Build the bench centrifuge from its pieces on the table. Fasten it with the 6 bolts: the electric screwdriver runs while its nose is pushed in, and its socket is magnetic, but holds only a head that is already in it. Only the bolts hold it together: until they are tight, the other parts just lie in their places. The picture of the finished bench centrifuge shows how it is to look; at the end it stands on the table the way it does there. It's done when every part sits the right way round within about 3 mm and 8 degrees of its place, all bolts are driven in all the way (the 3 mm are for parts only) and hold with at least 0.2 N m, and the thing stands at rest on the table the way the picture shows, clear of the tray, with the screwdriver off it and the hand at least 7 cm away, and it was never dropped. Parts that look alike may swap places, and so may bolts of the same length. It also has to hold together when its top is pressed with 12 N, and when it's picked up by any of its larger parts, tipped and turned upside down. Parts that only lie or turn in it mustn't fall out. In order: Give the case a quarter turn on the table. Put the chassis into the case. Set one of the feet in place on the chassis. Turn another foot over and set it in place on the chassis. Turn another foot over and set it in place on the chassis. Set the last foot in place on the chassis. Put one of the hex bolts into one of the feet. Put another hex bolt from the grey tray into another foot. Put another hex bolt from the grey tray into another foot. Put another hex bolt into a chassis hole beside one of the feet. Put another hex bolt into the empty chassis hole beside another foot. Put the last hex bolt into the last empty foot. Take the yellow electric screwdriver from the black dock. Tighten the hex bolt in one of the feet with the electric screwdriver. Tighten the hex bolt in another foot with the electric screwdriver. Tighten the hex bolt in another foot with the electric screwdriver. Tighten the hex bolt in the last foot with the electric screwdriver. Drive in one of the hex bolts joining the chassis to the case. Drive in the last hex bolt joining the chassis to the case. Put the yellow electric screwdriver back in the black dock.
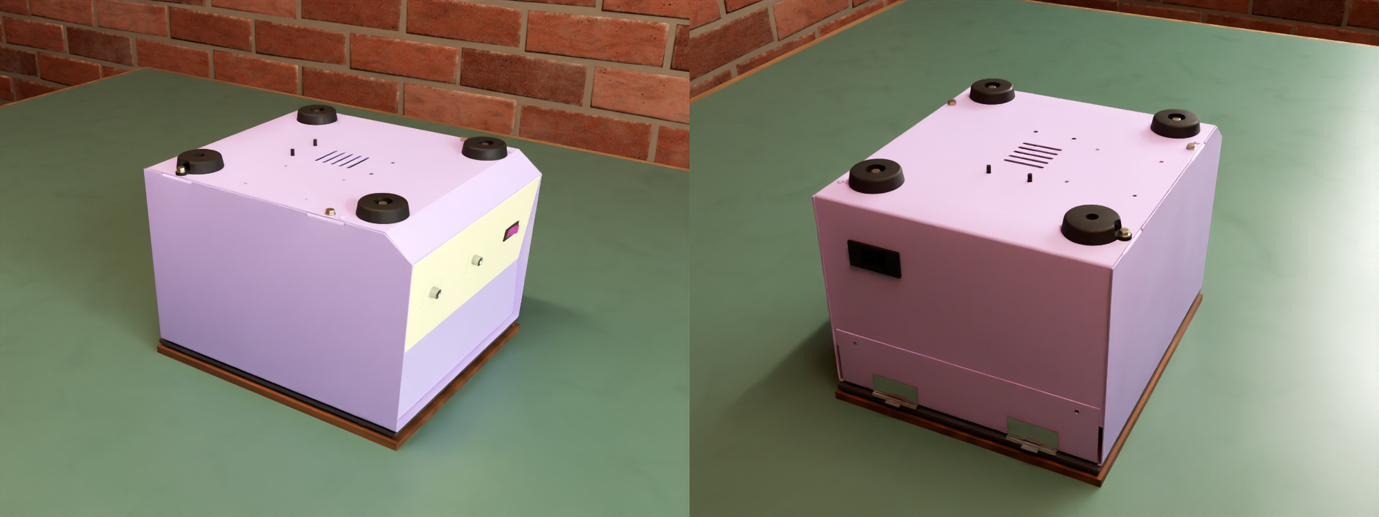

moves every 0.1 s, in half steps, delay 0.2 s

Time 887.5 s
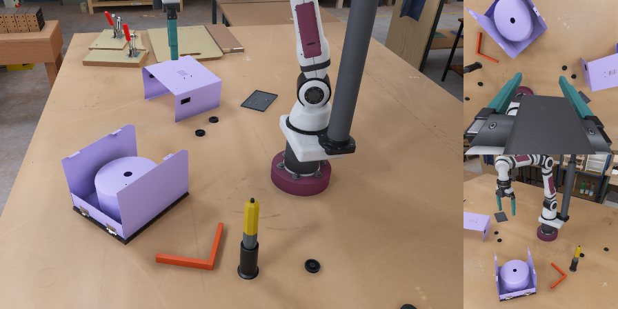C536 R466594492499600501483499599080

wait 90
R497506488500508500500
R494514471499520497500
R492524450497530497500
R491528434497538497480
R488532422499542497500
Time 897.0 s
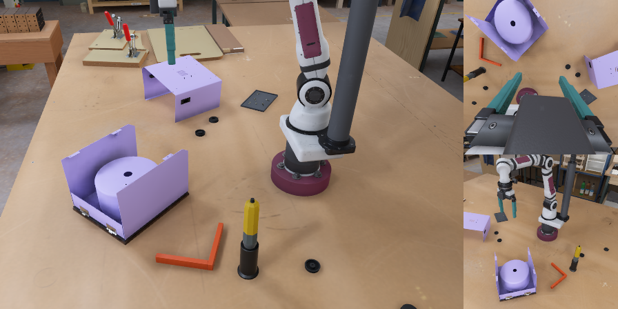C536 R465596488500600500493500600080

R486534416500544500500
R485536412498546504500
R485540412496546505500
R484542416497548503500
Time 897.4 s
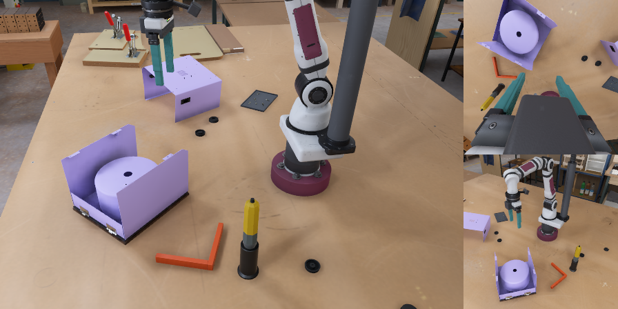C536 R462603471501600500525499597060

R483540417498548504500
R481542421497550505500
R481546427497554503500
R483554431497556501500
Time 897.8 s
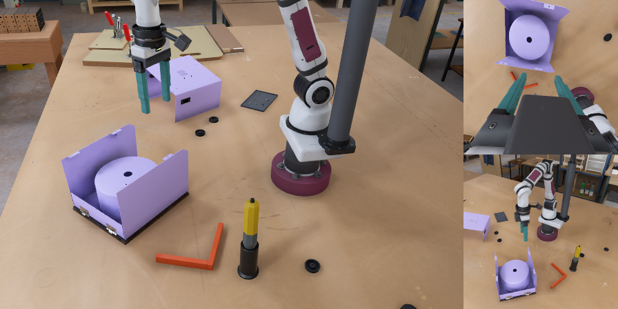C536 R459612453499600500558501581060

R487562437498556499500
R490566449498548499500
R494568464500538500500
R497558483500524500500
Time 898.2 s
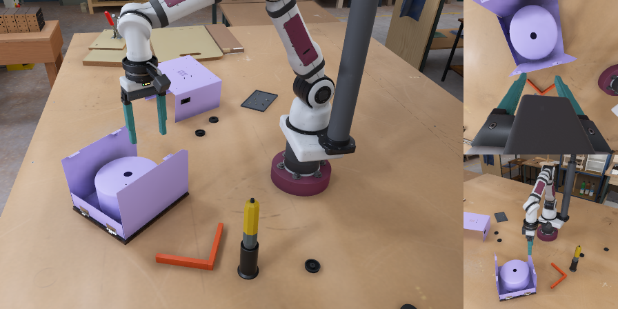C536 R456625438499600500586500551060

R498544495
R498524499
hold
hold
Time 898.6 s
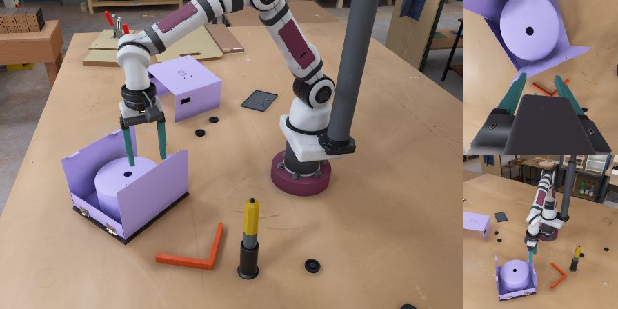C536 R455636435500600501593500538060

hold
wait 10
R501514503
R501534503
R501546503
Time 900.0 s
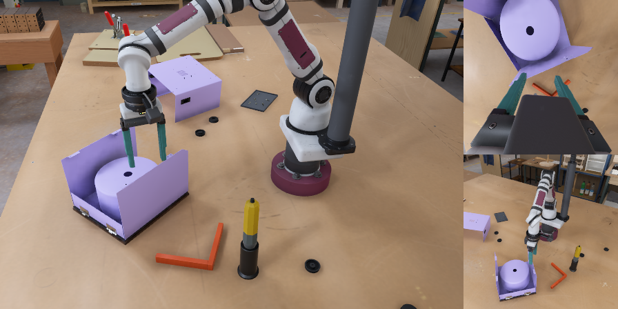C536 R455637435500600500592500538060

R501550503
R501538503500494500500
R501520503500488500500
R500506500500484500500
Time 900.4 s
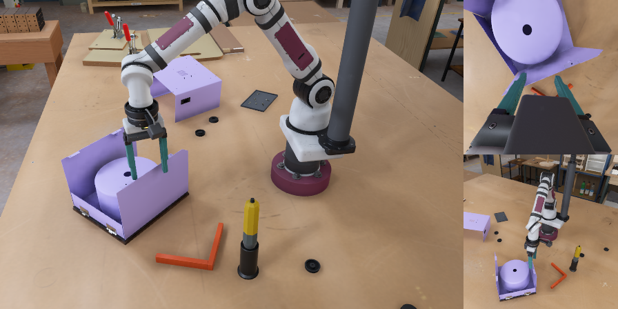C536 R455647436500600501592500539060

R498502499500484500500
R498500499500484500500
R500500500500484500500
R500500500500482500500
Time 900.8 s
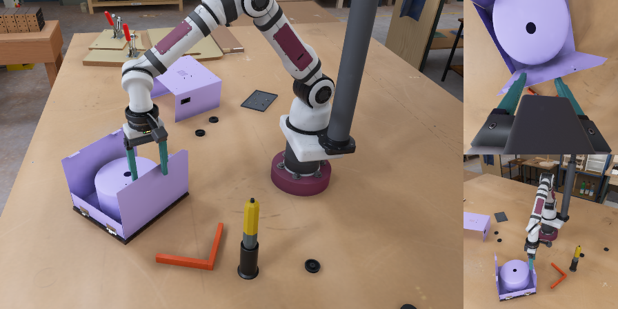C536 R455648436500600501587500549060

R500498500500482500500
R504498502500482500500
R506500505500482500500
R514500508500474500500
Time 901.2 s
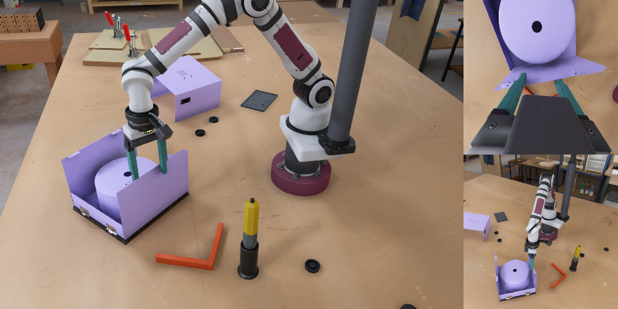C536 R455648436500600501580500560060

R521500516500464500500
R528500521500458500500
R528500526500456500500
R525500527500456500500
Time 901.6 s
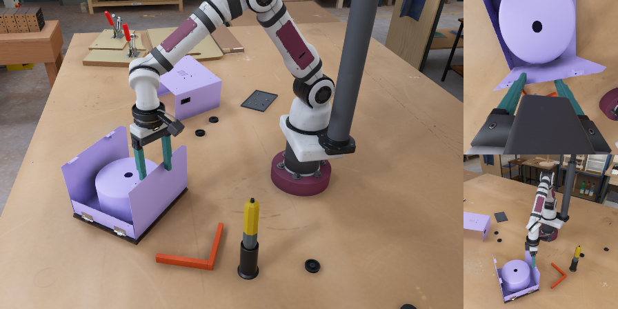C536 R459648439500600500567500574060

R522500530500456500500
R521500532500456500500
R518500533500458500500
R515500534503458499500
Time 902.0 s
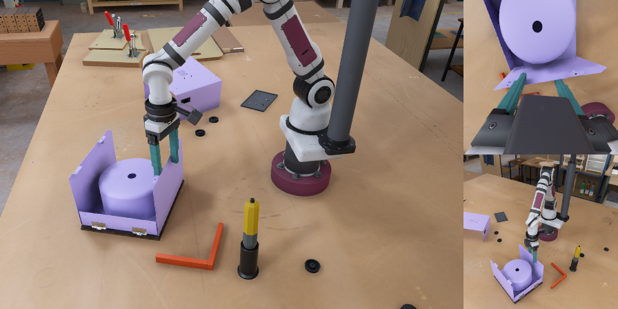C536 R464648445500600500541500591061

R512500532502458501500
R510500535500458500500
R507500538500458500500
R505500537502458501500
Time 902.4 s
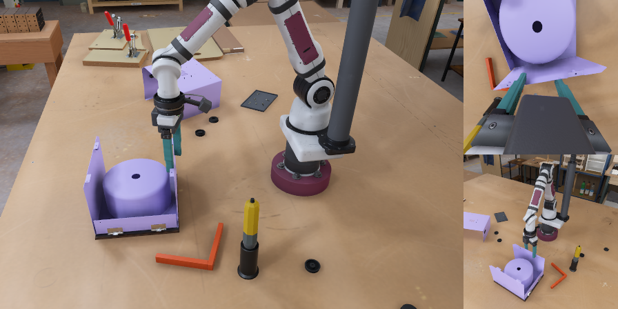C536 R468648452499600500513500599061

R503500537502458501500
R499500535502458501500
R495500535502460501500
R492500536502458501500
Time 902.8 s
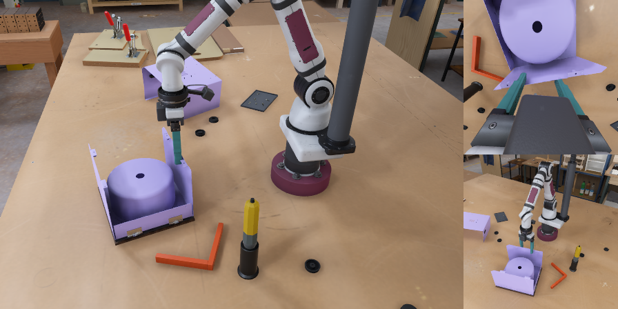C536 R469648460500600499483501599061

R490500535502456501500
R486500535501454503500
R484500535501454503500
R485500528502462501500
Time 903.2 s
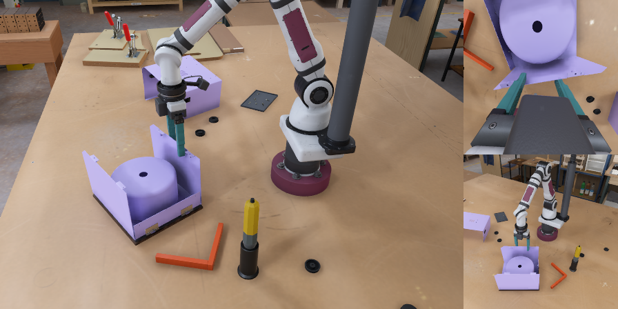C536 R467648467500600499456501590061

R488502521502474501500
R492500512501490503500
R496500505501508503500
R498496504502518501500
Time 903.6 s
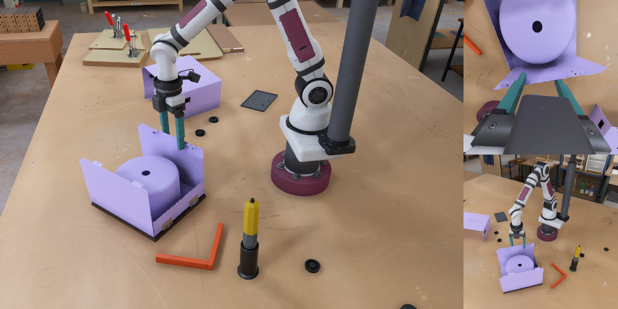C536 R465648473500600499437501578061

R500494500502522501500
R501480498502518501500
R499460497500512500500
R498452499500508500500
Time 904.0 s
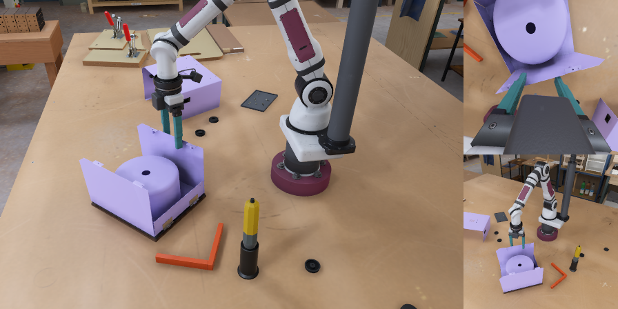C536 R464647473499600500448500585060

R500456500500506500500
R500470500
R500488500501502498500
hold
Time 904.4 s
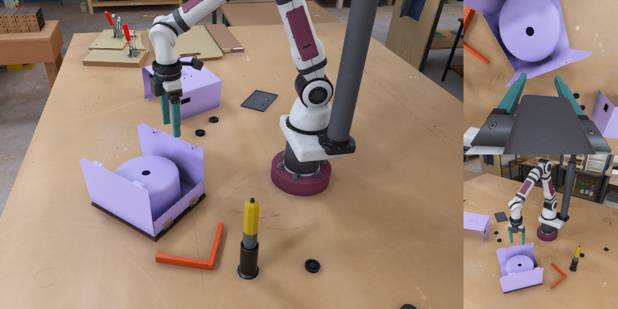C536 R464637473499600500453499588060

hold
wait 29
R501500507498500499500
R506500525497500497500
R512500545496498494500
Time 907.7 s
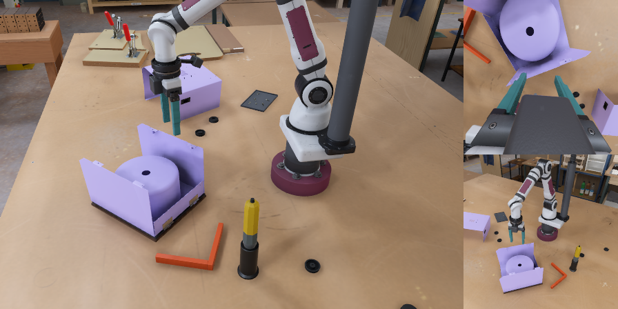C536 R464637473500600501454499589060

R521502565495498491500
R528506579496498489500
R532506588496498489500
R535506591498498490460
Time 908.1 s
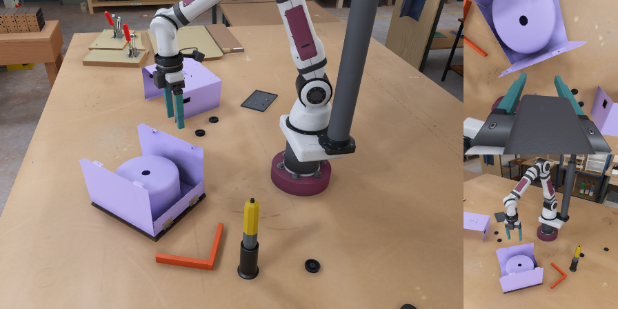C536 R467637482504600497453504588060

R534508593500498491460
R532510594499498493460
R531510596500498496460
R528510597502498496460
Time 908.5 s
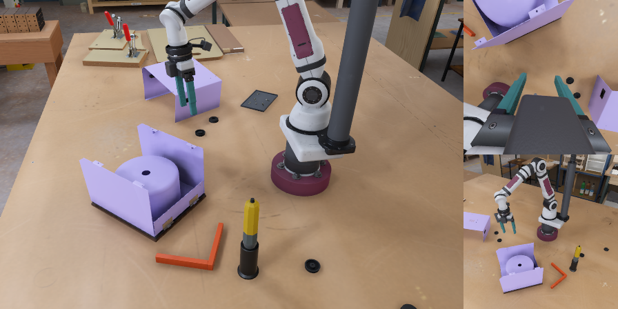C536 R474638502510599494452510587058

R522512596502496496471
R520512595503496499500
R523508594502496501500
R523508594501496503500
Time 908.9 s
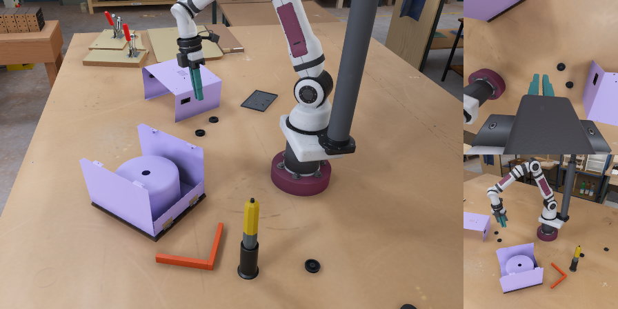C536 R480641523513599492451513586000

R521510598503494503500
R521512598505494504500
R523512599505494504500
R525512599506494507500
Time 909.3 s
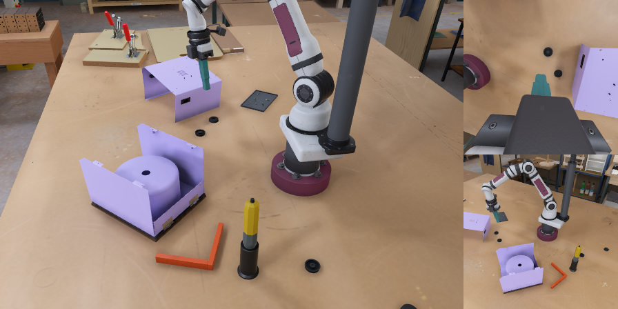C536 R485643544511599492448513584000

R527510600506494507500
R527510598506494507500
R526510596507494508500
R524510590507494508500
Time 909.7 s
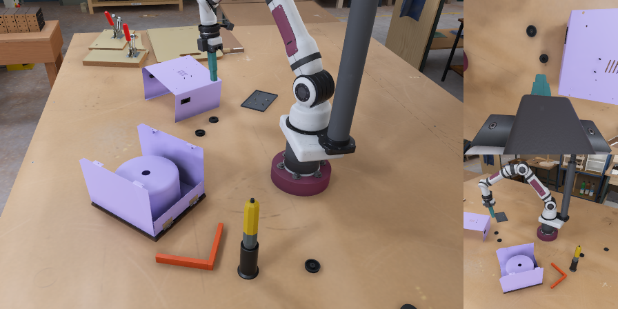C536 R490645565507600494444509582000

R521510578507494508500
R516508560506496505500
R511506538505498503500
R507510523
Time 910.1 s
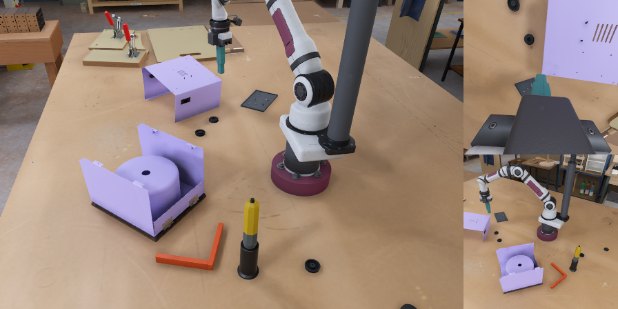C536 R496647584501600498440503580000

R502518510
R499520502502500501500
hold
hold
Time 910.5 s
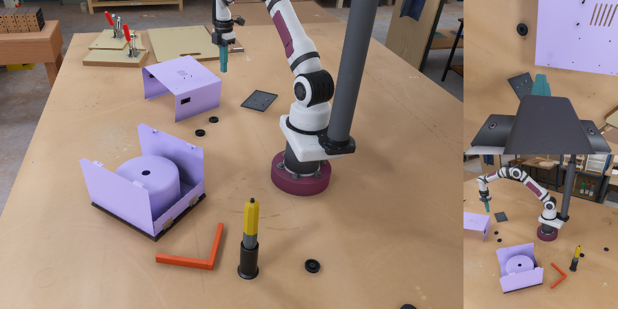C536 R497649590500600500439500579000

hold
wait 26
R500502500
R500516500
R500532500
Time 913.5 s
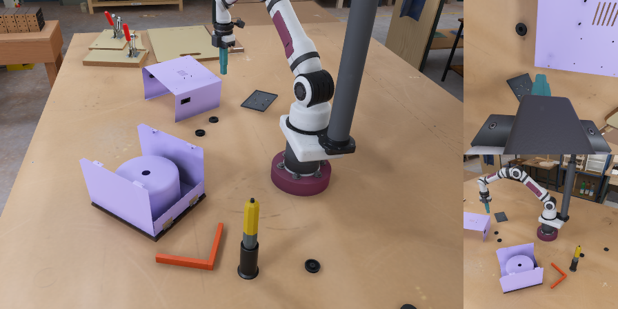C536 R497651590500600500439500579000

R496534498
R491528496
R486516487
R482506481502504501500
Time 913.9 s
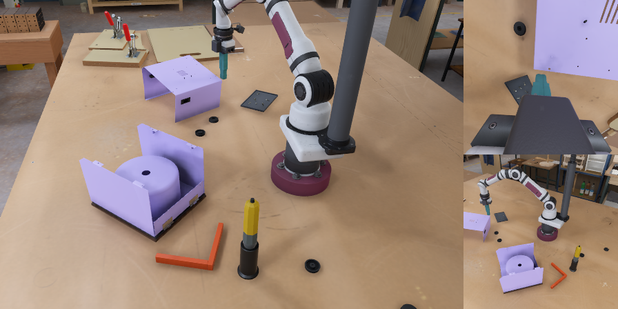C536 R497656589500600500439500579000

R479502473502510501500
R475502462500516500500
R468500459497518501500
R466500458497518501500
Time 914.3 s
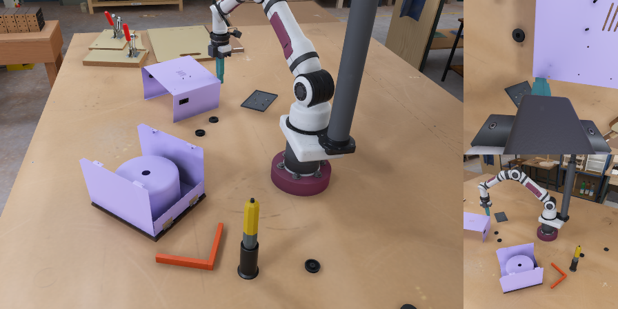C536 R493659586500600501442499581000

R465500462500518500500
R466500464500518500500
R466498464500520500500
R465498466500520500500
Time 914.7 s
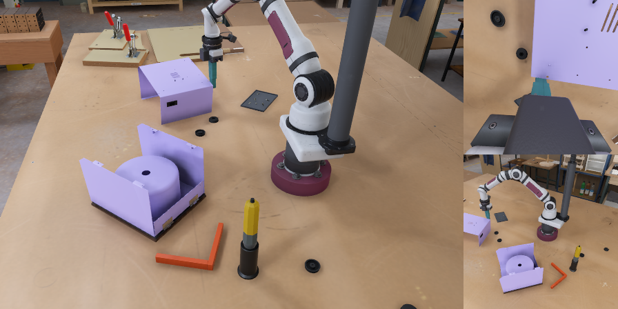C536 R487659577500600501453499588000

R462498467499518502500
R461500469499518502500
R462500472500518500500
R459500470500518500500
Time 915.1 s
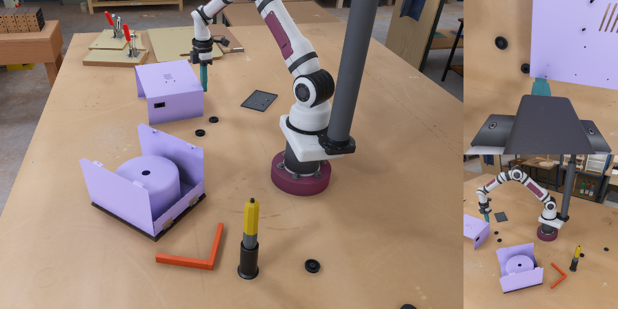C536 R479659570500600501467499594000

R458498472500518500500
R463498476500518500500
R474500484499512502500
R486498492499506502500
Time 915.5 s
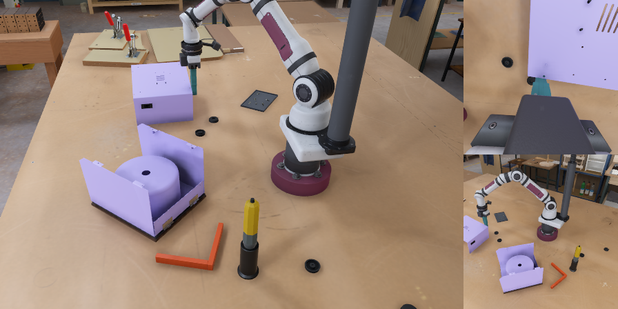C536 R471658563500600501480499598000

R496490498499504502500
R505478503
R508468502
R504466500
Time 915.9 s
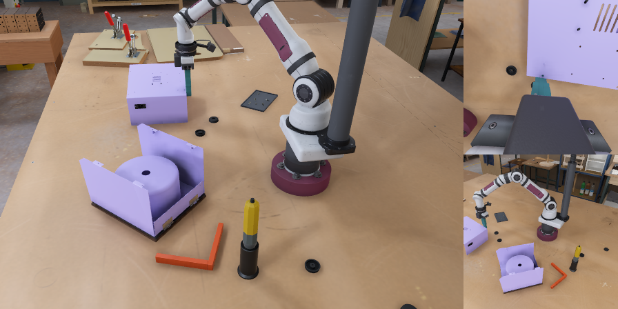C536 R468657561500600501487499599000

R502476501
hold
hold
hold
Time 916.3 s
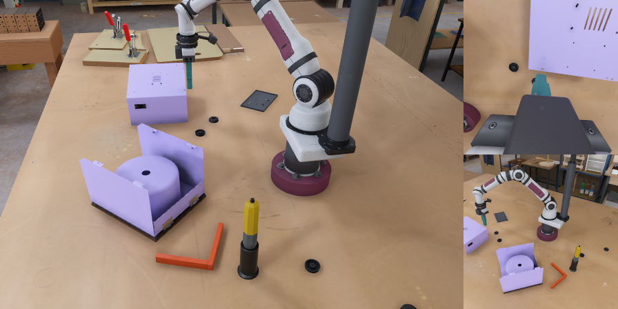C536 R469651561499600501487499599000

hold
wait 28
R506500507492506503500
R512502517483514508500
R516502527475522515500
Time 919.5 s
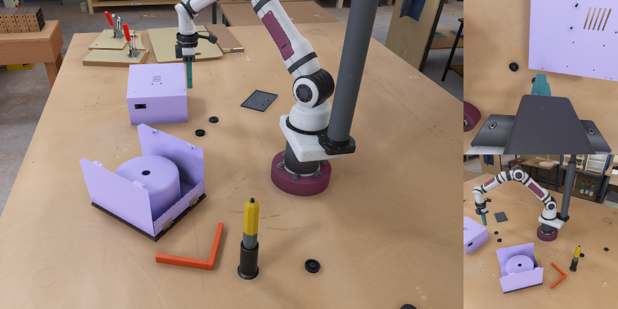C536 R469651561499600500488500599000

R522502539468528521530
R527502547465534528500
R530500554465536532500
R530500555468536536500
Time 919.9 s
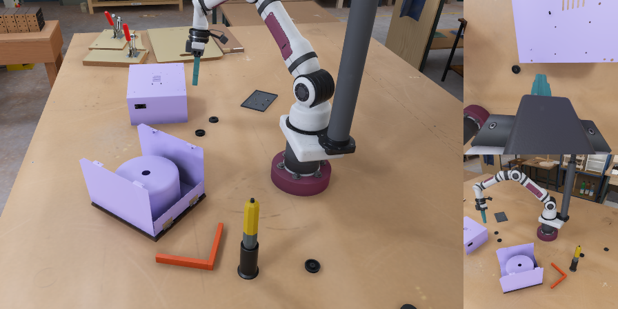C536 R473651569485597481504520598006

R527502556470536537500
R521502554468538536500
R517500550468538536500
R510498544468536536500
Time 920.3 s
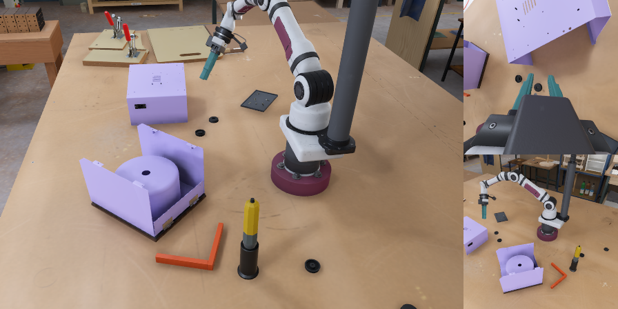C536 R480651581453582466521547586030

R503498541466534535500
R496496538464534536500
R493496534463532538500
R488496530461528537500
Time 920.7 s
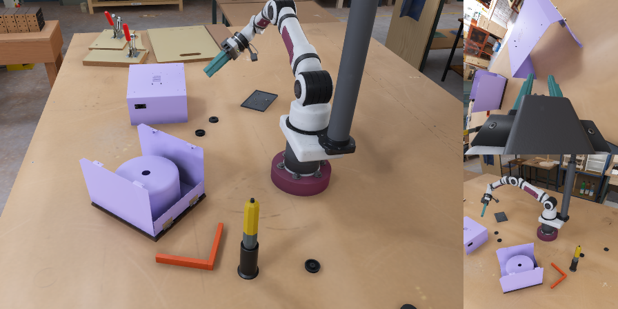C536 R482651590425556465525573563030

R482494525457526535500
R475492515459520532500
R472494509462516529500
R466496502472510522500
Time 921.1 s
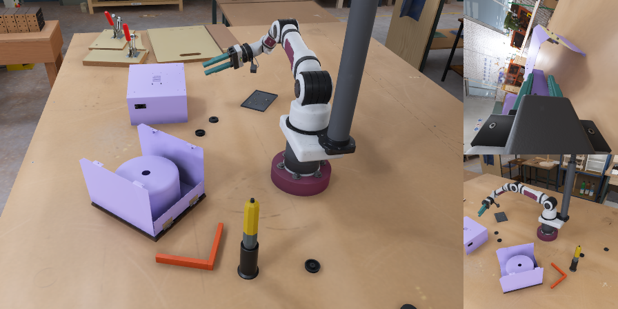C536 R479649597407522470512594533030

R462498496480506515500
R460500491
R464500488497502503500
R477500492
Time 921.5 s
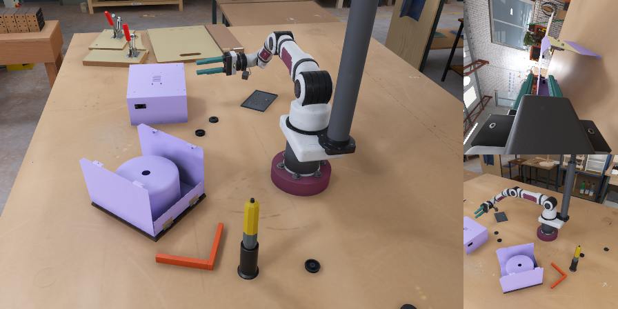C536 R471648597404503473499599514030

hold
R498500499
hold
hold
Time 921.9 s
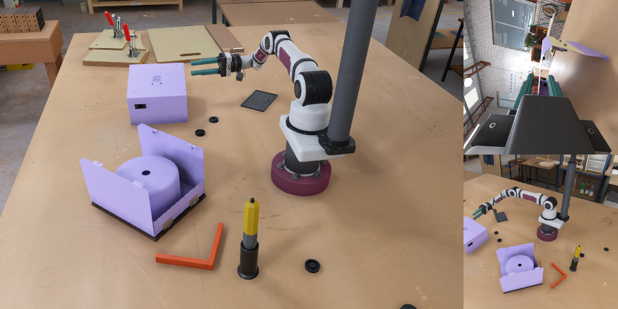C536 R467648595403502474499599514030

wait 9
R494500499
R478502494
R461502489
R449502487
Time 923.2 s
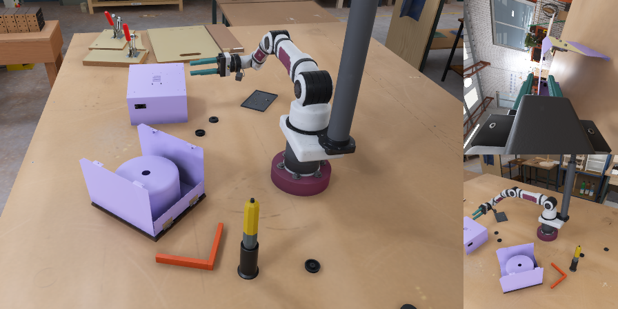C536 R466648595403502474499599514030

R443502485
R439502483
R444500483
R454498485
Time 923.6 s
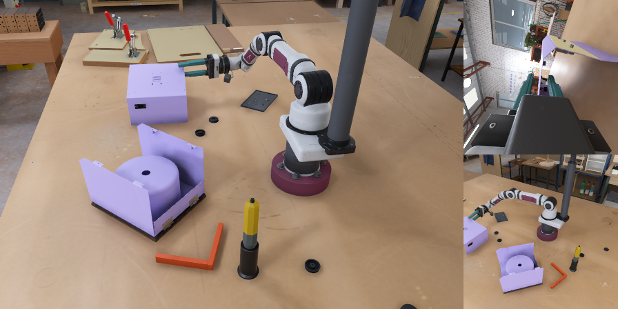C536 R455649592404502474499599514030

R463498490
R470500493
R478502496
R487500499
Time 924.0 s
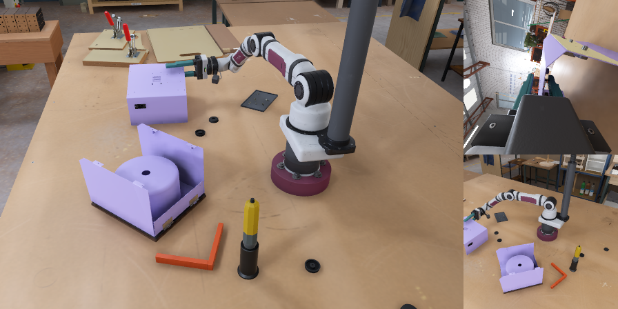C536 R445649589404502474498599514030

hold
hold
hold
R502500501500500500470
hold
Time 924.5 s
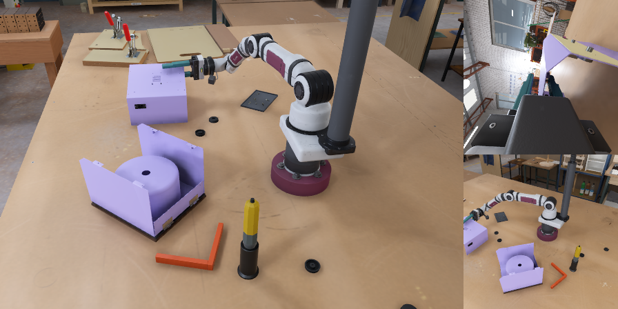C536 R442649589403502474499599514030

hold
hold
hold
hold
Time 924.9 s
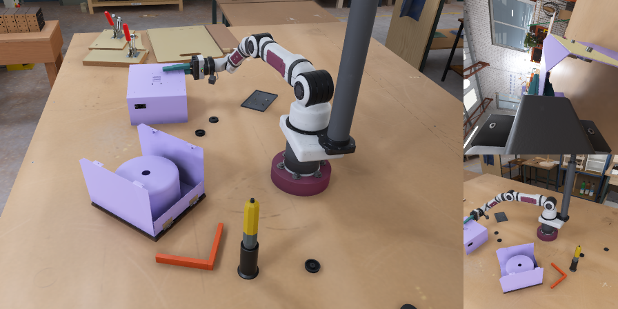C536 R443649589403502474499599514001

hold
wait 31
R498488499
R499478497
R497468488500496500500
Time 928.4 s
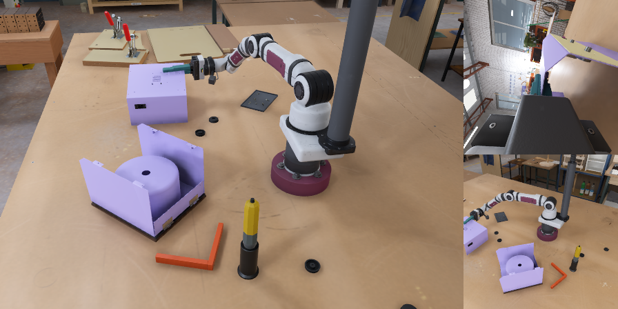C536 R443649589403503474499599514001

R493464472499492502500
R488456455498490504500
R486450439501486503500
R486444430501484503500
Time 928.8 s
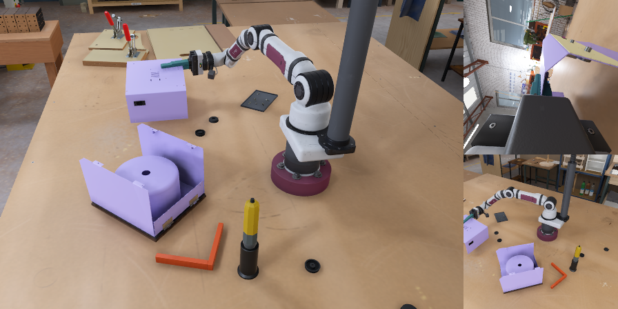C536 R442643584405504471500599514001

R487440428499482502500
R492440430499482502500
R497440430498484504500
R499442429498484504500
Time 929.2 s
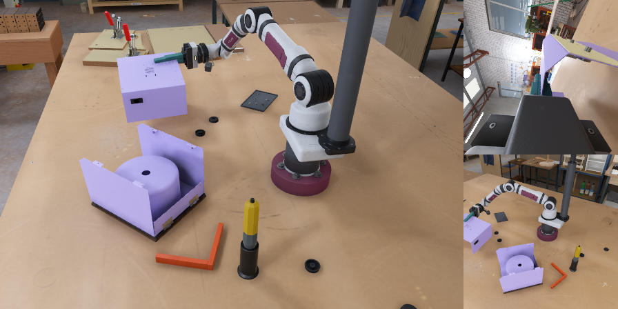C536 R439632569409506460500599514001

R500440428498484504500
R502438428499484502500
R506436430499484502500
R507436428499486502500
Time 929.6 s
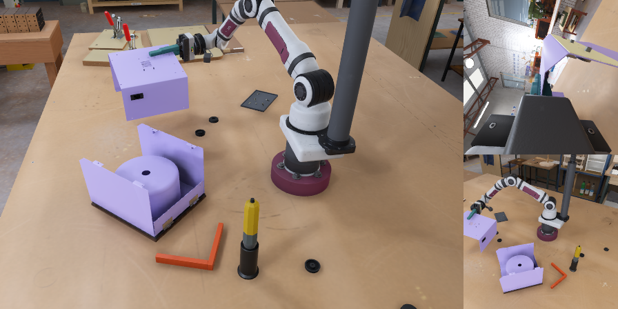C536 R439620553414506450499599514001

R507438428499486502500
R507440428498486504500
R508442429498486504500
R509446427499486502500
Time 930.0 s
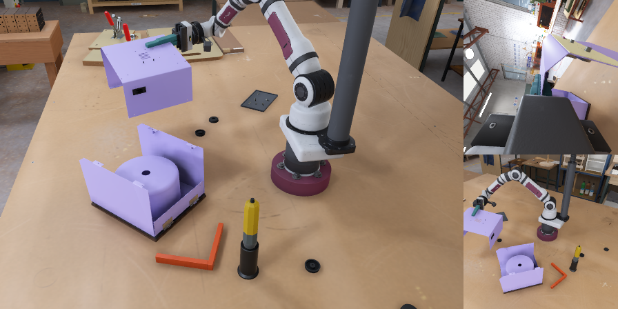C536 R440607538420507441499599514001

R509450423499486502500
R508456420499484502500
R505462417497484501500
R502472415497484501500
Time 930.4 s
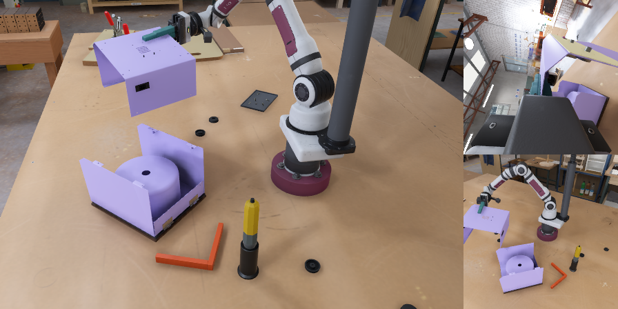C536 R442596521426508433498599514001

R499480411499484502500
R500490410499484502500
R501500408497484501500
R502506409498484499500
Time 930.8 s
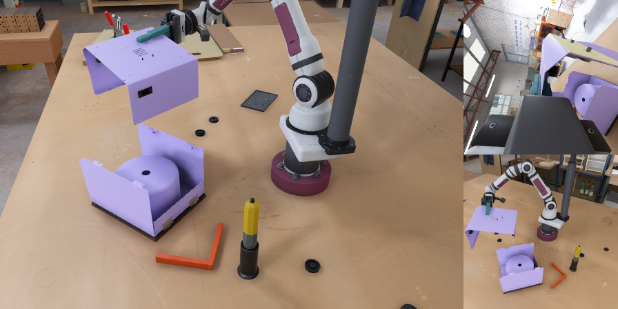C536 R442592502434509425497599514001

R503508411500482500500
R504514414499482502500
R504520414497484501500
R504524420498484499500
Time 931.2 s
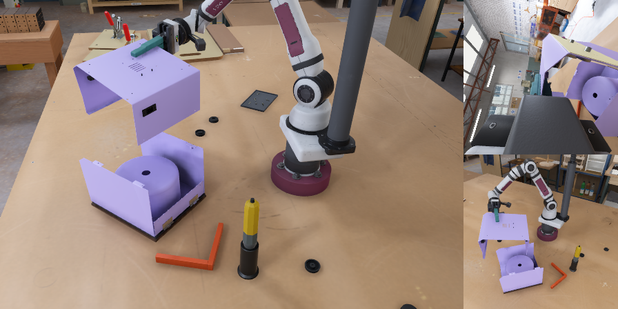C536 R443594482444510418497599514001

R504526429498486499500
R505524447497490501500
R504520467499492502500
R502520486
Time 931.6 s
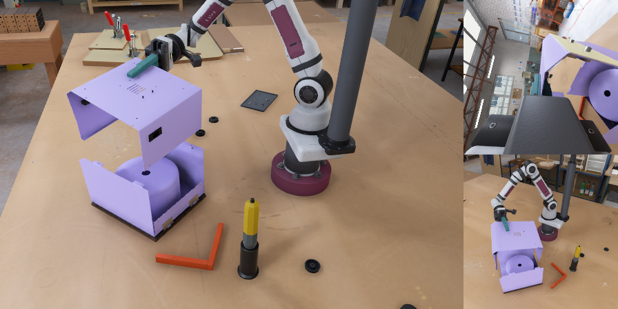C536 R443600465453510412496599514001

R500522496
R501514498
R500504500
hold
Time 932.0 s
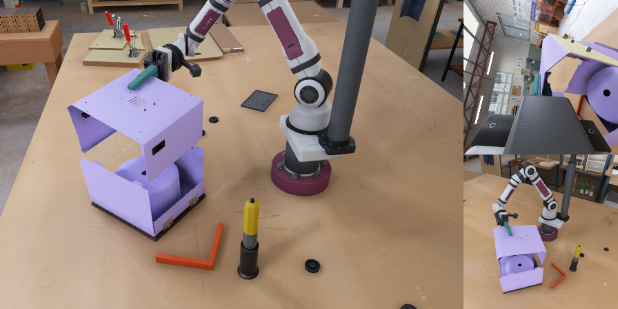C536 R444605462455511411495599514001

hold
R500496500496500500500
hold
hold
R500496500497500503500
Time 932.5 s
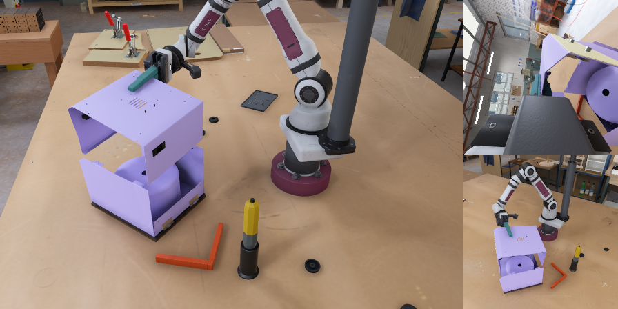C536 R444606462455511411496599514001

hold
hold
hold
hold
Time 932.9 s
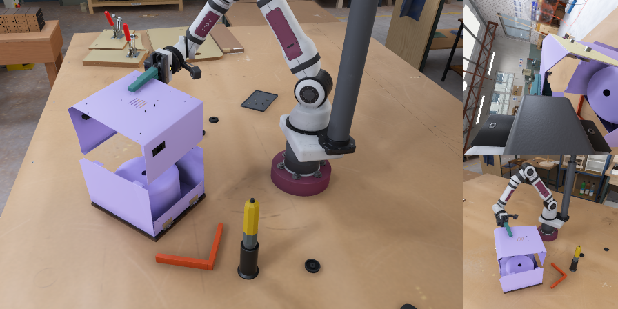C536 R444606462455510411495599513001

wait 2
R498496499
R496500500495500502500
R494504499493500501500
R496506500
R500506500
R500506500
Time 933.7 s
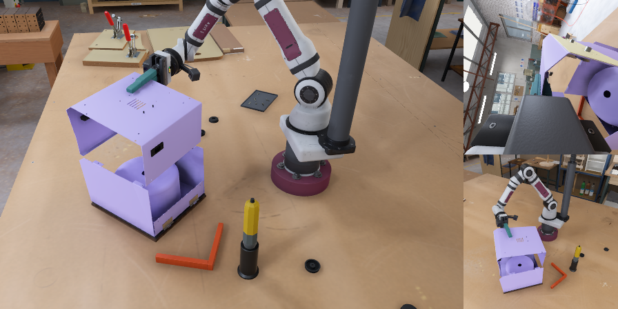C536 R443607462455508411495599511001

R498506499
R497504497
R498502495
R496500494
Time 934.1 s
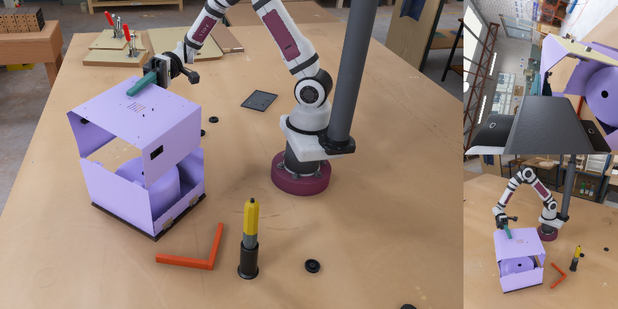C536 R443609462455508411495599511001

hold
R499500497494502504500
R502502501491502505500
R502504501
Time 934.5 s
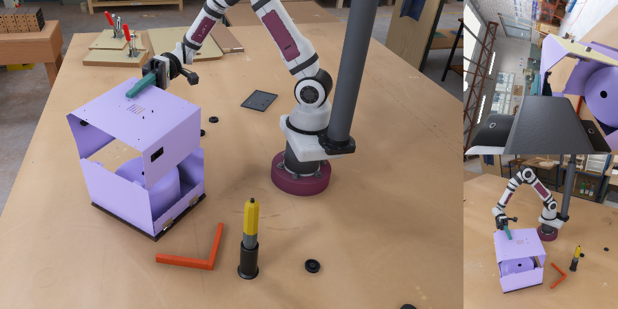C536 R442610461456509411495599512001

R502504501492502503500
R502504501490502502500
R500504500490500502500
R500504500492500503500
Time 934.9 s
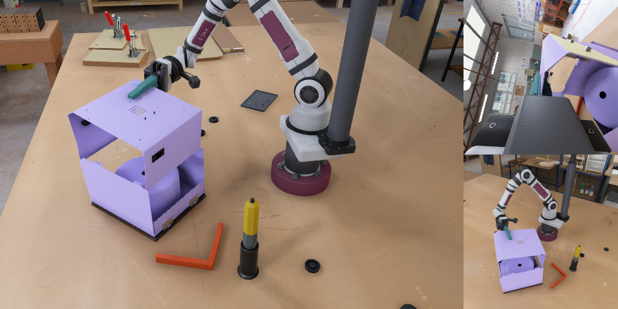C536 R443611462455505411493599509001

R503504499492500503500
R502504501
R500506500494500499500
R501510498
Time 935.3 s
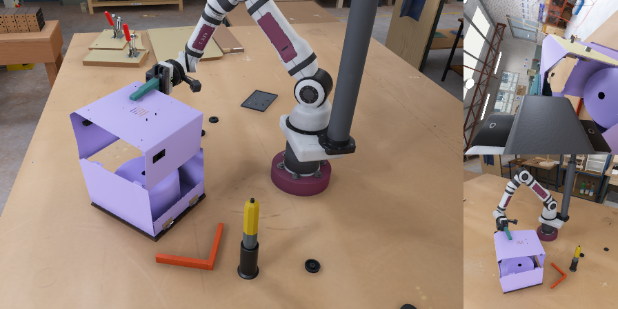C536 R444612463455502411490599507001

R501510498
R502510496495500497500
R502508496
hold
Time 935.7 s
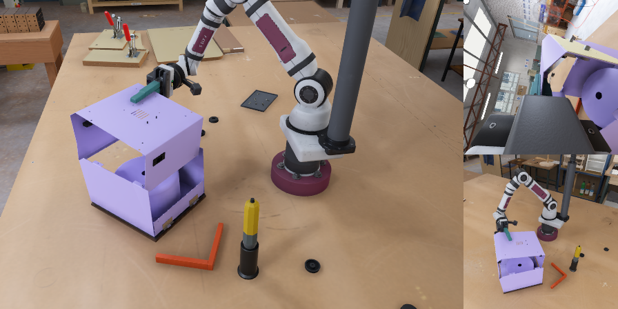C536 R444614464455500411489599506001

hold
hold
R502498496
hold
R502500496
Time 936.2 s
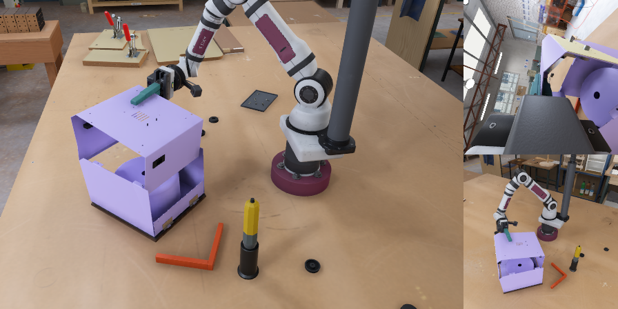C536 R444616464455501411490599506001

R498512499
R498526499497498503500
R498532499497498505500
R498534499499498506500
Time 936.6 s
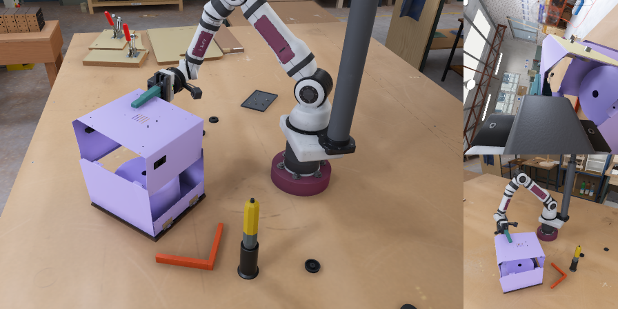C536 R444618464455501411491599506000

R499534497
R500534496498498504500
R497534497500498504500
R496534498499498506500
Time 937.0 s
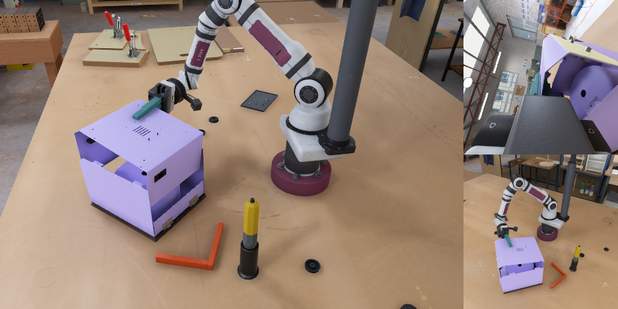C536 R444627464455501411489599507001

R498530499
R498522499
R498514499
R498506499
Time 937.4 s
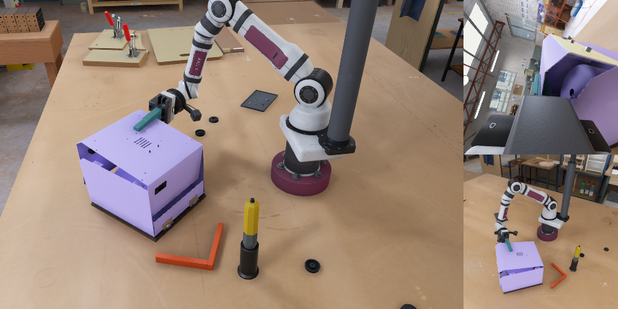C536 R443635464455502411487599509001

R498500499
R498498499
R497498501
R497496503
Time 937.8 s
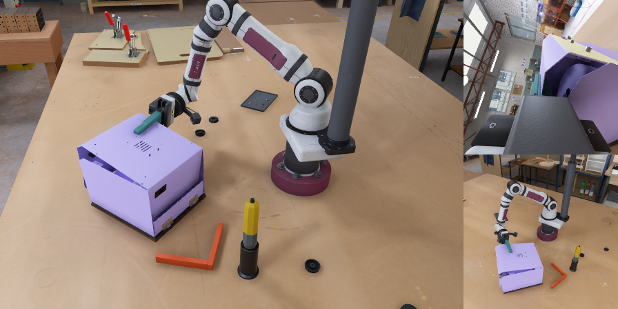C536 R443637464455502411487599509001

R497496501
R498498499501500503514
R500498500501500503509
hold
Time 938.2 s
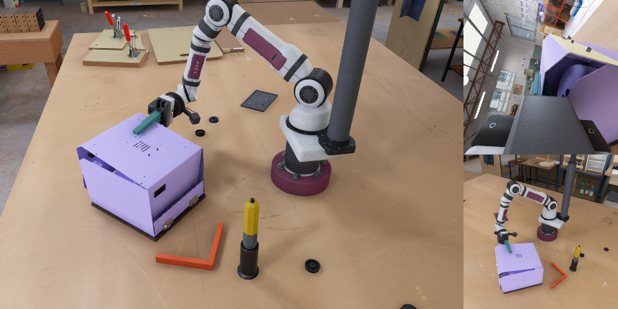C536 R442637465455502411487599509001

hold
hold
R500496500499500502500
hold
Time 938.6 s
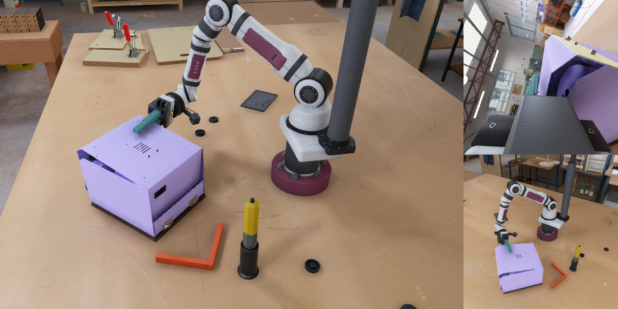C536 R442637464455502411486599509011

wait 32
R501500503501500498500
R501502507507502494505
R502504510511504490500
R504504511516504490500
R507504514516502490500
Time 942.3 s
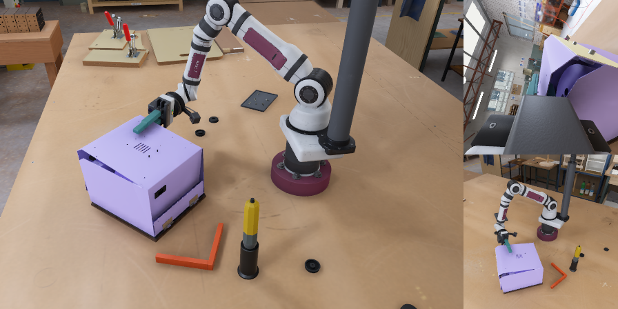C536 R442637465455505411488599511012

R508502517515502491503
R511500520517502492500
R514496526517502492500
R515494529517504492500
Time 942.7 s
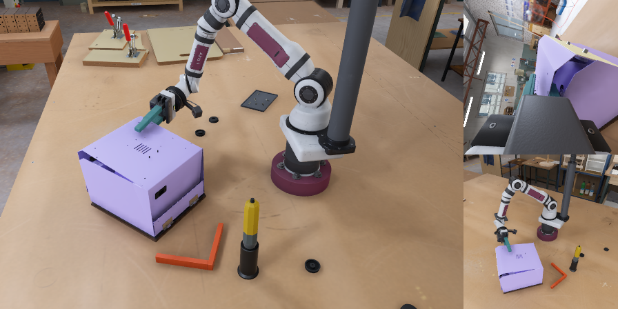C536 R443639467454517413496598521021

R516496532519504491500
R513496528518506490500
R513494528516510490500
R511494523515512491500
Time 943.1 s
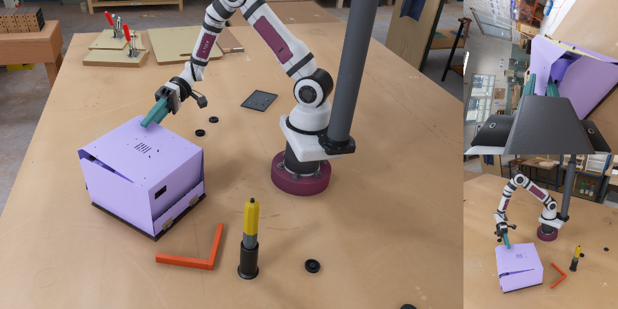C536 R446638473453530417502594533021

R508496517512514492500
R505498509509510495500
R503496503503504497500
hold
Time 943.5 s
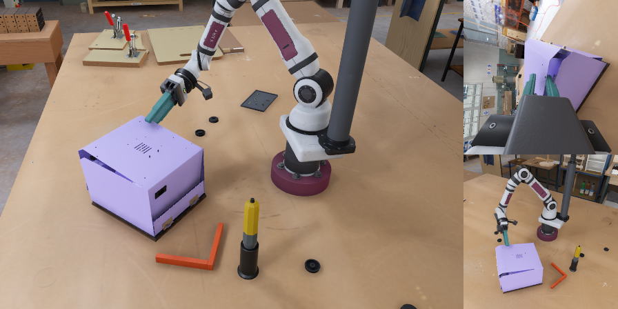C536 R449638478448541425512590542021

hold
hold
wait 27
R500498500502502501500
R500498500509504495500
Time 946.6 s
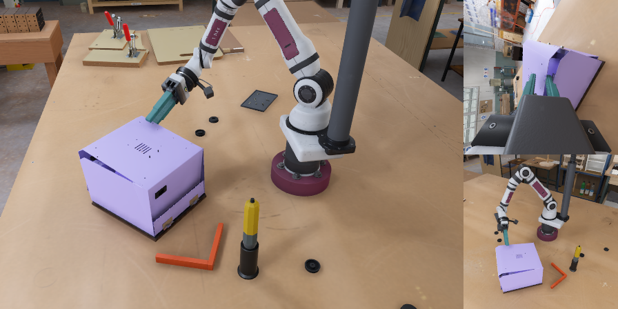C536 R449638479447543427514589543021

R502498501514506489500
R503496503517506488500
R505496504517506488500
R503498503514506489500
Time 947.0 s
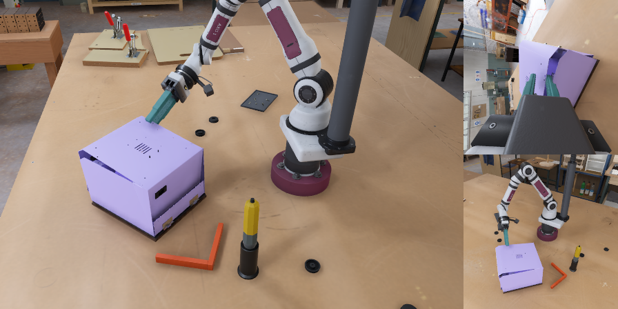C536 R449638479447552433521585549021

R501498503511506490500
R502500501508504493500
R502500501504502495500
R502500501504500495500
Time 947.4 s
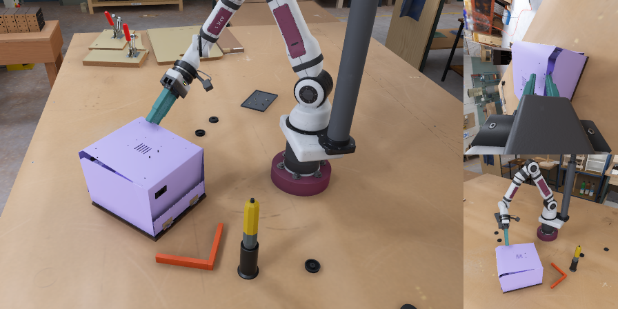C536 R450638480449563441530577556021

R500502500503500493500
R500502500503500493500
R500500500503500495500
R500500500503500495500
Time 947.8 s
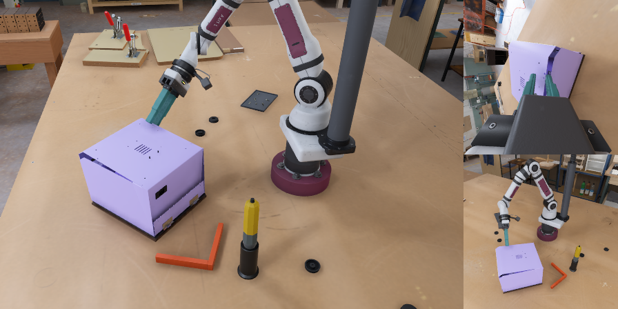C536 R450639480452567443534574558021

R500500500503500495500
R500500500503500495500
R500500500503500495500
R502500501504500495500
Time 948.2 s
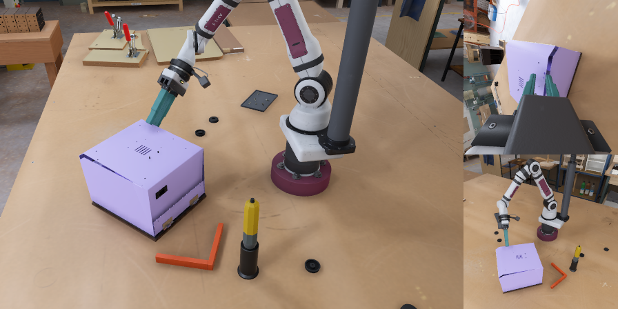C536 R450640480455571445537571560021

R502500501504500495500
R499500502503500495500
R497500501502500496500
R500500500502500496500
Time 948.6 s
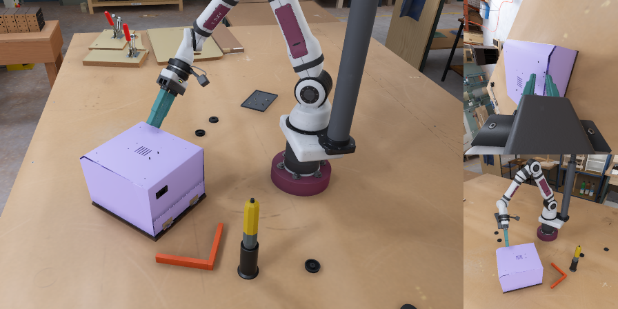C536 R450640481459575448541567563021

R500500500503500495500
R499498502
R501496503499500497500
R505496504
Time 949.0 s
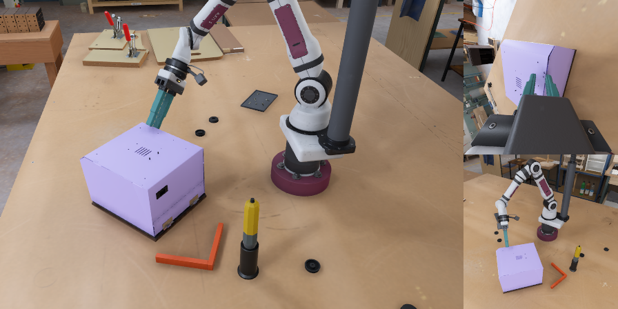C536 R450641481462577449544563564021

R506492507
R510478511503500503500
R514466513506500507500
R514466513506500507500
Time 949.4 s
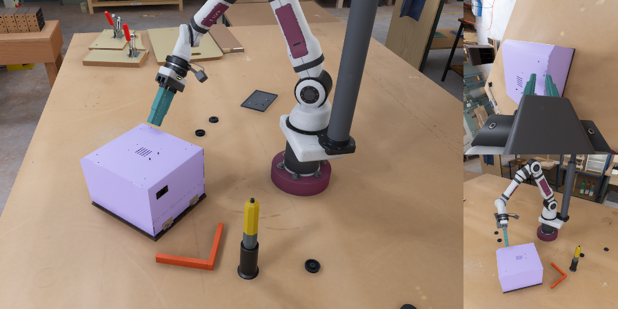C536 R451639482462577449544564563020

R509472509506500507500
R505484504
hold
hold
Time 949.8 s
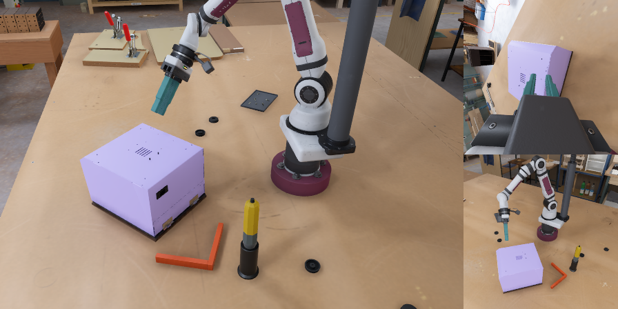C536 R454632484458577453541563566020

hold
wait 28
R501502503
R508506517502500496500
R517512534505500494500
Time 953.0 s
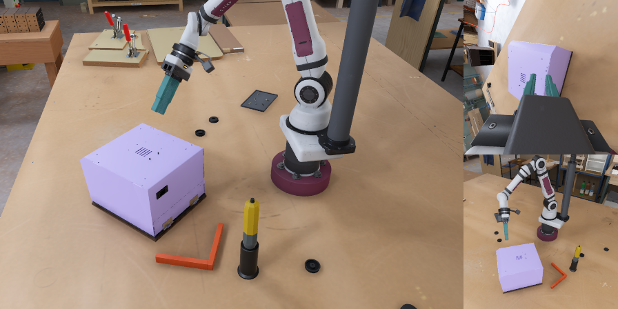C536 R454632485458577452541563566020

R527518556509500491500
R534522575512500488530
R538524586517502486500
R541526592519504487500
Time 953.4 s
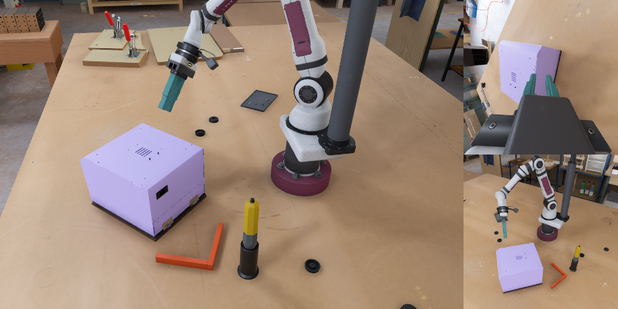C536 R458635494462581456544558569020

R542526594521504488500
R542526596523504489500
R541530594524504487500
R540532591525502485500
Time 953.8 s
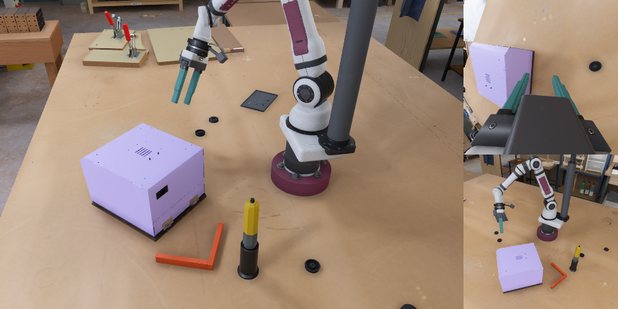C536 R467640514468589468550544574050

R539536593523502484500
R539540593521502483500
R538548590522502481500
R537554587520502481500
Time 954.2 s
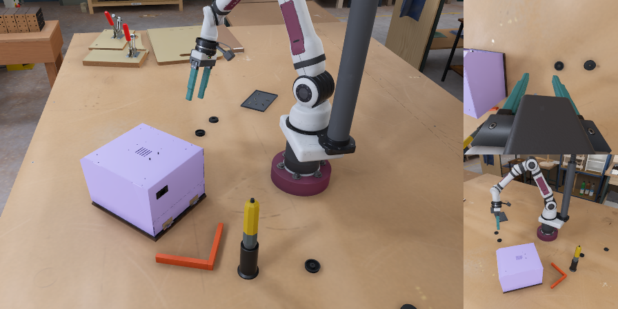C536 R476648534478596483555527579050

R538558586518500480500
R537562578515498481500
R532566565515500483500
R524564548511500485500
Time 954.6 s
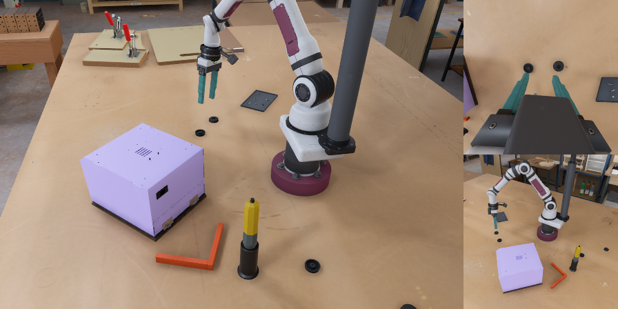C536 R484659553491599495558510581050

R514554526
R505540509
R499522502504500500500
hold
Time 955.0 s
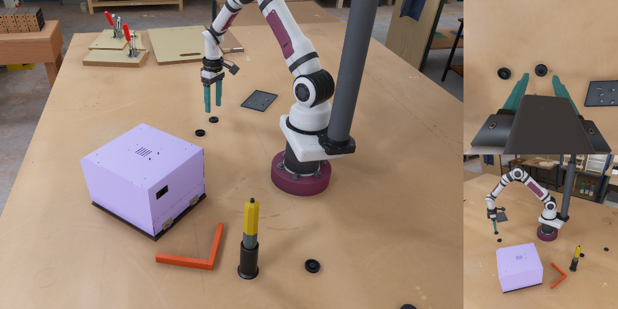C536 R488672561499600499558501581050

hold
hold
hold
hold
hold
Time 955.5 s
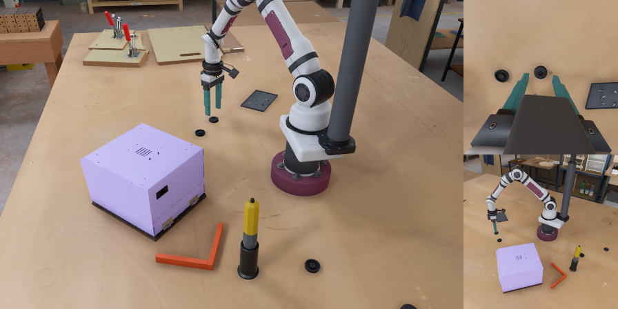C536 R488674561500600501558499581050

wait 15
R500502500
R500518500
R500536500
R501540498
R503534499
R503520499
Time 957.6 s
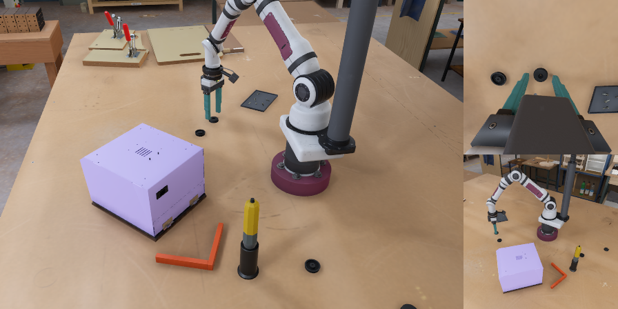C536 R488679561500600501558500581050

R501508498
hold
hold
R500500500500500500460
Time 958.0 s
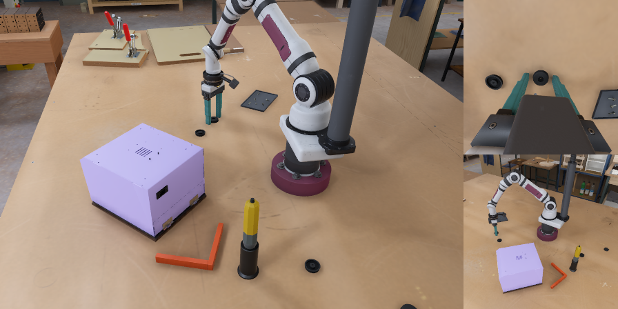C536 R489683561500600501558499581050

R500500500500500500460
R500500500500500500460
R500500500500500500464
hold
hold
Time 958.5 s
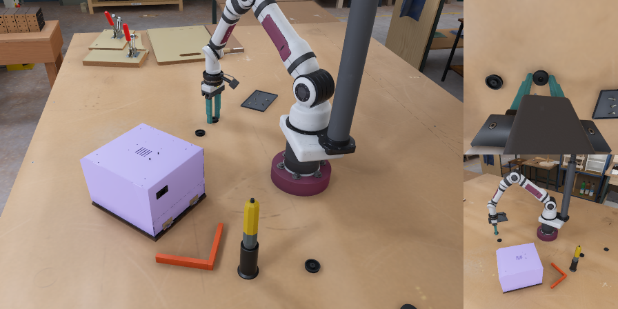C536 R489683561500600501558499581034

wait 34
R500490500
R500470500
R496448494498498499500
R485430484
R477422469498498499500
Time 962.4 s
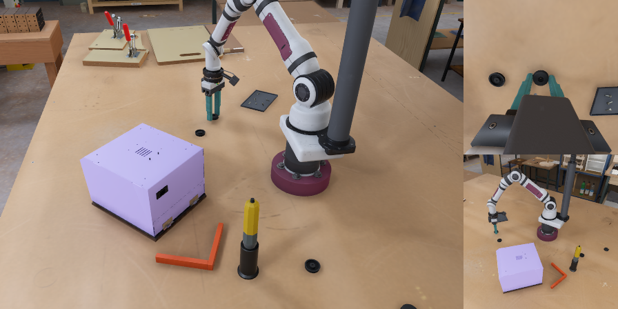C536 R488678561499600501558499581034

R468424450498496499500
R465426438496498498500
R465428433
R466428430495502497500
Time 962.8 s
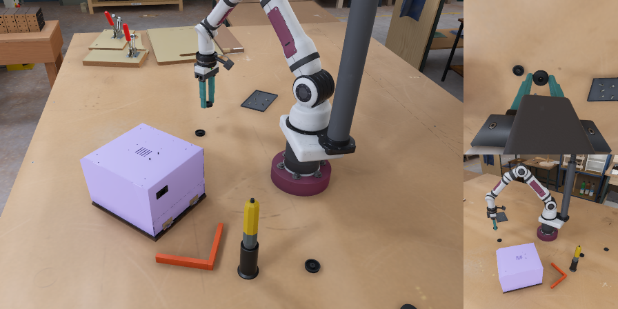C536 R483662553500600501556499583034

R465430427495506497500
R464432426497508497500
R460436424497508497500
R455444424499508497500
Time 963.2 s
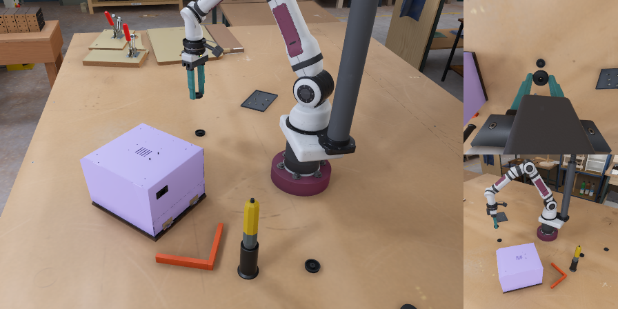C536 R475646537502600500559499581034

R453452421498508499500
R447460419498508499500
R442472416500506500500
R439486413
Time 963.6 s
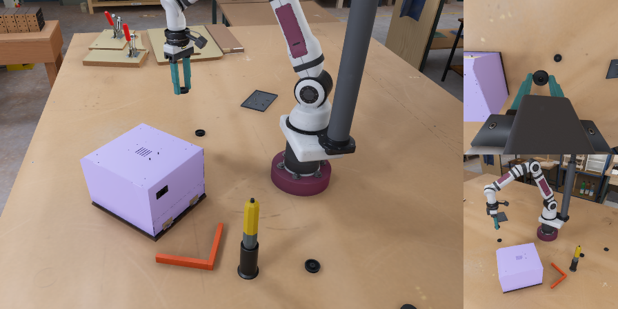C536 R466634520503600500563498577034

R439496413500500504500
R439502413500498504500
R443510412498496504500
R451516416497494505500
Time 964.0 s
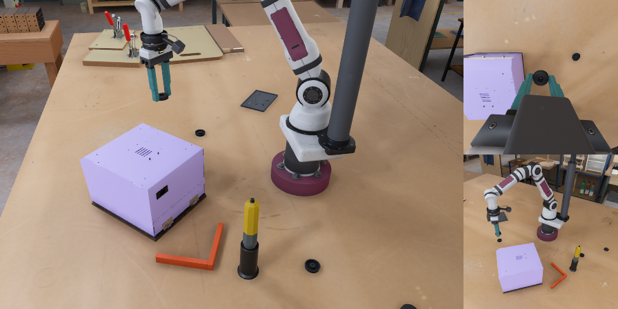C536 R453631502503600502565497576034

R461520427497494505500
R473522444498496504500
R484520464
R491520481
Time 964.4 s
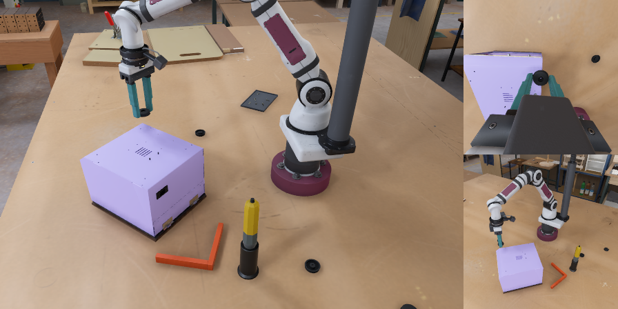C536 R443635485501600501562498579034

R498526490497498501500
R499524497
R500512500
hold
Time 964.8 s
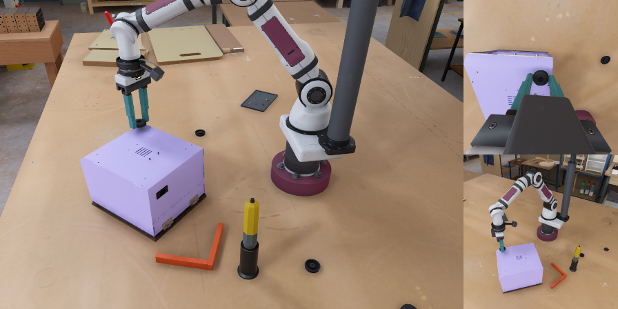C536 R442640481500600500561500579034

R500500500
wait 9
R500504500
R500510500
R500512500502500501500
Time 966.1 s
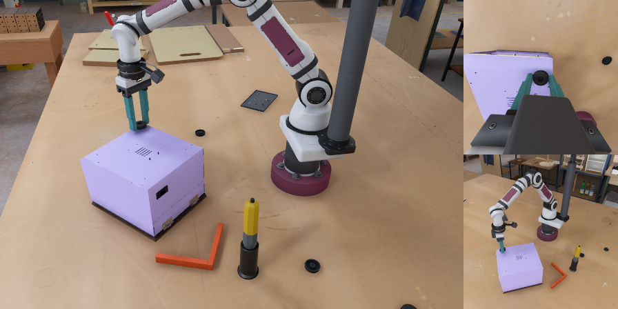C536 R442641481500600500561500579034

hold
R500502500500500500515
R500500500500500500510
hold
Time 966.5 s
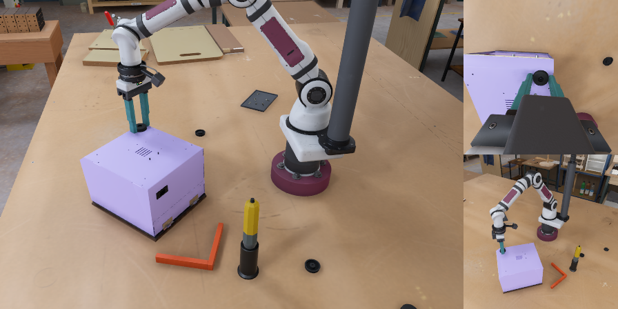C536 R442643481500600501561499579034

hold
hold
hold
hold
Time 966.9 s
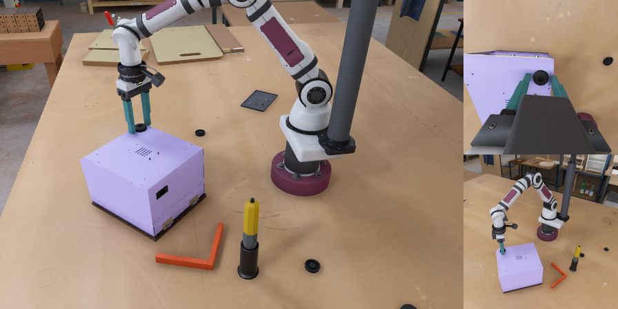C536 R442643481500600501561499579044

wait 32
R500496500
R502480501
R503466503501496498500
R506462511502486492500
R511464523504474486500
R522470539506462478500
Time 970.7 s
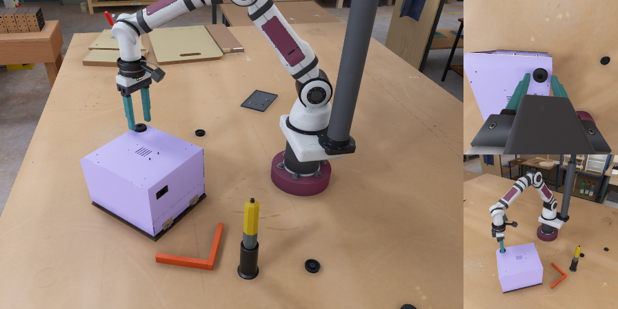C536 R442639482500600501560499580044

R532482554507456470506
R538502570509454462500
R542520581507456455500
R545538584504460453500
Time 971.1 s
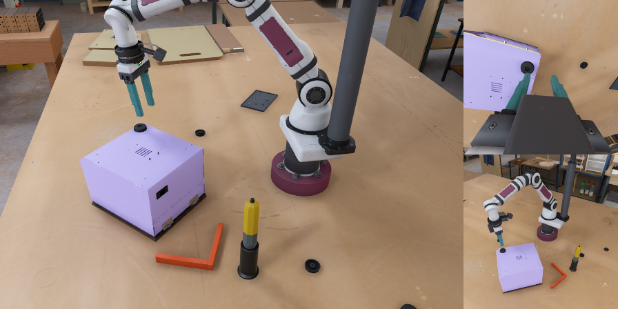C536 R447632490514599507536488593046

R543550584504464453500
R540556580502468453500
R538560575501472454500
R538562570499472455500
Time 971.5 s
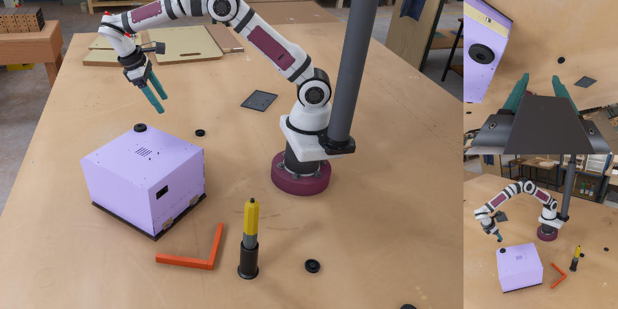C536 R456640508542589518501479598050

R540564571497472454500
R542566568497474454500
R541568563497478459500
R537566554496480465500
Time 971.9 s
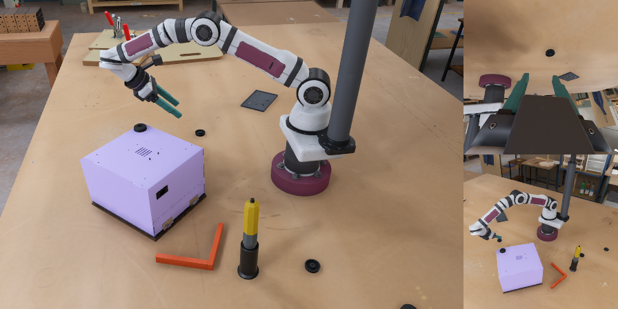C536 R464653523565571528475486596050

R532560541497484472500
R524550524499490484500
R515536511
R506518505
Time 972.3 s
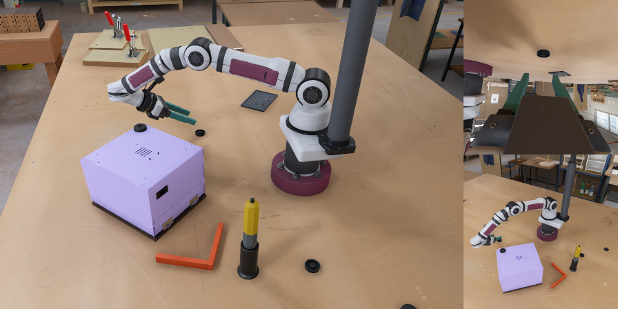C536 R473667535577552536459498591050

R502506501
R500502500500500500500
hold
R500500500
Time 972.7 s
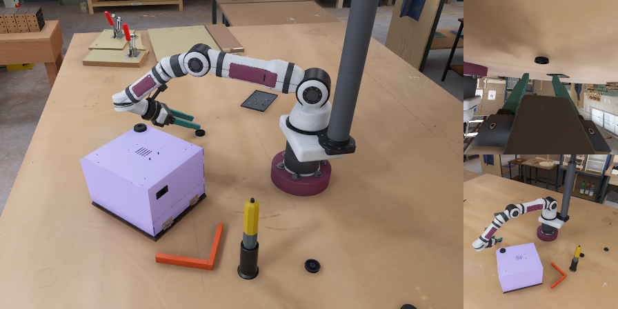C536 R475672536578550537458499591050

hold
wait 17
R504508502
R509520504
R513530506
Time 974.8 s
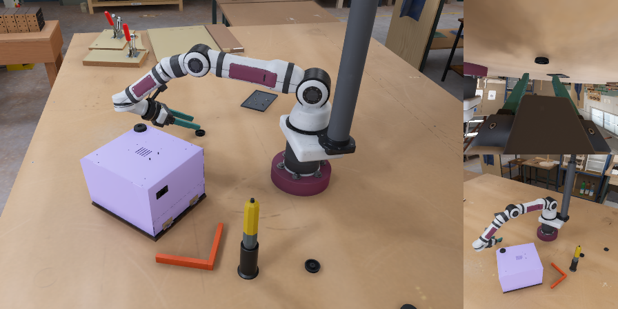C536 R475672537578550537458499591050

R515532507
R513530506
R511524505
R507516503
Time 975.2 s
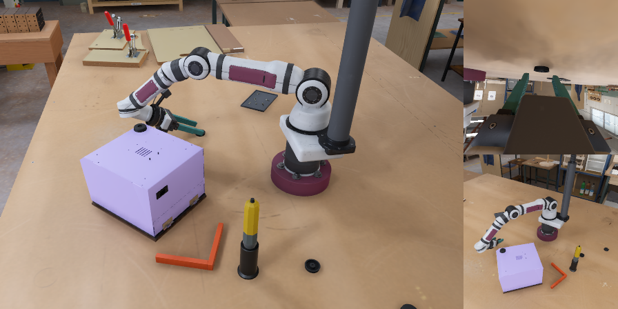C536 R478678538578550537458499591050

hold
hold
hold
R500500500500500500460
R500500500500500500460
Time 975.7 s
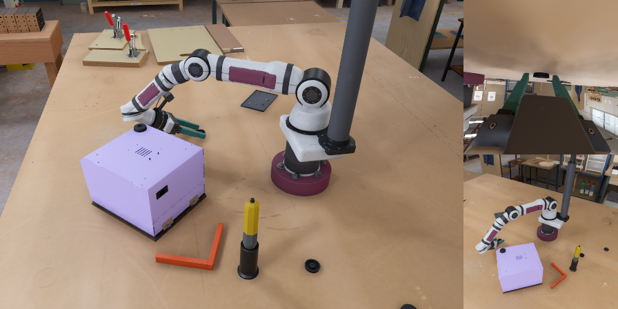C536 R479681538578550537458499591050

R500500500500500500460
hold
R500500500500500500464
hold
hold
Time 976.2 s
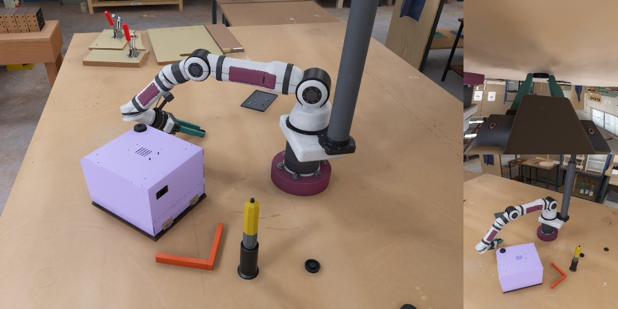C536 R479681538578550537458499591034

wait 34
R498486499
R498466499
R495450491493500501500
R489444480481498502500
R481438460468498507500
R477432441456498510500
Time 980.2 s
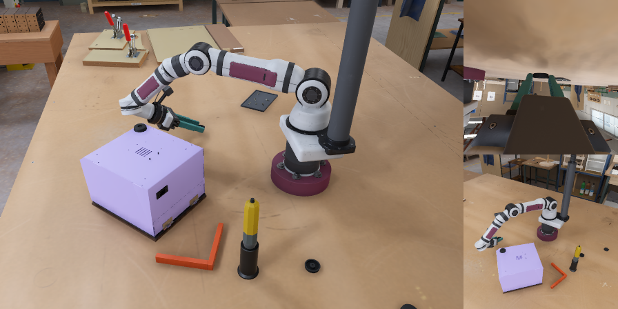C536 R478675538577552536457501590034

R474430431449496516500
R474430427447496520500
R476432423447496524500
R475436420445498528500
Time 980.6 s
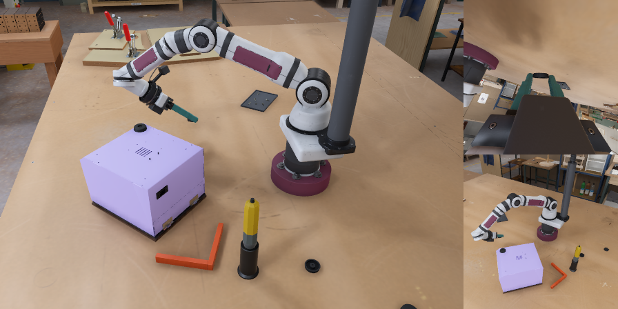C536 R473660526571567521453523585034

R470440416446496530500
R470444411446496532500
R464450411447494535500
R454456413448492538500
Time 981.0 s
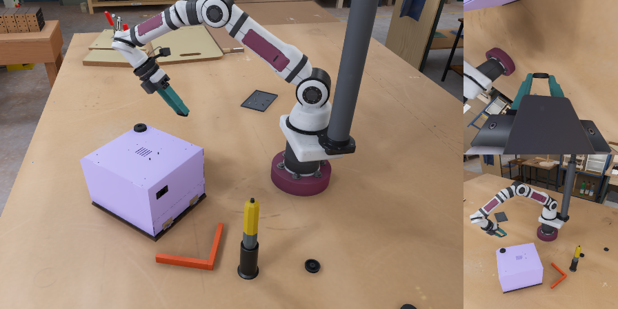C536 R467646509555584494442543569034

R446464411449490538500
R441472409450486541500
R438478410452484542500
R435484411456484544500
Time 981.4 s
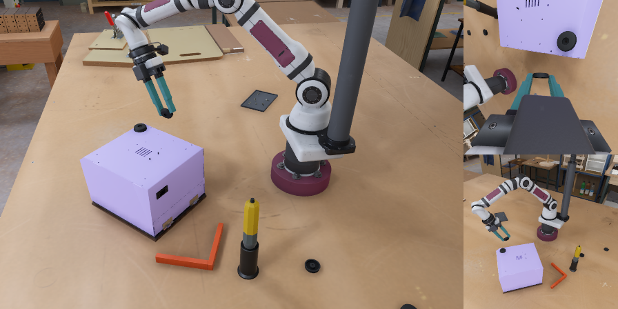C536 R458636489533587465425547547034

R433490412458482544500
R432496414462482544500
R435500417467482544500
R440502424470484541500
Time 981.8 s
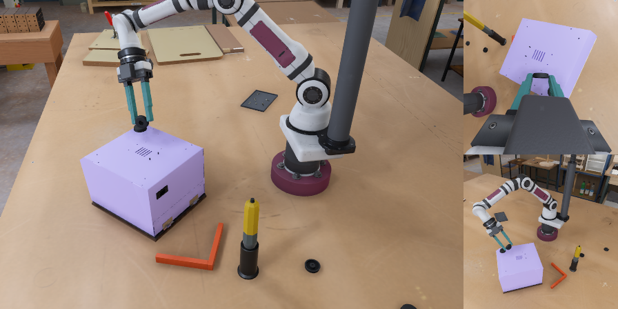C536 R445632469514579441408532521034

R453506439476488533500
R468510455484492526500
R481514474491496516500
R493520490
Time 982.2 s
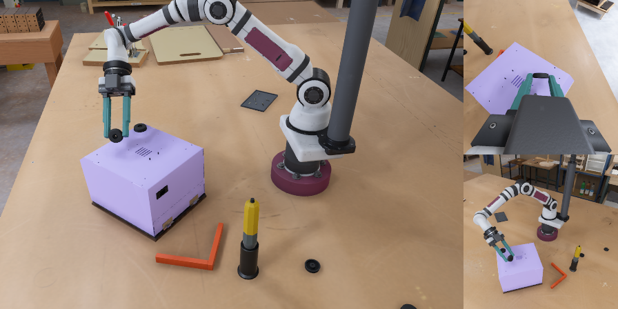C536 R432633453503567426400507503034

R499526497499500502500
R499528502
R499522506502500501500
R502514510506500501500
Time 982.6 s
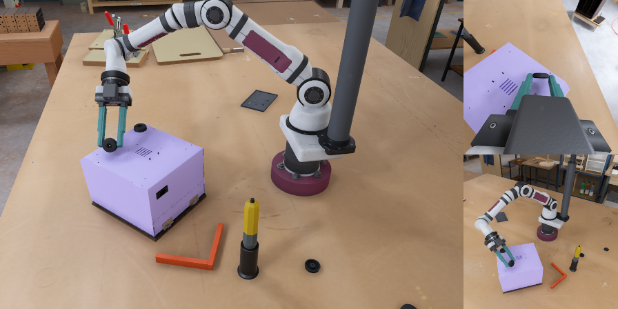C536 R430637450500564423400500501034

R500510509518500499500
R501510507529500498500
R499510506538500500500
R500510504541500501500
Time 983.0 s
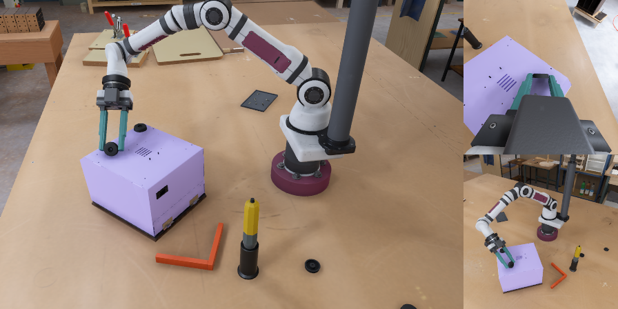C536 R430640451499568427400500501034

R500508504542500500500
R501508503542500500500
R499508502542500500500
R499508502542500500500
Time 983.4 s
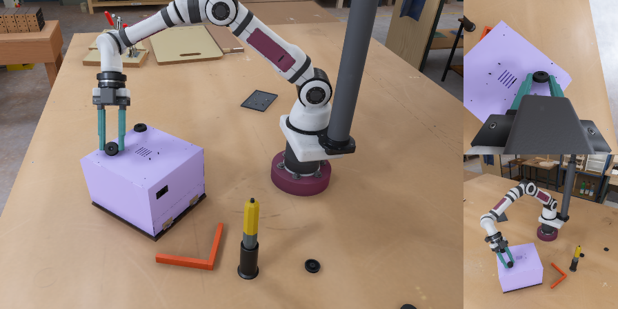C536 R430641452499586449400500501034

R500510500541500501500
R500510500539500500500
R500512500535500501500
R500514500527500499500
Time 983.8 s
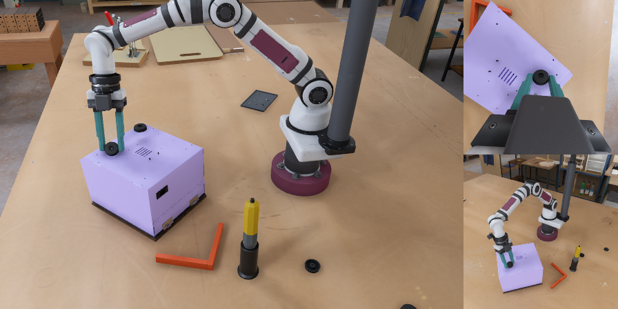C536 R430641453499598479400499501034

R501512498516500499500
R499512497506500501514
R500510496500500500508
hold
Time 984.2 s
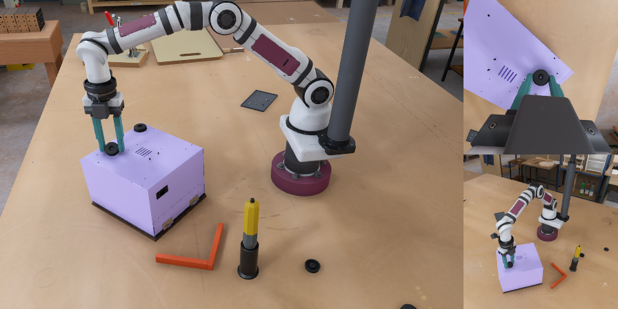C536 R430641453499600499400499501034

hold
hold
hold
hold
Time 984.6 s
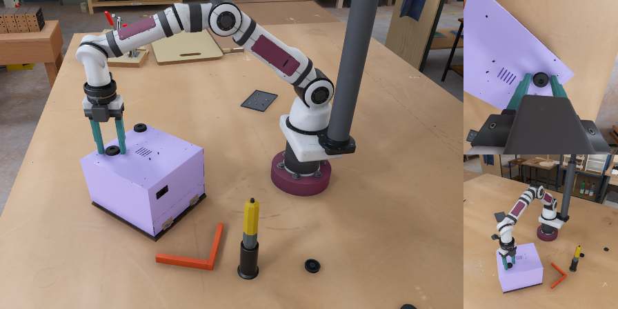C536 R430643453499600499400499501042

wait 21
R500500504
R498500508
R498500508
hold
hold
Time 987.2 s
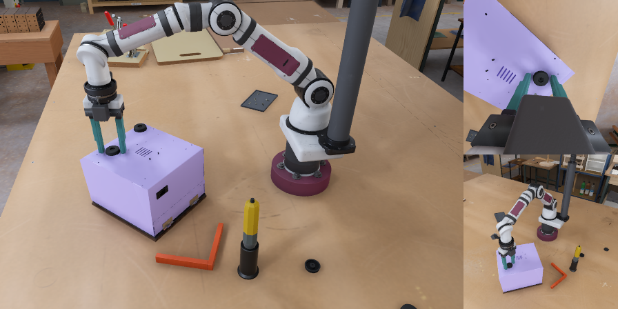C536 R430643454499600499400499501042

R501500498500500500460
R501500498500500500460
R500500500500500500460
hold
R500500500500500500490
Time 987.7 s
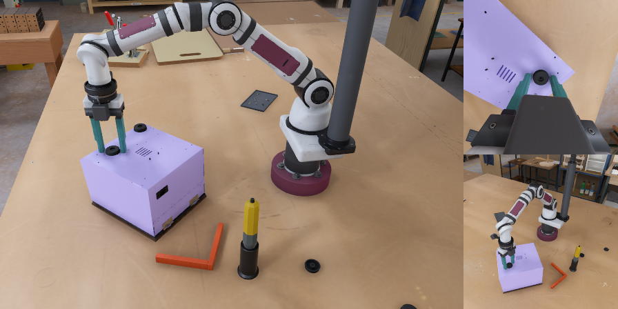C536 R430643454499600499400499501041

R500500500500500500490
R500500500500500500490
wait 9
R495494497
R487488494
R476492491
R465498486
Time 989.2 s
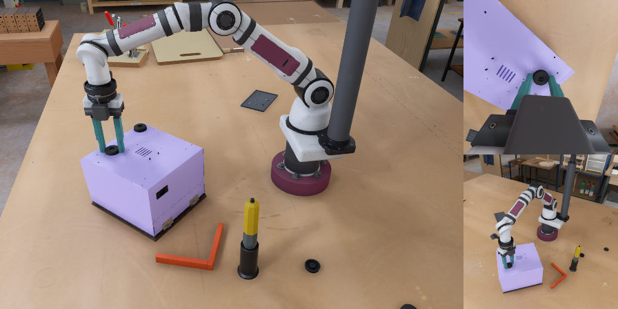C536 R429642454499600499400499501034

R466500487
R474500490
R483500494
hold
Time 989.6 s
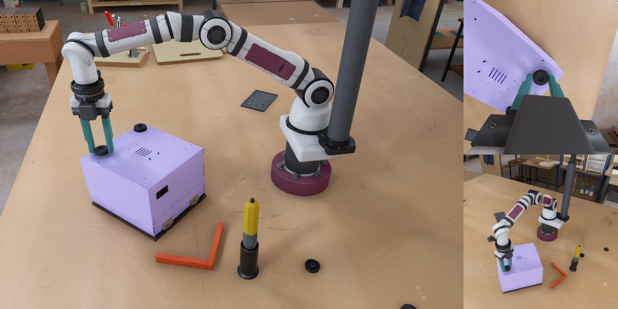C536 R423641452500600500400500501034

hold
hold
hold
hold
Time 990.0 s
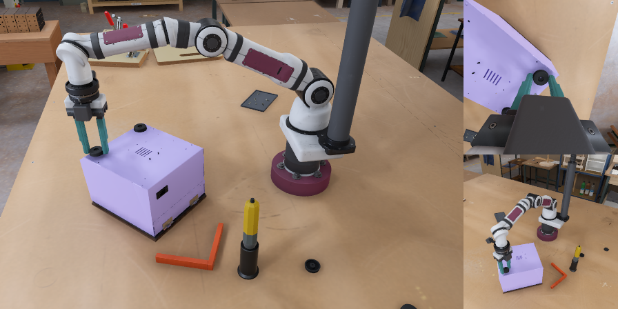C536 R421641451499600499400499501034

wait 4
R500502500
R500508500
R500512500
R500510500
R500504500500500500515
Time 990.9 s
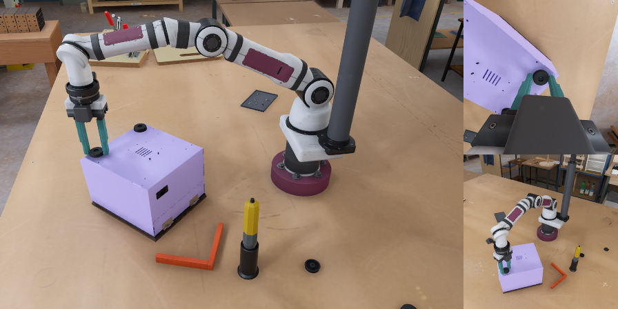C536 R421642451499600499400499501034

R500502500500500500510
hold
hold
hold
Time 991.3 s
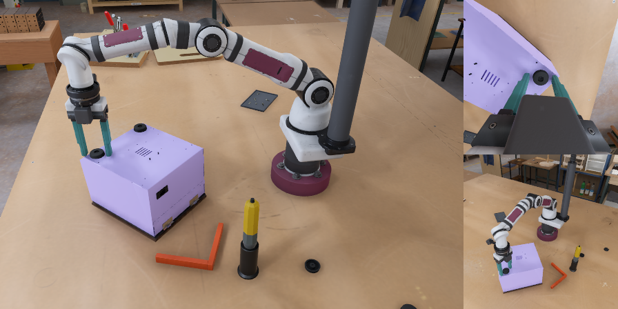C536 R421643451499600499400499501049

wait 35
R500494500
R498480499
R500470496
R508474486501500498500
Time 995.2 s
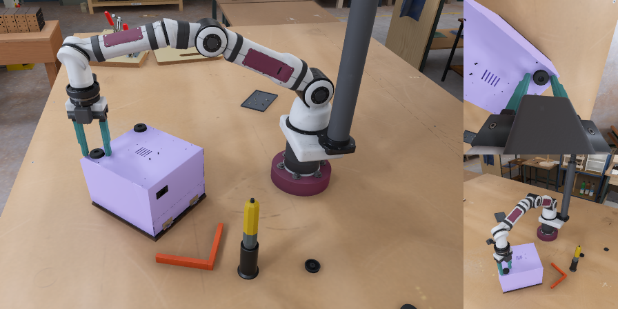C536 R421642451499600499400499501044

R520478470502500496500
R534478450503502495500
R545480435502502492500
R554484426501502489500
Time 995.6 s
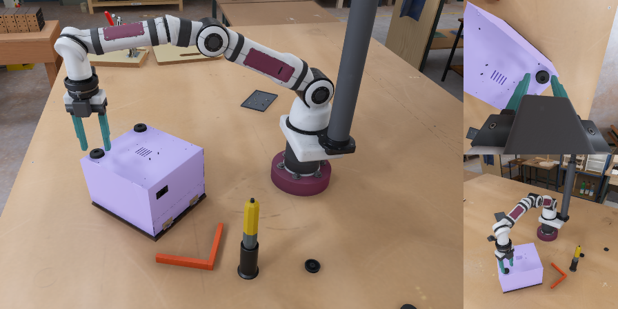C536 R423637447500600500400500501044

R558486421501504487500
R559490424503504488500
R563494425503504488500
R567496425504504486500
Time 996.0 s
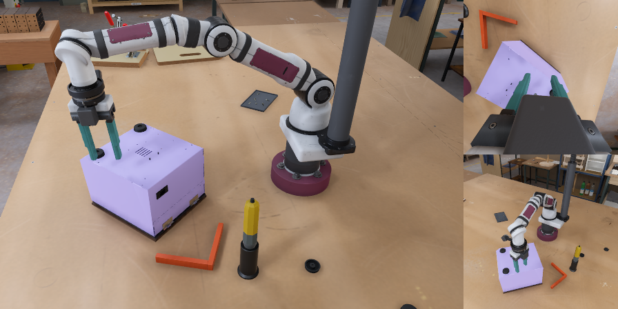C536 R434633432507600501400507503044

R569498426504504486500
R574500430506504487500
R577502434506504487506
R579504437508504488500
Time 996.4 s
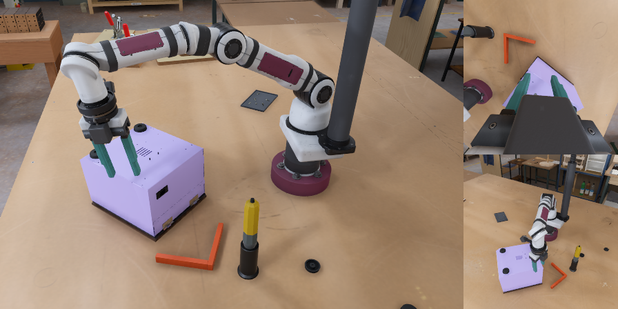C536 R448631415515599505401515507044

R583506439508506486500
R586508443508506486500
R588512448510506487500
R591516451513506486500
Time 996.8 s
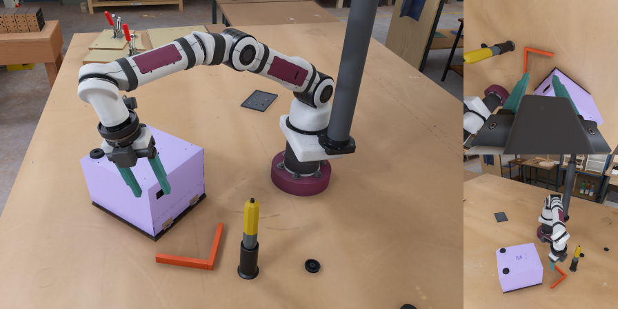C536 R466632401524597510403523511050

R591520456516506485500
R589522459517506486500
R589524464518506489500
R591526469520508489500
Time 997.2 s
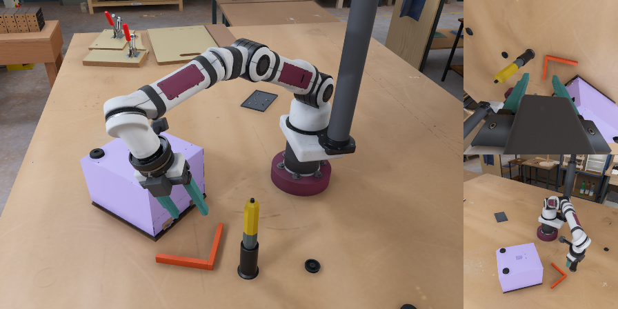C536 R485635390533593518406530518050

R592530476523508489500
R592536483526508488500
R590542491529510489500
R589548499532510493500
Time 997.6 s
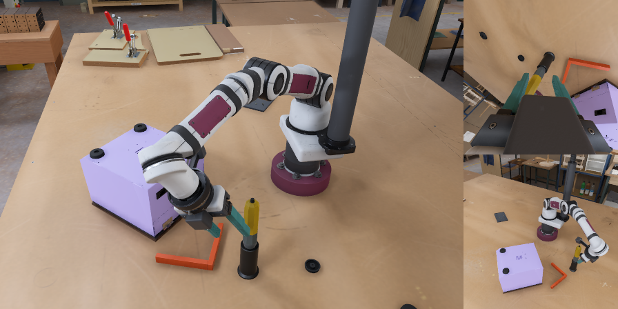C536 R505641383541586531410533528050

R587552507535512496500
R583552516540512499500
R578550523542512500500
R572554531544510505500
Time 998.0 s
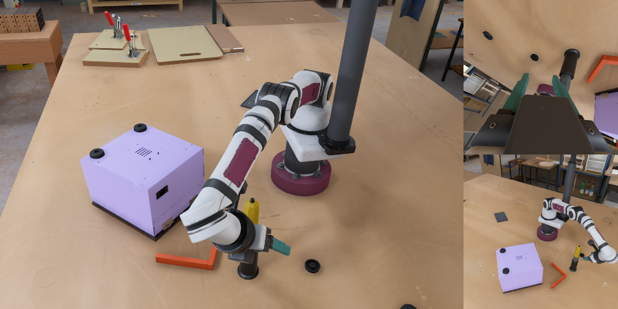C536 R525652383548574547414529542050

R565554536542508508500
R553548538538506509500
R537542535527504508500
R521538525514502504500
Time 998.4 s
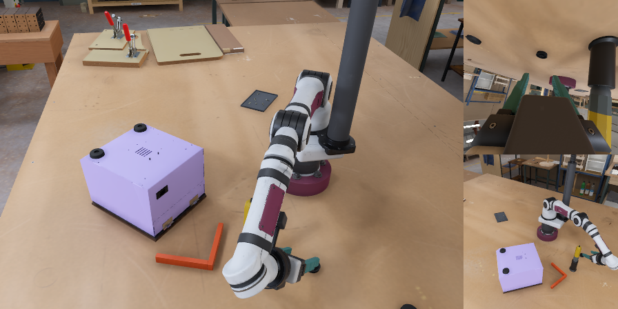C536 R541663389550557565417509555050

R511528514
R504514506
hold
hold
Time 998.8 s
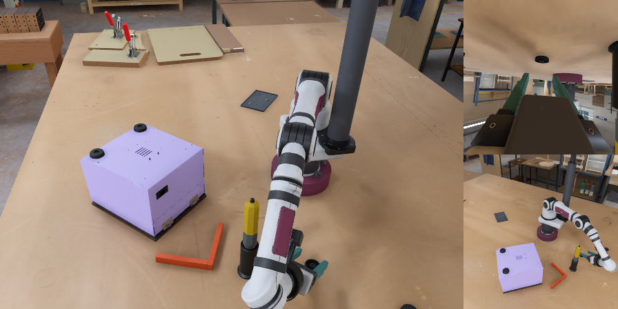C536 R547671395549550572418499557050

hold
hold
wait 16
R503510503
R507524510
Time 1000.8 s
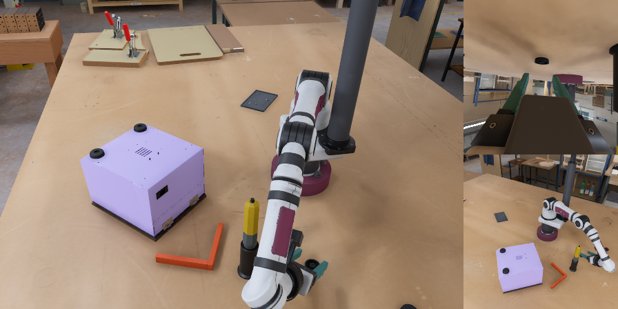C536 R547672395549550571418499557050

R509530515
R509530513
R508526510
R505522509
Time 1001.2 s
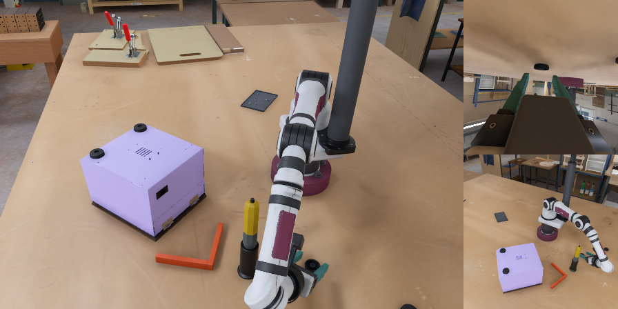C536 R548677398549550571418499557050

R503514503
R502506501
hold
hold
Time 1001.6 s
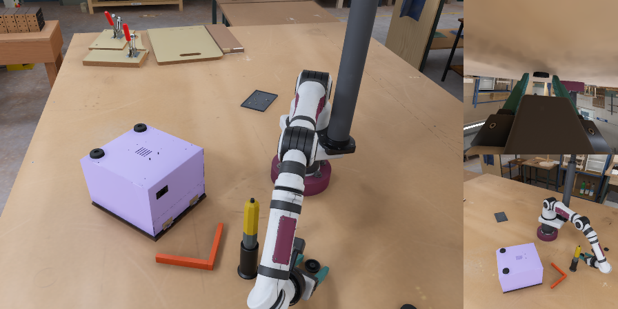C536 R549681399549550571418499557050

R500500500500500500460
R500500500500500500460
R500500500500500500460
R500500500500500500490
R500500500500500500490
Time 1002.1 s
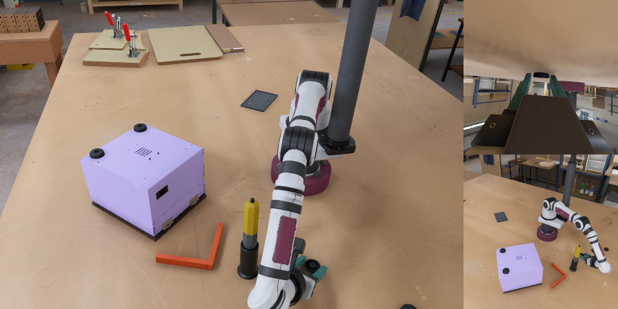C536 R549681399549550571418499557035

R500500500500500500490
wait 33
R500498500
R500484500
R498470499
R494472495497500501500
R490476489494500499500
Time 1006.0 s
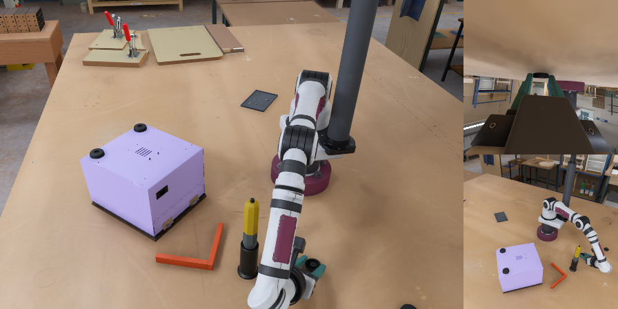C536 R549680399549550571418499557034

R477476478484502497500
R460470468476502495500
R441462460467502496500
R431456455460500497500
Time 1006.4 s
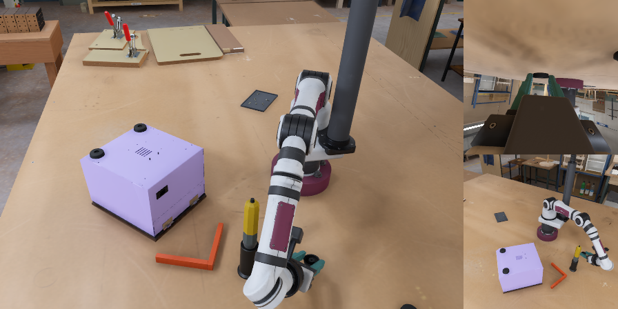C536 R546674396550555567418504558034

R425450457455498497500
R421446461453496496500
R420442468453496496500
R420440474453494498500
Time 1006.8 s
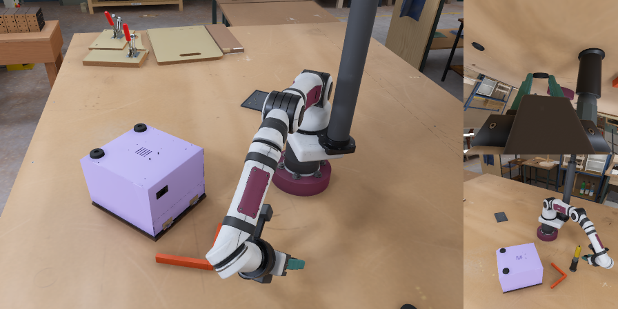C536 R532664387552570549419523554034

R421440486452492500500
R421442495449490501500
R422444508446488502500
R422446521443486500500
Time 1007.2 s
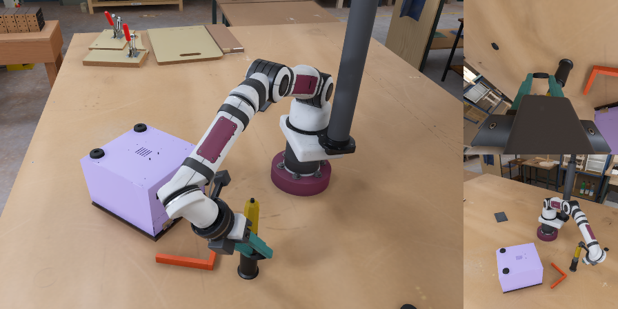C536 R514651382552582522418542538034

R424454536440488501500
R426464545441490504500
R428476555444494507500
R430484562447498511500
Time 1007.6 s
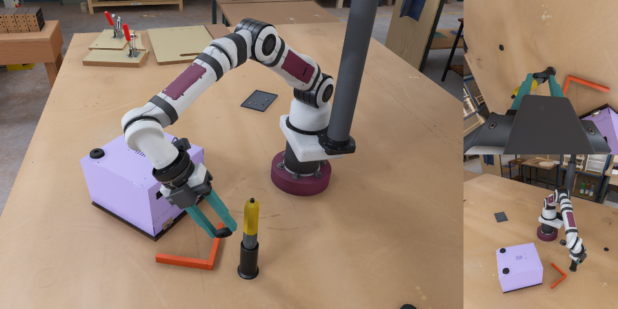C536 R497639386551585489415552509034

R432490568451504515500
R431494569456508519500
R433496570462510525500
R433498573469514525500
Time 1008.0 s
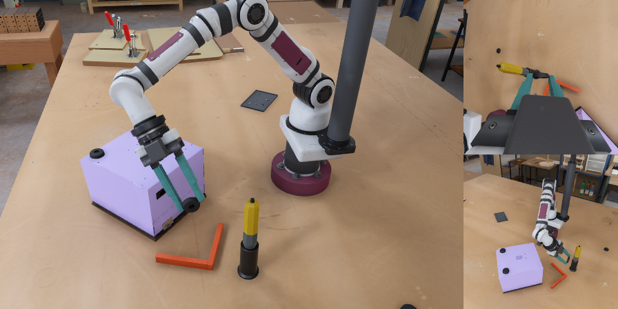C536 R481635399545577455411544487034

R434500576474516528500
R436500576478518529500
R440502574483518527500
R445502572489516524500
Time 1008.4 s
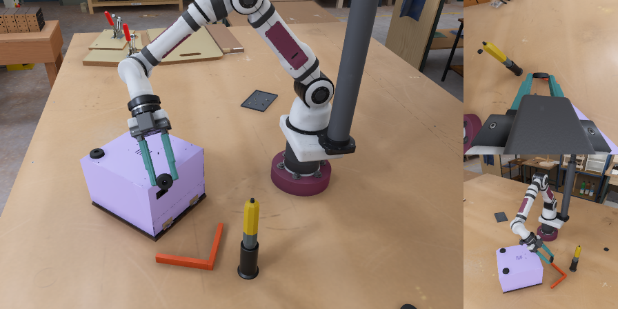C536 R466634416525569432403522487034

R458502558495512520500
R471502539498510514500
R485510519498506508500
R495518506
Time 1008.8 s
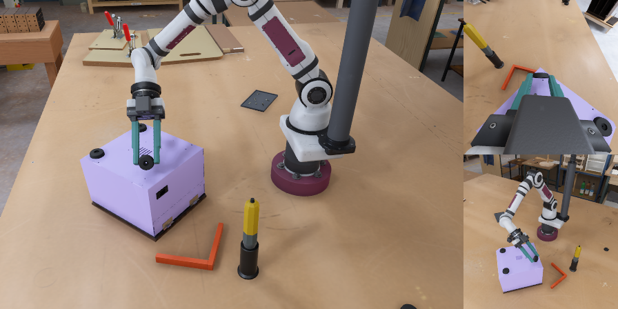C536 R454634431504565424400503498034

R499522502
R499524502
R499520506504500500500
R501514512509500500500
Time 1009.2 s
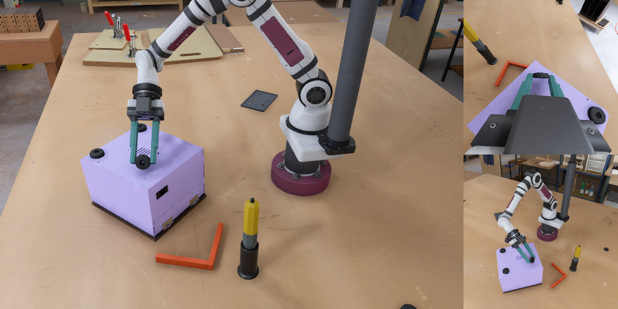C536 R452637434499564423400500500034

R501510512522500501500
R501508507533500500500
R503508503538500498500
R502508501540498499500
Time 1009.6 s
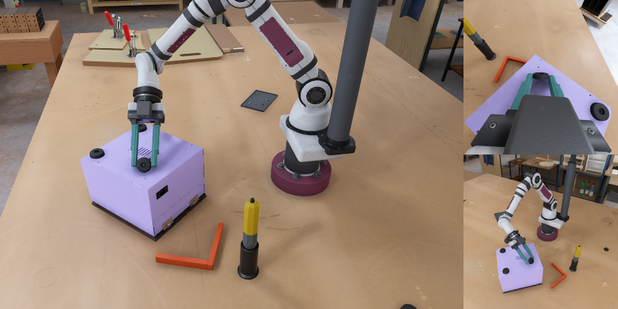C536 R452640436499569428400499501034

R502508501540498499500
R504508502539500500500
R504508502539500500500
R502508501540500499500
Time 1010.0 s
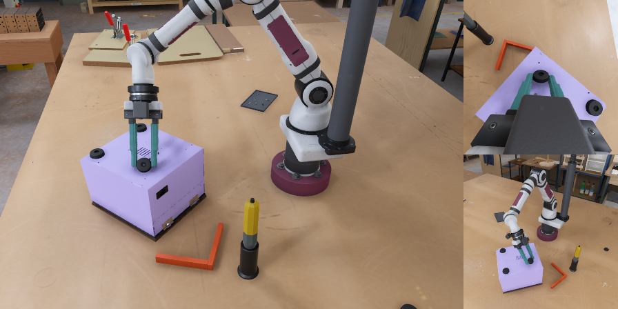C536 R452641437500587451400500500034

R502510501540500499500
R500512500539500500500
R500512500533500500500
R501512498526500501500
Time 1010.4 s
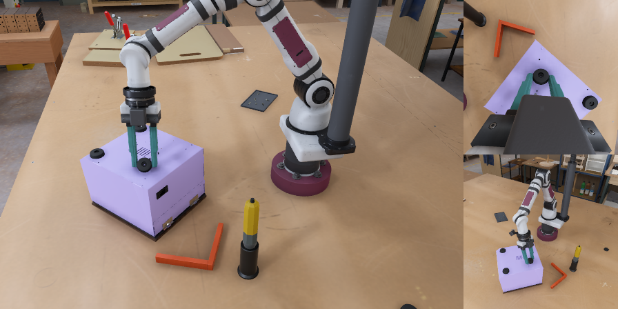C536 R452641438499598480400500501034

R499512497515500500500
R500510496504500500514
R500510496498500499508
hold
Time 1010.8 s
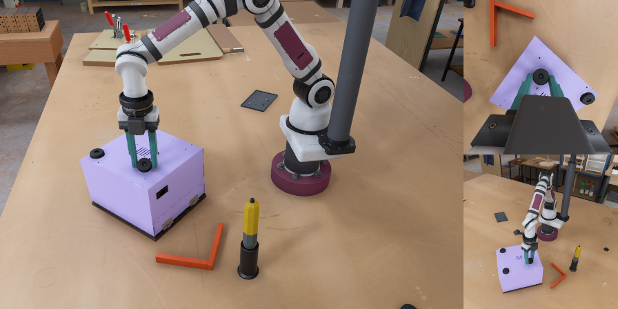C536 R452642438499600500400499501034

hold
hold
hold
hold
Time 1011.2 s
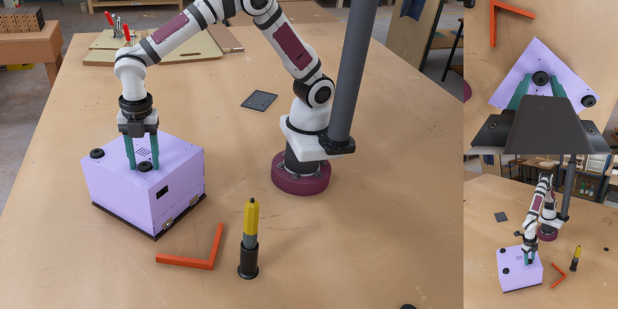C536 R452643438500600500400500501042

R500500500
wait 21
R499500502
R500500504
hold
hold
R500500500500500500460
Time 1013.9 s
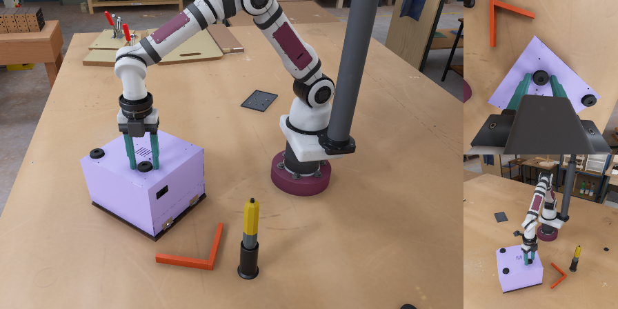C536 R452643438499600499400500501042

R500500500500500500460
R500500500500500500461
hold
hold
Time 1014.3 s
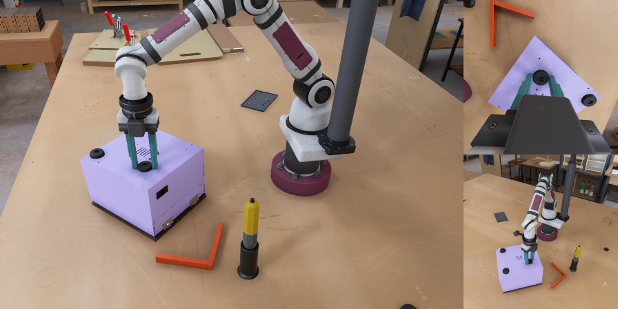C536 R452643438499600499400499501034

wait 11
R501494494
R501488487
R505490476
R506496463
R507500461
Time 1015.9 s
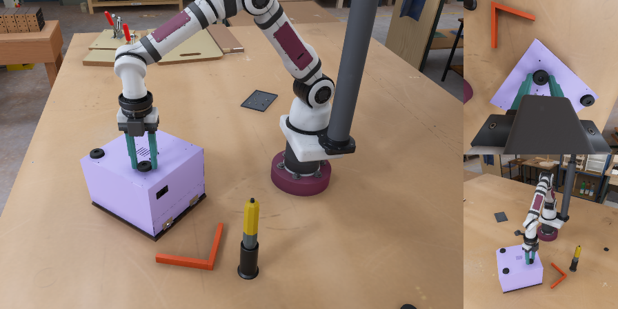C536 R453641436499600500400499501034

R504500467
R503500479
R502500492
hold
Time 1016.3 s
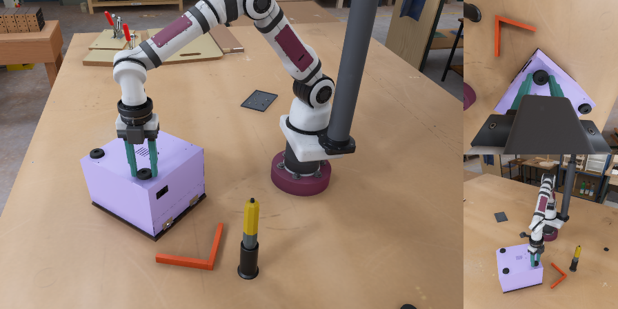C536 R454641428500600500400500501034

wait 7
R500502500
R500508500
R500512500
R500510500
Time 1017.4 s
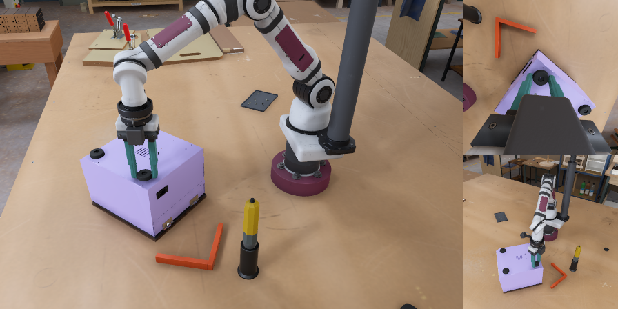C536 R454641428500600499400500501034

R500504500500500500515
R500502500500500500510
hold
hold
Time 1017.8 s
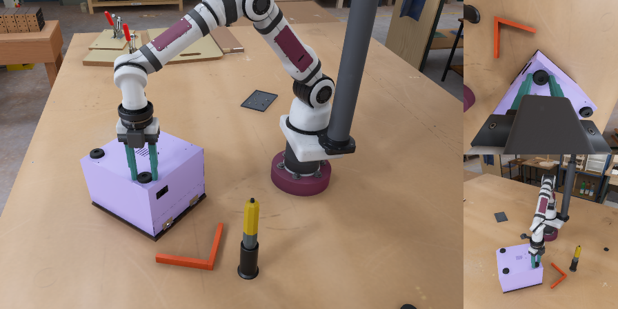C536 R454643428499600499400499501036

hold
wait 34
R500500500
R500486500
R501468498
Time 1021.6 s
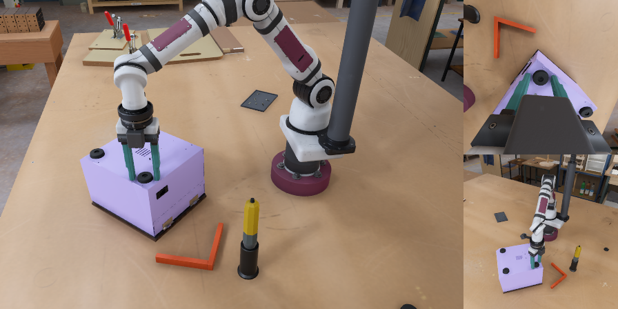C536 R454643428499600499400499501044

R509456489500504500500
R523452473497508497500
R541454453496514494500
R557460438494520493500
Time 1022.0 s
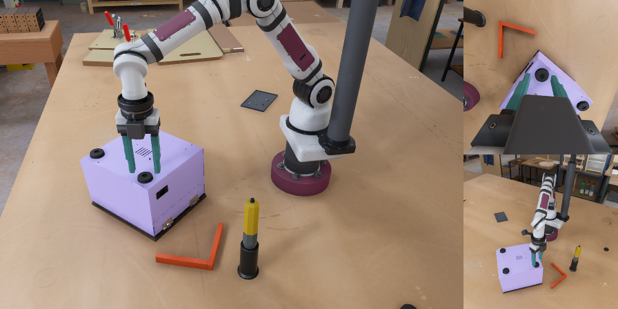C536 R456636426500600499400500503044

R567470432494524493500
R572478430495526491506
R575490427498526490500
R576502425498526490500
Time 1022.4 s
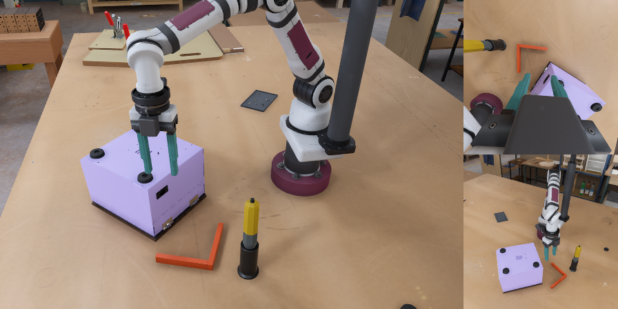C536 R468628413503600495402504518044

R577512428497526492500
R580518431499524493500
R583526439500524491500
R583532444501524489500
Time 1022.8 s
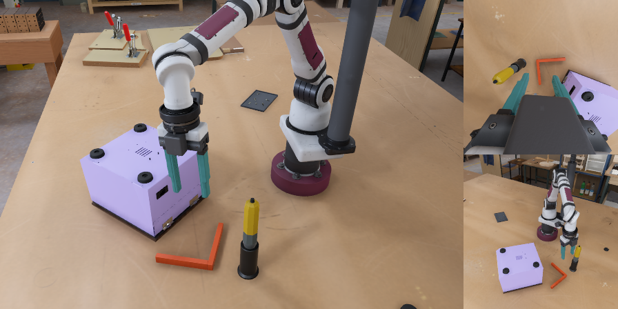C536 R485629397508599493408510537050

R584536446501524489500
R585540449501524489500
R585542453501524487500
R582544456502524486500
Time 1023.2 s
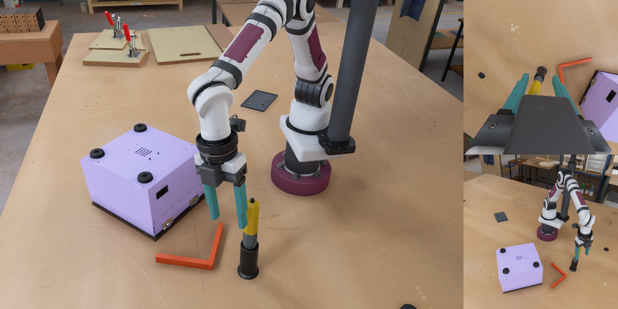C536 R503636384513599493417515553050

R585546460505524485500
R590544462505522485500
R593540466505524485500
R594538473508524484500
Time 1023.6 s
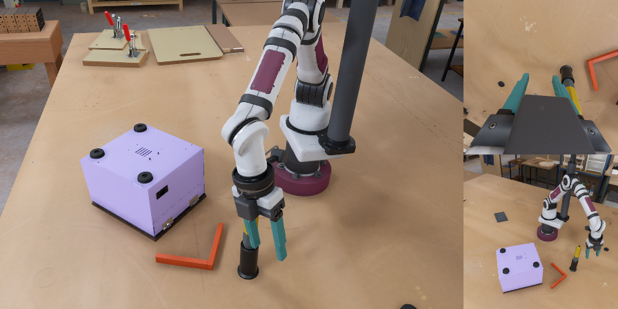C536 R522645375521598493429520568050

R596540478508524482500
R595540480511526481500
R600540484513526482500
R603538490513526482500
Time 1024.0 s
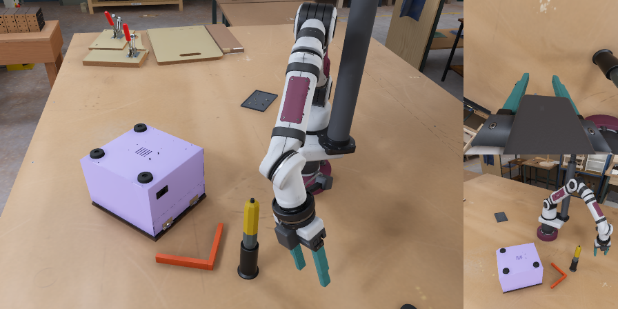C536 R543654369531595495445522581050

R604534495515526481500
R602530498517526482500
R603530501517528482500
R603532506520528481500
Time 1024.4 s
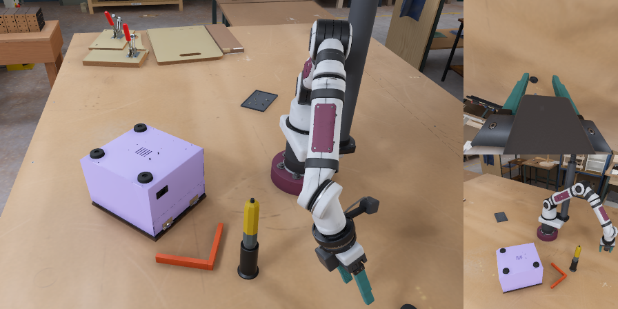C536 R565662367543590499465518592050

R595526509521526483500
R584520510520524485500
R565516508515518487500
R544512505511512490500
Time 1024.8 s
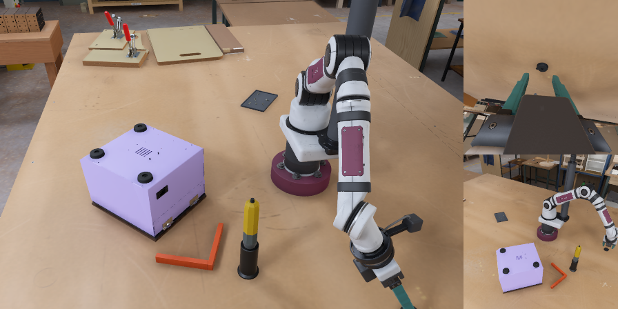C536 R586668369553585503485506599050

R524516505507508494500
R510520502
R502516501
hold
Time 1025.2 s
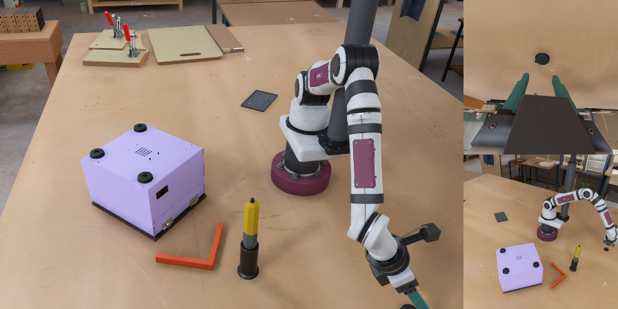C536 R595671370558581505493499600050

hold
hold
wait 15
R498514499
R496534498
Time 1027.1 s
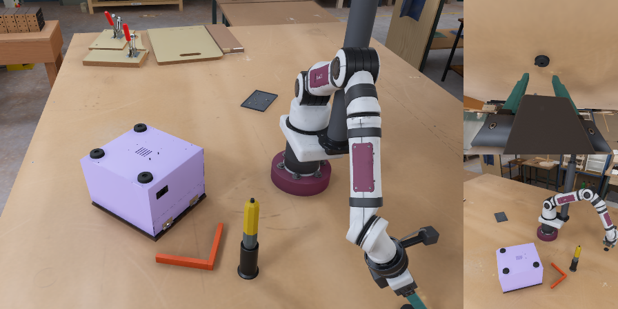C536 R595672370558581504493499600050

R496542500
R497540501
R499526502
R499510502
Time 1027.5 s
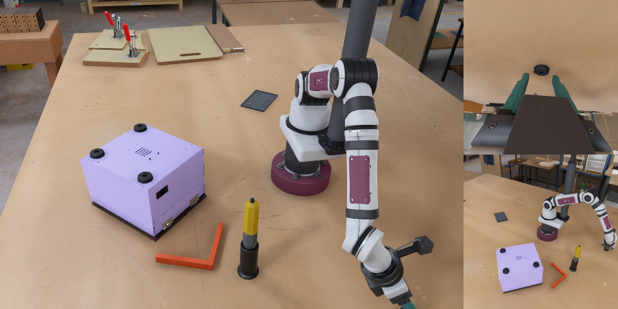C536 R594680370558581505493499600050

R500502500
hold
R500500500500500500460
R500500500500500500460
R500500500500500500460
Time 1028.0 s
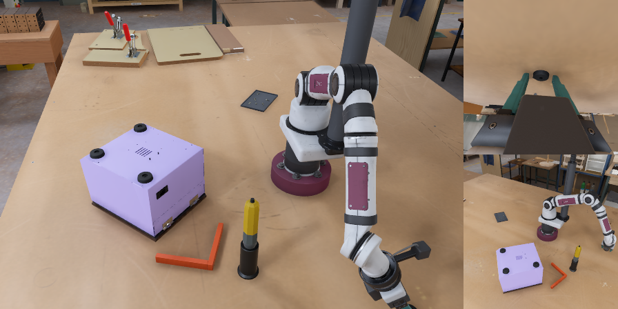C536 R594682370558581504493499600050

R500500500500500500460
hold
hold
hold
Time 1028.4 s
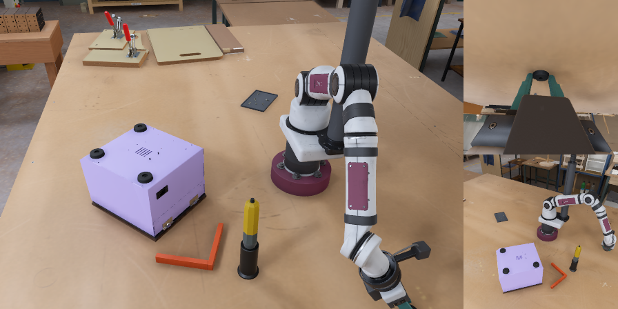C536 R594682370558581504493499600034

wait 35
R500492500
R500476500
R497468501500498500500
R490472507500494500500
R480474515497488501500
R464468525494478504500
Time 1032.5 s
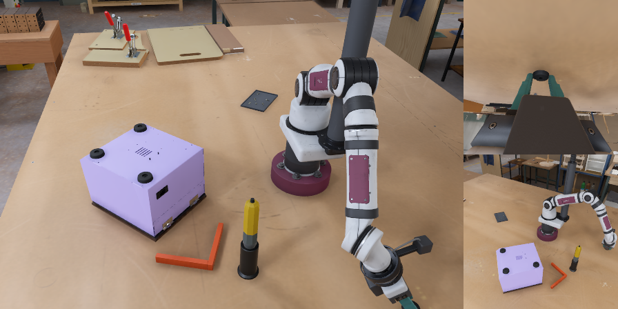C536 R594678370558581504493500600034

R448462538495470506500
R434454547494462508500
R429452553494458508500
R427452559496458509500
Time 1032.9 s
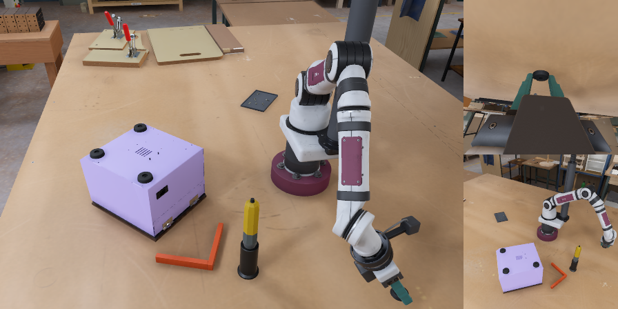C536 R586670375555583509479504598034

R426450561498458510500
R426448561499460511500
R428446561499462511500
R427446563500462509500
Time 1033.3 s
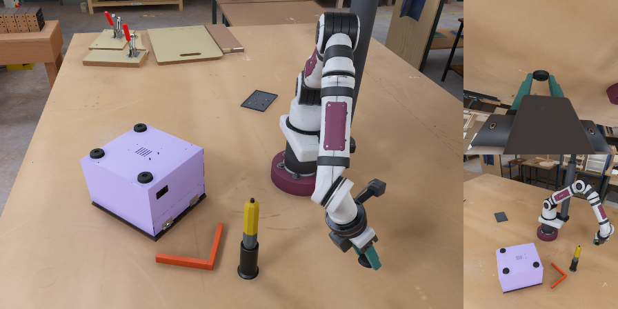C536 R571660387545587519450507587034

R424446564502462510500
R424448564501464512500
R429450564501466512500
R431452565504466511500
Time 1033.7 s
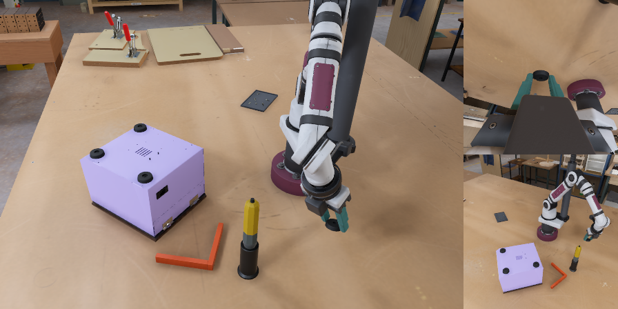C536 R554648401533590528428505570034

R429452564504466511500
R426452561504468511500
R422456559506468511500
R418464559506468511500
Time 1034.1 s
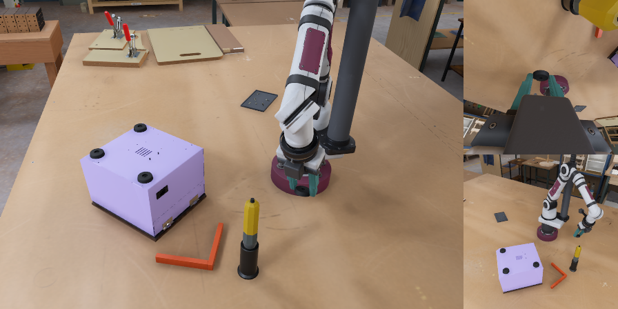C536 R539637415518593533413499550034

R413474559507468510500
R408480557509468509500
R405488553510470507500
R406496551512472503500
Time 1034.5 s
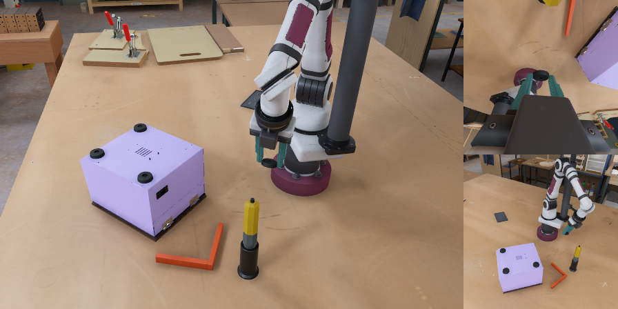C536 R521629428504593538405492529034

R409504550514472502500
R410508553515474500500
R411512556516476499500
R412516558518476495500
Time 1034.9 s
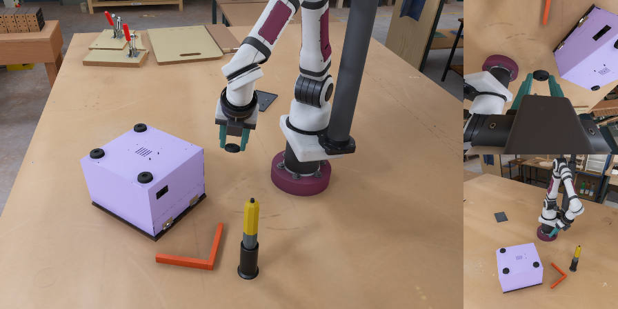C536 R501628439494589544401490508034

R420522560517478492500
R435526556514480493500
R452526546511484494500
R468524531508490497500
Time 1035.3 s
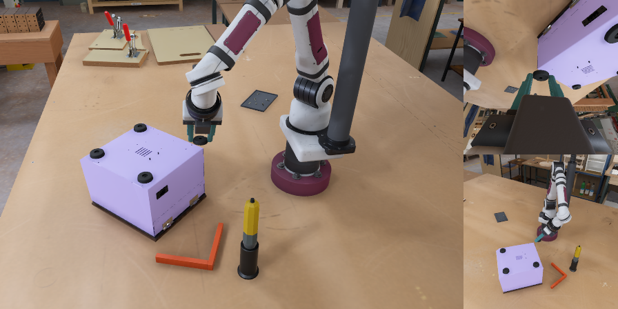C536 R482631452491584553401495490033

R482524516504494500500
R493528506
R500524500500500500500
R501512498
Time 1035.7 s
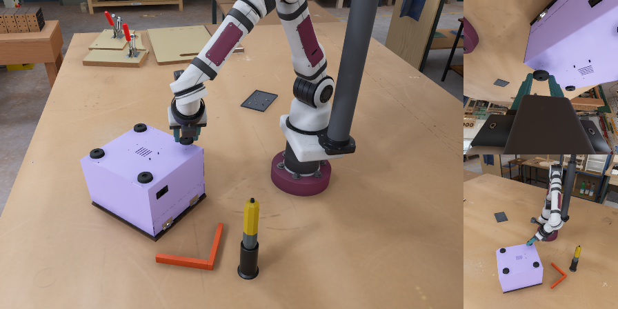C536 R475637459489581557402499482034

hold
hold
hold
hold
hold
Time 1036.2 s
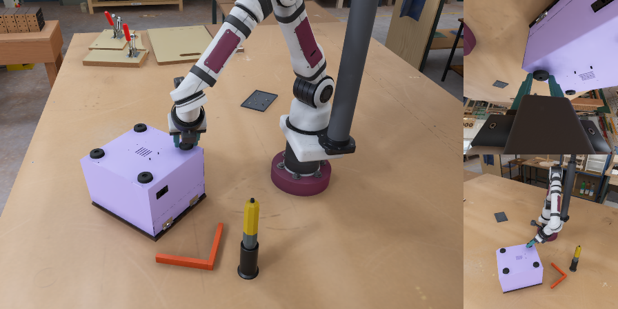C536 R475640459489581557402499482034

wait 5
R499506502500496500500
R499512502501494498500
R500510500500496500500
R501506498500498500514
R501506498498500499511
R501506498498500499500
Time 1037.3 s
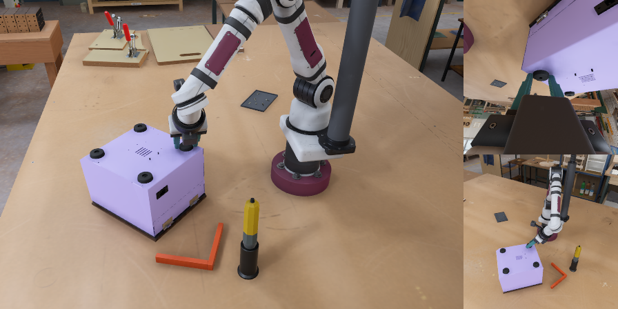C536 R474641460487581558402499479034

R500502500
hold
hold
hold
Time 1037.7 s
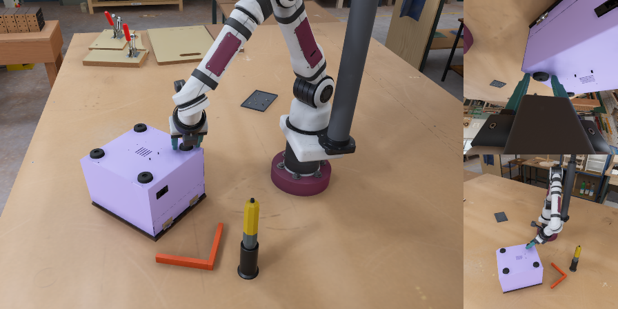C536 R475642459487581558402499479045

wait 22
R497500501
R497500503
hold
hold
R500500500500500500460
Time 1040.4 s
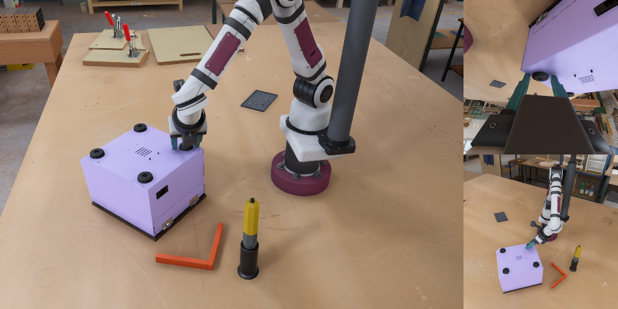C536 R474642460487581557402499479045

R500500500500500500460
R500500500500500500460
R500500500500500500490
R500498500500500500490
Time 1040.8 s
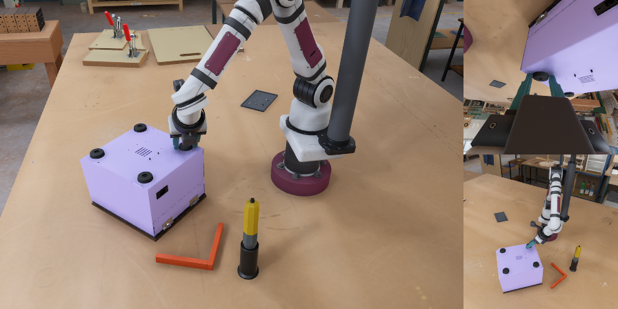C536 R474642460487581557402499479034

R500494500500500500490
R500490500
hold
hold
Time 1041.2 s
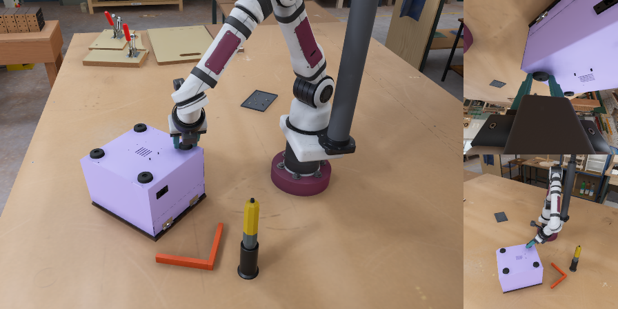C536 R474641460487581557402499479034

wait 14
R503504499
R503508499
R503508499500498500500
R501504498500498500514
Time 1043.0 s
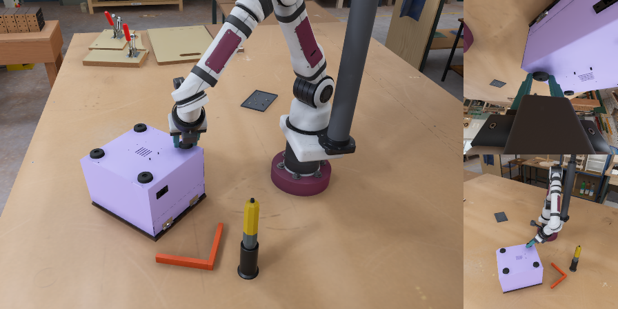C536 R474641460487581557402499479034

R500500500500500500510
R500500500
hold
hold
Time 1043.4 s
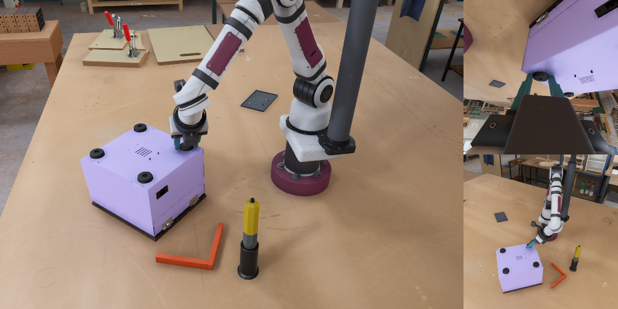C536 R475642460487581557402499478034

hold
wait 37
R500494500
R502480501
R503472503500502500500
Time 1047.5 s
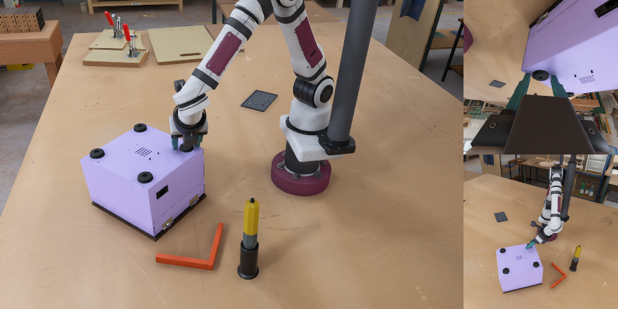C536 R475642459487581557402499478044

R506474511499510502500
R508478526497522505500
R513478543497536507500
R520478558498546510500
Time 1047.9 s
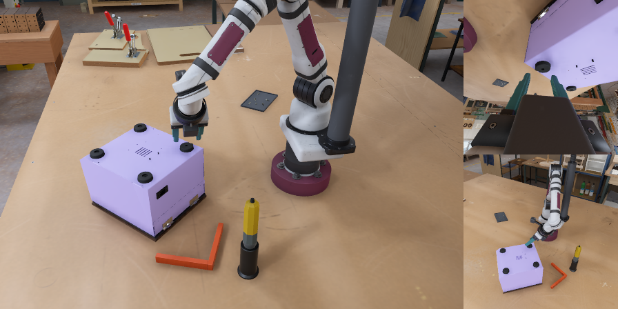C536 R476636461489581557401498484044

R524478568499556513500
R527480574499560513500
R529484575500562513500
R534488575502562514500
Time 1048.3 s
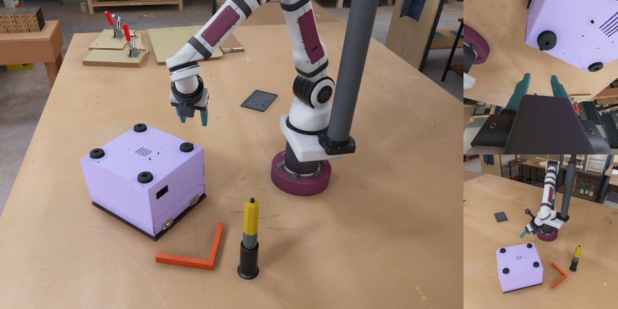C536 R480632475503583556403490521044

R536494574502562514500
R537500572503562512500
R537502572503562512500
R539504573504562515467
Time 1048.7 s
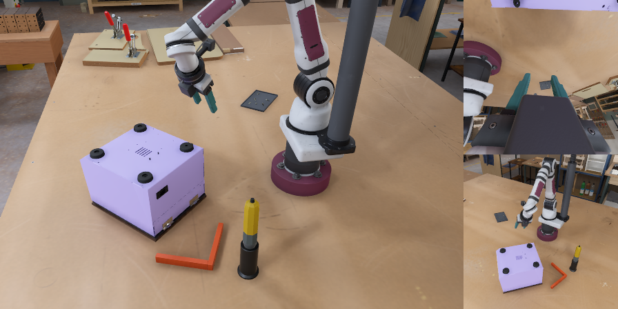C536 R487630491519585549424481562044

R542508572505560513500
R544516573505560513500
R541524578506560516500
R539532582508560517500
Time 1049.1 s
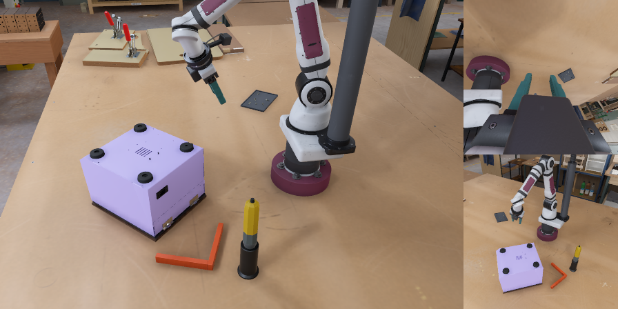C536 R496631507531587538462474589031

R536538580507558519500
R531542580506556520500
R527548581506554520500
R524552582506554520500
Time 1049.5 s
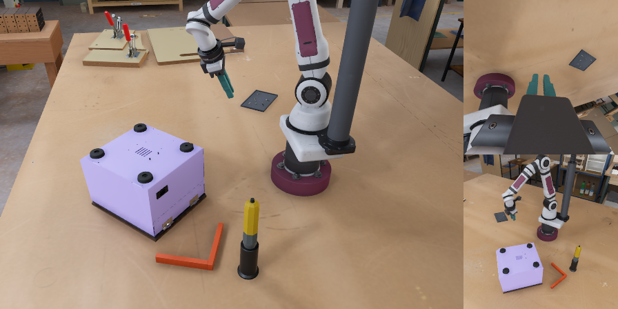C536 R504639525533591525509470595011

R521552584507552523500
R518552585509552524500
R518550585510554522500
R520548586510556522500
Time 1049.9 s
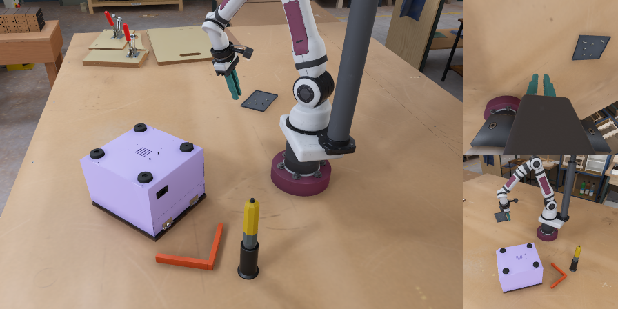C536 R509650543527595515551473582011

R523546588511558523500
R526540587511558520500
R529536586511558520500
R532534583511558518500
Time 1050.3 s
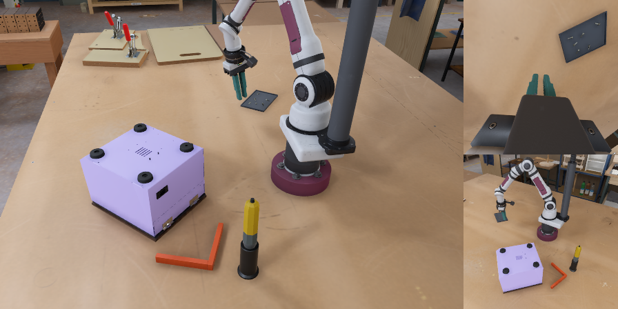C536 R514660562516598511584481550011

R538530579510560518500
R540526571509558515500
R537522559508552512500
R532518545506542511500
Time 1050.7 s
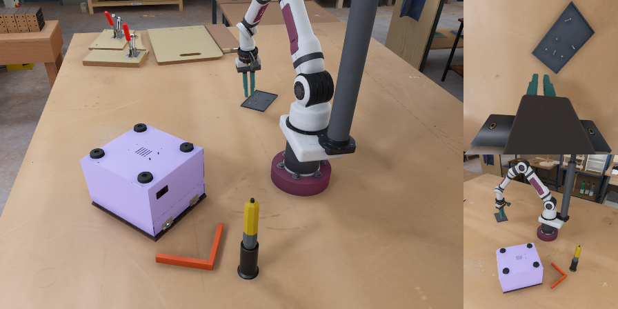C536 R522667579507599510599492507011

R523512532506528507500
R511512518503518503500
R506518507
R501518503
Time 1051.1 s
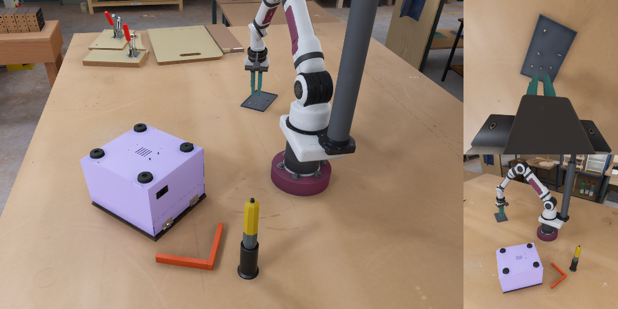C536 R528671588503599512598499480011

R500510500
hold
R500500500
hold
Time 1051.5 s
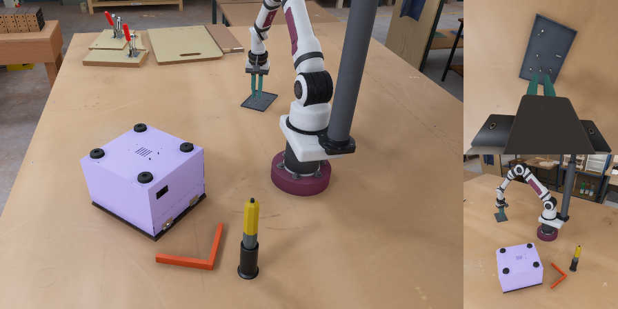C536 R528674589503599512597500478011

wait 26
R500502500
R499514502
R499530502
R500534500
R500528500
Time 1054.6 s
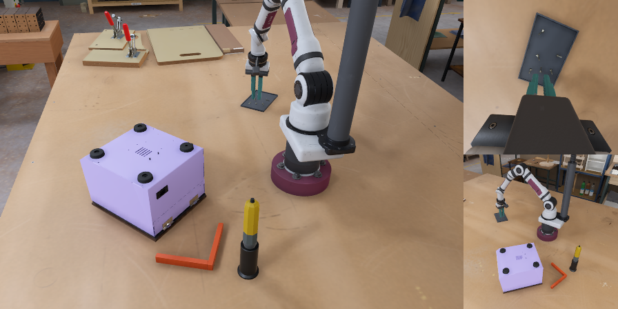C536 R528676589503599512598499478011

R500520500
R500512500
R500506500
R499504502
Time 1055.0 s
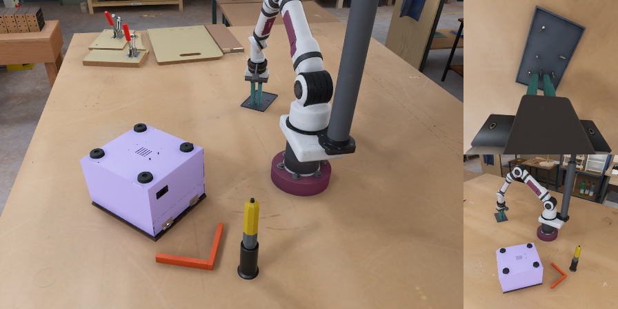C536 R528681589503599512598499478011

hold
R500502500500500500489
hold
hold
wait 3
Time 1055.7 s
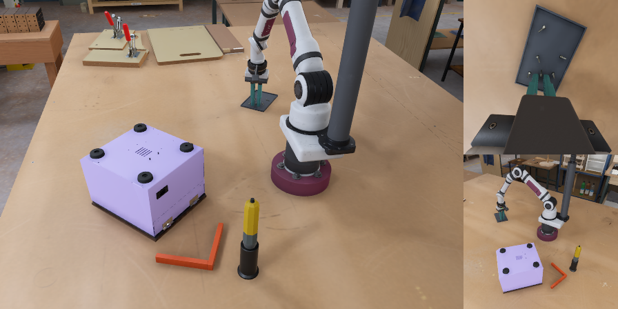C536 R528682589503599512598500478011

hold
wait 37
R500498500
R500486500
R496474498
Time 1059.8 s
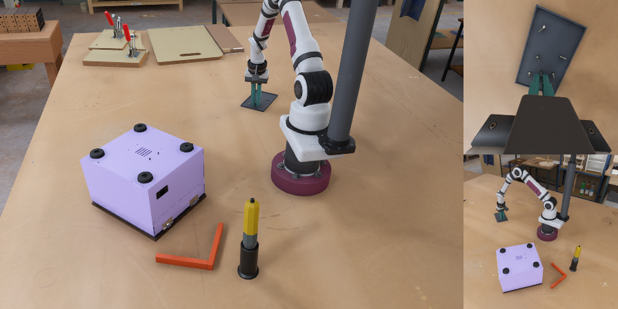C536 R528682589503599512597500478006

R487474490499502502500
R474476479496504505500
R459472466492504507500
R445464453489506510500
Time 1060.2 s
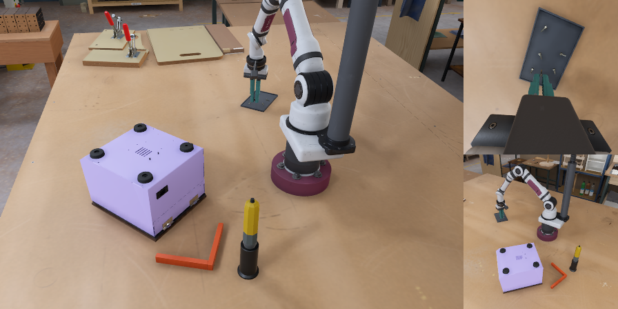C536 R526677587502599512597500477006

R435460441485508513500
R429458430483508514500
R429456425482508516500
R432454423479508517500
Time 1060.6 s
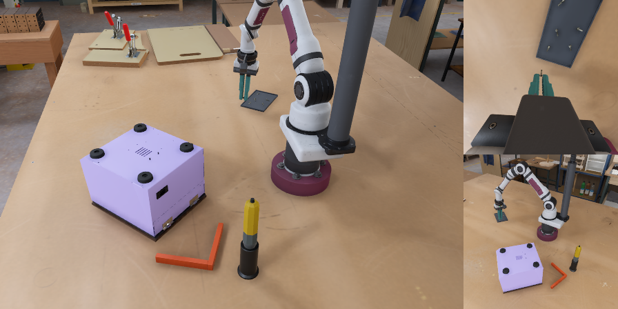C536 R514669576495600504596505472006

R436454420479508517500
R439454417478506519500
R442454416476506520500
R443454414474506519500
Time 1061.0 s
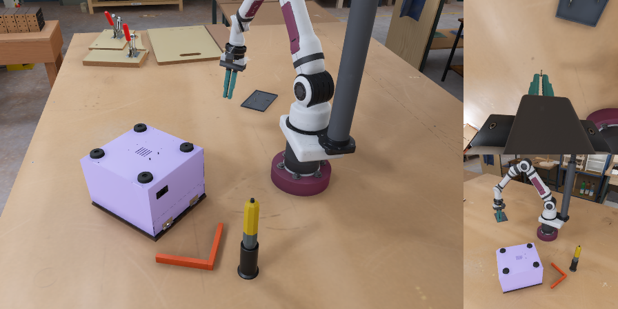C536 R499659559484598492593512465006

R444454411471506520500
R448456408470506522500
R444462406468506523500
R439466408464504521500
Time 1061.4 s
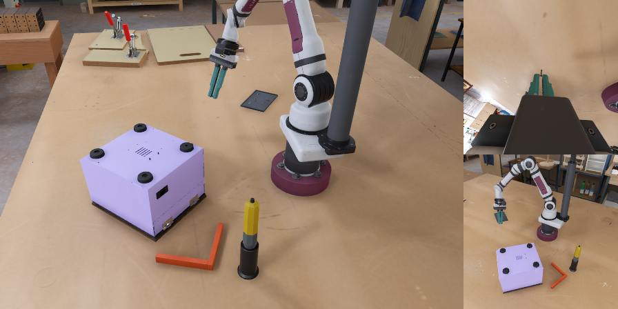C536 R487649540470592475589518458006

R434468410462502520500
R430472413460502521500
R426476417459502518500
R425478419459500517500
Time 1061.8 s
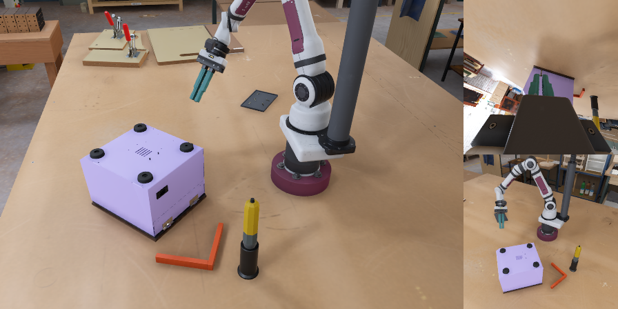C536 R473642520457578454585518451006

R425478419460498515500
R427476420462496511500
R429476419463496509500
R436480420465496508500
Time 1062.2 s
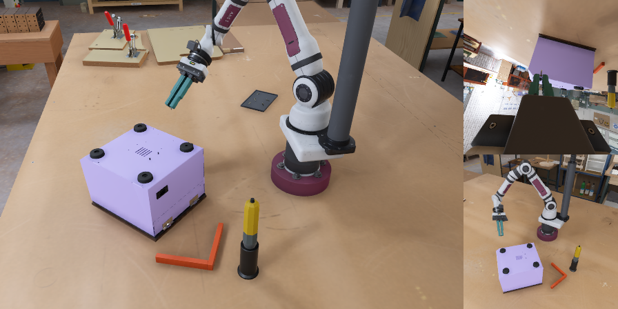C536 R457638502451557434584512448006

R448482426468496507500
R460486438473496505500
R475492458483498503500
R487500476490500502500
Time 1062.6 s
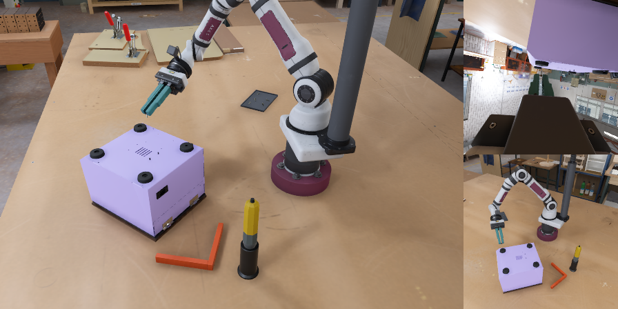C536 R445633485452537420586503450006

R494514489
R499520497
R499514502
hold
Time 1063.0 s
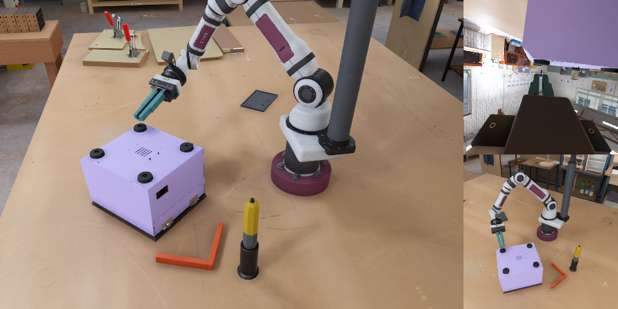C536 R442635480452531418587501450006

R500500500
hold
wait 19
R500504500
R497508501500498500500
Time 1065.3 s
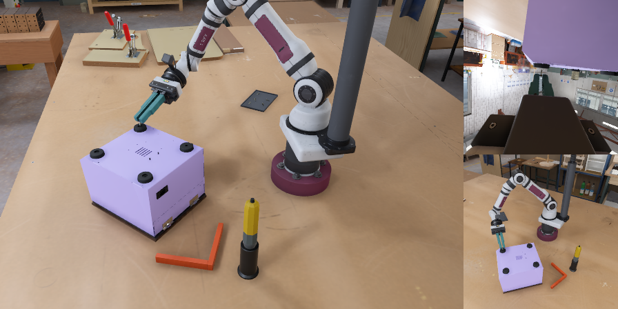C536 R442636480452531418587501450006

R497506501
R500506500
hold
R500504500
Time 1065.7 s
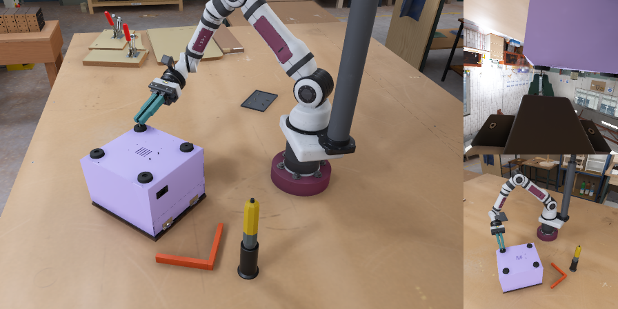C536 R442637480453531418587501451006

R500506500
R499506502
R499506502
hold
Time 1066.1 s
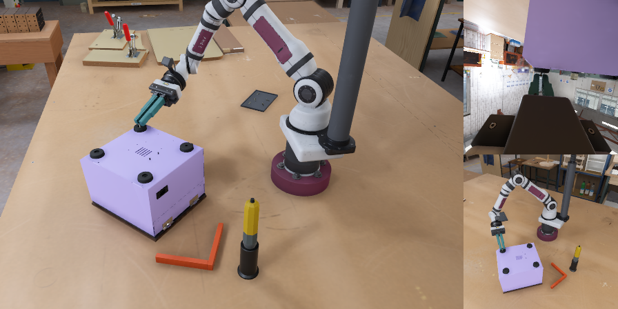C536 R442638480453531418587501451006

R500502500
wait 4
R500500500500500500515
R500500500500500500507
hold
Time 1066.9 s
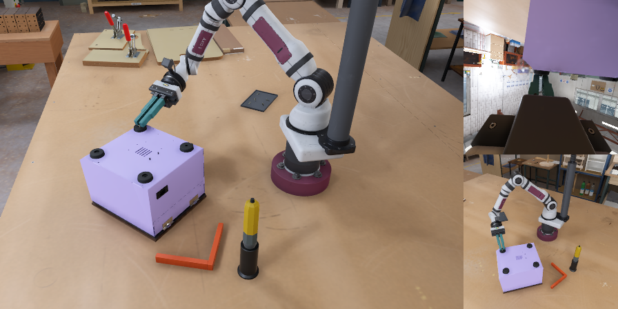C536 R442639480453531418587501451006

hold
hold
hold
hold
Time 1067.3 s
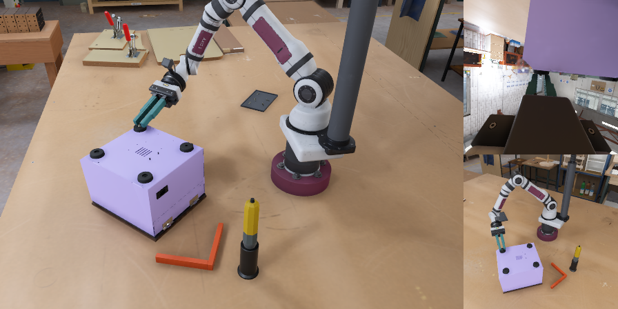C536 R442639480453531418587501451013

hold
hold
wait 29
R503488503
R506474507
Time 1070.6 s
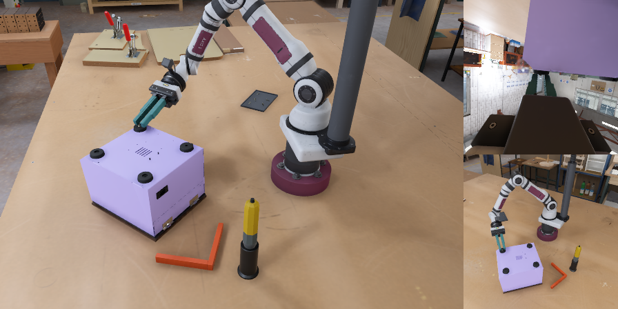C536 R442639480453531418587501451013

R510470518500502496500
R517472530500504491500
R527474547500508485500
R537476568502512477500
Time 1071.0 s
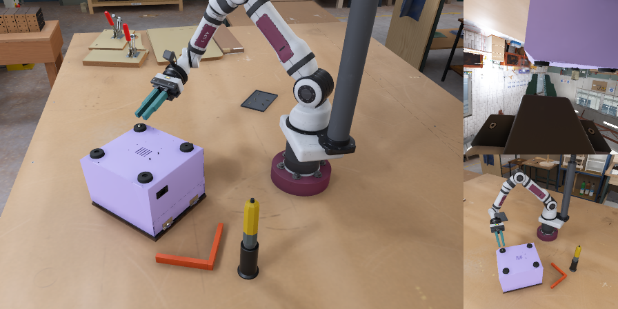C536 R443634483452533418586499449013

R549482580503516469500
R556490583505520465500
R561500583508522464500
R562510586510524463503
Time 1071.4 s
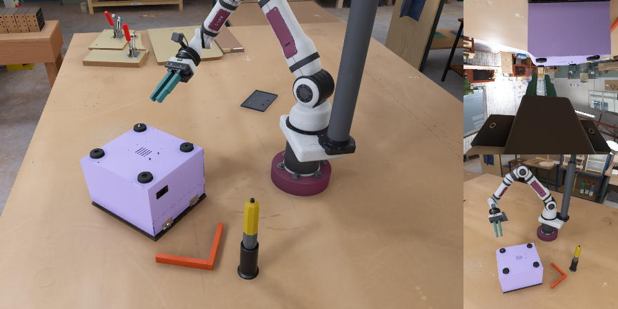C536 R453629499451543424579485440013

R565520583510524463500
R571526581510524463500
R571532581512526464495
R568538582512526464500
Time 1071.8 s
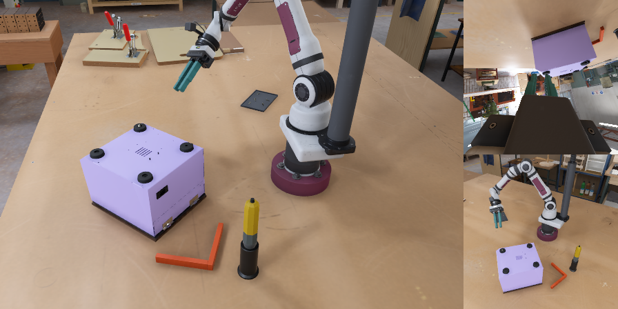C536 R467632517452561437560470425016

R566540581512526464500
R566540577513524466505
R567540575515524467500
R566542577514524469500
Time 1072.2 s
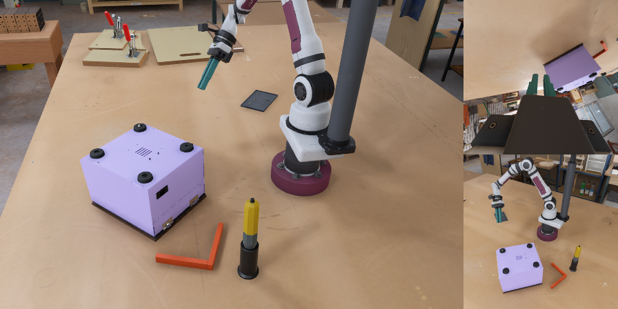C536 R482639535458577451535464413011

R566542581514524469500
R564542580512522470500
R564542580513522471500
R567542579513522471500
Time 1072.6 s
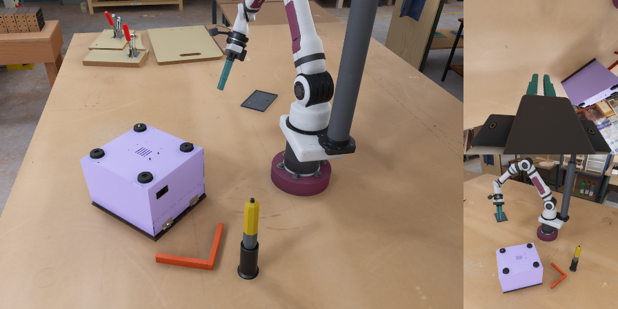C536 R496648552469589465511467406011

R567542579513522473500
R566542581513522473500
R564540580514522474500
R566540577514522474500
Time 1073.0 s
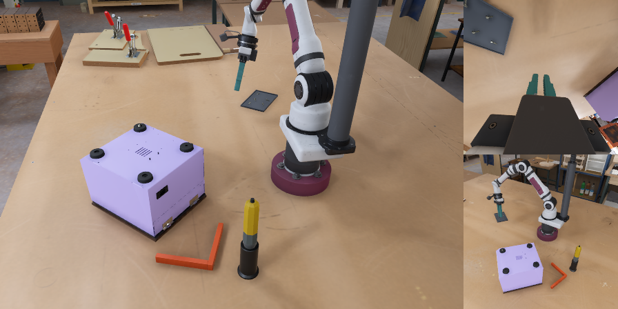C536 R511657569483596476489474404011

R569538576514524475500
R569536576514524475500
R565532569514524475500
R558526562512520479500
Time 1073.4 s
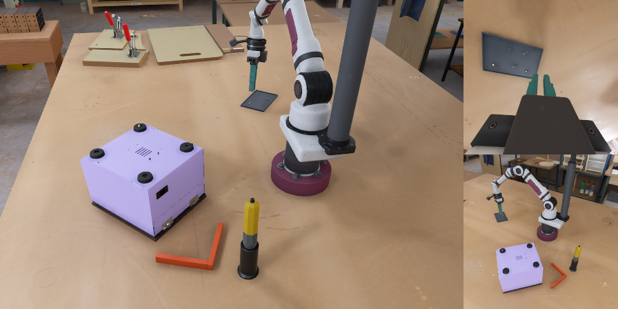C536 R526665586497599486468486406011

R546520548510516483500
R531516532508512488500
R518518517505506494500
R507522508
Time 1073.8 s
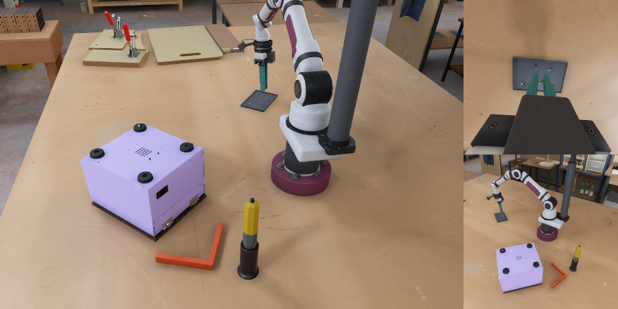C536 R537670597509599492454497411011

R502518501
hold
hold
hold
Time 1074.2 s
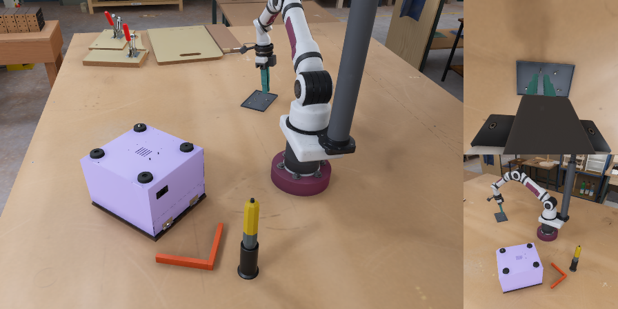C536 R539674599511599493453499412011

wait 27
R498506499
R497522501
R497534501
R497534501
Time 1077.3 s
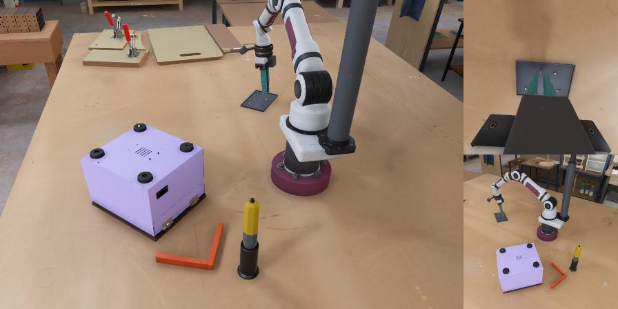C536 R538675599511599494453499412011

R500526500
R502516501
R500508500
R500506500
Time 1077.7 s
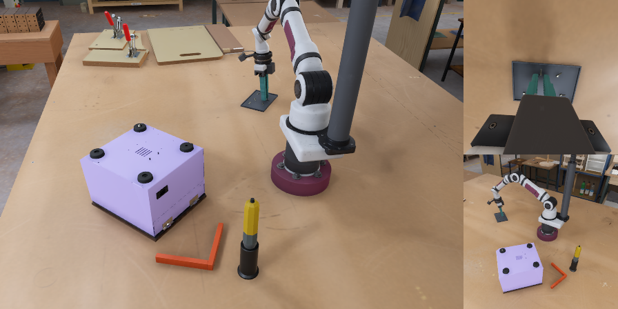C536 R538681599511599493453499412011

hold
R500504500
R500504500500500500489
hold
hold
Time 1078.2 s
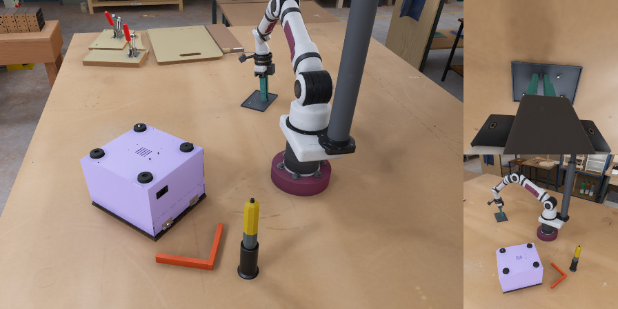C536 R538682599511599494453499412011

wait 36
R501502498
R501492498
R500478500
R492468494497498501500
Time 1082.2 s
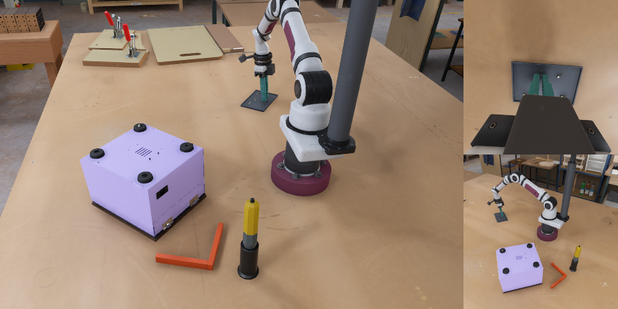C536 R538682599511599494453500412006

R478468486495494502500
R460464473492488503500
R446458460489484506500
R436454447483482508500
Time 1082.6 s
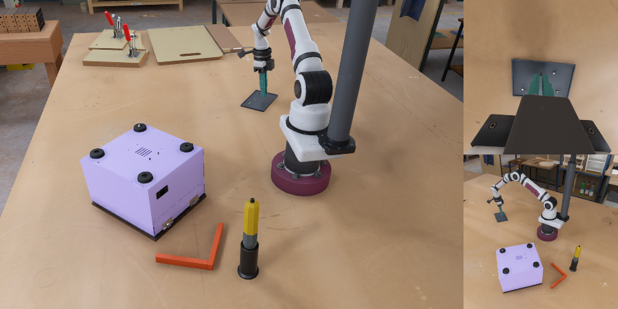C536 R536676597510599493455498411006

R429452439480480511500
R428454432479478512500
R430458428481478513500
R430458426481478513500
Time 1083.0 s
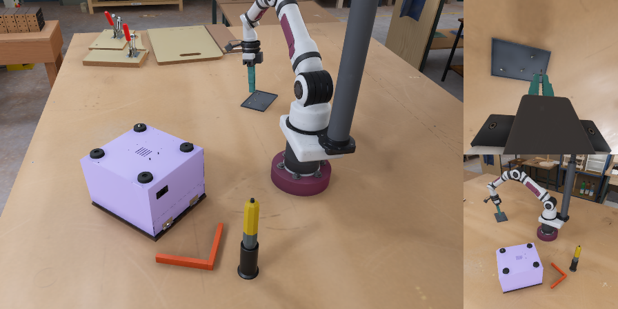C536 R522666587507598484468487406006

R430456426478478514500
R436456424477478516500
R439458421479478517500
R440460420479478517500
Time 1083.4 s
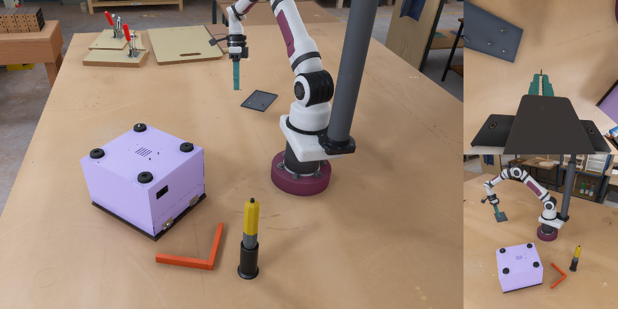C536 R507657571502596472486472405006

R439464417478478519500
R437464416477478520500
R437462416477478520500
R437464416477478522500
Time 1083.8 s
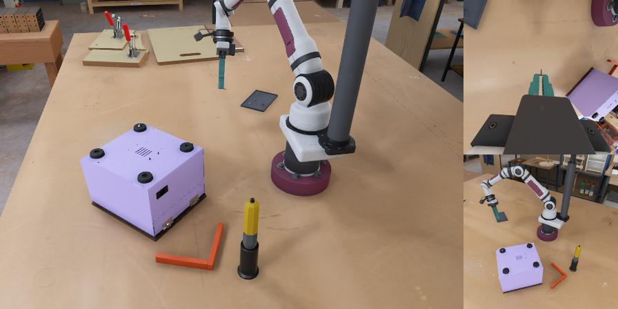C536 R494648554496591458506459409006

R437468416478478525500
R438470419479476528500
R436468420479476528500
R433470421479478528500
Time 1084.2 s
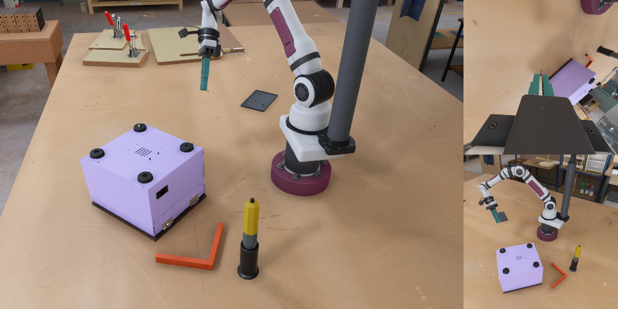C536 R480641535491582444529448419006

R428476421478478529500
R426482422480478530500
R426486422481478531500
R425490424483478532500
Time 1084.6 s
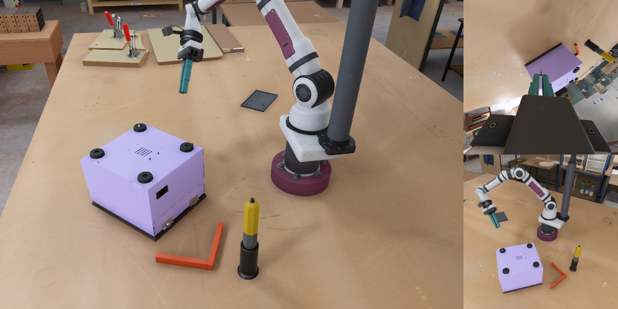C536 R466635518487571430553445435006

R424494426485478533500
R427496425485480533500
R428498423487480534500
R431498420487480534500
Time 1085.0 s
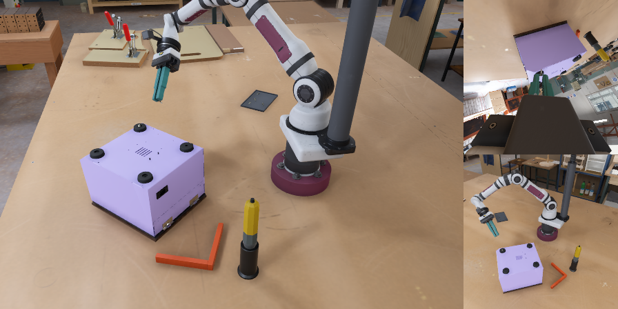C536 R449633501487559420575453453006

R438498419487480534500
R443502414488478532500
R445504409488478532500
R453502406488480532500
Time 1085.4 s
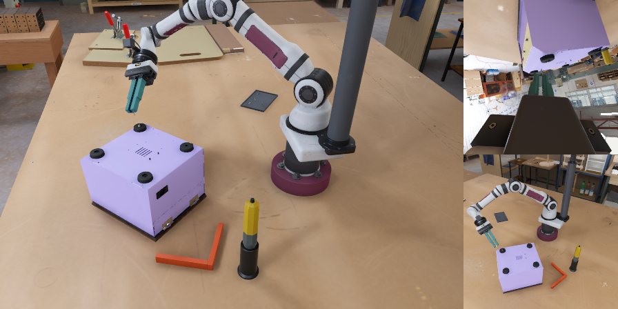C536 R435632483488548413591469471006

R459500406488480532500
R469500415487482527500
R479500426490484522500
R487500448492488516500
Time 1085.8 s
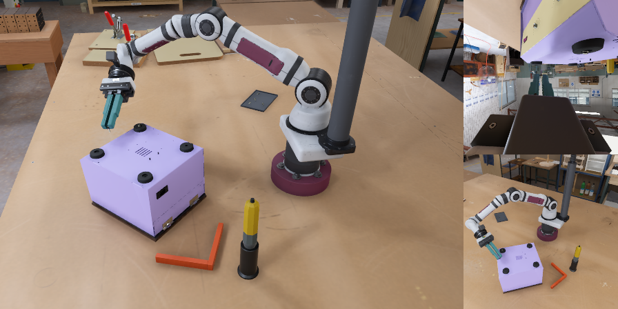C536 R424632463495538408599489490006

R491502467495494511500
R497512483496498505500
R500520496
R500516500500500500500
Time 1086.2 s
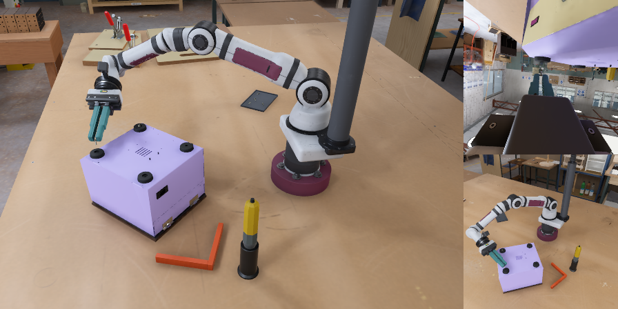C536 R421632451499532405600501500006

hold
R500502500
hold
hold
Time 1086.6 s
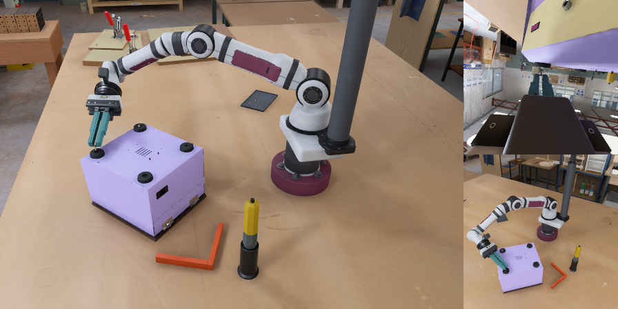C536 R421635450500532405600502500006

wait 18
R500506500
R501510498
R501508498
R500504500
R500504500
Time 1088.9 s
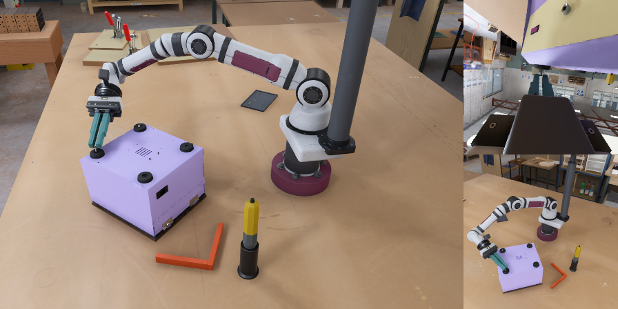C536 R421637450500531405600502500006

R500504500
R500506500
R500506500
R500500500
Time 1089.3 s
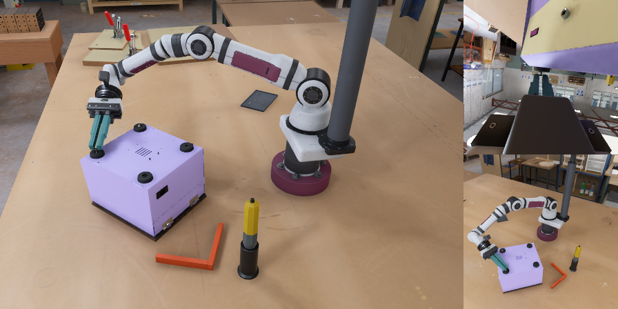C536 R421638450500532405600502500006

hold
hold
hold
hold
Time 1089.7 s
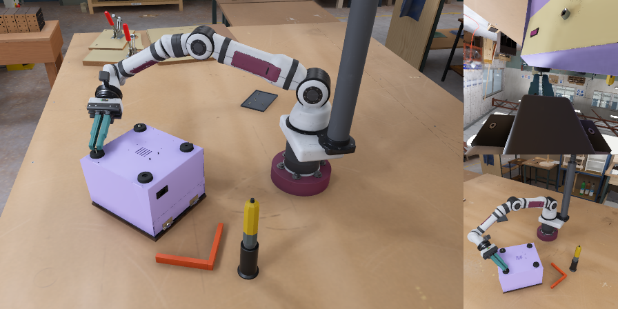C536 R421638450500532405600502500006

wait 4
R498502499
R496502498
R497502497
R500502496
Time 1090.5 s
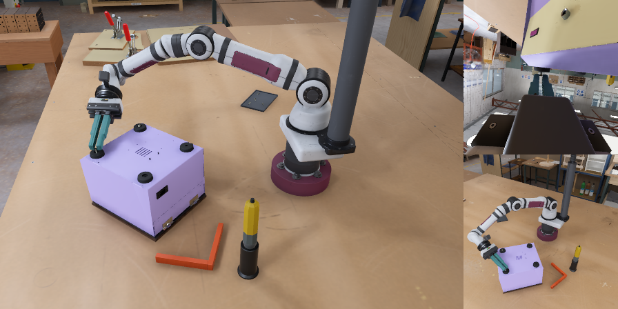C536 R421638450500531405600502500006

R504502495
R505502498
R504502502
R503502503
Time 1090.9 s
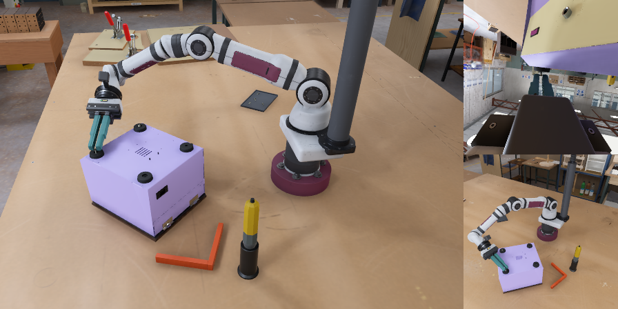C536 R421638449499531405600502500006

R502502505
R499502506
R496502505
R495502502
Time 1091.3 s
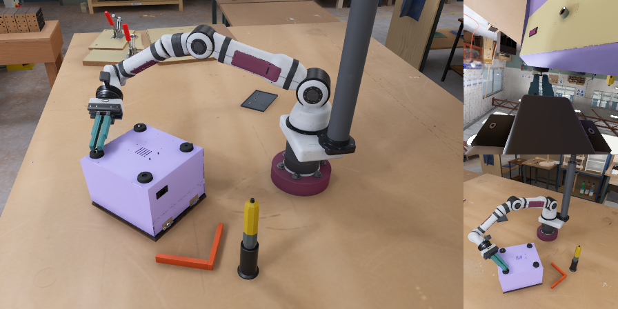C536 R422638450499531405600502500006

R496502500502500501500
R496502498
R497502497
R502502496
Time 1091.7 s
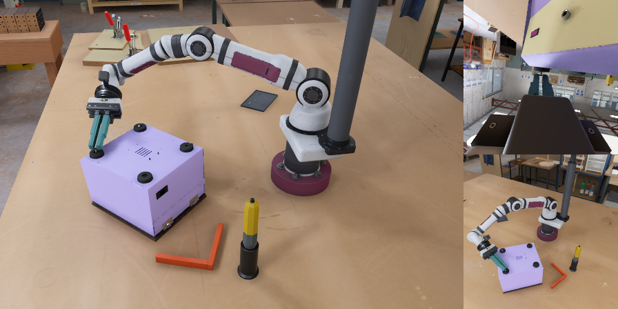C536 R421638450500532405600502501006

hold
R503502499
R504502502
hold
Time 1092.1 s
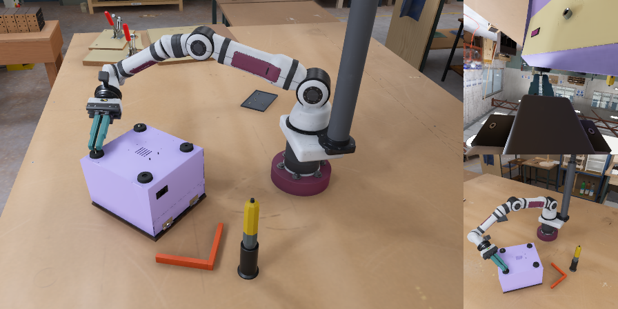C536 R421638450499532405600503500006

hold
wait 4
R500502500
hold
R498504499
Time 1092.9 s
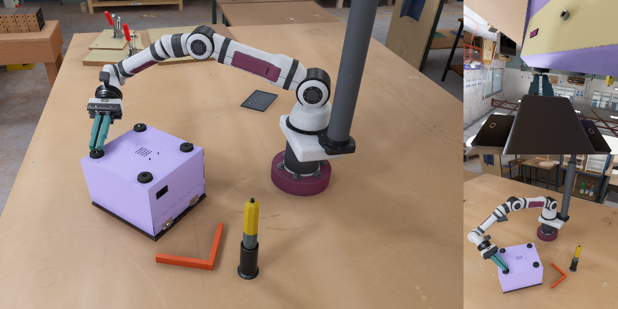C536 R421638450500532405600502500006

R498506499
hold
R500502500
hold
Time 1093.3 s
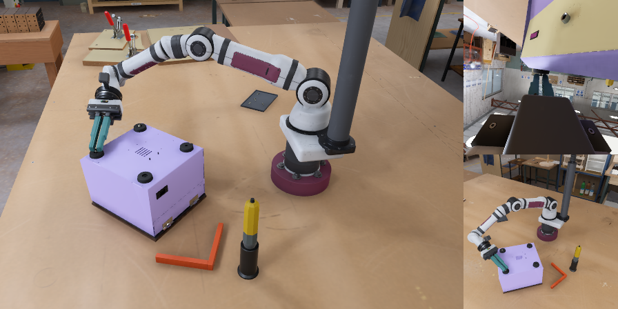C536 R421639450500532405600502501006

hold
hold
R500500500500500500514
R500500500500500500507
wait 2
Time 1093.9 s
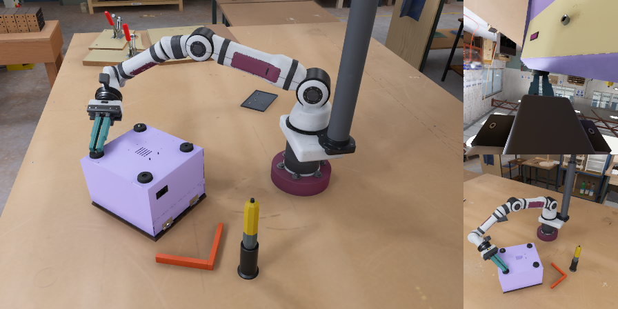C536 R421639450500532405600502500012

hold
hold
hold
hold
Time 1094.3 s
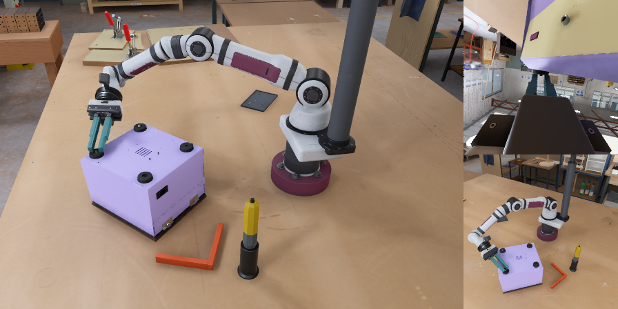C536 R421639450500532405600502500013

hold
hold
hold
hold
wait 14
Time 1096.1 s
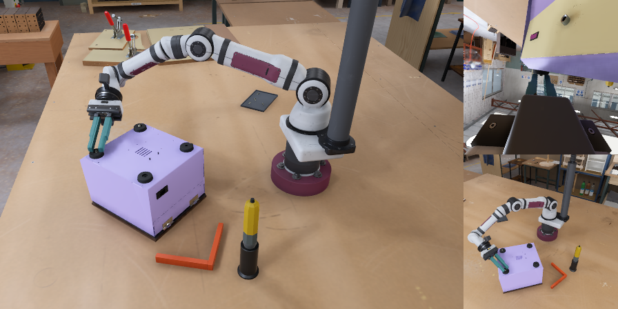C536 R421639450500532405600502500013

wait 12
R501494503
R500480509
R504468520500498504500
R512464532505494513500
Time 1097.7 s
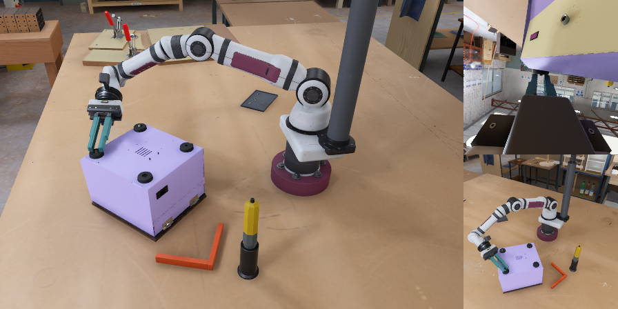C536 R421638450500532405600502500013

R522466548509488524500
R536472565515482534500
R549478575519476540500
R556490583522472539500
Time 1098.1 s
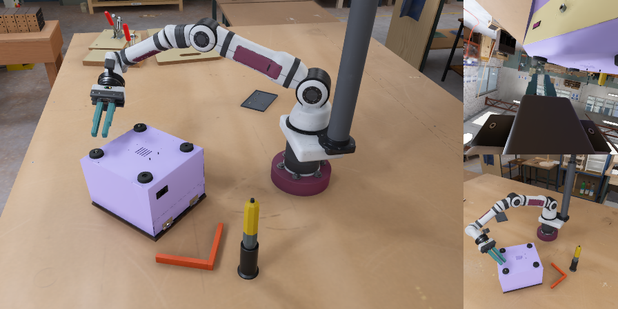C536 R424631457500535406599512505013

R562502586525470538500
R566510586524468535500
R568516586523468531503
R567522584522466528500
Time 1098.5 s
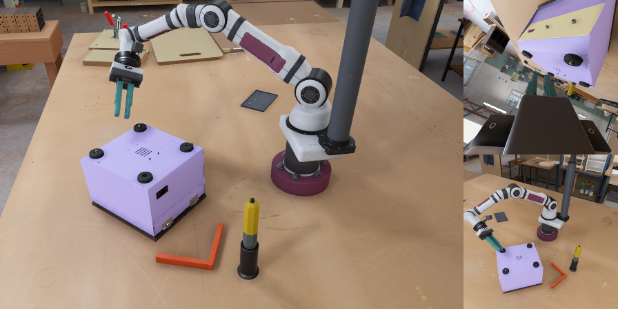C536 R435629475504550414589538526013

R568526582523464526500
R567530579520464523495
R567530579519464522500
R567532579519464522500
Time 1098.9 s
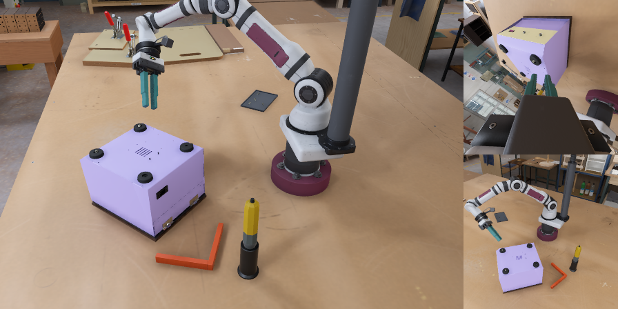C536 R450633493509565425569550552016

R567532579517462521500
R565532578515462520500
R565534583513462519500
R566538586512460521500
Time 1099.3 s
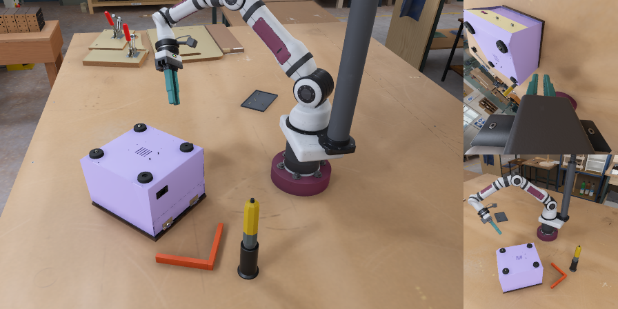C536 R464640511515576437544552573011

R565538585511458520500
R561538583510458522500
R560538580510460522500
R560538580509460524500
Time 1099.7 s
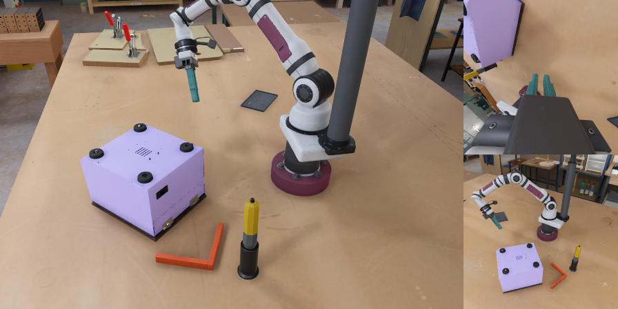C536 R478647529518583448512550585011

R560536585509458524500
R557538586511458525500
R555538587511460525500
R555534587511460525500
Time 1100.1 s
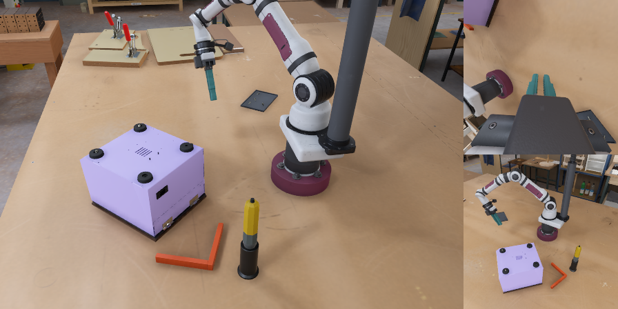C536 R491655547516589458477545586011

R557532588512460526500
R557532588514462526500
R557532586517464525500
R557528586520466524500
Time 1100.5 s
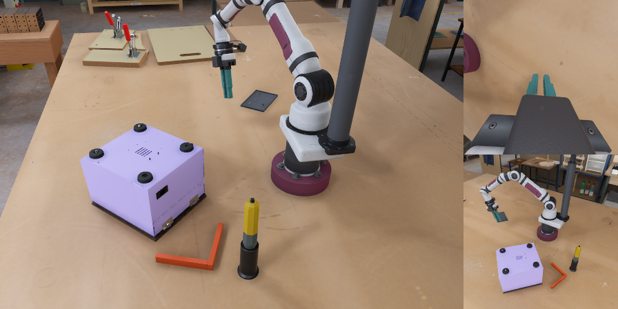C536 R503662565510594468445532577011

R556524583521468521500
R552518574518472517500
R542514561516478514500
R531510543514484508500
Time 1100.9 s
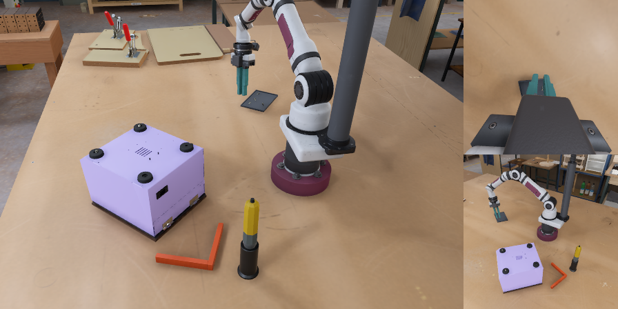C536 R516668584499598481423511563011

R519512526509490504500
R508518512
R503520503
R500512500
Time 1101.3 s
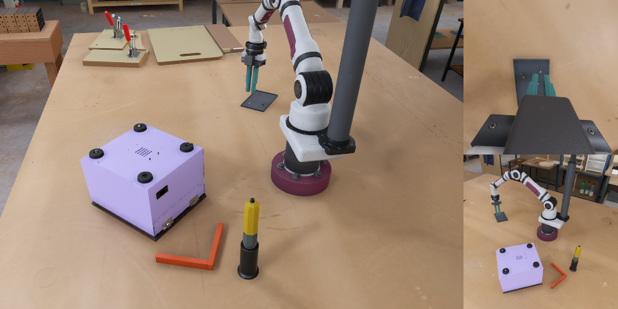C536 R523671593493599488415500553011

hold
R500500500502500501500
hold
hold
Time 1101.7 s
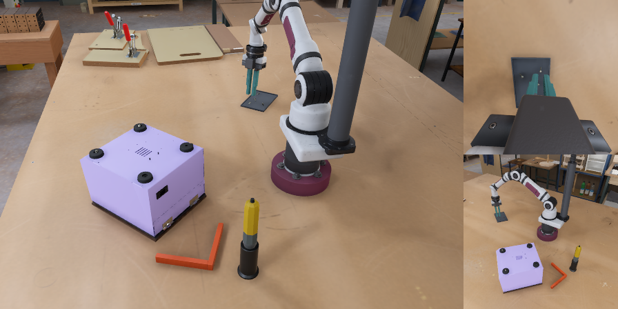C536 R523674594493599489415500553011

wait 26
R500502500
R500514500500502500500
R502532501500506500500
R502534501
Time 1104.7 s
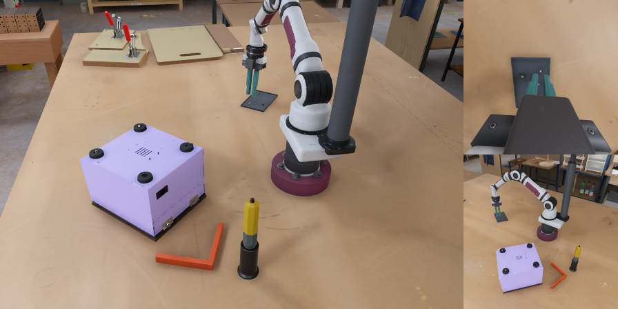C536 R523674594493599490415499553011

R500528500500502500500
R500518500500502500500
R500510500
R500506500
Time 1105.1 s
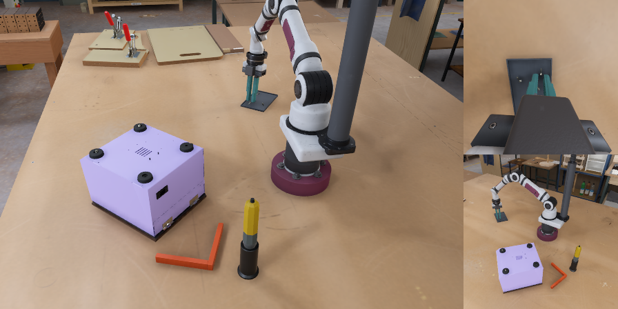C536 R523681594493599489417500555011

R500506500
hold
R500502500500500500489
hold
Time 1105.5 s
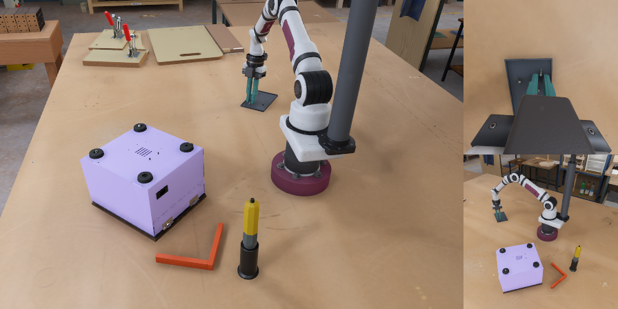C536 R523682594493599490417500556011

hold
hold
hold
hold
hold
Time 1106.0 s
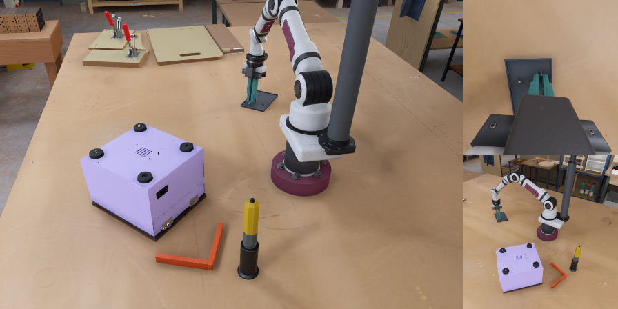C536 R523682594493599490417500556006

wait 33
R500492500
R498478499
R493470492499498497500
R485470484498494495500
R474468470497490492500
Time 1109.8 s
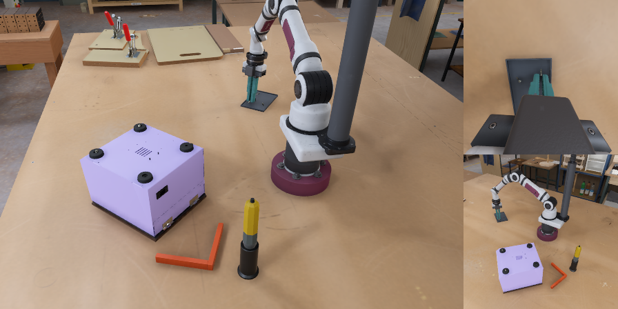C536 R523680594493599490417499556006

R461460456495486487500
R453454443494484484500
R449450433497484483500
R450450426498484481500
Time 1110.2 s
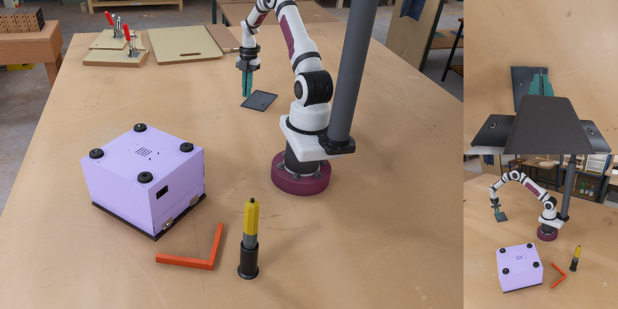C536 R518672587500599488413506550006

R454452424498484479500
R456452423502484481500
R459450422504484482500
R461452418506484483500
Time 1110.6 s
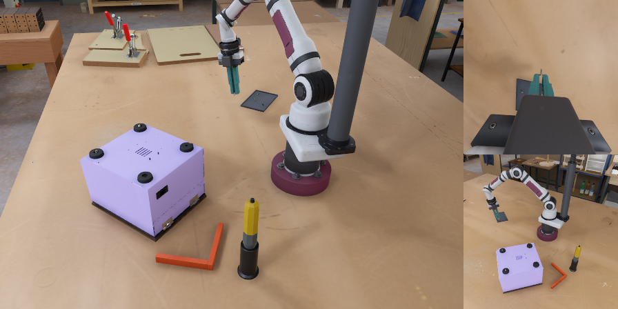C536 R507661572515598489410518539006

R463456417508486482500
R466460416512486483500
R466462416513486486500
R468462417514484489500
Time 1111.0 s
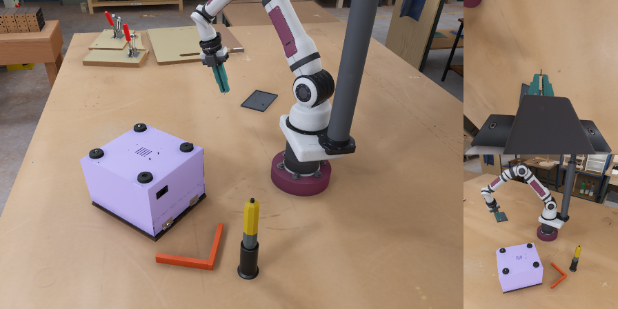C536 R498651554529596499409528529006

R470466418518484490500
R471470414521484492500
R472474412524482496500
R471476410524480500500
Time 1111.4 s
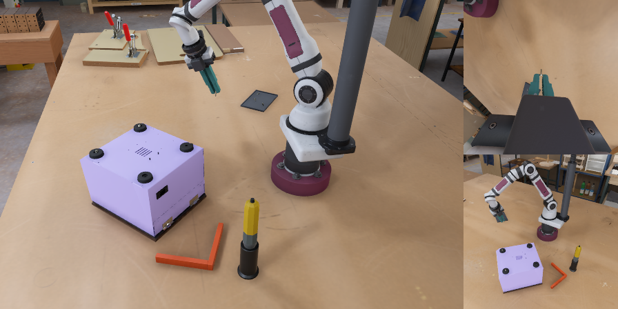C536 R491643536536592515408533522006

R468478406525478503500
R465482409526474505500
R459488413527472508500
R453494415526470510500
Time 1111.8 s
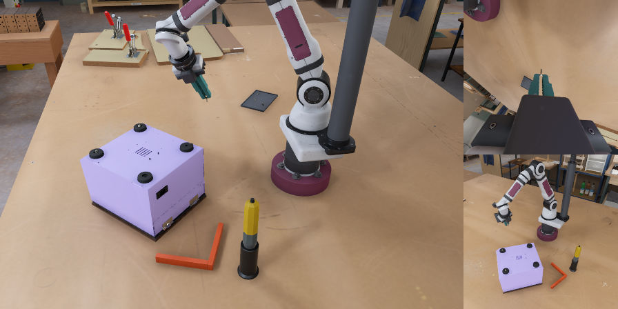C536 R484637516533586539406530514006

R450496413526468514500
R448496412525464518500
R450498413523462517500
R451498409520462518500
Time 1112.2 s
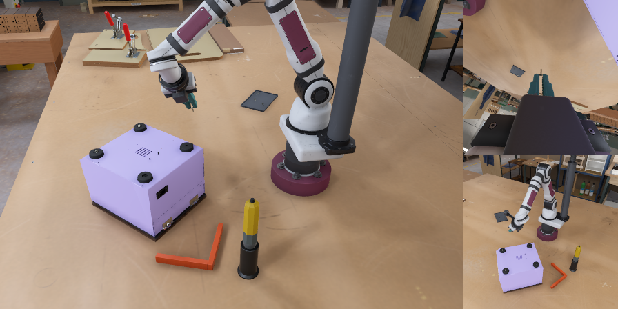C536 R475635497515576563402521498006

R453498406519462520500
R455496402519462520500
R458494399518462519500
R464494396515462520500
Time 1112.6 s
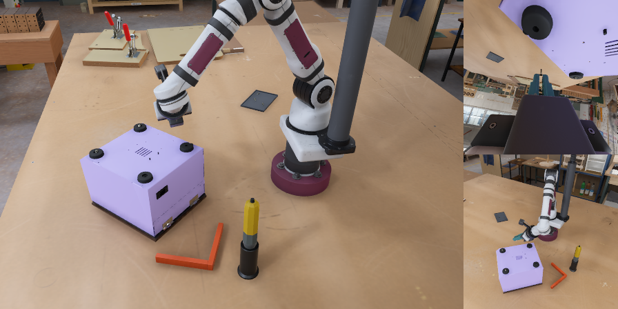C536 R464634478485564575404510473006

R470494394514460522500
R474496393514460522500
R479498391512462521500
R486500401510466518500
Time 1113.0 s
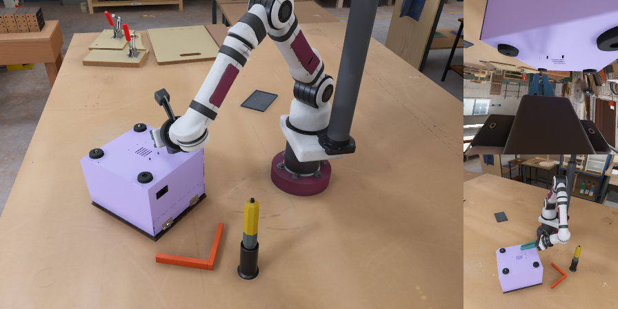C536 R456633455455549575415501448006

R493500415508470517500
R498502437505476513500
R498504462503484508500
R498512479
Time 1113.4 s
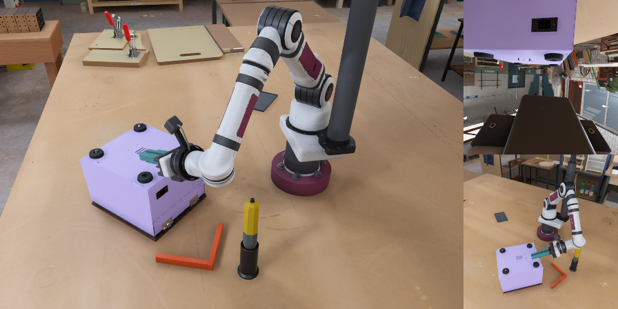C536 R454632434432535564430496428006

R500522491
R498520499500498500500
hold
hold
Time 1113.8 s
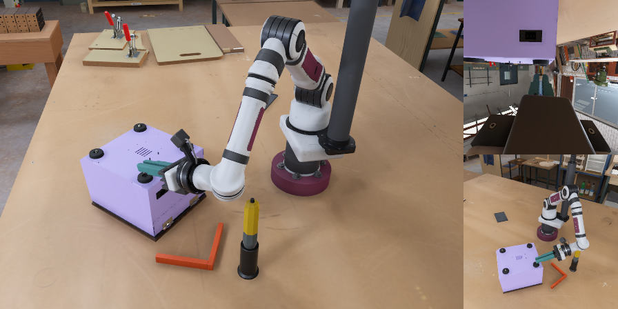C536 R453635428426532560436494424006

hold
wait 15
R500502500
R502504501
R502504501
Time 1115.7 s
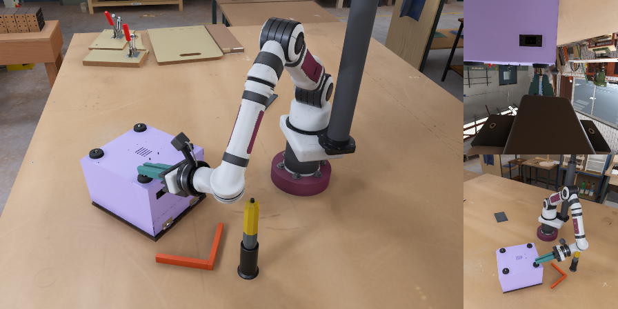C536 R453636428426532559436494423006

R501504498
R501504498
R500504500
R500506500
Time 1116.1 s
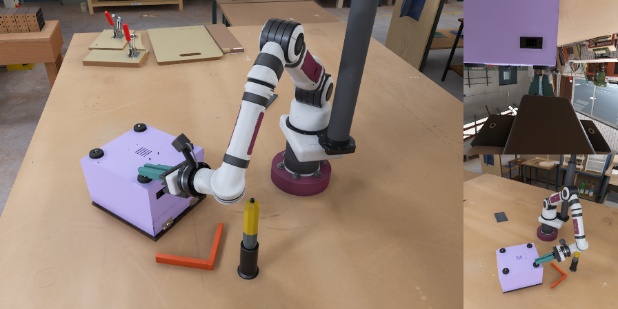C536 R453637428426532559436494423006

R500506500
R500500500
hold
hold
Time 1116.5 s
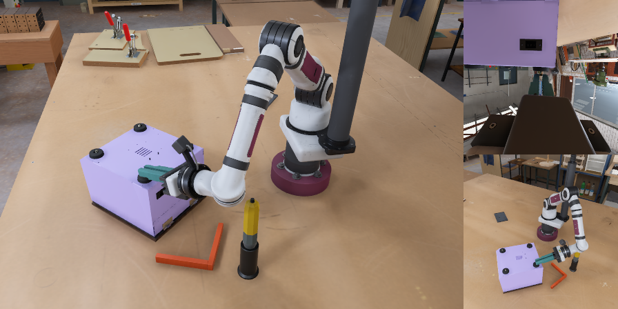C536 R454637428426531559436494423006

hold
hold
hold
hold
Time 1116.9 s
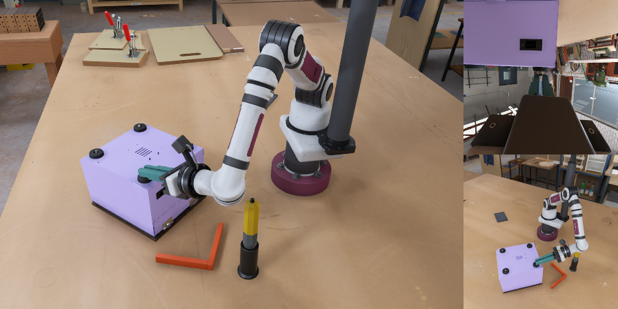C536 R453637428426532559436494423006

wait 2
R497502501
R498502499
hold
R499502497
R501502498
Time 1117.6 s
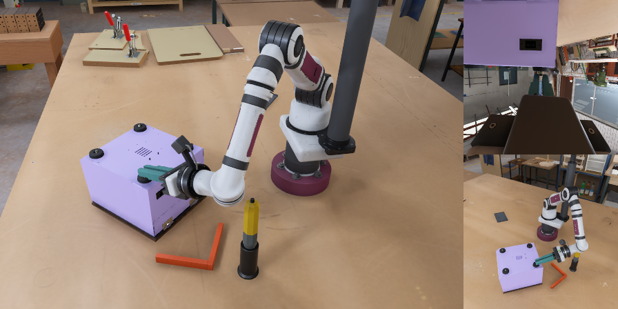C536 R453637428426532559436494423006

R503502499
R504502502
R505500504
hold
R498500504
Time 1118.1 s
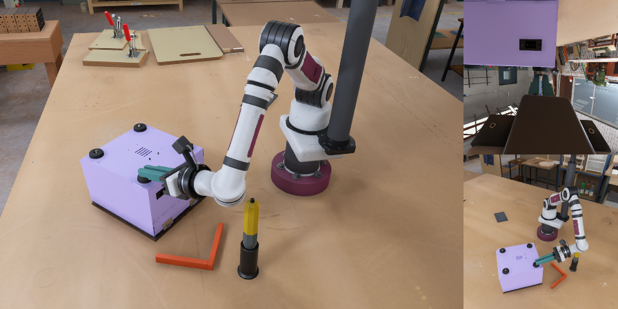C536 R454637428426531559436494423006

R496502505
R497502503
R496502500
R495500497
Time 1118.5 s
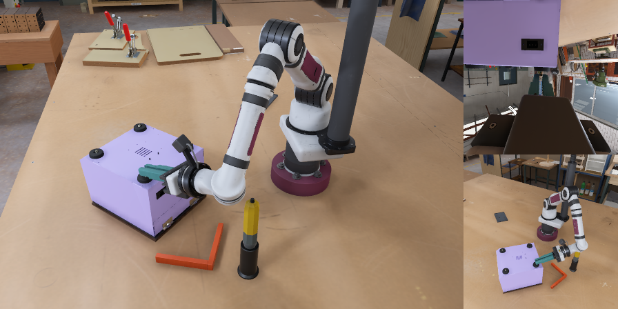C536 R454637429426532559436494423006

R495500496
R500502496
R503502497
R504502500
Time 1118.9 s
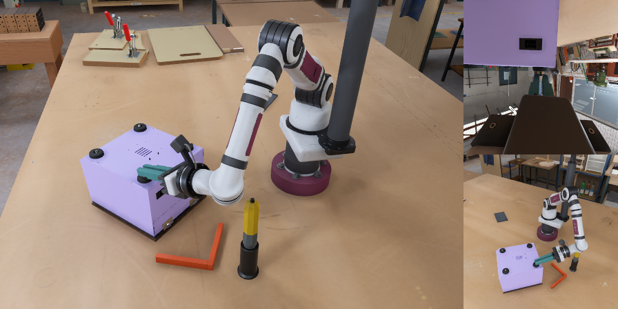C536 R453637429426532559436494423006

R504502502
hold
hold
hold
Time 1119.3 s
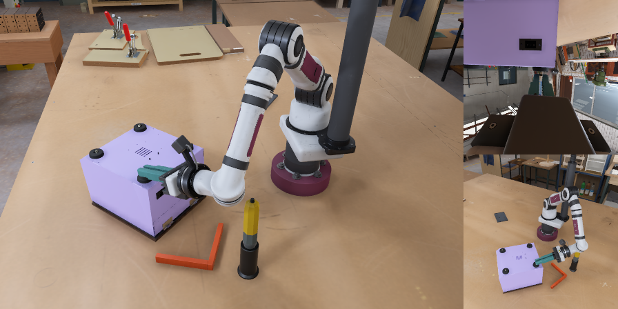C536 R453637428426531559437494423006

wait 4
R501504503
R501506503
R502508501
R500500500500500500500
hold
hold
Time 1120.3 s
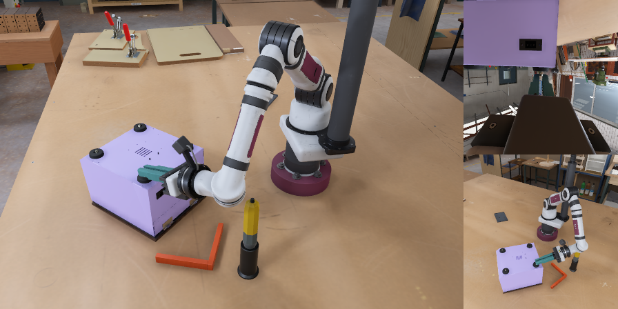C536 R453637428425531559436494423006

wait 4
R502500501501502498500
R502502501
hold
hold
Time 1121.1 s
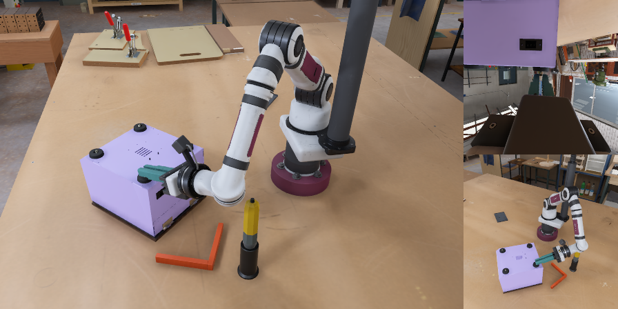C536 R453637429426532559436494423006

R500504500
hold
R498502499
R497502501
R499502502
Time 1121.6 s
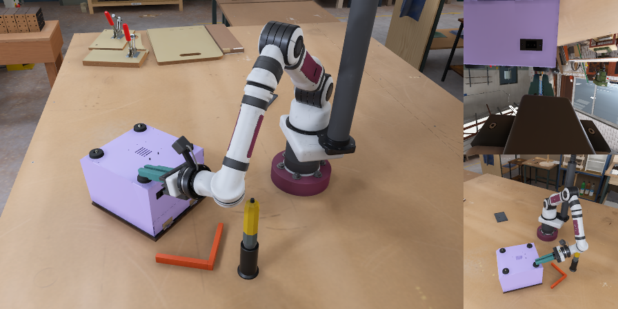C536 R454637429426531560436494424006

R502502501
R502502501
R500504500
hold
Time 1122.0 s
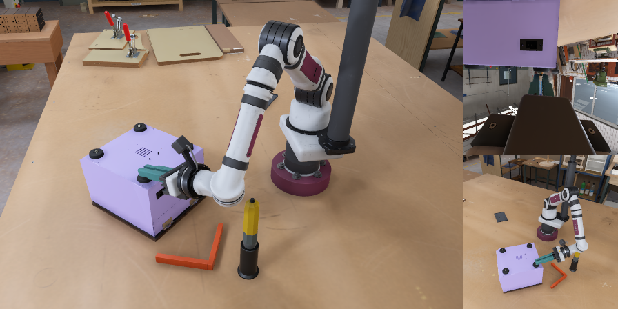C536 R453638429426531560436494423006

R498502499
R498502499500498500500
R500502500
R500502500
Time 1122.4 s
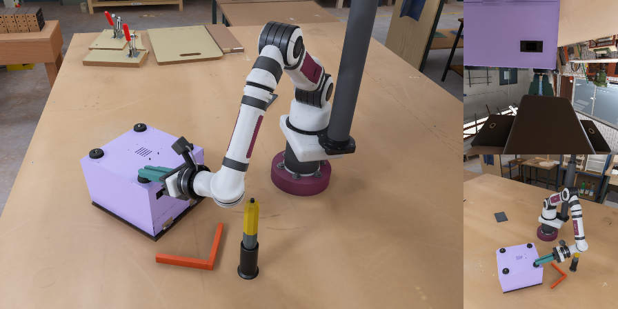C536 R453638429426532560436495423006

R500502500
R500504500
hold
R500502500
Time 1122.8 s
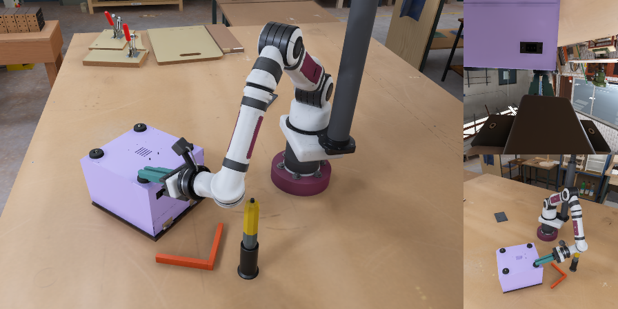C536 R453639429426532559436495423006

R500504500
hold
R500506500
R500504500
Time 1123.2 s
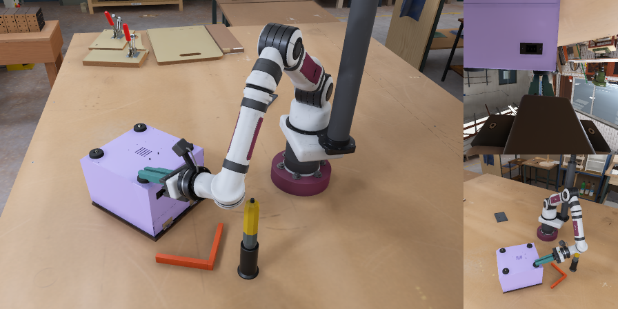C536 R453639429426531559436495423006

R500502500500500500500
hold
R500500500
hold
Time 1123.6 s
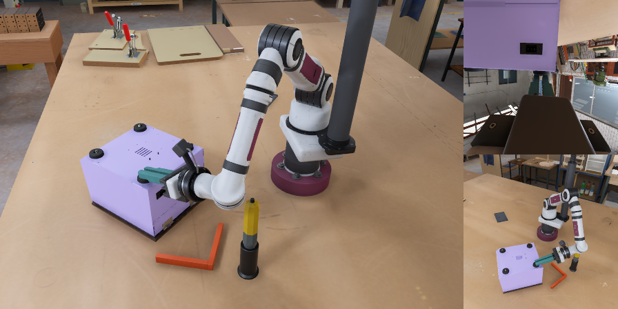C536 R453639429425530559436495423006

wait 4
R500500500500500500515
R500500500500500500507
hold
hold
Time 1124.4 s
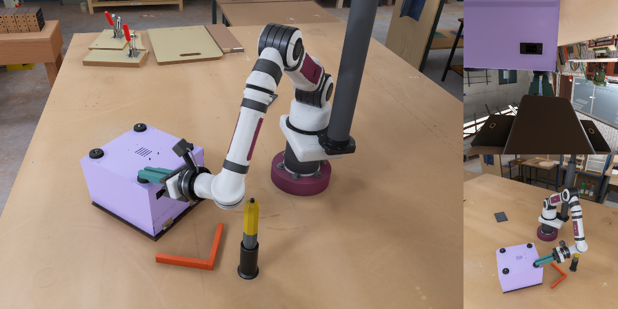C536 R453639429425531559437495423006

hold
hold
hold
hold
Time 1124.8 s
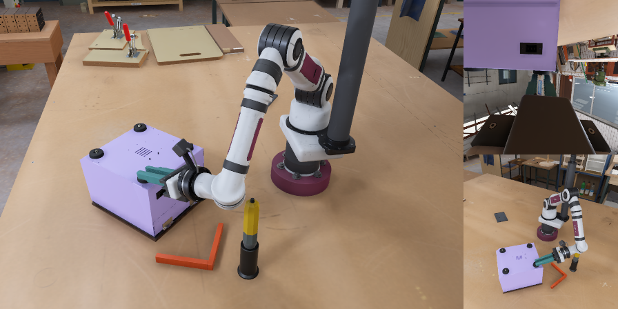C536 R453639429425530559437495423013

hold
hold
hold
hold
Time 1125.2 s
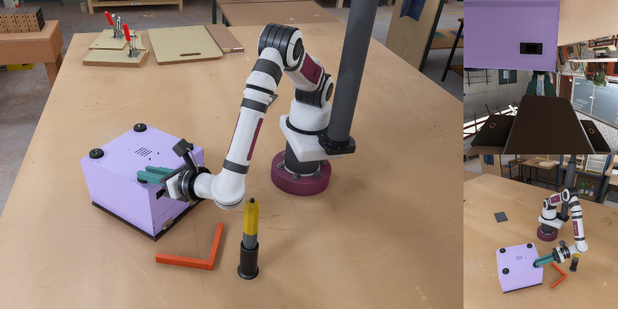C536 R453639429425531559437495423013

hold
hold
hold
hold
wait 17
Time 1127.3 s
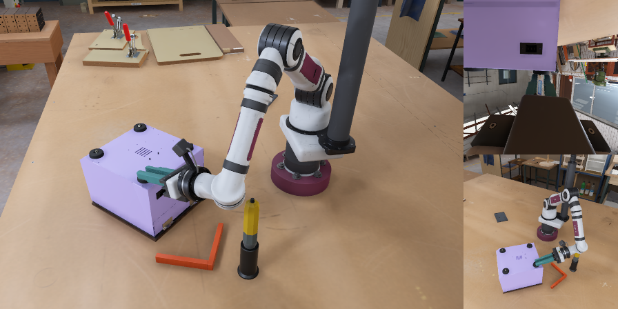C536 R453639429425531559437495423013

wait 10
R503496499
R506484496
R507474499500502500500
R507476514498508499500
R507478538499516497500
R508478563498526495500
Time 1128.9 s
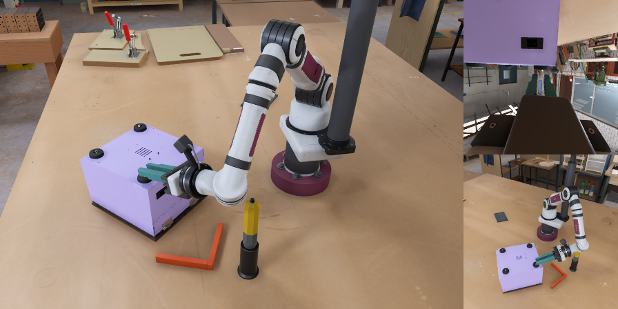C536 R454636428426531560436495423013

R511478582496534494500
R516478595496540494500
R519482601495544491500
R526488602496544489500
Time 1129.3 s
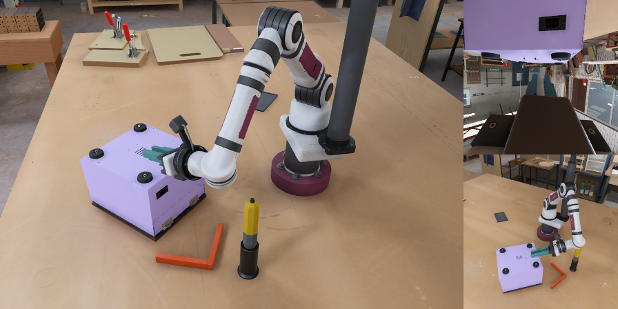C536 R456631441439535571423495436013

R532490603494544489500
R535490600492546488500
R540492595492546488500
R542494594491546487500
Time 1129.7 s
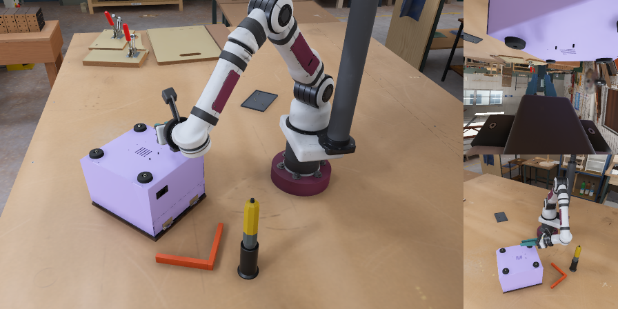C536 R461628464466542584407500463013

R547498594489546486500
R551502594487546485500
R553506590484546486503
R556508589482546487500
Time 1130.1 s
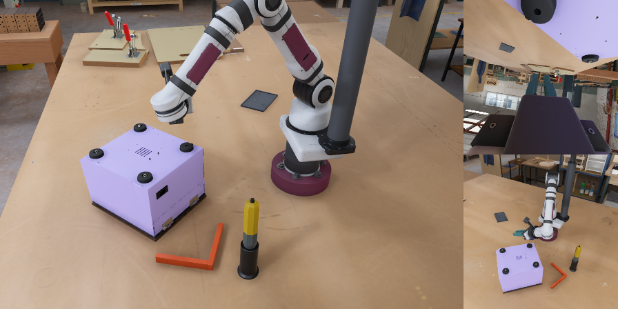C536 R470627485501551586400508496013

R557510588481544489495
R555512587480542491500
R551516585477540492500
R548520582477538494500
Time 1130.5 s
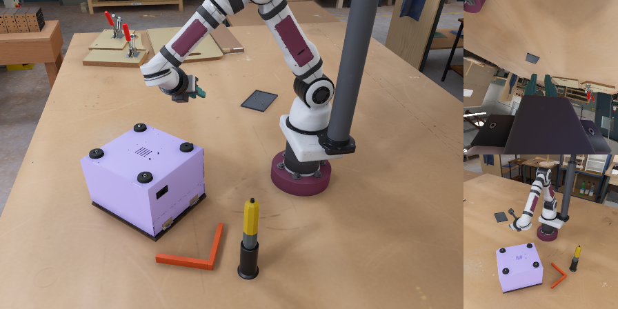C536 R482629504533561572406519528014

R542526581477534498500
R538530581477532503500
R535532582478528505500
R530534582479524508500
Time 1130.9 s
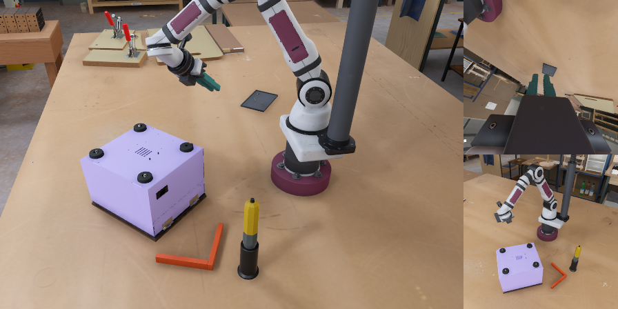C536 R493633523553570547418530549011

R530536584482522511500
R526536587483520514500
R523536588484518515500
R526536587488516517500
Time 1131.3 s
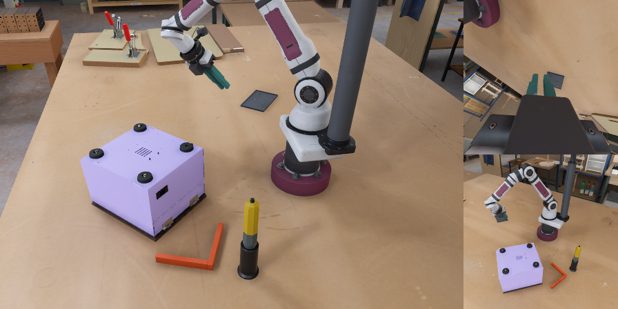C536 R500640541556579522427535559011

R529536586490516517500
R529538586492516518500
R531540585495514520500
R534540584497514521500
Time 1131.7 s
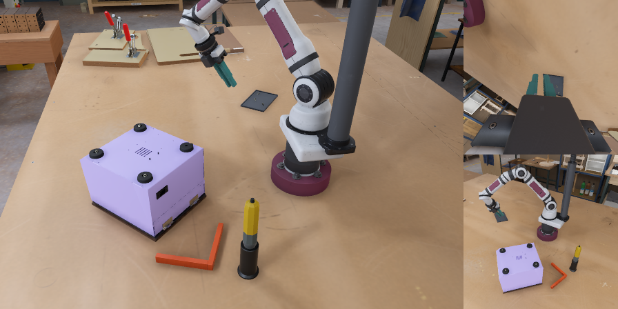C536 R506648560549587505432534565011

R537540583496514522500
R539544584498514523500
R539544582501514522500
R543540584500516524500
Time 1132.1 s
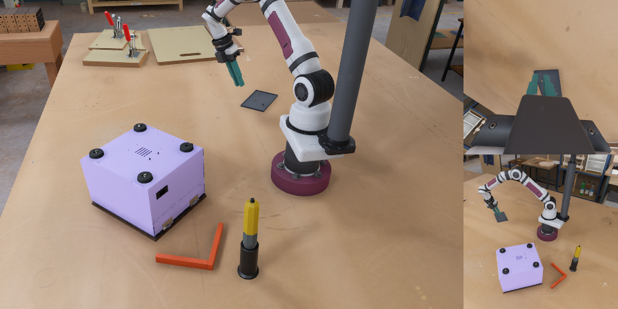C536 R513657578535594495435528571011

R547536585501516527500
R548534582505516528500
R546528576506516529500
R543520570507516528500
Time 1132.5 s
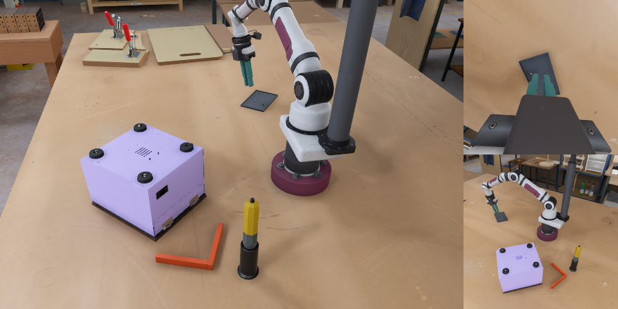C536 R523665596516598490441518578011

R534514555506514525500
R524510539506510520500
R512512526505506513500
R506520511
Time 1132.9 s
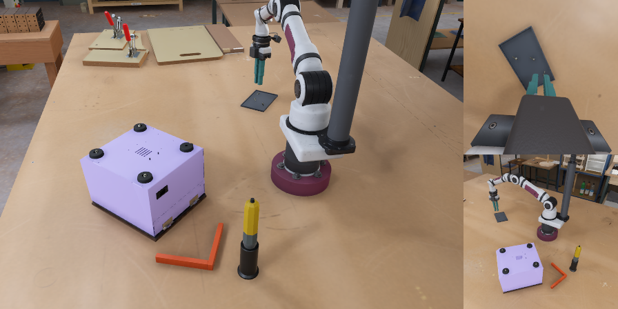C536 R532670610495600492448504585011

R501522503
hold
hold
R500500500
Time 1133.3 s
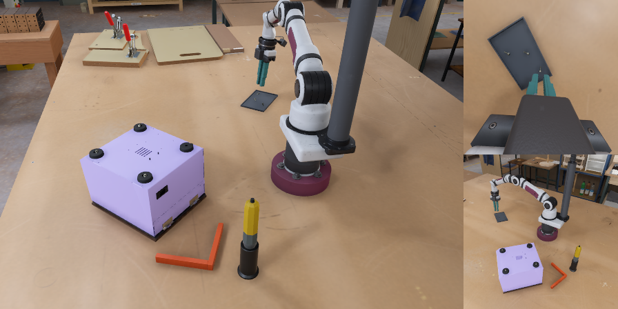C536 R533673613489599494450500587011

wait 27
R500502500
R500516500500502500500
R502532501500506500500
R503534499
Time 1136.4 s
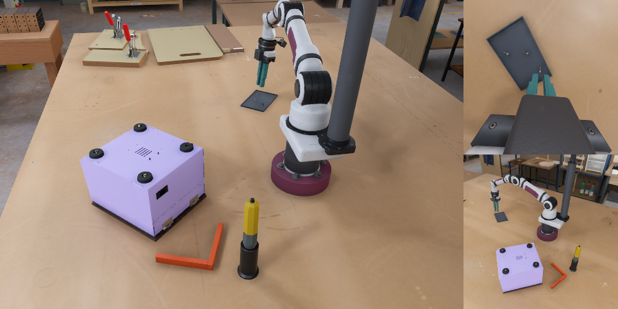C536 R533674613489599494450499587011

R503528499500502500500
R503520499
R503512499
R500506500
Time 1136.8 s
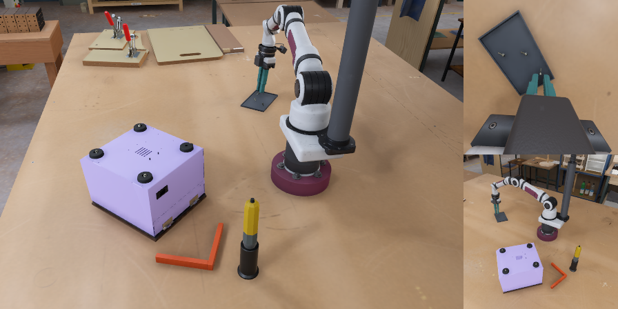C536 R534680613489599494453500588011

R500504500
hold
hold
R500502500500500500489
hold
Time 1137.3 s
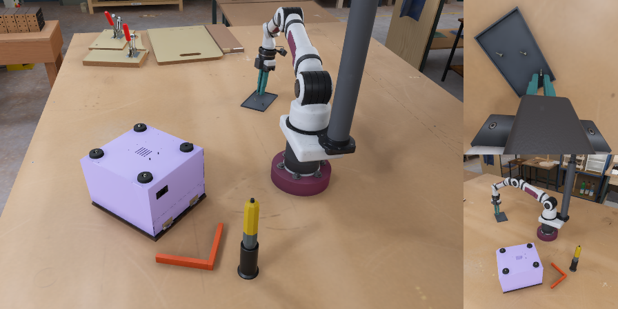C536 R534682613489599494453500588011

hold
hold
hold
hold
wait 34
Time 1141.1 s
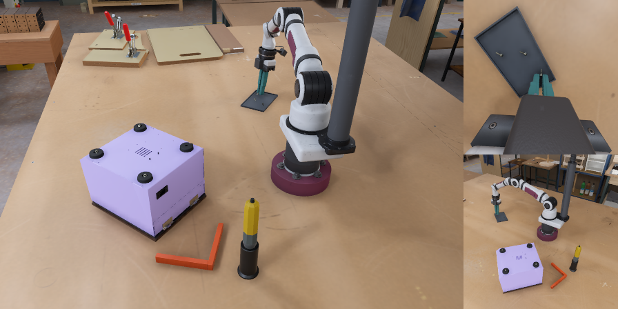C536 R534682613489599494453500588006

R500492500
R500476500
R492466494498498499500
R479468484495496496500
R460464473493492492500
R444460459489486491500
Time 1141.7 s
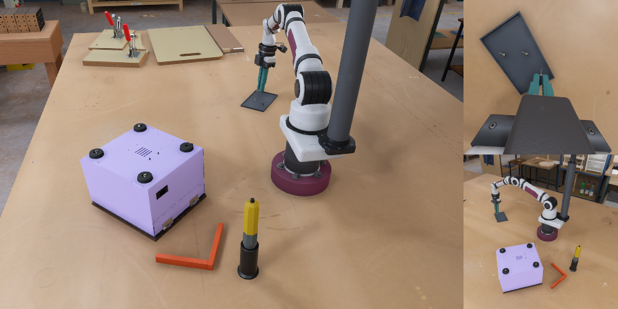C536 R533678612489599494452500588006

R434456448488484488500
R433456440489484486500
R433456436489486486500
R433458430488486483500
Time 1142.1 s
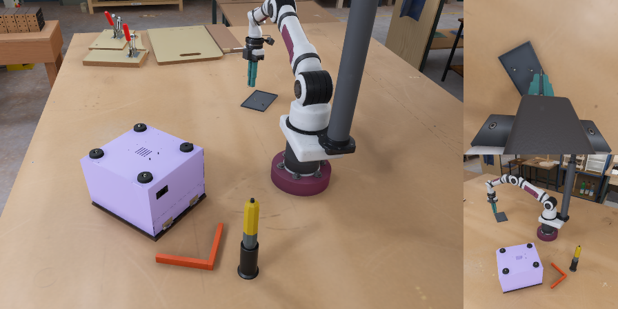C536 R522669604497599488445509583006

R437460427490486482500
R439458428493486481500
R441460427494486480500
R443462423496486480500
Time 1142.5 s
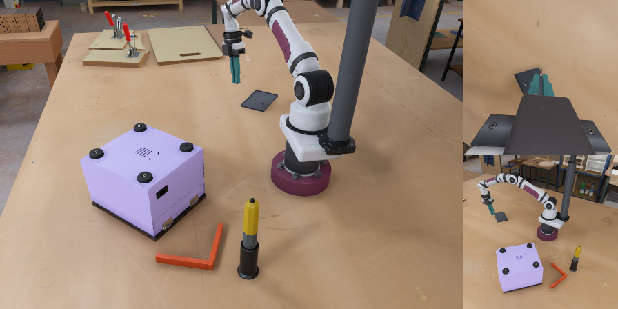C536 R508660589511598482438521576006

R446462420498484479500
R451462420501484478500
R453464419506484478500
R453466419508484477500
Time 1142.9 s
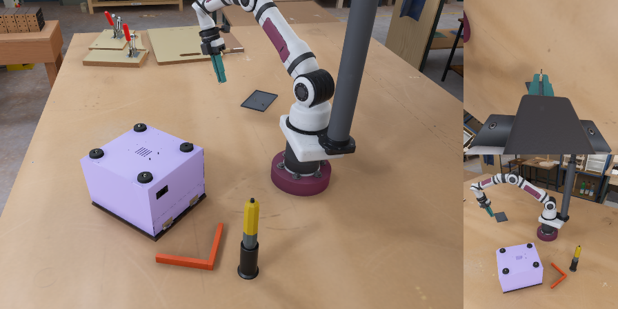C536 R495651573528595483434531568006

R453468421513482477500
R451470420516480479500
R450472422520476481500
R449474424523474484500
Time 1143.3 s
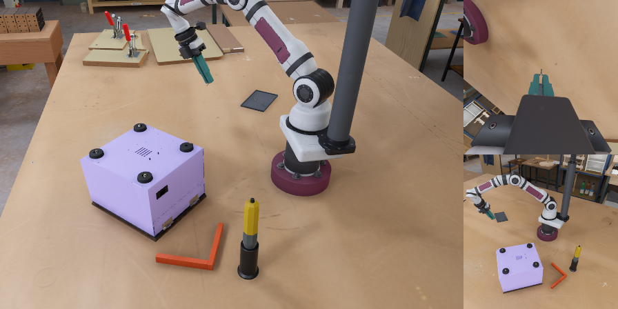C536 R485644556545589496431537562006

R446478427526472488500
R441482427528470491500
R437486427529468494500
R434490428529466498500
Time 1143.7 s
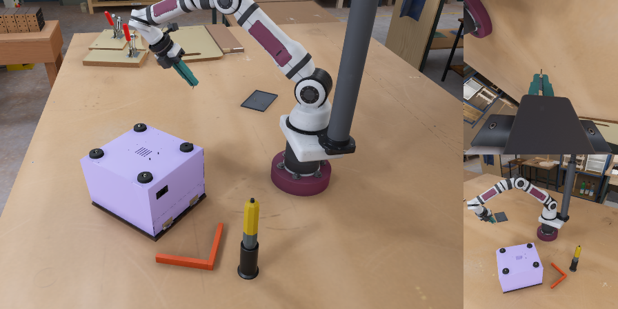C536 R473638539554582521424536555006

R436492429528464502500
R437494427527464504500
R435496426524464505500
R434496423523462506500
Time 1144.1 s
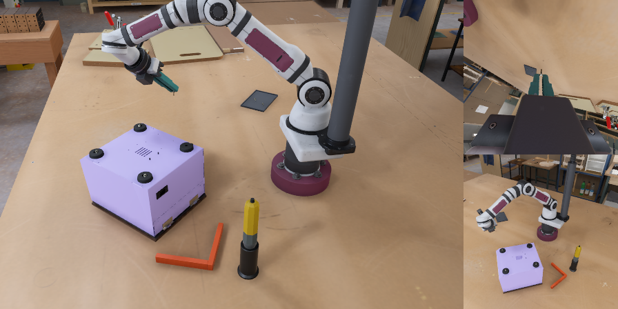C536 R459635523546572552413527541006

R437496421523462508500
R444498417520464509500
R445498413517464510500
R449498410516464509500
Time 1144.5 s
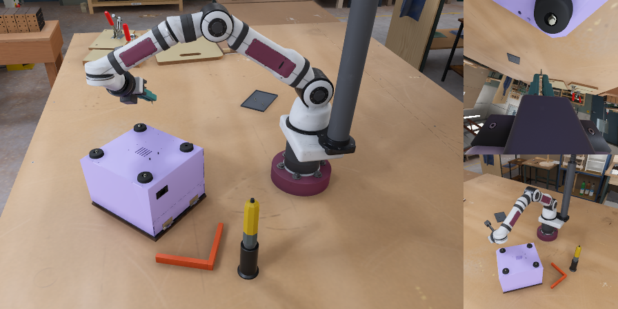C536 R445634506525561575403517519006

R455498407516464509500
R458500406515464511500
R461500403515464511500
R462500401513464510500
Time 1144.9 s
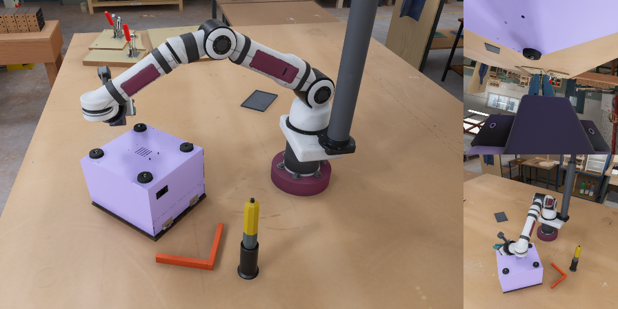C536 R434633485500551586401509494006

R465500398513466510500
R474500398511466509500
R484502407509470509500
R488502420507474508500
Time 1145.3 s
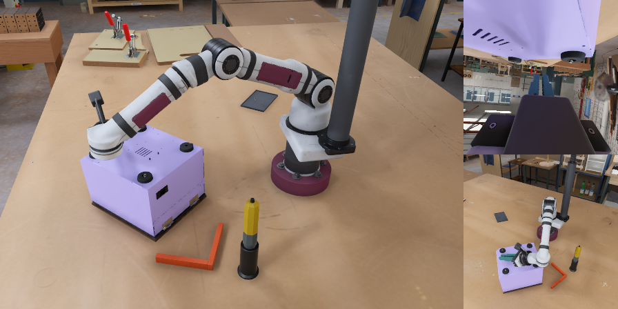C536 R427633463473540588405503470006

R493504444506480507500
R496506465503488503500
R497512483502494501500
R495522496
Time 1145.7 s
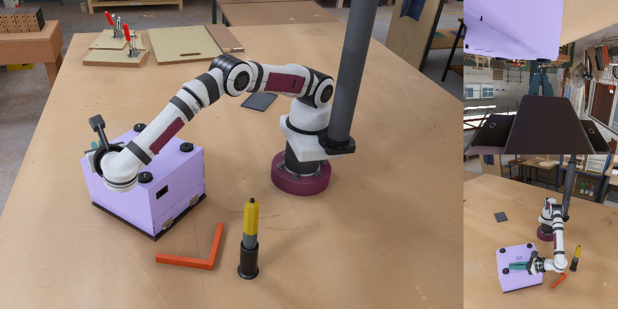C536 R424633446454533583412500452006

R497520501
hold
R500502500
hold
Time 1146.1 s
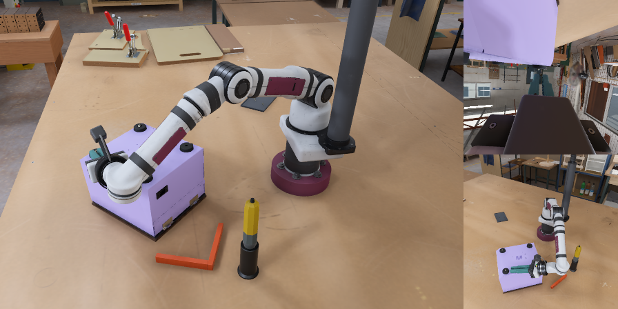C536 R423637444452532582414500450006

hold
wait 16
R500504500
R500506500
R500506500
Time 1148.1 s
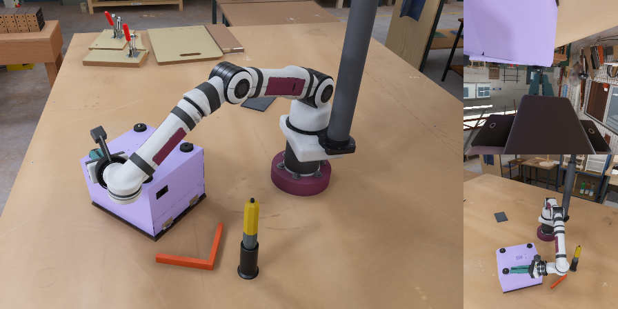C536 R423637444452532582414500450006

R500506500
hold
R500504500
R499506502
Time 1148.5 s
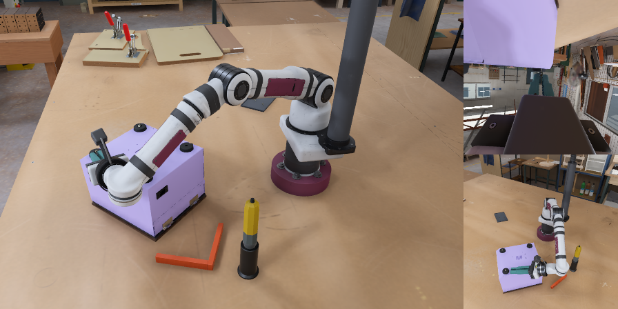C536 R423638444452532582414500450006

R499506502
R500500500
hold
hold
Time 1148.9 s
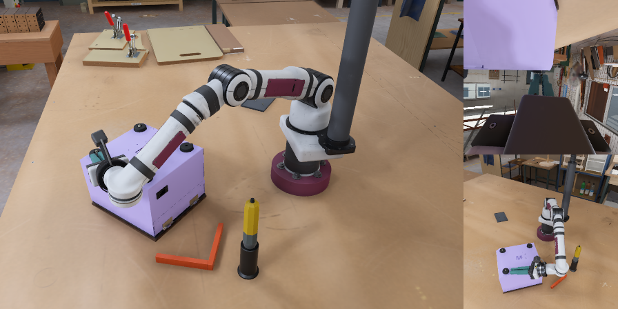C536 R423639444452532582414500450006

hold
hold
hold
hold
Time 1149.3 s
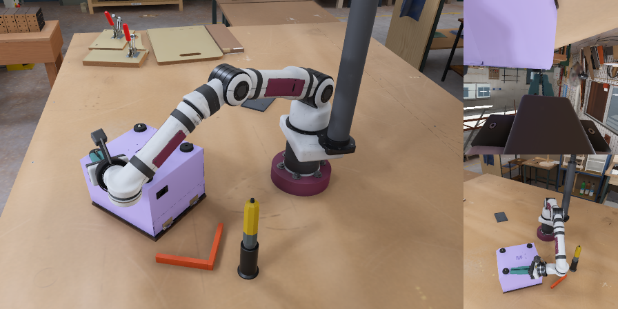C536 R423638444452532582414500450006

R502500501
hold
R500502500
R498502499
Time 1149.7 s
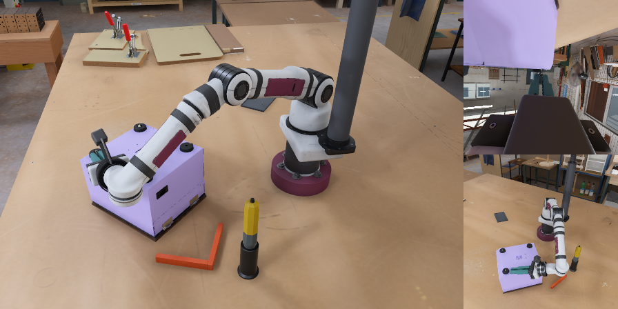C536 R424638444452532582414500450006

hold
R501500498
hold
R503500499
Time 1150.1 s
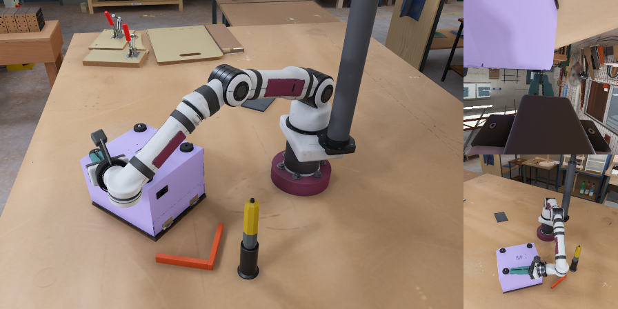C536 R423639444452532582414500450006

hold
R502500501
hold
R499500502
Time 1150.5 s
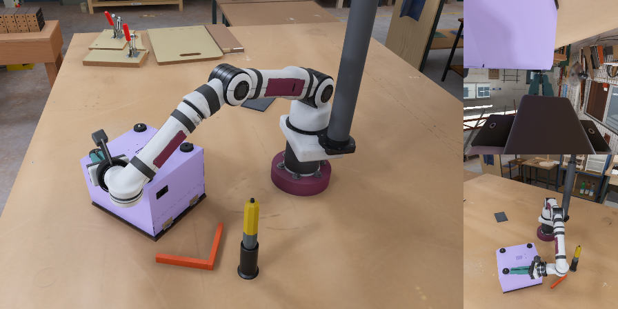C536 R423639444452532582414499449006

hold
hold
R498500499
hold
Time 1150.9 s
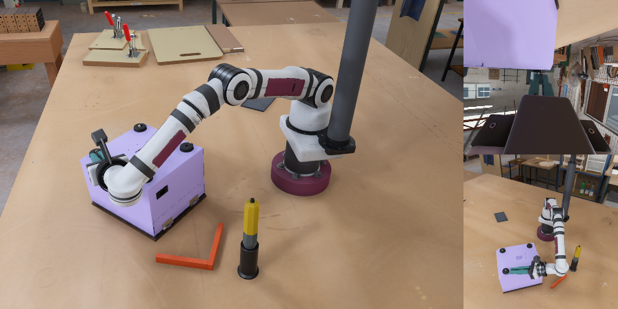C536 R423639444452532582414500450006

hold
R501500498
hold
hold
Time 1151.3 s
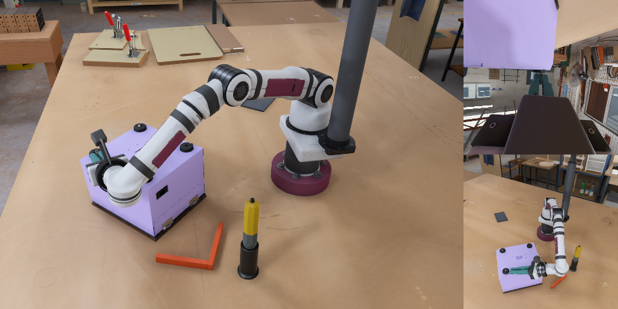C536 R423639444452532582414500450006

hold
hold
hold
hold
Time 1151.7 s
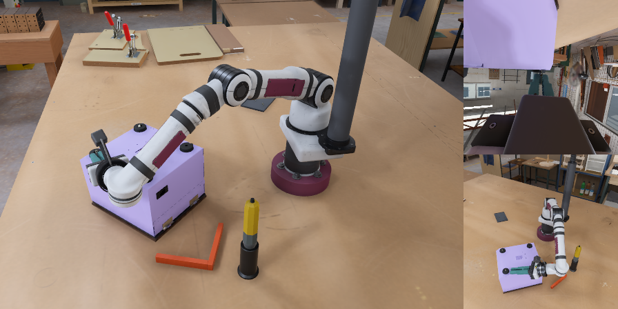C536 R423639444452532582414500450006

hold
hold
hold
R501502498
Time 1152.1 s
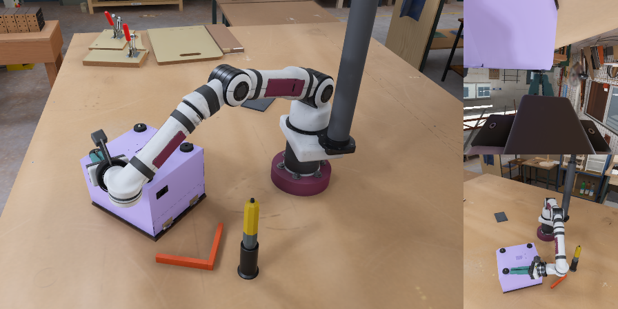C536 R423639444452532582414500450006

R501504498
R501504498
R501504498
R501504498
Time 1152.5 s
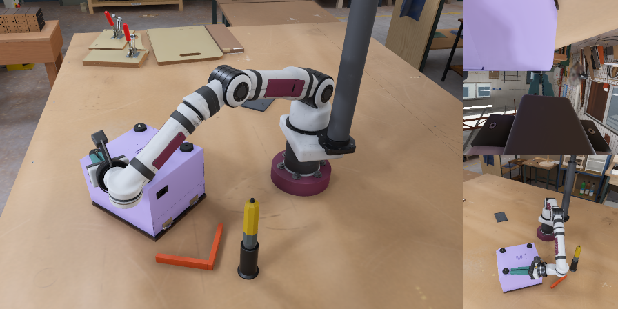C536 R423639444452532582414500450006

hold
R501502498
hold
hold
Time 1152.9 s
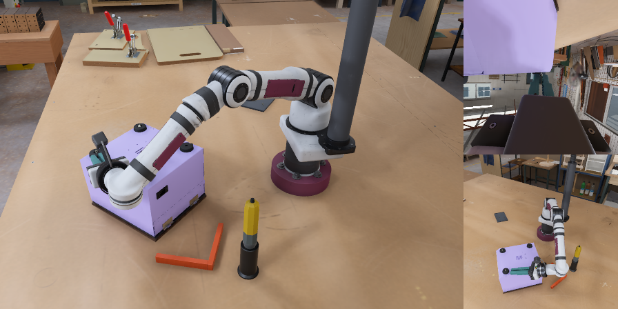C536 R423640444452532582414500450006

hold
hold
R501500498500500500514
R501500498500500500505
hold
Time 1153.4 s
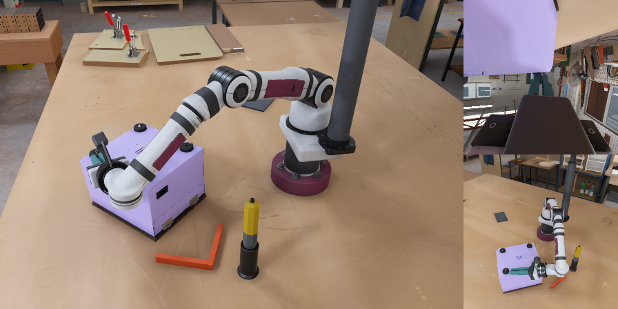C536 R423640444452531582414500450006

hold
hold
hold
hold
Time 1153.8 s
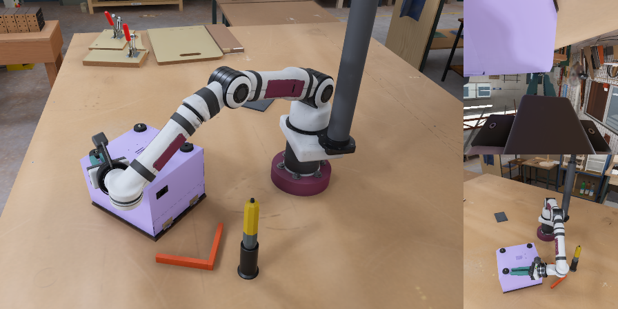C536 R424640443452531582414500450011

hold
hold
hold
hold
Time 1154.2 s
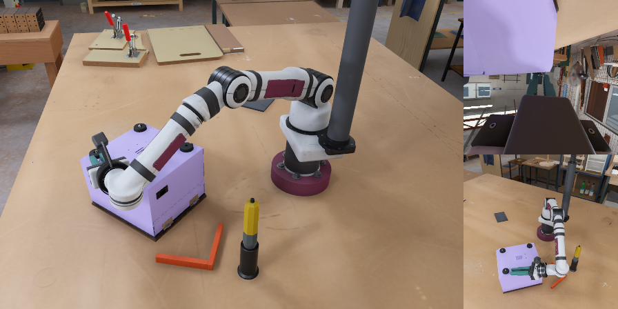C536 R424640443452531582414500450011

hold
hold
hold
hold
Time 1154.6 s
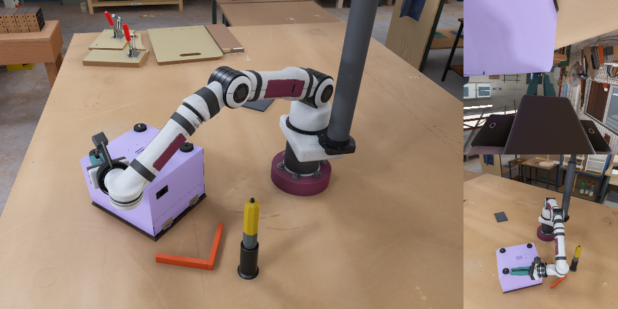C536 R424640443452531582414500450011

hold
hold
hold
hold
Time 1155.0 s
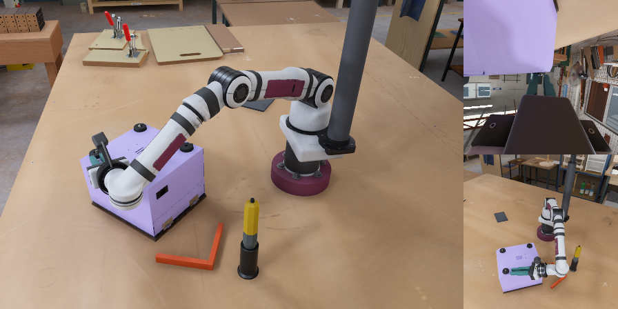C536 R424640443452531582414500450011

hold
hold
hold
hold
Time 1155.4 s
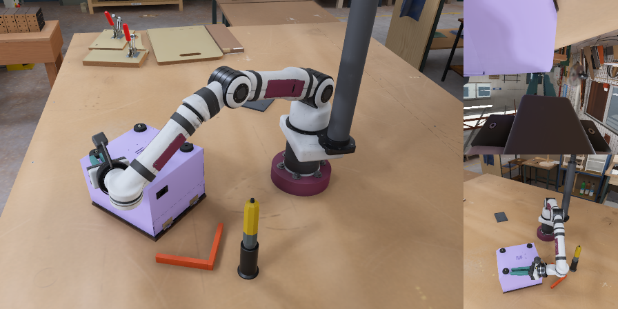C536 R424640443452531582414500450011

hold
hold
hold
hold
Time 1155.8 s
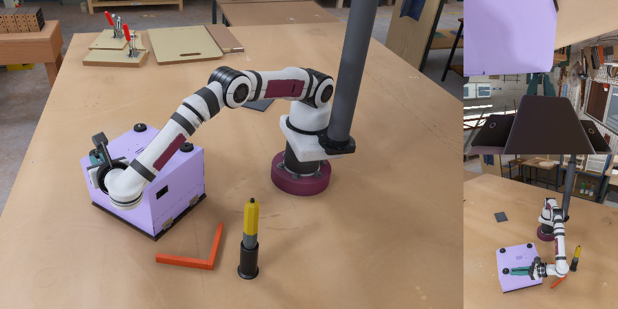C536 R424640443452531582414500450011

hold
hold
hold
hold
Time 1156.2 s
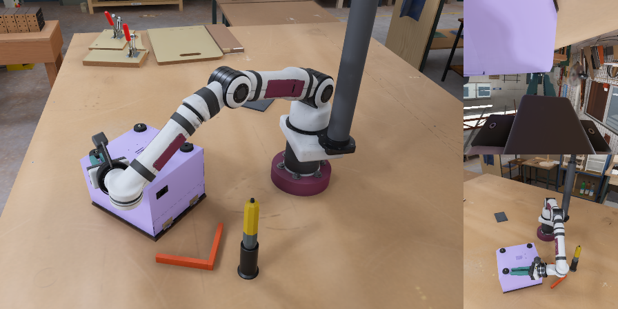C536 R424640443452531582414500450011

hold
hold
hold
hold
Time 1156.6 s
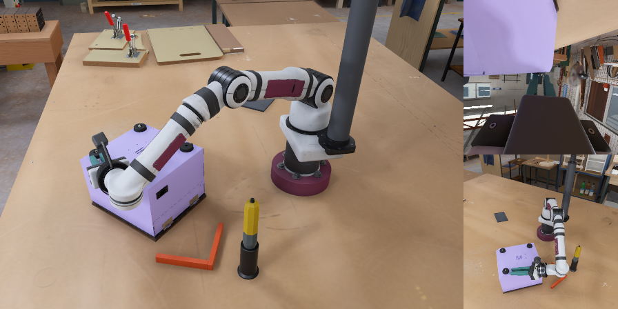C536 R424640443452531582414500450011

hold
hold
hold
hold
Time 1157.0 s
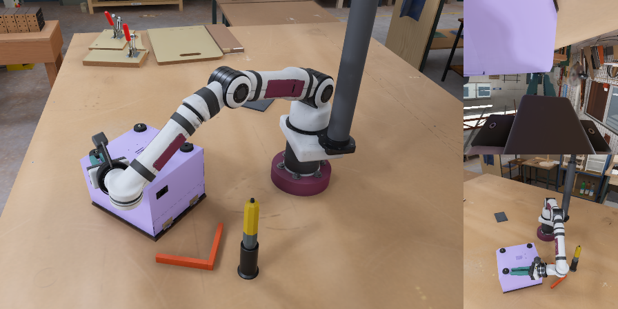C536 R424640443452531582414500450011

R500498500
R504486495
R508470493497502501500
R513464501493510510500
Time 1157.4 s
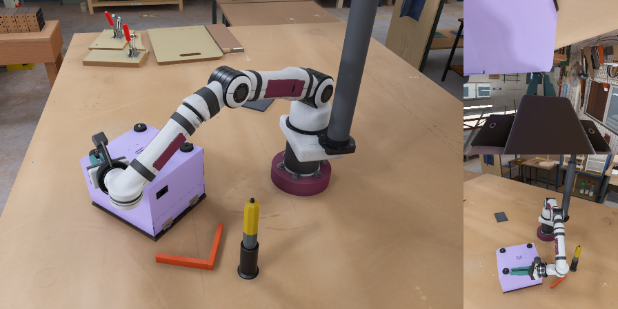C536 R424639443452531582414500450011

R518466513489518519500
R524470529483526527500
R530474540479534536500
R535478549479540541500
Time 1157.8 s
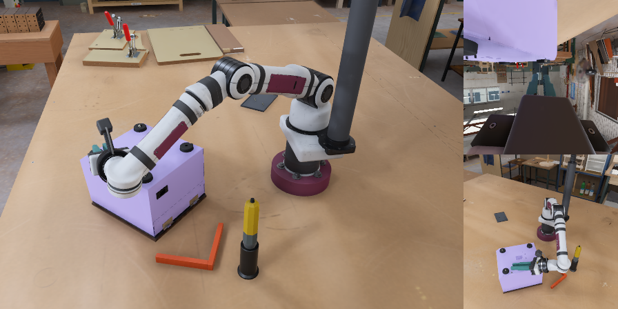C536 R427632445457533584410487458011

R537480554479544541500
R537484554481544542500
R537490554484546543500
R538492555486548544500
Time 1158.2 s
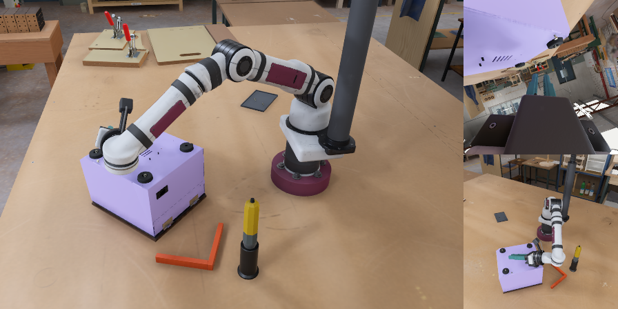C536 R434627455472536589411455490011

R540494556489548543500
R540496556493548543500
R541500554496550542500
R543502555497550540500
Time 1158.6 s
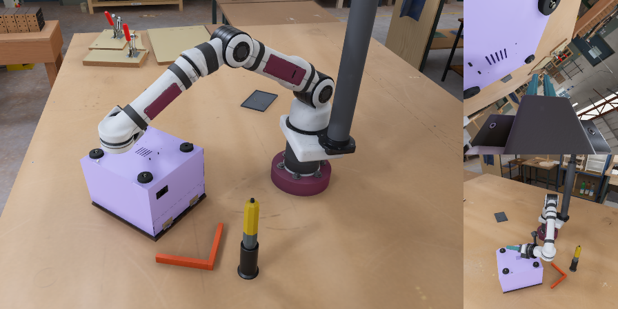C536 R442625467490539592433429523011

R544504558500550539500
R544504558503552541500
R543504559506552540500
R544506558507552536500
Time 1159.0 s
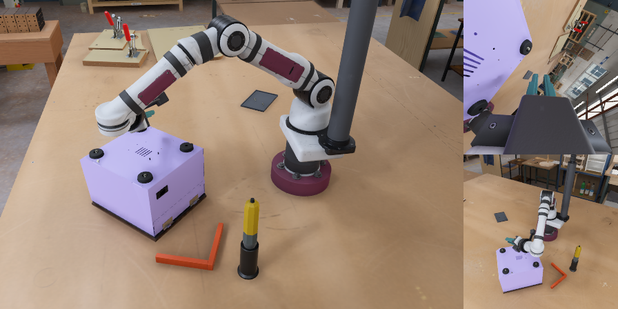C536 R452626480512541590471414543011

R546508558510554535500
R547510557511554534500
R547514557513554534500
R547516557516554532500
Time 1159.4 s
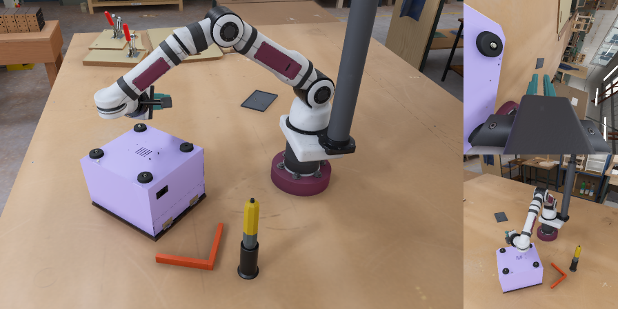C536 R461627493535542584514409540011

R547516557517554530500
R547518557518554528500
R547520557519556526500
R547520557521556527500
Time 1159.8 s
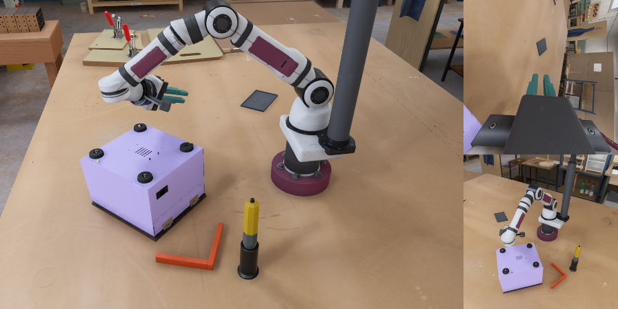C536 R472631505556544570547414517011

R547522555521556525500
R546524554520556523500
R543526551521554521500
R541530550521554521500
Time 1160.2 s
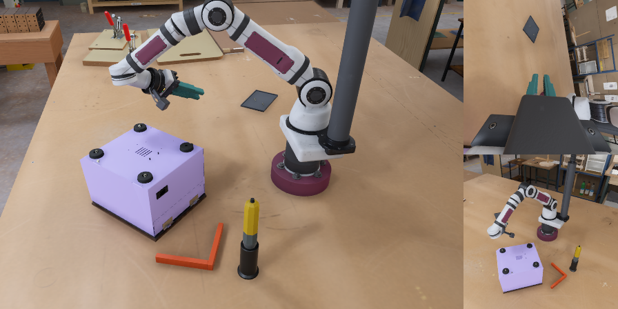C536 R482635518573548548563425479011

R542534552521556521500
R539534553522556519500
R538534552522554519500
R535538553522554519500
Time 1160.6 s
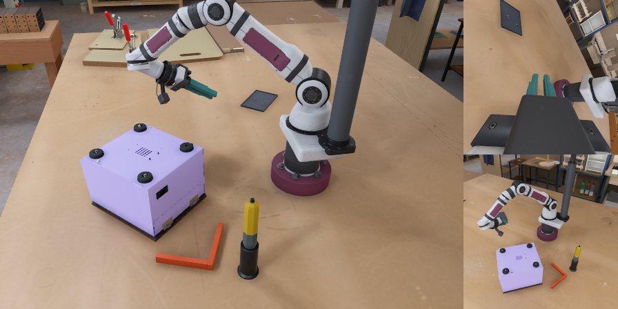C536 R492642529581554523556441442011

R534540555522556519500
R531538556524556520500
R530536555525554518500
R530534555525554518500
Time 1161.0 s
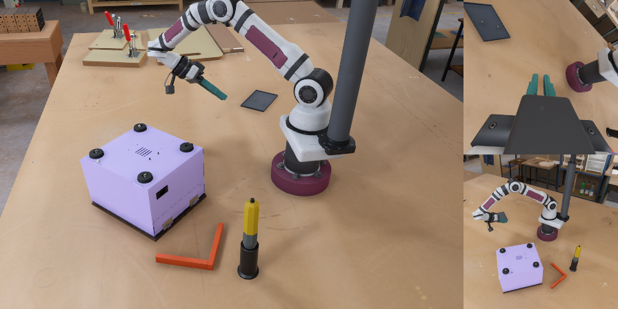C536 R500651541577563497531459414011

R528534559525554518500
R525536560525554518500
R525536560526556516500
R524532562526556516500
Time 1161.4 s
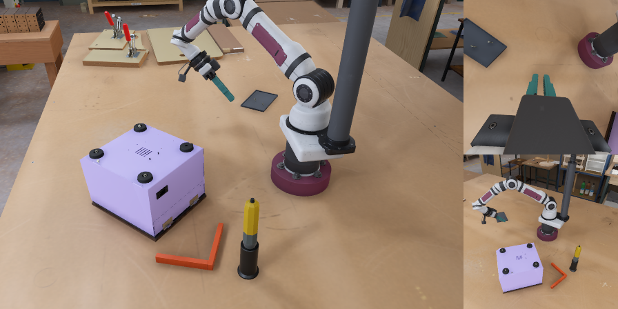C536 R506658554563575479494478403011

R525530564526554516500
R528526568526554514500
R530522569526556514500
R531518571526556514500
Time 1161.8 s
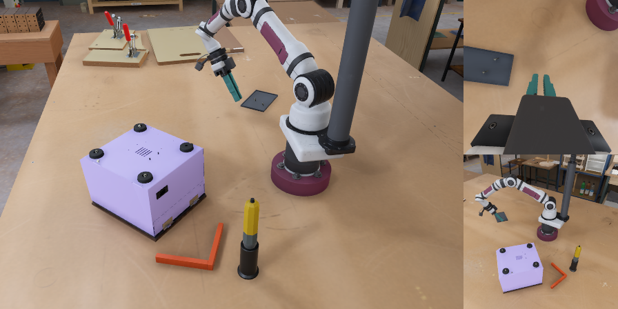C536 R512666567542586471454492411011

R532514574527556513500
R533510577527556513500
R533508577527554513500
R531506571524550511500
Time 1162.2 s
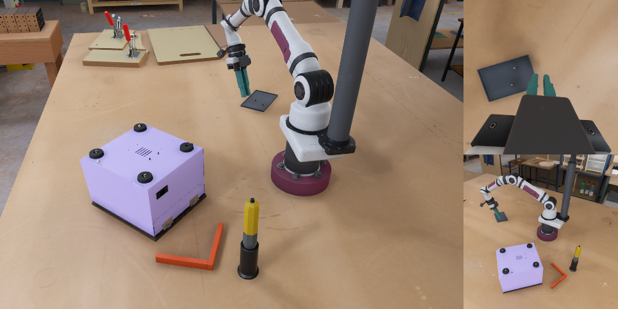C536 R519669583521594474421501439011

R527502565520544509500
R521500549516532508500
R514502533513520506500
R507512519
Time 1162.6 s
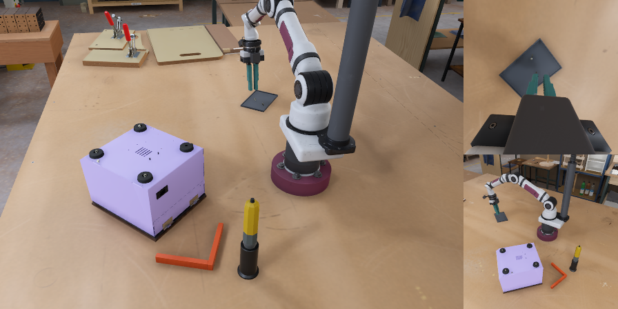C536 R526670598505599484404500472011

R504520506503502499500
R500516500
hold
hold
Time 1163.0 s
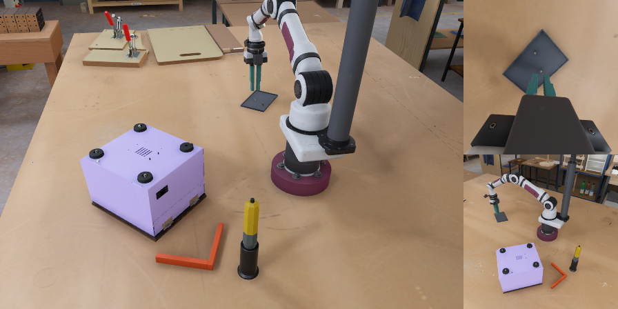C536 R528673601503599487402500479011

hold
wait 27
R500506500
R500524500499502502500
R502536501
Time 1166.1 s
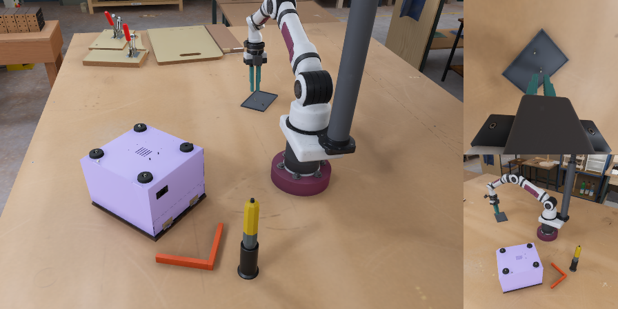C536 R528673601503599488402500478011

R502534501502502501500
R502524501
R500516500
R499510502
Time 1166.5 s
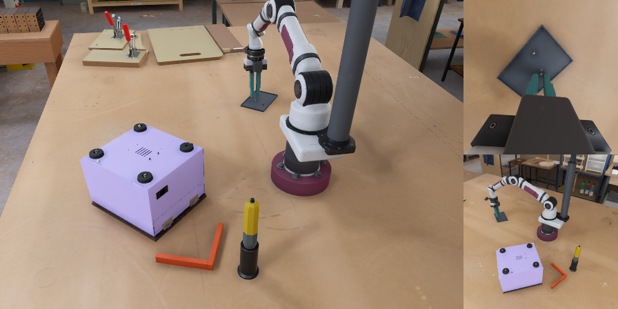C536 R528680601502599488402499480011

R499506502
R500504500
hold
hold
R500502500498500499489
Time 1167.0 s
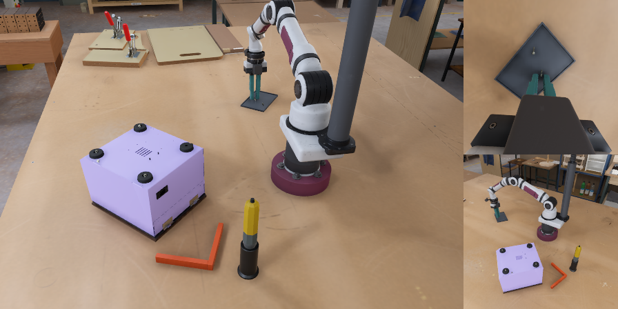C536 R528682601502599488402499480011

hold
R500502500500500500500
hold
hold
hold
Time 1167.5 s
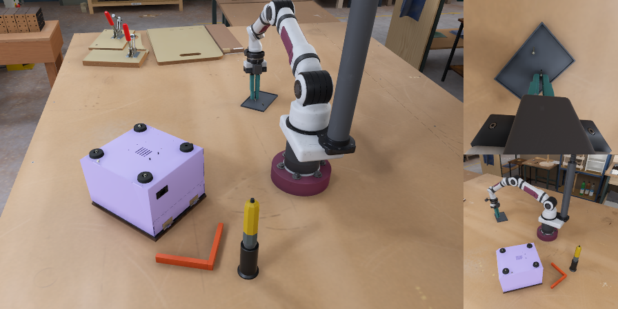C536 R528682601502599488402499480006

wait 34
R500494500
R500482500
R494474493499496502500
R487472485497492503500
R474470470495484506500
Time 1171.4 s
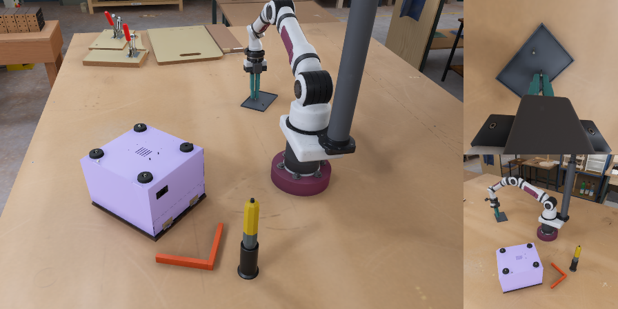C536 R528680601502599488402500480006

R460466457492474512500
R448460445488466517500
R442454434486462520500
R442452425486460525500
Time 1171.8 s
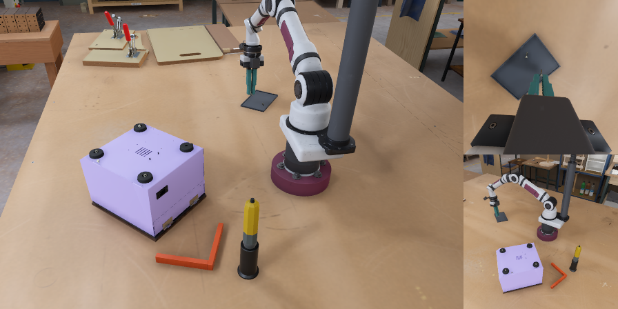C536 R522674595499599485406494468006

R444452421486458526500
R444454417487458529500
R447456414488460530500
R448456412489460533500
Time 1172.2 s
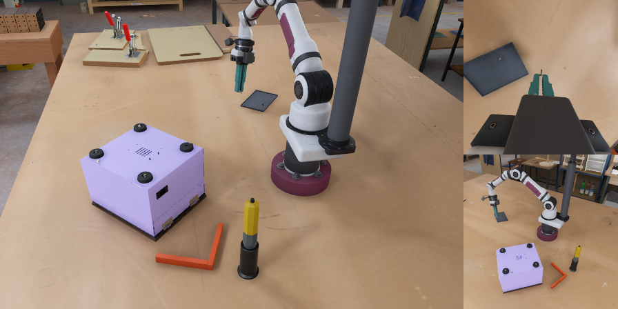C536 R510664580489596475422476442006

R450458413490460535500
R451462411491460538500
R449466410492462541500
R448468408496462542500
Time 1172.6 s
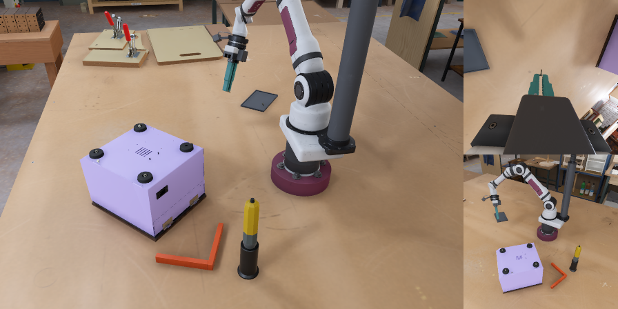C536 R499654561476591465450458424006

R451470405497464545500
R449472404498466547500
R446472407502468549500
R444474411505468551500
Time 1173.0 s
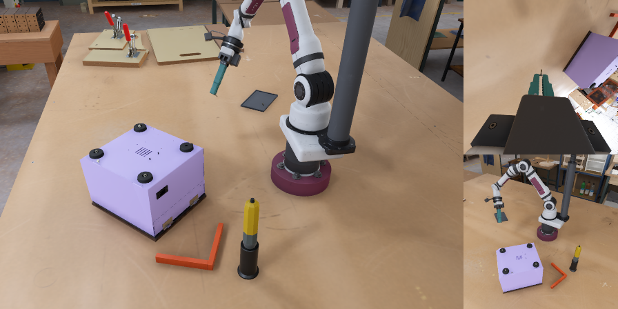C536 R488647541462580454488447416006

R445478413505470551500
R443482414508472550500
R442482416508472550500
R440482415508472550500
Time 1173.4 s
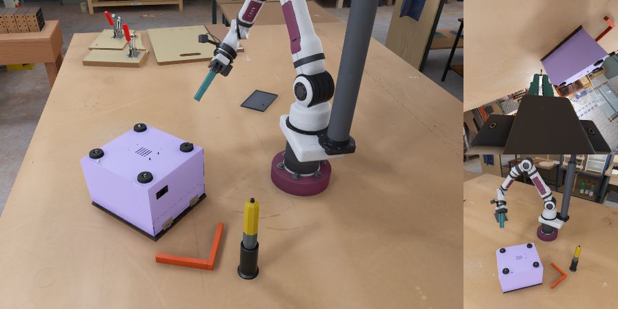C536 R476642521447566446528453416006

R439482413511474549500
R441482413510476546500
R446480416509476544500
R456482423507478538500
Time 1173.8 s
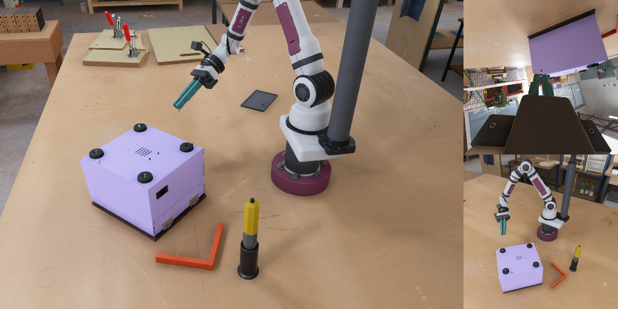C536 R462639502439549439558475422006

R467486432505480533500
R479488451502486525500
R488494468500492515500
R493506481501496507500
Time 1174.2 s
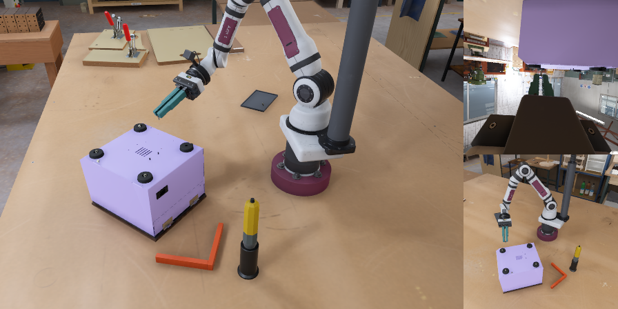C536 R452635485438536430574499433006

R497518492501498503500
R499518497
hold
R500502500
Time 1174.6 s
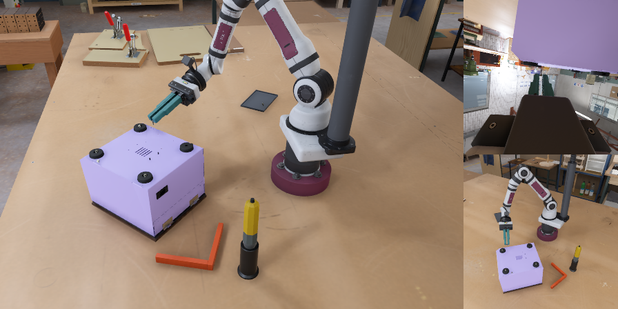C536 R451636480438532428577504436006

hold
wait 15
R500502500
R500504500
R499506502
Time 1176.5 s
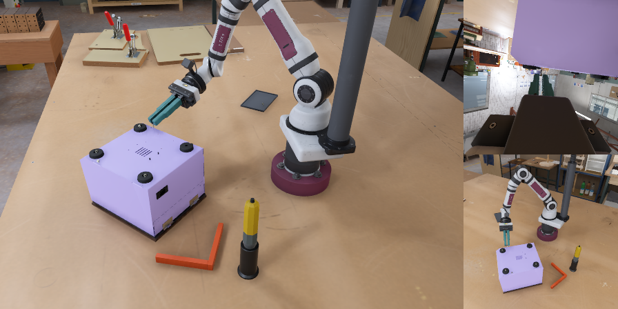C536 R450637480438532428577504436006

R499506502
R500504500
hold
R500504500
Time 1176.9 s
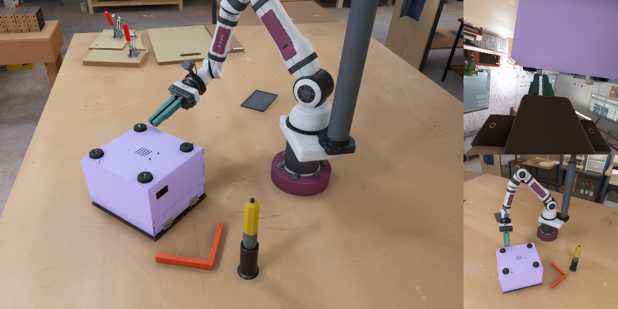C536 R450639481438532428577504436006

R500506500
hold
R500504500
R500504500
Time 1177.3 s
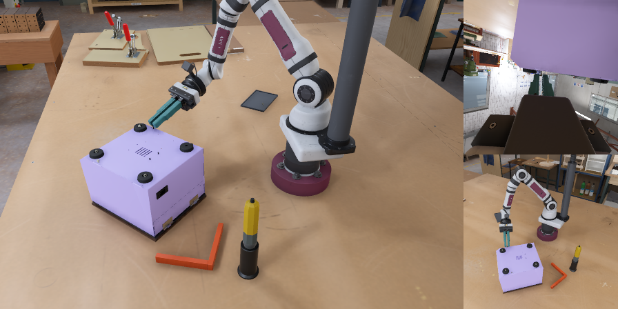C536 R450639481438532428577504436006

R500504500
R500504500
hold
hold
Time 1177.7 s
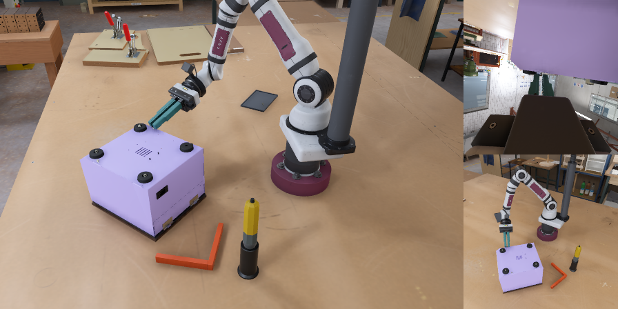C536 R450640481438532428577504436006

hold
hold
hold
R500502500500500500514
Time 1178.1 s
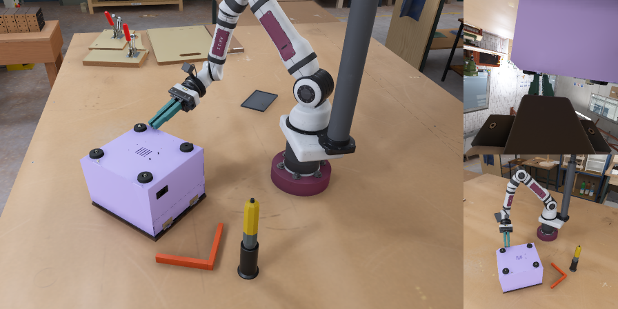C536 R450640481438531428577504436006

R500502500500500500505
hold
hold
hold
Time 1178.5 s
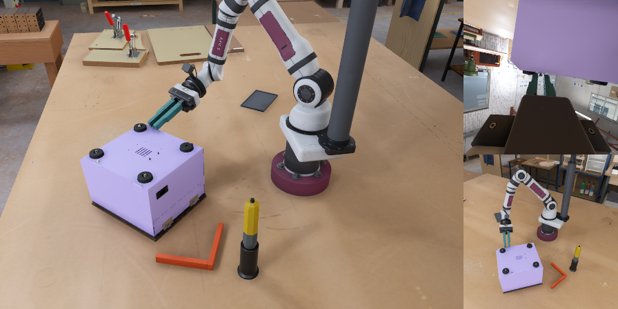C536 R450640481438531428577504436019

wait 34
R502498501
R503486503
R506474507
R512472517498502495500
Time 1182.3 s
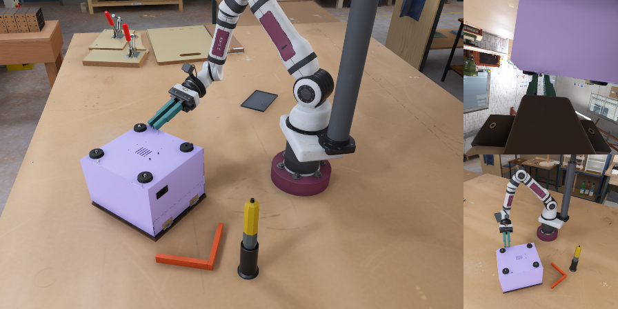C536 R450640481438531428577504436011

R519474531494506489500
R528476548490510478500
R541478565487516466500
R551488576486522458500
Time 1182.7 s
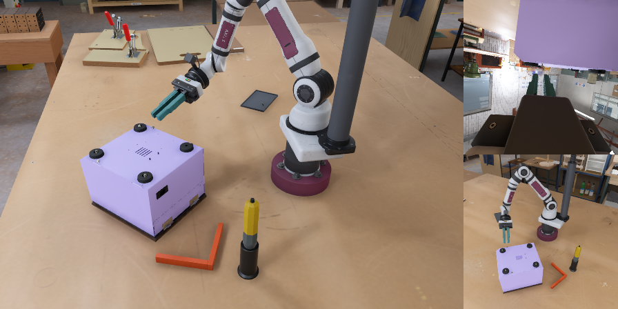C536 R453635485438533429575500434011

R556498579488526455500
R560508580489528451500
R564518582490532449500
R565526583490534449500
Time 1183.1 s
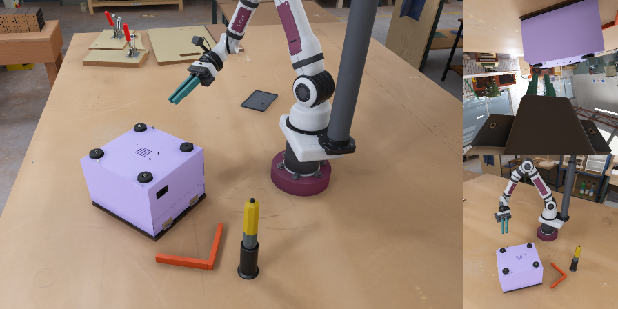C536 R464632500438544435560473424011

R565530585492536450500
R565534585494536451500
R564538582496536452500
R560542580497538454500
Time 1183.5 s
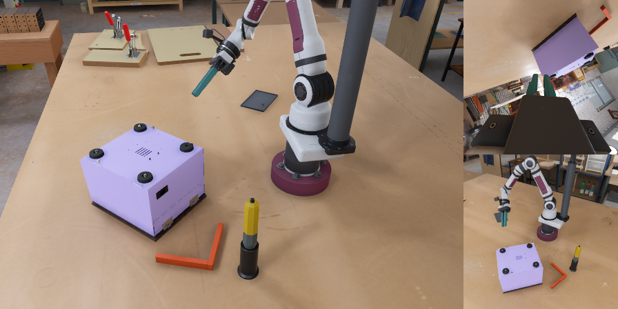C536 R478636519442561446525451417011

R562544581496540456500
R563544579497538459500
R561542579497538459500
R560542580499540460500
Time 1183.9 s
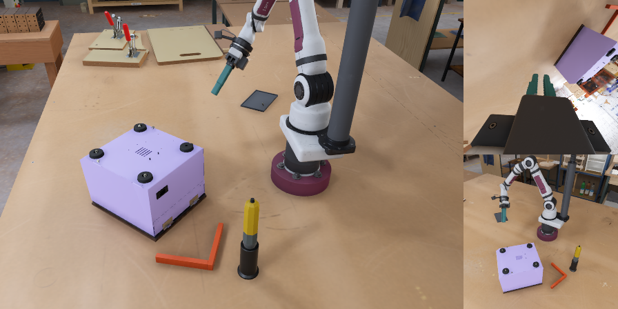C536 R492645536452577458483445418011

R559542582500538461500
R560542585502538461500
R561542587501540463500
R562542586503540464500
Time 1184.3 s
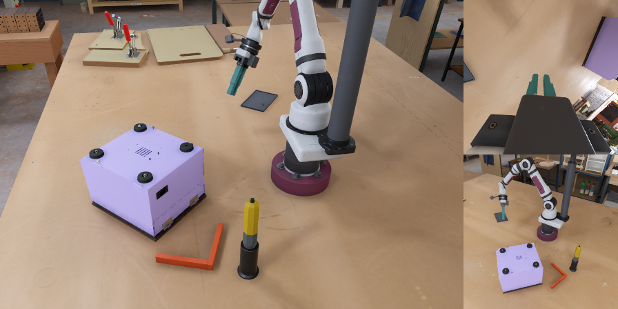C536 R505654554465588468446453430011

R562542581506540463500
R563538579508542464500
R566536581509542467500
R562530577510538469500
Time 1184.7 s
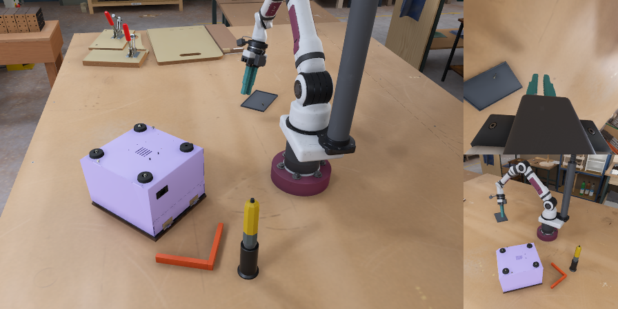C536 R518662572481595477418471451011

R553526566510534474500
R539520549509526480500
R525516531507518485500
R512520517
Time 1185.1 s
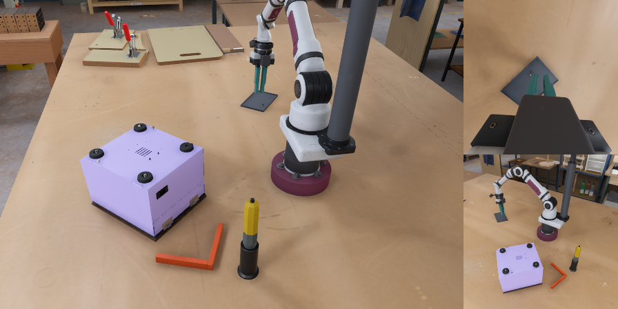C536 R532669588496599485403493476011

R504524506
R499516502
hold
hold
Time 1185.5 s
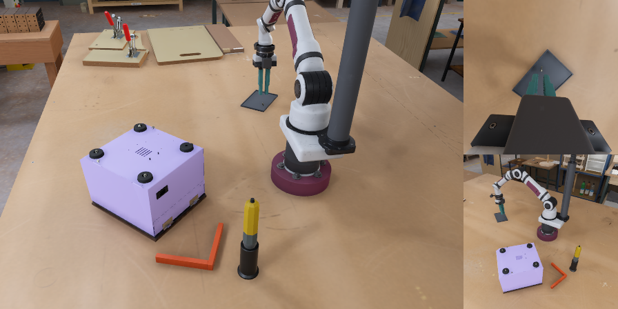C536 R535673592501599487401499484011

hold
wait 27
R500510500
R498528499500496500500
R498534499
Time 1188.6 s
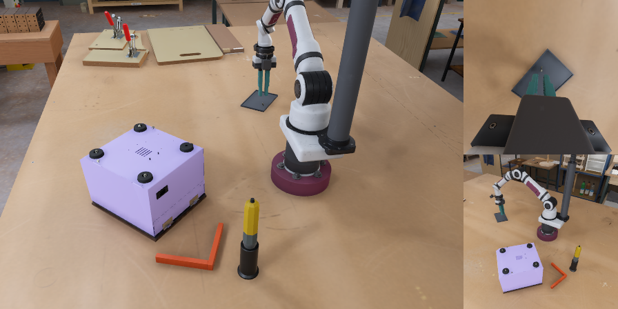C536 R535674592501599488401499484011

R499528497
R501520498501498498500
R500512500
R500506500
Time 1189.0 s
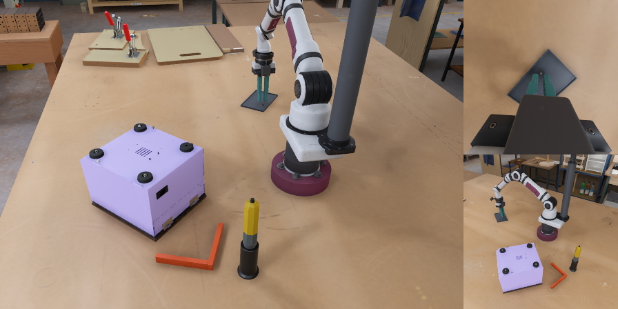C536 R535680592502599487402499482011

R500506500
hold
hold
R500500500500500500489
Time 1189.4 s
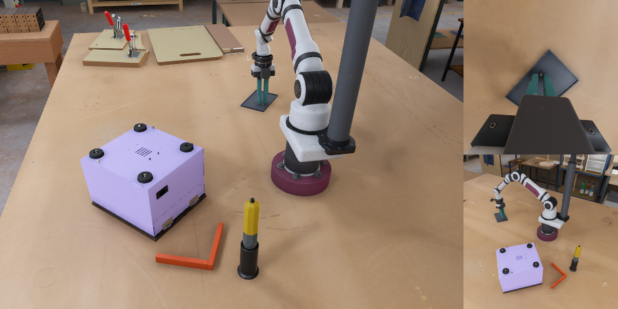C536 R535682592503599488402500481011

hold
hold
hold
hold
hold
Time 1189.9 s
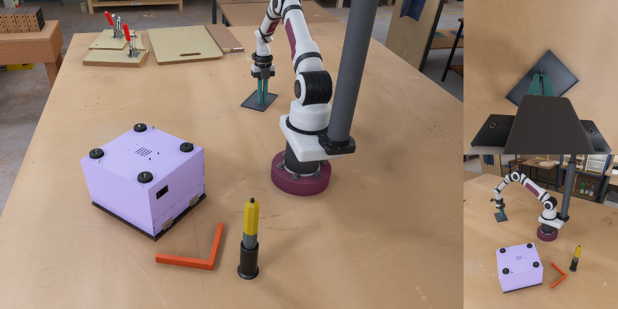C536 R535682592503599488402500481006

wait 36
R500492500
R502480501
R498474495499496502500
R490474484496490505500
R477468468492482507500
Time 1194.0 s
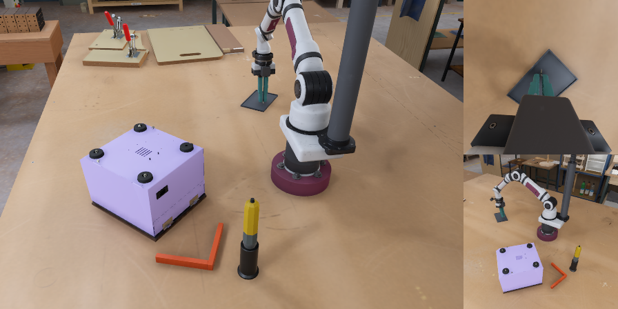C536 R535679592502599488402500481006

R467460452488474512500
R459454437485466517500
R452450423484458521500
R452450414482456525500
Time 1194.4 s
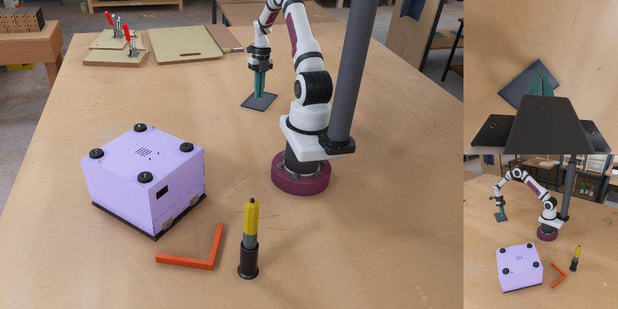C536 R529671584498598482406492466006

R455452411483456527500
R458454410484456530500
R458458410485456533500
R457462407484456535500
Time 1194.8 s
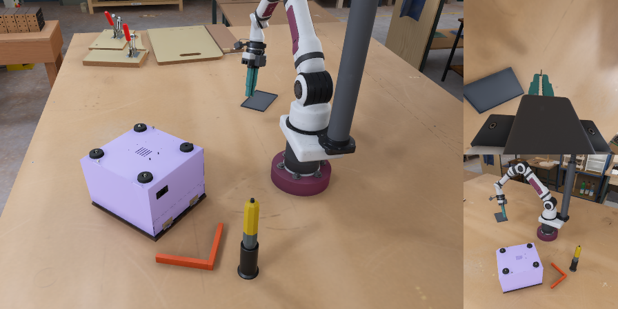C536 R519661565488595471426472439006

R458464406486456535500
R458466404489456539500
R459466402490456542500
R459470402491458544500
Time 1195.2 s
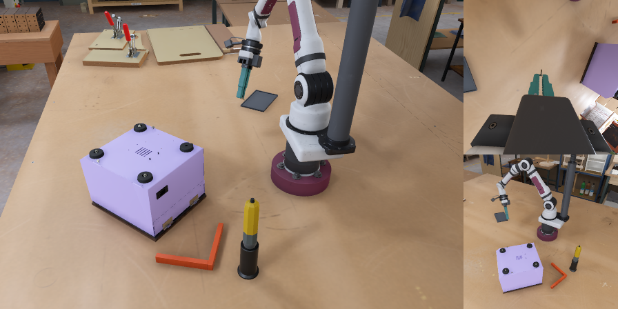C536 R510653545478588457459452422006

R461476403493458545500
R459478402494458546500
R455480402495458548500
R454482404495456548500
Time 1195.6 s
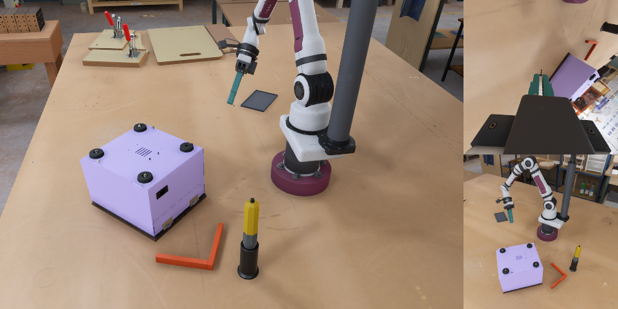C536 R501647524467577445503443418006

R457484407495456548500
R459484408495456548500
R460482409495458548500
R463480408494458548500
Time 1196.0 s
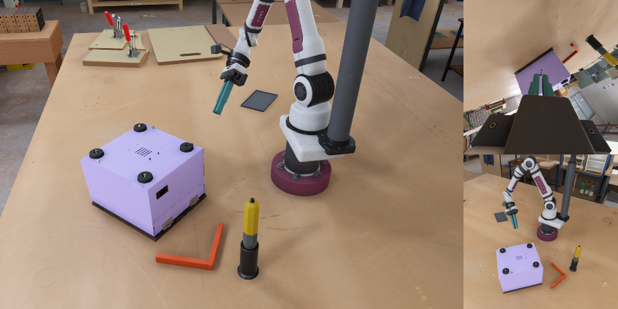C536 R492644503464563432549450428006

R467476410492456547500
R467472408492458547500
R468472406492460547500
R474472413489462543500
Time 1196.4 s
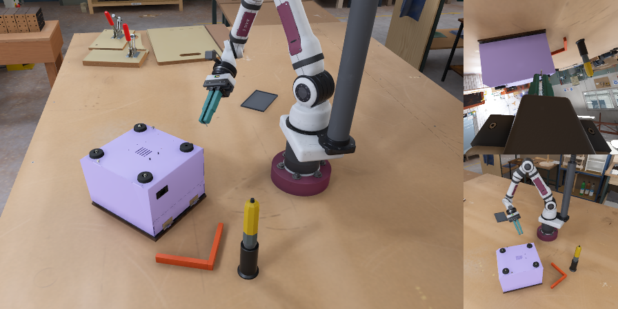C536 R484639483470549418583471452006

R479474426487468538500
R486480445489476528500
R492488465493484519500
R497502483495492511500
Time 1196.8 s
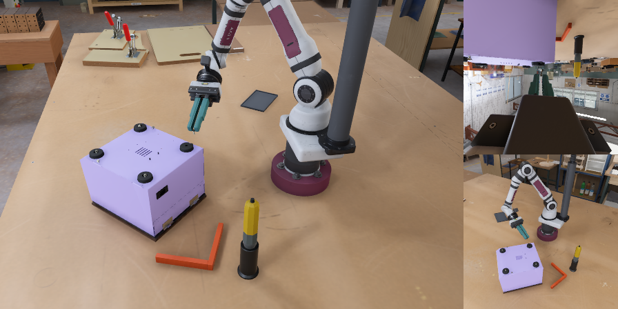C536 R478634465481535408597496478006

R499518493
R499518497
R500510500
hold
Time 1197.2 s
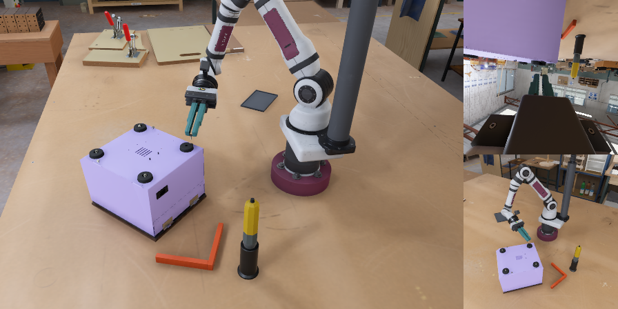C536 R478635461483531406599502483006

hold
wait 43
R500502500
R499506502
R499508502
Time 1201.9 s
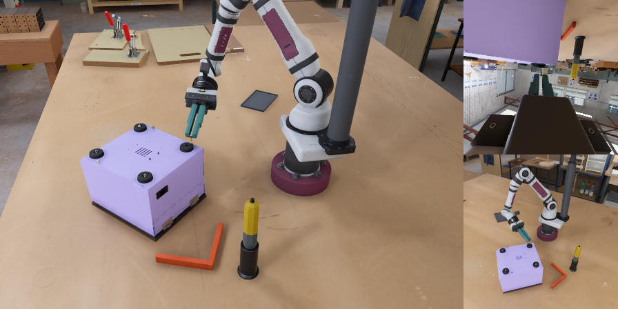C536 R478636461483532407599502483006

R499508502
R499506502
R500504500
R500504500
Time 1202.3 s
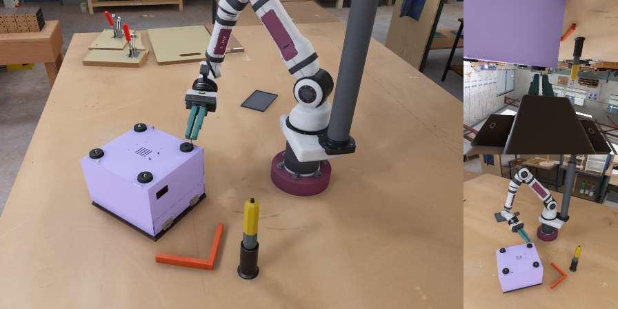C536 R477637462483532407599502483006

R500504500
R500504500
R500504500
R500504500
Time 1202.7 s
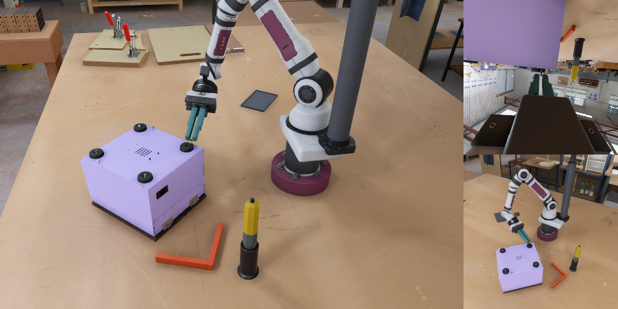C536 R478638462483532407599502483006

R502504501
R503506499
R500500500
hold
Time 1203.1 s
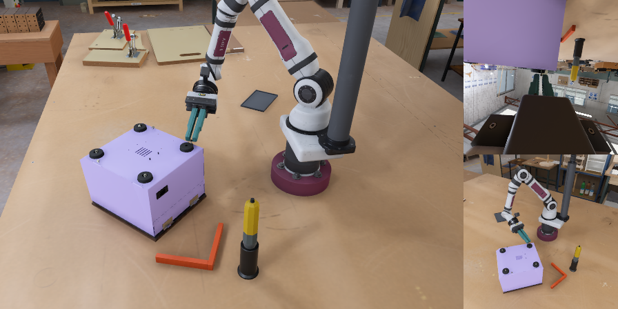C536 R478639462483531406599502483006

hold
hold
hold
hold
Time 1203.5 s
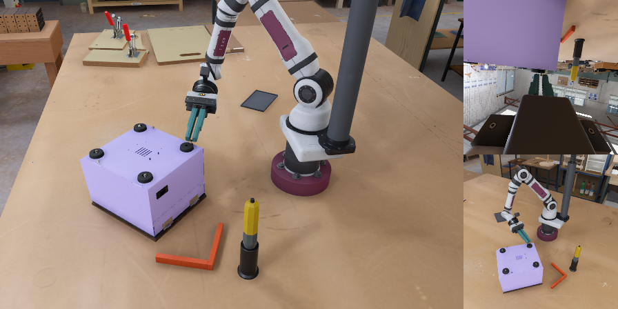C536 R478639462483532407599502483006

hold
hold
R498502499
hold
R498502499
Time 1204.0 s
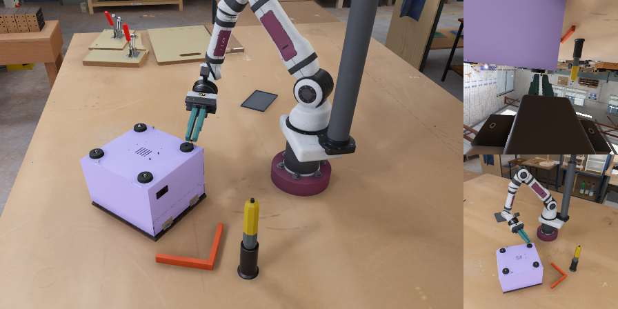C536 R478639462483532407599502483006

R499502497
R502502496
R505502498
R504502500
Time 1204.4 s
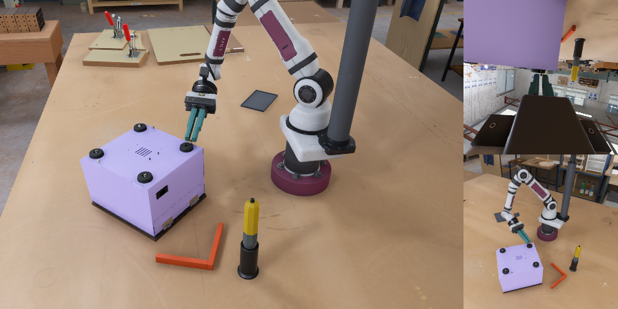C536 R477639462483531407599502483006

R503500503
hold
R500500504
R497500505
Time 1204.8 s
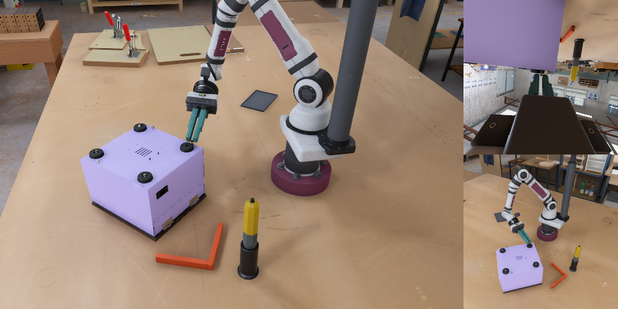C536 R478639462483532407599502483006

hold
R496502505
R495500502
R496498500
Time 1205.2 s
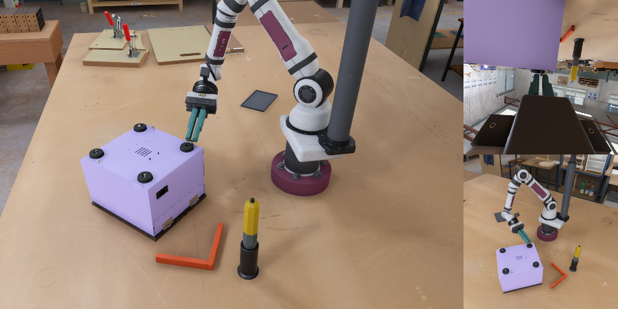C536 R478639462484531406599502484006

R496498498
R498498499
R500498500
hold
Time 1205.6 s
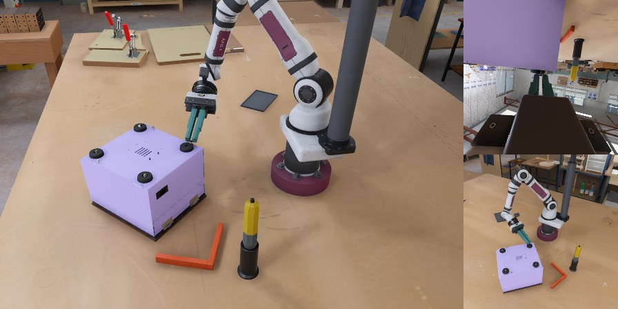C536 R478639461484532407599501484006

hold
hold
hold
hold
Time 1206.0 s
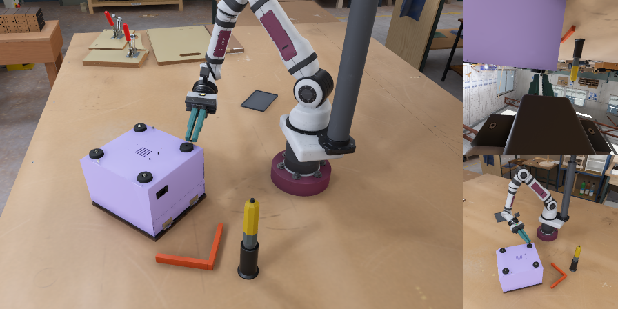C536 R478639461483532407599502483006

hold
hold
R502502501
hold
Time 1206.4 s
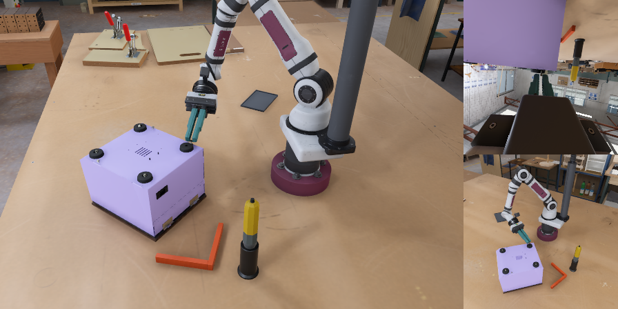C536 R478639461483532407599502483006

R500502500
R500504500
R502504501
hold
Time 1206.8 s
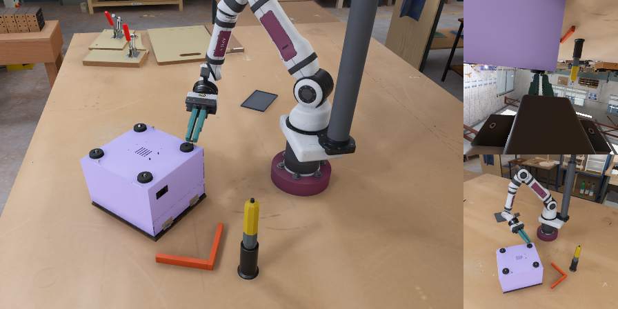C536 R478639462483532407599502483006

hold
hold
hold
R500500500500500500515
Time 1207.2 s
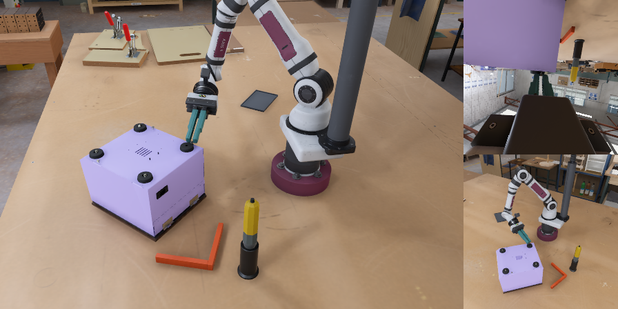C536 R478640462483532407599502483006

R500500500500500500507
hold
hold
hold
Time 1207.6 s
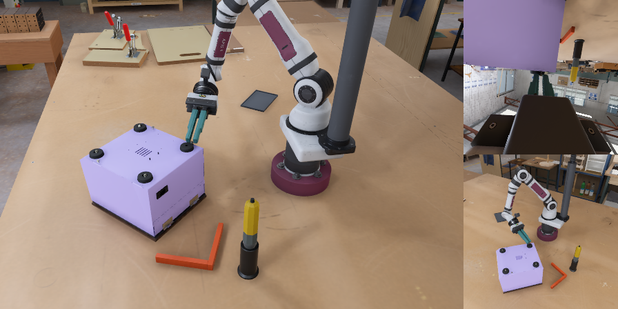C536 R478640462483532407599502483014

hold
hold
hold
hold
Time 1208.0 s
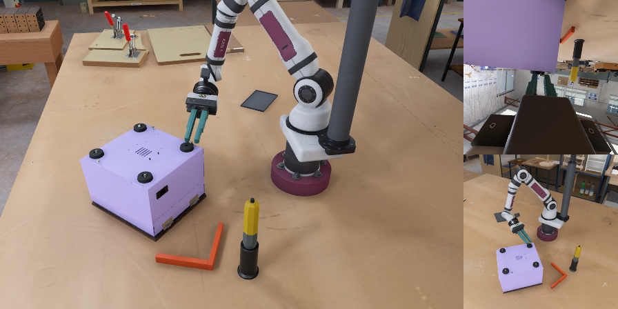C536 R478640462483532407599502483013

hold
hold
hold
hold
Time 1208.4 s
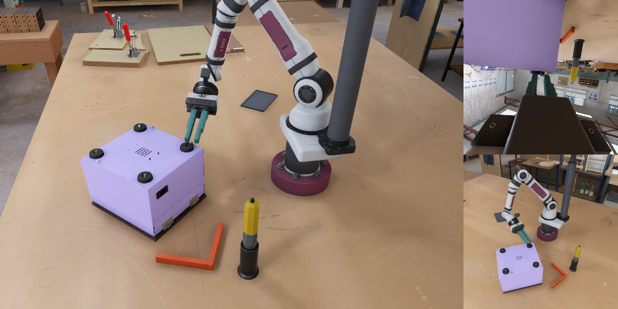C536 R478640462483532407599502483013

hold
hold
hold
hold
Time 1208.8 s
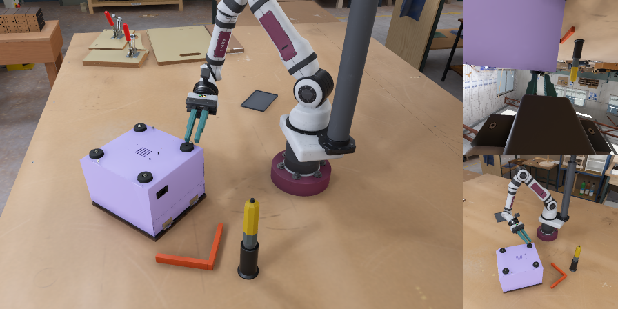C536 R478640462483532407599502483013

hold
hold
hold
hold
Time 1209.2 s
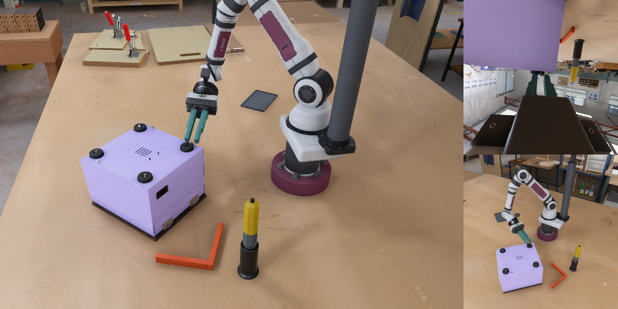C536 R478640462483532407599502483013

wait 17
R501490503502500501500
R505472509
R509460509503494508500
R514458502507484519500
R519462493512474527500
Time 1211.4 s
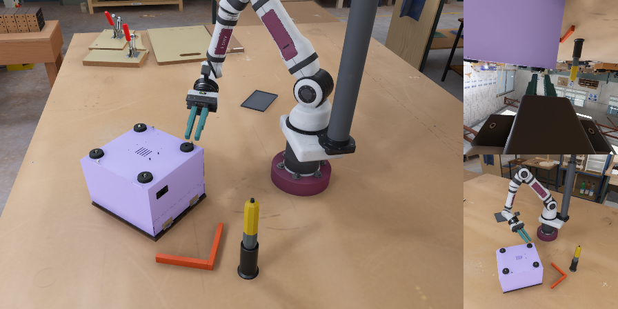C536 R478637463483533407599503483013

R523464484516466536500
R525468479518462541500
R528472473518460543500
R529474470518458543500
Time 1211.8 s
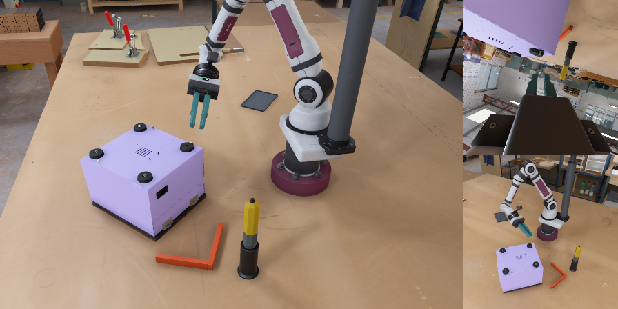C536 R482628461492539408597523502013

R528476467518456541500
R529480465517454539540
R531482461517454539540
R533484458517454539540
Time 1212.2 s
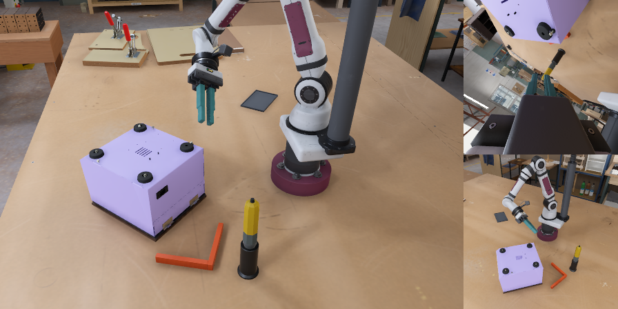C536 R488622455506552415579550536013

R533486456517452539537
R534488454516452536500
R533492451516452536500
R531496452514454537500
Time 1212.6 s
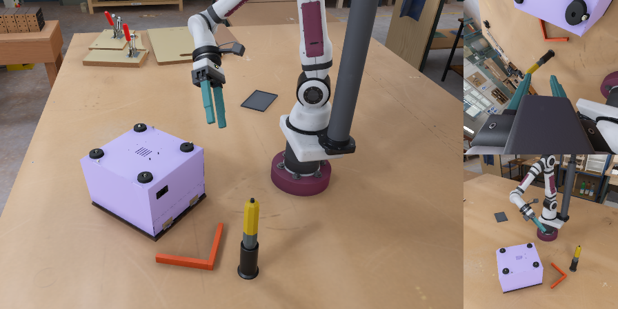C536 R495619446516567428544561566047

R529500452514452537500
R526504453514452537500
R524506452512452536500
R523508451510452535500
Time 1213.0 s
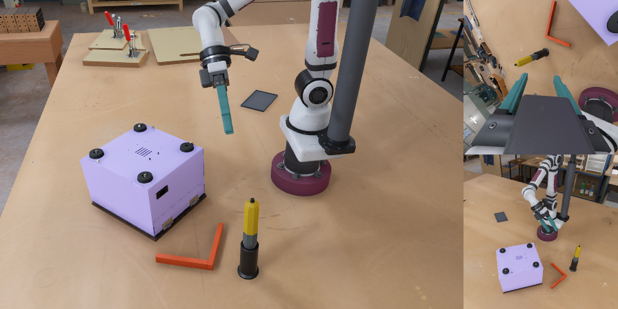C536 R502618435518581444499557582056

R521512450507450536500
R518516451506450536500
R514516449506450536500
R514516451504448535500
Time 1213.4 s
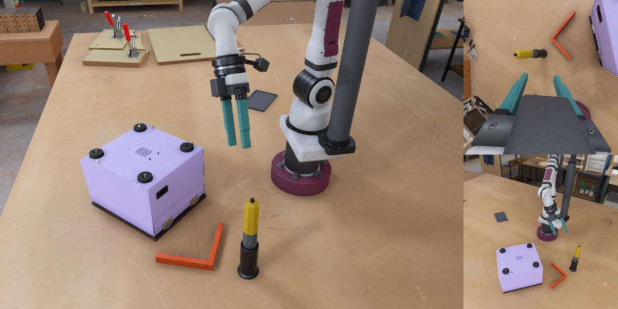C536 R507619424512590458454542578056

R514518451502446534500
R514520451503448532500
R515520452501450531500
R515520458499456526500
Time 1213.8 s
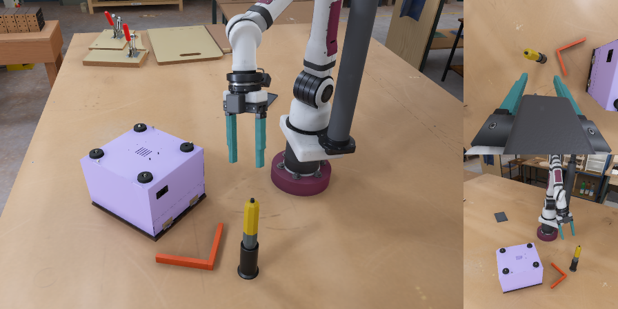C536 R510623413502594465418522553056

R511518467500464520500
R508518477500476513500
R504520486499488506500
R501524489499496502500
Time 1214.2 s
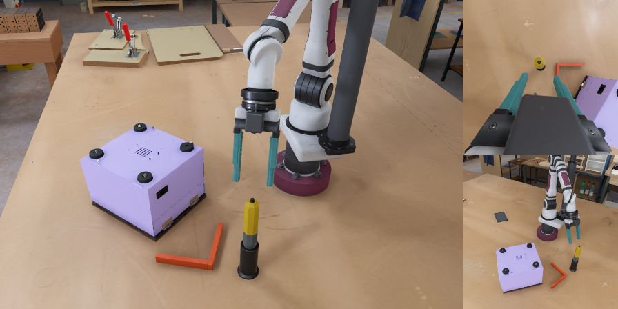C536 R513627404494594466403503523056

R498530490
R499526493
R499512497
hold
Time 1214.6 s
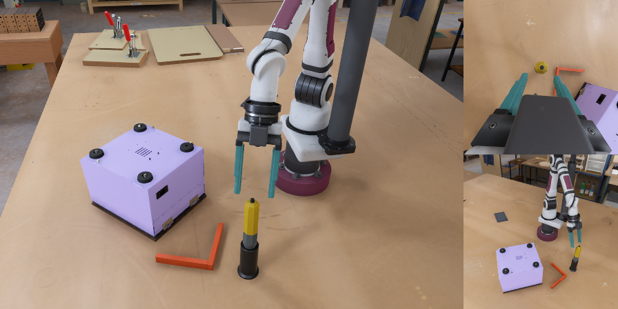C536 R513632401493594466402499518056

hold
hold
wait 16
R500510496
R498526490500498500500
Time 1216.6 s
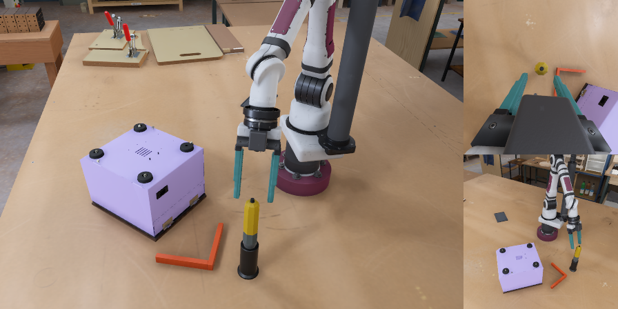C536 R513634401493594466402500518056

R496542485
R496550480500498500500
R496548480
R497540483
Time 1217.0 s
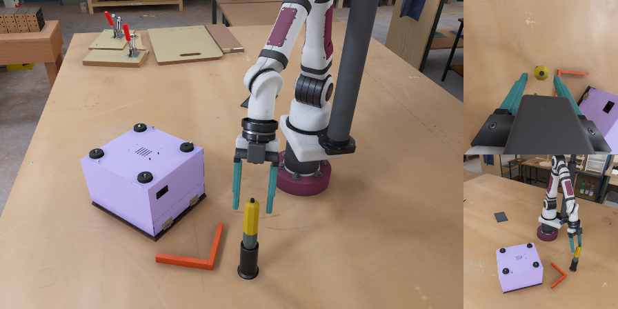C536 R513641398494594466401500517056

R497534488
R498530490
R501520494
R502508496
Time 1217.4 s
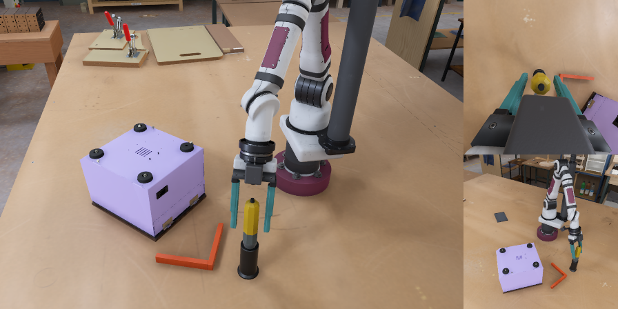C536 R512649395494594466401500516056

hold
hold
R500500500500498500460
R500500500500498500460
R498500499500500500460
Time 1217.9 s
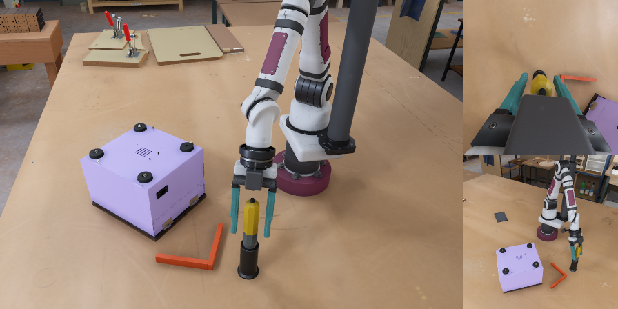C536 R512651394494594466401500516056

R500500500500500500460
R500500500500500500466
hold
hold
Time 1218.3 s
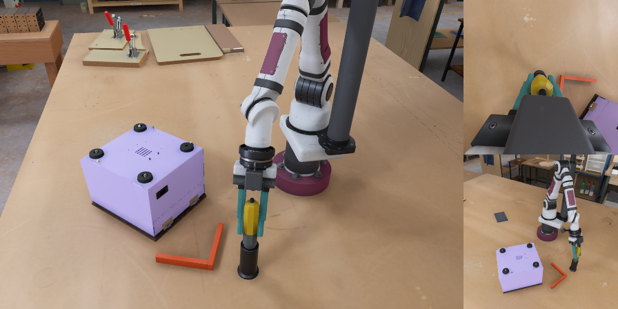C536 R512651394494594466401500516029

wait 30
R500490500
R500468500
R500444500
R500422500
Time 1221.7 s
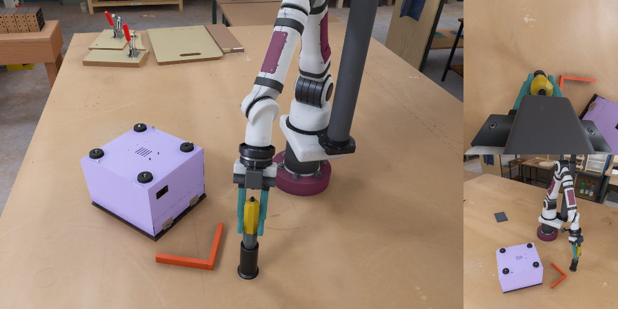C536 R512650394494594466401500516029

R501408498
R501406498
R497408507498504499500
R486412525498508499500
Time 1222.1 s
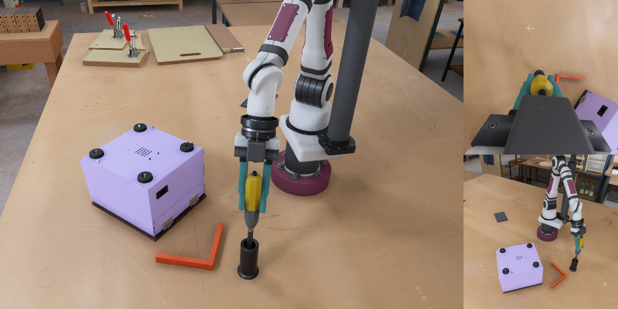C536 R512632394494594466401499516029

R475418541496510500500
R464424554495510502500
R459430565496510505500
R460434572495510506500
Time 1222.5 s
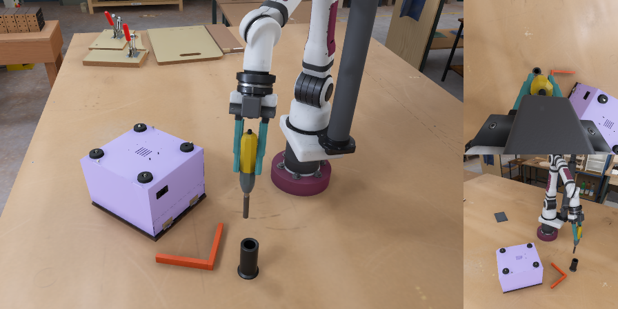C536 R508614401492593464402500521029

R459438574496508509500
R458442577498508510500
R456446581499508511500
R457454584502508510500
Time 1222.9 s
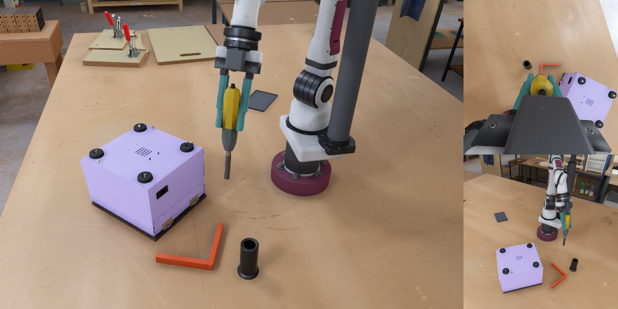C536 R500600417485591461404496527029

R453468588505510509500
R448484593505516504500
R447502592505520498500
R446520589506524492500
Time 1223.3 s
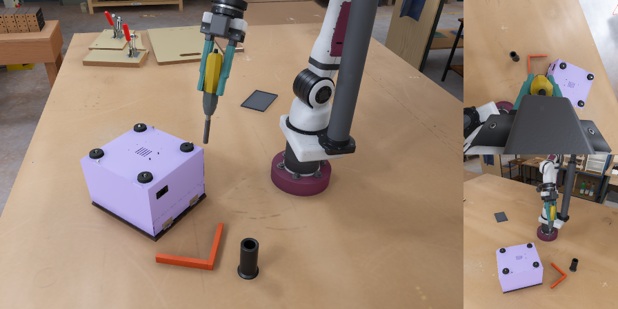C536 R490591436477590462406490534029

R452532579506526487500
R465536567504526486500
R475536550503522488500
R485532533503514493500
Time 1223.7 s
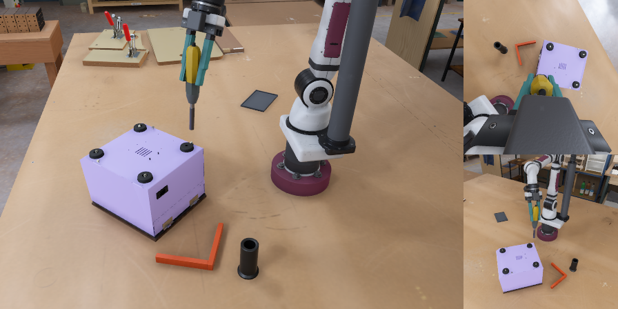C536 R479596454478592469413496549029

R492530516502508496500
R497532505
R499528502
hold
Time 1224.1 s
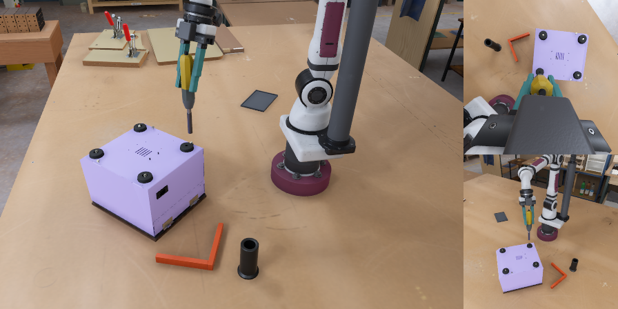C536 R476604460480594472418500558029

hold
hold
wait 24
R500502500
R503506499
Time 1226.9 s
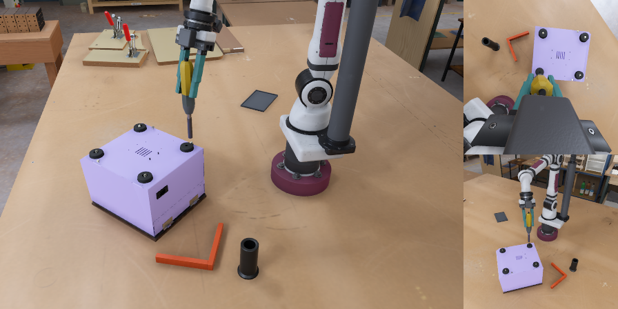C536 R476607460480594472418500558029

R503508499
R500508500
R500508500
R502508501
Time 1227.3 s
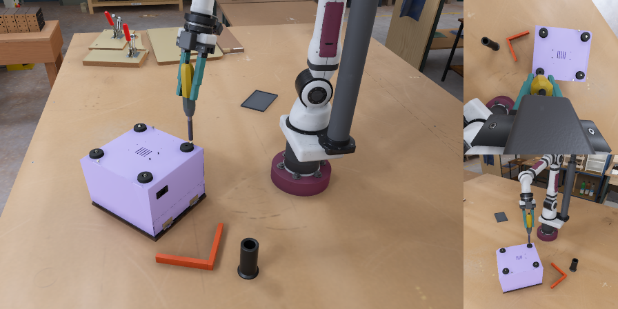C536 R476608460480594472418500558029

R502506501
R500506500
hold
R502506501
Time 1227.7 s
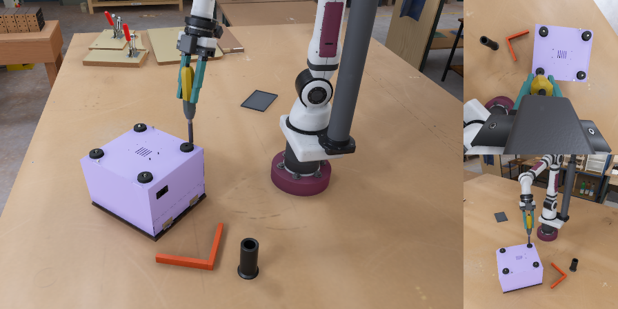C536 R476610460480594472418500558029

R504506502
R503504503
hold
hold
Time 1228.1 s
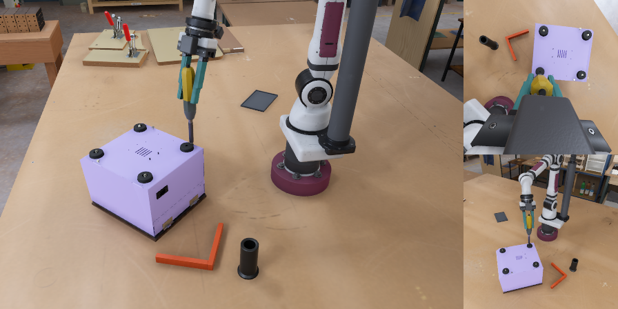C536 R477611460480594472418500558029

R499504497
R497504497
R497504497
R500506496
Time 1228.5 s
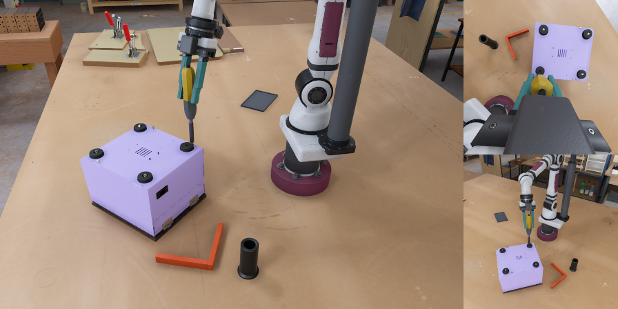C536 R477611460480594473418500558029

R500508496
R499508497
R499508497
R499510497
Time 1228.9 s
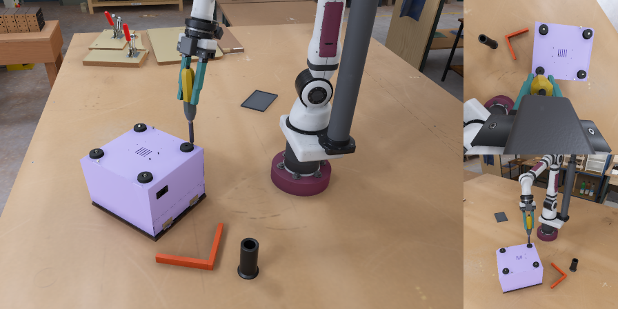C536 R477611460480594473418499558029

R499510497
hold
R499512497
hold
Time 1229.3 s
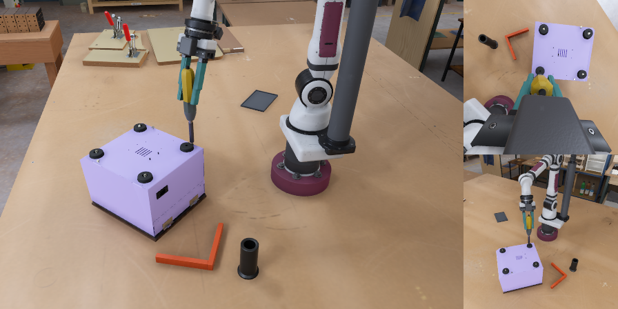C536 R476611460481594473418500558029

hold
hold
R503506499
hold
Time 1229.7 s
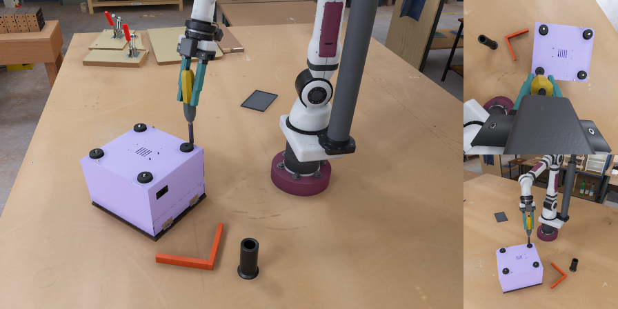C536 R476612460480594472418500558029

hold
R501508498
hold
hold
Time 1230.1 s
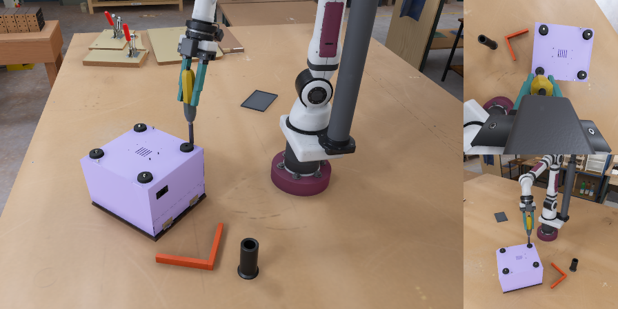C536 R477612460479594472418499558029

hold
hold
hold
hold
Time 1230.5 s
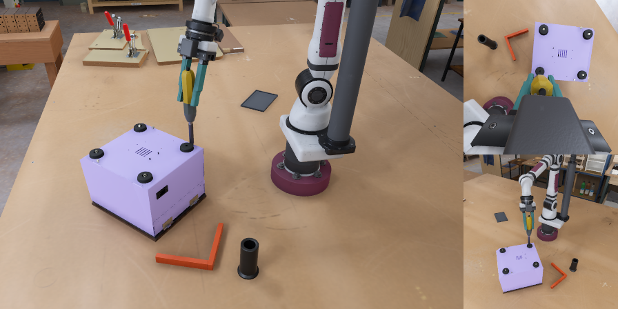C536 R476612460480594472418499558029

R500508500
hold
hold
hold
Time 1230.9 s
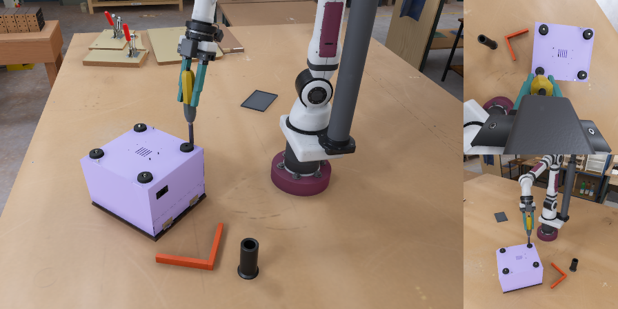C536 R476612460480594472418499558029

R501506498
hold
hold
hold
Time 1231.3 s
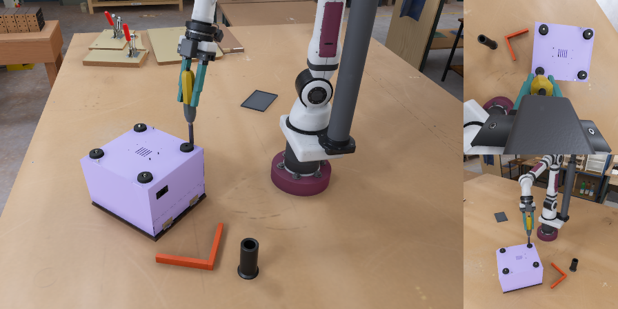C536 R476612460480594472418499558029

hold
hold
R501508498
hold
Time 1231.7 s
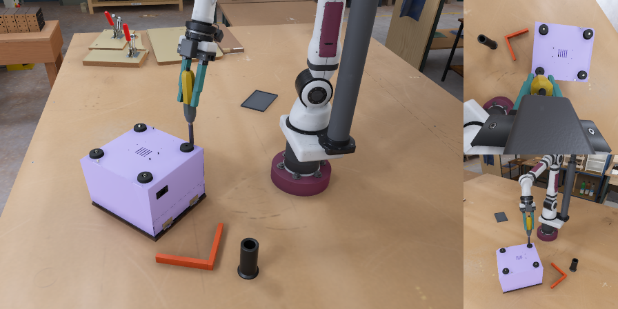C536 R476612460480594472418499558029

hold
hold
hold
hold
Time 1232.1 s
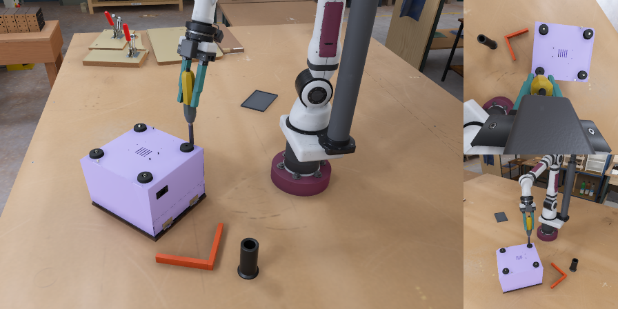C536 R476613460480594472418499558029

hold
hold
hold
hold
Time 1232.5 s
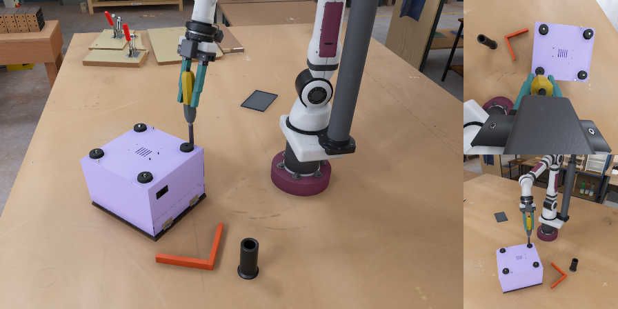C536 R476613460480594472418499558029

hold
R501508498
hold
hold
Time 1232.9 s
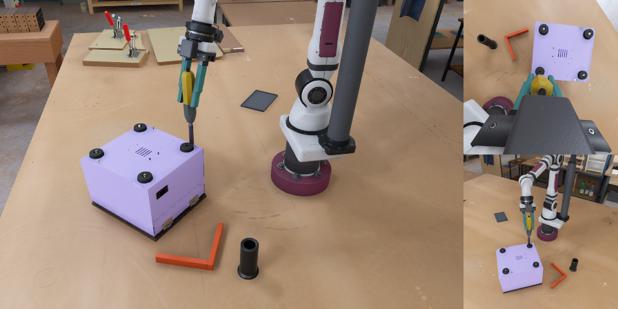C536 R476613460480594472418499558029

hold
hold
hold
hold
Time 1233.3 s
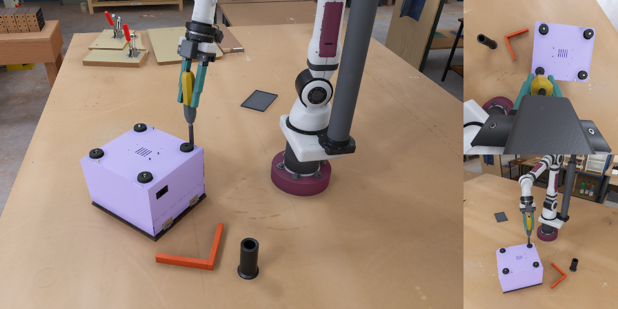C536 R476613460480594472418499557029

hold
hold
hold
hold
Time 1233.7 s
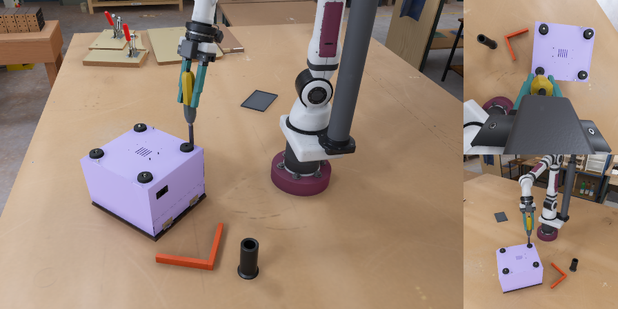C536 R476613460480594472418499558029

hold
hold
hold
hold
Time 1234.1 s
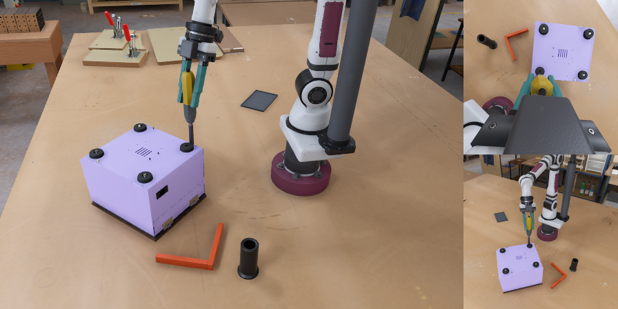C536 R476613460480594472418499558029

hold
hold
hold
hold
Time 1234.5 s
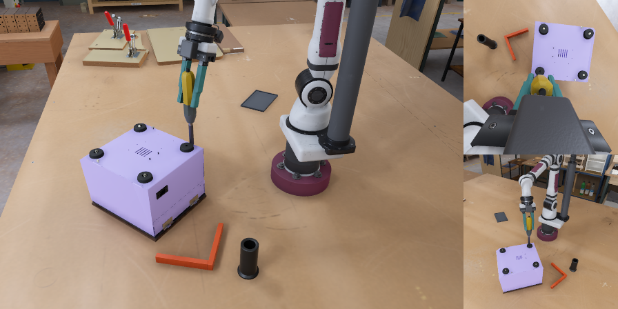C536 R476613460480594473418499558029

hold
hold
hold
hold
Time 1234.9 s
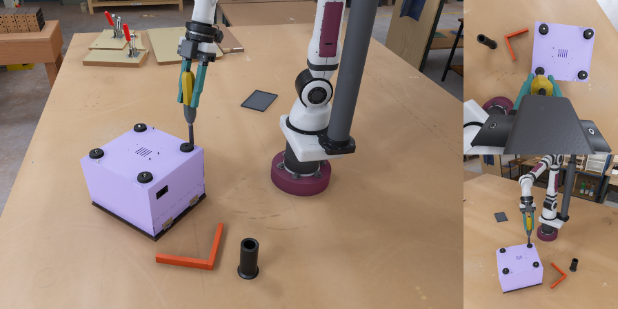C536 R476613460480594473418499558029

hold
hold
hold
hold
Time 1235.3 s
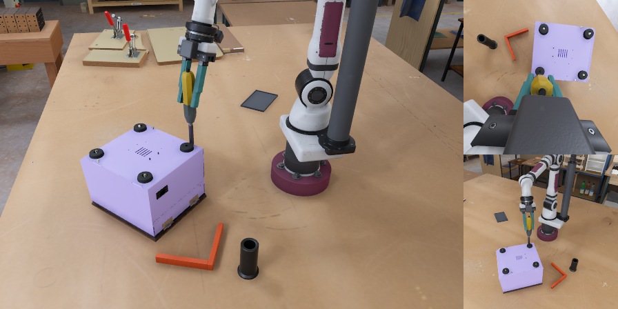C536 R476613460480594473418499558029

hold
hold
hold
hold
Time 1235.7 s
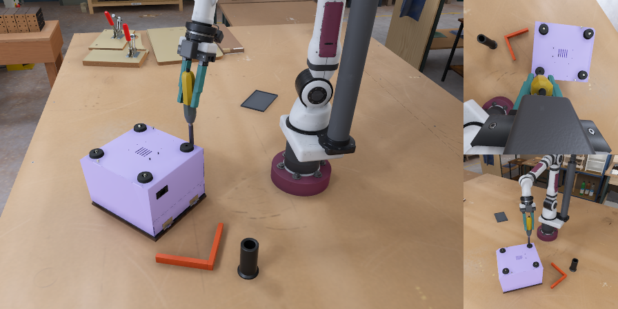C536 R476613460480594473418499558029

hold
hold
R501498498
R502482496
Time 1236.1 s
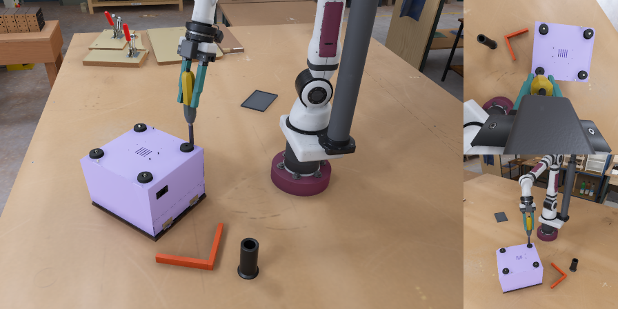C536 R476613460480594472418499558029

R496474489
R486474478
R474484466
R464492453
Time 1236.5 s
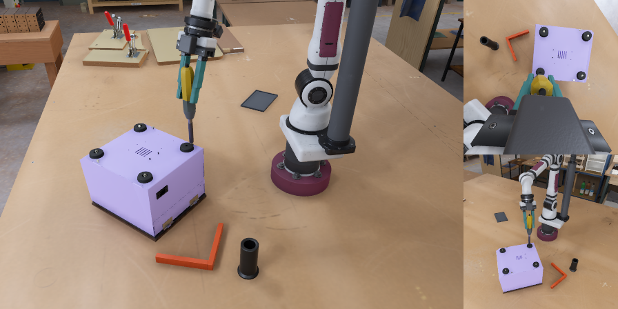C536 R476609458480594472418500558029

R457494441
R455494435
R454496433
R452494432
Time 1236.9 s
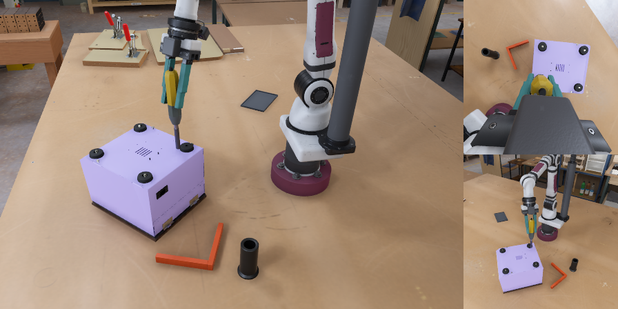C536 R468608447481594473418500558029

R454494433
R456494438
R462494449
R471496462
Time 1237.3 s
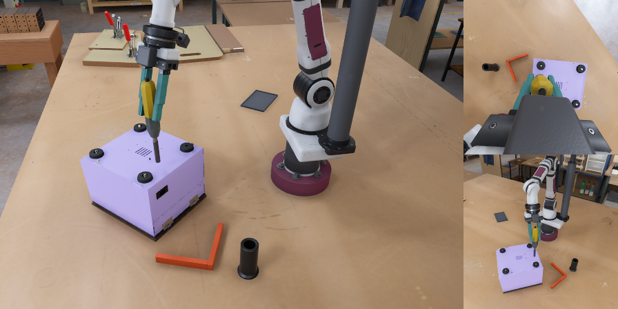C536 R458607433481594473418500558029

R482496476
hold
hold
hold
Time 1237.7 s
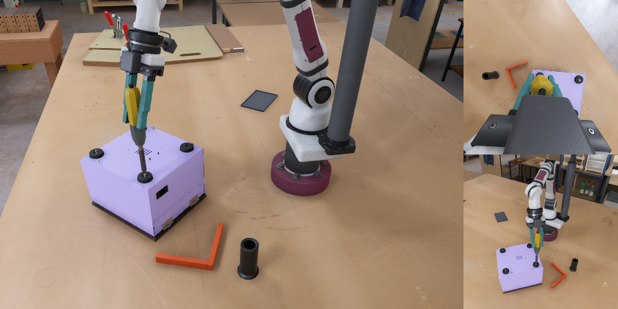C536 R452606425480594472418500558029

R500498500
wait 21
R500500500
R499504502
R501508503
R501508503
R501508503
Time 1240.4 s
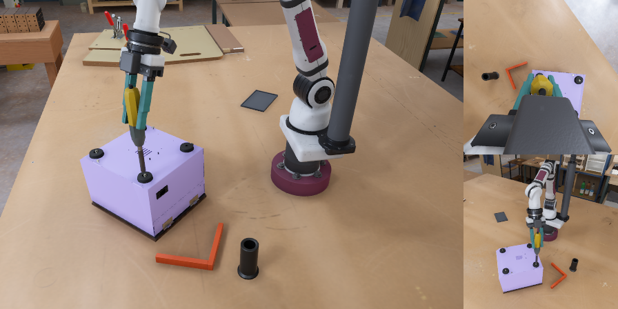C536 R452607425480594472418500558029

R501506503
R499506502
R500506500
R500504500
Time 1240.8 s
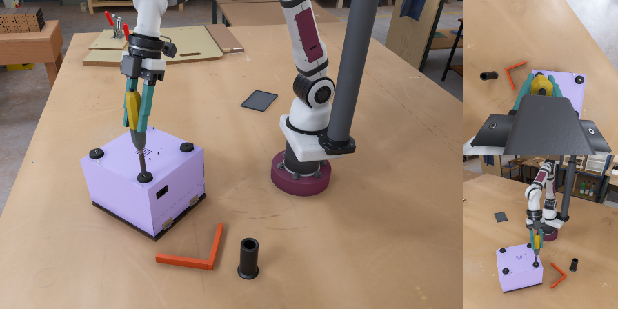C536 R452609426480594472418500558029

R500504500
R501504498
R502502496
R501502494
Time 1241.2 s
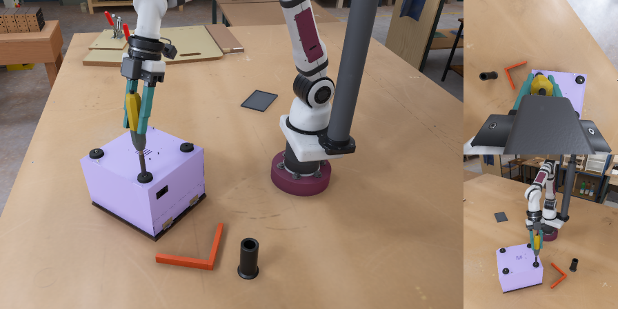C536 R452610426480594472418500558029

hold
hold
R500504500
R501504503
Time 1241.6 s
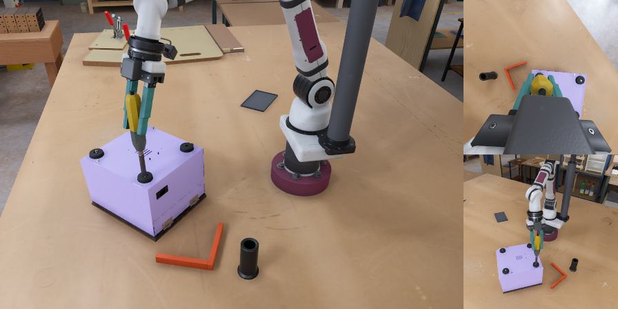C536 R452610425480594472418499558029

R499506502
hold
R500508500
hold
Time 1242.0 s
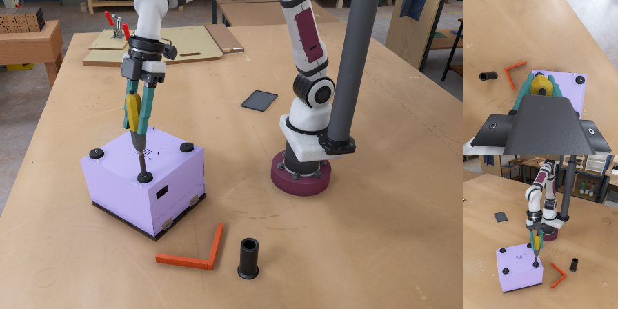C536 R452610426480594472418500558029

R501508498
R501510498
hold
R499506497
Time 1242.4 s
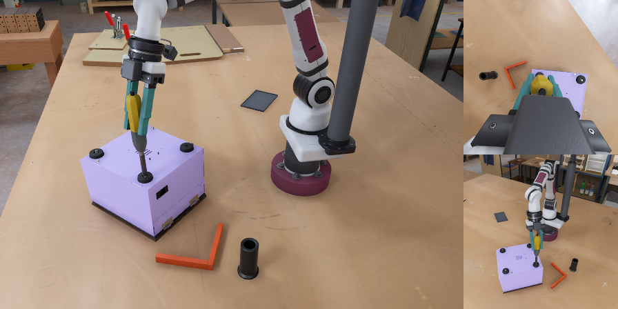C536 R452611426480594472418500558029

hold
R500506500
R500506500
hold
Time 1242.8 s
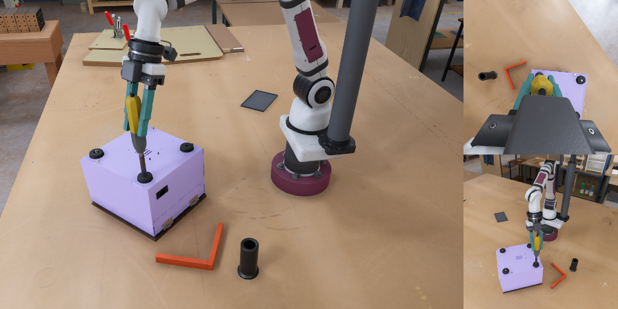C536 R452611426480594472418500558029

hold
hold
hold
hold
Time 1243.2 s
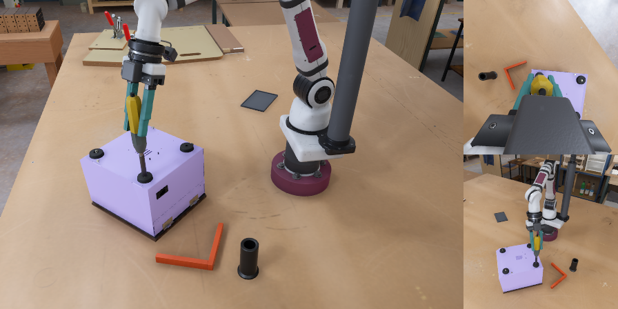C536 R452611426480594472418500558029

hold
R501506498
hold
R498508499
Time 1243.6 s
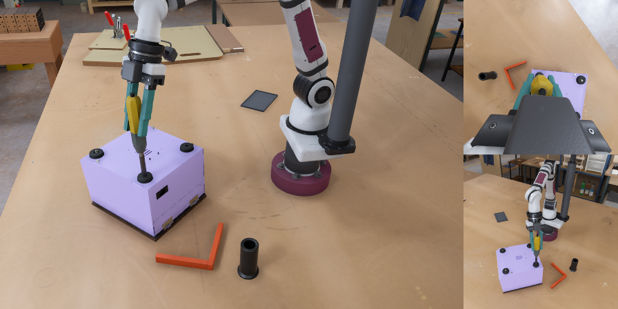C536 R452611426480594472418500558029

hold
hold
R501506498
hold
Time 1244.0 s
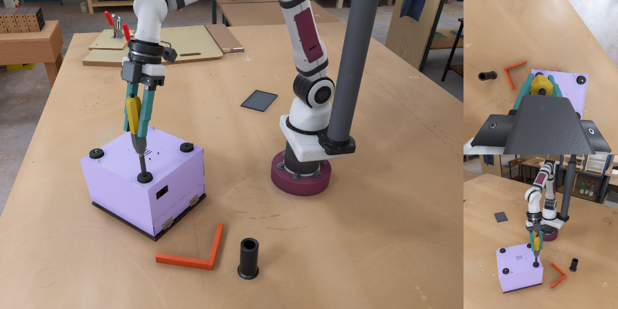C536 R452612426480594472418500558029

hold
hold
hold
hold
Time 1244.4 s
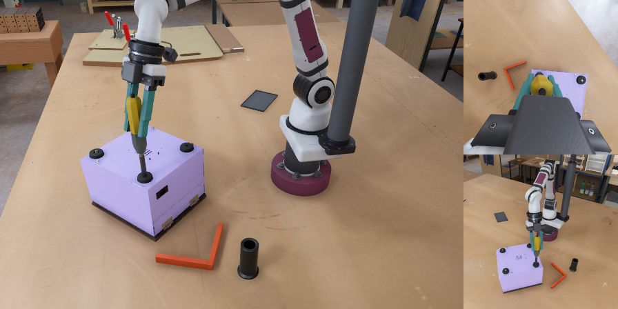C536 R452612426480594472418500558029

hold
hold
R501506498
hold
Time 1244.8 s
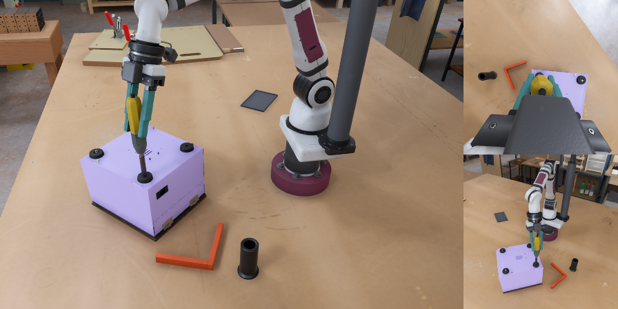C536 R452612426480594472418500558029

R499506497
hold
hold
R498506499
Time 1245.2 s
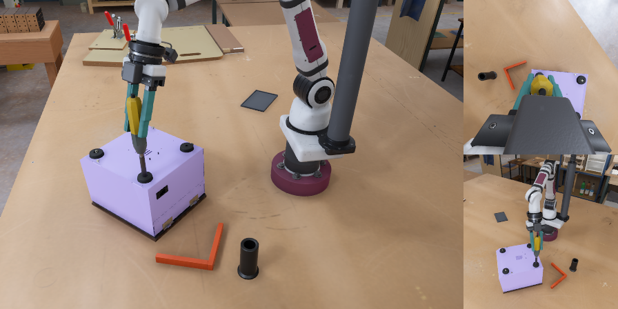C536 R452612426480594472418500558029

hold
hold
hold
hold
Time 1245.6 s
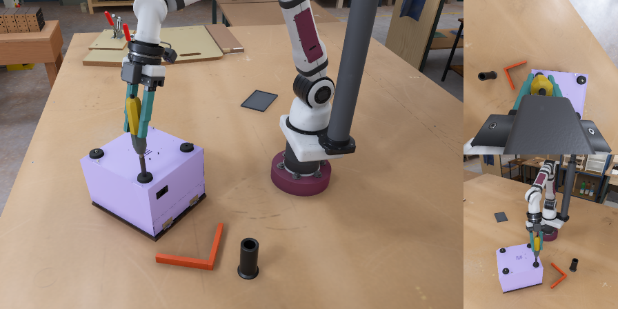C536 R452612426480594472418500558029

R501506498
hold
hold
R498506499
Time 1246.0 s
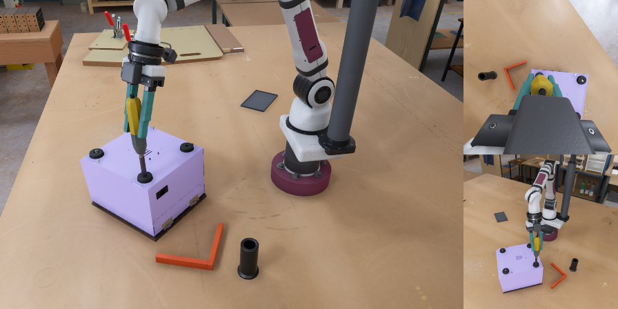C536 R452612426480594472418500558029

hold
hold
hold
hold
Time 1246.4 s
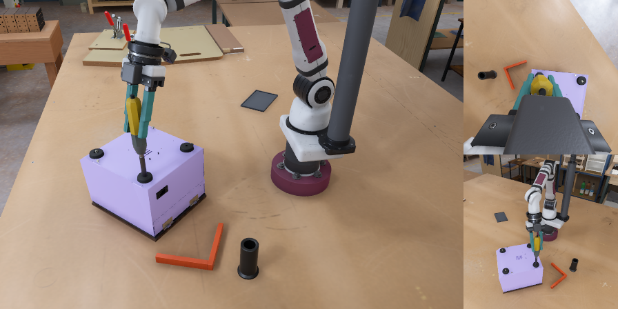C536 R452612426481594472417500556029

hold
hold
hold
R500506500
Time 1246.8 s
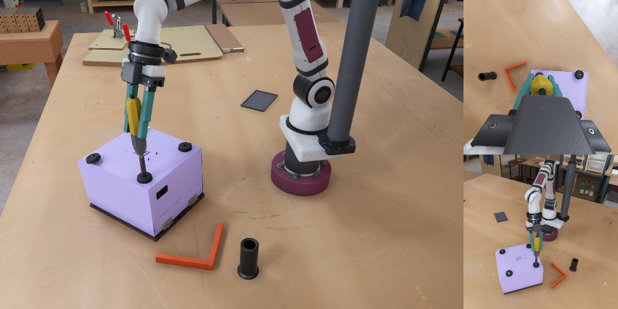C536 R452612426480594471418500558029

R500502500
R499488502
R498476508
R494474522
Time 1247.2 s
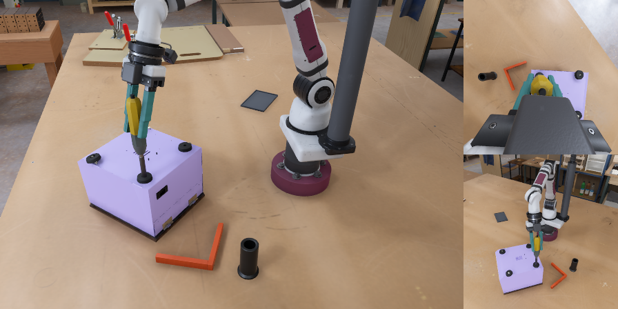C536 R452612426480594471418500558029

R491482538
R488490559
R485494575
R483496580
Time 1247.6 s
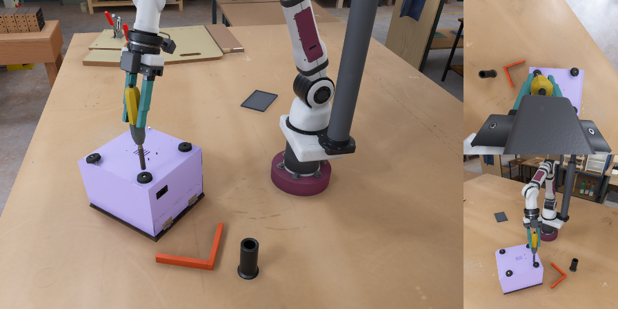C536 R451608430480594471418500557029

R481496579
R480494581
R480494581499500502500
R481496584
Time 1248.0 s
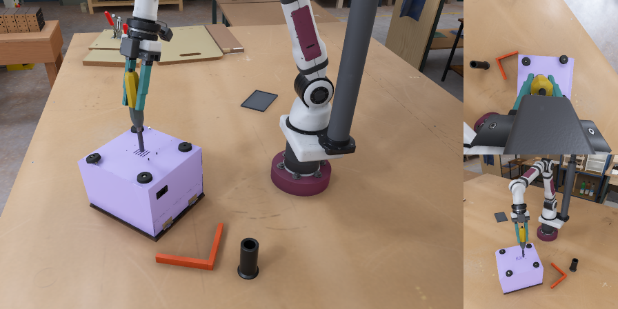C536 R448607447480594471418500557029

R482498582
R482498578
R484496572
R488498556
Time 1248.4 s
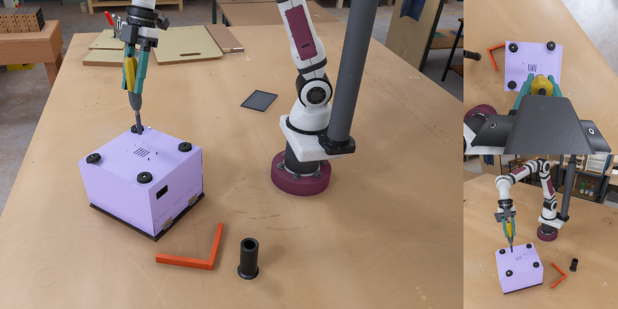C536 R444606465480593470418500557029

R490498537
R494498517
hold
hold
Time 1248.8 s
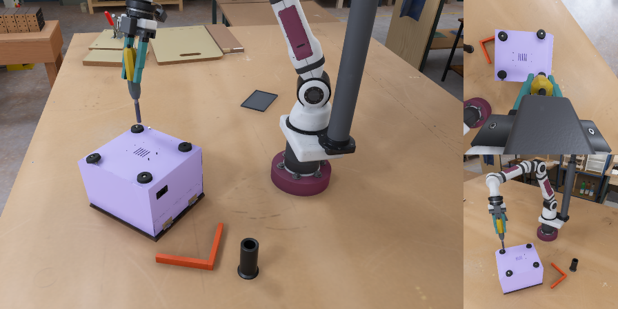C536 R441606478480593471418500557029

hold
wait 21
R500500500
R497502501
R496506500
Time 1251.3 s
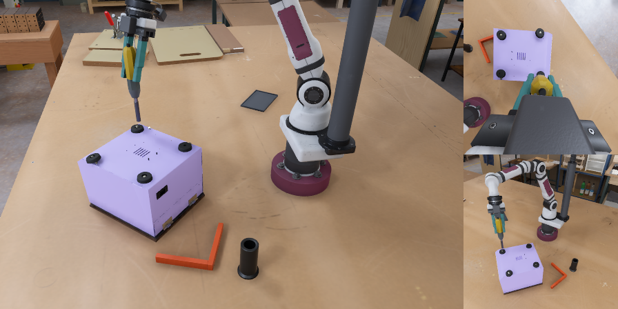C536 R441606478480594471418500557029

R496508500
R496508498
R496508498
R496508498
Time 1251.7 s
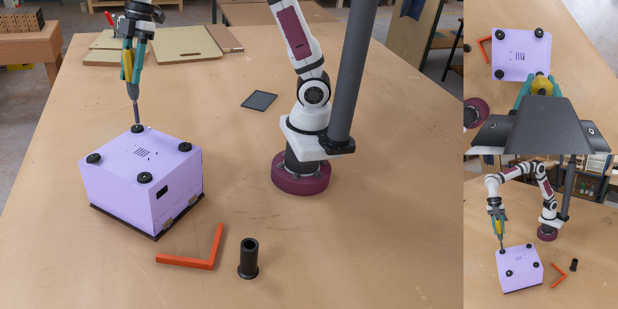C536 R440608478480594471418500557029

R497506501
R499506502
R499504502
R499506502
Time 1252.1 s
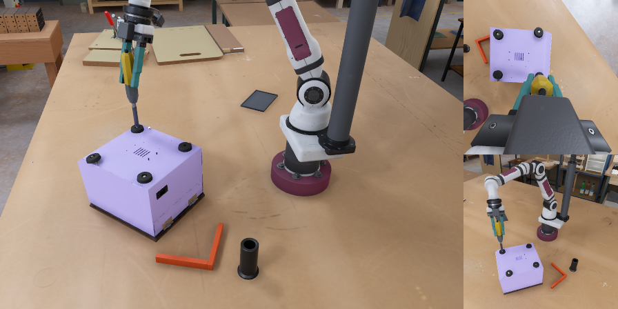C536 R439609478480593471418500557029

hold
R500500500
R501500503
hold
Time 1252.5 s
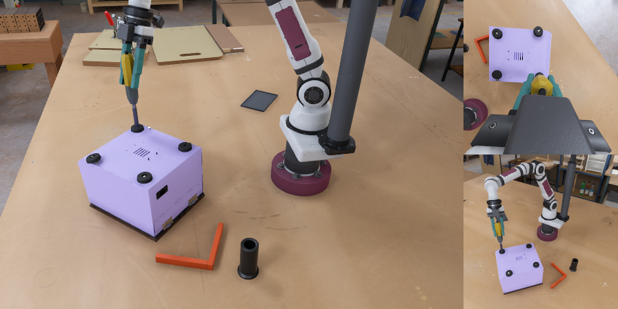C536 R439610478480594471418500557029

R501500503
hold
R500502500
R499502497
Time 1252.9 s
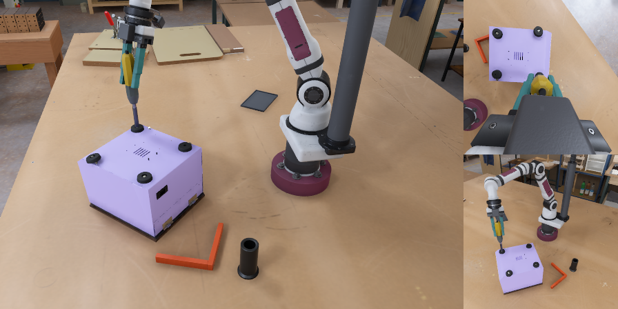C536 R439610479479593471418500557029

R499504497
hold
R500506500
R500508500
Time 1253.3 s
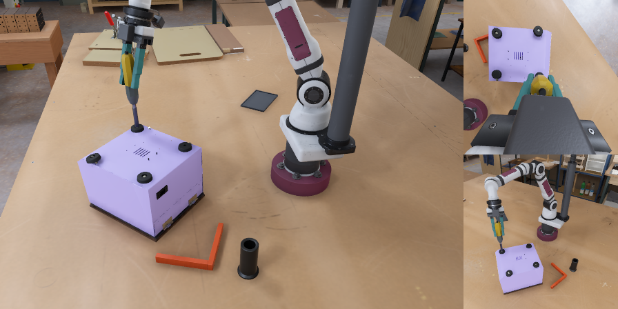C536 R439610479480594471418500557029

R500508500
R499508497
R499508497
R498508499
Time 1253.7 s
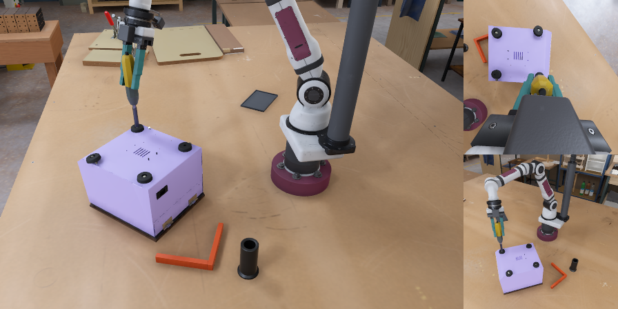C536 R439611479479594471418500557029

hold
hold
hold
hold
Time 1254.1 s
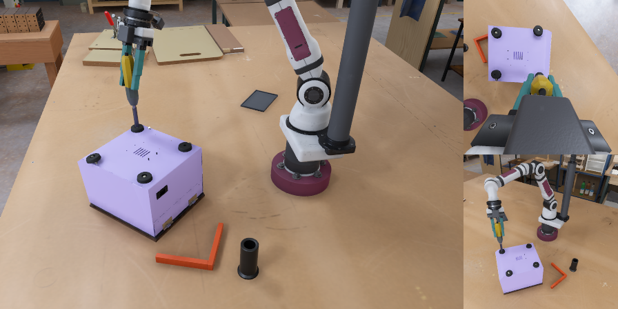C536 R439611479480594471418500557029

R499508497
hold
hold
hold
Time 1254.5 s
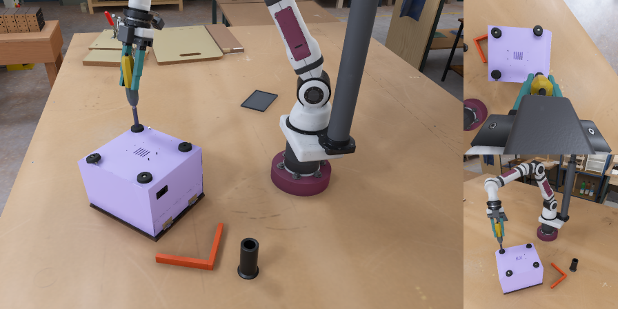C536 R439611478480594472418500557029

R501508498
hold
hold
hold
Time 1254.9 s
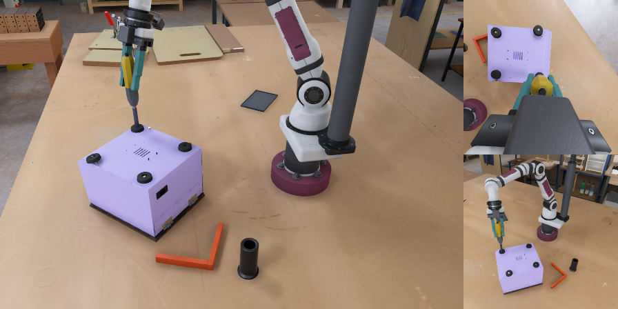C536 R439612478479594472418499557029

hold
hold
hold
hold
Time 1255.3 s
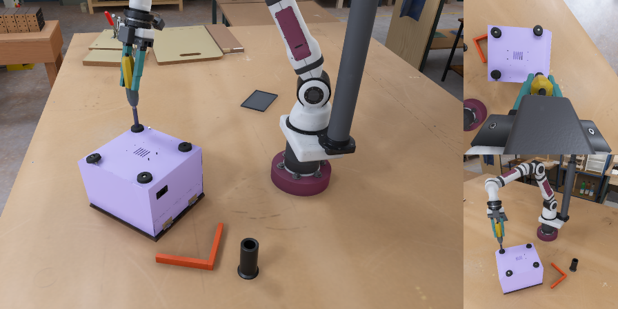C536 R439612478479594472418499557029

hold
hold
R498506499
hold
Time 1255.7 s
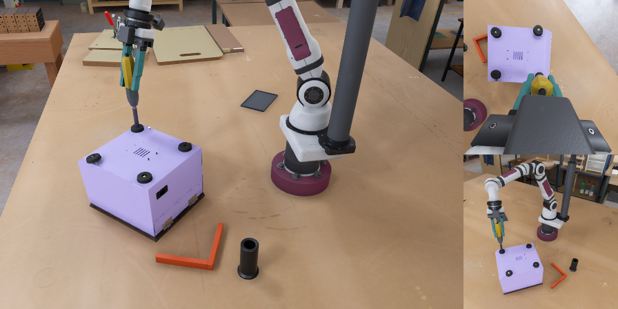C536 R439612478479594472418499557029

R498508499
hold
hold
hold
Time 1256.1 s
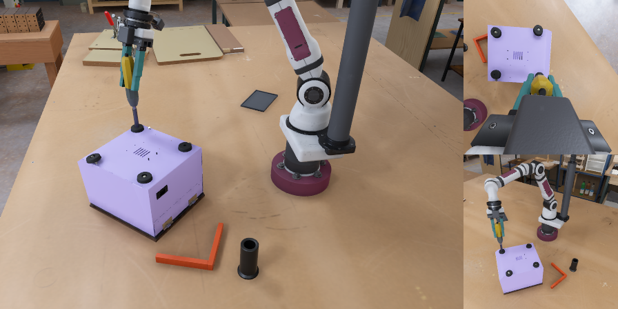C536 R439612479480594471418500557029

hold
hold
hold
R500508500
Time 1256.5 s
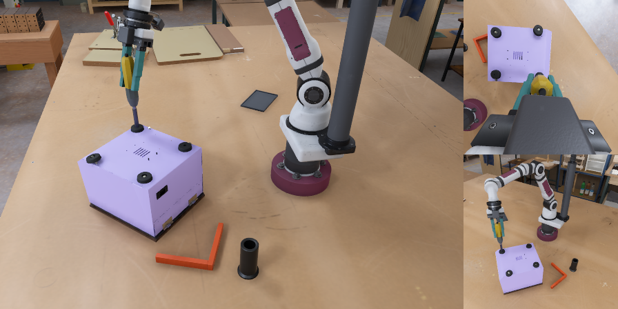C536 R439612479480594471418500557029

hold
hold
hold
hold
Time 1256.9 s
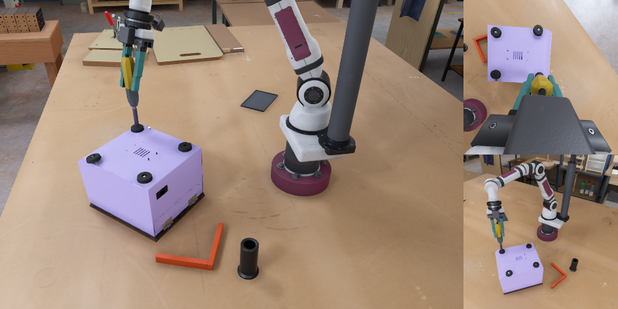C536 R439612479480594471418500557029

hold
hold
hold
hold
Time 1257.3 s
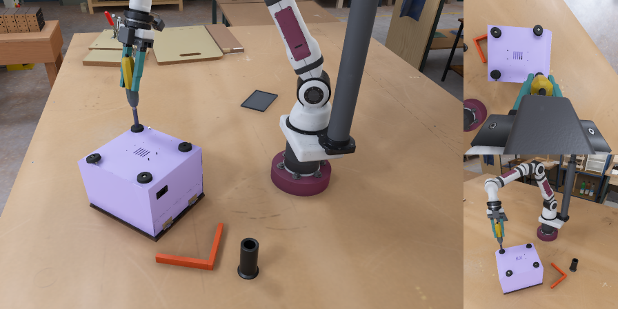C536 R439612479480594471418500557029

hold
hold
hold
R499506497
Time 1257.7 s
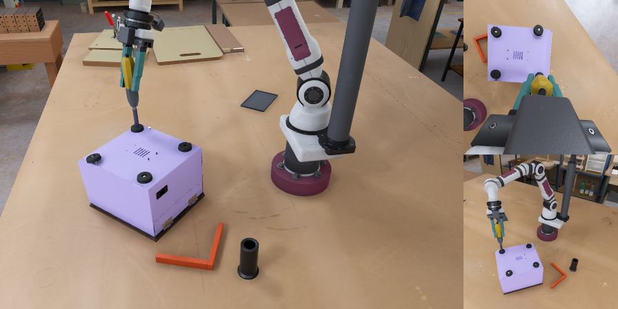C536 R439612479480594471418500557029

hold
hold
hold
hold
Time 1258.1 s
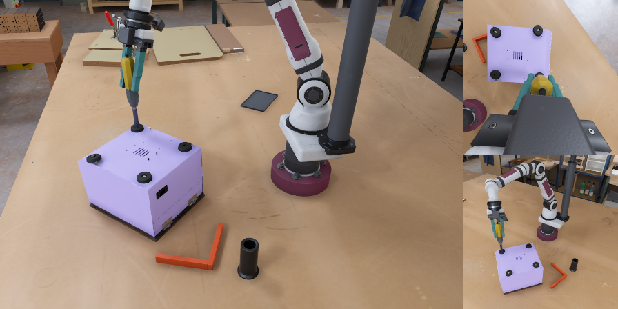C536 R439612479479594472418500557029

R499504497
R499490497
R495476491
R487476476
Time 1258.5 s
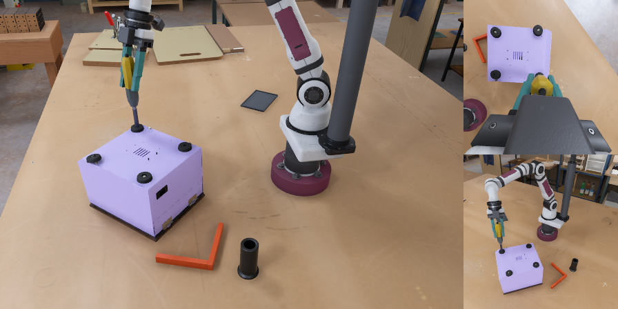C536 R439612478480594472418500557029

R475482462
R464490448
R459492437
R454494428
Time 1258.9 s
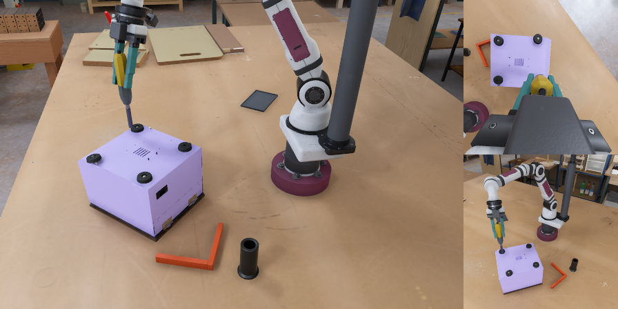C536 R435608472480594471418500557029

R451496425
R452496427
R458496434
R466496449
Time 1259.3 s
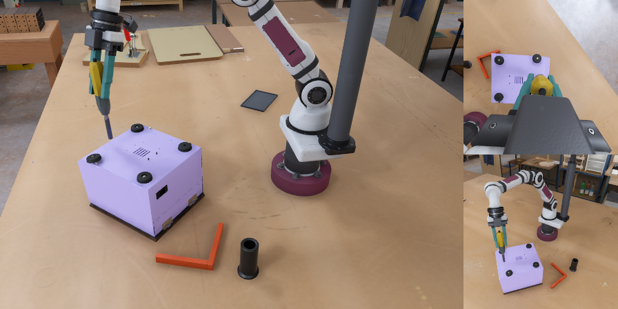C536 R425607457480594472418500557029

R475496464
R487498481
R494498493
hold
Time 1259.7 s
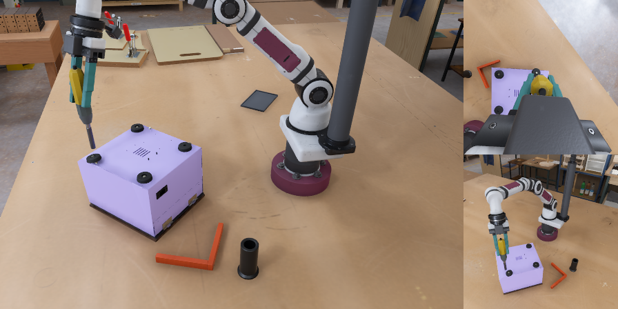C536 R418607447480594471418500557029

hold
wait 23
R501500498
R503500495
R503500493
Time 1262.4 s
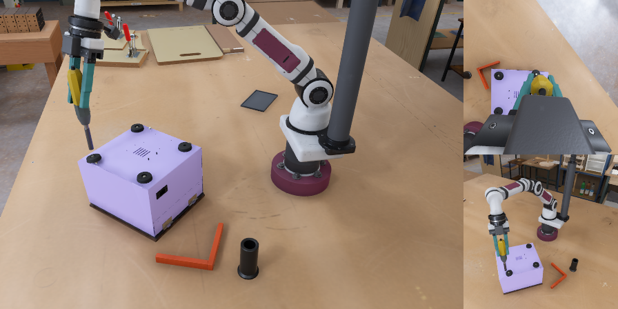C536 R418607447479593471418500557029

R503500493
R504502491
R504502491
R502502490
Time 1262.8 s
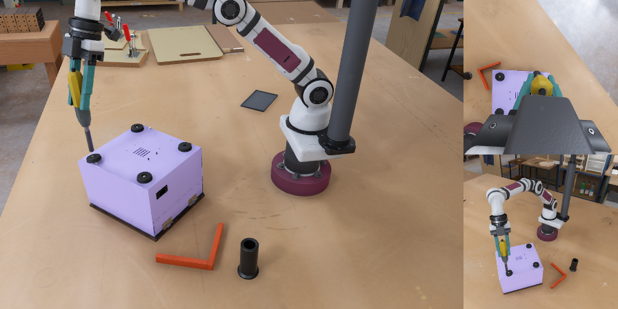C536 R419607445479593471418500557029

R502502490
R503504493
R502504496
R500504500
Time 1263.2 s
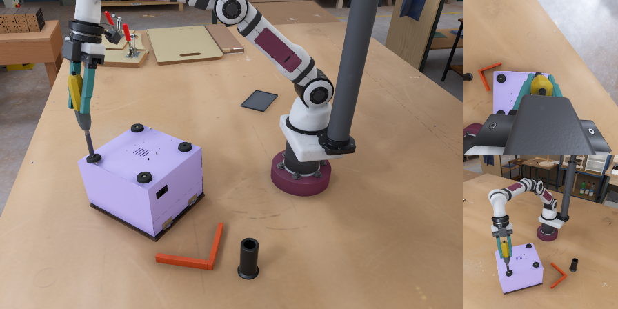C536 R419608443479593471418500557029

hold
R502502501
R502504501
R500504500
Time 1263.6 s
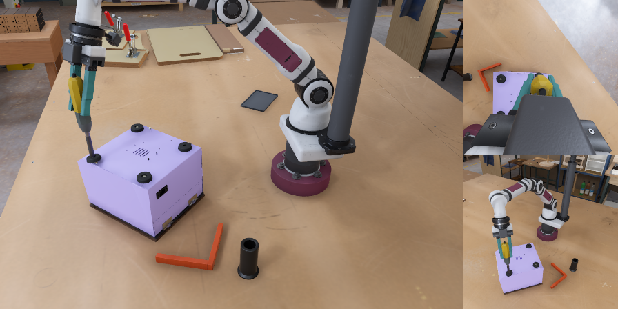C536 R419609443479593471418500557029

R500504500
R500504500
R501504498
hold
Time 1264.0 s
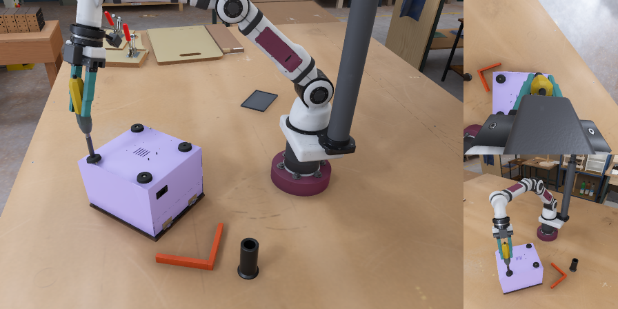C536 R419610443479593471418500557029

R501504498
hold
R501502498
R501500498
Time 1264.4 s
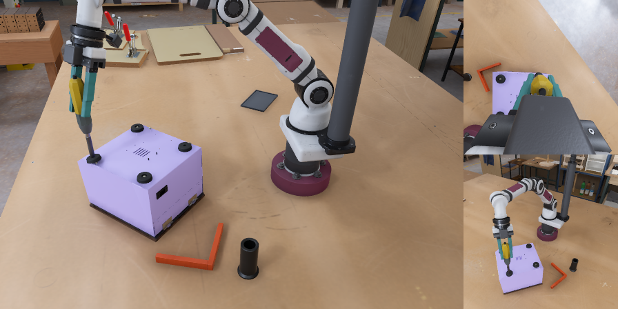C536 R419610442479593471418499557029

R501498498
hold
hold
hold
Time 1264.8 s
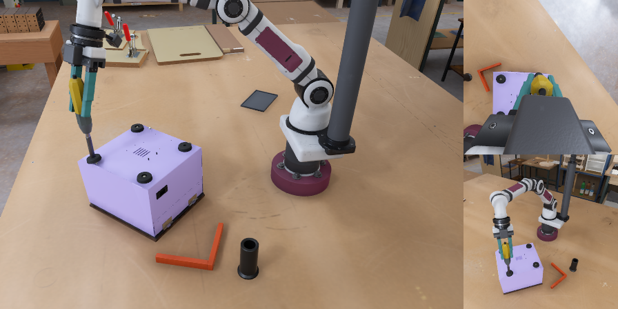C536 R419610442479593471418500557029

hold
hold
hold
hold
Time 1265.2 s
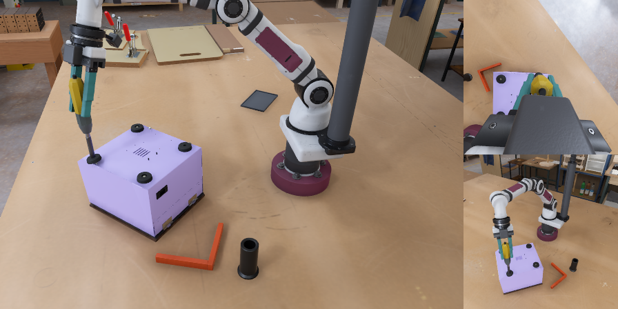C536 R419610442479593471418500557029

R500498504
R499496506
R498498510
R499498511
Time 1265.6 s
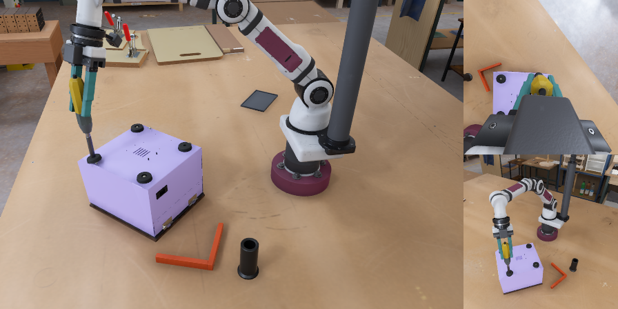C536 R419609443480593471418500557029

R499498511
R499498511
R499498511
R499498513
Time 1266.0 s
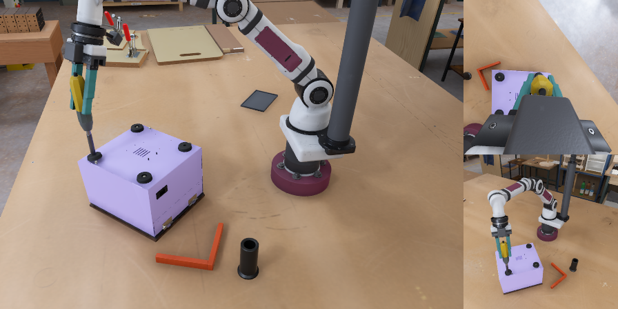C536 R419609445480593471418500557029

R499498513
R498498510
R497500505
R499502502
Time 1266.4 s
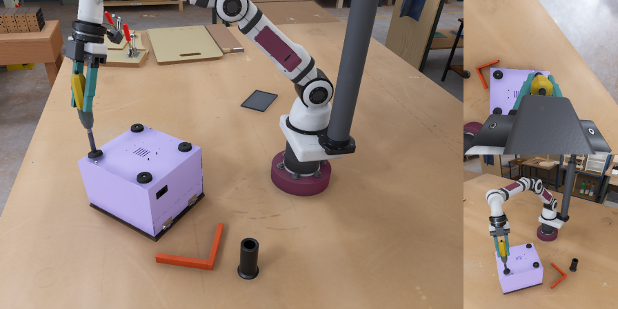C536 R419609447480593471418500557029

R500504500
R500504500
R502506501
R503508499
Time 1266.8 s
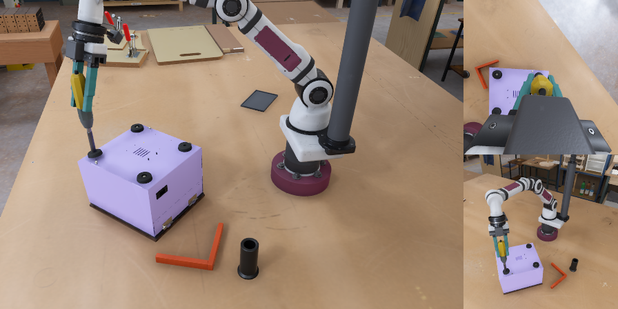C536 R419610448479593471418500557029

R503508499
hold
R500508500
hold
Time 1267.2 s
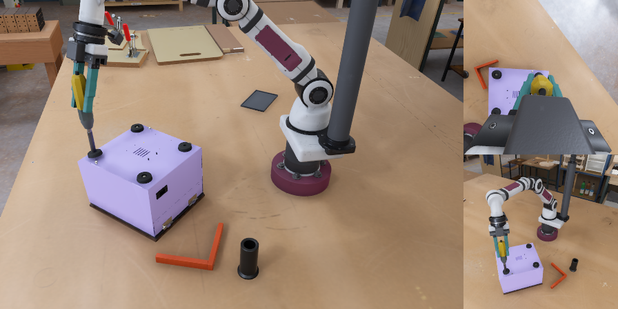C536 R419610448479593471418499557029

hold
hold
R500508500
hold
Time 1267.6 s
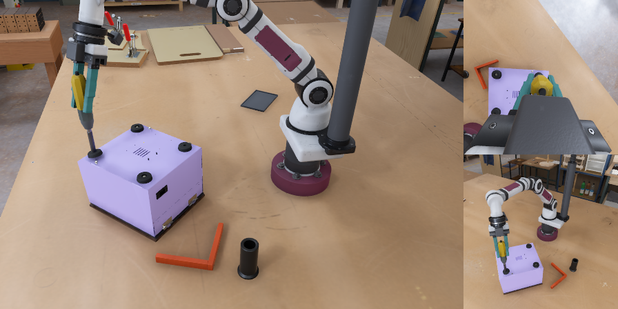C536 R419610448479593471418500557029

hold
hold
hold
hold
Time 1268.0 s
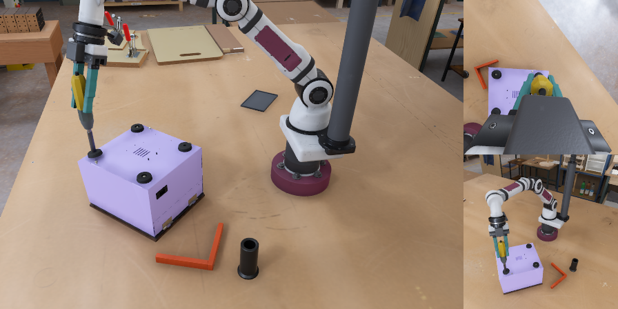C536 R419610448479593471418500557029

R503508499
hold
R501508498
hold
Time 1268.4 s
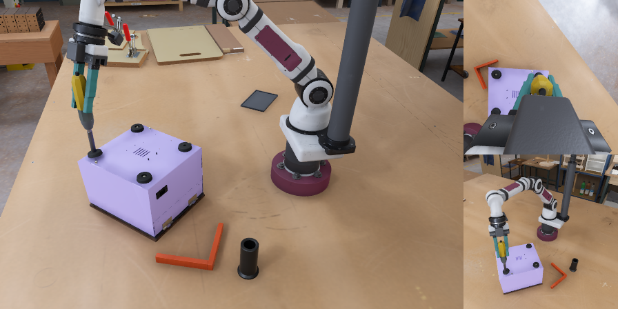C536 R419610448479593471418499557029

hold
hold
hold
R502508501
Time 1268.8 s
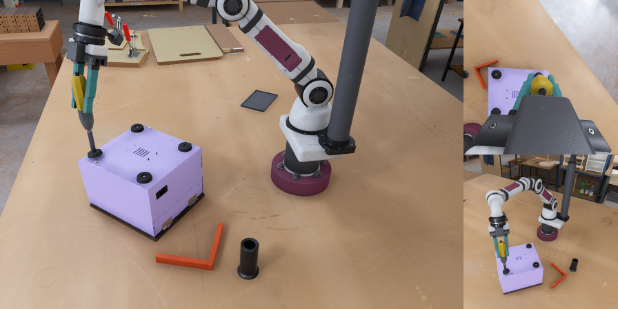C536 R419611448479593471418499557029

hold
hold
hold
R501510498
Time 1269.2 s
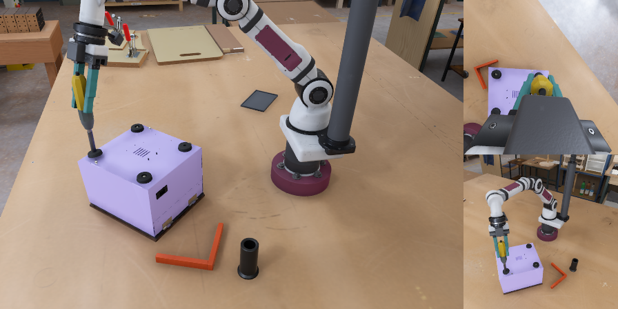C536 R419610448479593470418500557029

hold
hold
hold
R500510500
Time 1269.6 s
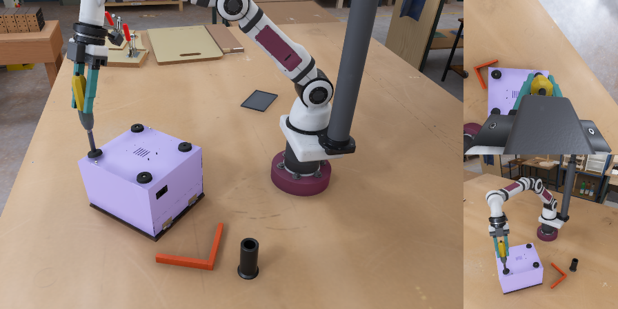C536 R419611448479593471418499557029

hold
hold
R501510498
hold
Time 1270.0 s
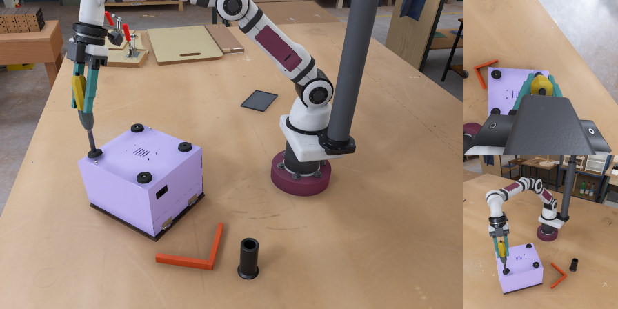C536 R419611448479593470418500557029

R501512498
hold
R500498500500500500500
hold
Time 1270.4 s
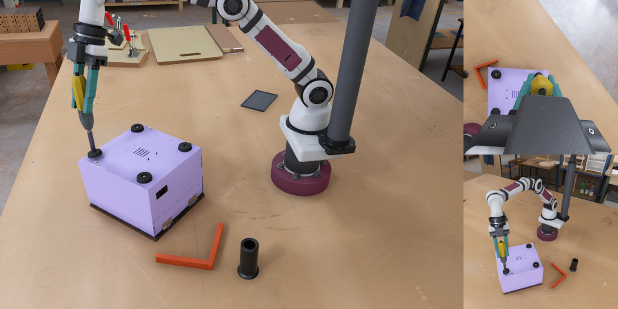C536 R419611448479593471418499557029

hold
hold
hold
hold
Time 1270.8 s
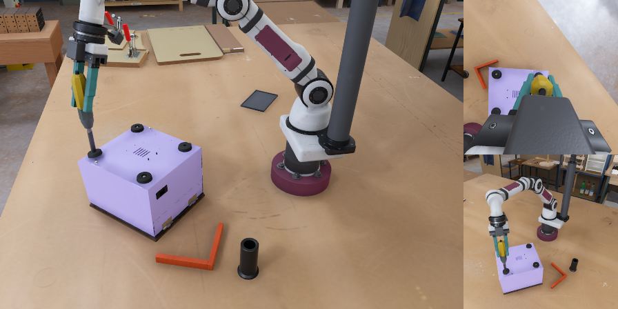C536 R419610448479593471418499557029

hold
hold
R499504497501500498500
R500504500
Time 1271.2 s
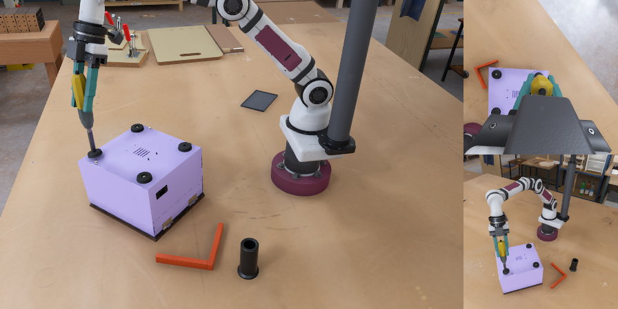C536 R419610448479593471418499557029

R500504500
hold
R501504498
hold
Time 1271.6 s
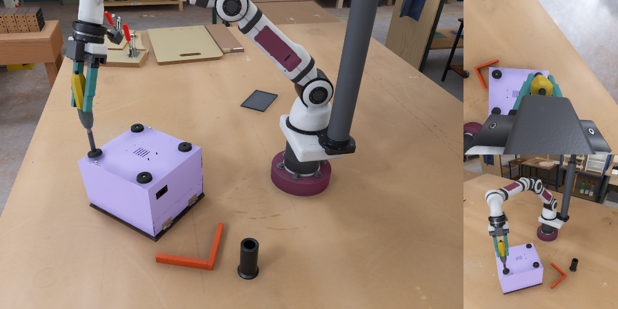C536 R419610448479593471418500557029

R502504496
R503504495
R503504495
R504504495
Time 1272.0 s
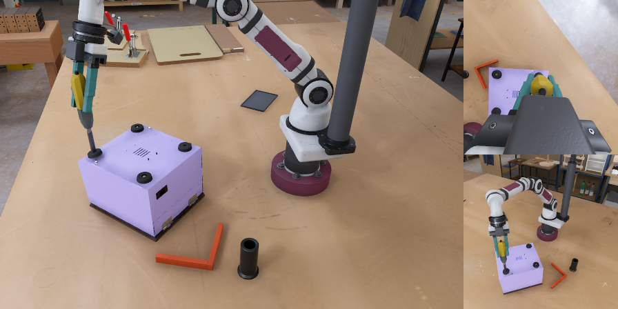C536 R419610448479593471418499557029

R504504495
hold
hold
hold
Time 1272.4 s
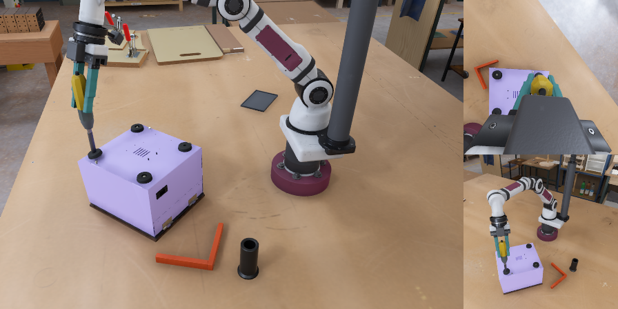C536 R419610447479593471418499557029

R500504500
R499504502
R498504504
R498504504
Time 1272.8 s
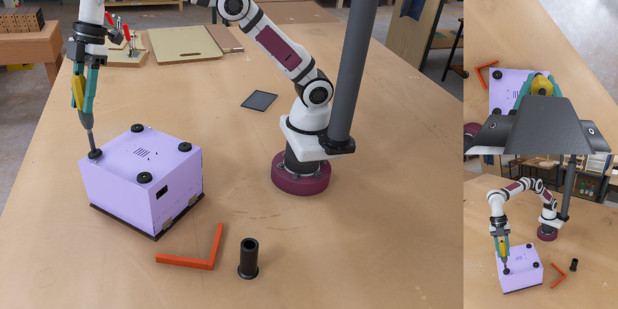C536 R419610447479593471418499557029

R498504504
hold
hold
hold
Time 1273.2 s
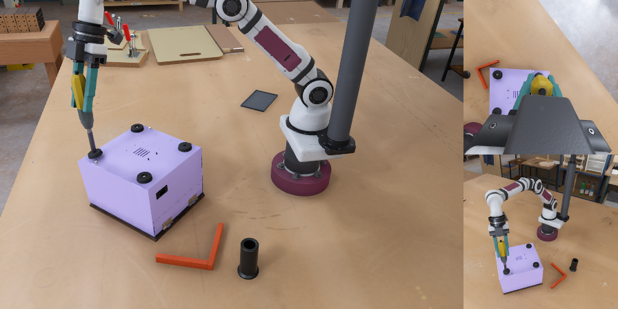C536 R419610448480593470418501557029

hold
hold
hold
R500506500
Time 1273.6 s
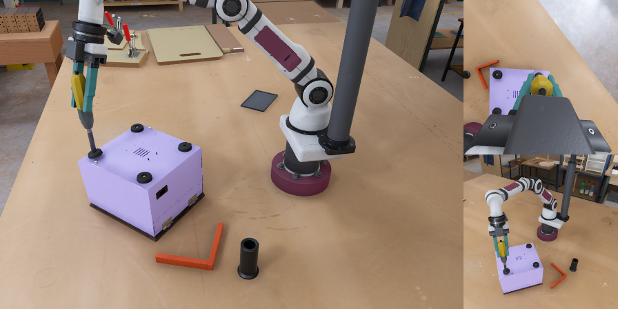C536 R419610448480593470418501557029

R500508500
R500508500
R499508502
R499510502
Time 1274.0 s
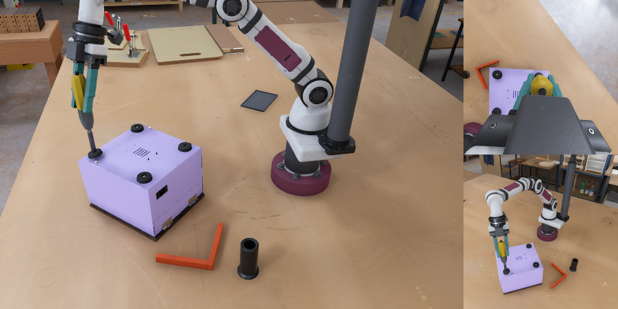C536 R419610448479593470418500557029

hold
hold
hold
R500510500
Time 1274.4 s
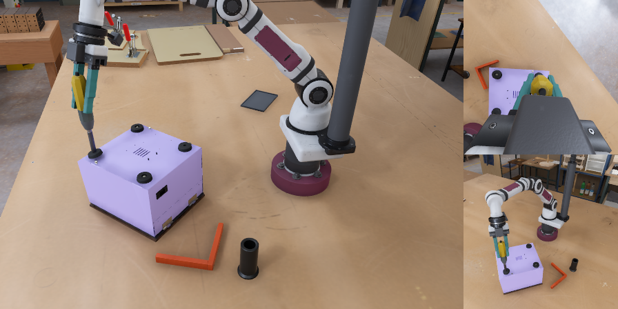C536 R419611448479593470418500557029

hold
hold
hold
hold
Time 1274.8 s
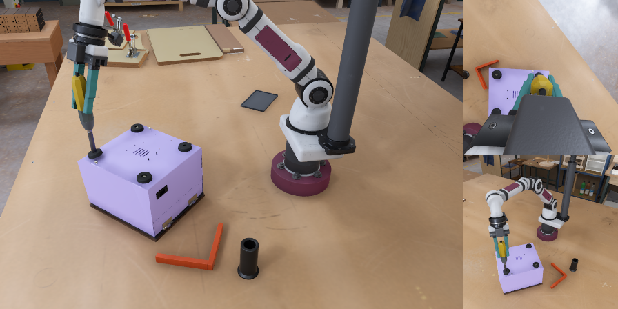C536 R419611448479593470418500557029

hold
R500510500
hold
hold
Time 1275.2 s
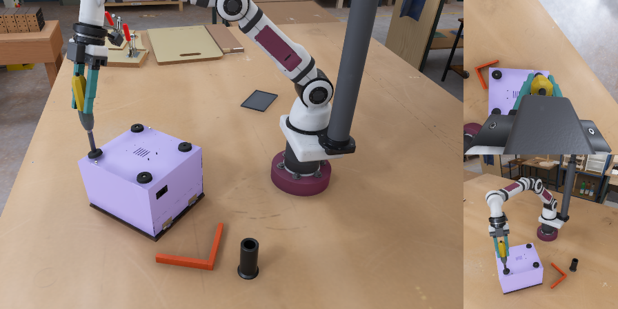C536 R419611448479593470418500557029

hold
hold
hold
hold
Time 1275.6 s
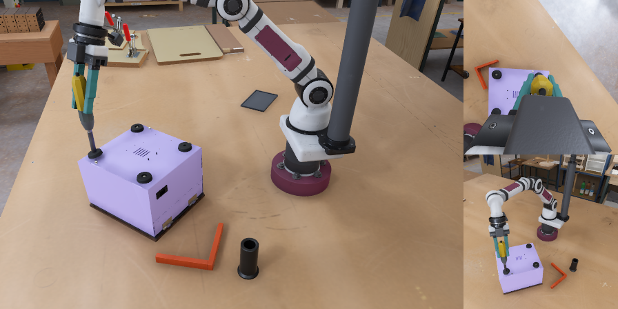C536 R419611448479593470418500557029

hold
hold
R499512502
hold
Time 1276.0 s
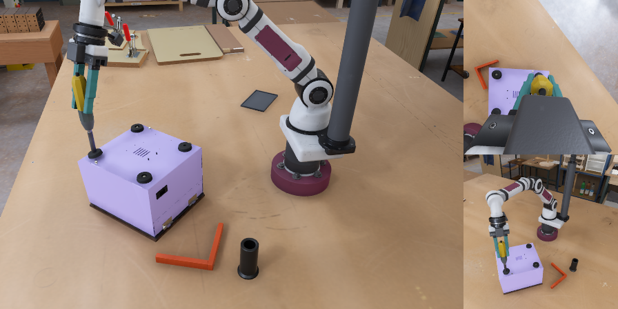C536 R419611448479593470418500557029

R498512499
hold
R500512500
hold
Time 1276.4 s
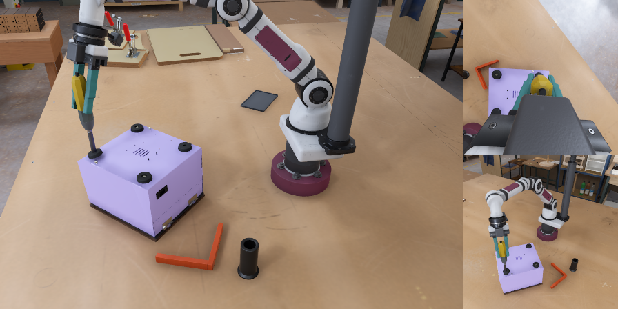C536 R419611448479593470418500557029

hold
hold
hold
hold
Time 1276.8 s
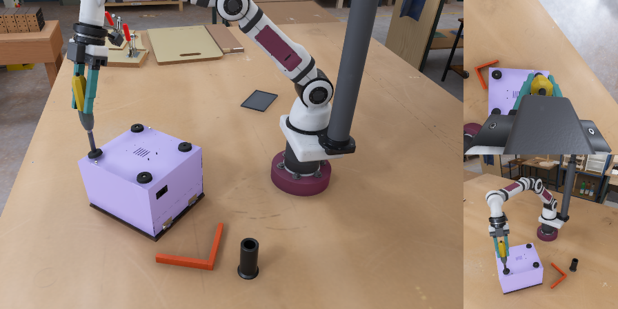C536 R419611448479593470418500557029

hold
R500514500
hold
hold
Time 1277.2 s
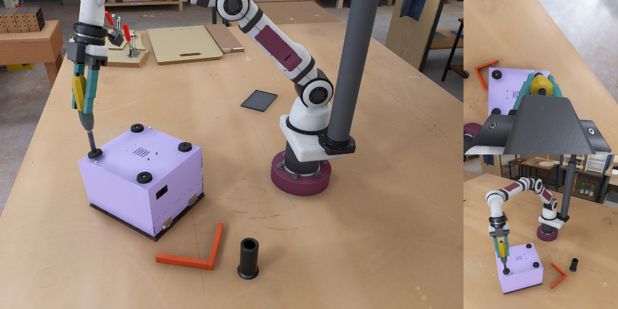C536 R419611448479593470418500557029

hold
R500516500
hold
hold
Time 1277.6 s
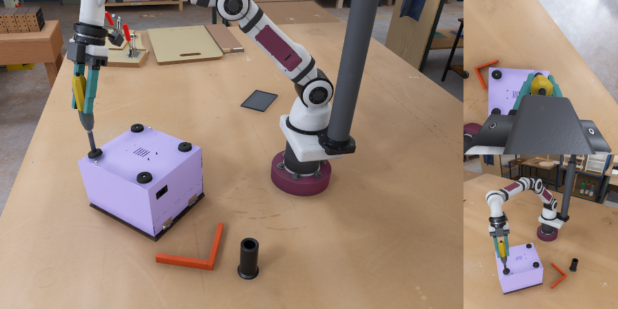C536 R419611448479593470418500557029

hold
hold
hold
hold
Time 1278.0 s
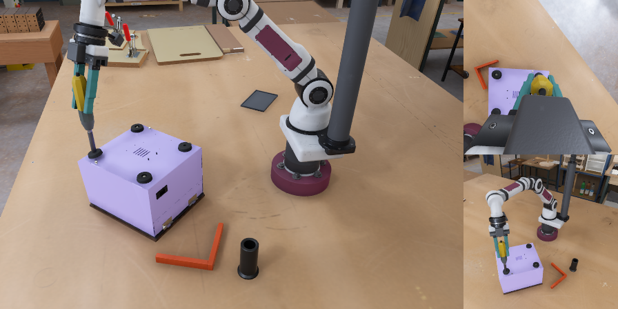C536 R419611448479593470418500557029

R498516499
hold
hold
R500498500500500500500
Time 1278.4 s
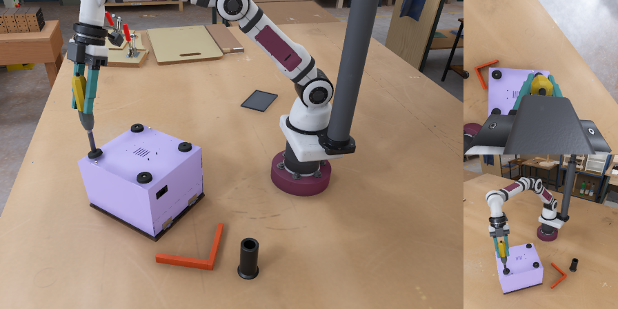C536 R419611448479593470418500557029

hold
hold
hold
hold
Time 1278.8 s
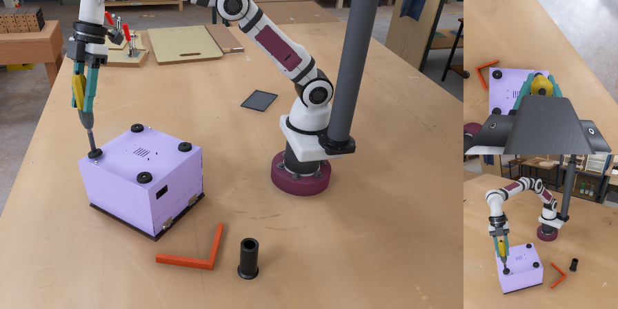C536 R419610448479593470418500557029

hold
hold
R500506500503500499500
R498504499
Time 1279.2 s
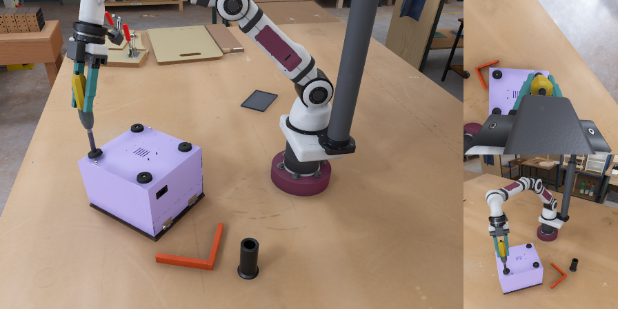C536 R419610448479593470418500557029

hold
R498506499
R496510500
R496510498
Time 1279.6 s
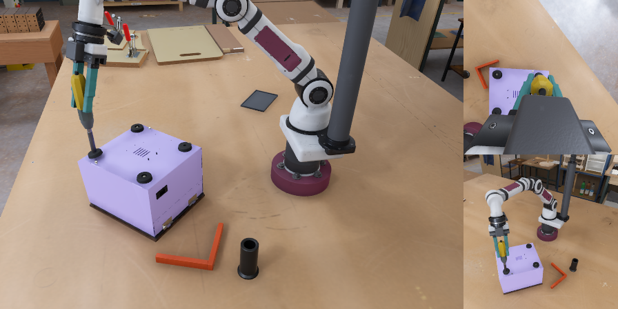C536 R419610448480593471418500557029

R497506497
R500506496
R504506495
R505506498
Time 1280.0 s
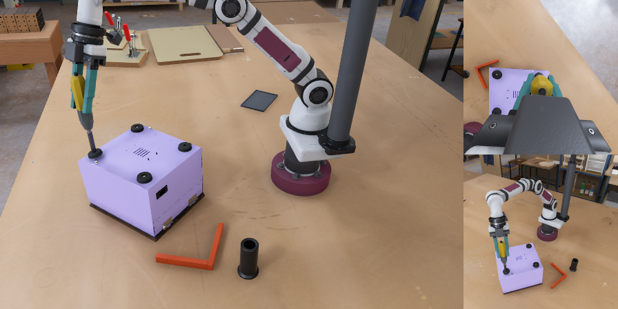C536 R419610447480594472418500557029

R506506501
R505508504
R503508508
R499508506
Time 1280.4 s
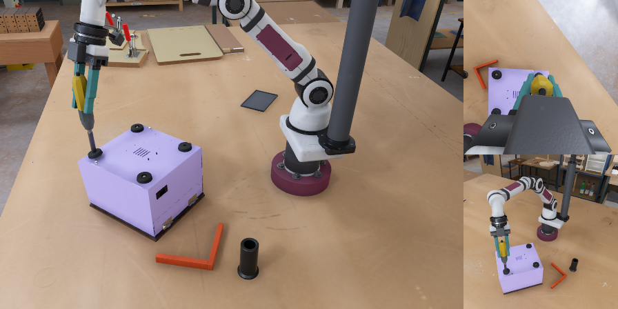C536 R419610448478593471418498557029

R496506505
R494506504
R493508501
R493508497
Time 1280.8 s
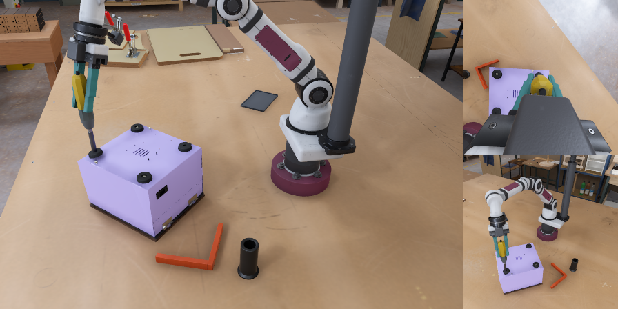C536 R419610448480593470418501557029

R494506495
R497506497
R501506498
hold
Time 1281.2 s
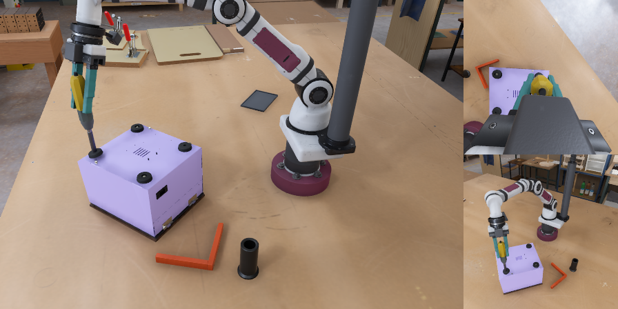C536 R418611448481594471418501558029

R500506500
R497504501
R496502500
R495502497
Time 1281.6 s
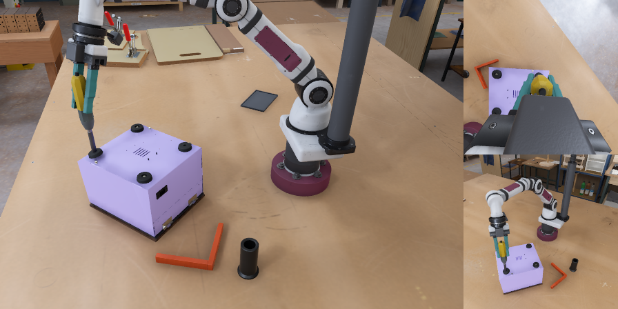C536 R419610448480594471418500557029

R496504494
R499504493
R503504495
R505504498
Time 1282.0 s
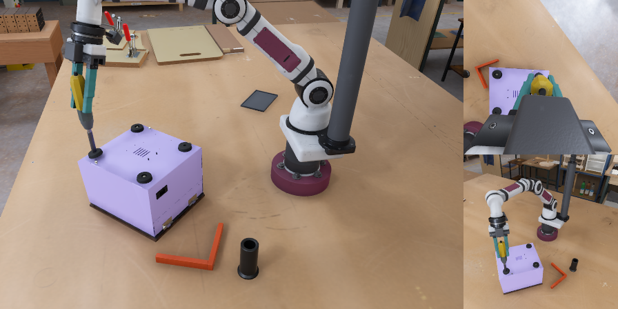C536 R419610447480594472418500557029

R507502503
R506504507
R503506508
R498504508
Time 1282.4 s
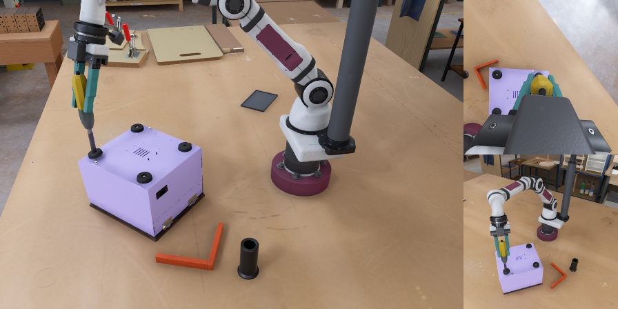C536 R419610448478593471418499557029

R495504506
R490506502
R489504499
R491504496
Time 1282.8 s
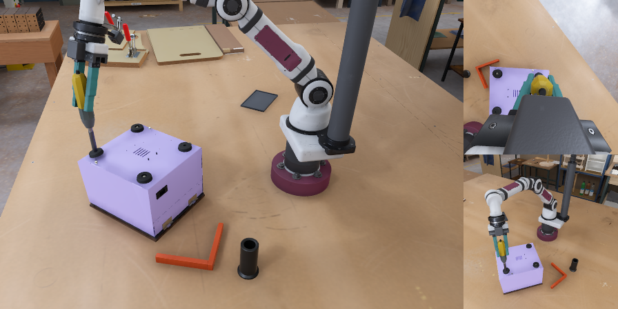C536 R419610449480593470418501557029

R494504493
R499504493
R503502495
R503502497
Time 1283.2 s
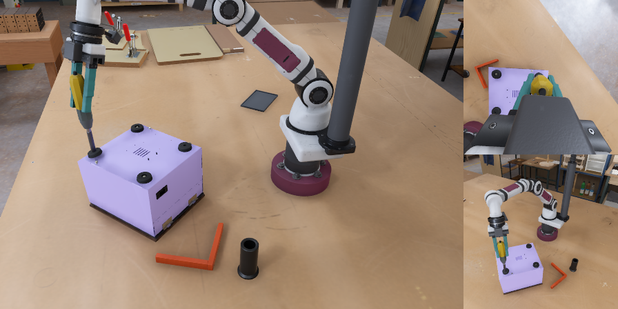C536 R418610448480594472418500558029

R503504499
R502504501
hold
hold
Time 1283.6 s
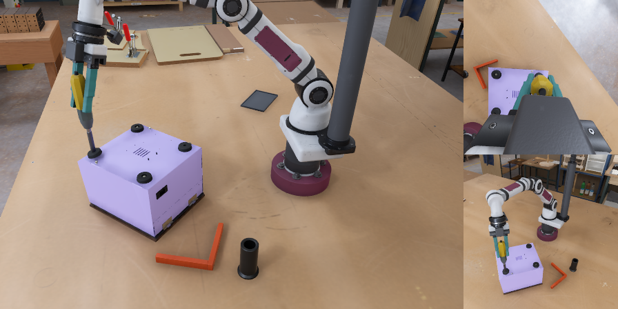C536 R418610448479593472418499557029

hold
hold
hold
R501506498
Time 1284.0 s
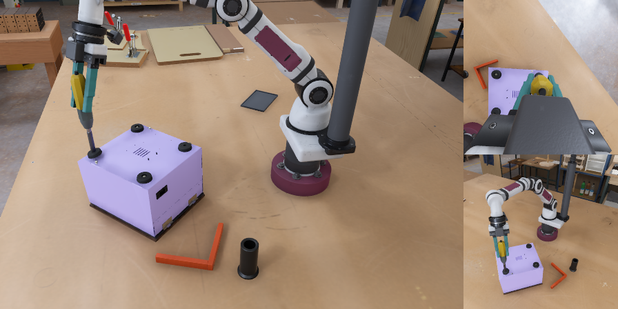C536 R418610448479593471418499557029

R501508498
R502510501
R502510501
hold
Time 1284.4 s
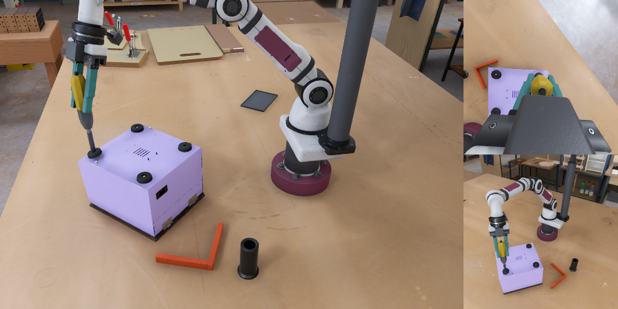C536 R418610448479593471418499557029

R501510498
hold
hold
hold
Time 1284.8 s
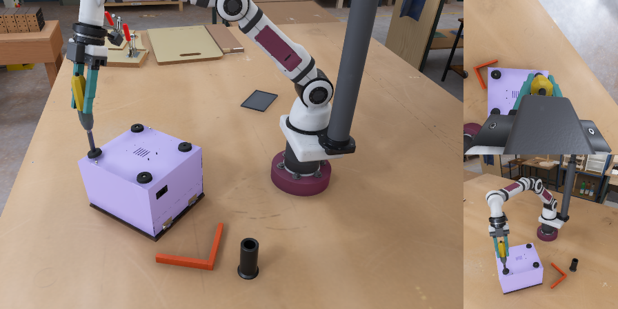C536 R418611448479593471418499557029

hold
hold
R503510499
hold
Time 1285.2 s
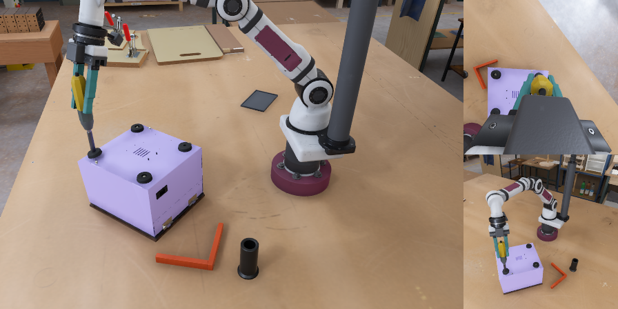C536 R418611448479593471418499557029

hold
hold
hold
hold
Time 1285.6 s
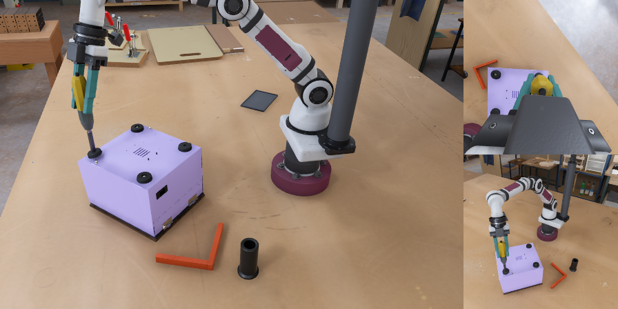C536 R419611448478593471418499557029

hold
R500512500
hold
hold
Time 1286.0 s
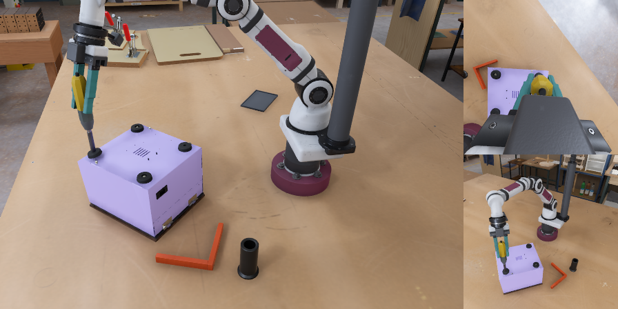C536 R419611448478593471418499557029

hold
hold
hold
hold
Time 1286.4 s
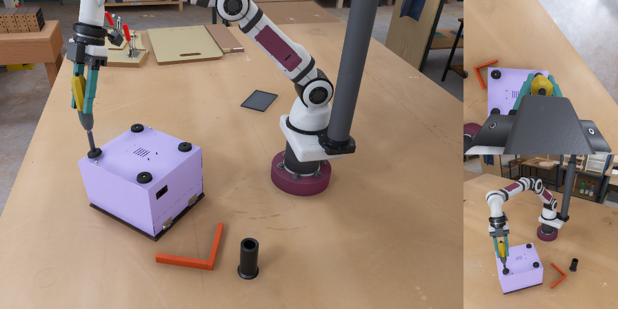C536 R419611448479593471418499557029

R503514499
hold
hold
R501514498
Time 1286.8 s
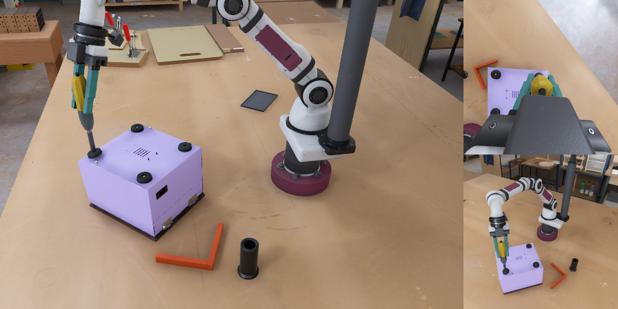C536 R419611448478593471418499558029

hold
hold
hold
hold
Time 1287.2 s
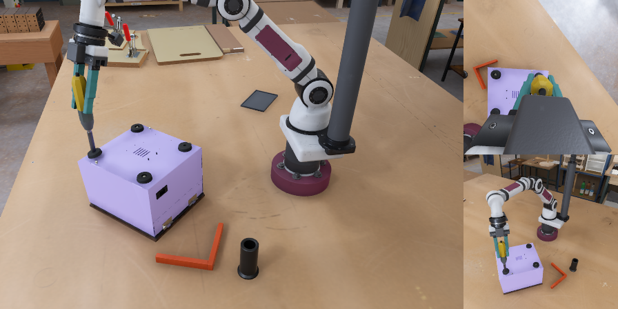C536 R419611448478593471418499557029

R501516498
hold
hold
hold
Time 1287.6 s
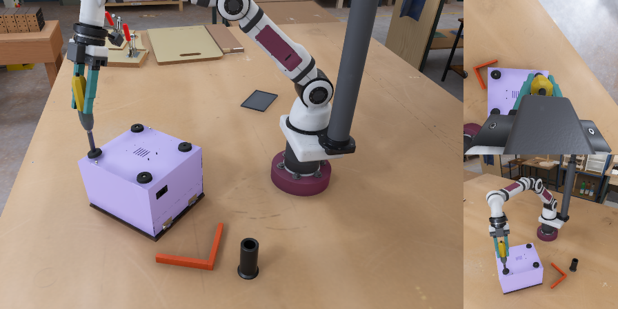C536 R419611448478593471418499557029

R503516499
hold
hold
hold
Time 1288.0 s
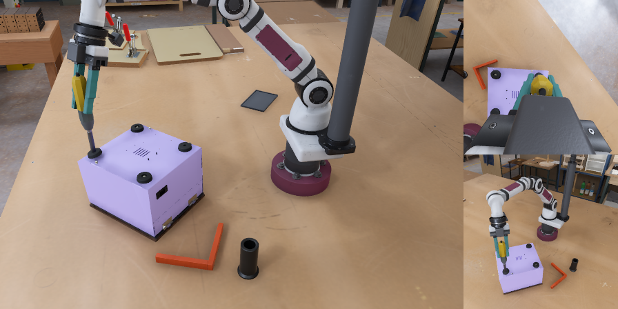C536 R419611448478593471418499558029

hold
hold
R500518500
hold
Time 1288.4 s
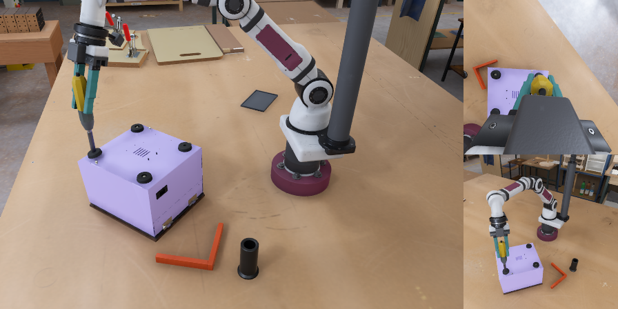C536 R419611448478593471418499557029

R500498500500500500500
R501498498501500498500
hold
hold
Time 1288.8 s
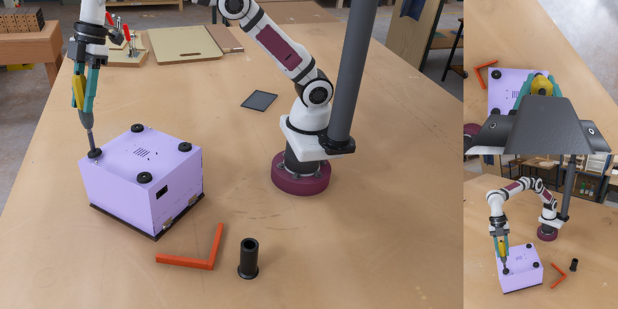C536 R419610448478593471418499557029

hold
hold
hold
hold
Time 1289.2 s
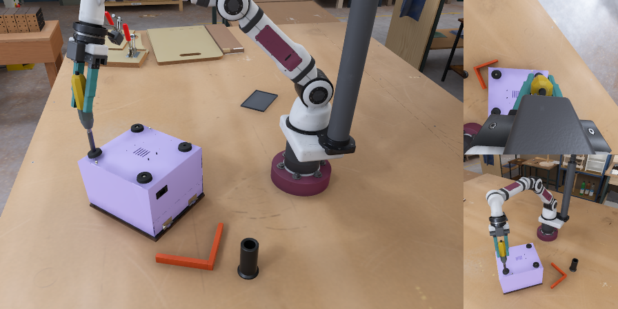C536 R419610448478593471418499557029

R501494498
R500486496
R498482495
R496482494
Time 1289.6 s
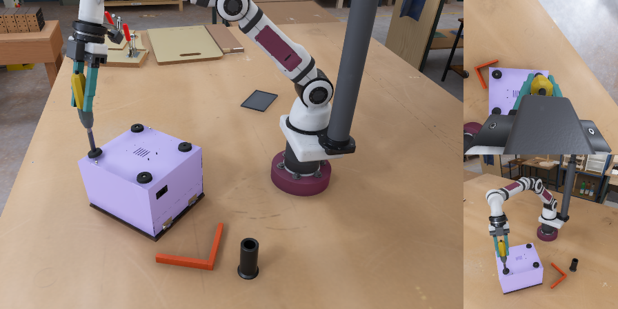C536 R419609448479593471418499557029

R497488497
hold
hold
hold
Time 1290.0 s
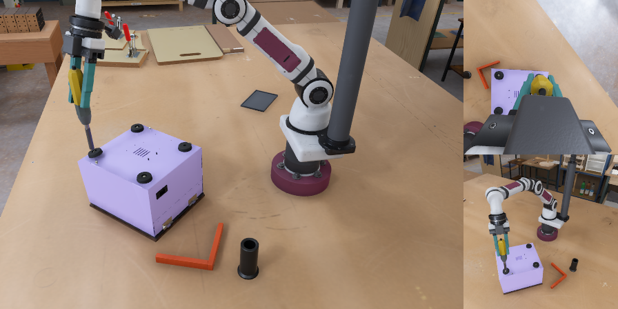C536 R418606447479593471418499557029

hold
hold
hold
hold
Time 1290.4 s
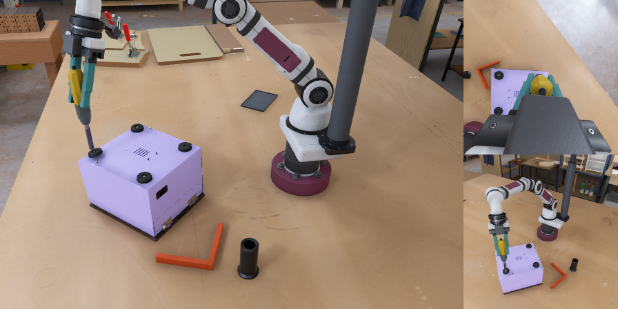C536 R418606447479593471418499557029

hold
hold
hold
hold
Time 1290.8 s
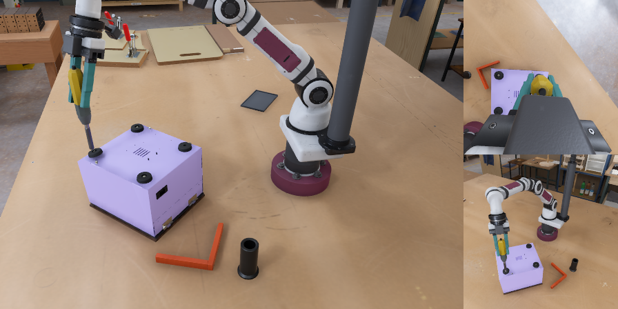C536 R418606447479593471418499557029

hold
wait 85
R504500500
R509500500
R513500500
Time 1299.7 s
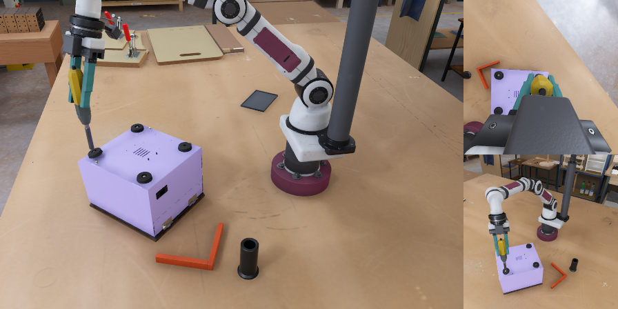C536 R418606447479593471418499557029

R518500499
R516504499
R509506500
R504506500
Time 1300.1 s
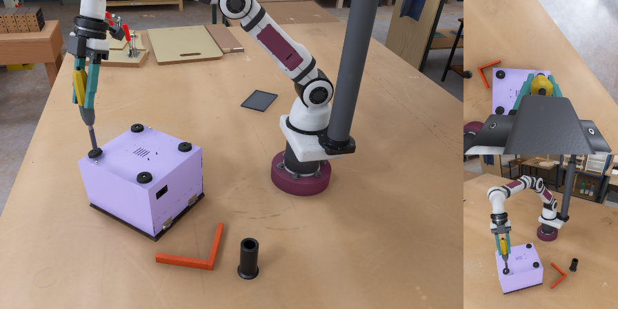C536 R421607447479593471418499558029

R502504501
R499504502
R499504502
R502504501
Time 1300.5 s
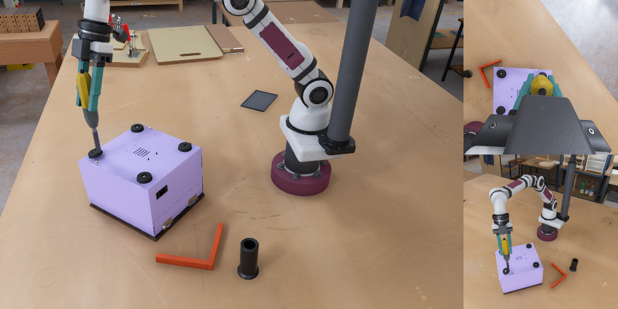C536 R422609447479593471418499557029

R502502501
R500498500
R500490500
R497484501
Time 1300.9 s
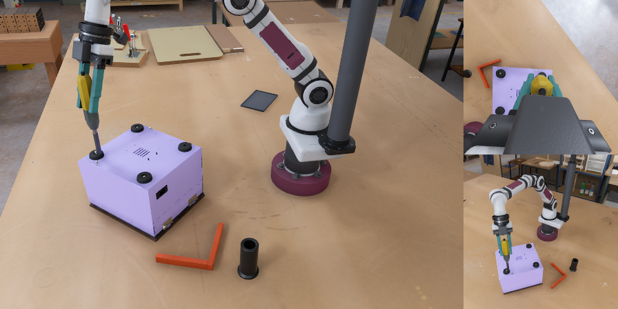C536 R422610447479593471418499557029

R490484502
R487488500
R486492498
R490494498
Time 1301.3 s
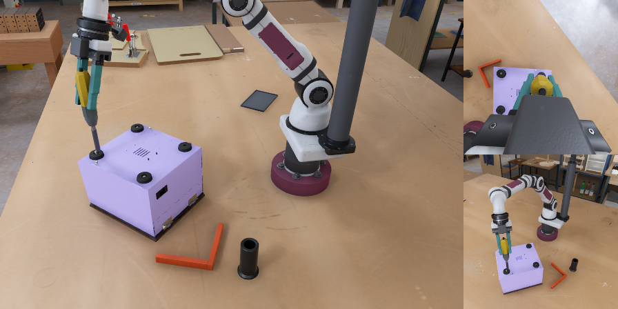C536 R421607447479593471418500557029

R494496499
hold
hold
hold
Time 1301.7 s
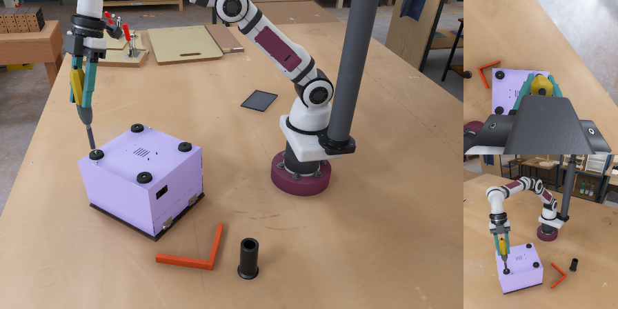C536 R419606447479593471418500557029

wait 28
R508500502
R517502501
R523500502
R525502503
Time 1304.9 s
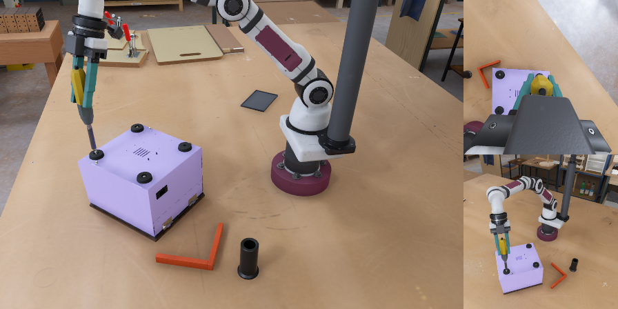C536 R420607447479593471418499557029

R523504502
R522508501
R515512500
R506516501
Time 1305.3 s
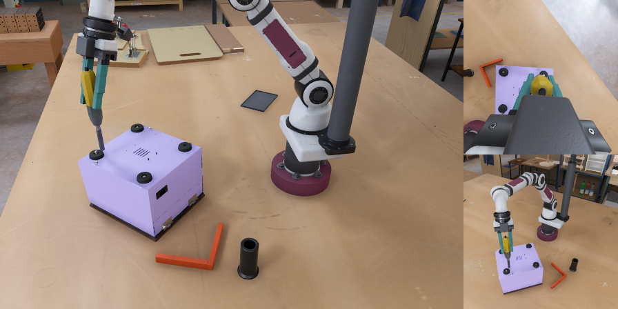C536 R425608447479593471418499558029

R500516500
R497514501
R497510501
R497502501
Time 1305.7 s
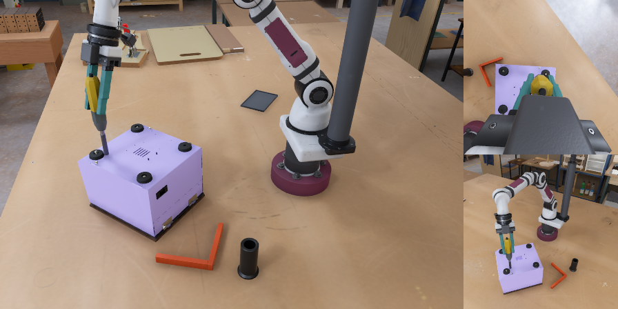C536 R426611447479593471418499557029

R496498500
R496498500
R497498501
R497496503
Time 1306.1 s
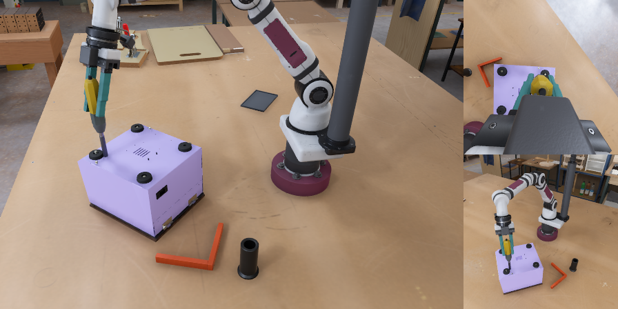C536 R425612447479593471418500557029

R495496502
hold
R500498500
R503494499
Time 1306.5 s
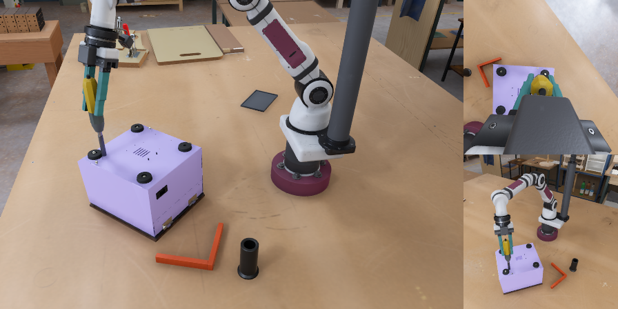C536 R424612448479593471418500557029

R503486499
R502478501
R496476500
R486480498
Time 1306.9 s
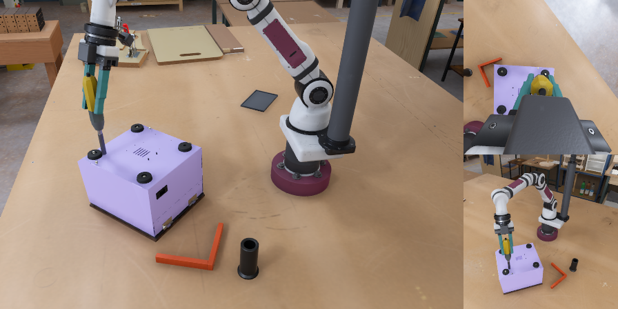C536 R425610447479593471418499557029

R479488497
R478492496
R478494499
R480496500
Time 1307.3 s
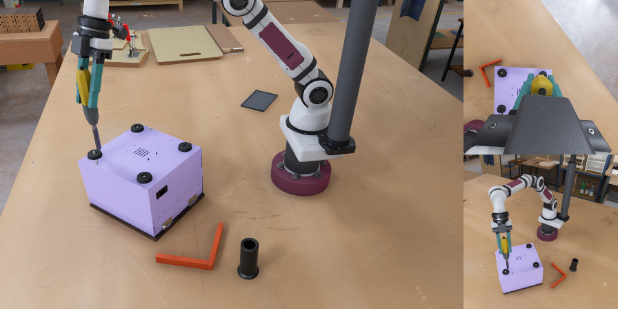C536 R422607447479594471418500557029

R487496499
R494498499
hold
hold
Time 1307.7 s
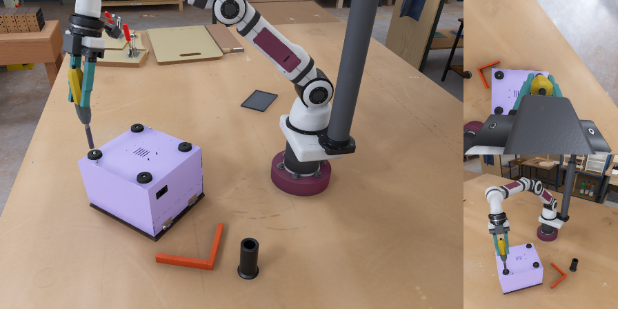C536 R418606447479593471418500557029

hold
hold
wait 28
R502498501500502500500
hold
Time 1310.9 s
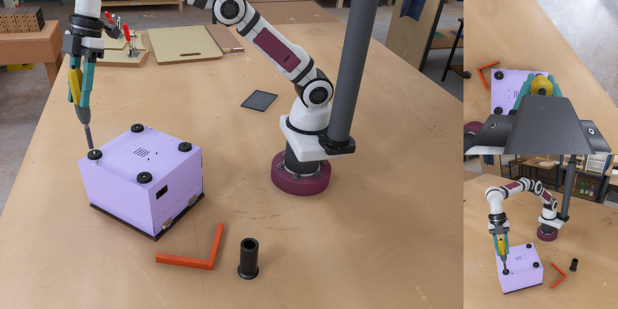C536 R418606447479593471418499557029

hold
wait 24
R500500500
R500504500
R502508501
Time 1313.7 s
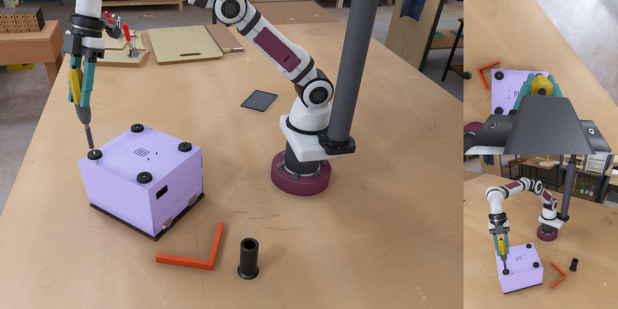C536 R418606447479593471419499558029

R503510503
R503510503
R502506501
R502504501
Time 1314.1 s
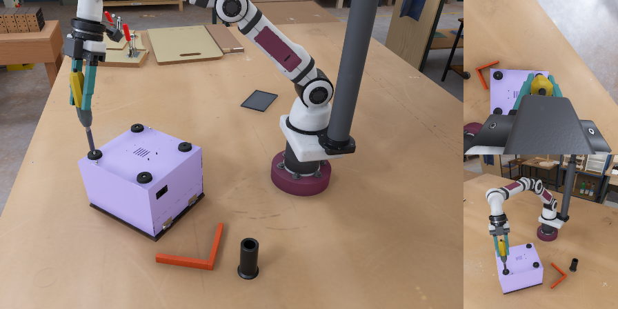C536 R418608447479593471419499558029

R502504501
R500504500
R500504500
R500508500
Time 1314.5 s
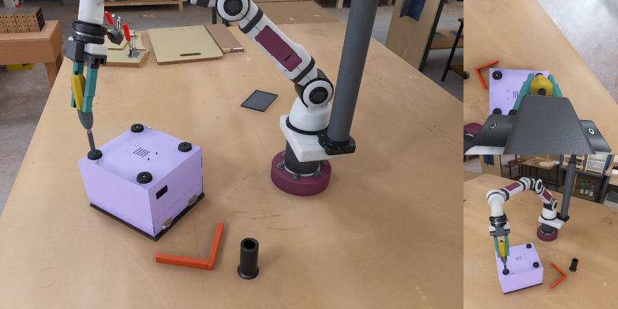C536 R419610447479593471419499558029

R500510500
R500508500
R500510500
hold
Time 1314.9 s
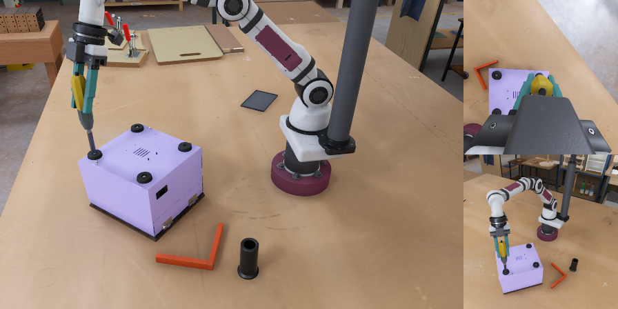C536 R419610447478593471419499558029

R503512499
hold
hold
R498512499
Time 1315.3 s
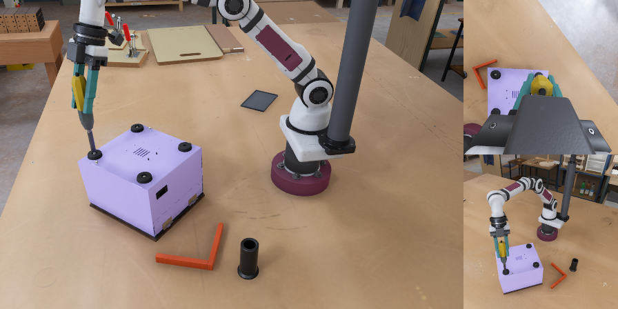C536 R419611448478594472419498558029

hold
R498508499
hold
R498508499
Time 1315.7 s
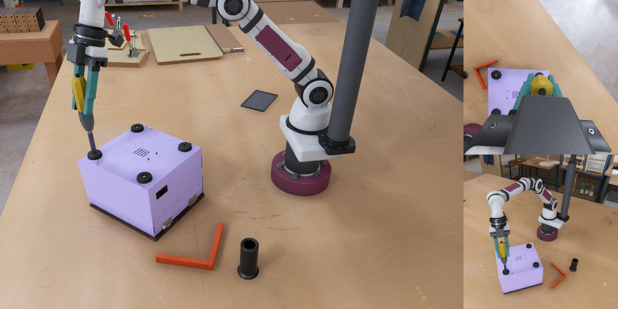C536 R419611448479593472419499558029

hold
hold
hold
R499508497
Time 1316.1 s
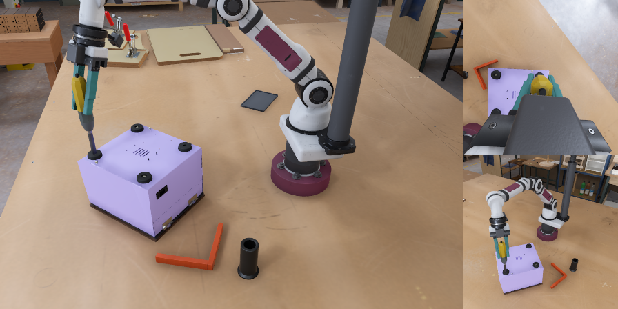C536 R419611448479593471419499558029

R499510497
hold
R500508500
hold
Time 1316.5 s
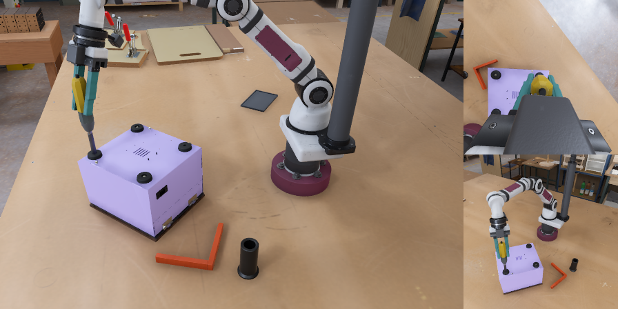C536 R419612448479594472419499558029

hold
hold
hold
hold
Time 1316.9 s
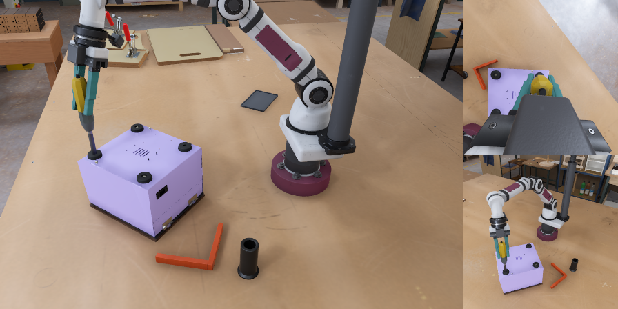C536 R419612448479593471419499558029

hold
hold
hold
hold
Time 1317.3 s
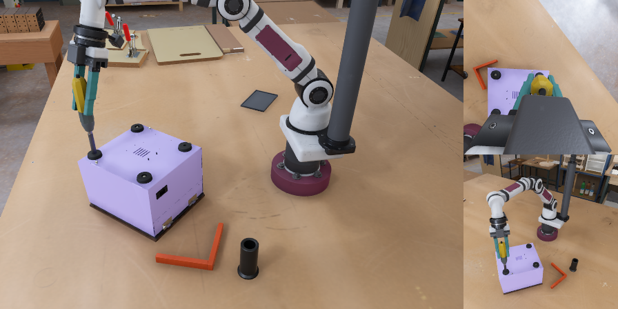C536 R419612448479593471419499558029

R499508497
hold
hold
hold
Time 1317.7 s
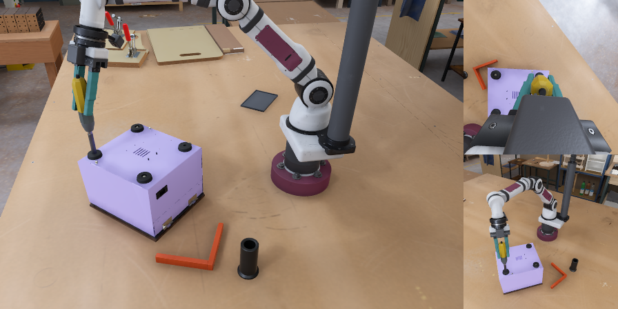C536 R419612448479593472419499558029

hold
hold
R500508500
hold
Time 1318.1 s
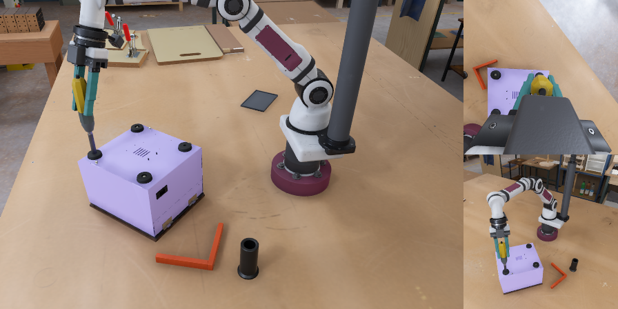C536 R419612448479594472419499558029

R499508497
hold
R498508499
R498508499
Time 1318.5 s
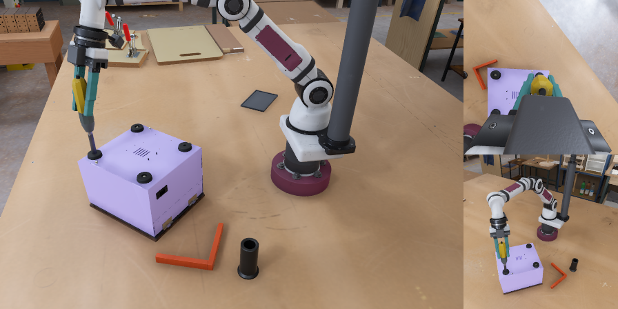C536 R419612448479594472419499558029

hold
hold
hold
R500508500
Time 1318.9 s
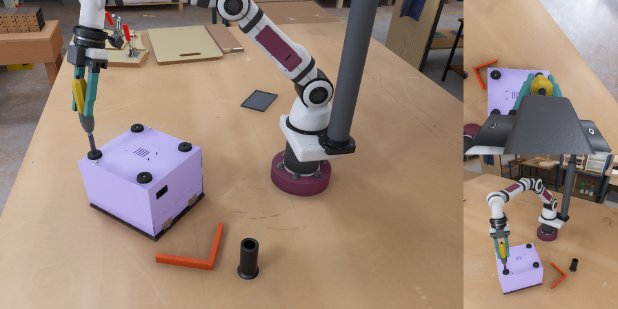C536 R419612448479594472419499558029

hold
hold
hold
hold
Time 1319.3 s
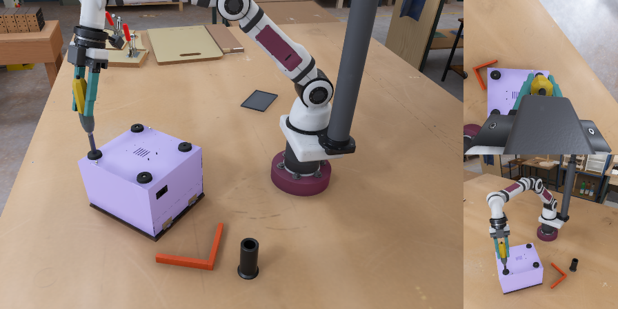C536 R419612448479593471419499558029

hold
hold
hold
hold
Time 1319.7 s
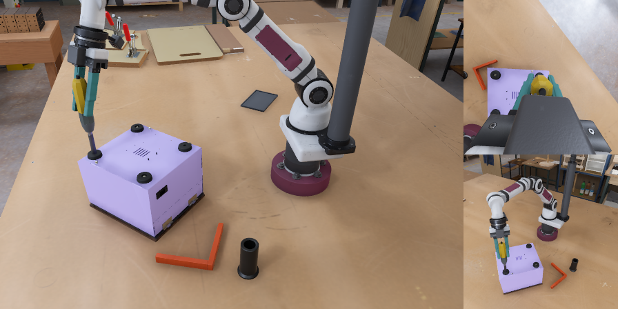C536 R419612448479593471419499558029

hold
hold
hold
hold
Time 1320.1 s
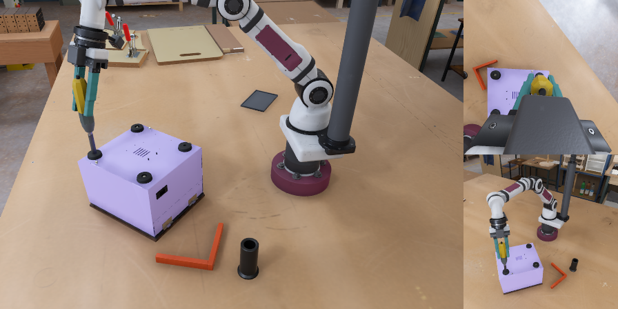C536 R419612448479593471419499558029

hold
hold
hold
hold
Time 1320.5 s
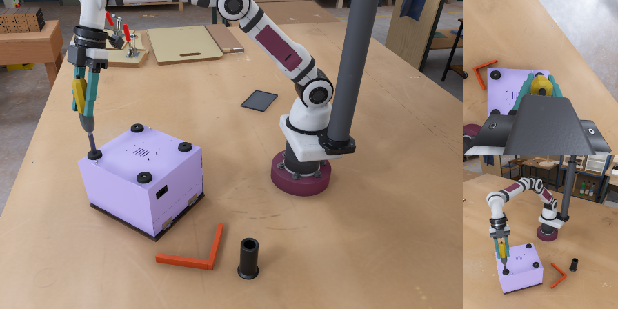C536 R419612448479593471419499558029

hold
hold
hold
hold
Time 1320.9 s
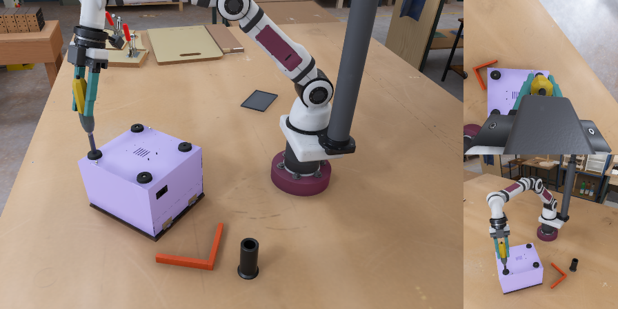C536 R419612448479593471419499558029

hold
hold
hold
hold
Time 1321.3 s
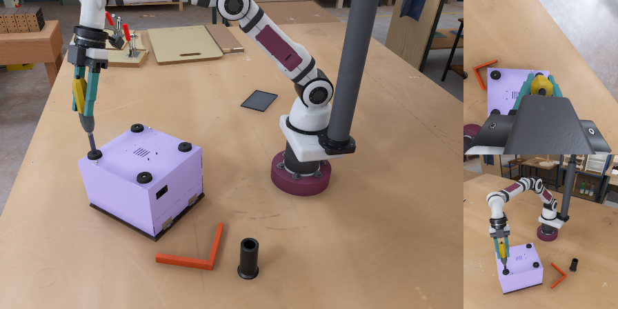C536 R419612448479593471419499558029

hold
hold
hold
hold
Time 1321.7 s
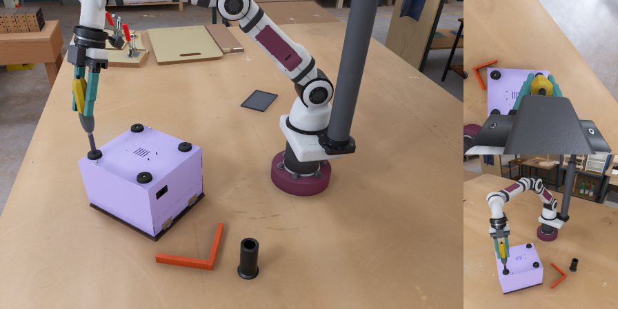C536 R419612448479593471419499558029

hold
hold
hold
R498506499
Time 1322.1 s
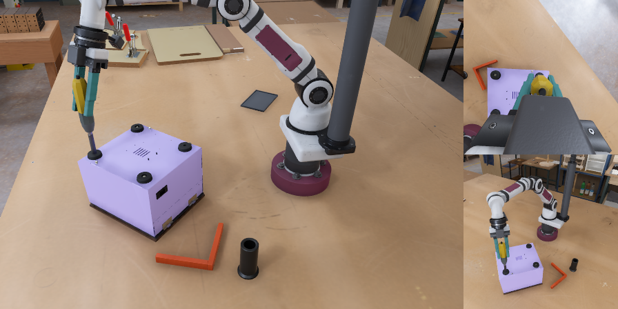C536 R419612448479593471419499558029

R500500500
R500494500
R500490500
R501486498
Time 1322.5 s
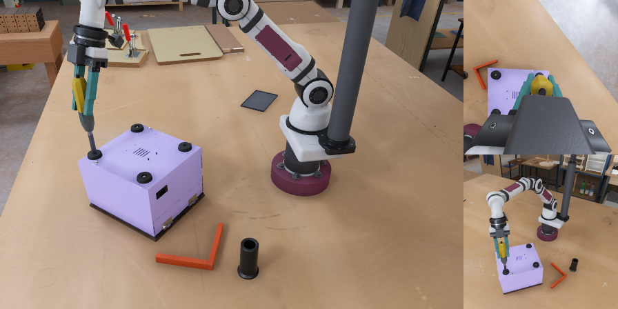C536 R419611448479593471419499558029

R501476498
R502476492
R506486477
R510494465
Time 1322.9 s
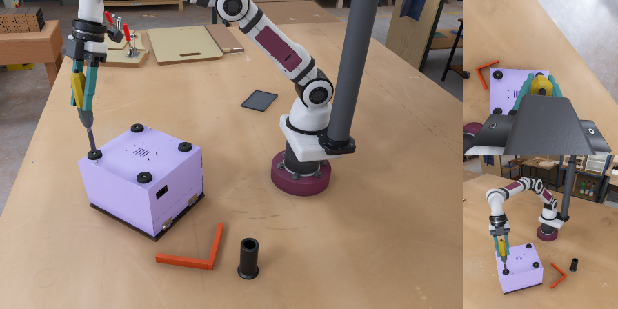C536 R419608447479593471419499558029

R511498461
R508500468
R506500483
hold
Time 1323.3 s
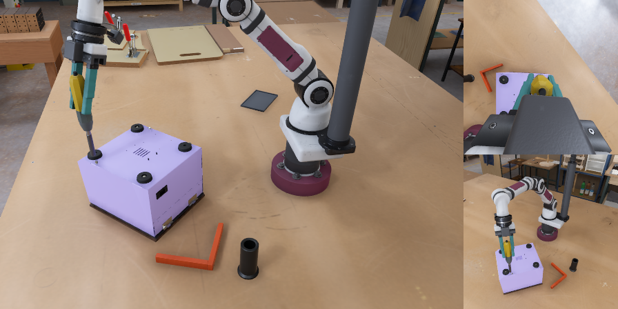C536 R421607440479593471419499558029

R500498500
hold
hold
hold
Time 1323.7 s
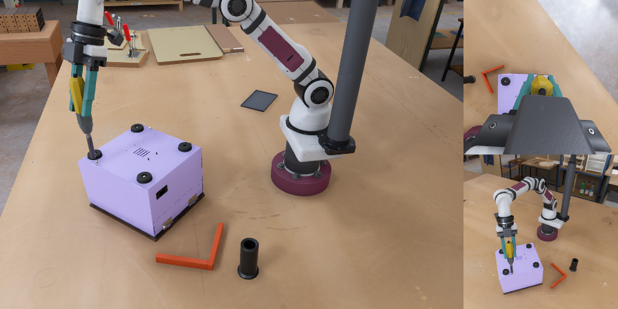C536 R421607439479593471419499558029

hold
hold
hold
hold
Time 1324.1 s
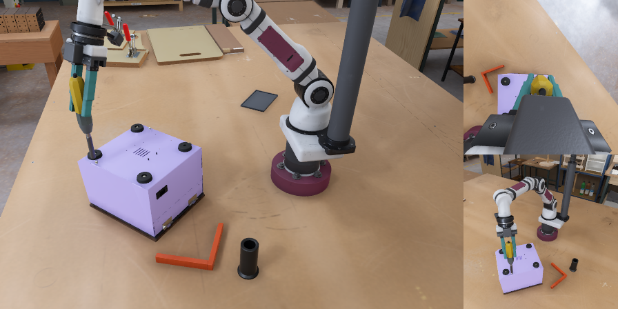C536 R421607439479593471419499558029

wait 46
R502502501
R503506503
R503508503
R503508503
R503506503
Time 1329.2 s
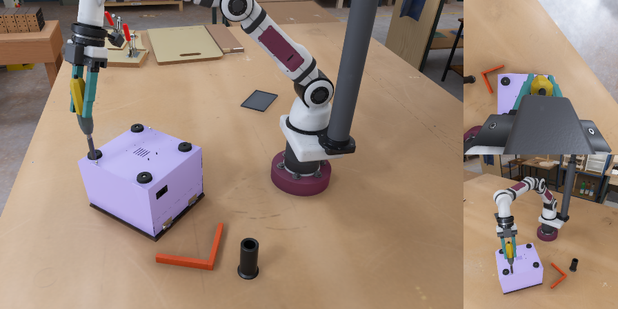C536 R421608439479593471419500558029

R503506503
R503506503
R502504501
R500504500
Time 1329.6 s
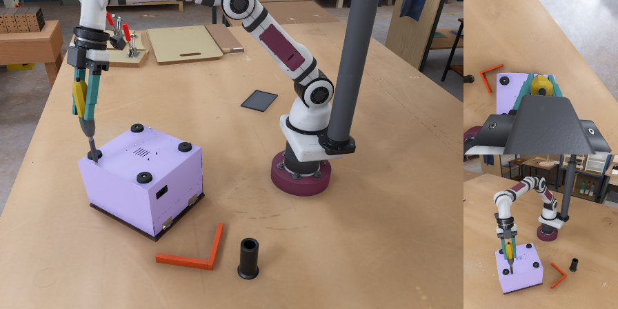C536 R422610440479593471419500558029

R500506500
R500508500
R500508500
R500508500
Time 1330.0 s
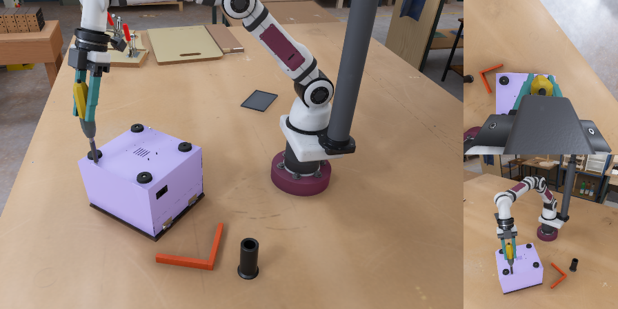C536 R422611440479593471419499558029

R500510500
hold
hold
R500506500
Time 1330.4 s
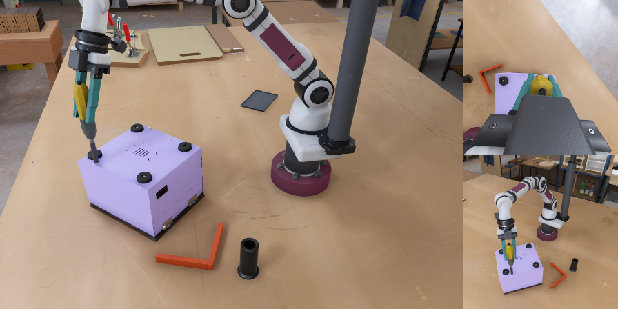C536 R422612440478593471419499558029

hold
hold
hold
hold
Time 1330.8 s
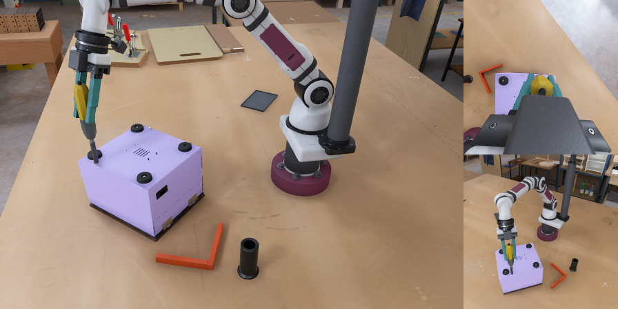C536 R422612440478593471419499558029

R500506500
hold
R500506500
hold
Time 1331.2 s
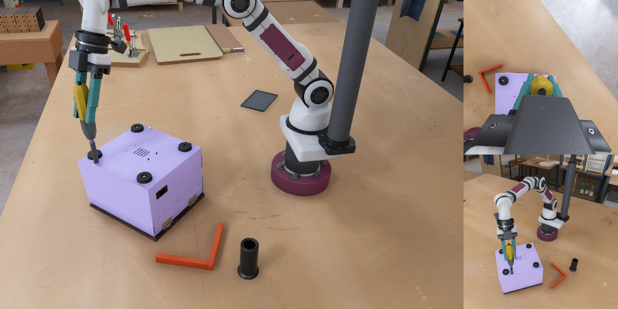C536 R422612440479593471419499558029

hold
hold
R500506500
hold
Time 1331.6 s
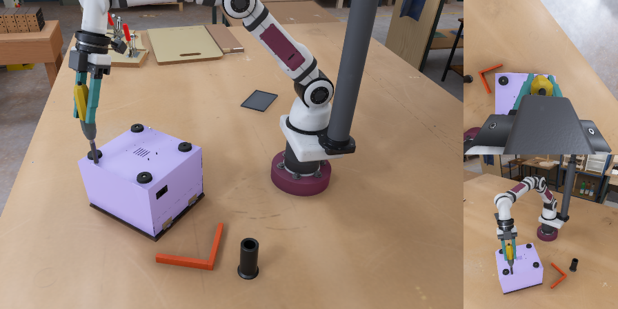C536 R422612440479593471419499558029

R499506497
R498508499
hold
R500506500
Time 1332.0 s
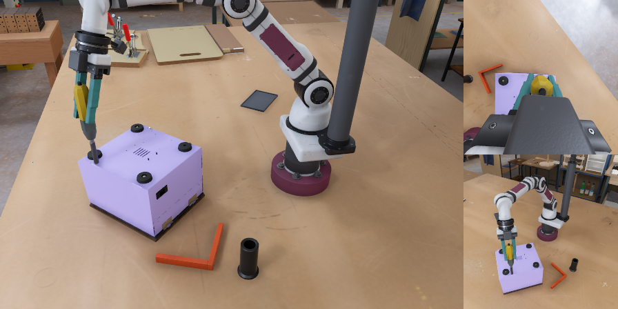C536 R422612440479593471419499558029

hold
hold
hold
hold
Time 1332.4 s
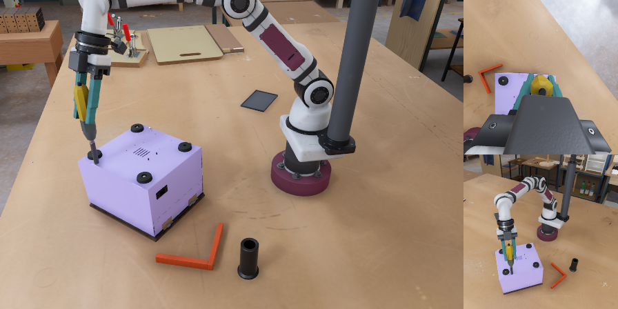C536 R422612440479593471419499558029

R498508499
hold
R500506500
hold
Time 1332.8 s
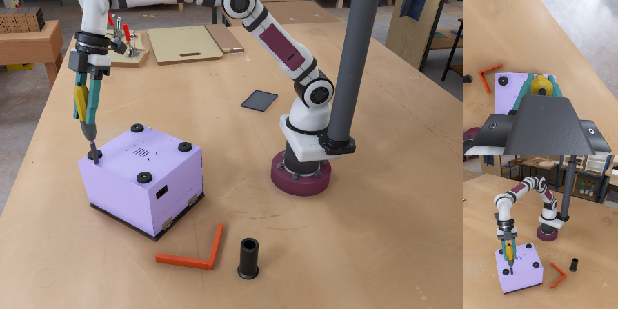C536 R422613440479593471419499558029

hold
hold
hold
hold
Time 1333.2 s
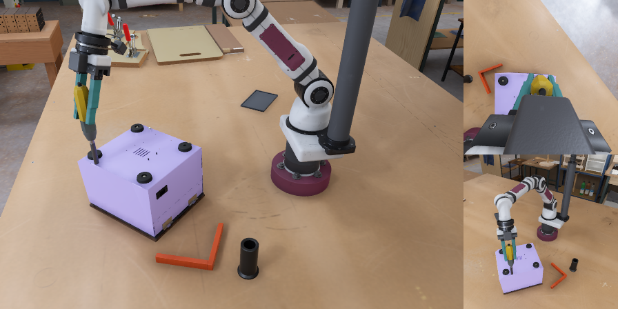C536 R422613440479593471419499558029

hold
hold
R500506500
hold
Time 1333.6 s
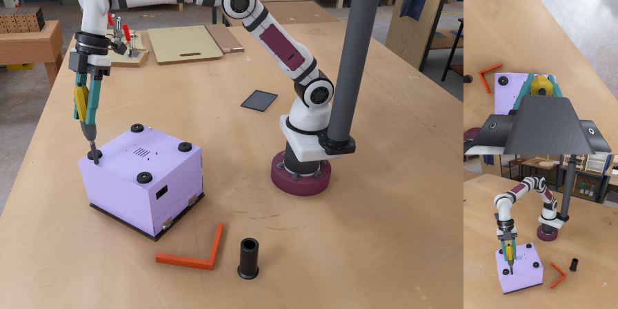C536 R422613440479593471419499558029

R500506500
hold
hold
hold
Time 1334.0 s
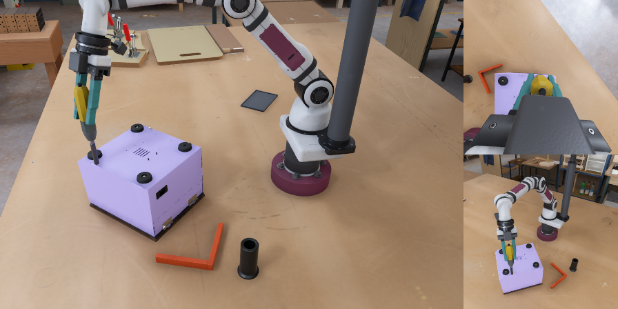C536 R422613440479593471419499558029

R500506500
hold
hold
hold
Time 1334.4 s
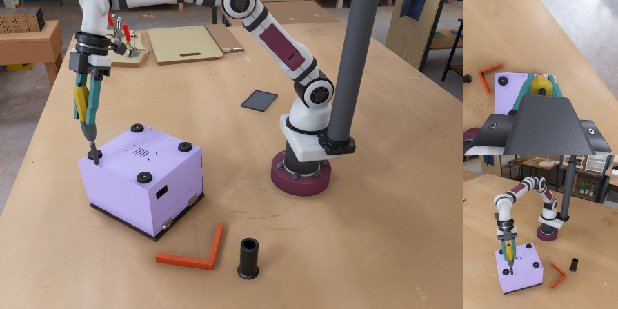C536 R422613440479593471419499558029

R500506500
hold
R500508500
hold
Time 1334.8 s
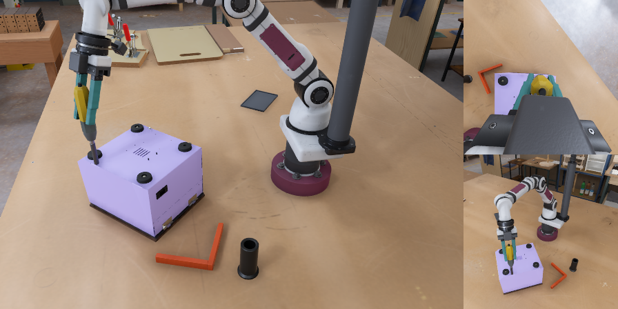C536 R422613440479593471419499558029

hold
hold
R501508498
hold
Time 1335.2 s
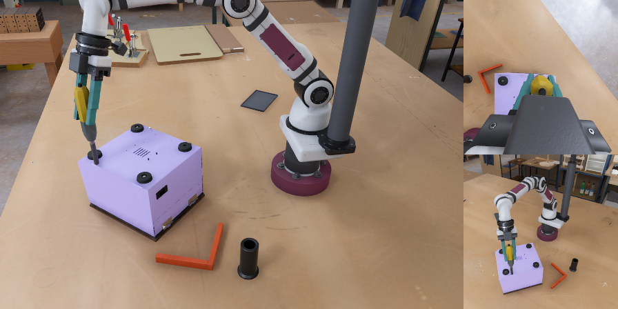C536 R422613440478593471419499558029

hold
hold
hold
hold
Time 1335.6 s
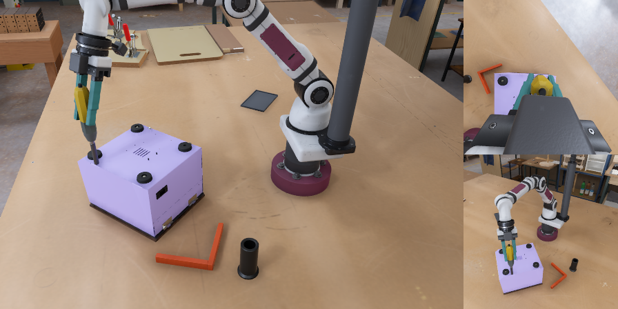C536 R422613440478593471419499558029

hold
hold
hold
hold
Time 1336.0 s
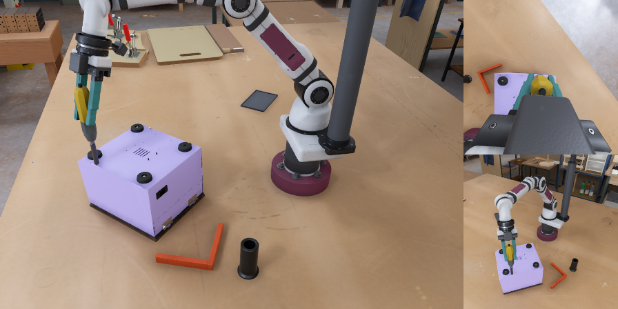C536 R422613440478593471419499558029

hold
hold
hold
hold
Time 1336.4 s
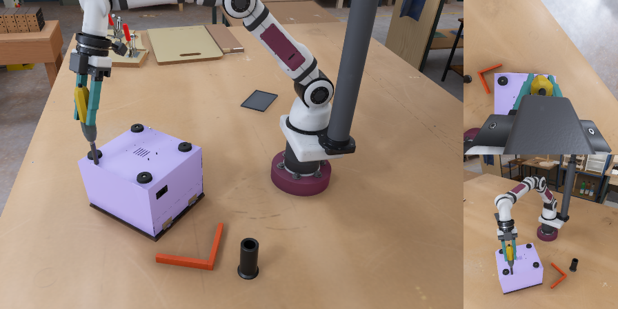C536 R422613440478593471419499558029

hold
hold
hold
hold
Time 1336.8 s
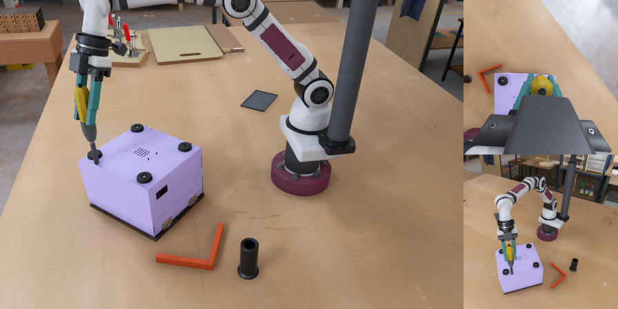C536 R422613440478593471419499558029

hold
hold
hold
hold
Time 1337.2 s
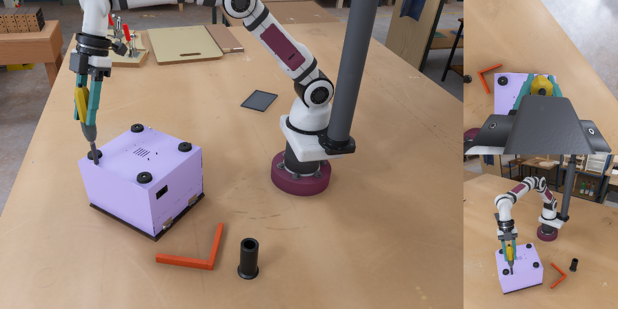C536 R422613440478593471419499558029

hold
hold
hold
hold
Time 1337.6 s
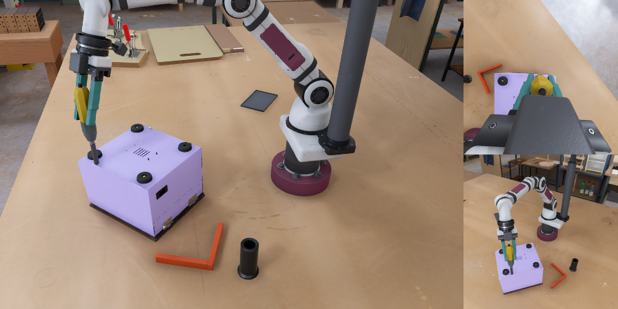C536 R422613440478593471419499558029

hold
hold
hold
hold
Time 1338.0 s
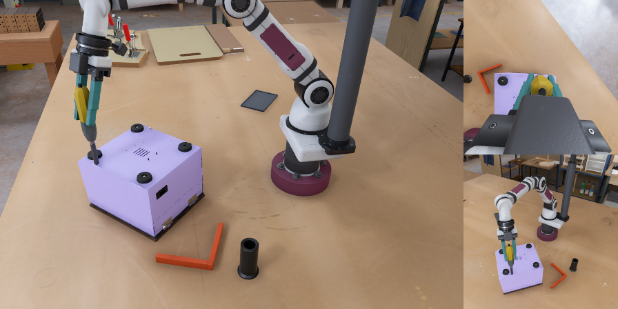C536 R422613440478593471419499558029

hold
hold
hold
R500506500
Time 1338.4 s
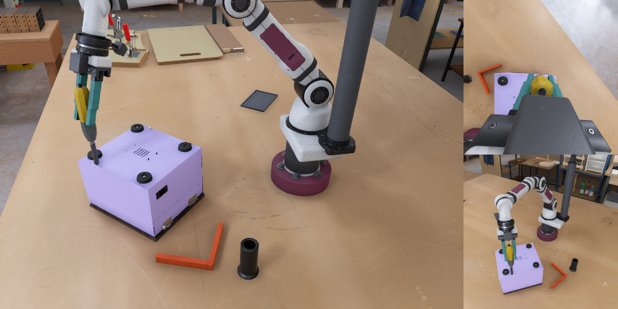C536 R422613440478593471419499558029

R500500500
R500494500
R498490499
R498484499
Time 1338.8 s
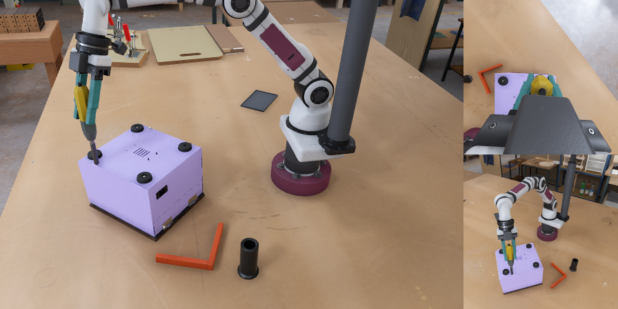C536 R422612440478593471419499558029

R501474498
R503474503
R510480516
R520488529
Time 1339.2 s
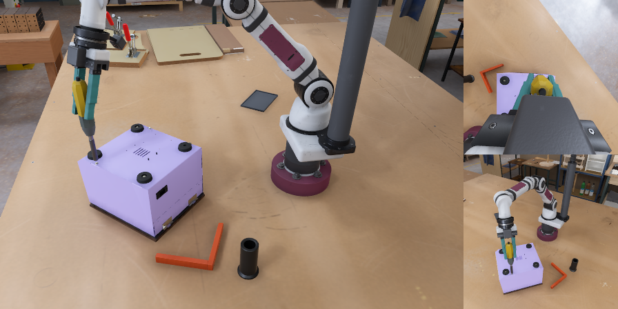C536 R422609440479593471419499558029

R532494545
R542498561
R549498571
R550498574
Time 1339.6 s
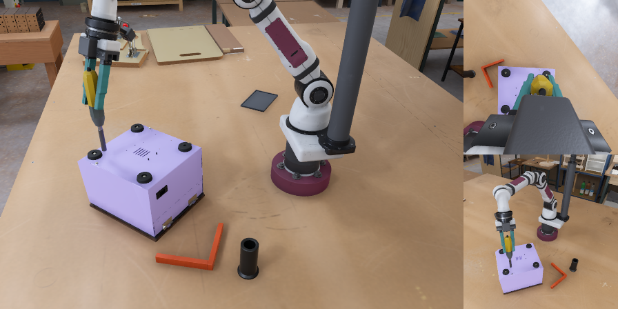C536 R427607448478593471419499558029

R550498574
R550500574
R547500570
R541500563
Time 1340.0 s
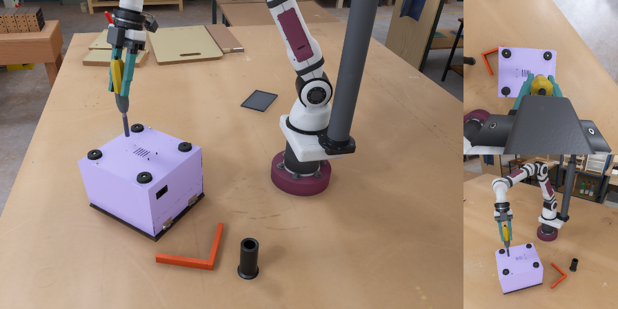C536 R438607464478593471419499558029

R532500550
R522500534
R510500518
R504498506501498498500
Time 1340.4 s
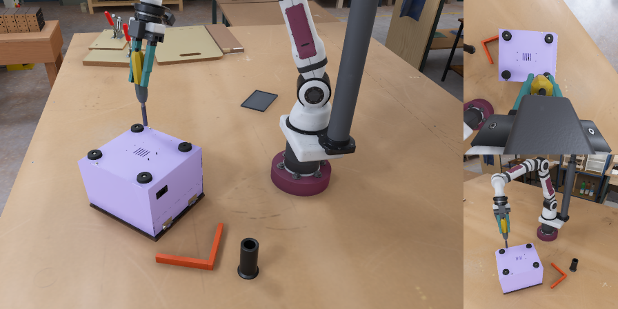C536 R446607476478593471419499558029

hold
hold
hold
hold
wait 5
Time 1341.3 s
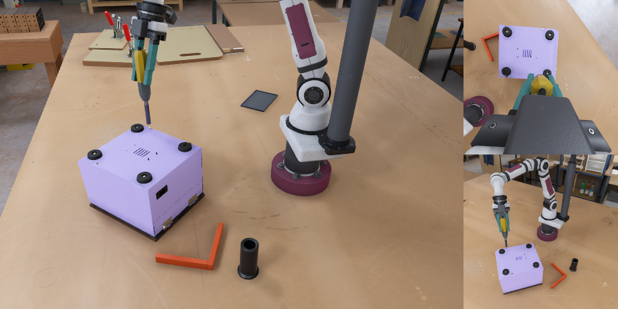C536 R447607477479594471418500557029

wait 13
R499502502
R500506504
R502508505
R504508506
R502508505
R501508503
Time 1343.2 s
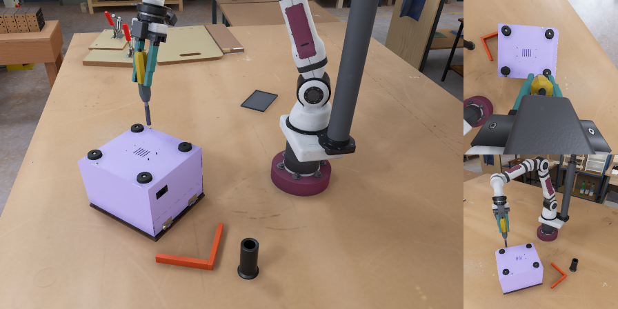C536 R447609478479594471418500557029

R502506501
R502504501
R499504502
R498504504
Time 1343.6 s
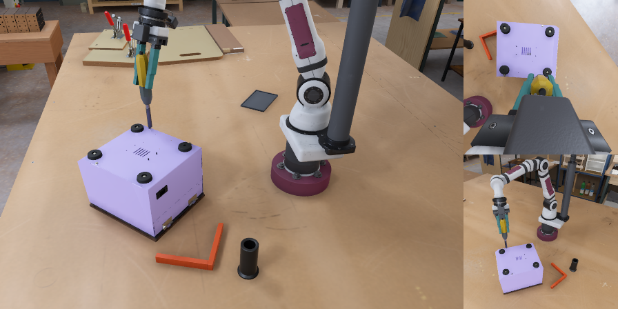C536 R447611479479594471418500558029

R498502504
R496502505
R496502505
R496502505
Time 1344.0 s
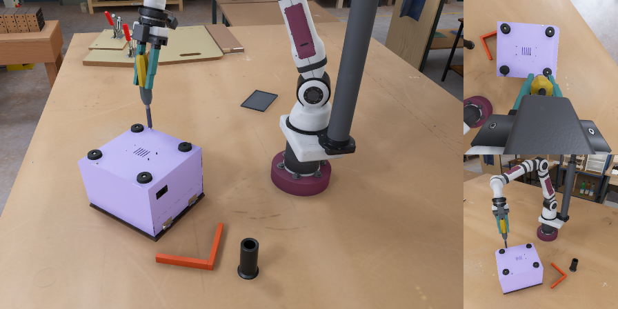C536 R447611479480593470418501557029

hold
R499504502
hold
R501504498
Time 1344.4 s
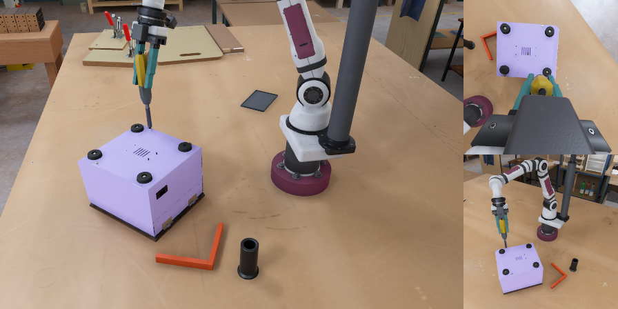C536 R447611479481593470418501557029

R503504497
R503506497
R501508498
R501508498
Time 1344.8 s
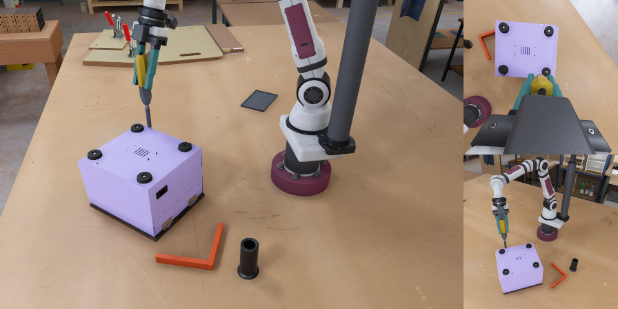C536 R447611479479593471418499558029

R501508498
R501508498
R500508500
R498508499
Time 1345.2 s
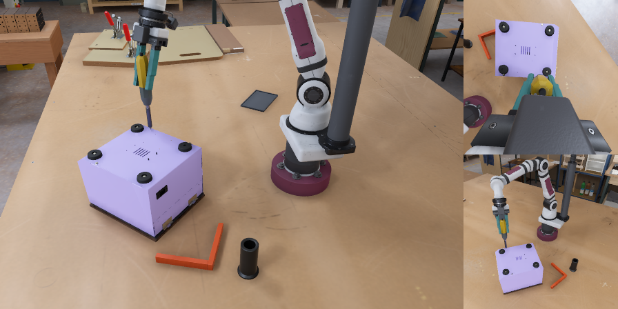C536 R447612479480594472418500558029

hold
hold
hold
hold
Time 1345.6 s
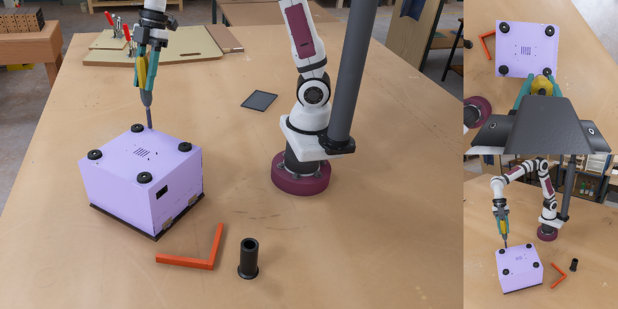C536 R447612479479593471418500558029

hold
R499506502
hold
hold
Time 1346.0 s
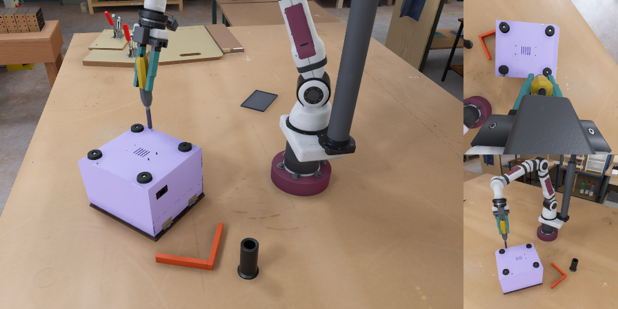C536 R447612479479593471418500558029

hold
hold
hold
hold
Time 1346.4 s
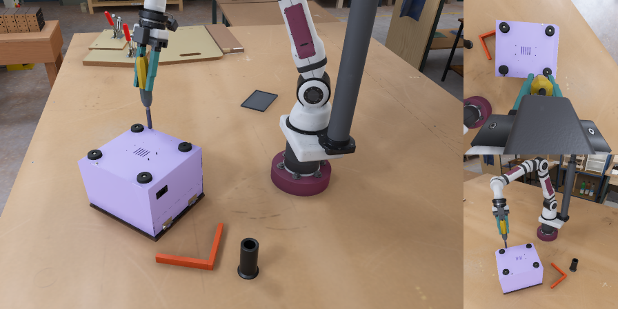C536 R447612479480593471418500557029

hold
R500506500
hold
hold
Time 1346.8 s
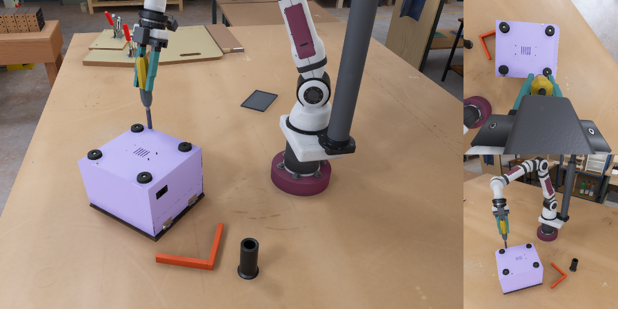C536 R447612479480593471418500557029

hold
hold
R499506502
hold
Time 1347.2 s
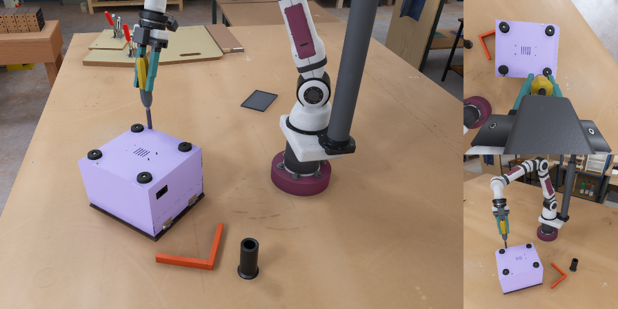C536 R447612479479593471418500558029

R499506502
hold
hold
hold
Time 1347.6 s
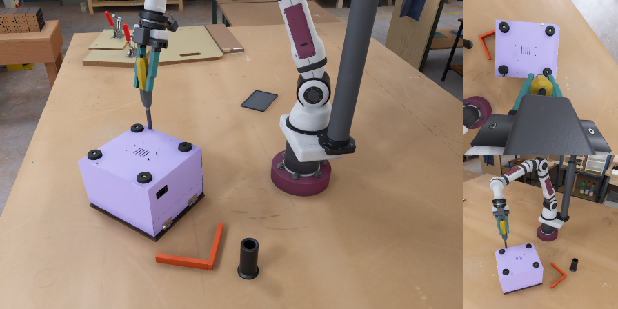C536 R447613479480593471418500557029

hold
hold
R500506500
hold
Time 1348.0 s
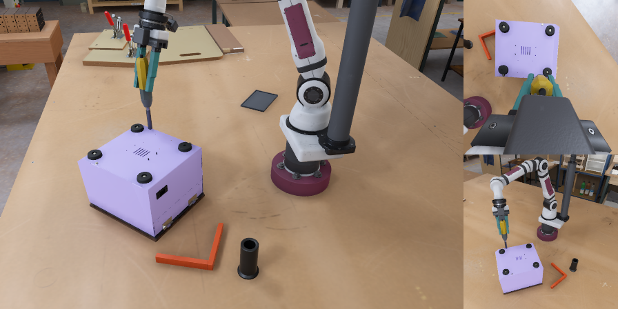C536 R447613479480593470418500557029

R499506502
hold
hold
hold
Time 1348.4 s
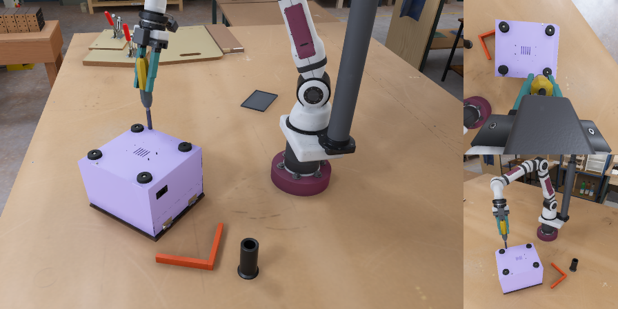C536 R447613479480593471418500557029

hold
R500506500
hold
hold
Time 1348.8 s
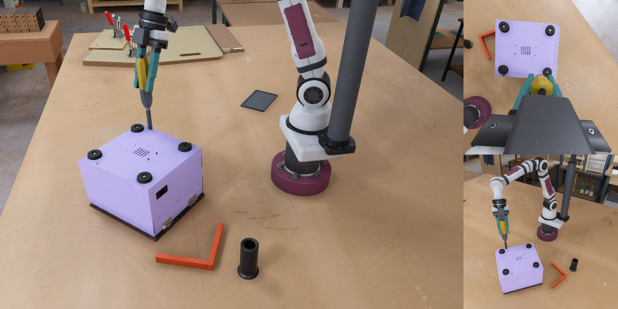C536 R447613479480593470418500557029

hold
hold
hold
hold
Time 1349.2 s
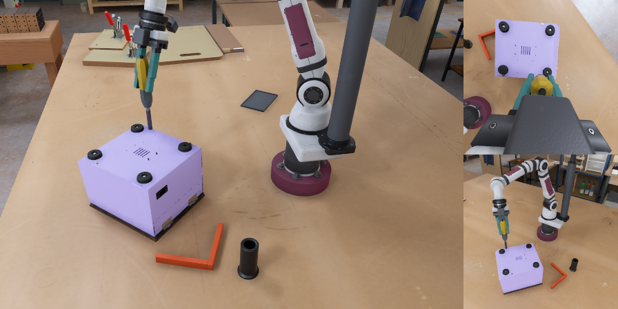C536 R447613479480593471418500557029

R499508502
hold
hold
hold
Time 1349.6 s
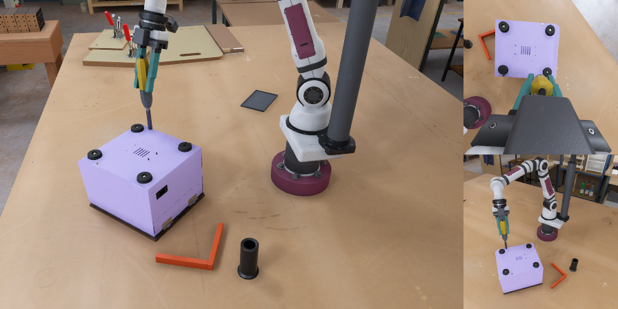C536 R447613479480593471418500557029

hold
hold
R498508499
hold
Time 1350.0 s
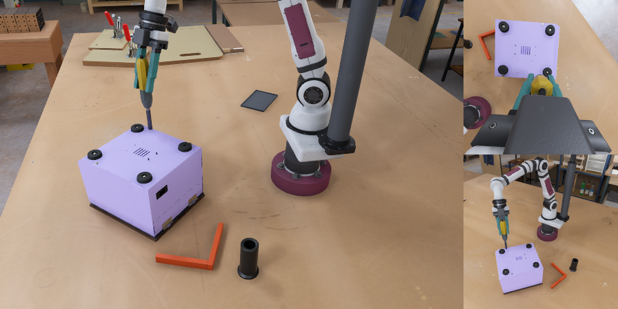C536 R447613479480593471418500557029

hold
hold
hold
hold
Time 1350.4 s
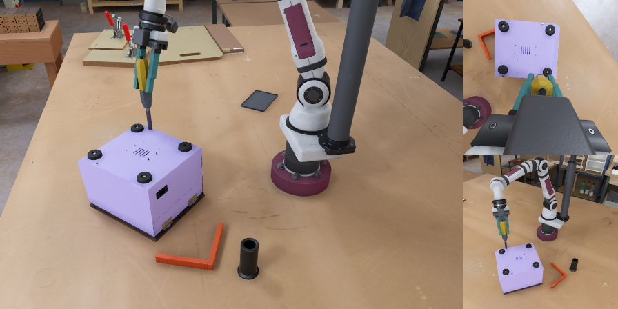C536 R447613479480594471418500558029

hold
hold
hold
hold
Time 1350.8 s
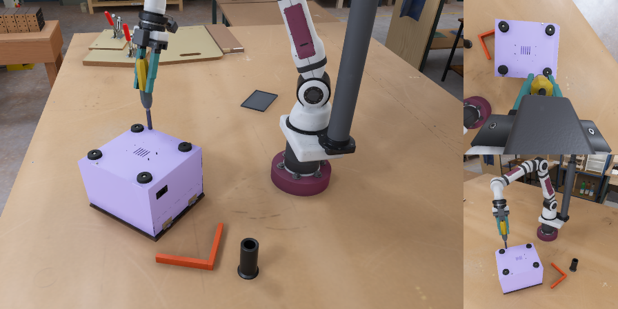C536 R447613479480594471418500558029

hold
hold
hold
hold
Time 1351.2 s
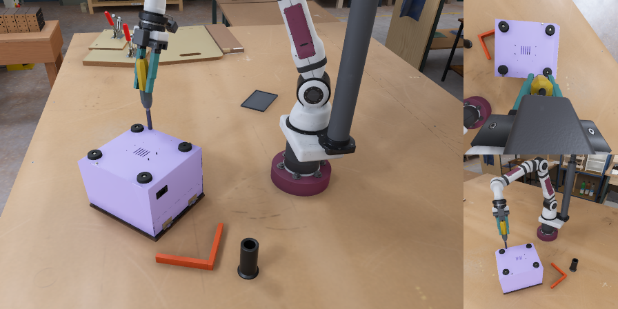C536 R447613479480594471418500558029

hold
hold
hold
hold
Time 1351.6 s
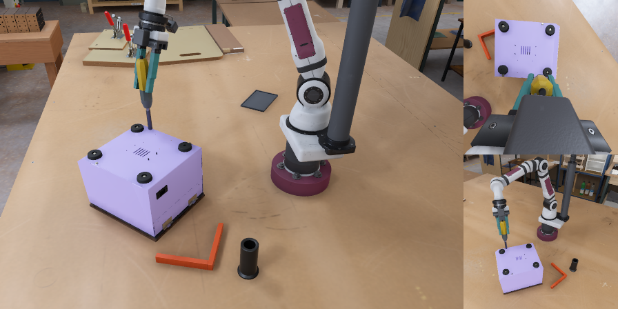C536 R447613479480594471418500558029

hold
hold
hold
hold
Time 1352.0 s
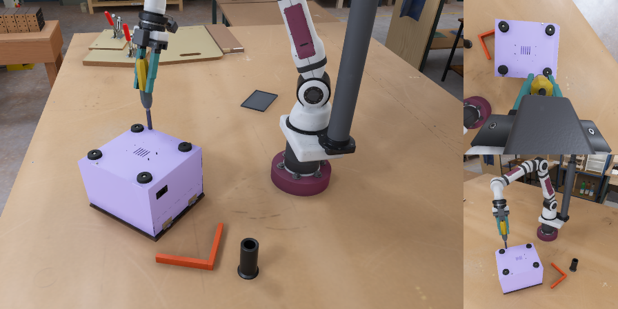C536 R447613479480594471418500558029

hold
hold
hold
hold
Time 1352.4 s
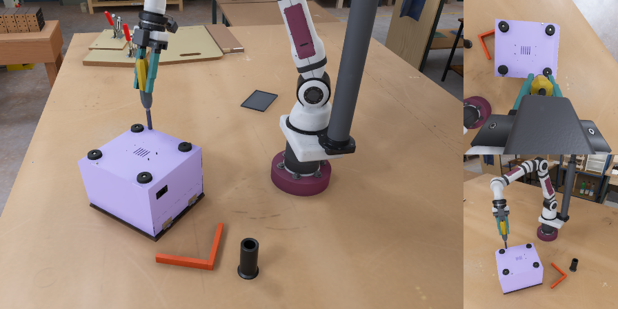C536 R447613479480594471418500558029

hold
hold
hold
hold
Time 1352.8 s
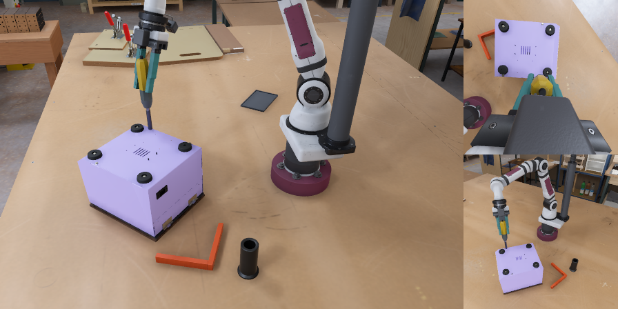C536 R447613479480594471418500558029

hold
hold
hold
hold
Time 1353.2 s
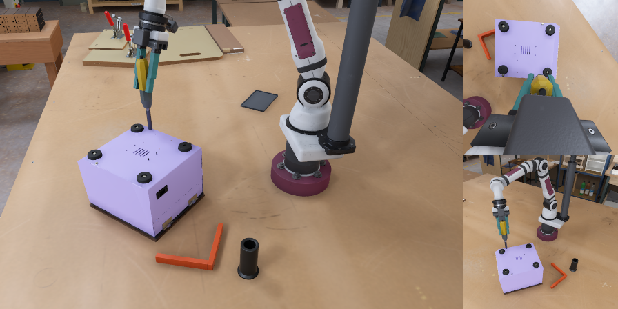C536 R447613479480594471418500558029

R500504500
R499498502
R497492501
R499490502
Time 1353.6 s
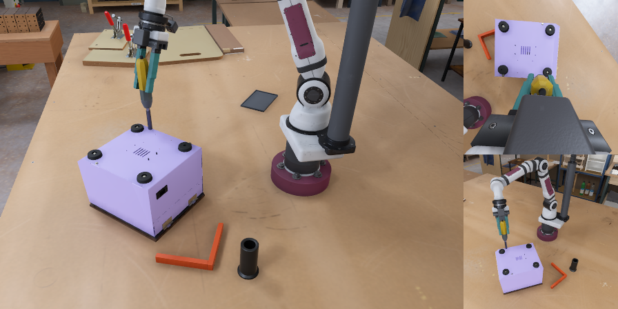C536 R447613479480593471418500558029

R500484500
R500474500
R503474497
R512480492
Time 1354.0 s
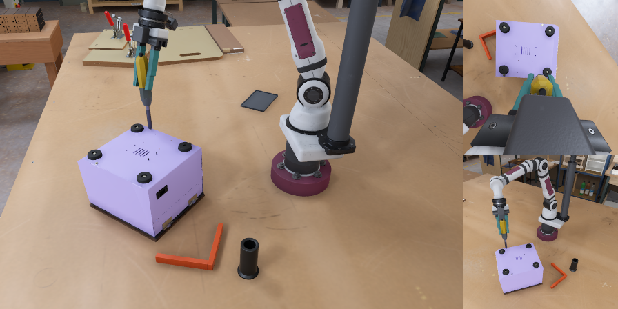C536 R447611479480594471418500558029

R524488482
R541496468
R556500460
R565500455
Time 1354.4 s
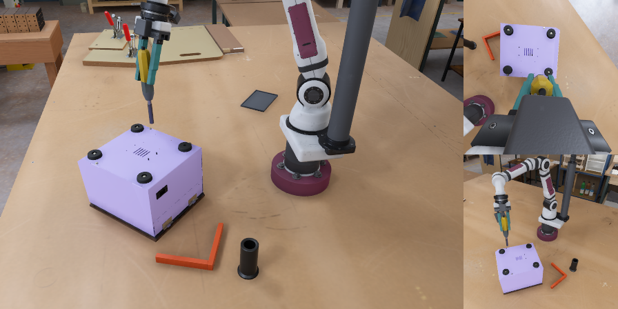C536 R450607477479594471418499558029

R569498455
R570500453
R562500456
R548500467
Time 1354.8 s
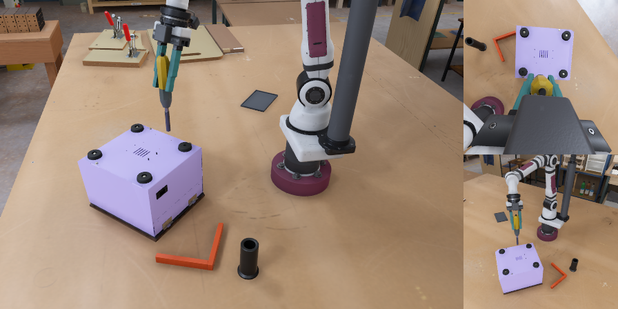C536 R463607468478593472418499558029

R532502479
R516500490
hold
R500498500
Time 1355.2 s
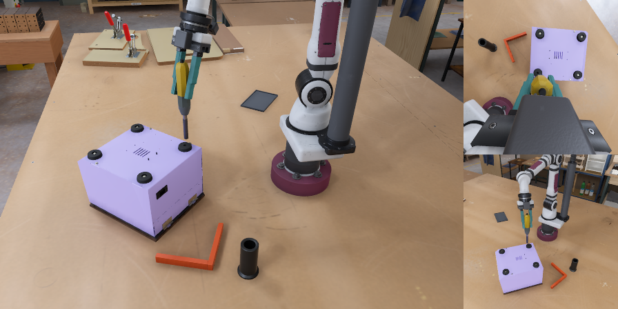C536 R474608460479593471418499558029

hold
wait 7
R502500501
R502504501
R501506503
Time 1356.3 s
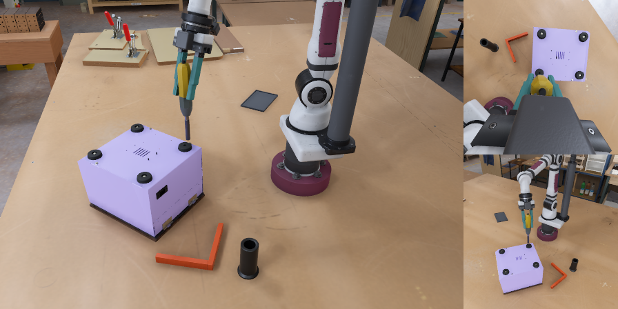C536 R474608460479593471418500557029

R503508503
R503508503
R503506503
R504504502
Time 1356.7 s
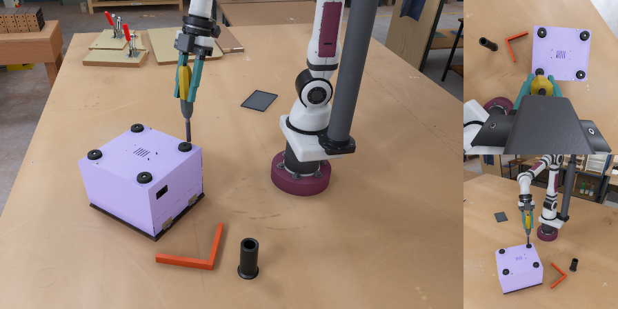C536 R475610460479593471418500557029

R502504501
R500506500
R500508500
R500508500
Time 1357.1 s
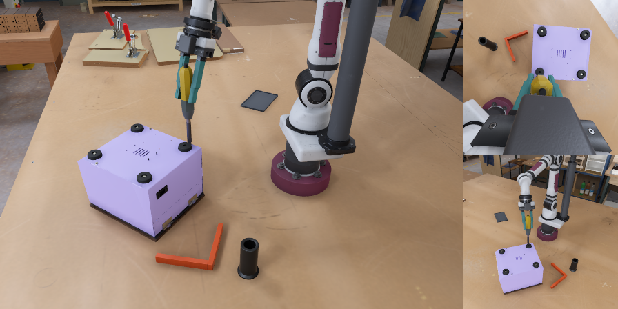C536 R475611461479593471418500558029

R500508500
R498508499
R500506500
R500506500
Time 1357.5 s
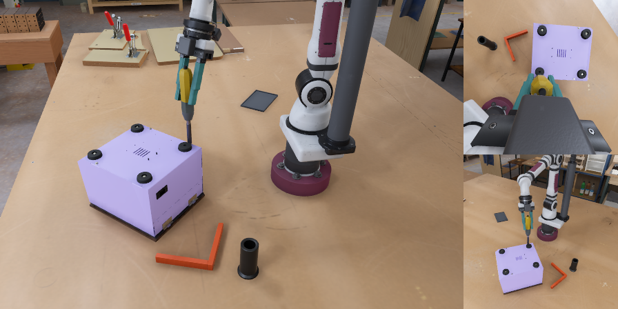C536 R475612461479594471418500558029

R500506500
R498506499
hold
R500506500
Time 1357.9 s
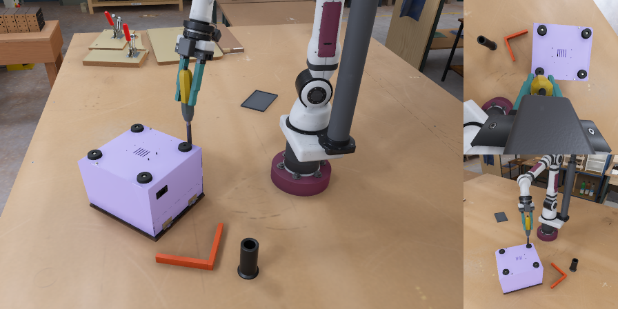C536 R475612461480593471418500558029

hold
R500506500
R500508500
hold
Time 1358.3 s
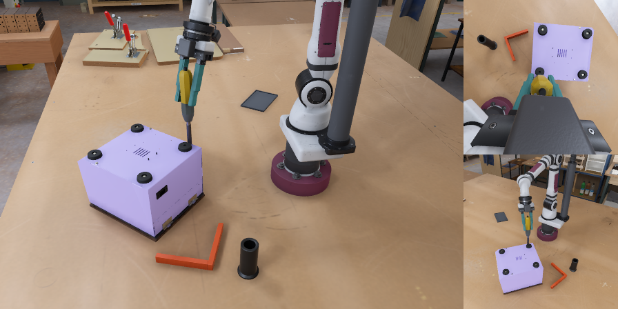C536 R475613461480593471418500557029

R498508499
hold
hold
hold
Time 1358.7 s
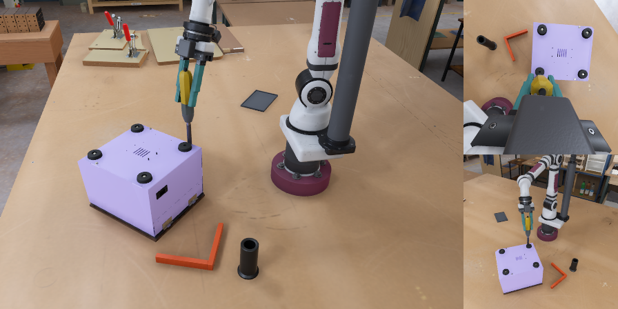C536 R475613461480594471418500558029

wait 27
R500502500
R500496500
R500492500
R501490498
R501482498
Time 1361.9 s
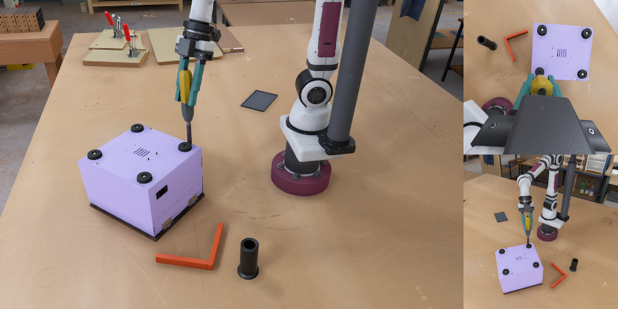C536 R475612461480593471418500558029

R501476498
R494478493
R486484483
R476492465
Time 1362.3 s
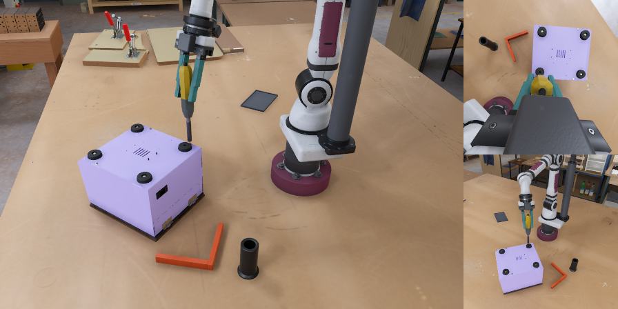C536 R475609461479594471418500558029

R469498448
R462498439
R454496433
R451496429
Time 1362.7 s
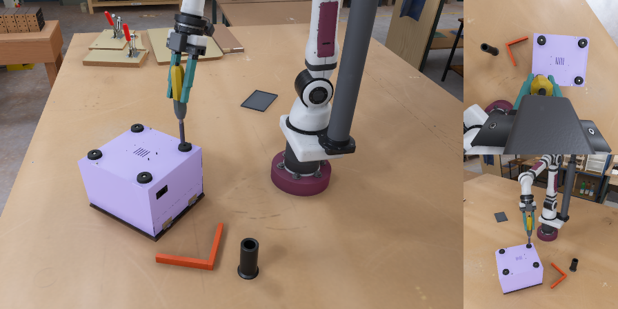C536 R470607453480594472418500558029

R451498429
R452498432
R455498435
R464498448
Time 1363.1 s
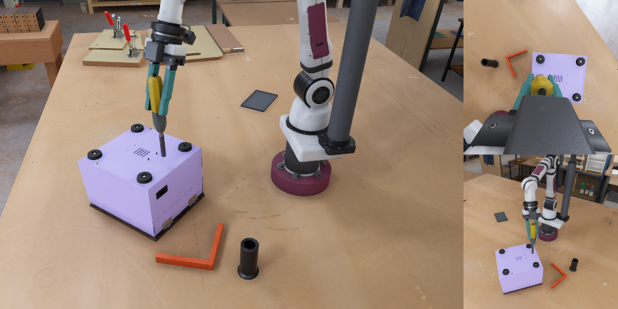C536 R460607438480594472418500557029

R474498461
R485498475
R495498491499502502500
hold
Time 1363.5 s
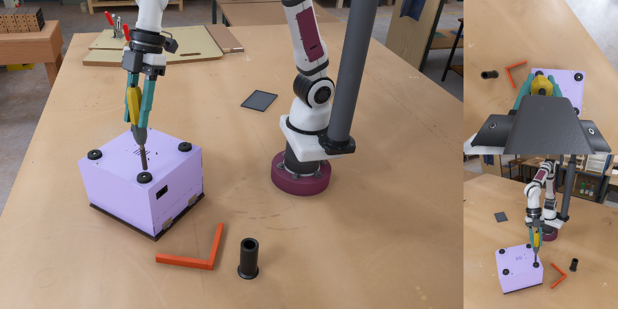C536 R452607426480594471418500557029

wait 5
R500498500
hold
hold
hold
R501504503
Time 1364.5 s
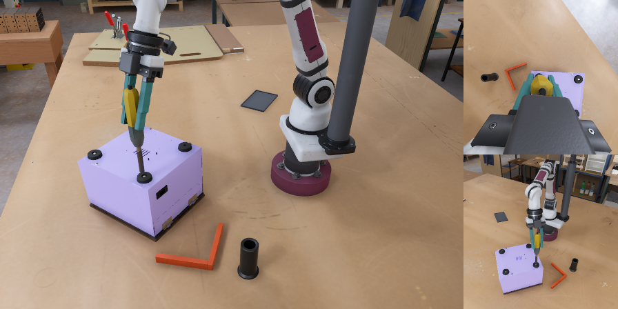C536 R452607425479593471419500558029

R503508503
R504508502
R502508501
R502508501
R502506501
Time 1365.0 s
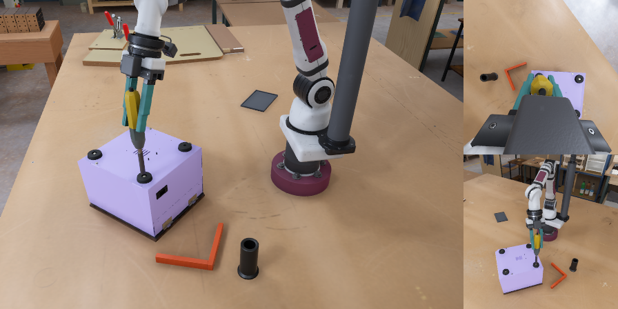C536 R452608426479593471419500558029

R502504501
R500504500
R500504500
R500504500
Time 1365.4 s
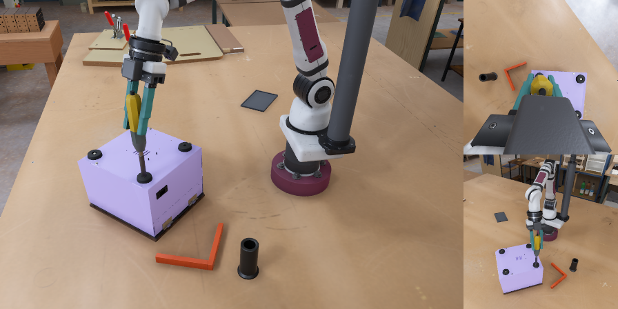C536 R452610426479593471419500558029

R501504498
R501506498
R501508498
hold
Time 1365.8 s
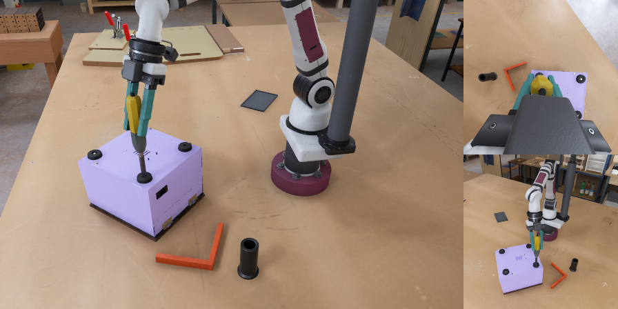C536 R452611426479594471419499558029

R500508500
hold
R500506500
R500506500
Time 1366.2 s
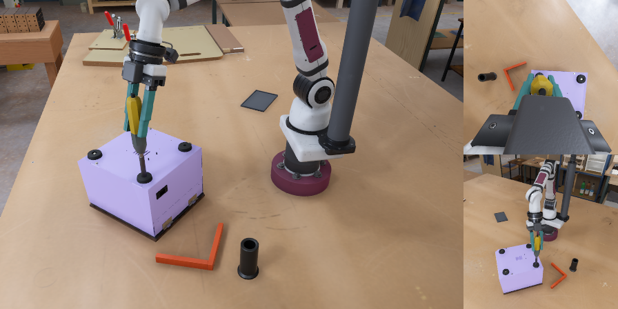C536 R452612426479594471419499558029

R500508500
hold
R501508498
hold
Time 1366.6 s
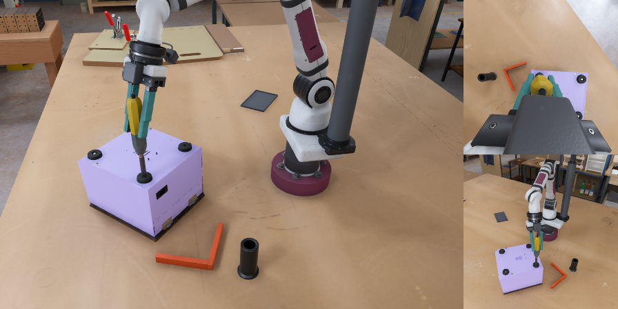C536 R452612426479593471419500558029

R500508500
R500508500
hold
hold
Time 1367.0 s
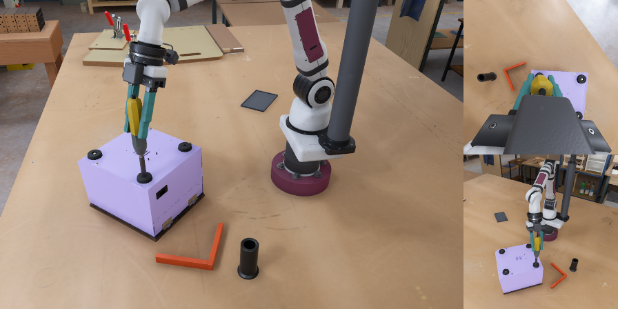C536 R452612426479593471419499558029

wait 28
R500504500
R500498500
R500492500
R498490499
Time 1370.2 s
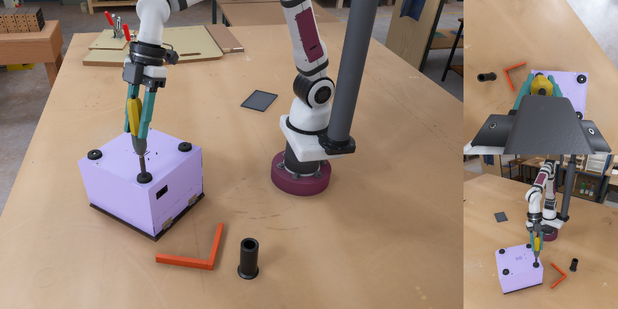C536 R452612426479593471419499558029

R498480499
R501470498
R509458495501494503500
R520446489503486508500
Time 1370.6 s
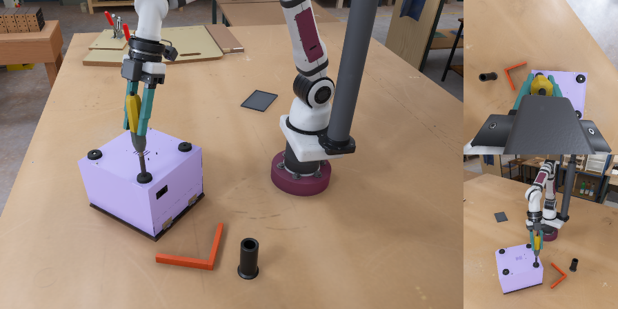C536 R452610426479594471419500558029

R541446477503478512500
R565454464502470514500
R581468453499472511500
R588486448495478506500
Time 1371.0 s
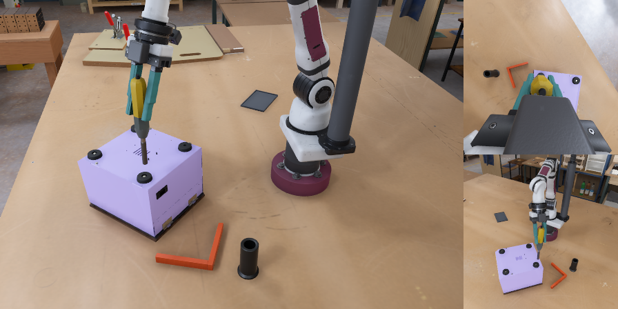C536 R457599423477593471414494550029

R592502448494484499500
R591514451493490492500
R590524453494494489500
R589534455496496485500
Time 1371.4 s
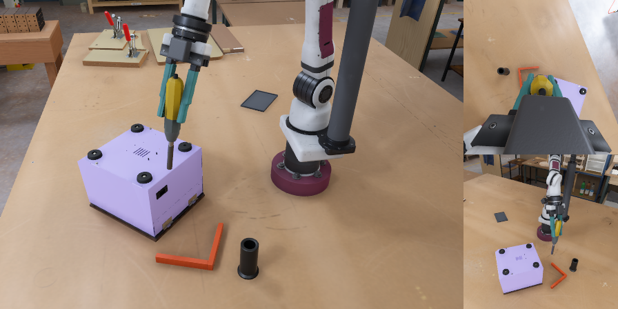C536 R476596412476591465407489535029

R586542456498494486500
R585550460501490487500
R578558463504484491500
R572566467507480494500
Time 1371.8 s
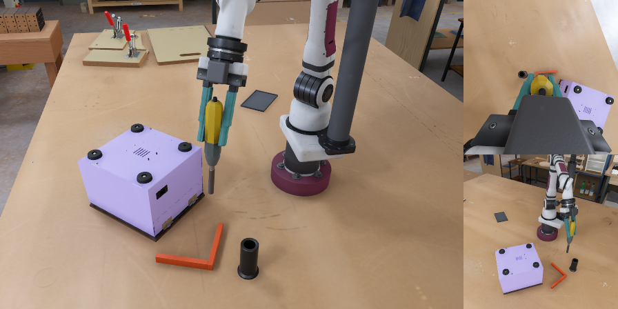C536 R495603402485591462405498532029

R557568476505482498500
R535568485504486500500
R518566495
R509564500500498500500
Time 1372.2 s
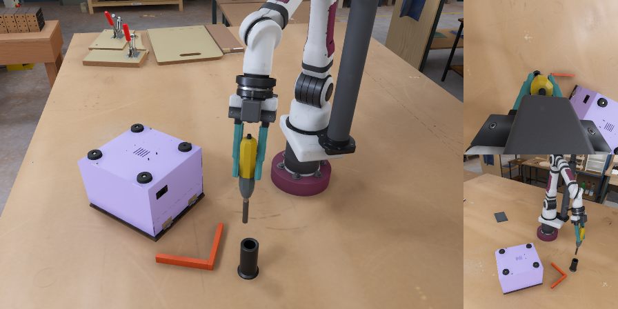C536 R510617395493593464402500519029

R504564502
R499568502
R499570502
R499568502
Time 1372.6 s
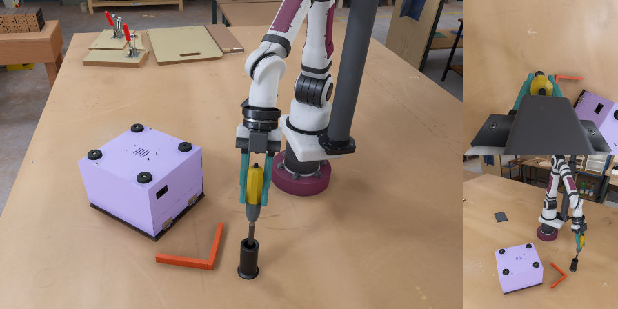C536 R513632394494593465401499516029

R499556502
R498540504
R500528504
R499522502
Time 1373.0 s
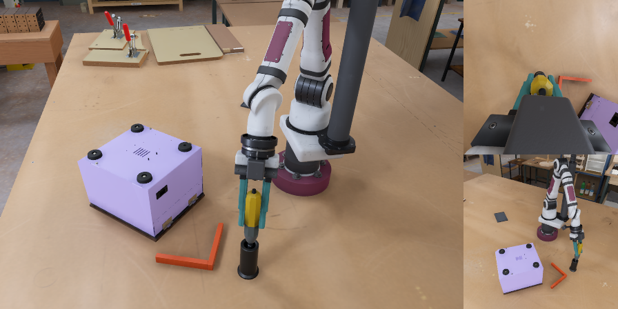C536 R512646393494593465401499516029

R500514500
hold
R502502501
hold
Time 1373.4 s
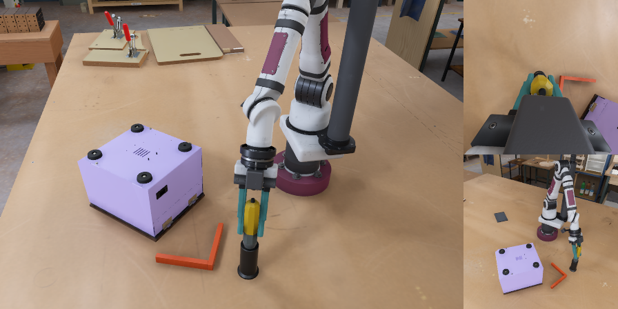C536 R512651394493593465401499516029

hold
hold
R502504501501500498523
hold
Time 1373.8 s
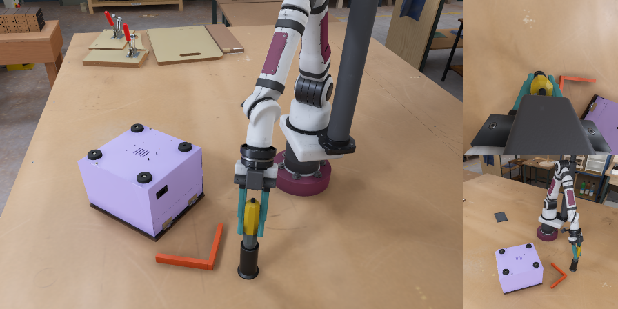C536 R512651394493593465401499516029

R501502498
hold
R501488503
R500468509
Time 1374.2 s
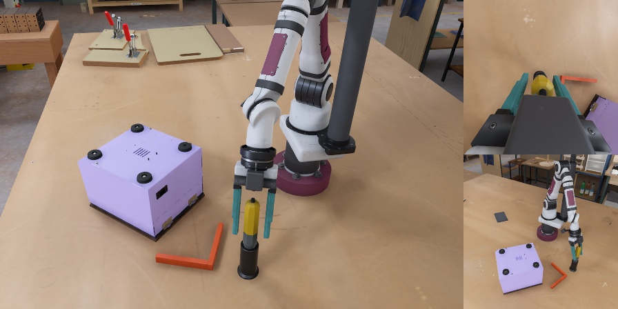C536 R512652394494593465401499516052

R501444516
R501424522
R500414524
R501412522
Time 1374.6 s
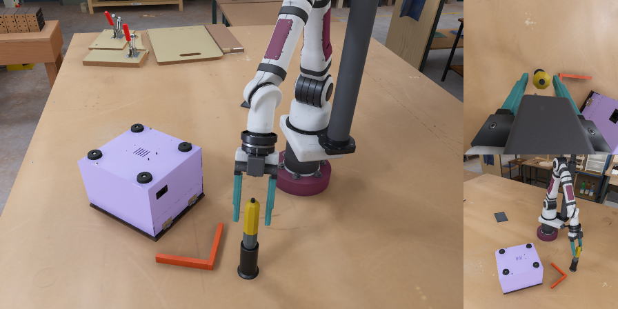C536 R513643396494593465401500516052

R502424519
R504446515
R502468510
R500486504
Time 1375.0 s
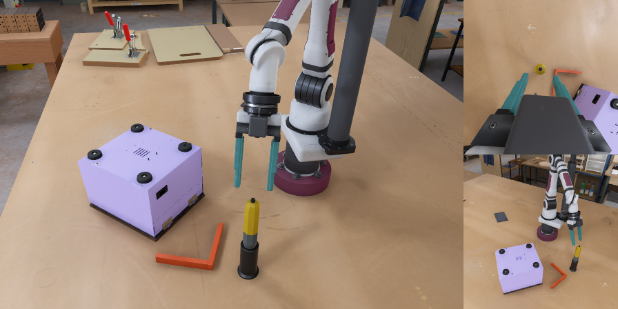C536 R513625401494593465401499516052

hold
hold
hold
hold
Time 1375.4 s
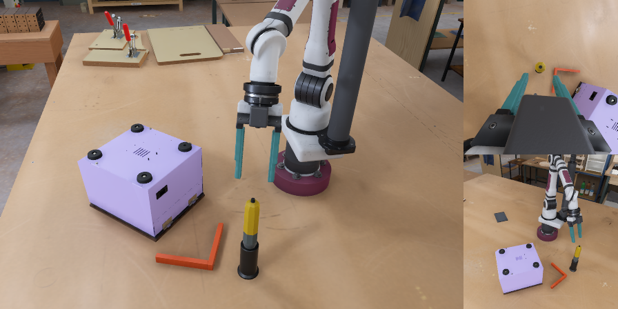C536 R513622402494593465401500516052

hold
hold
hold
hold
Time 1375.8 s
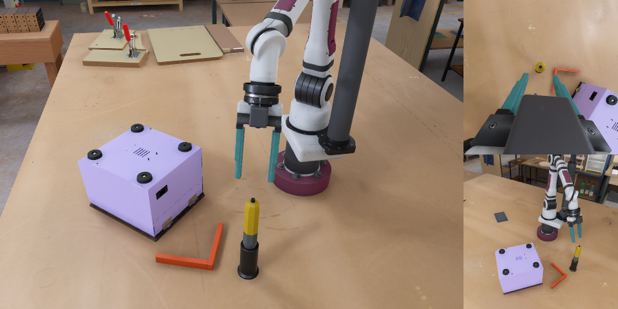C536 R513622402494593465401500516052

hold
hold
hold
hold
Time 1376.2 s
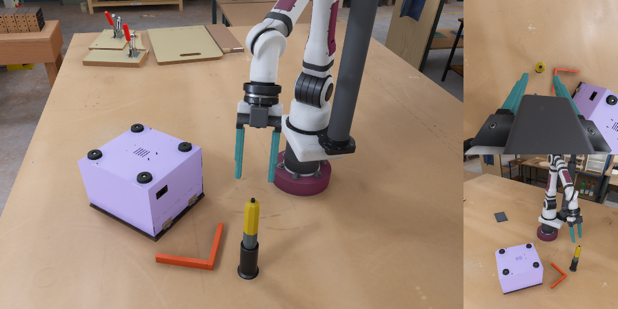C536 R513622402494593465401500516052

done
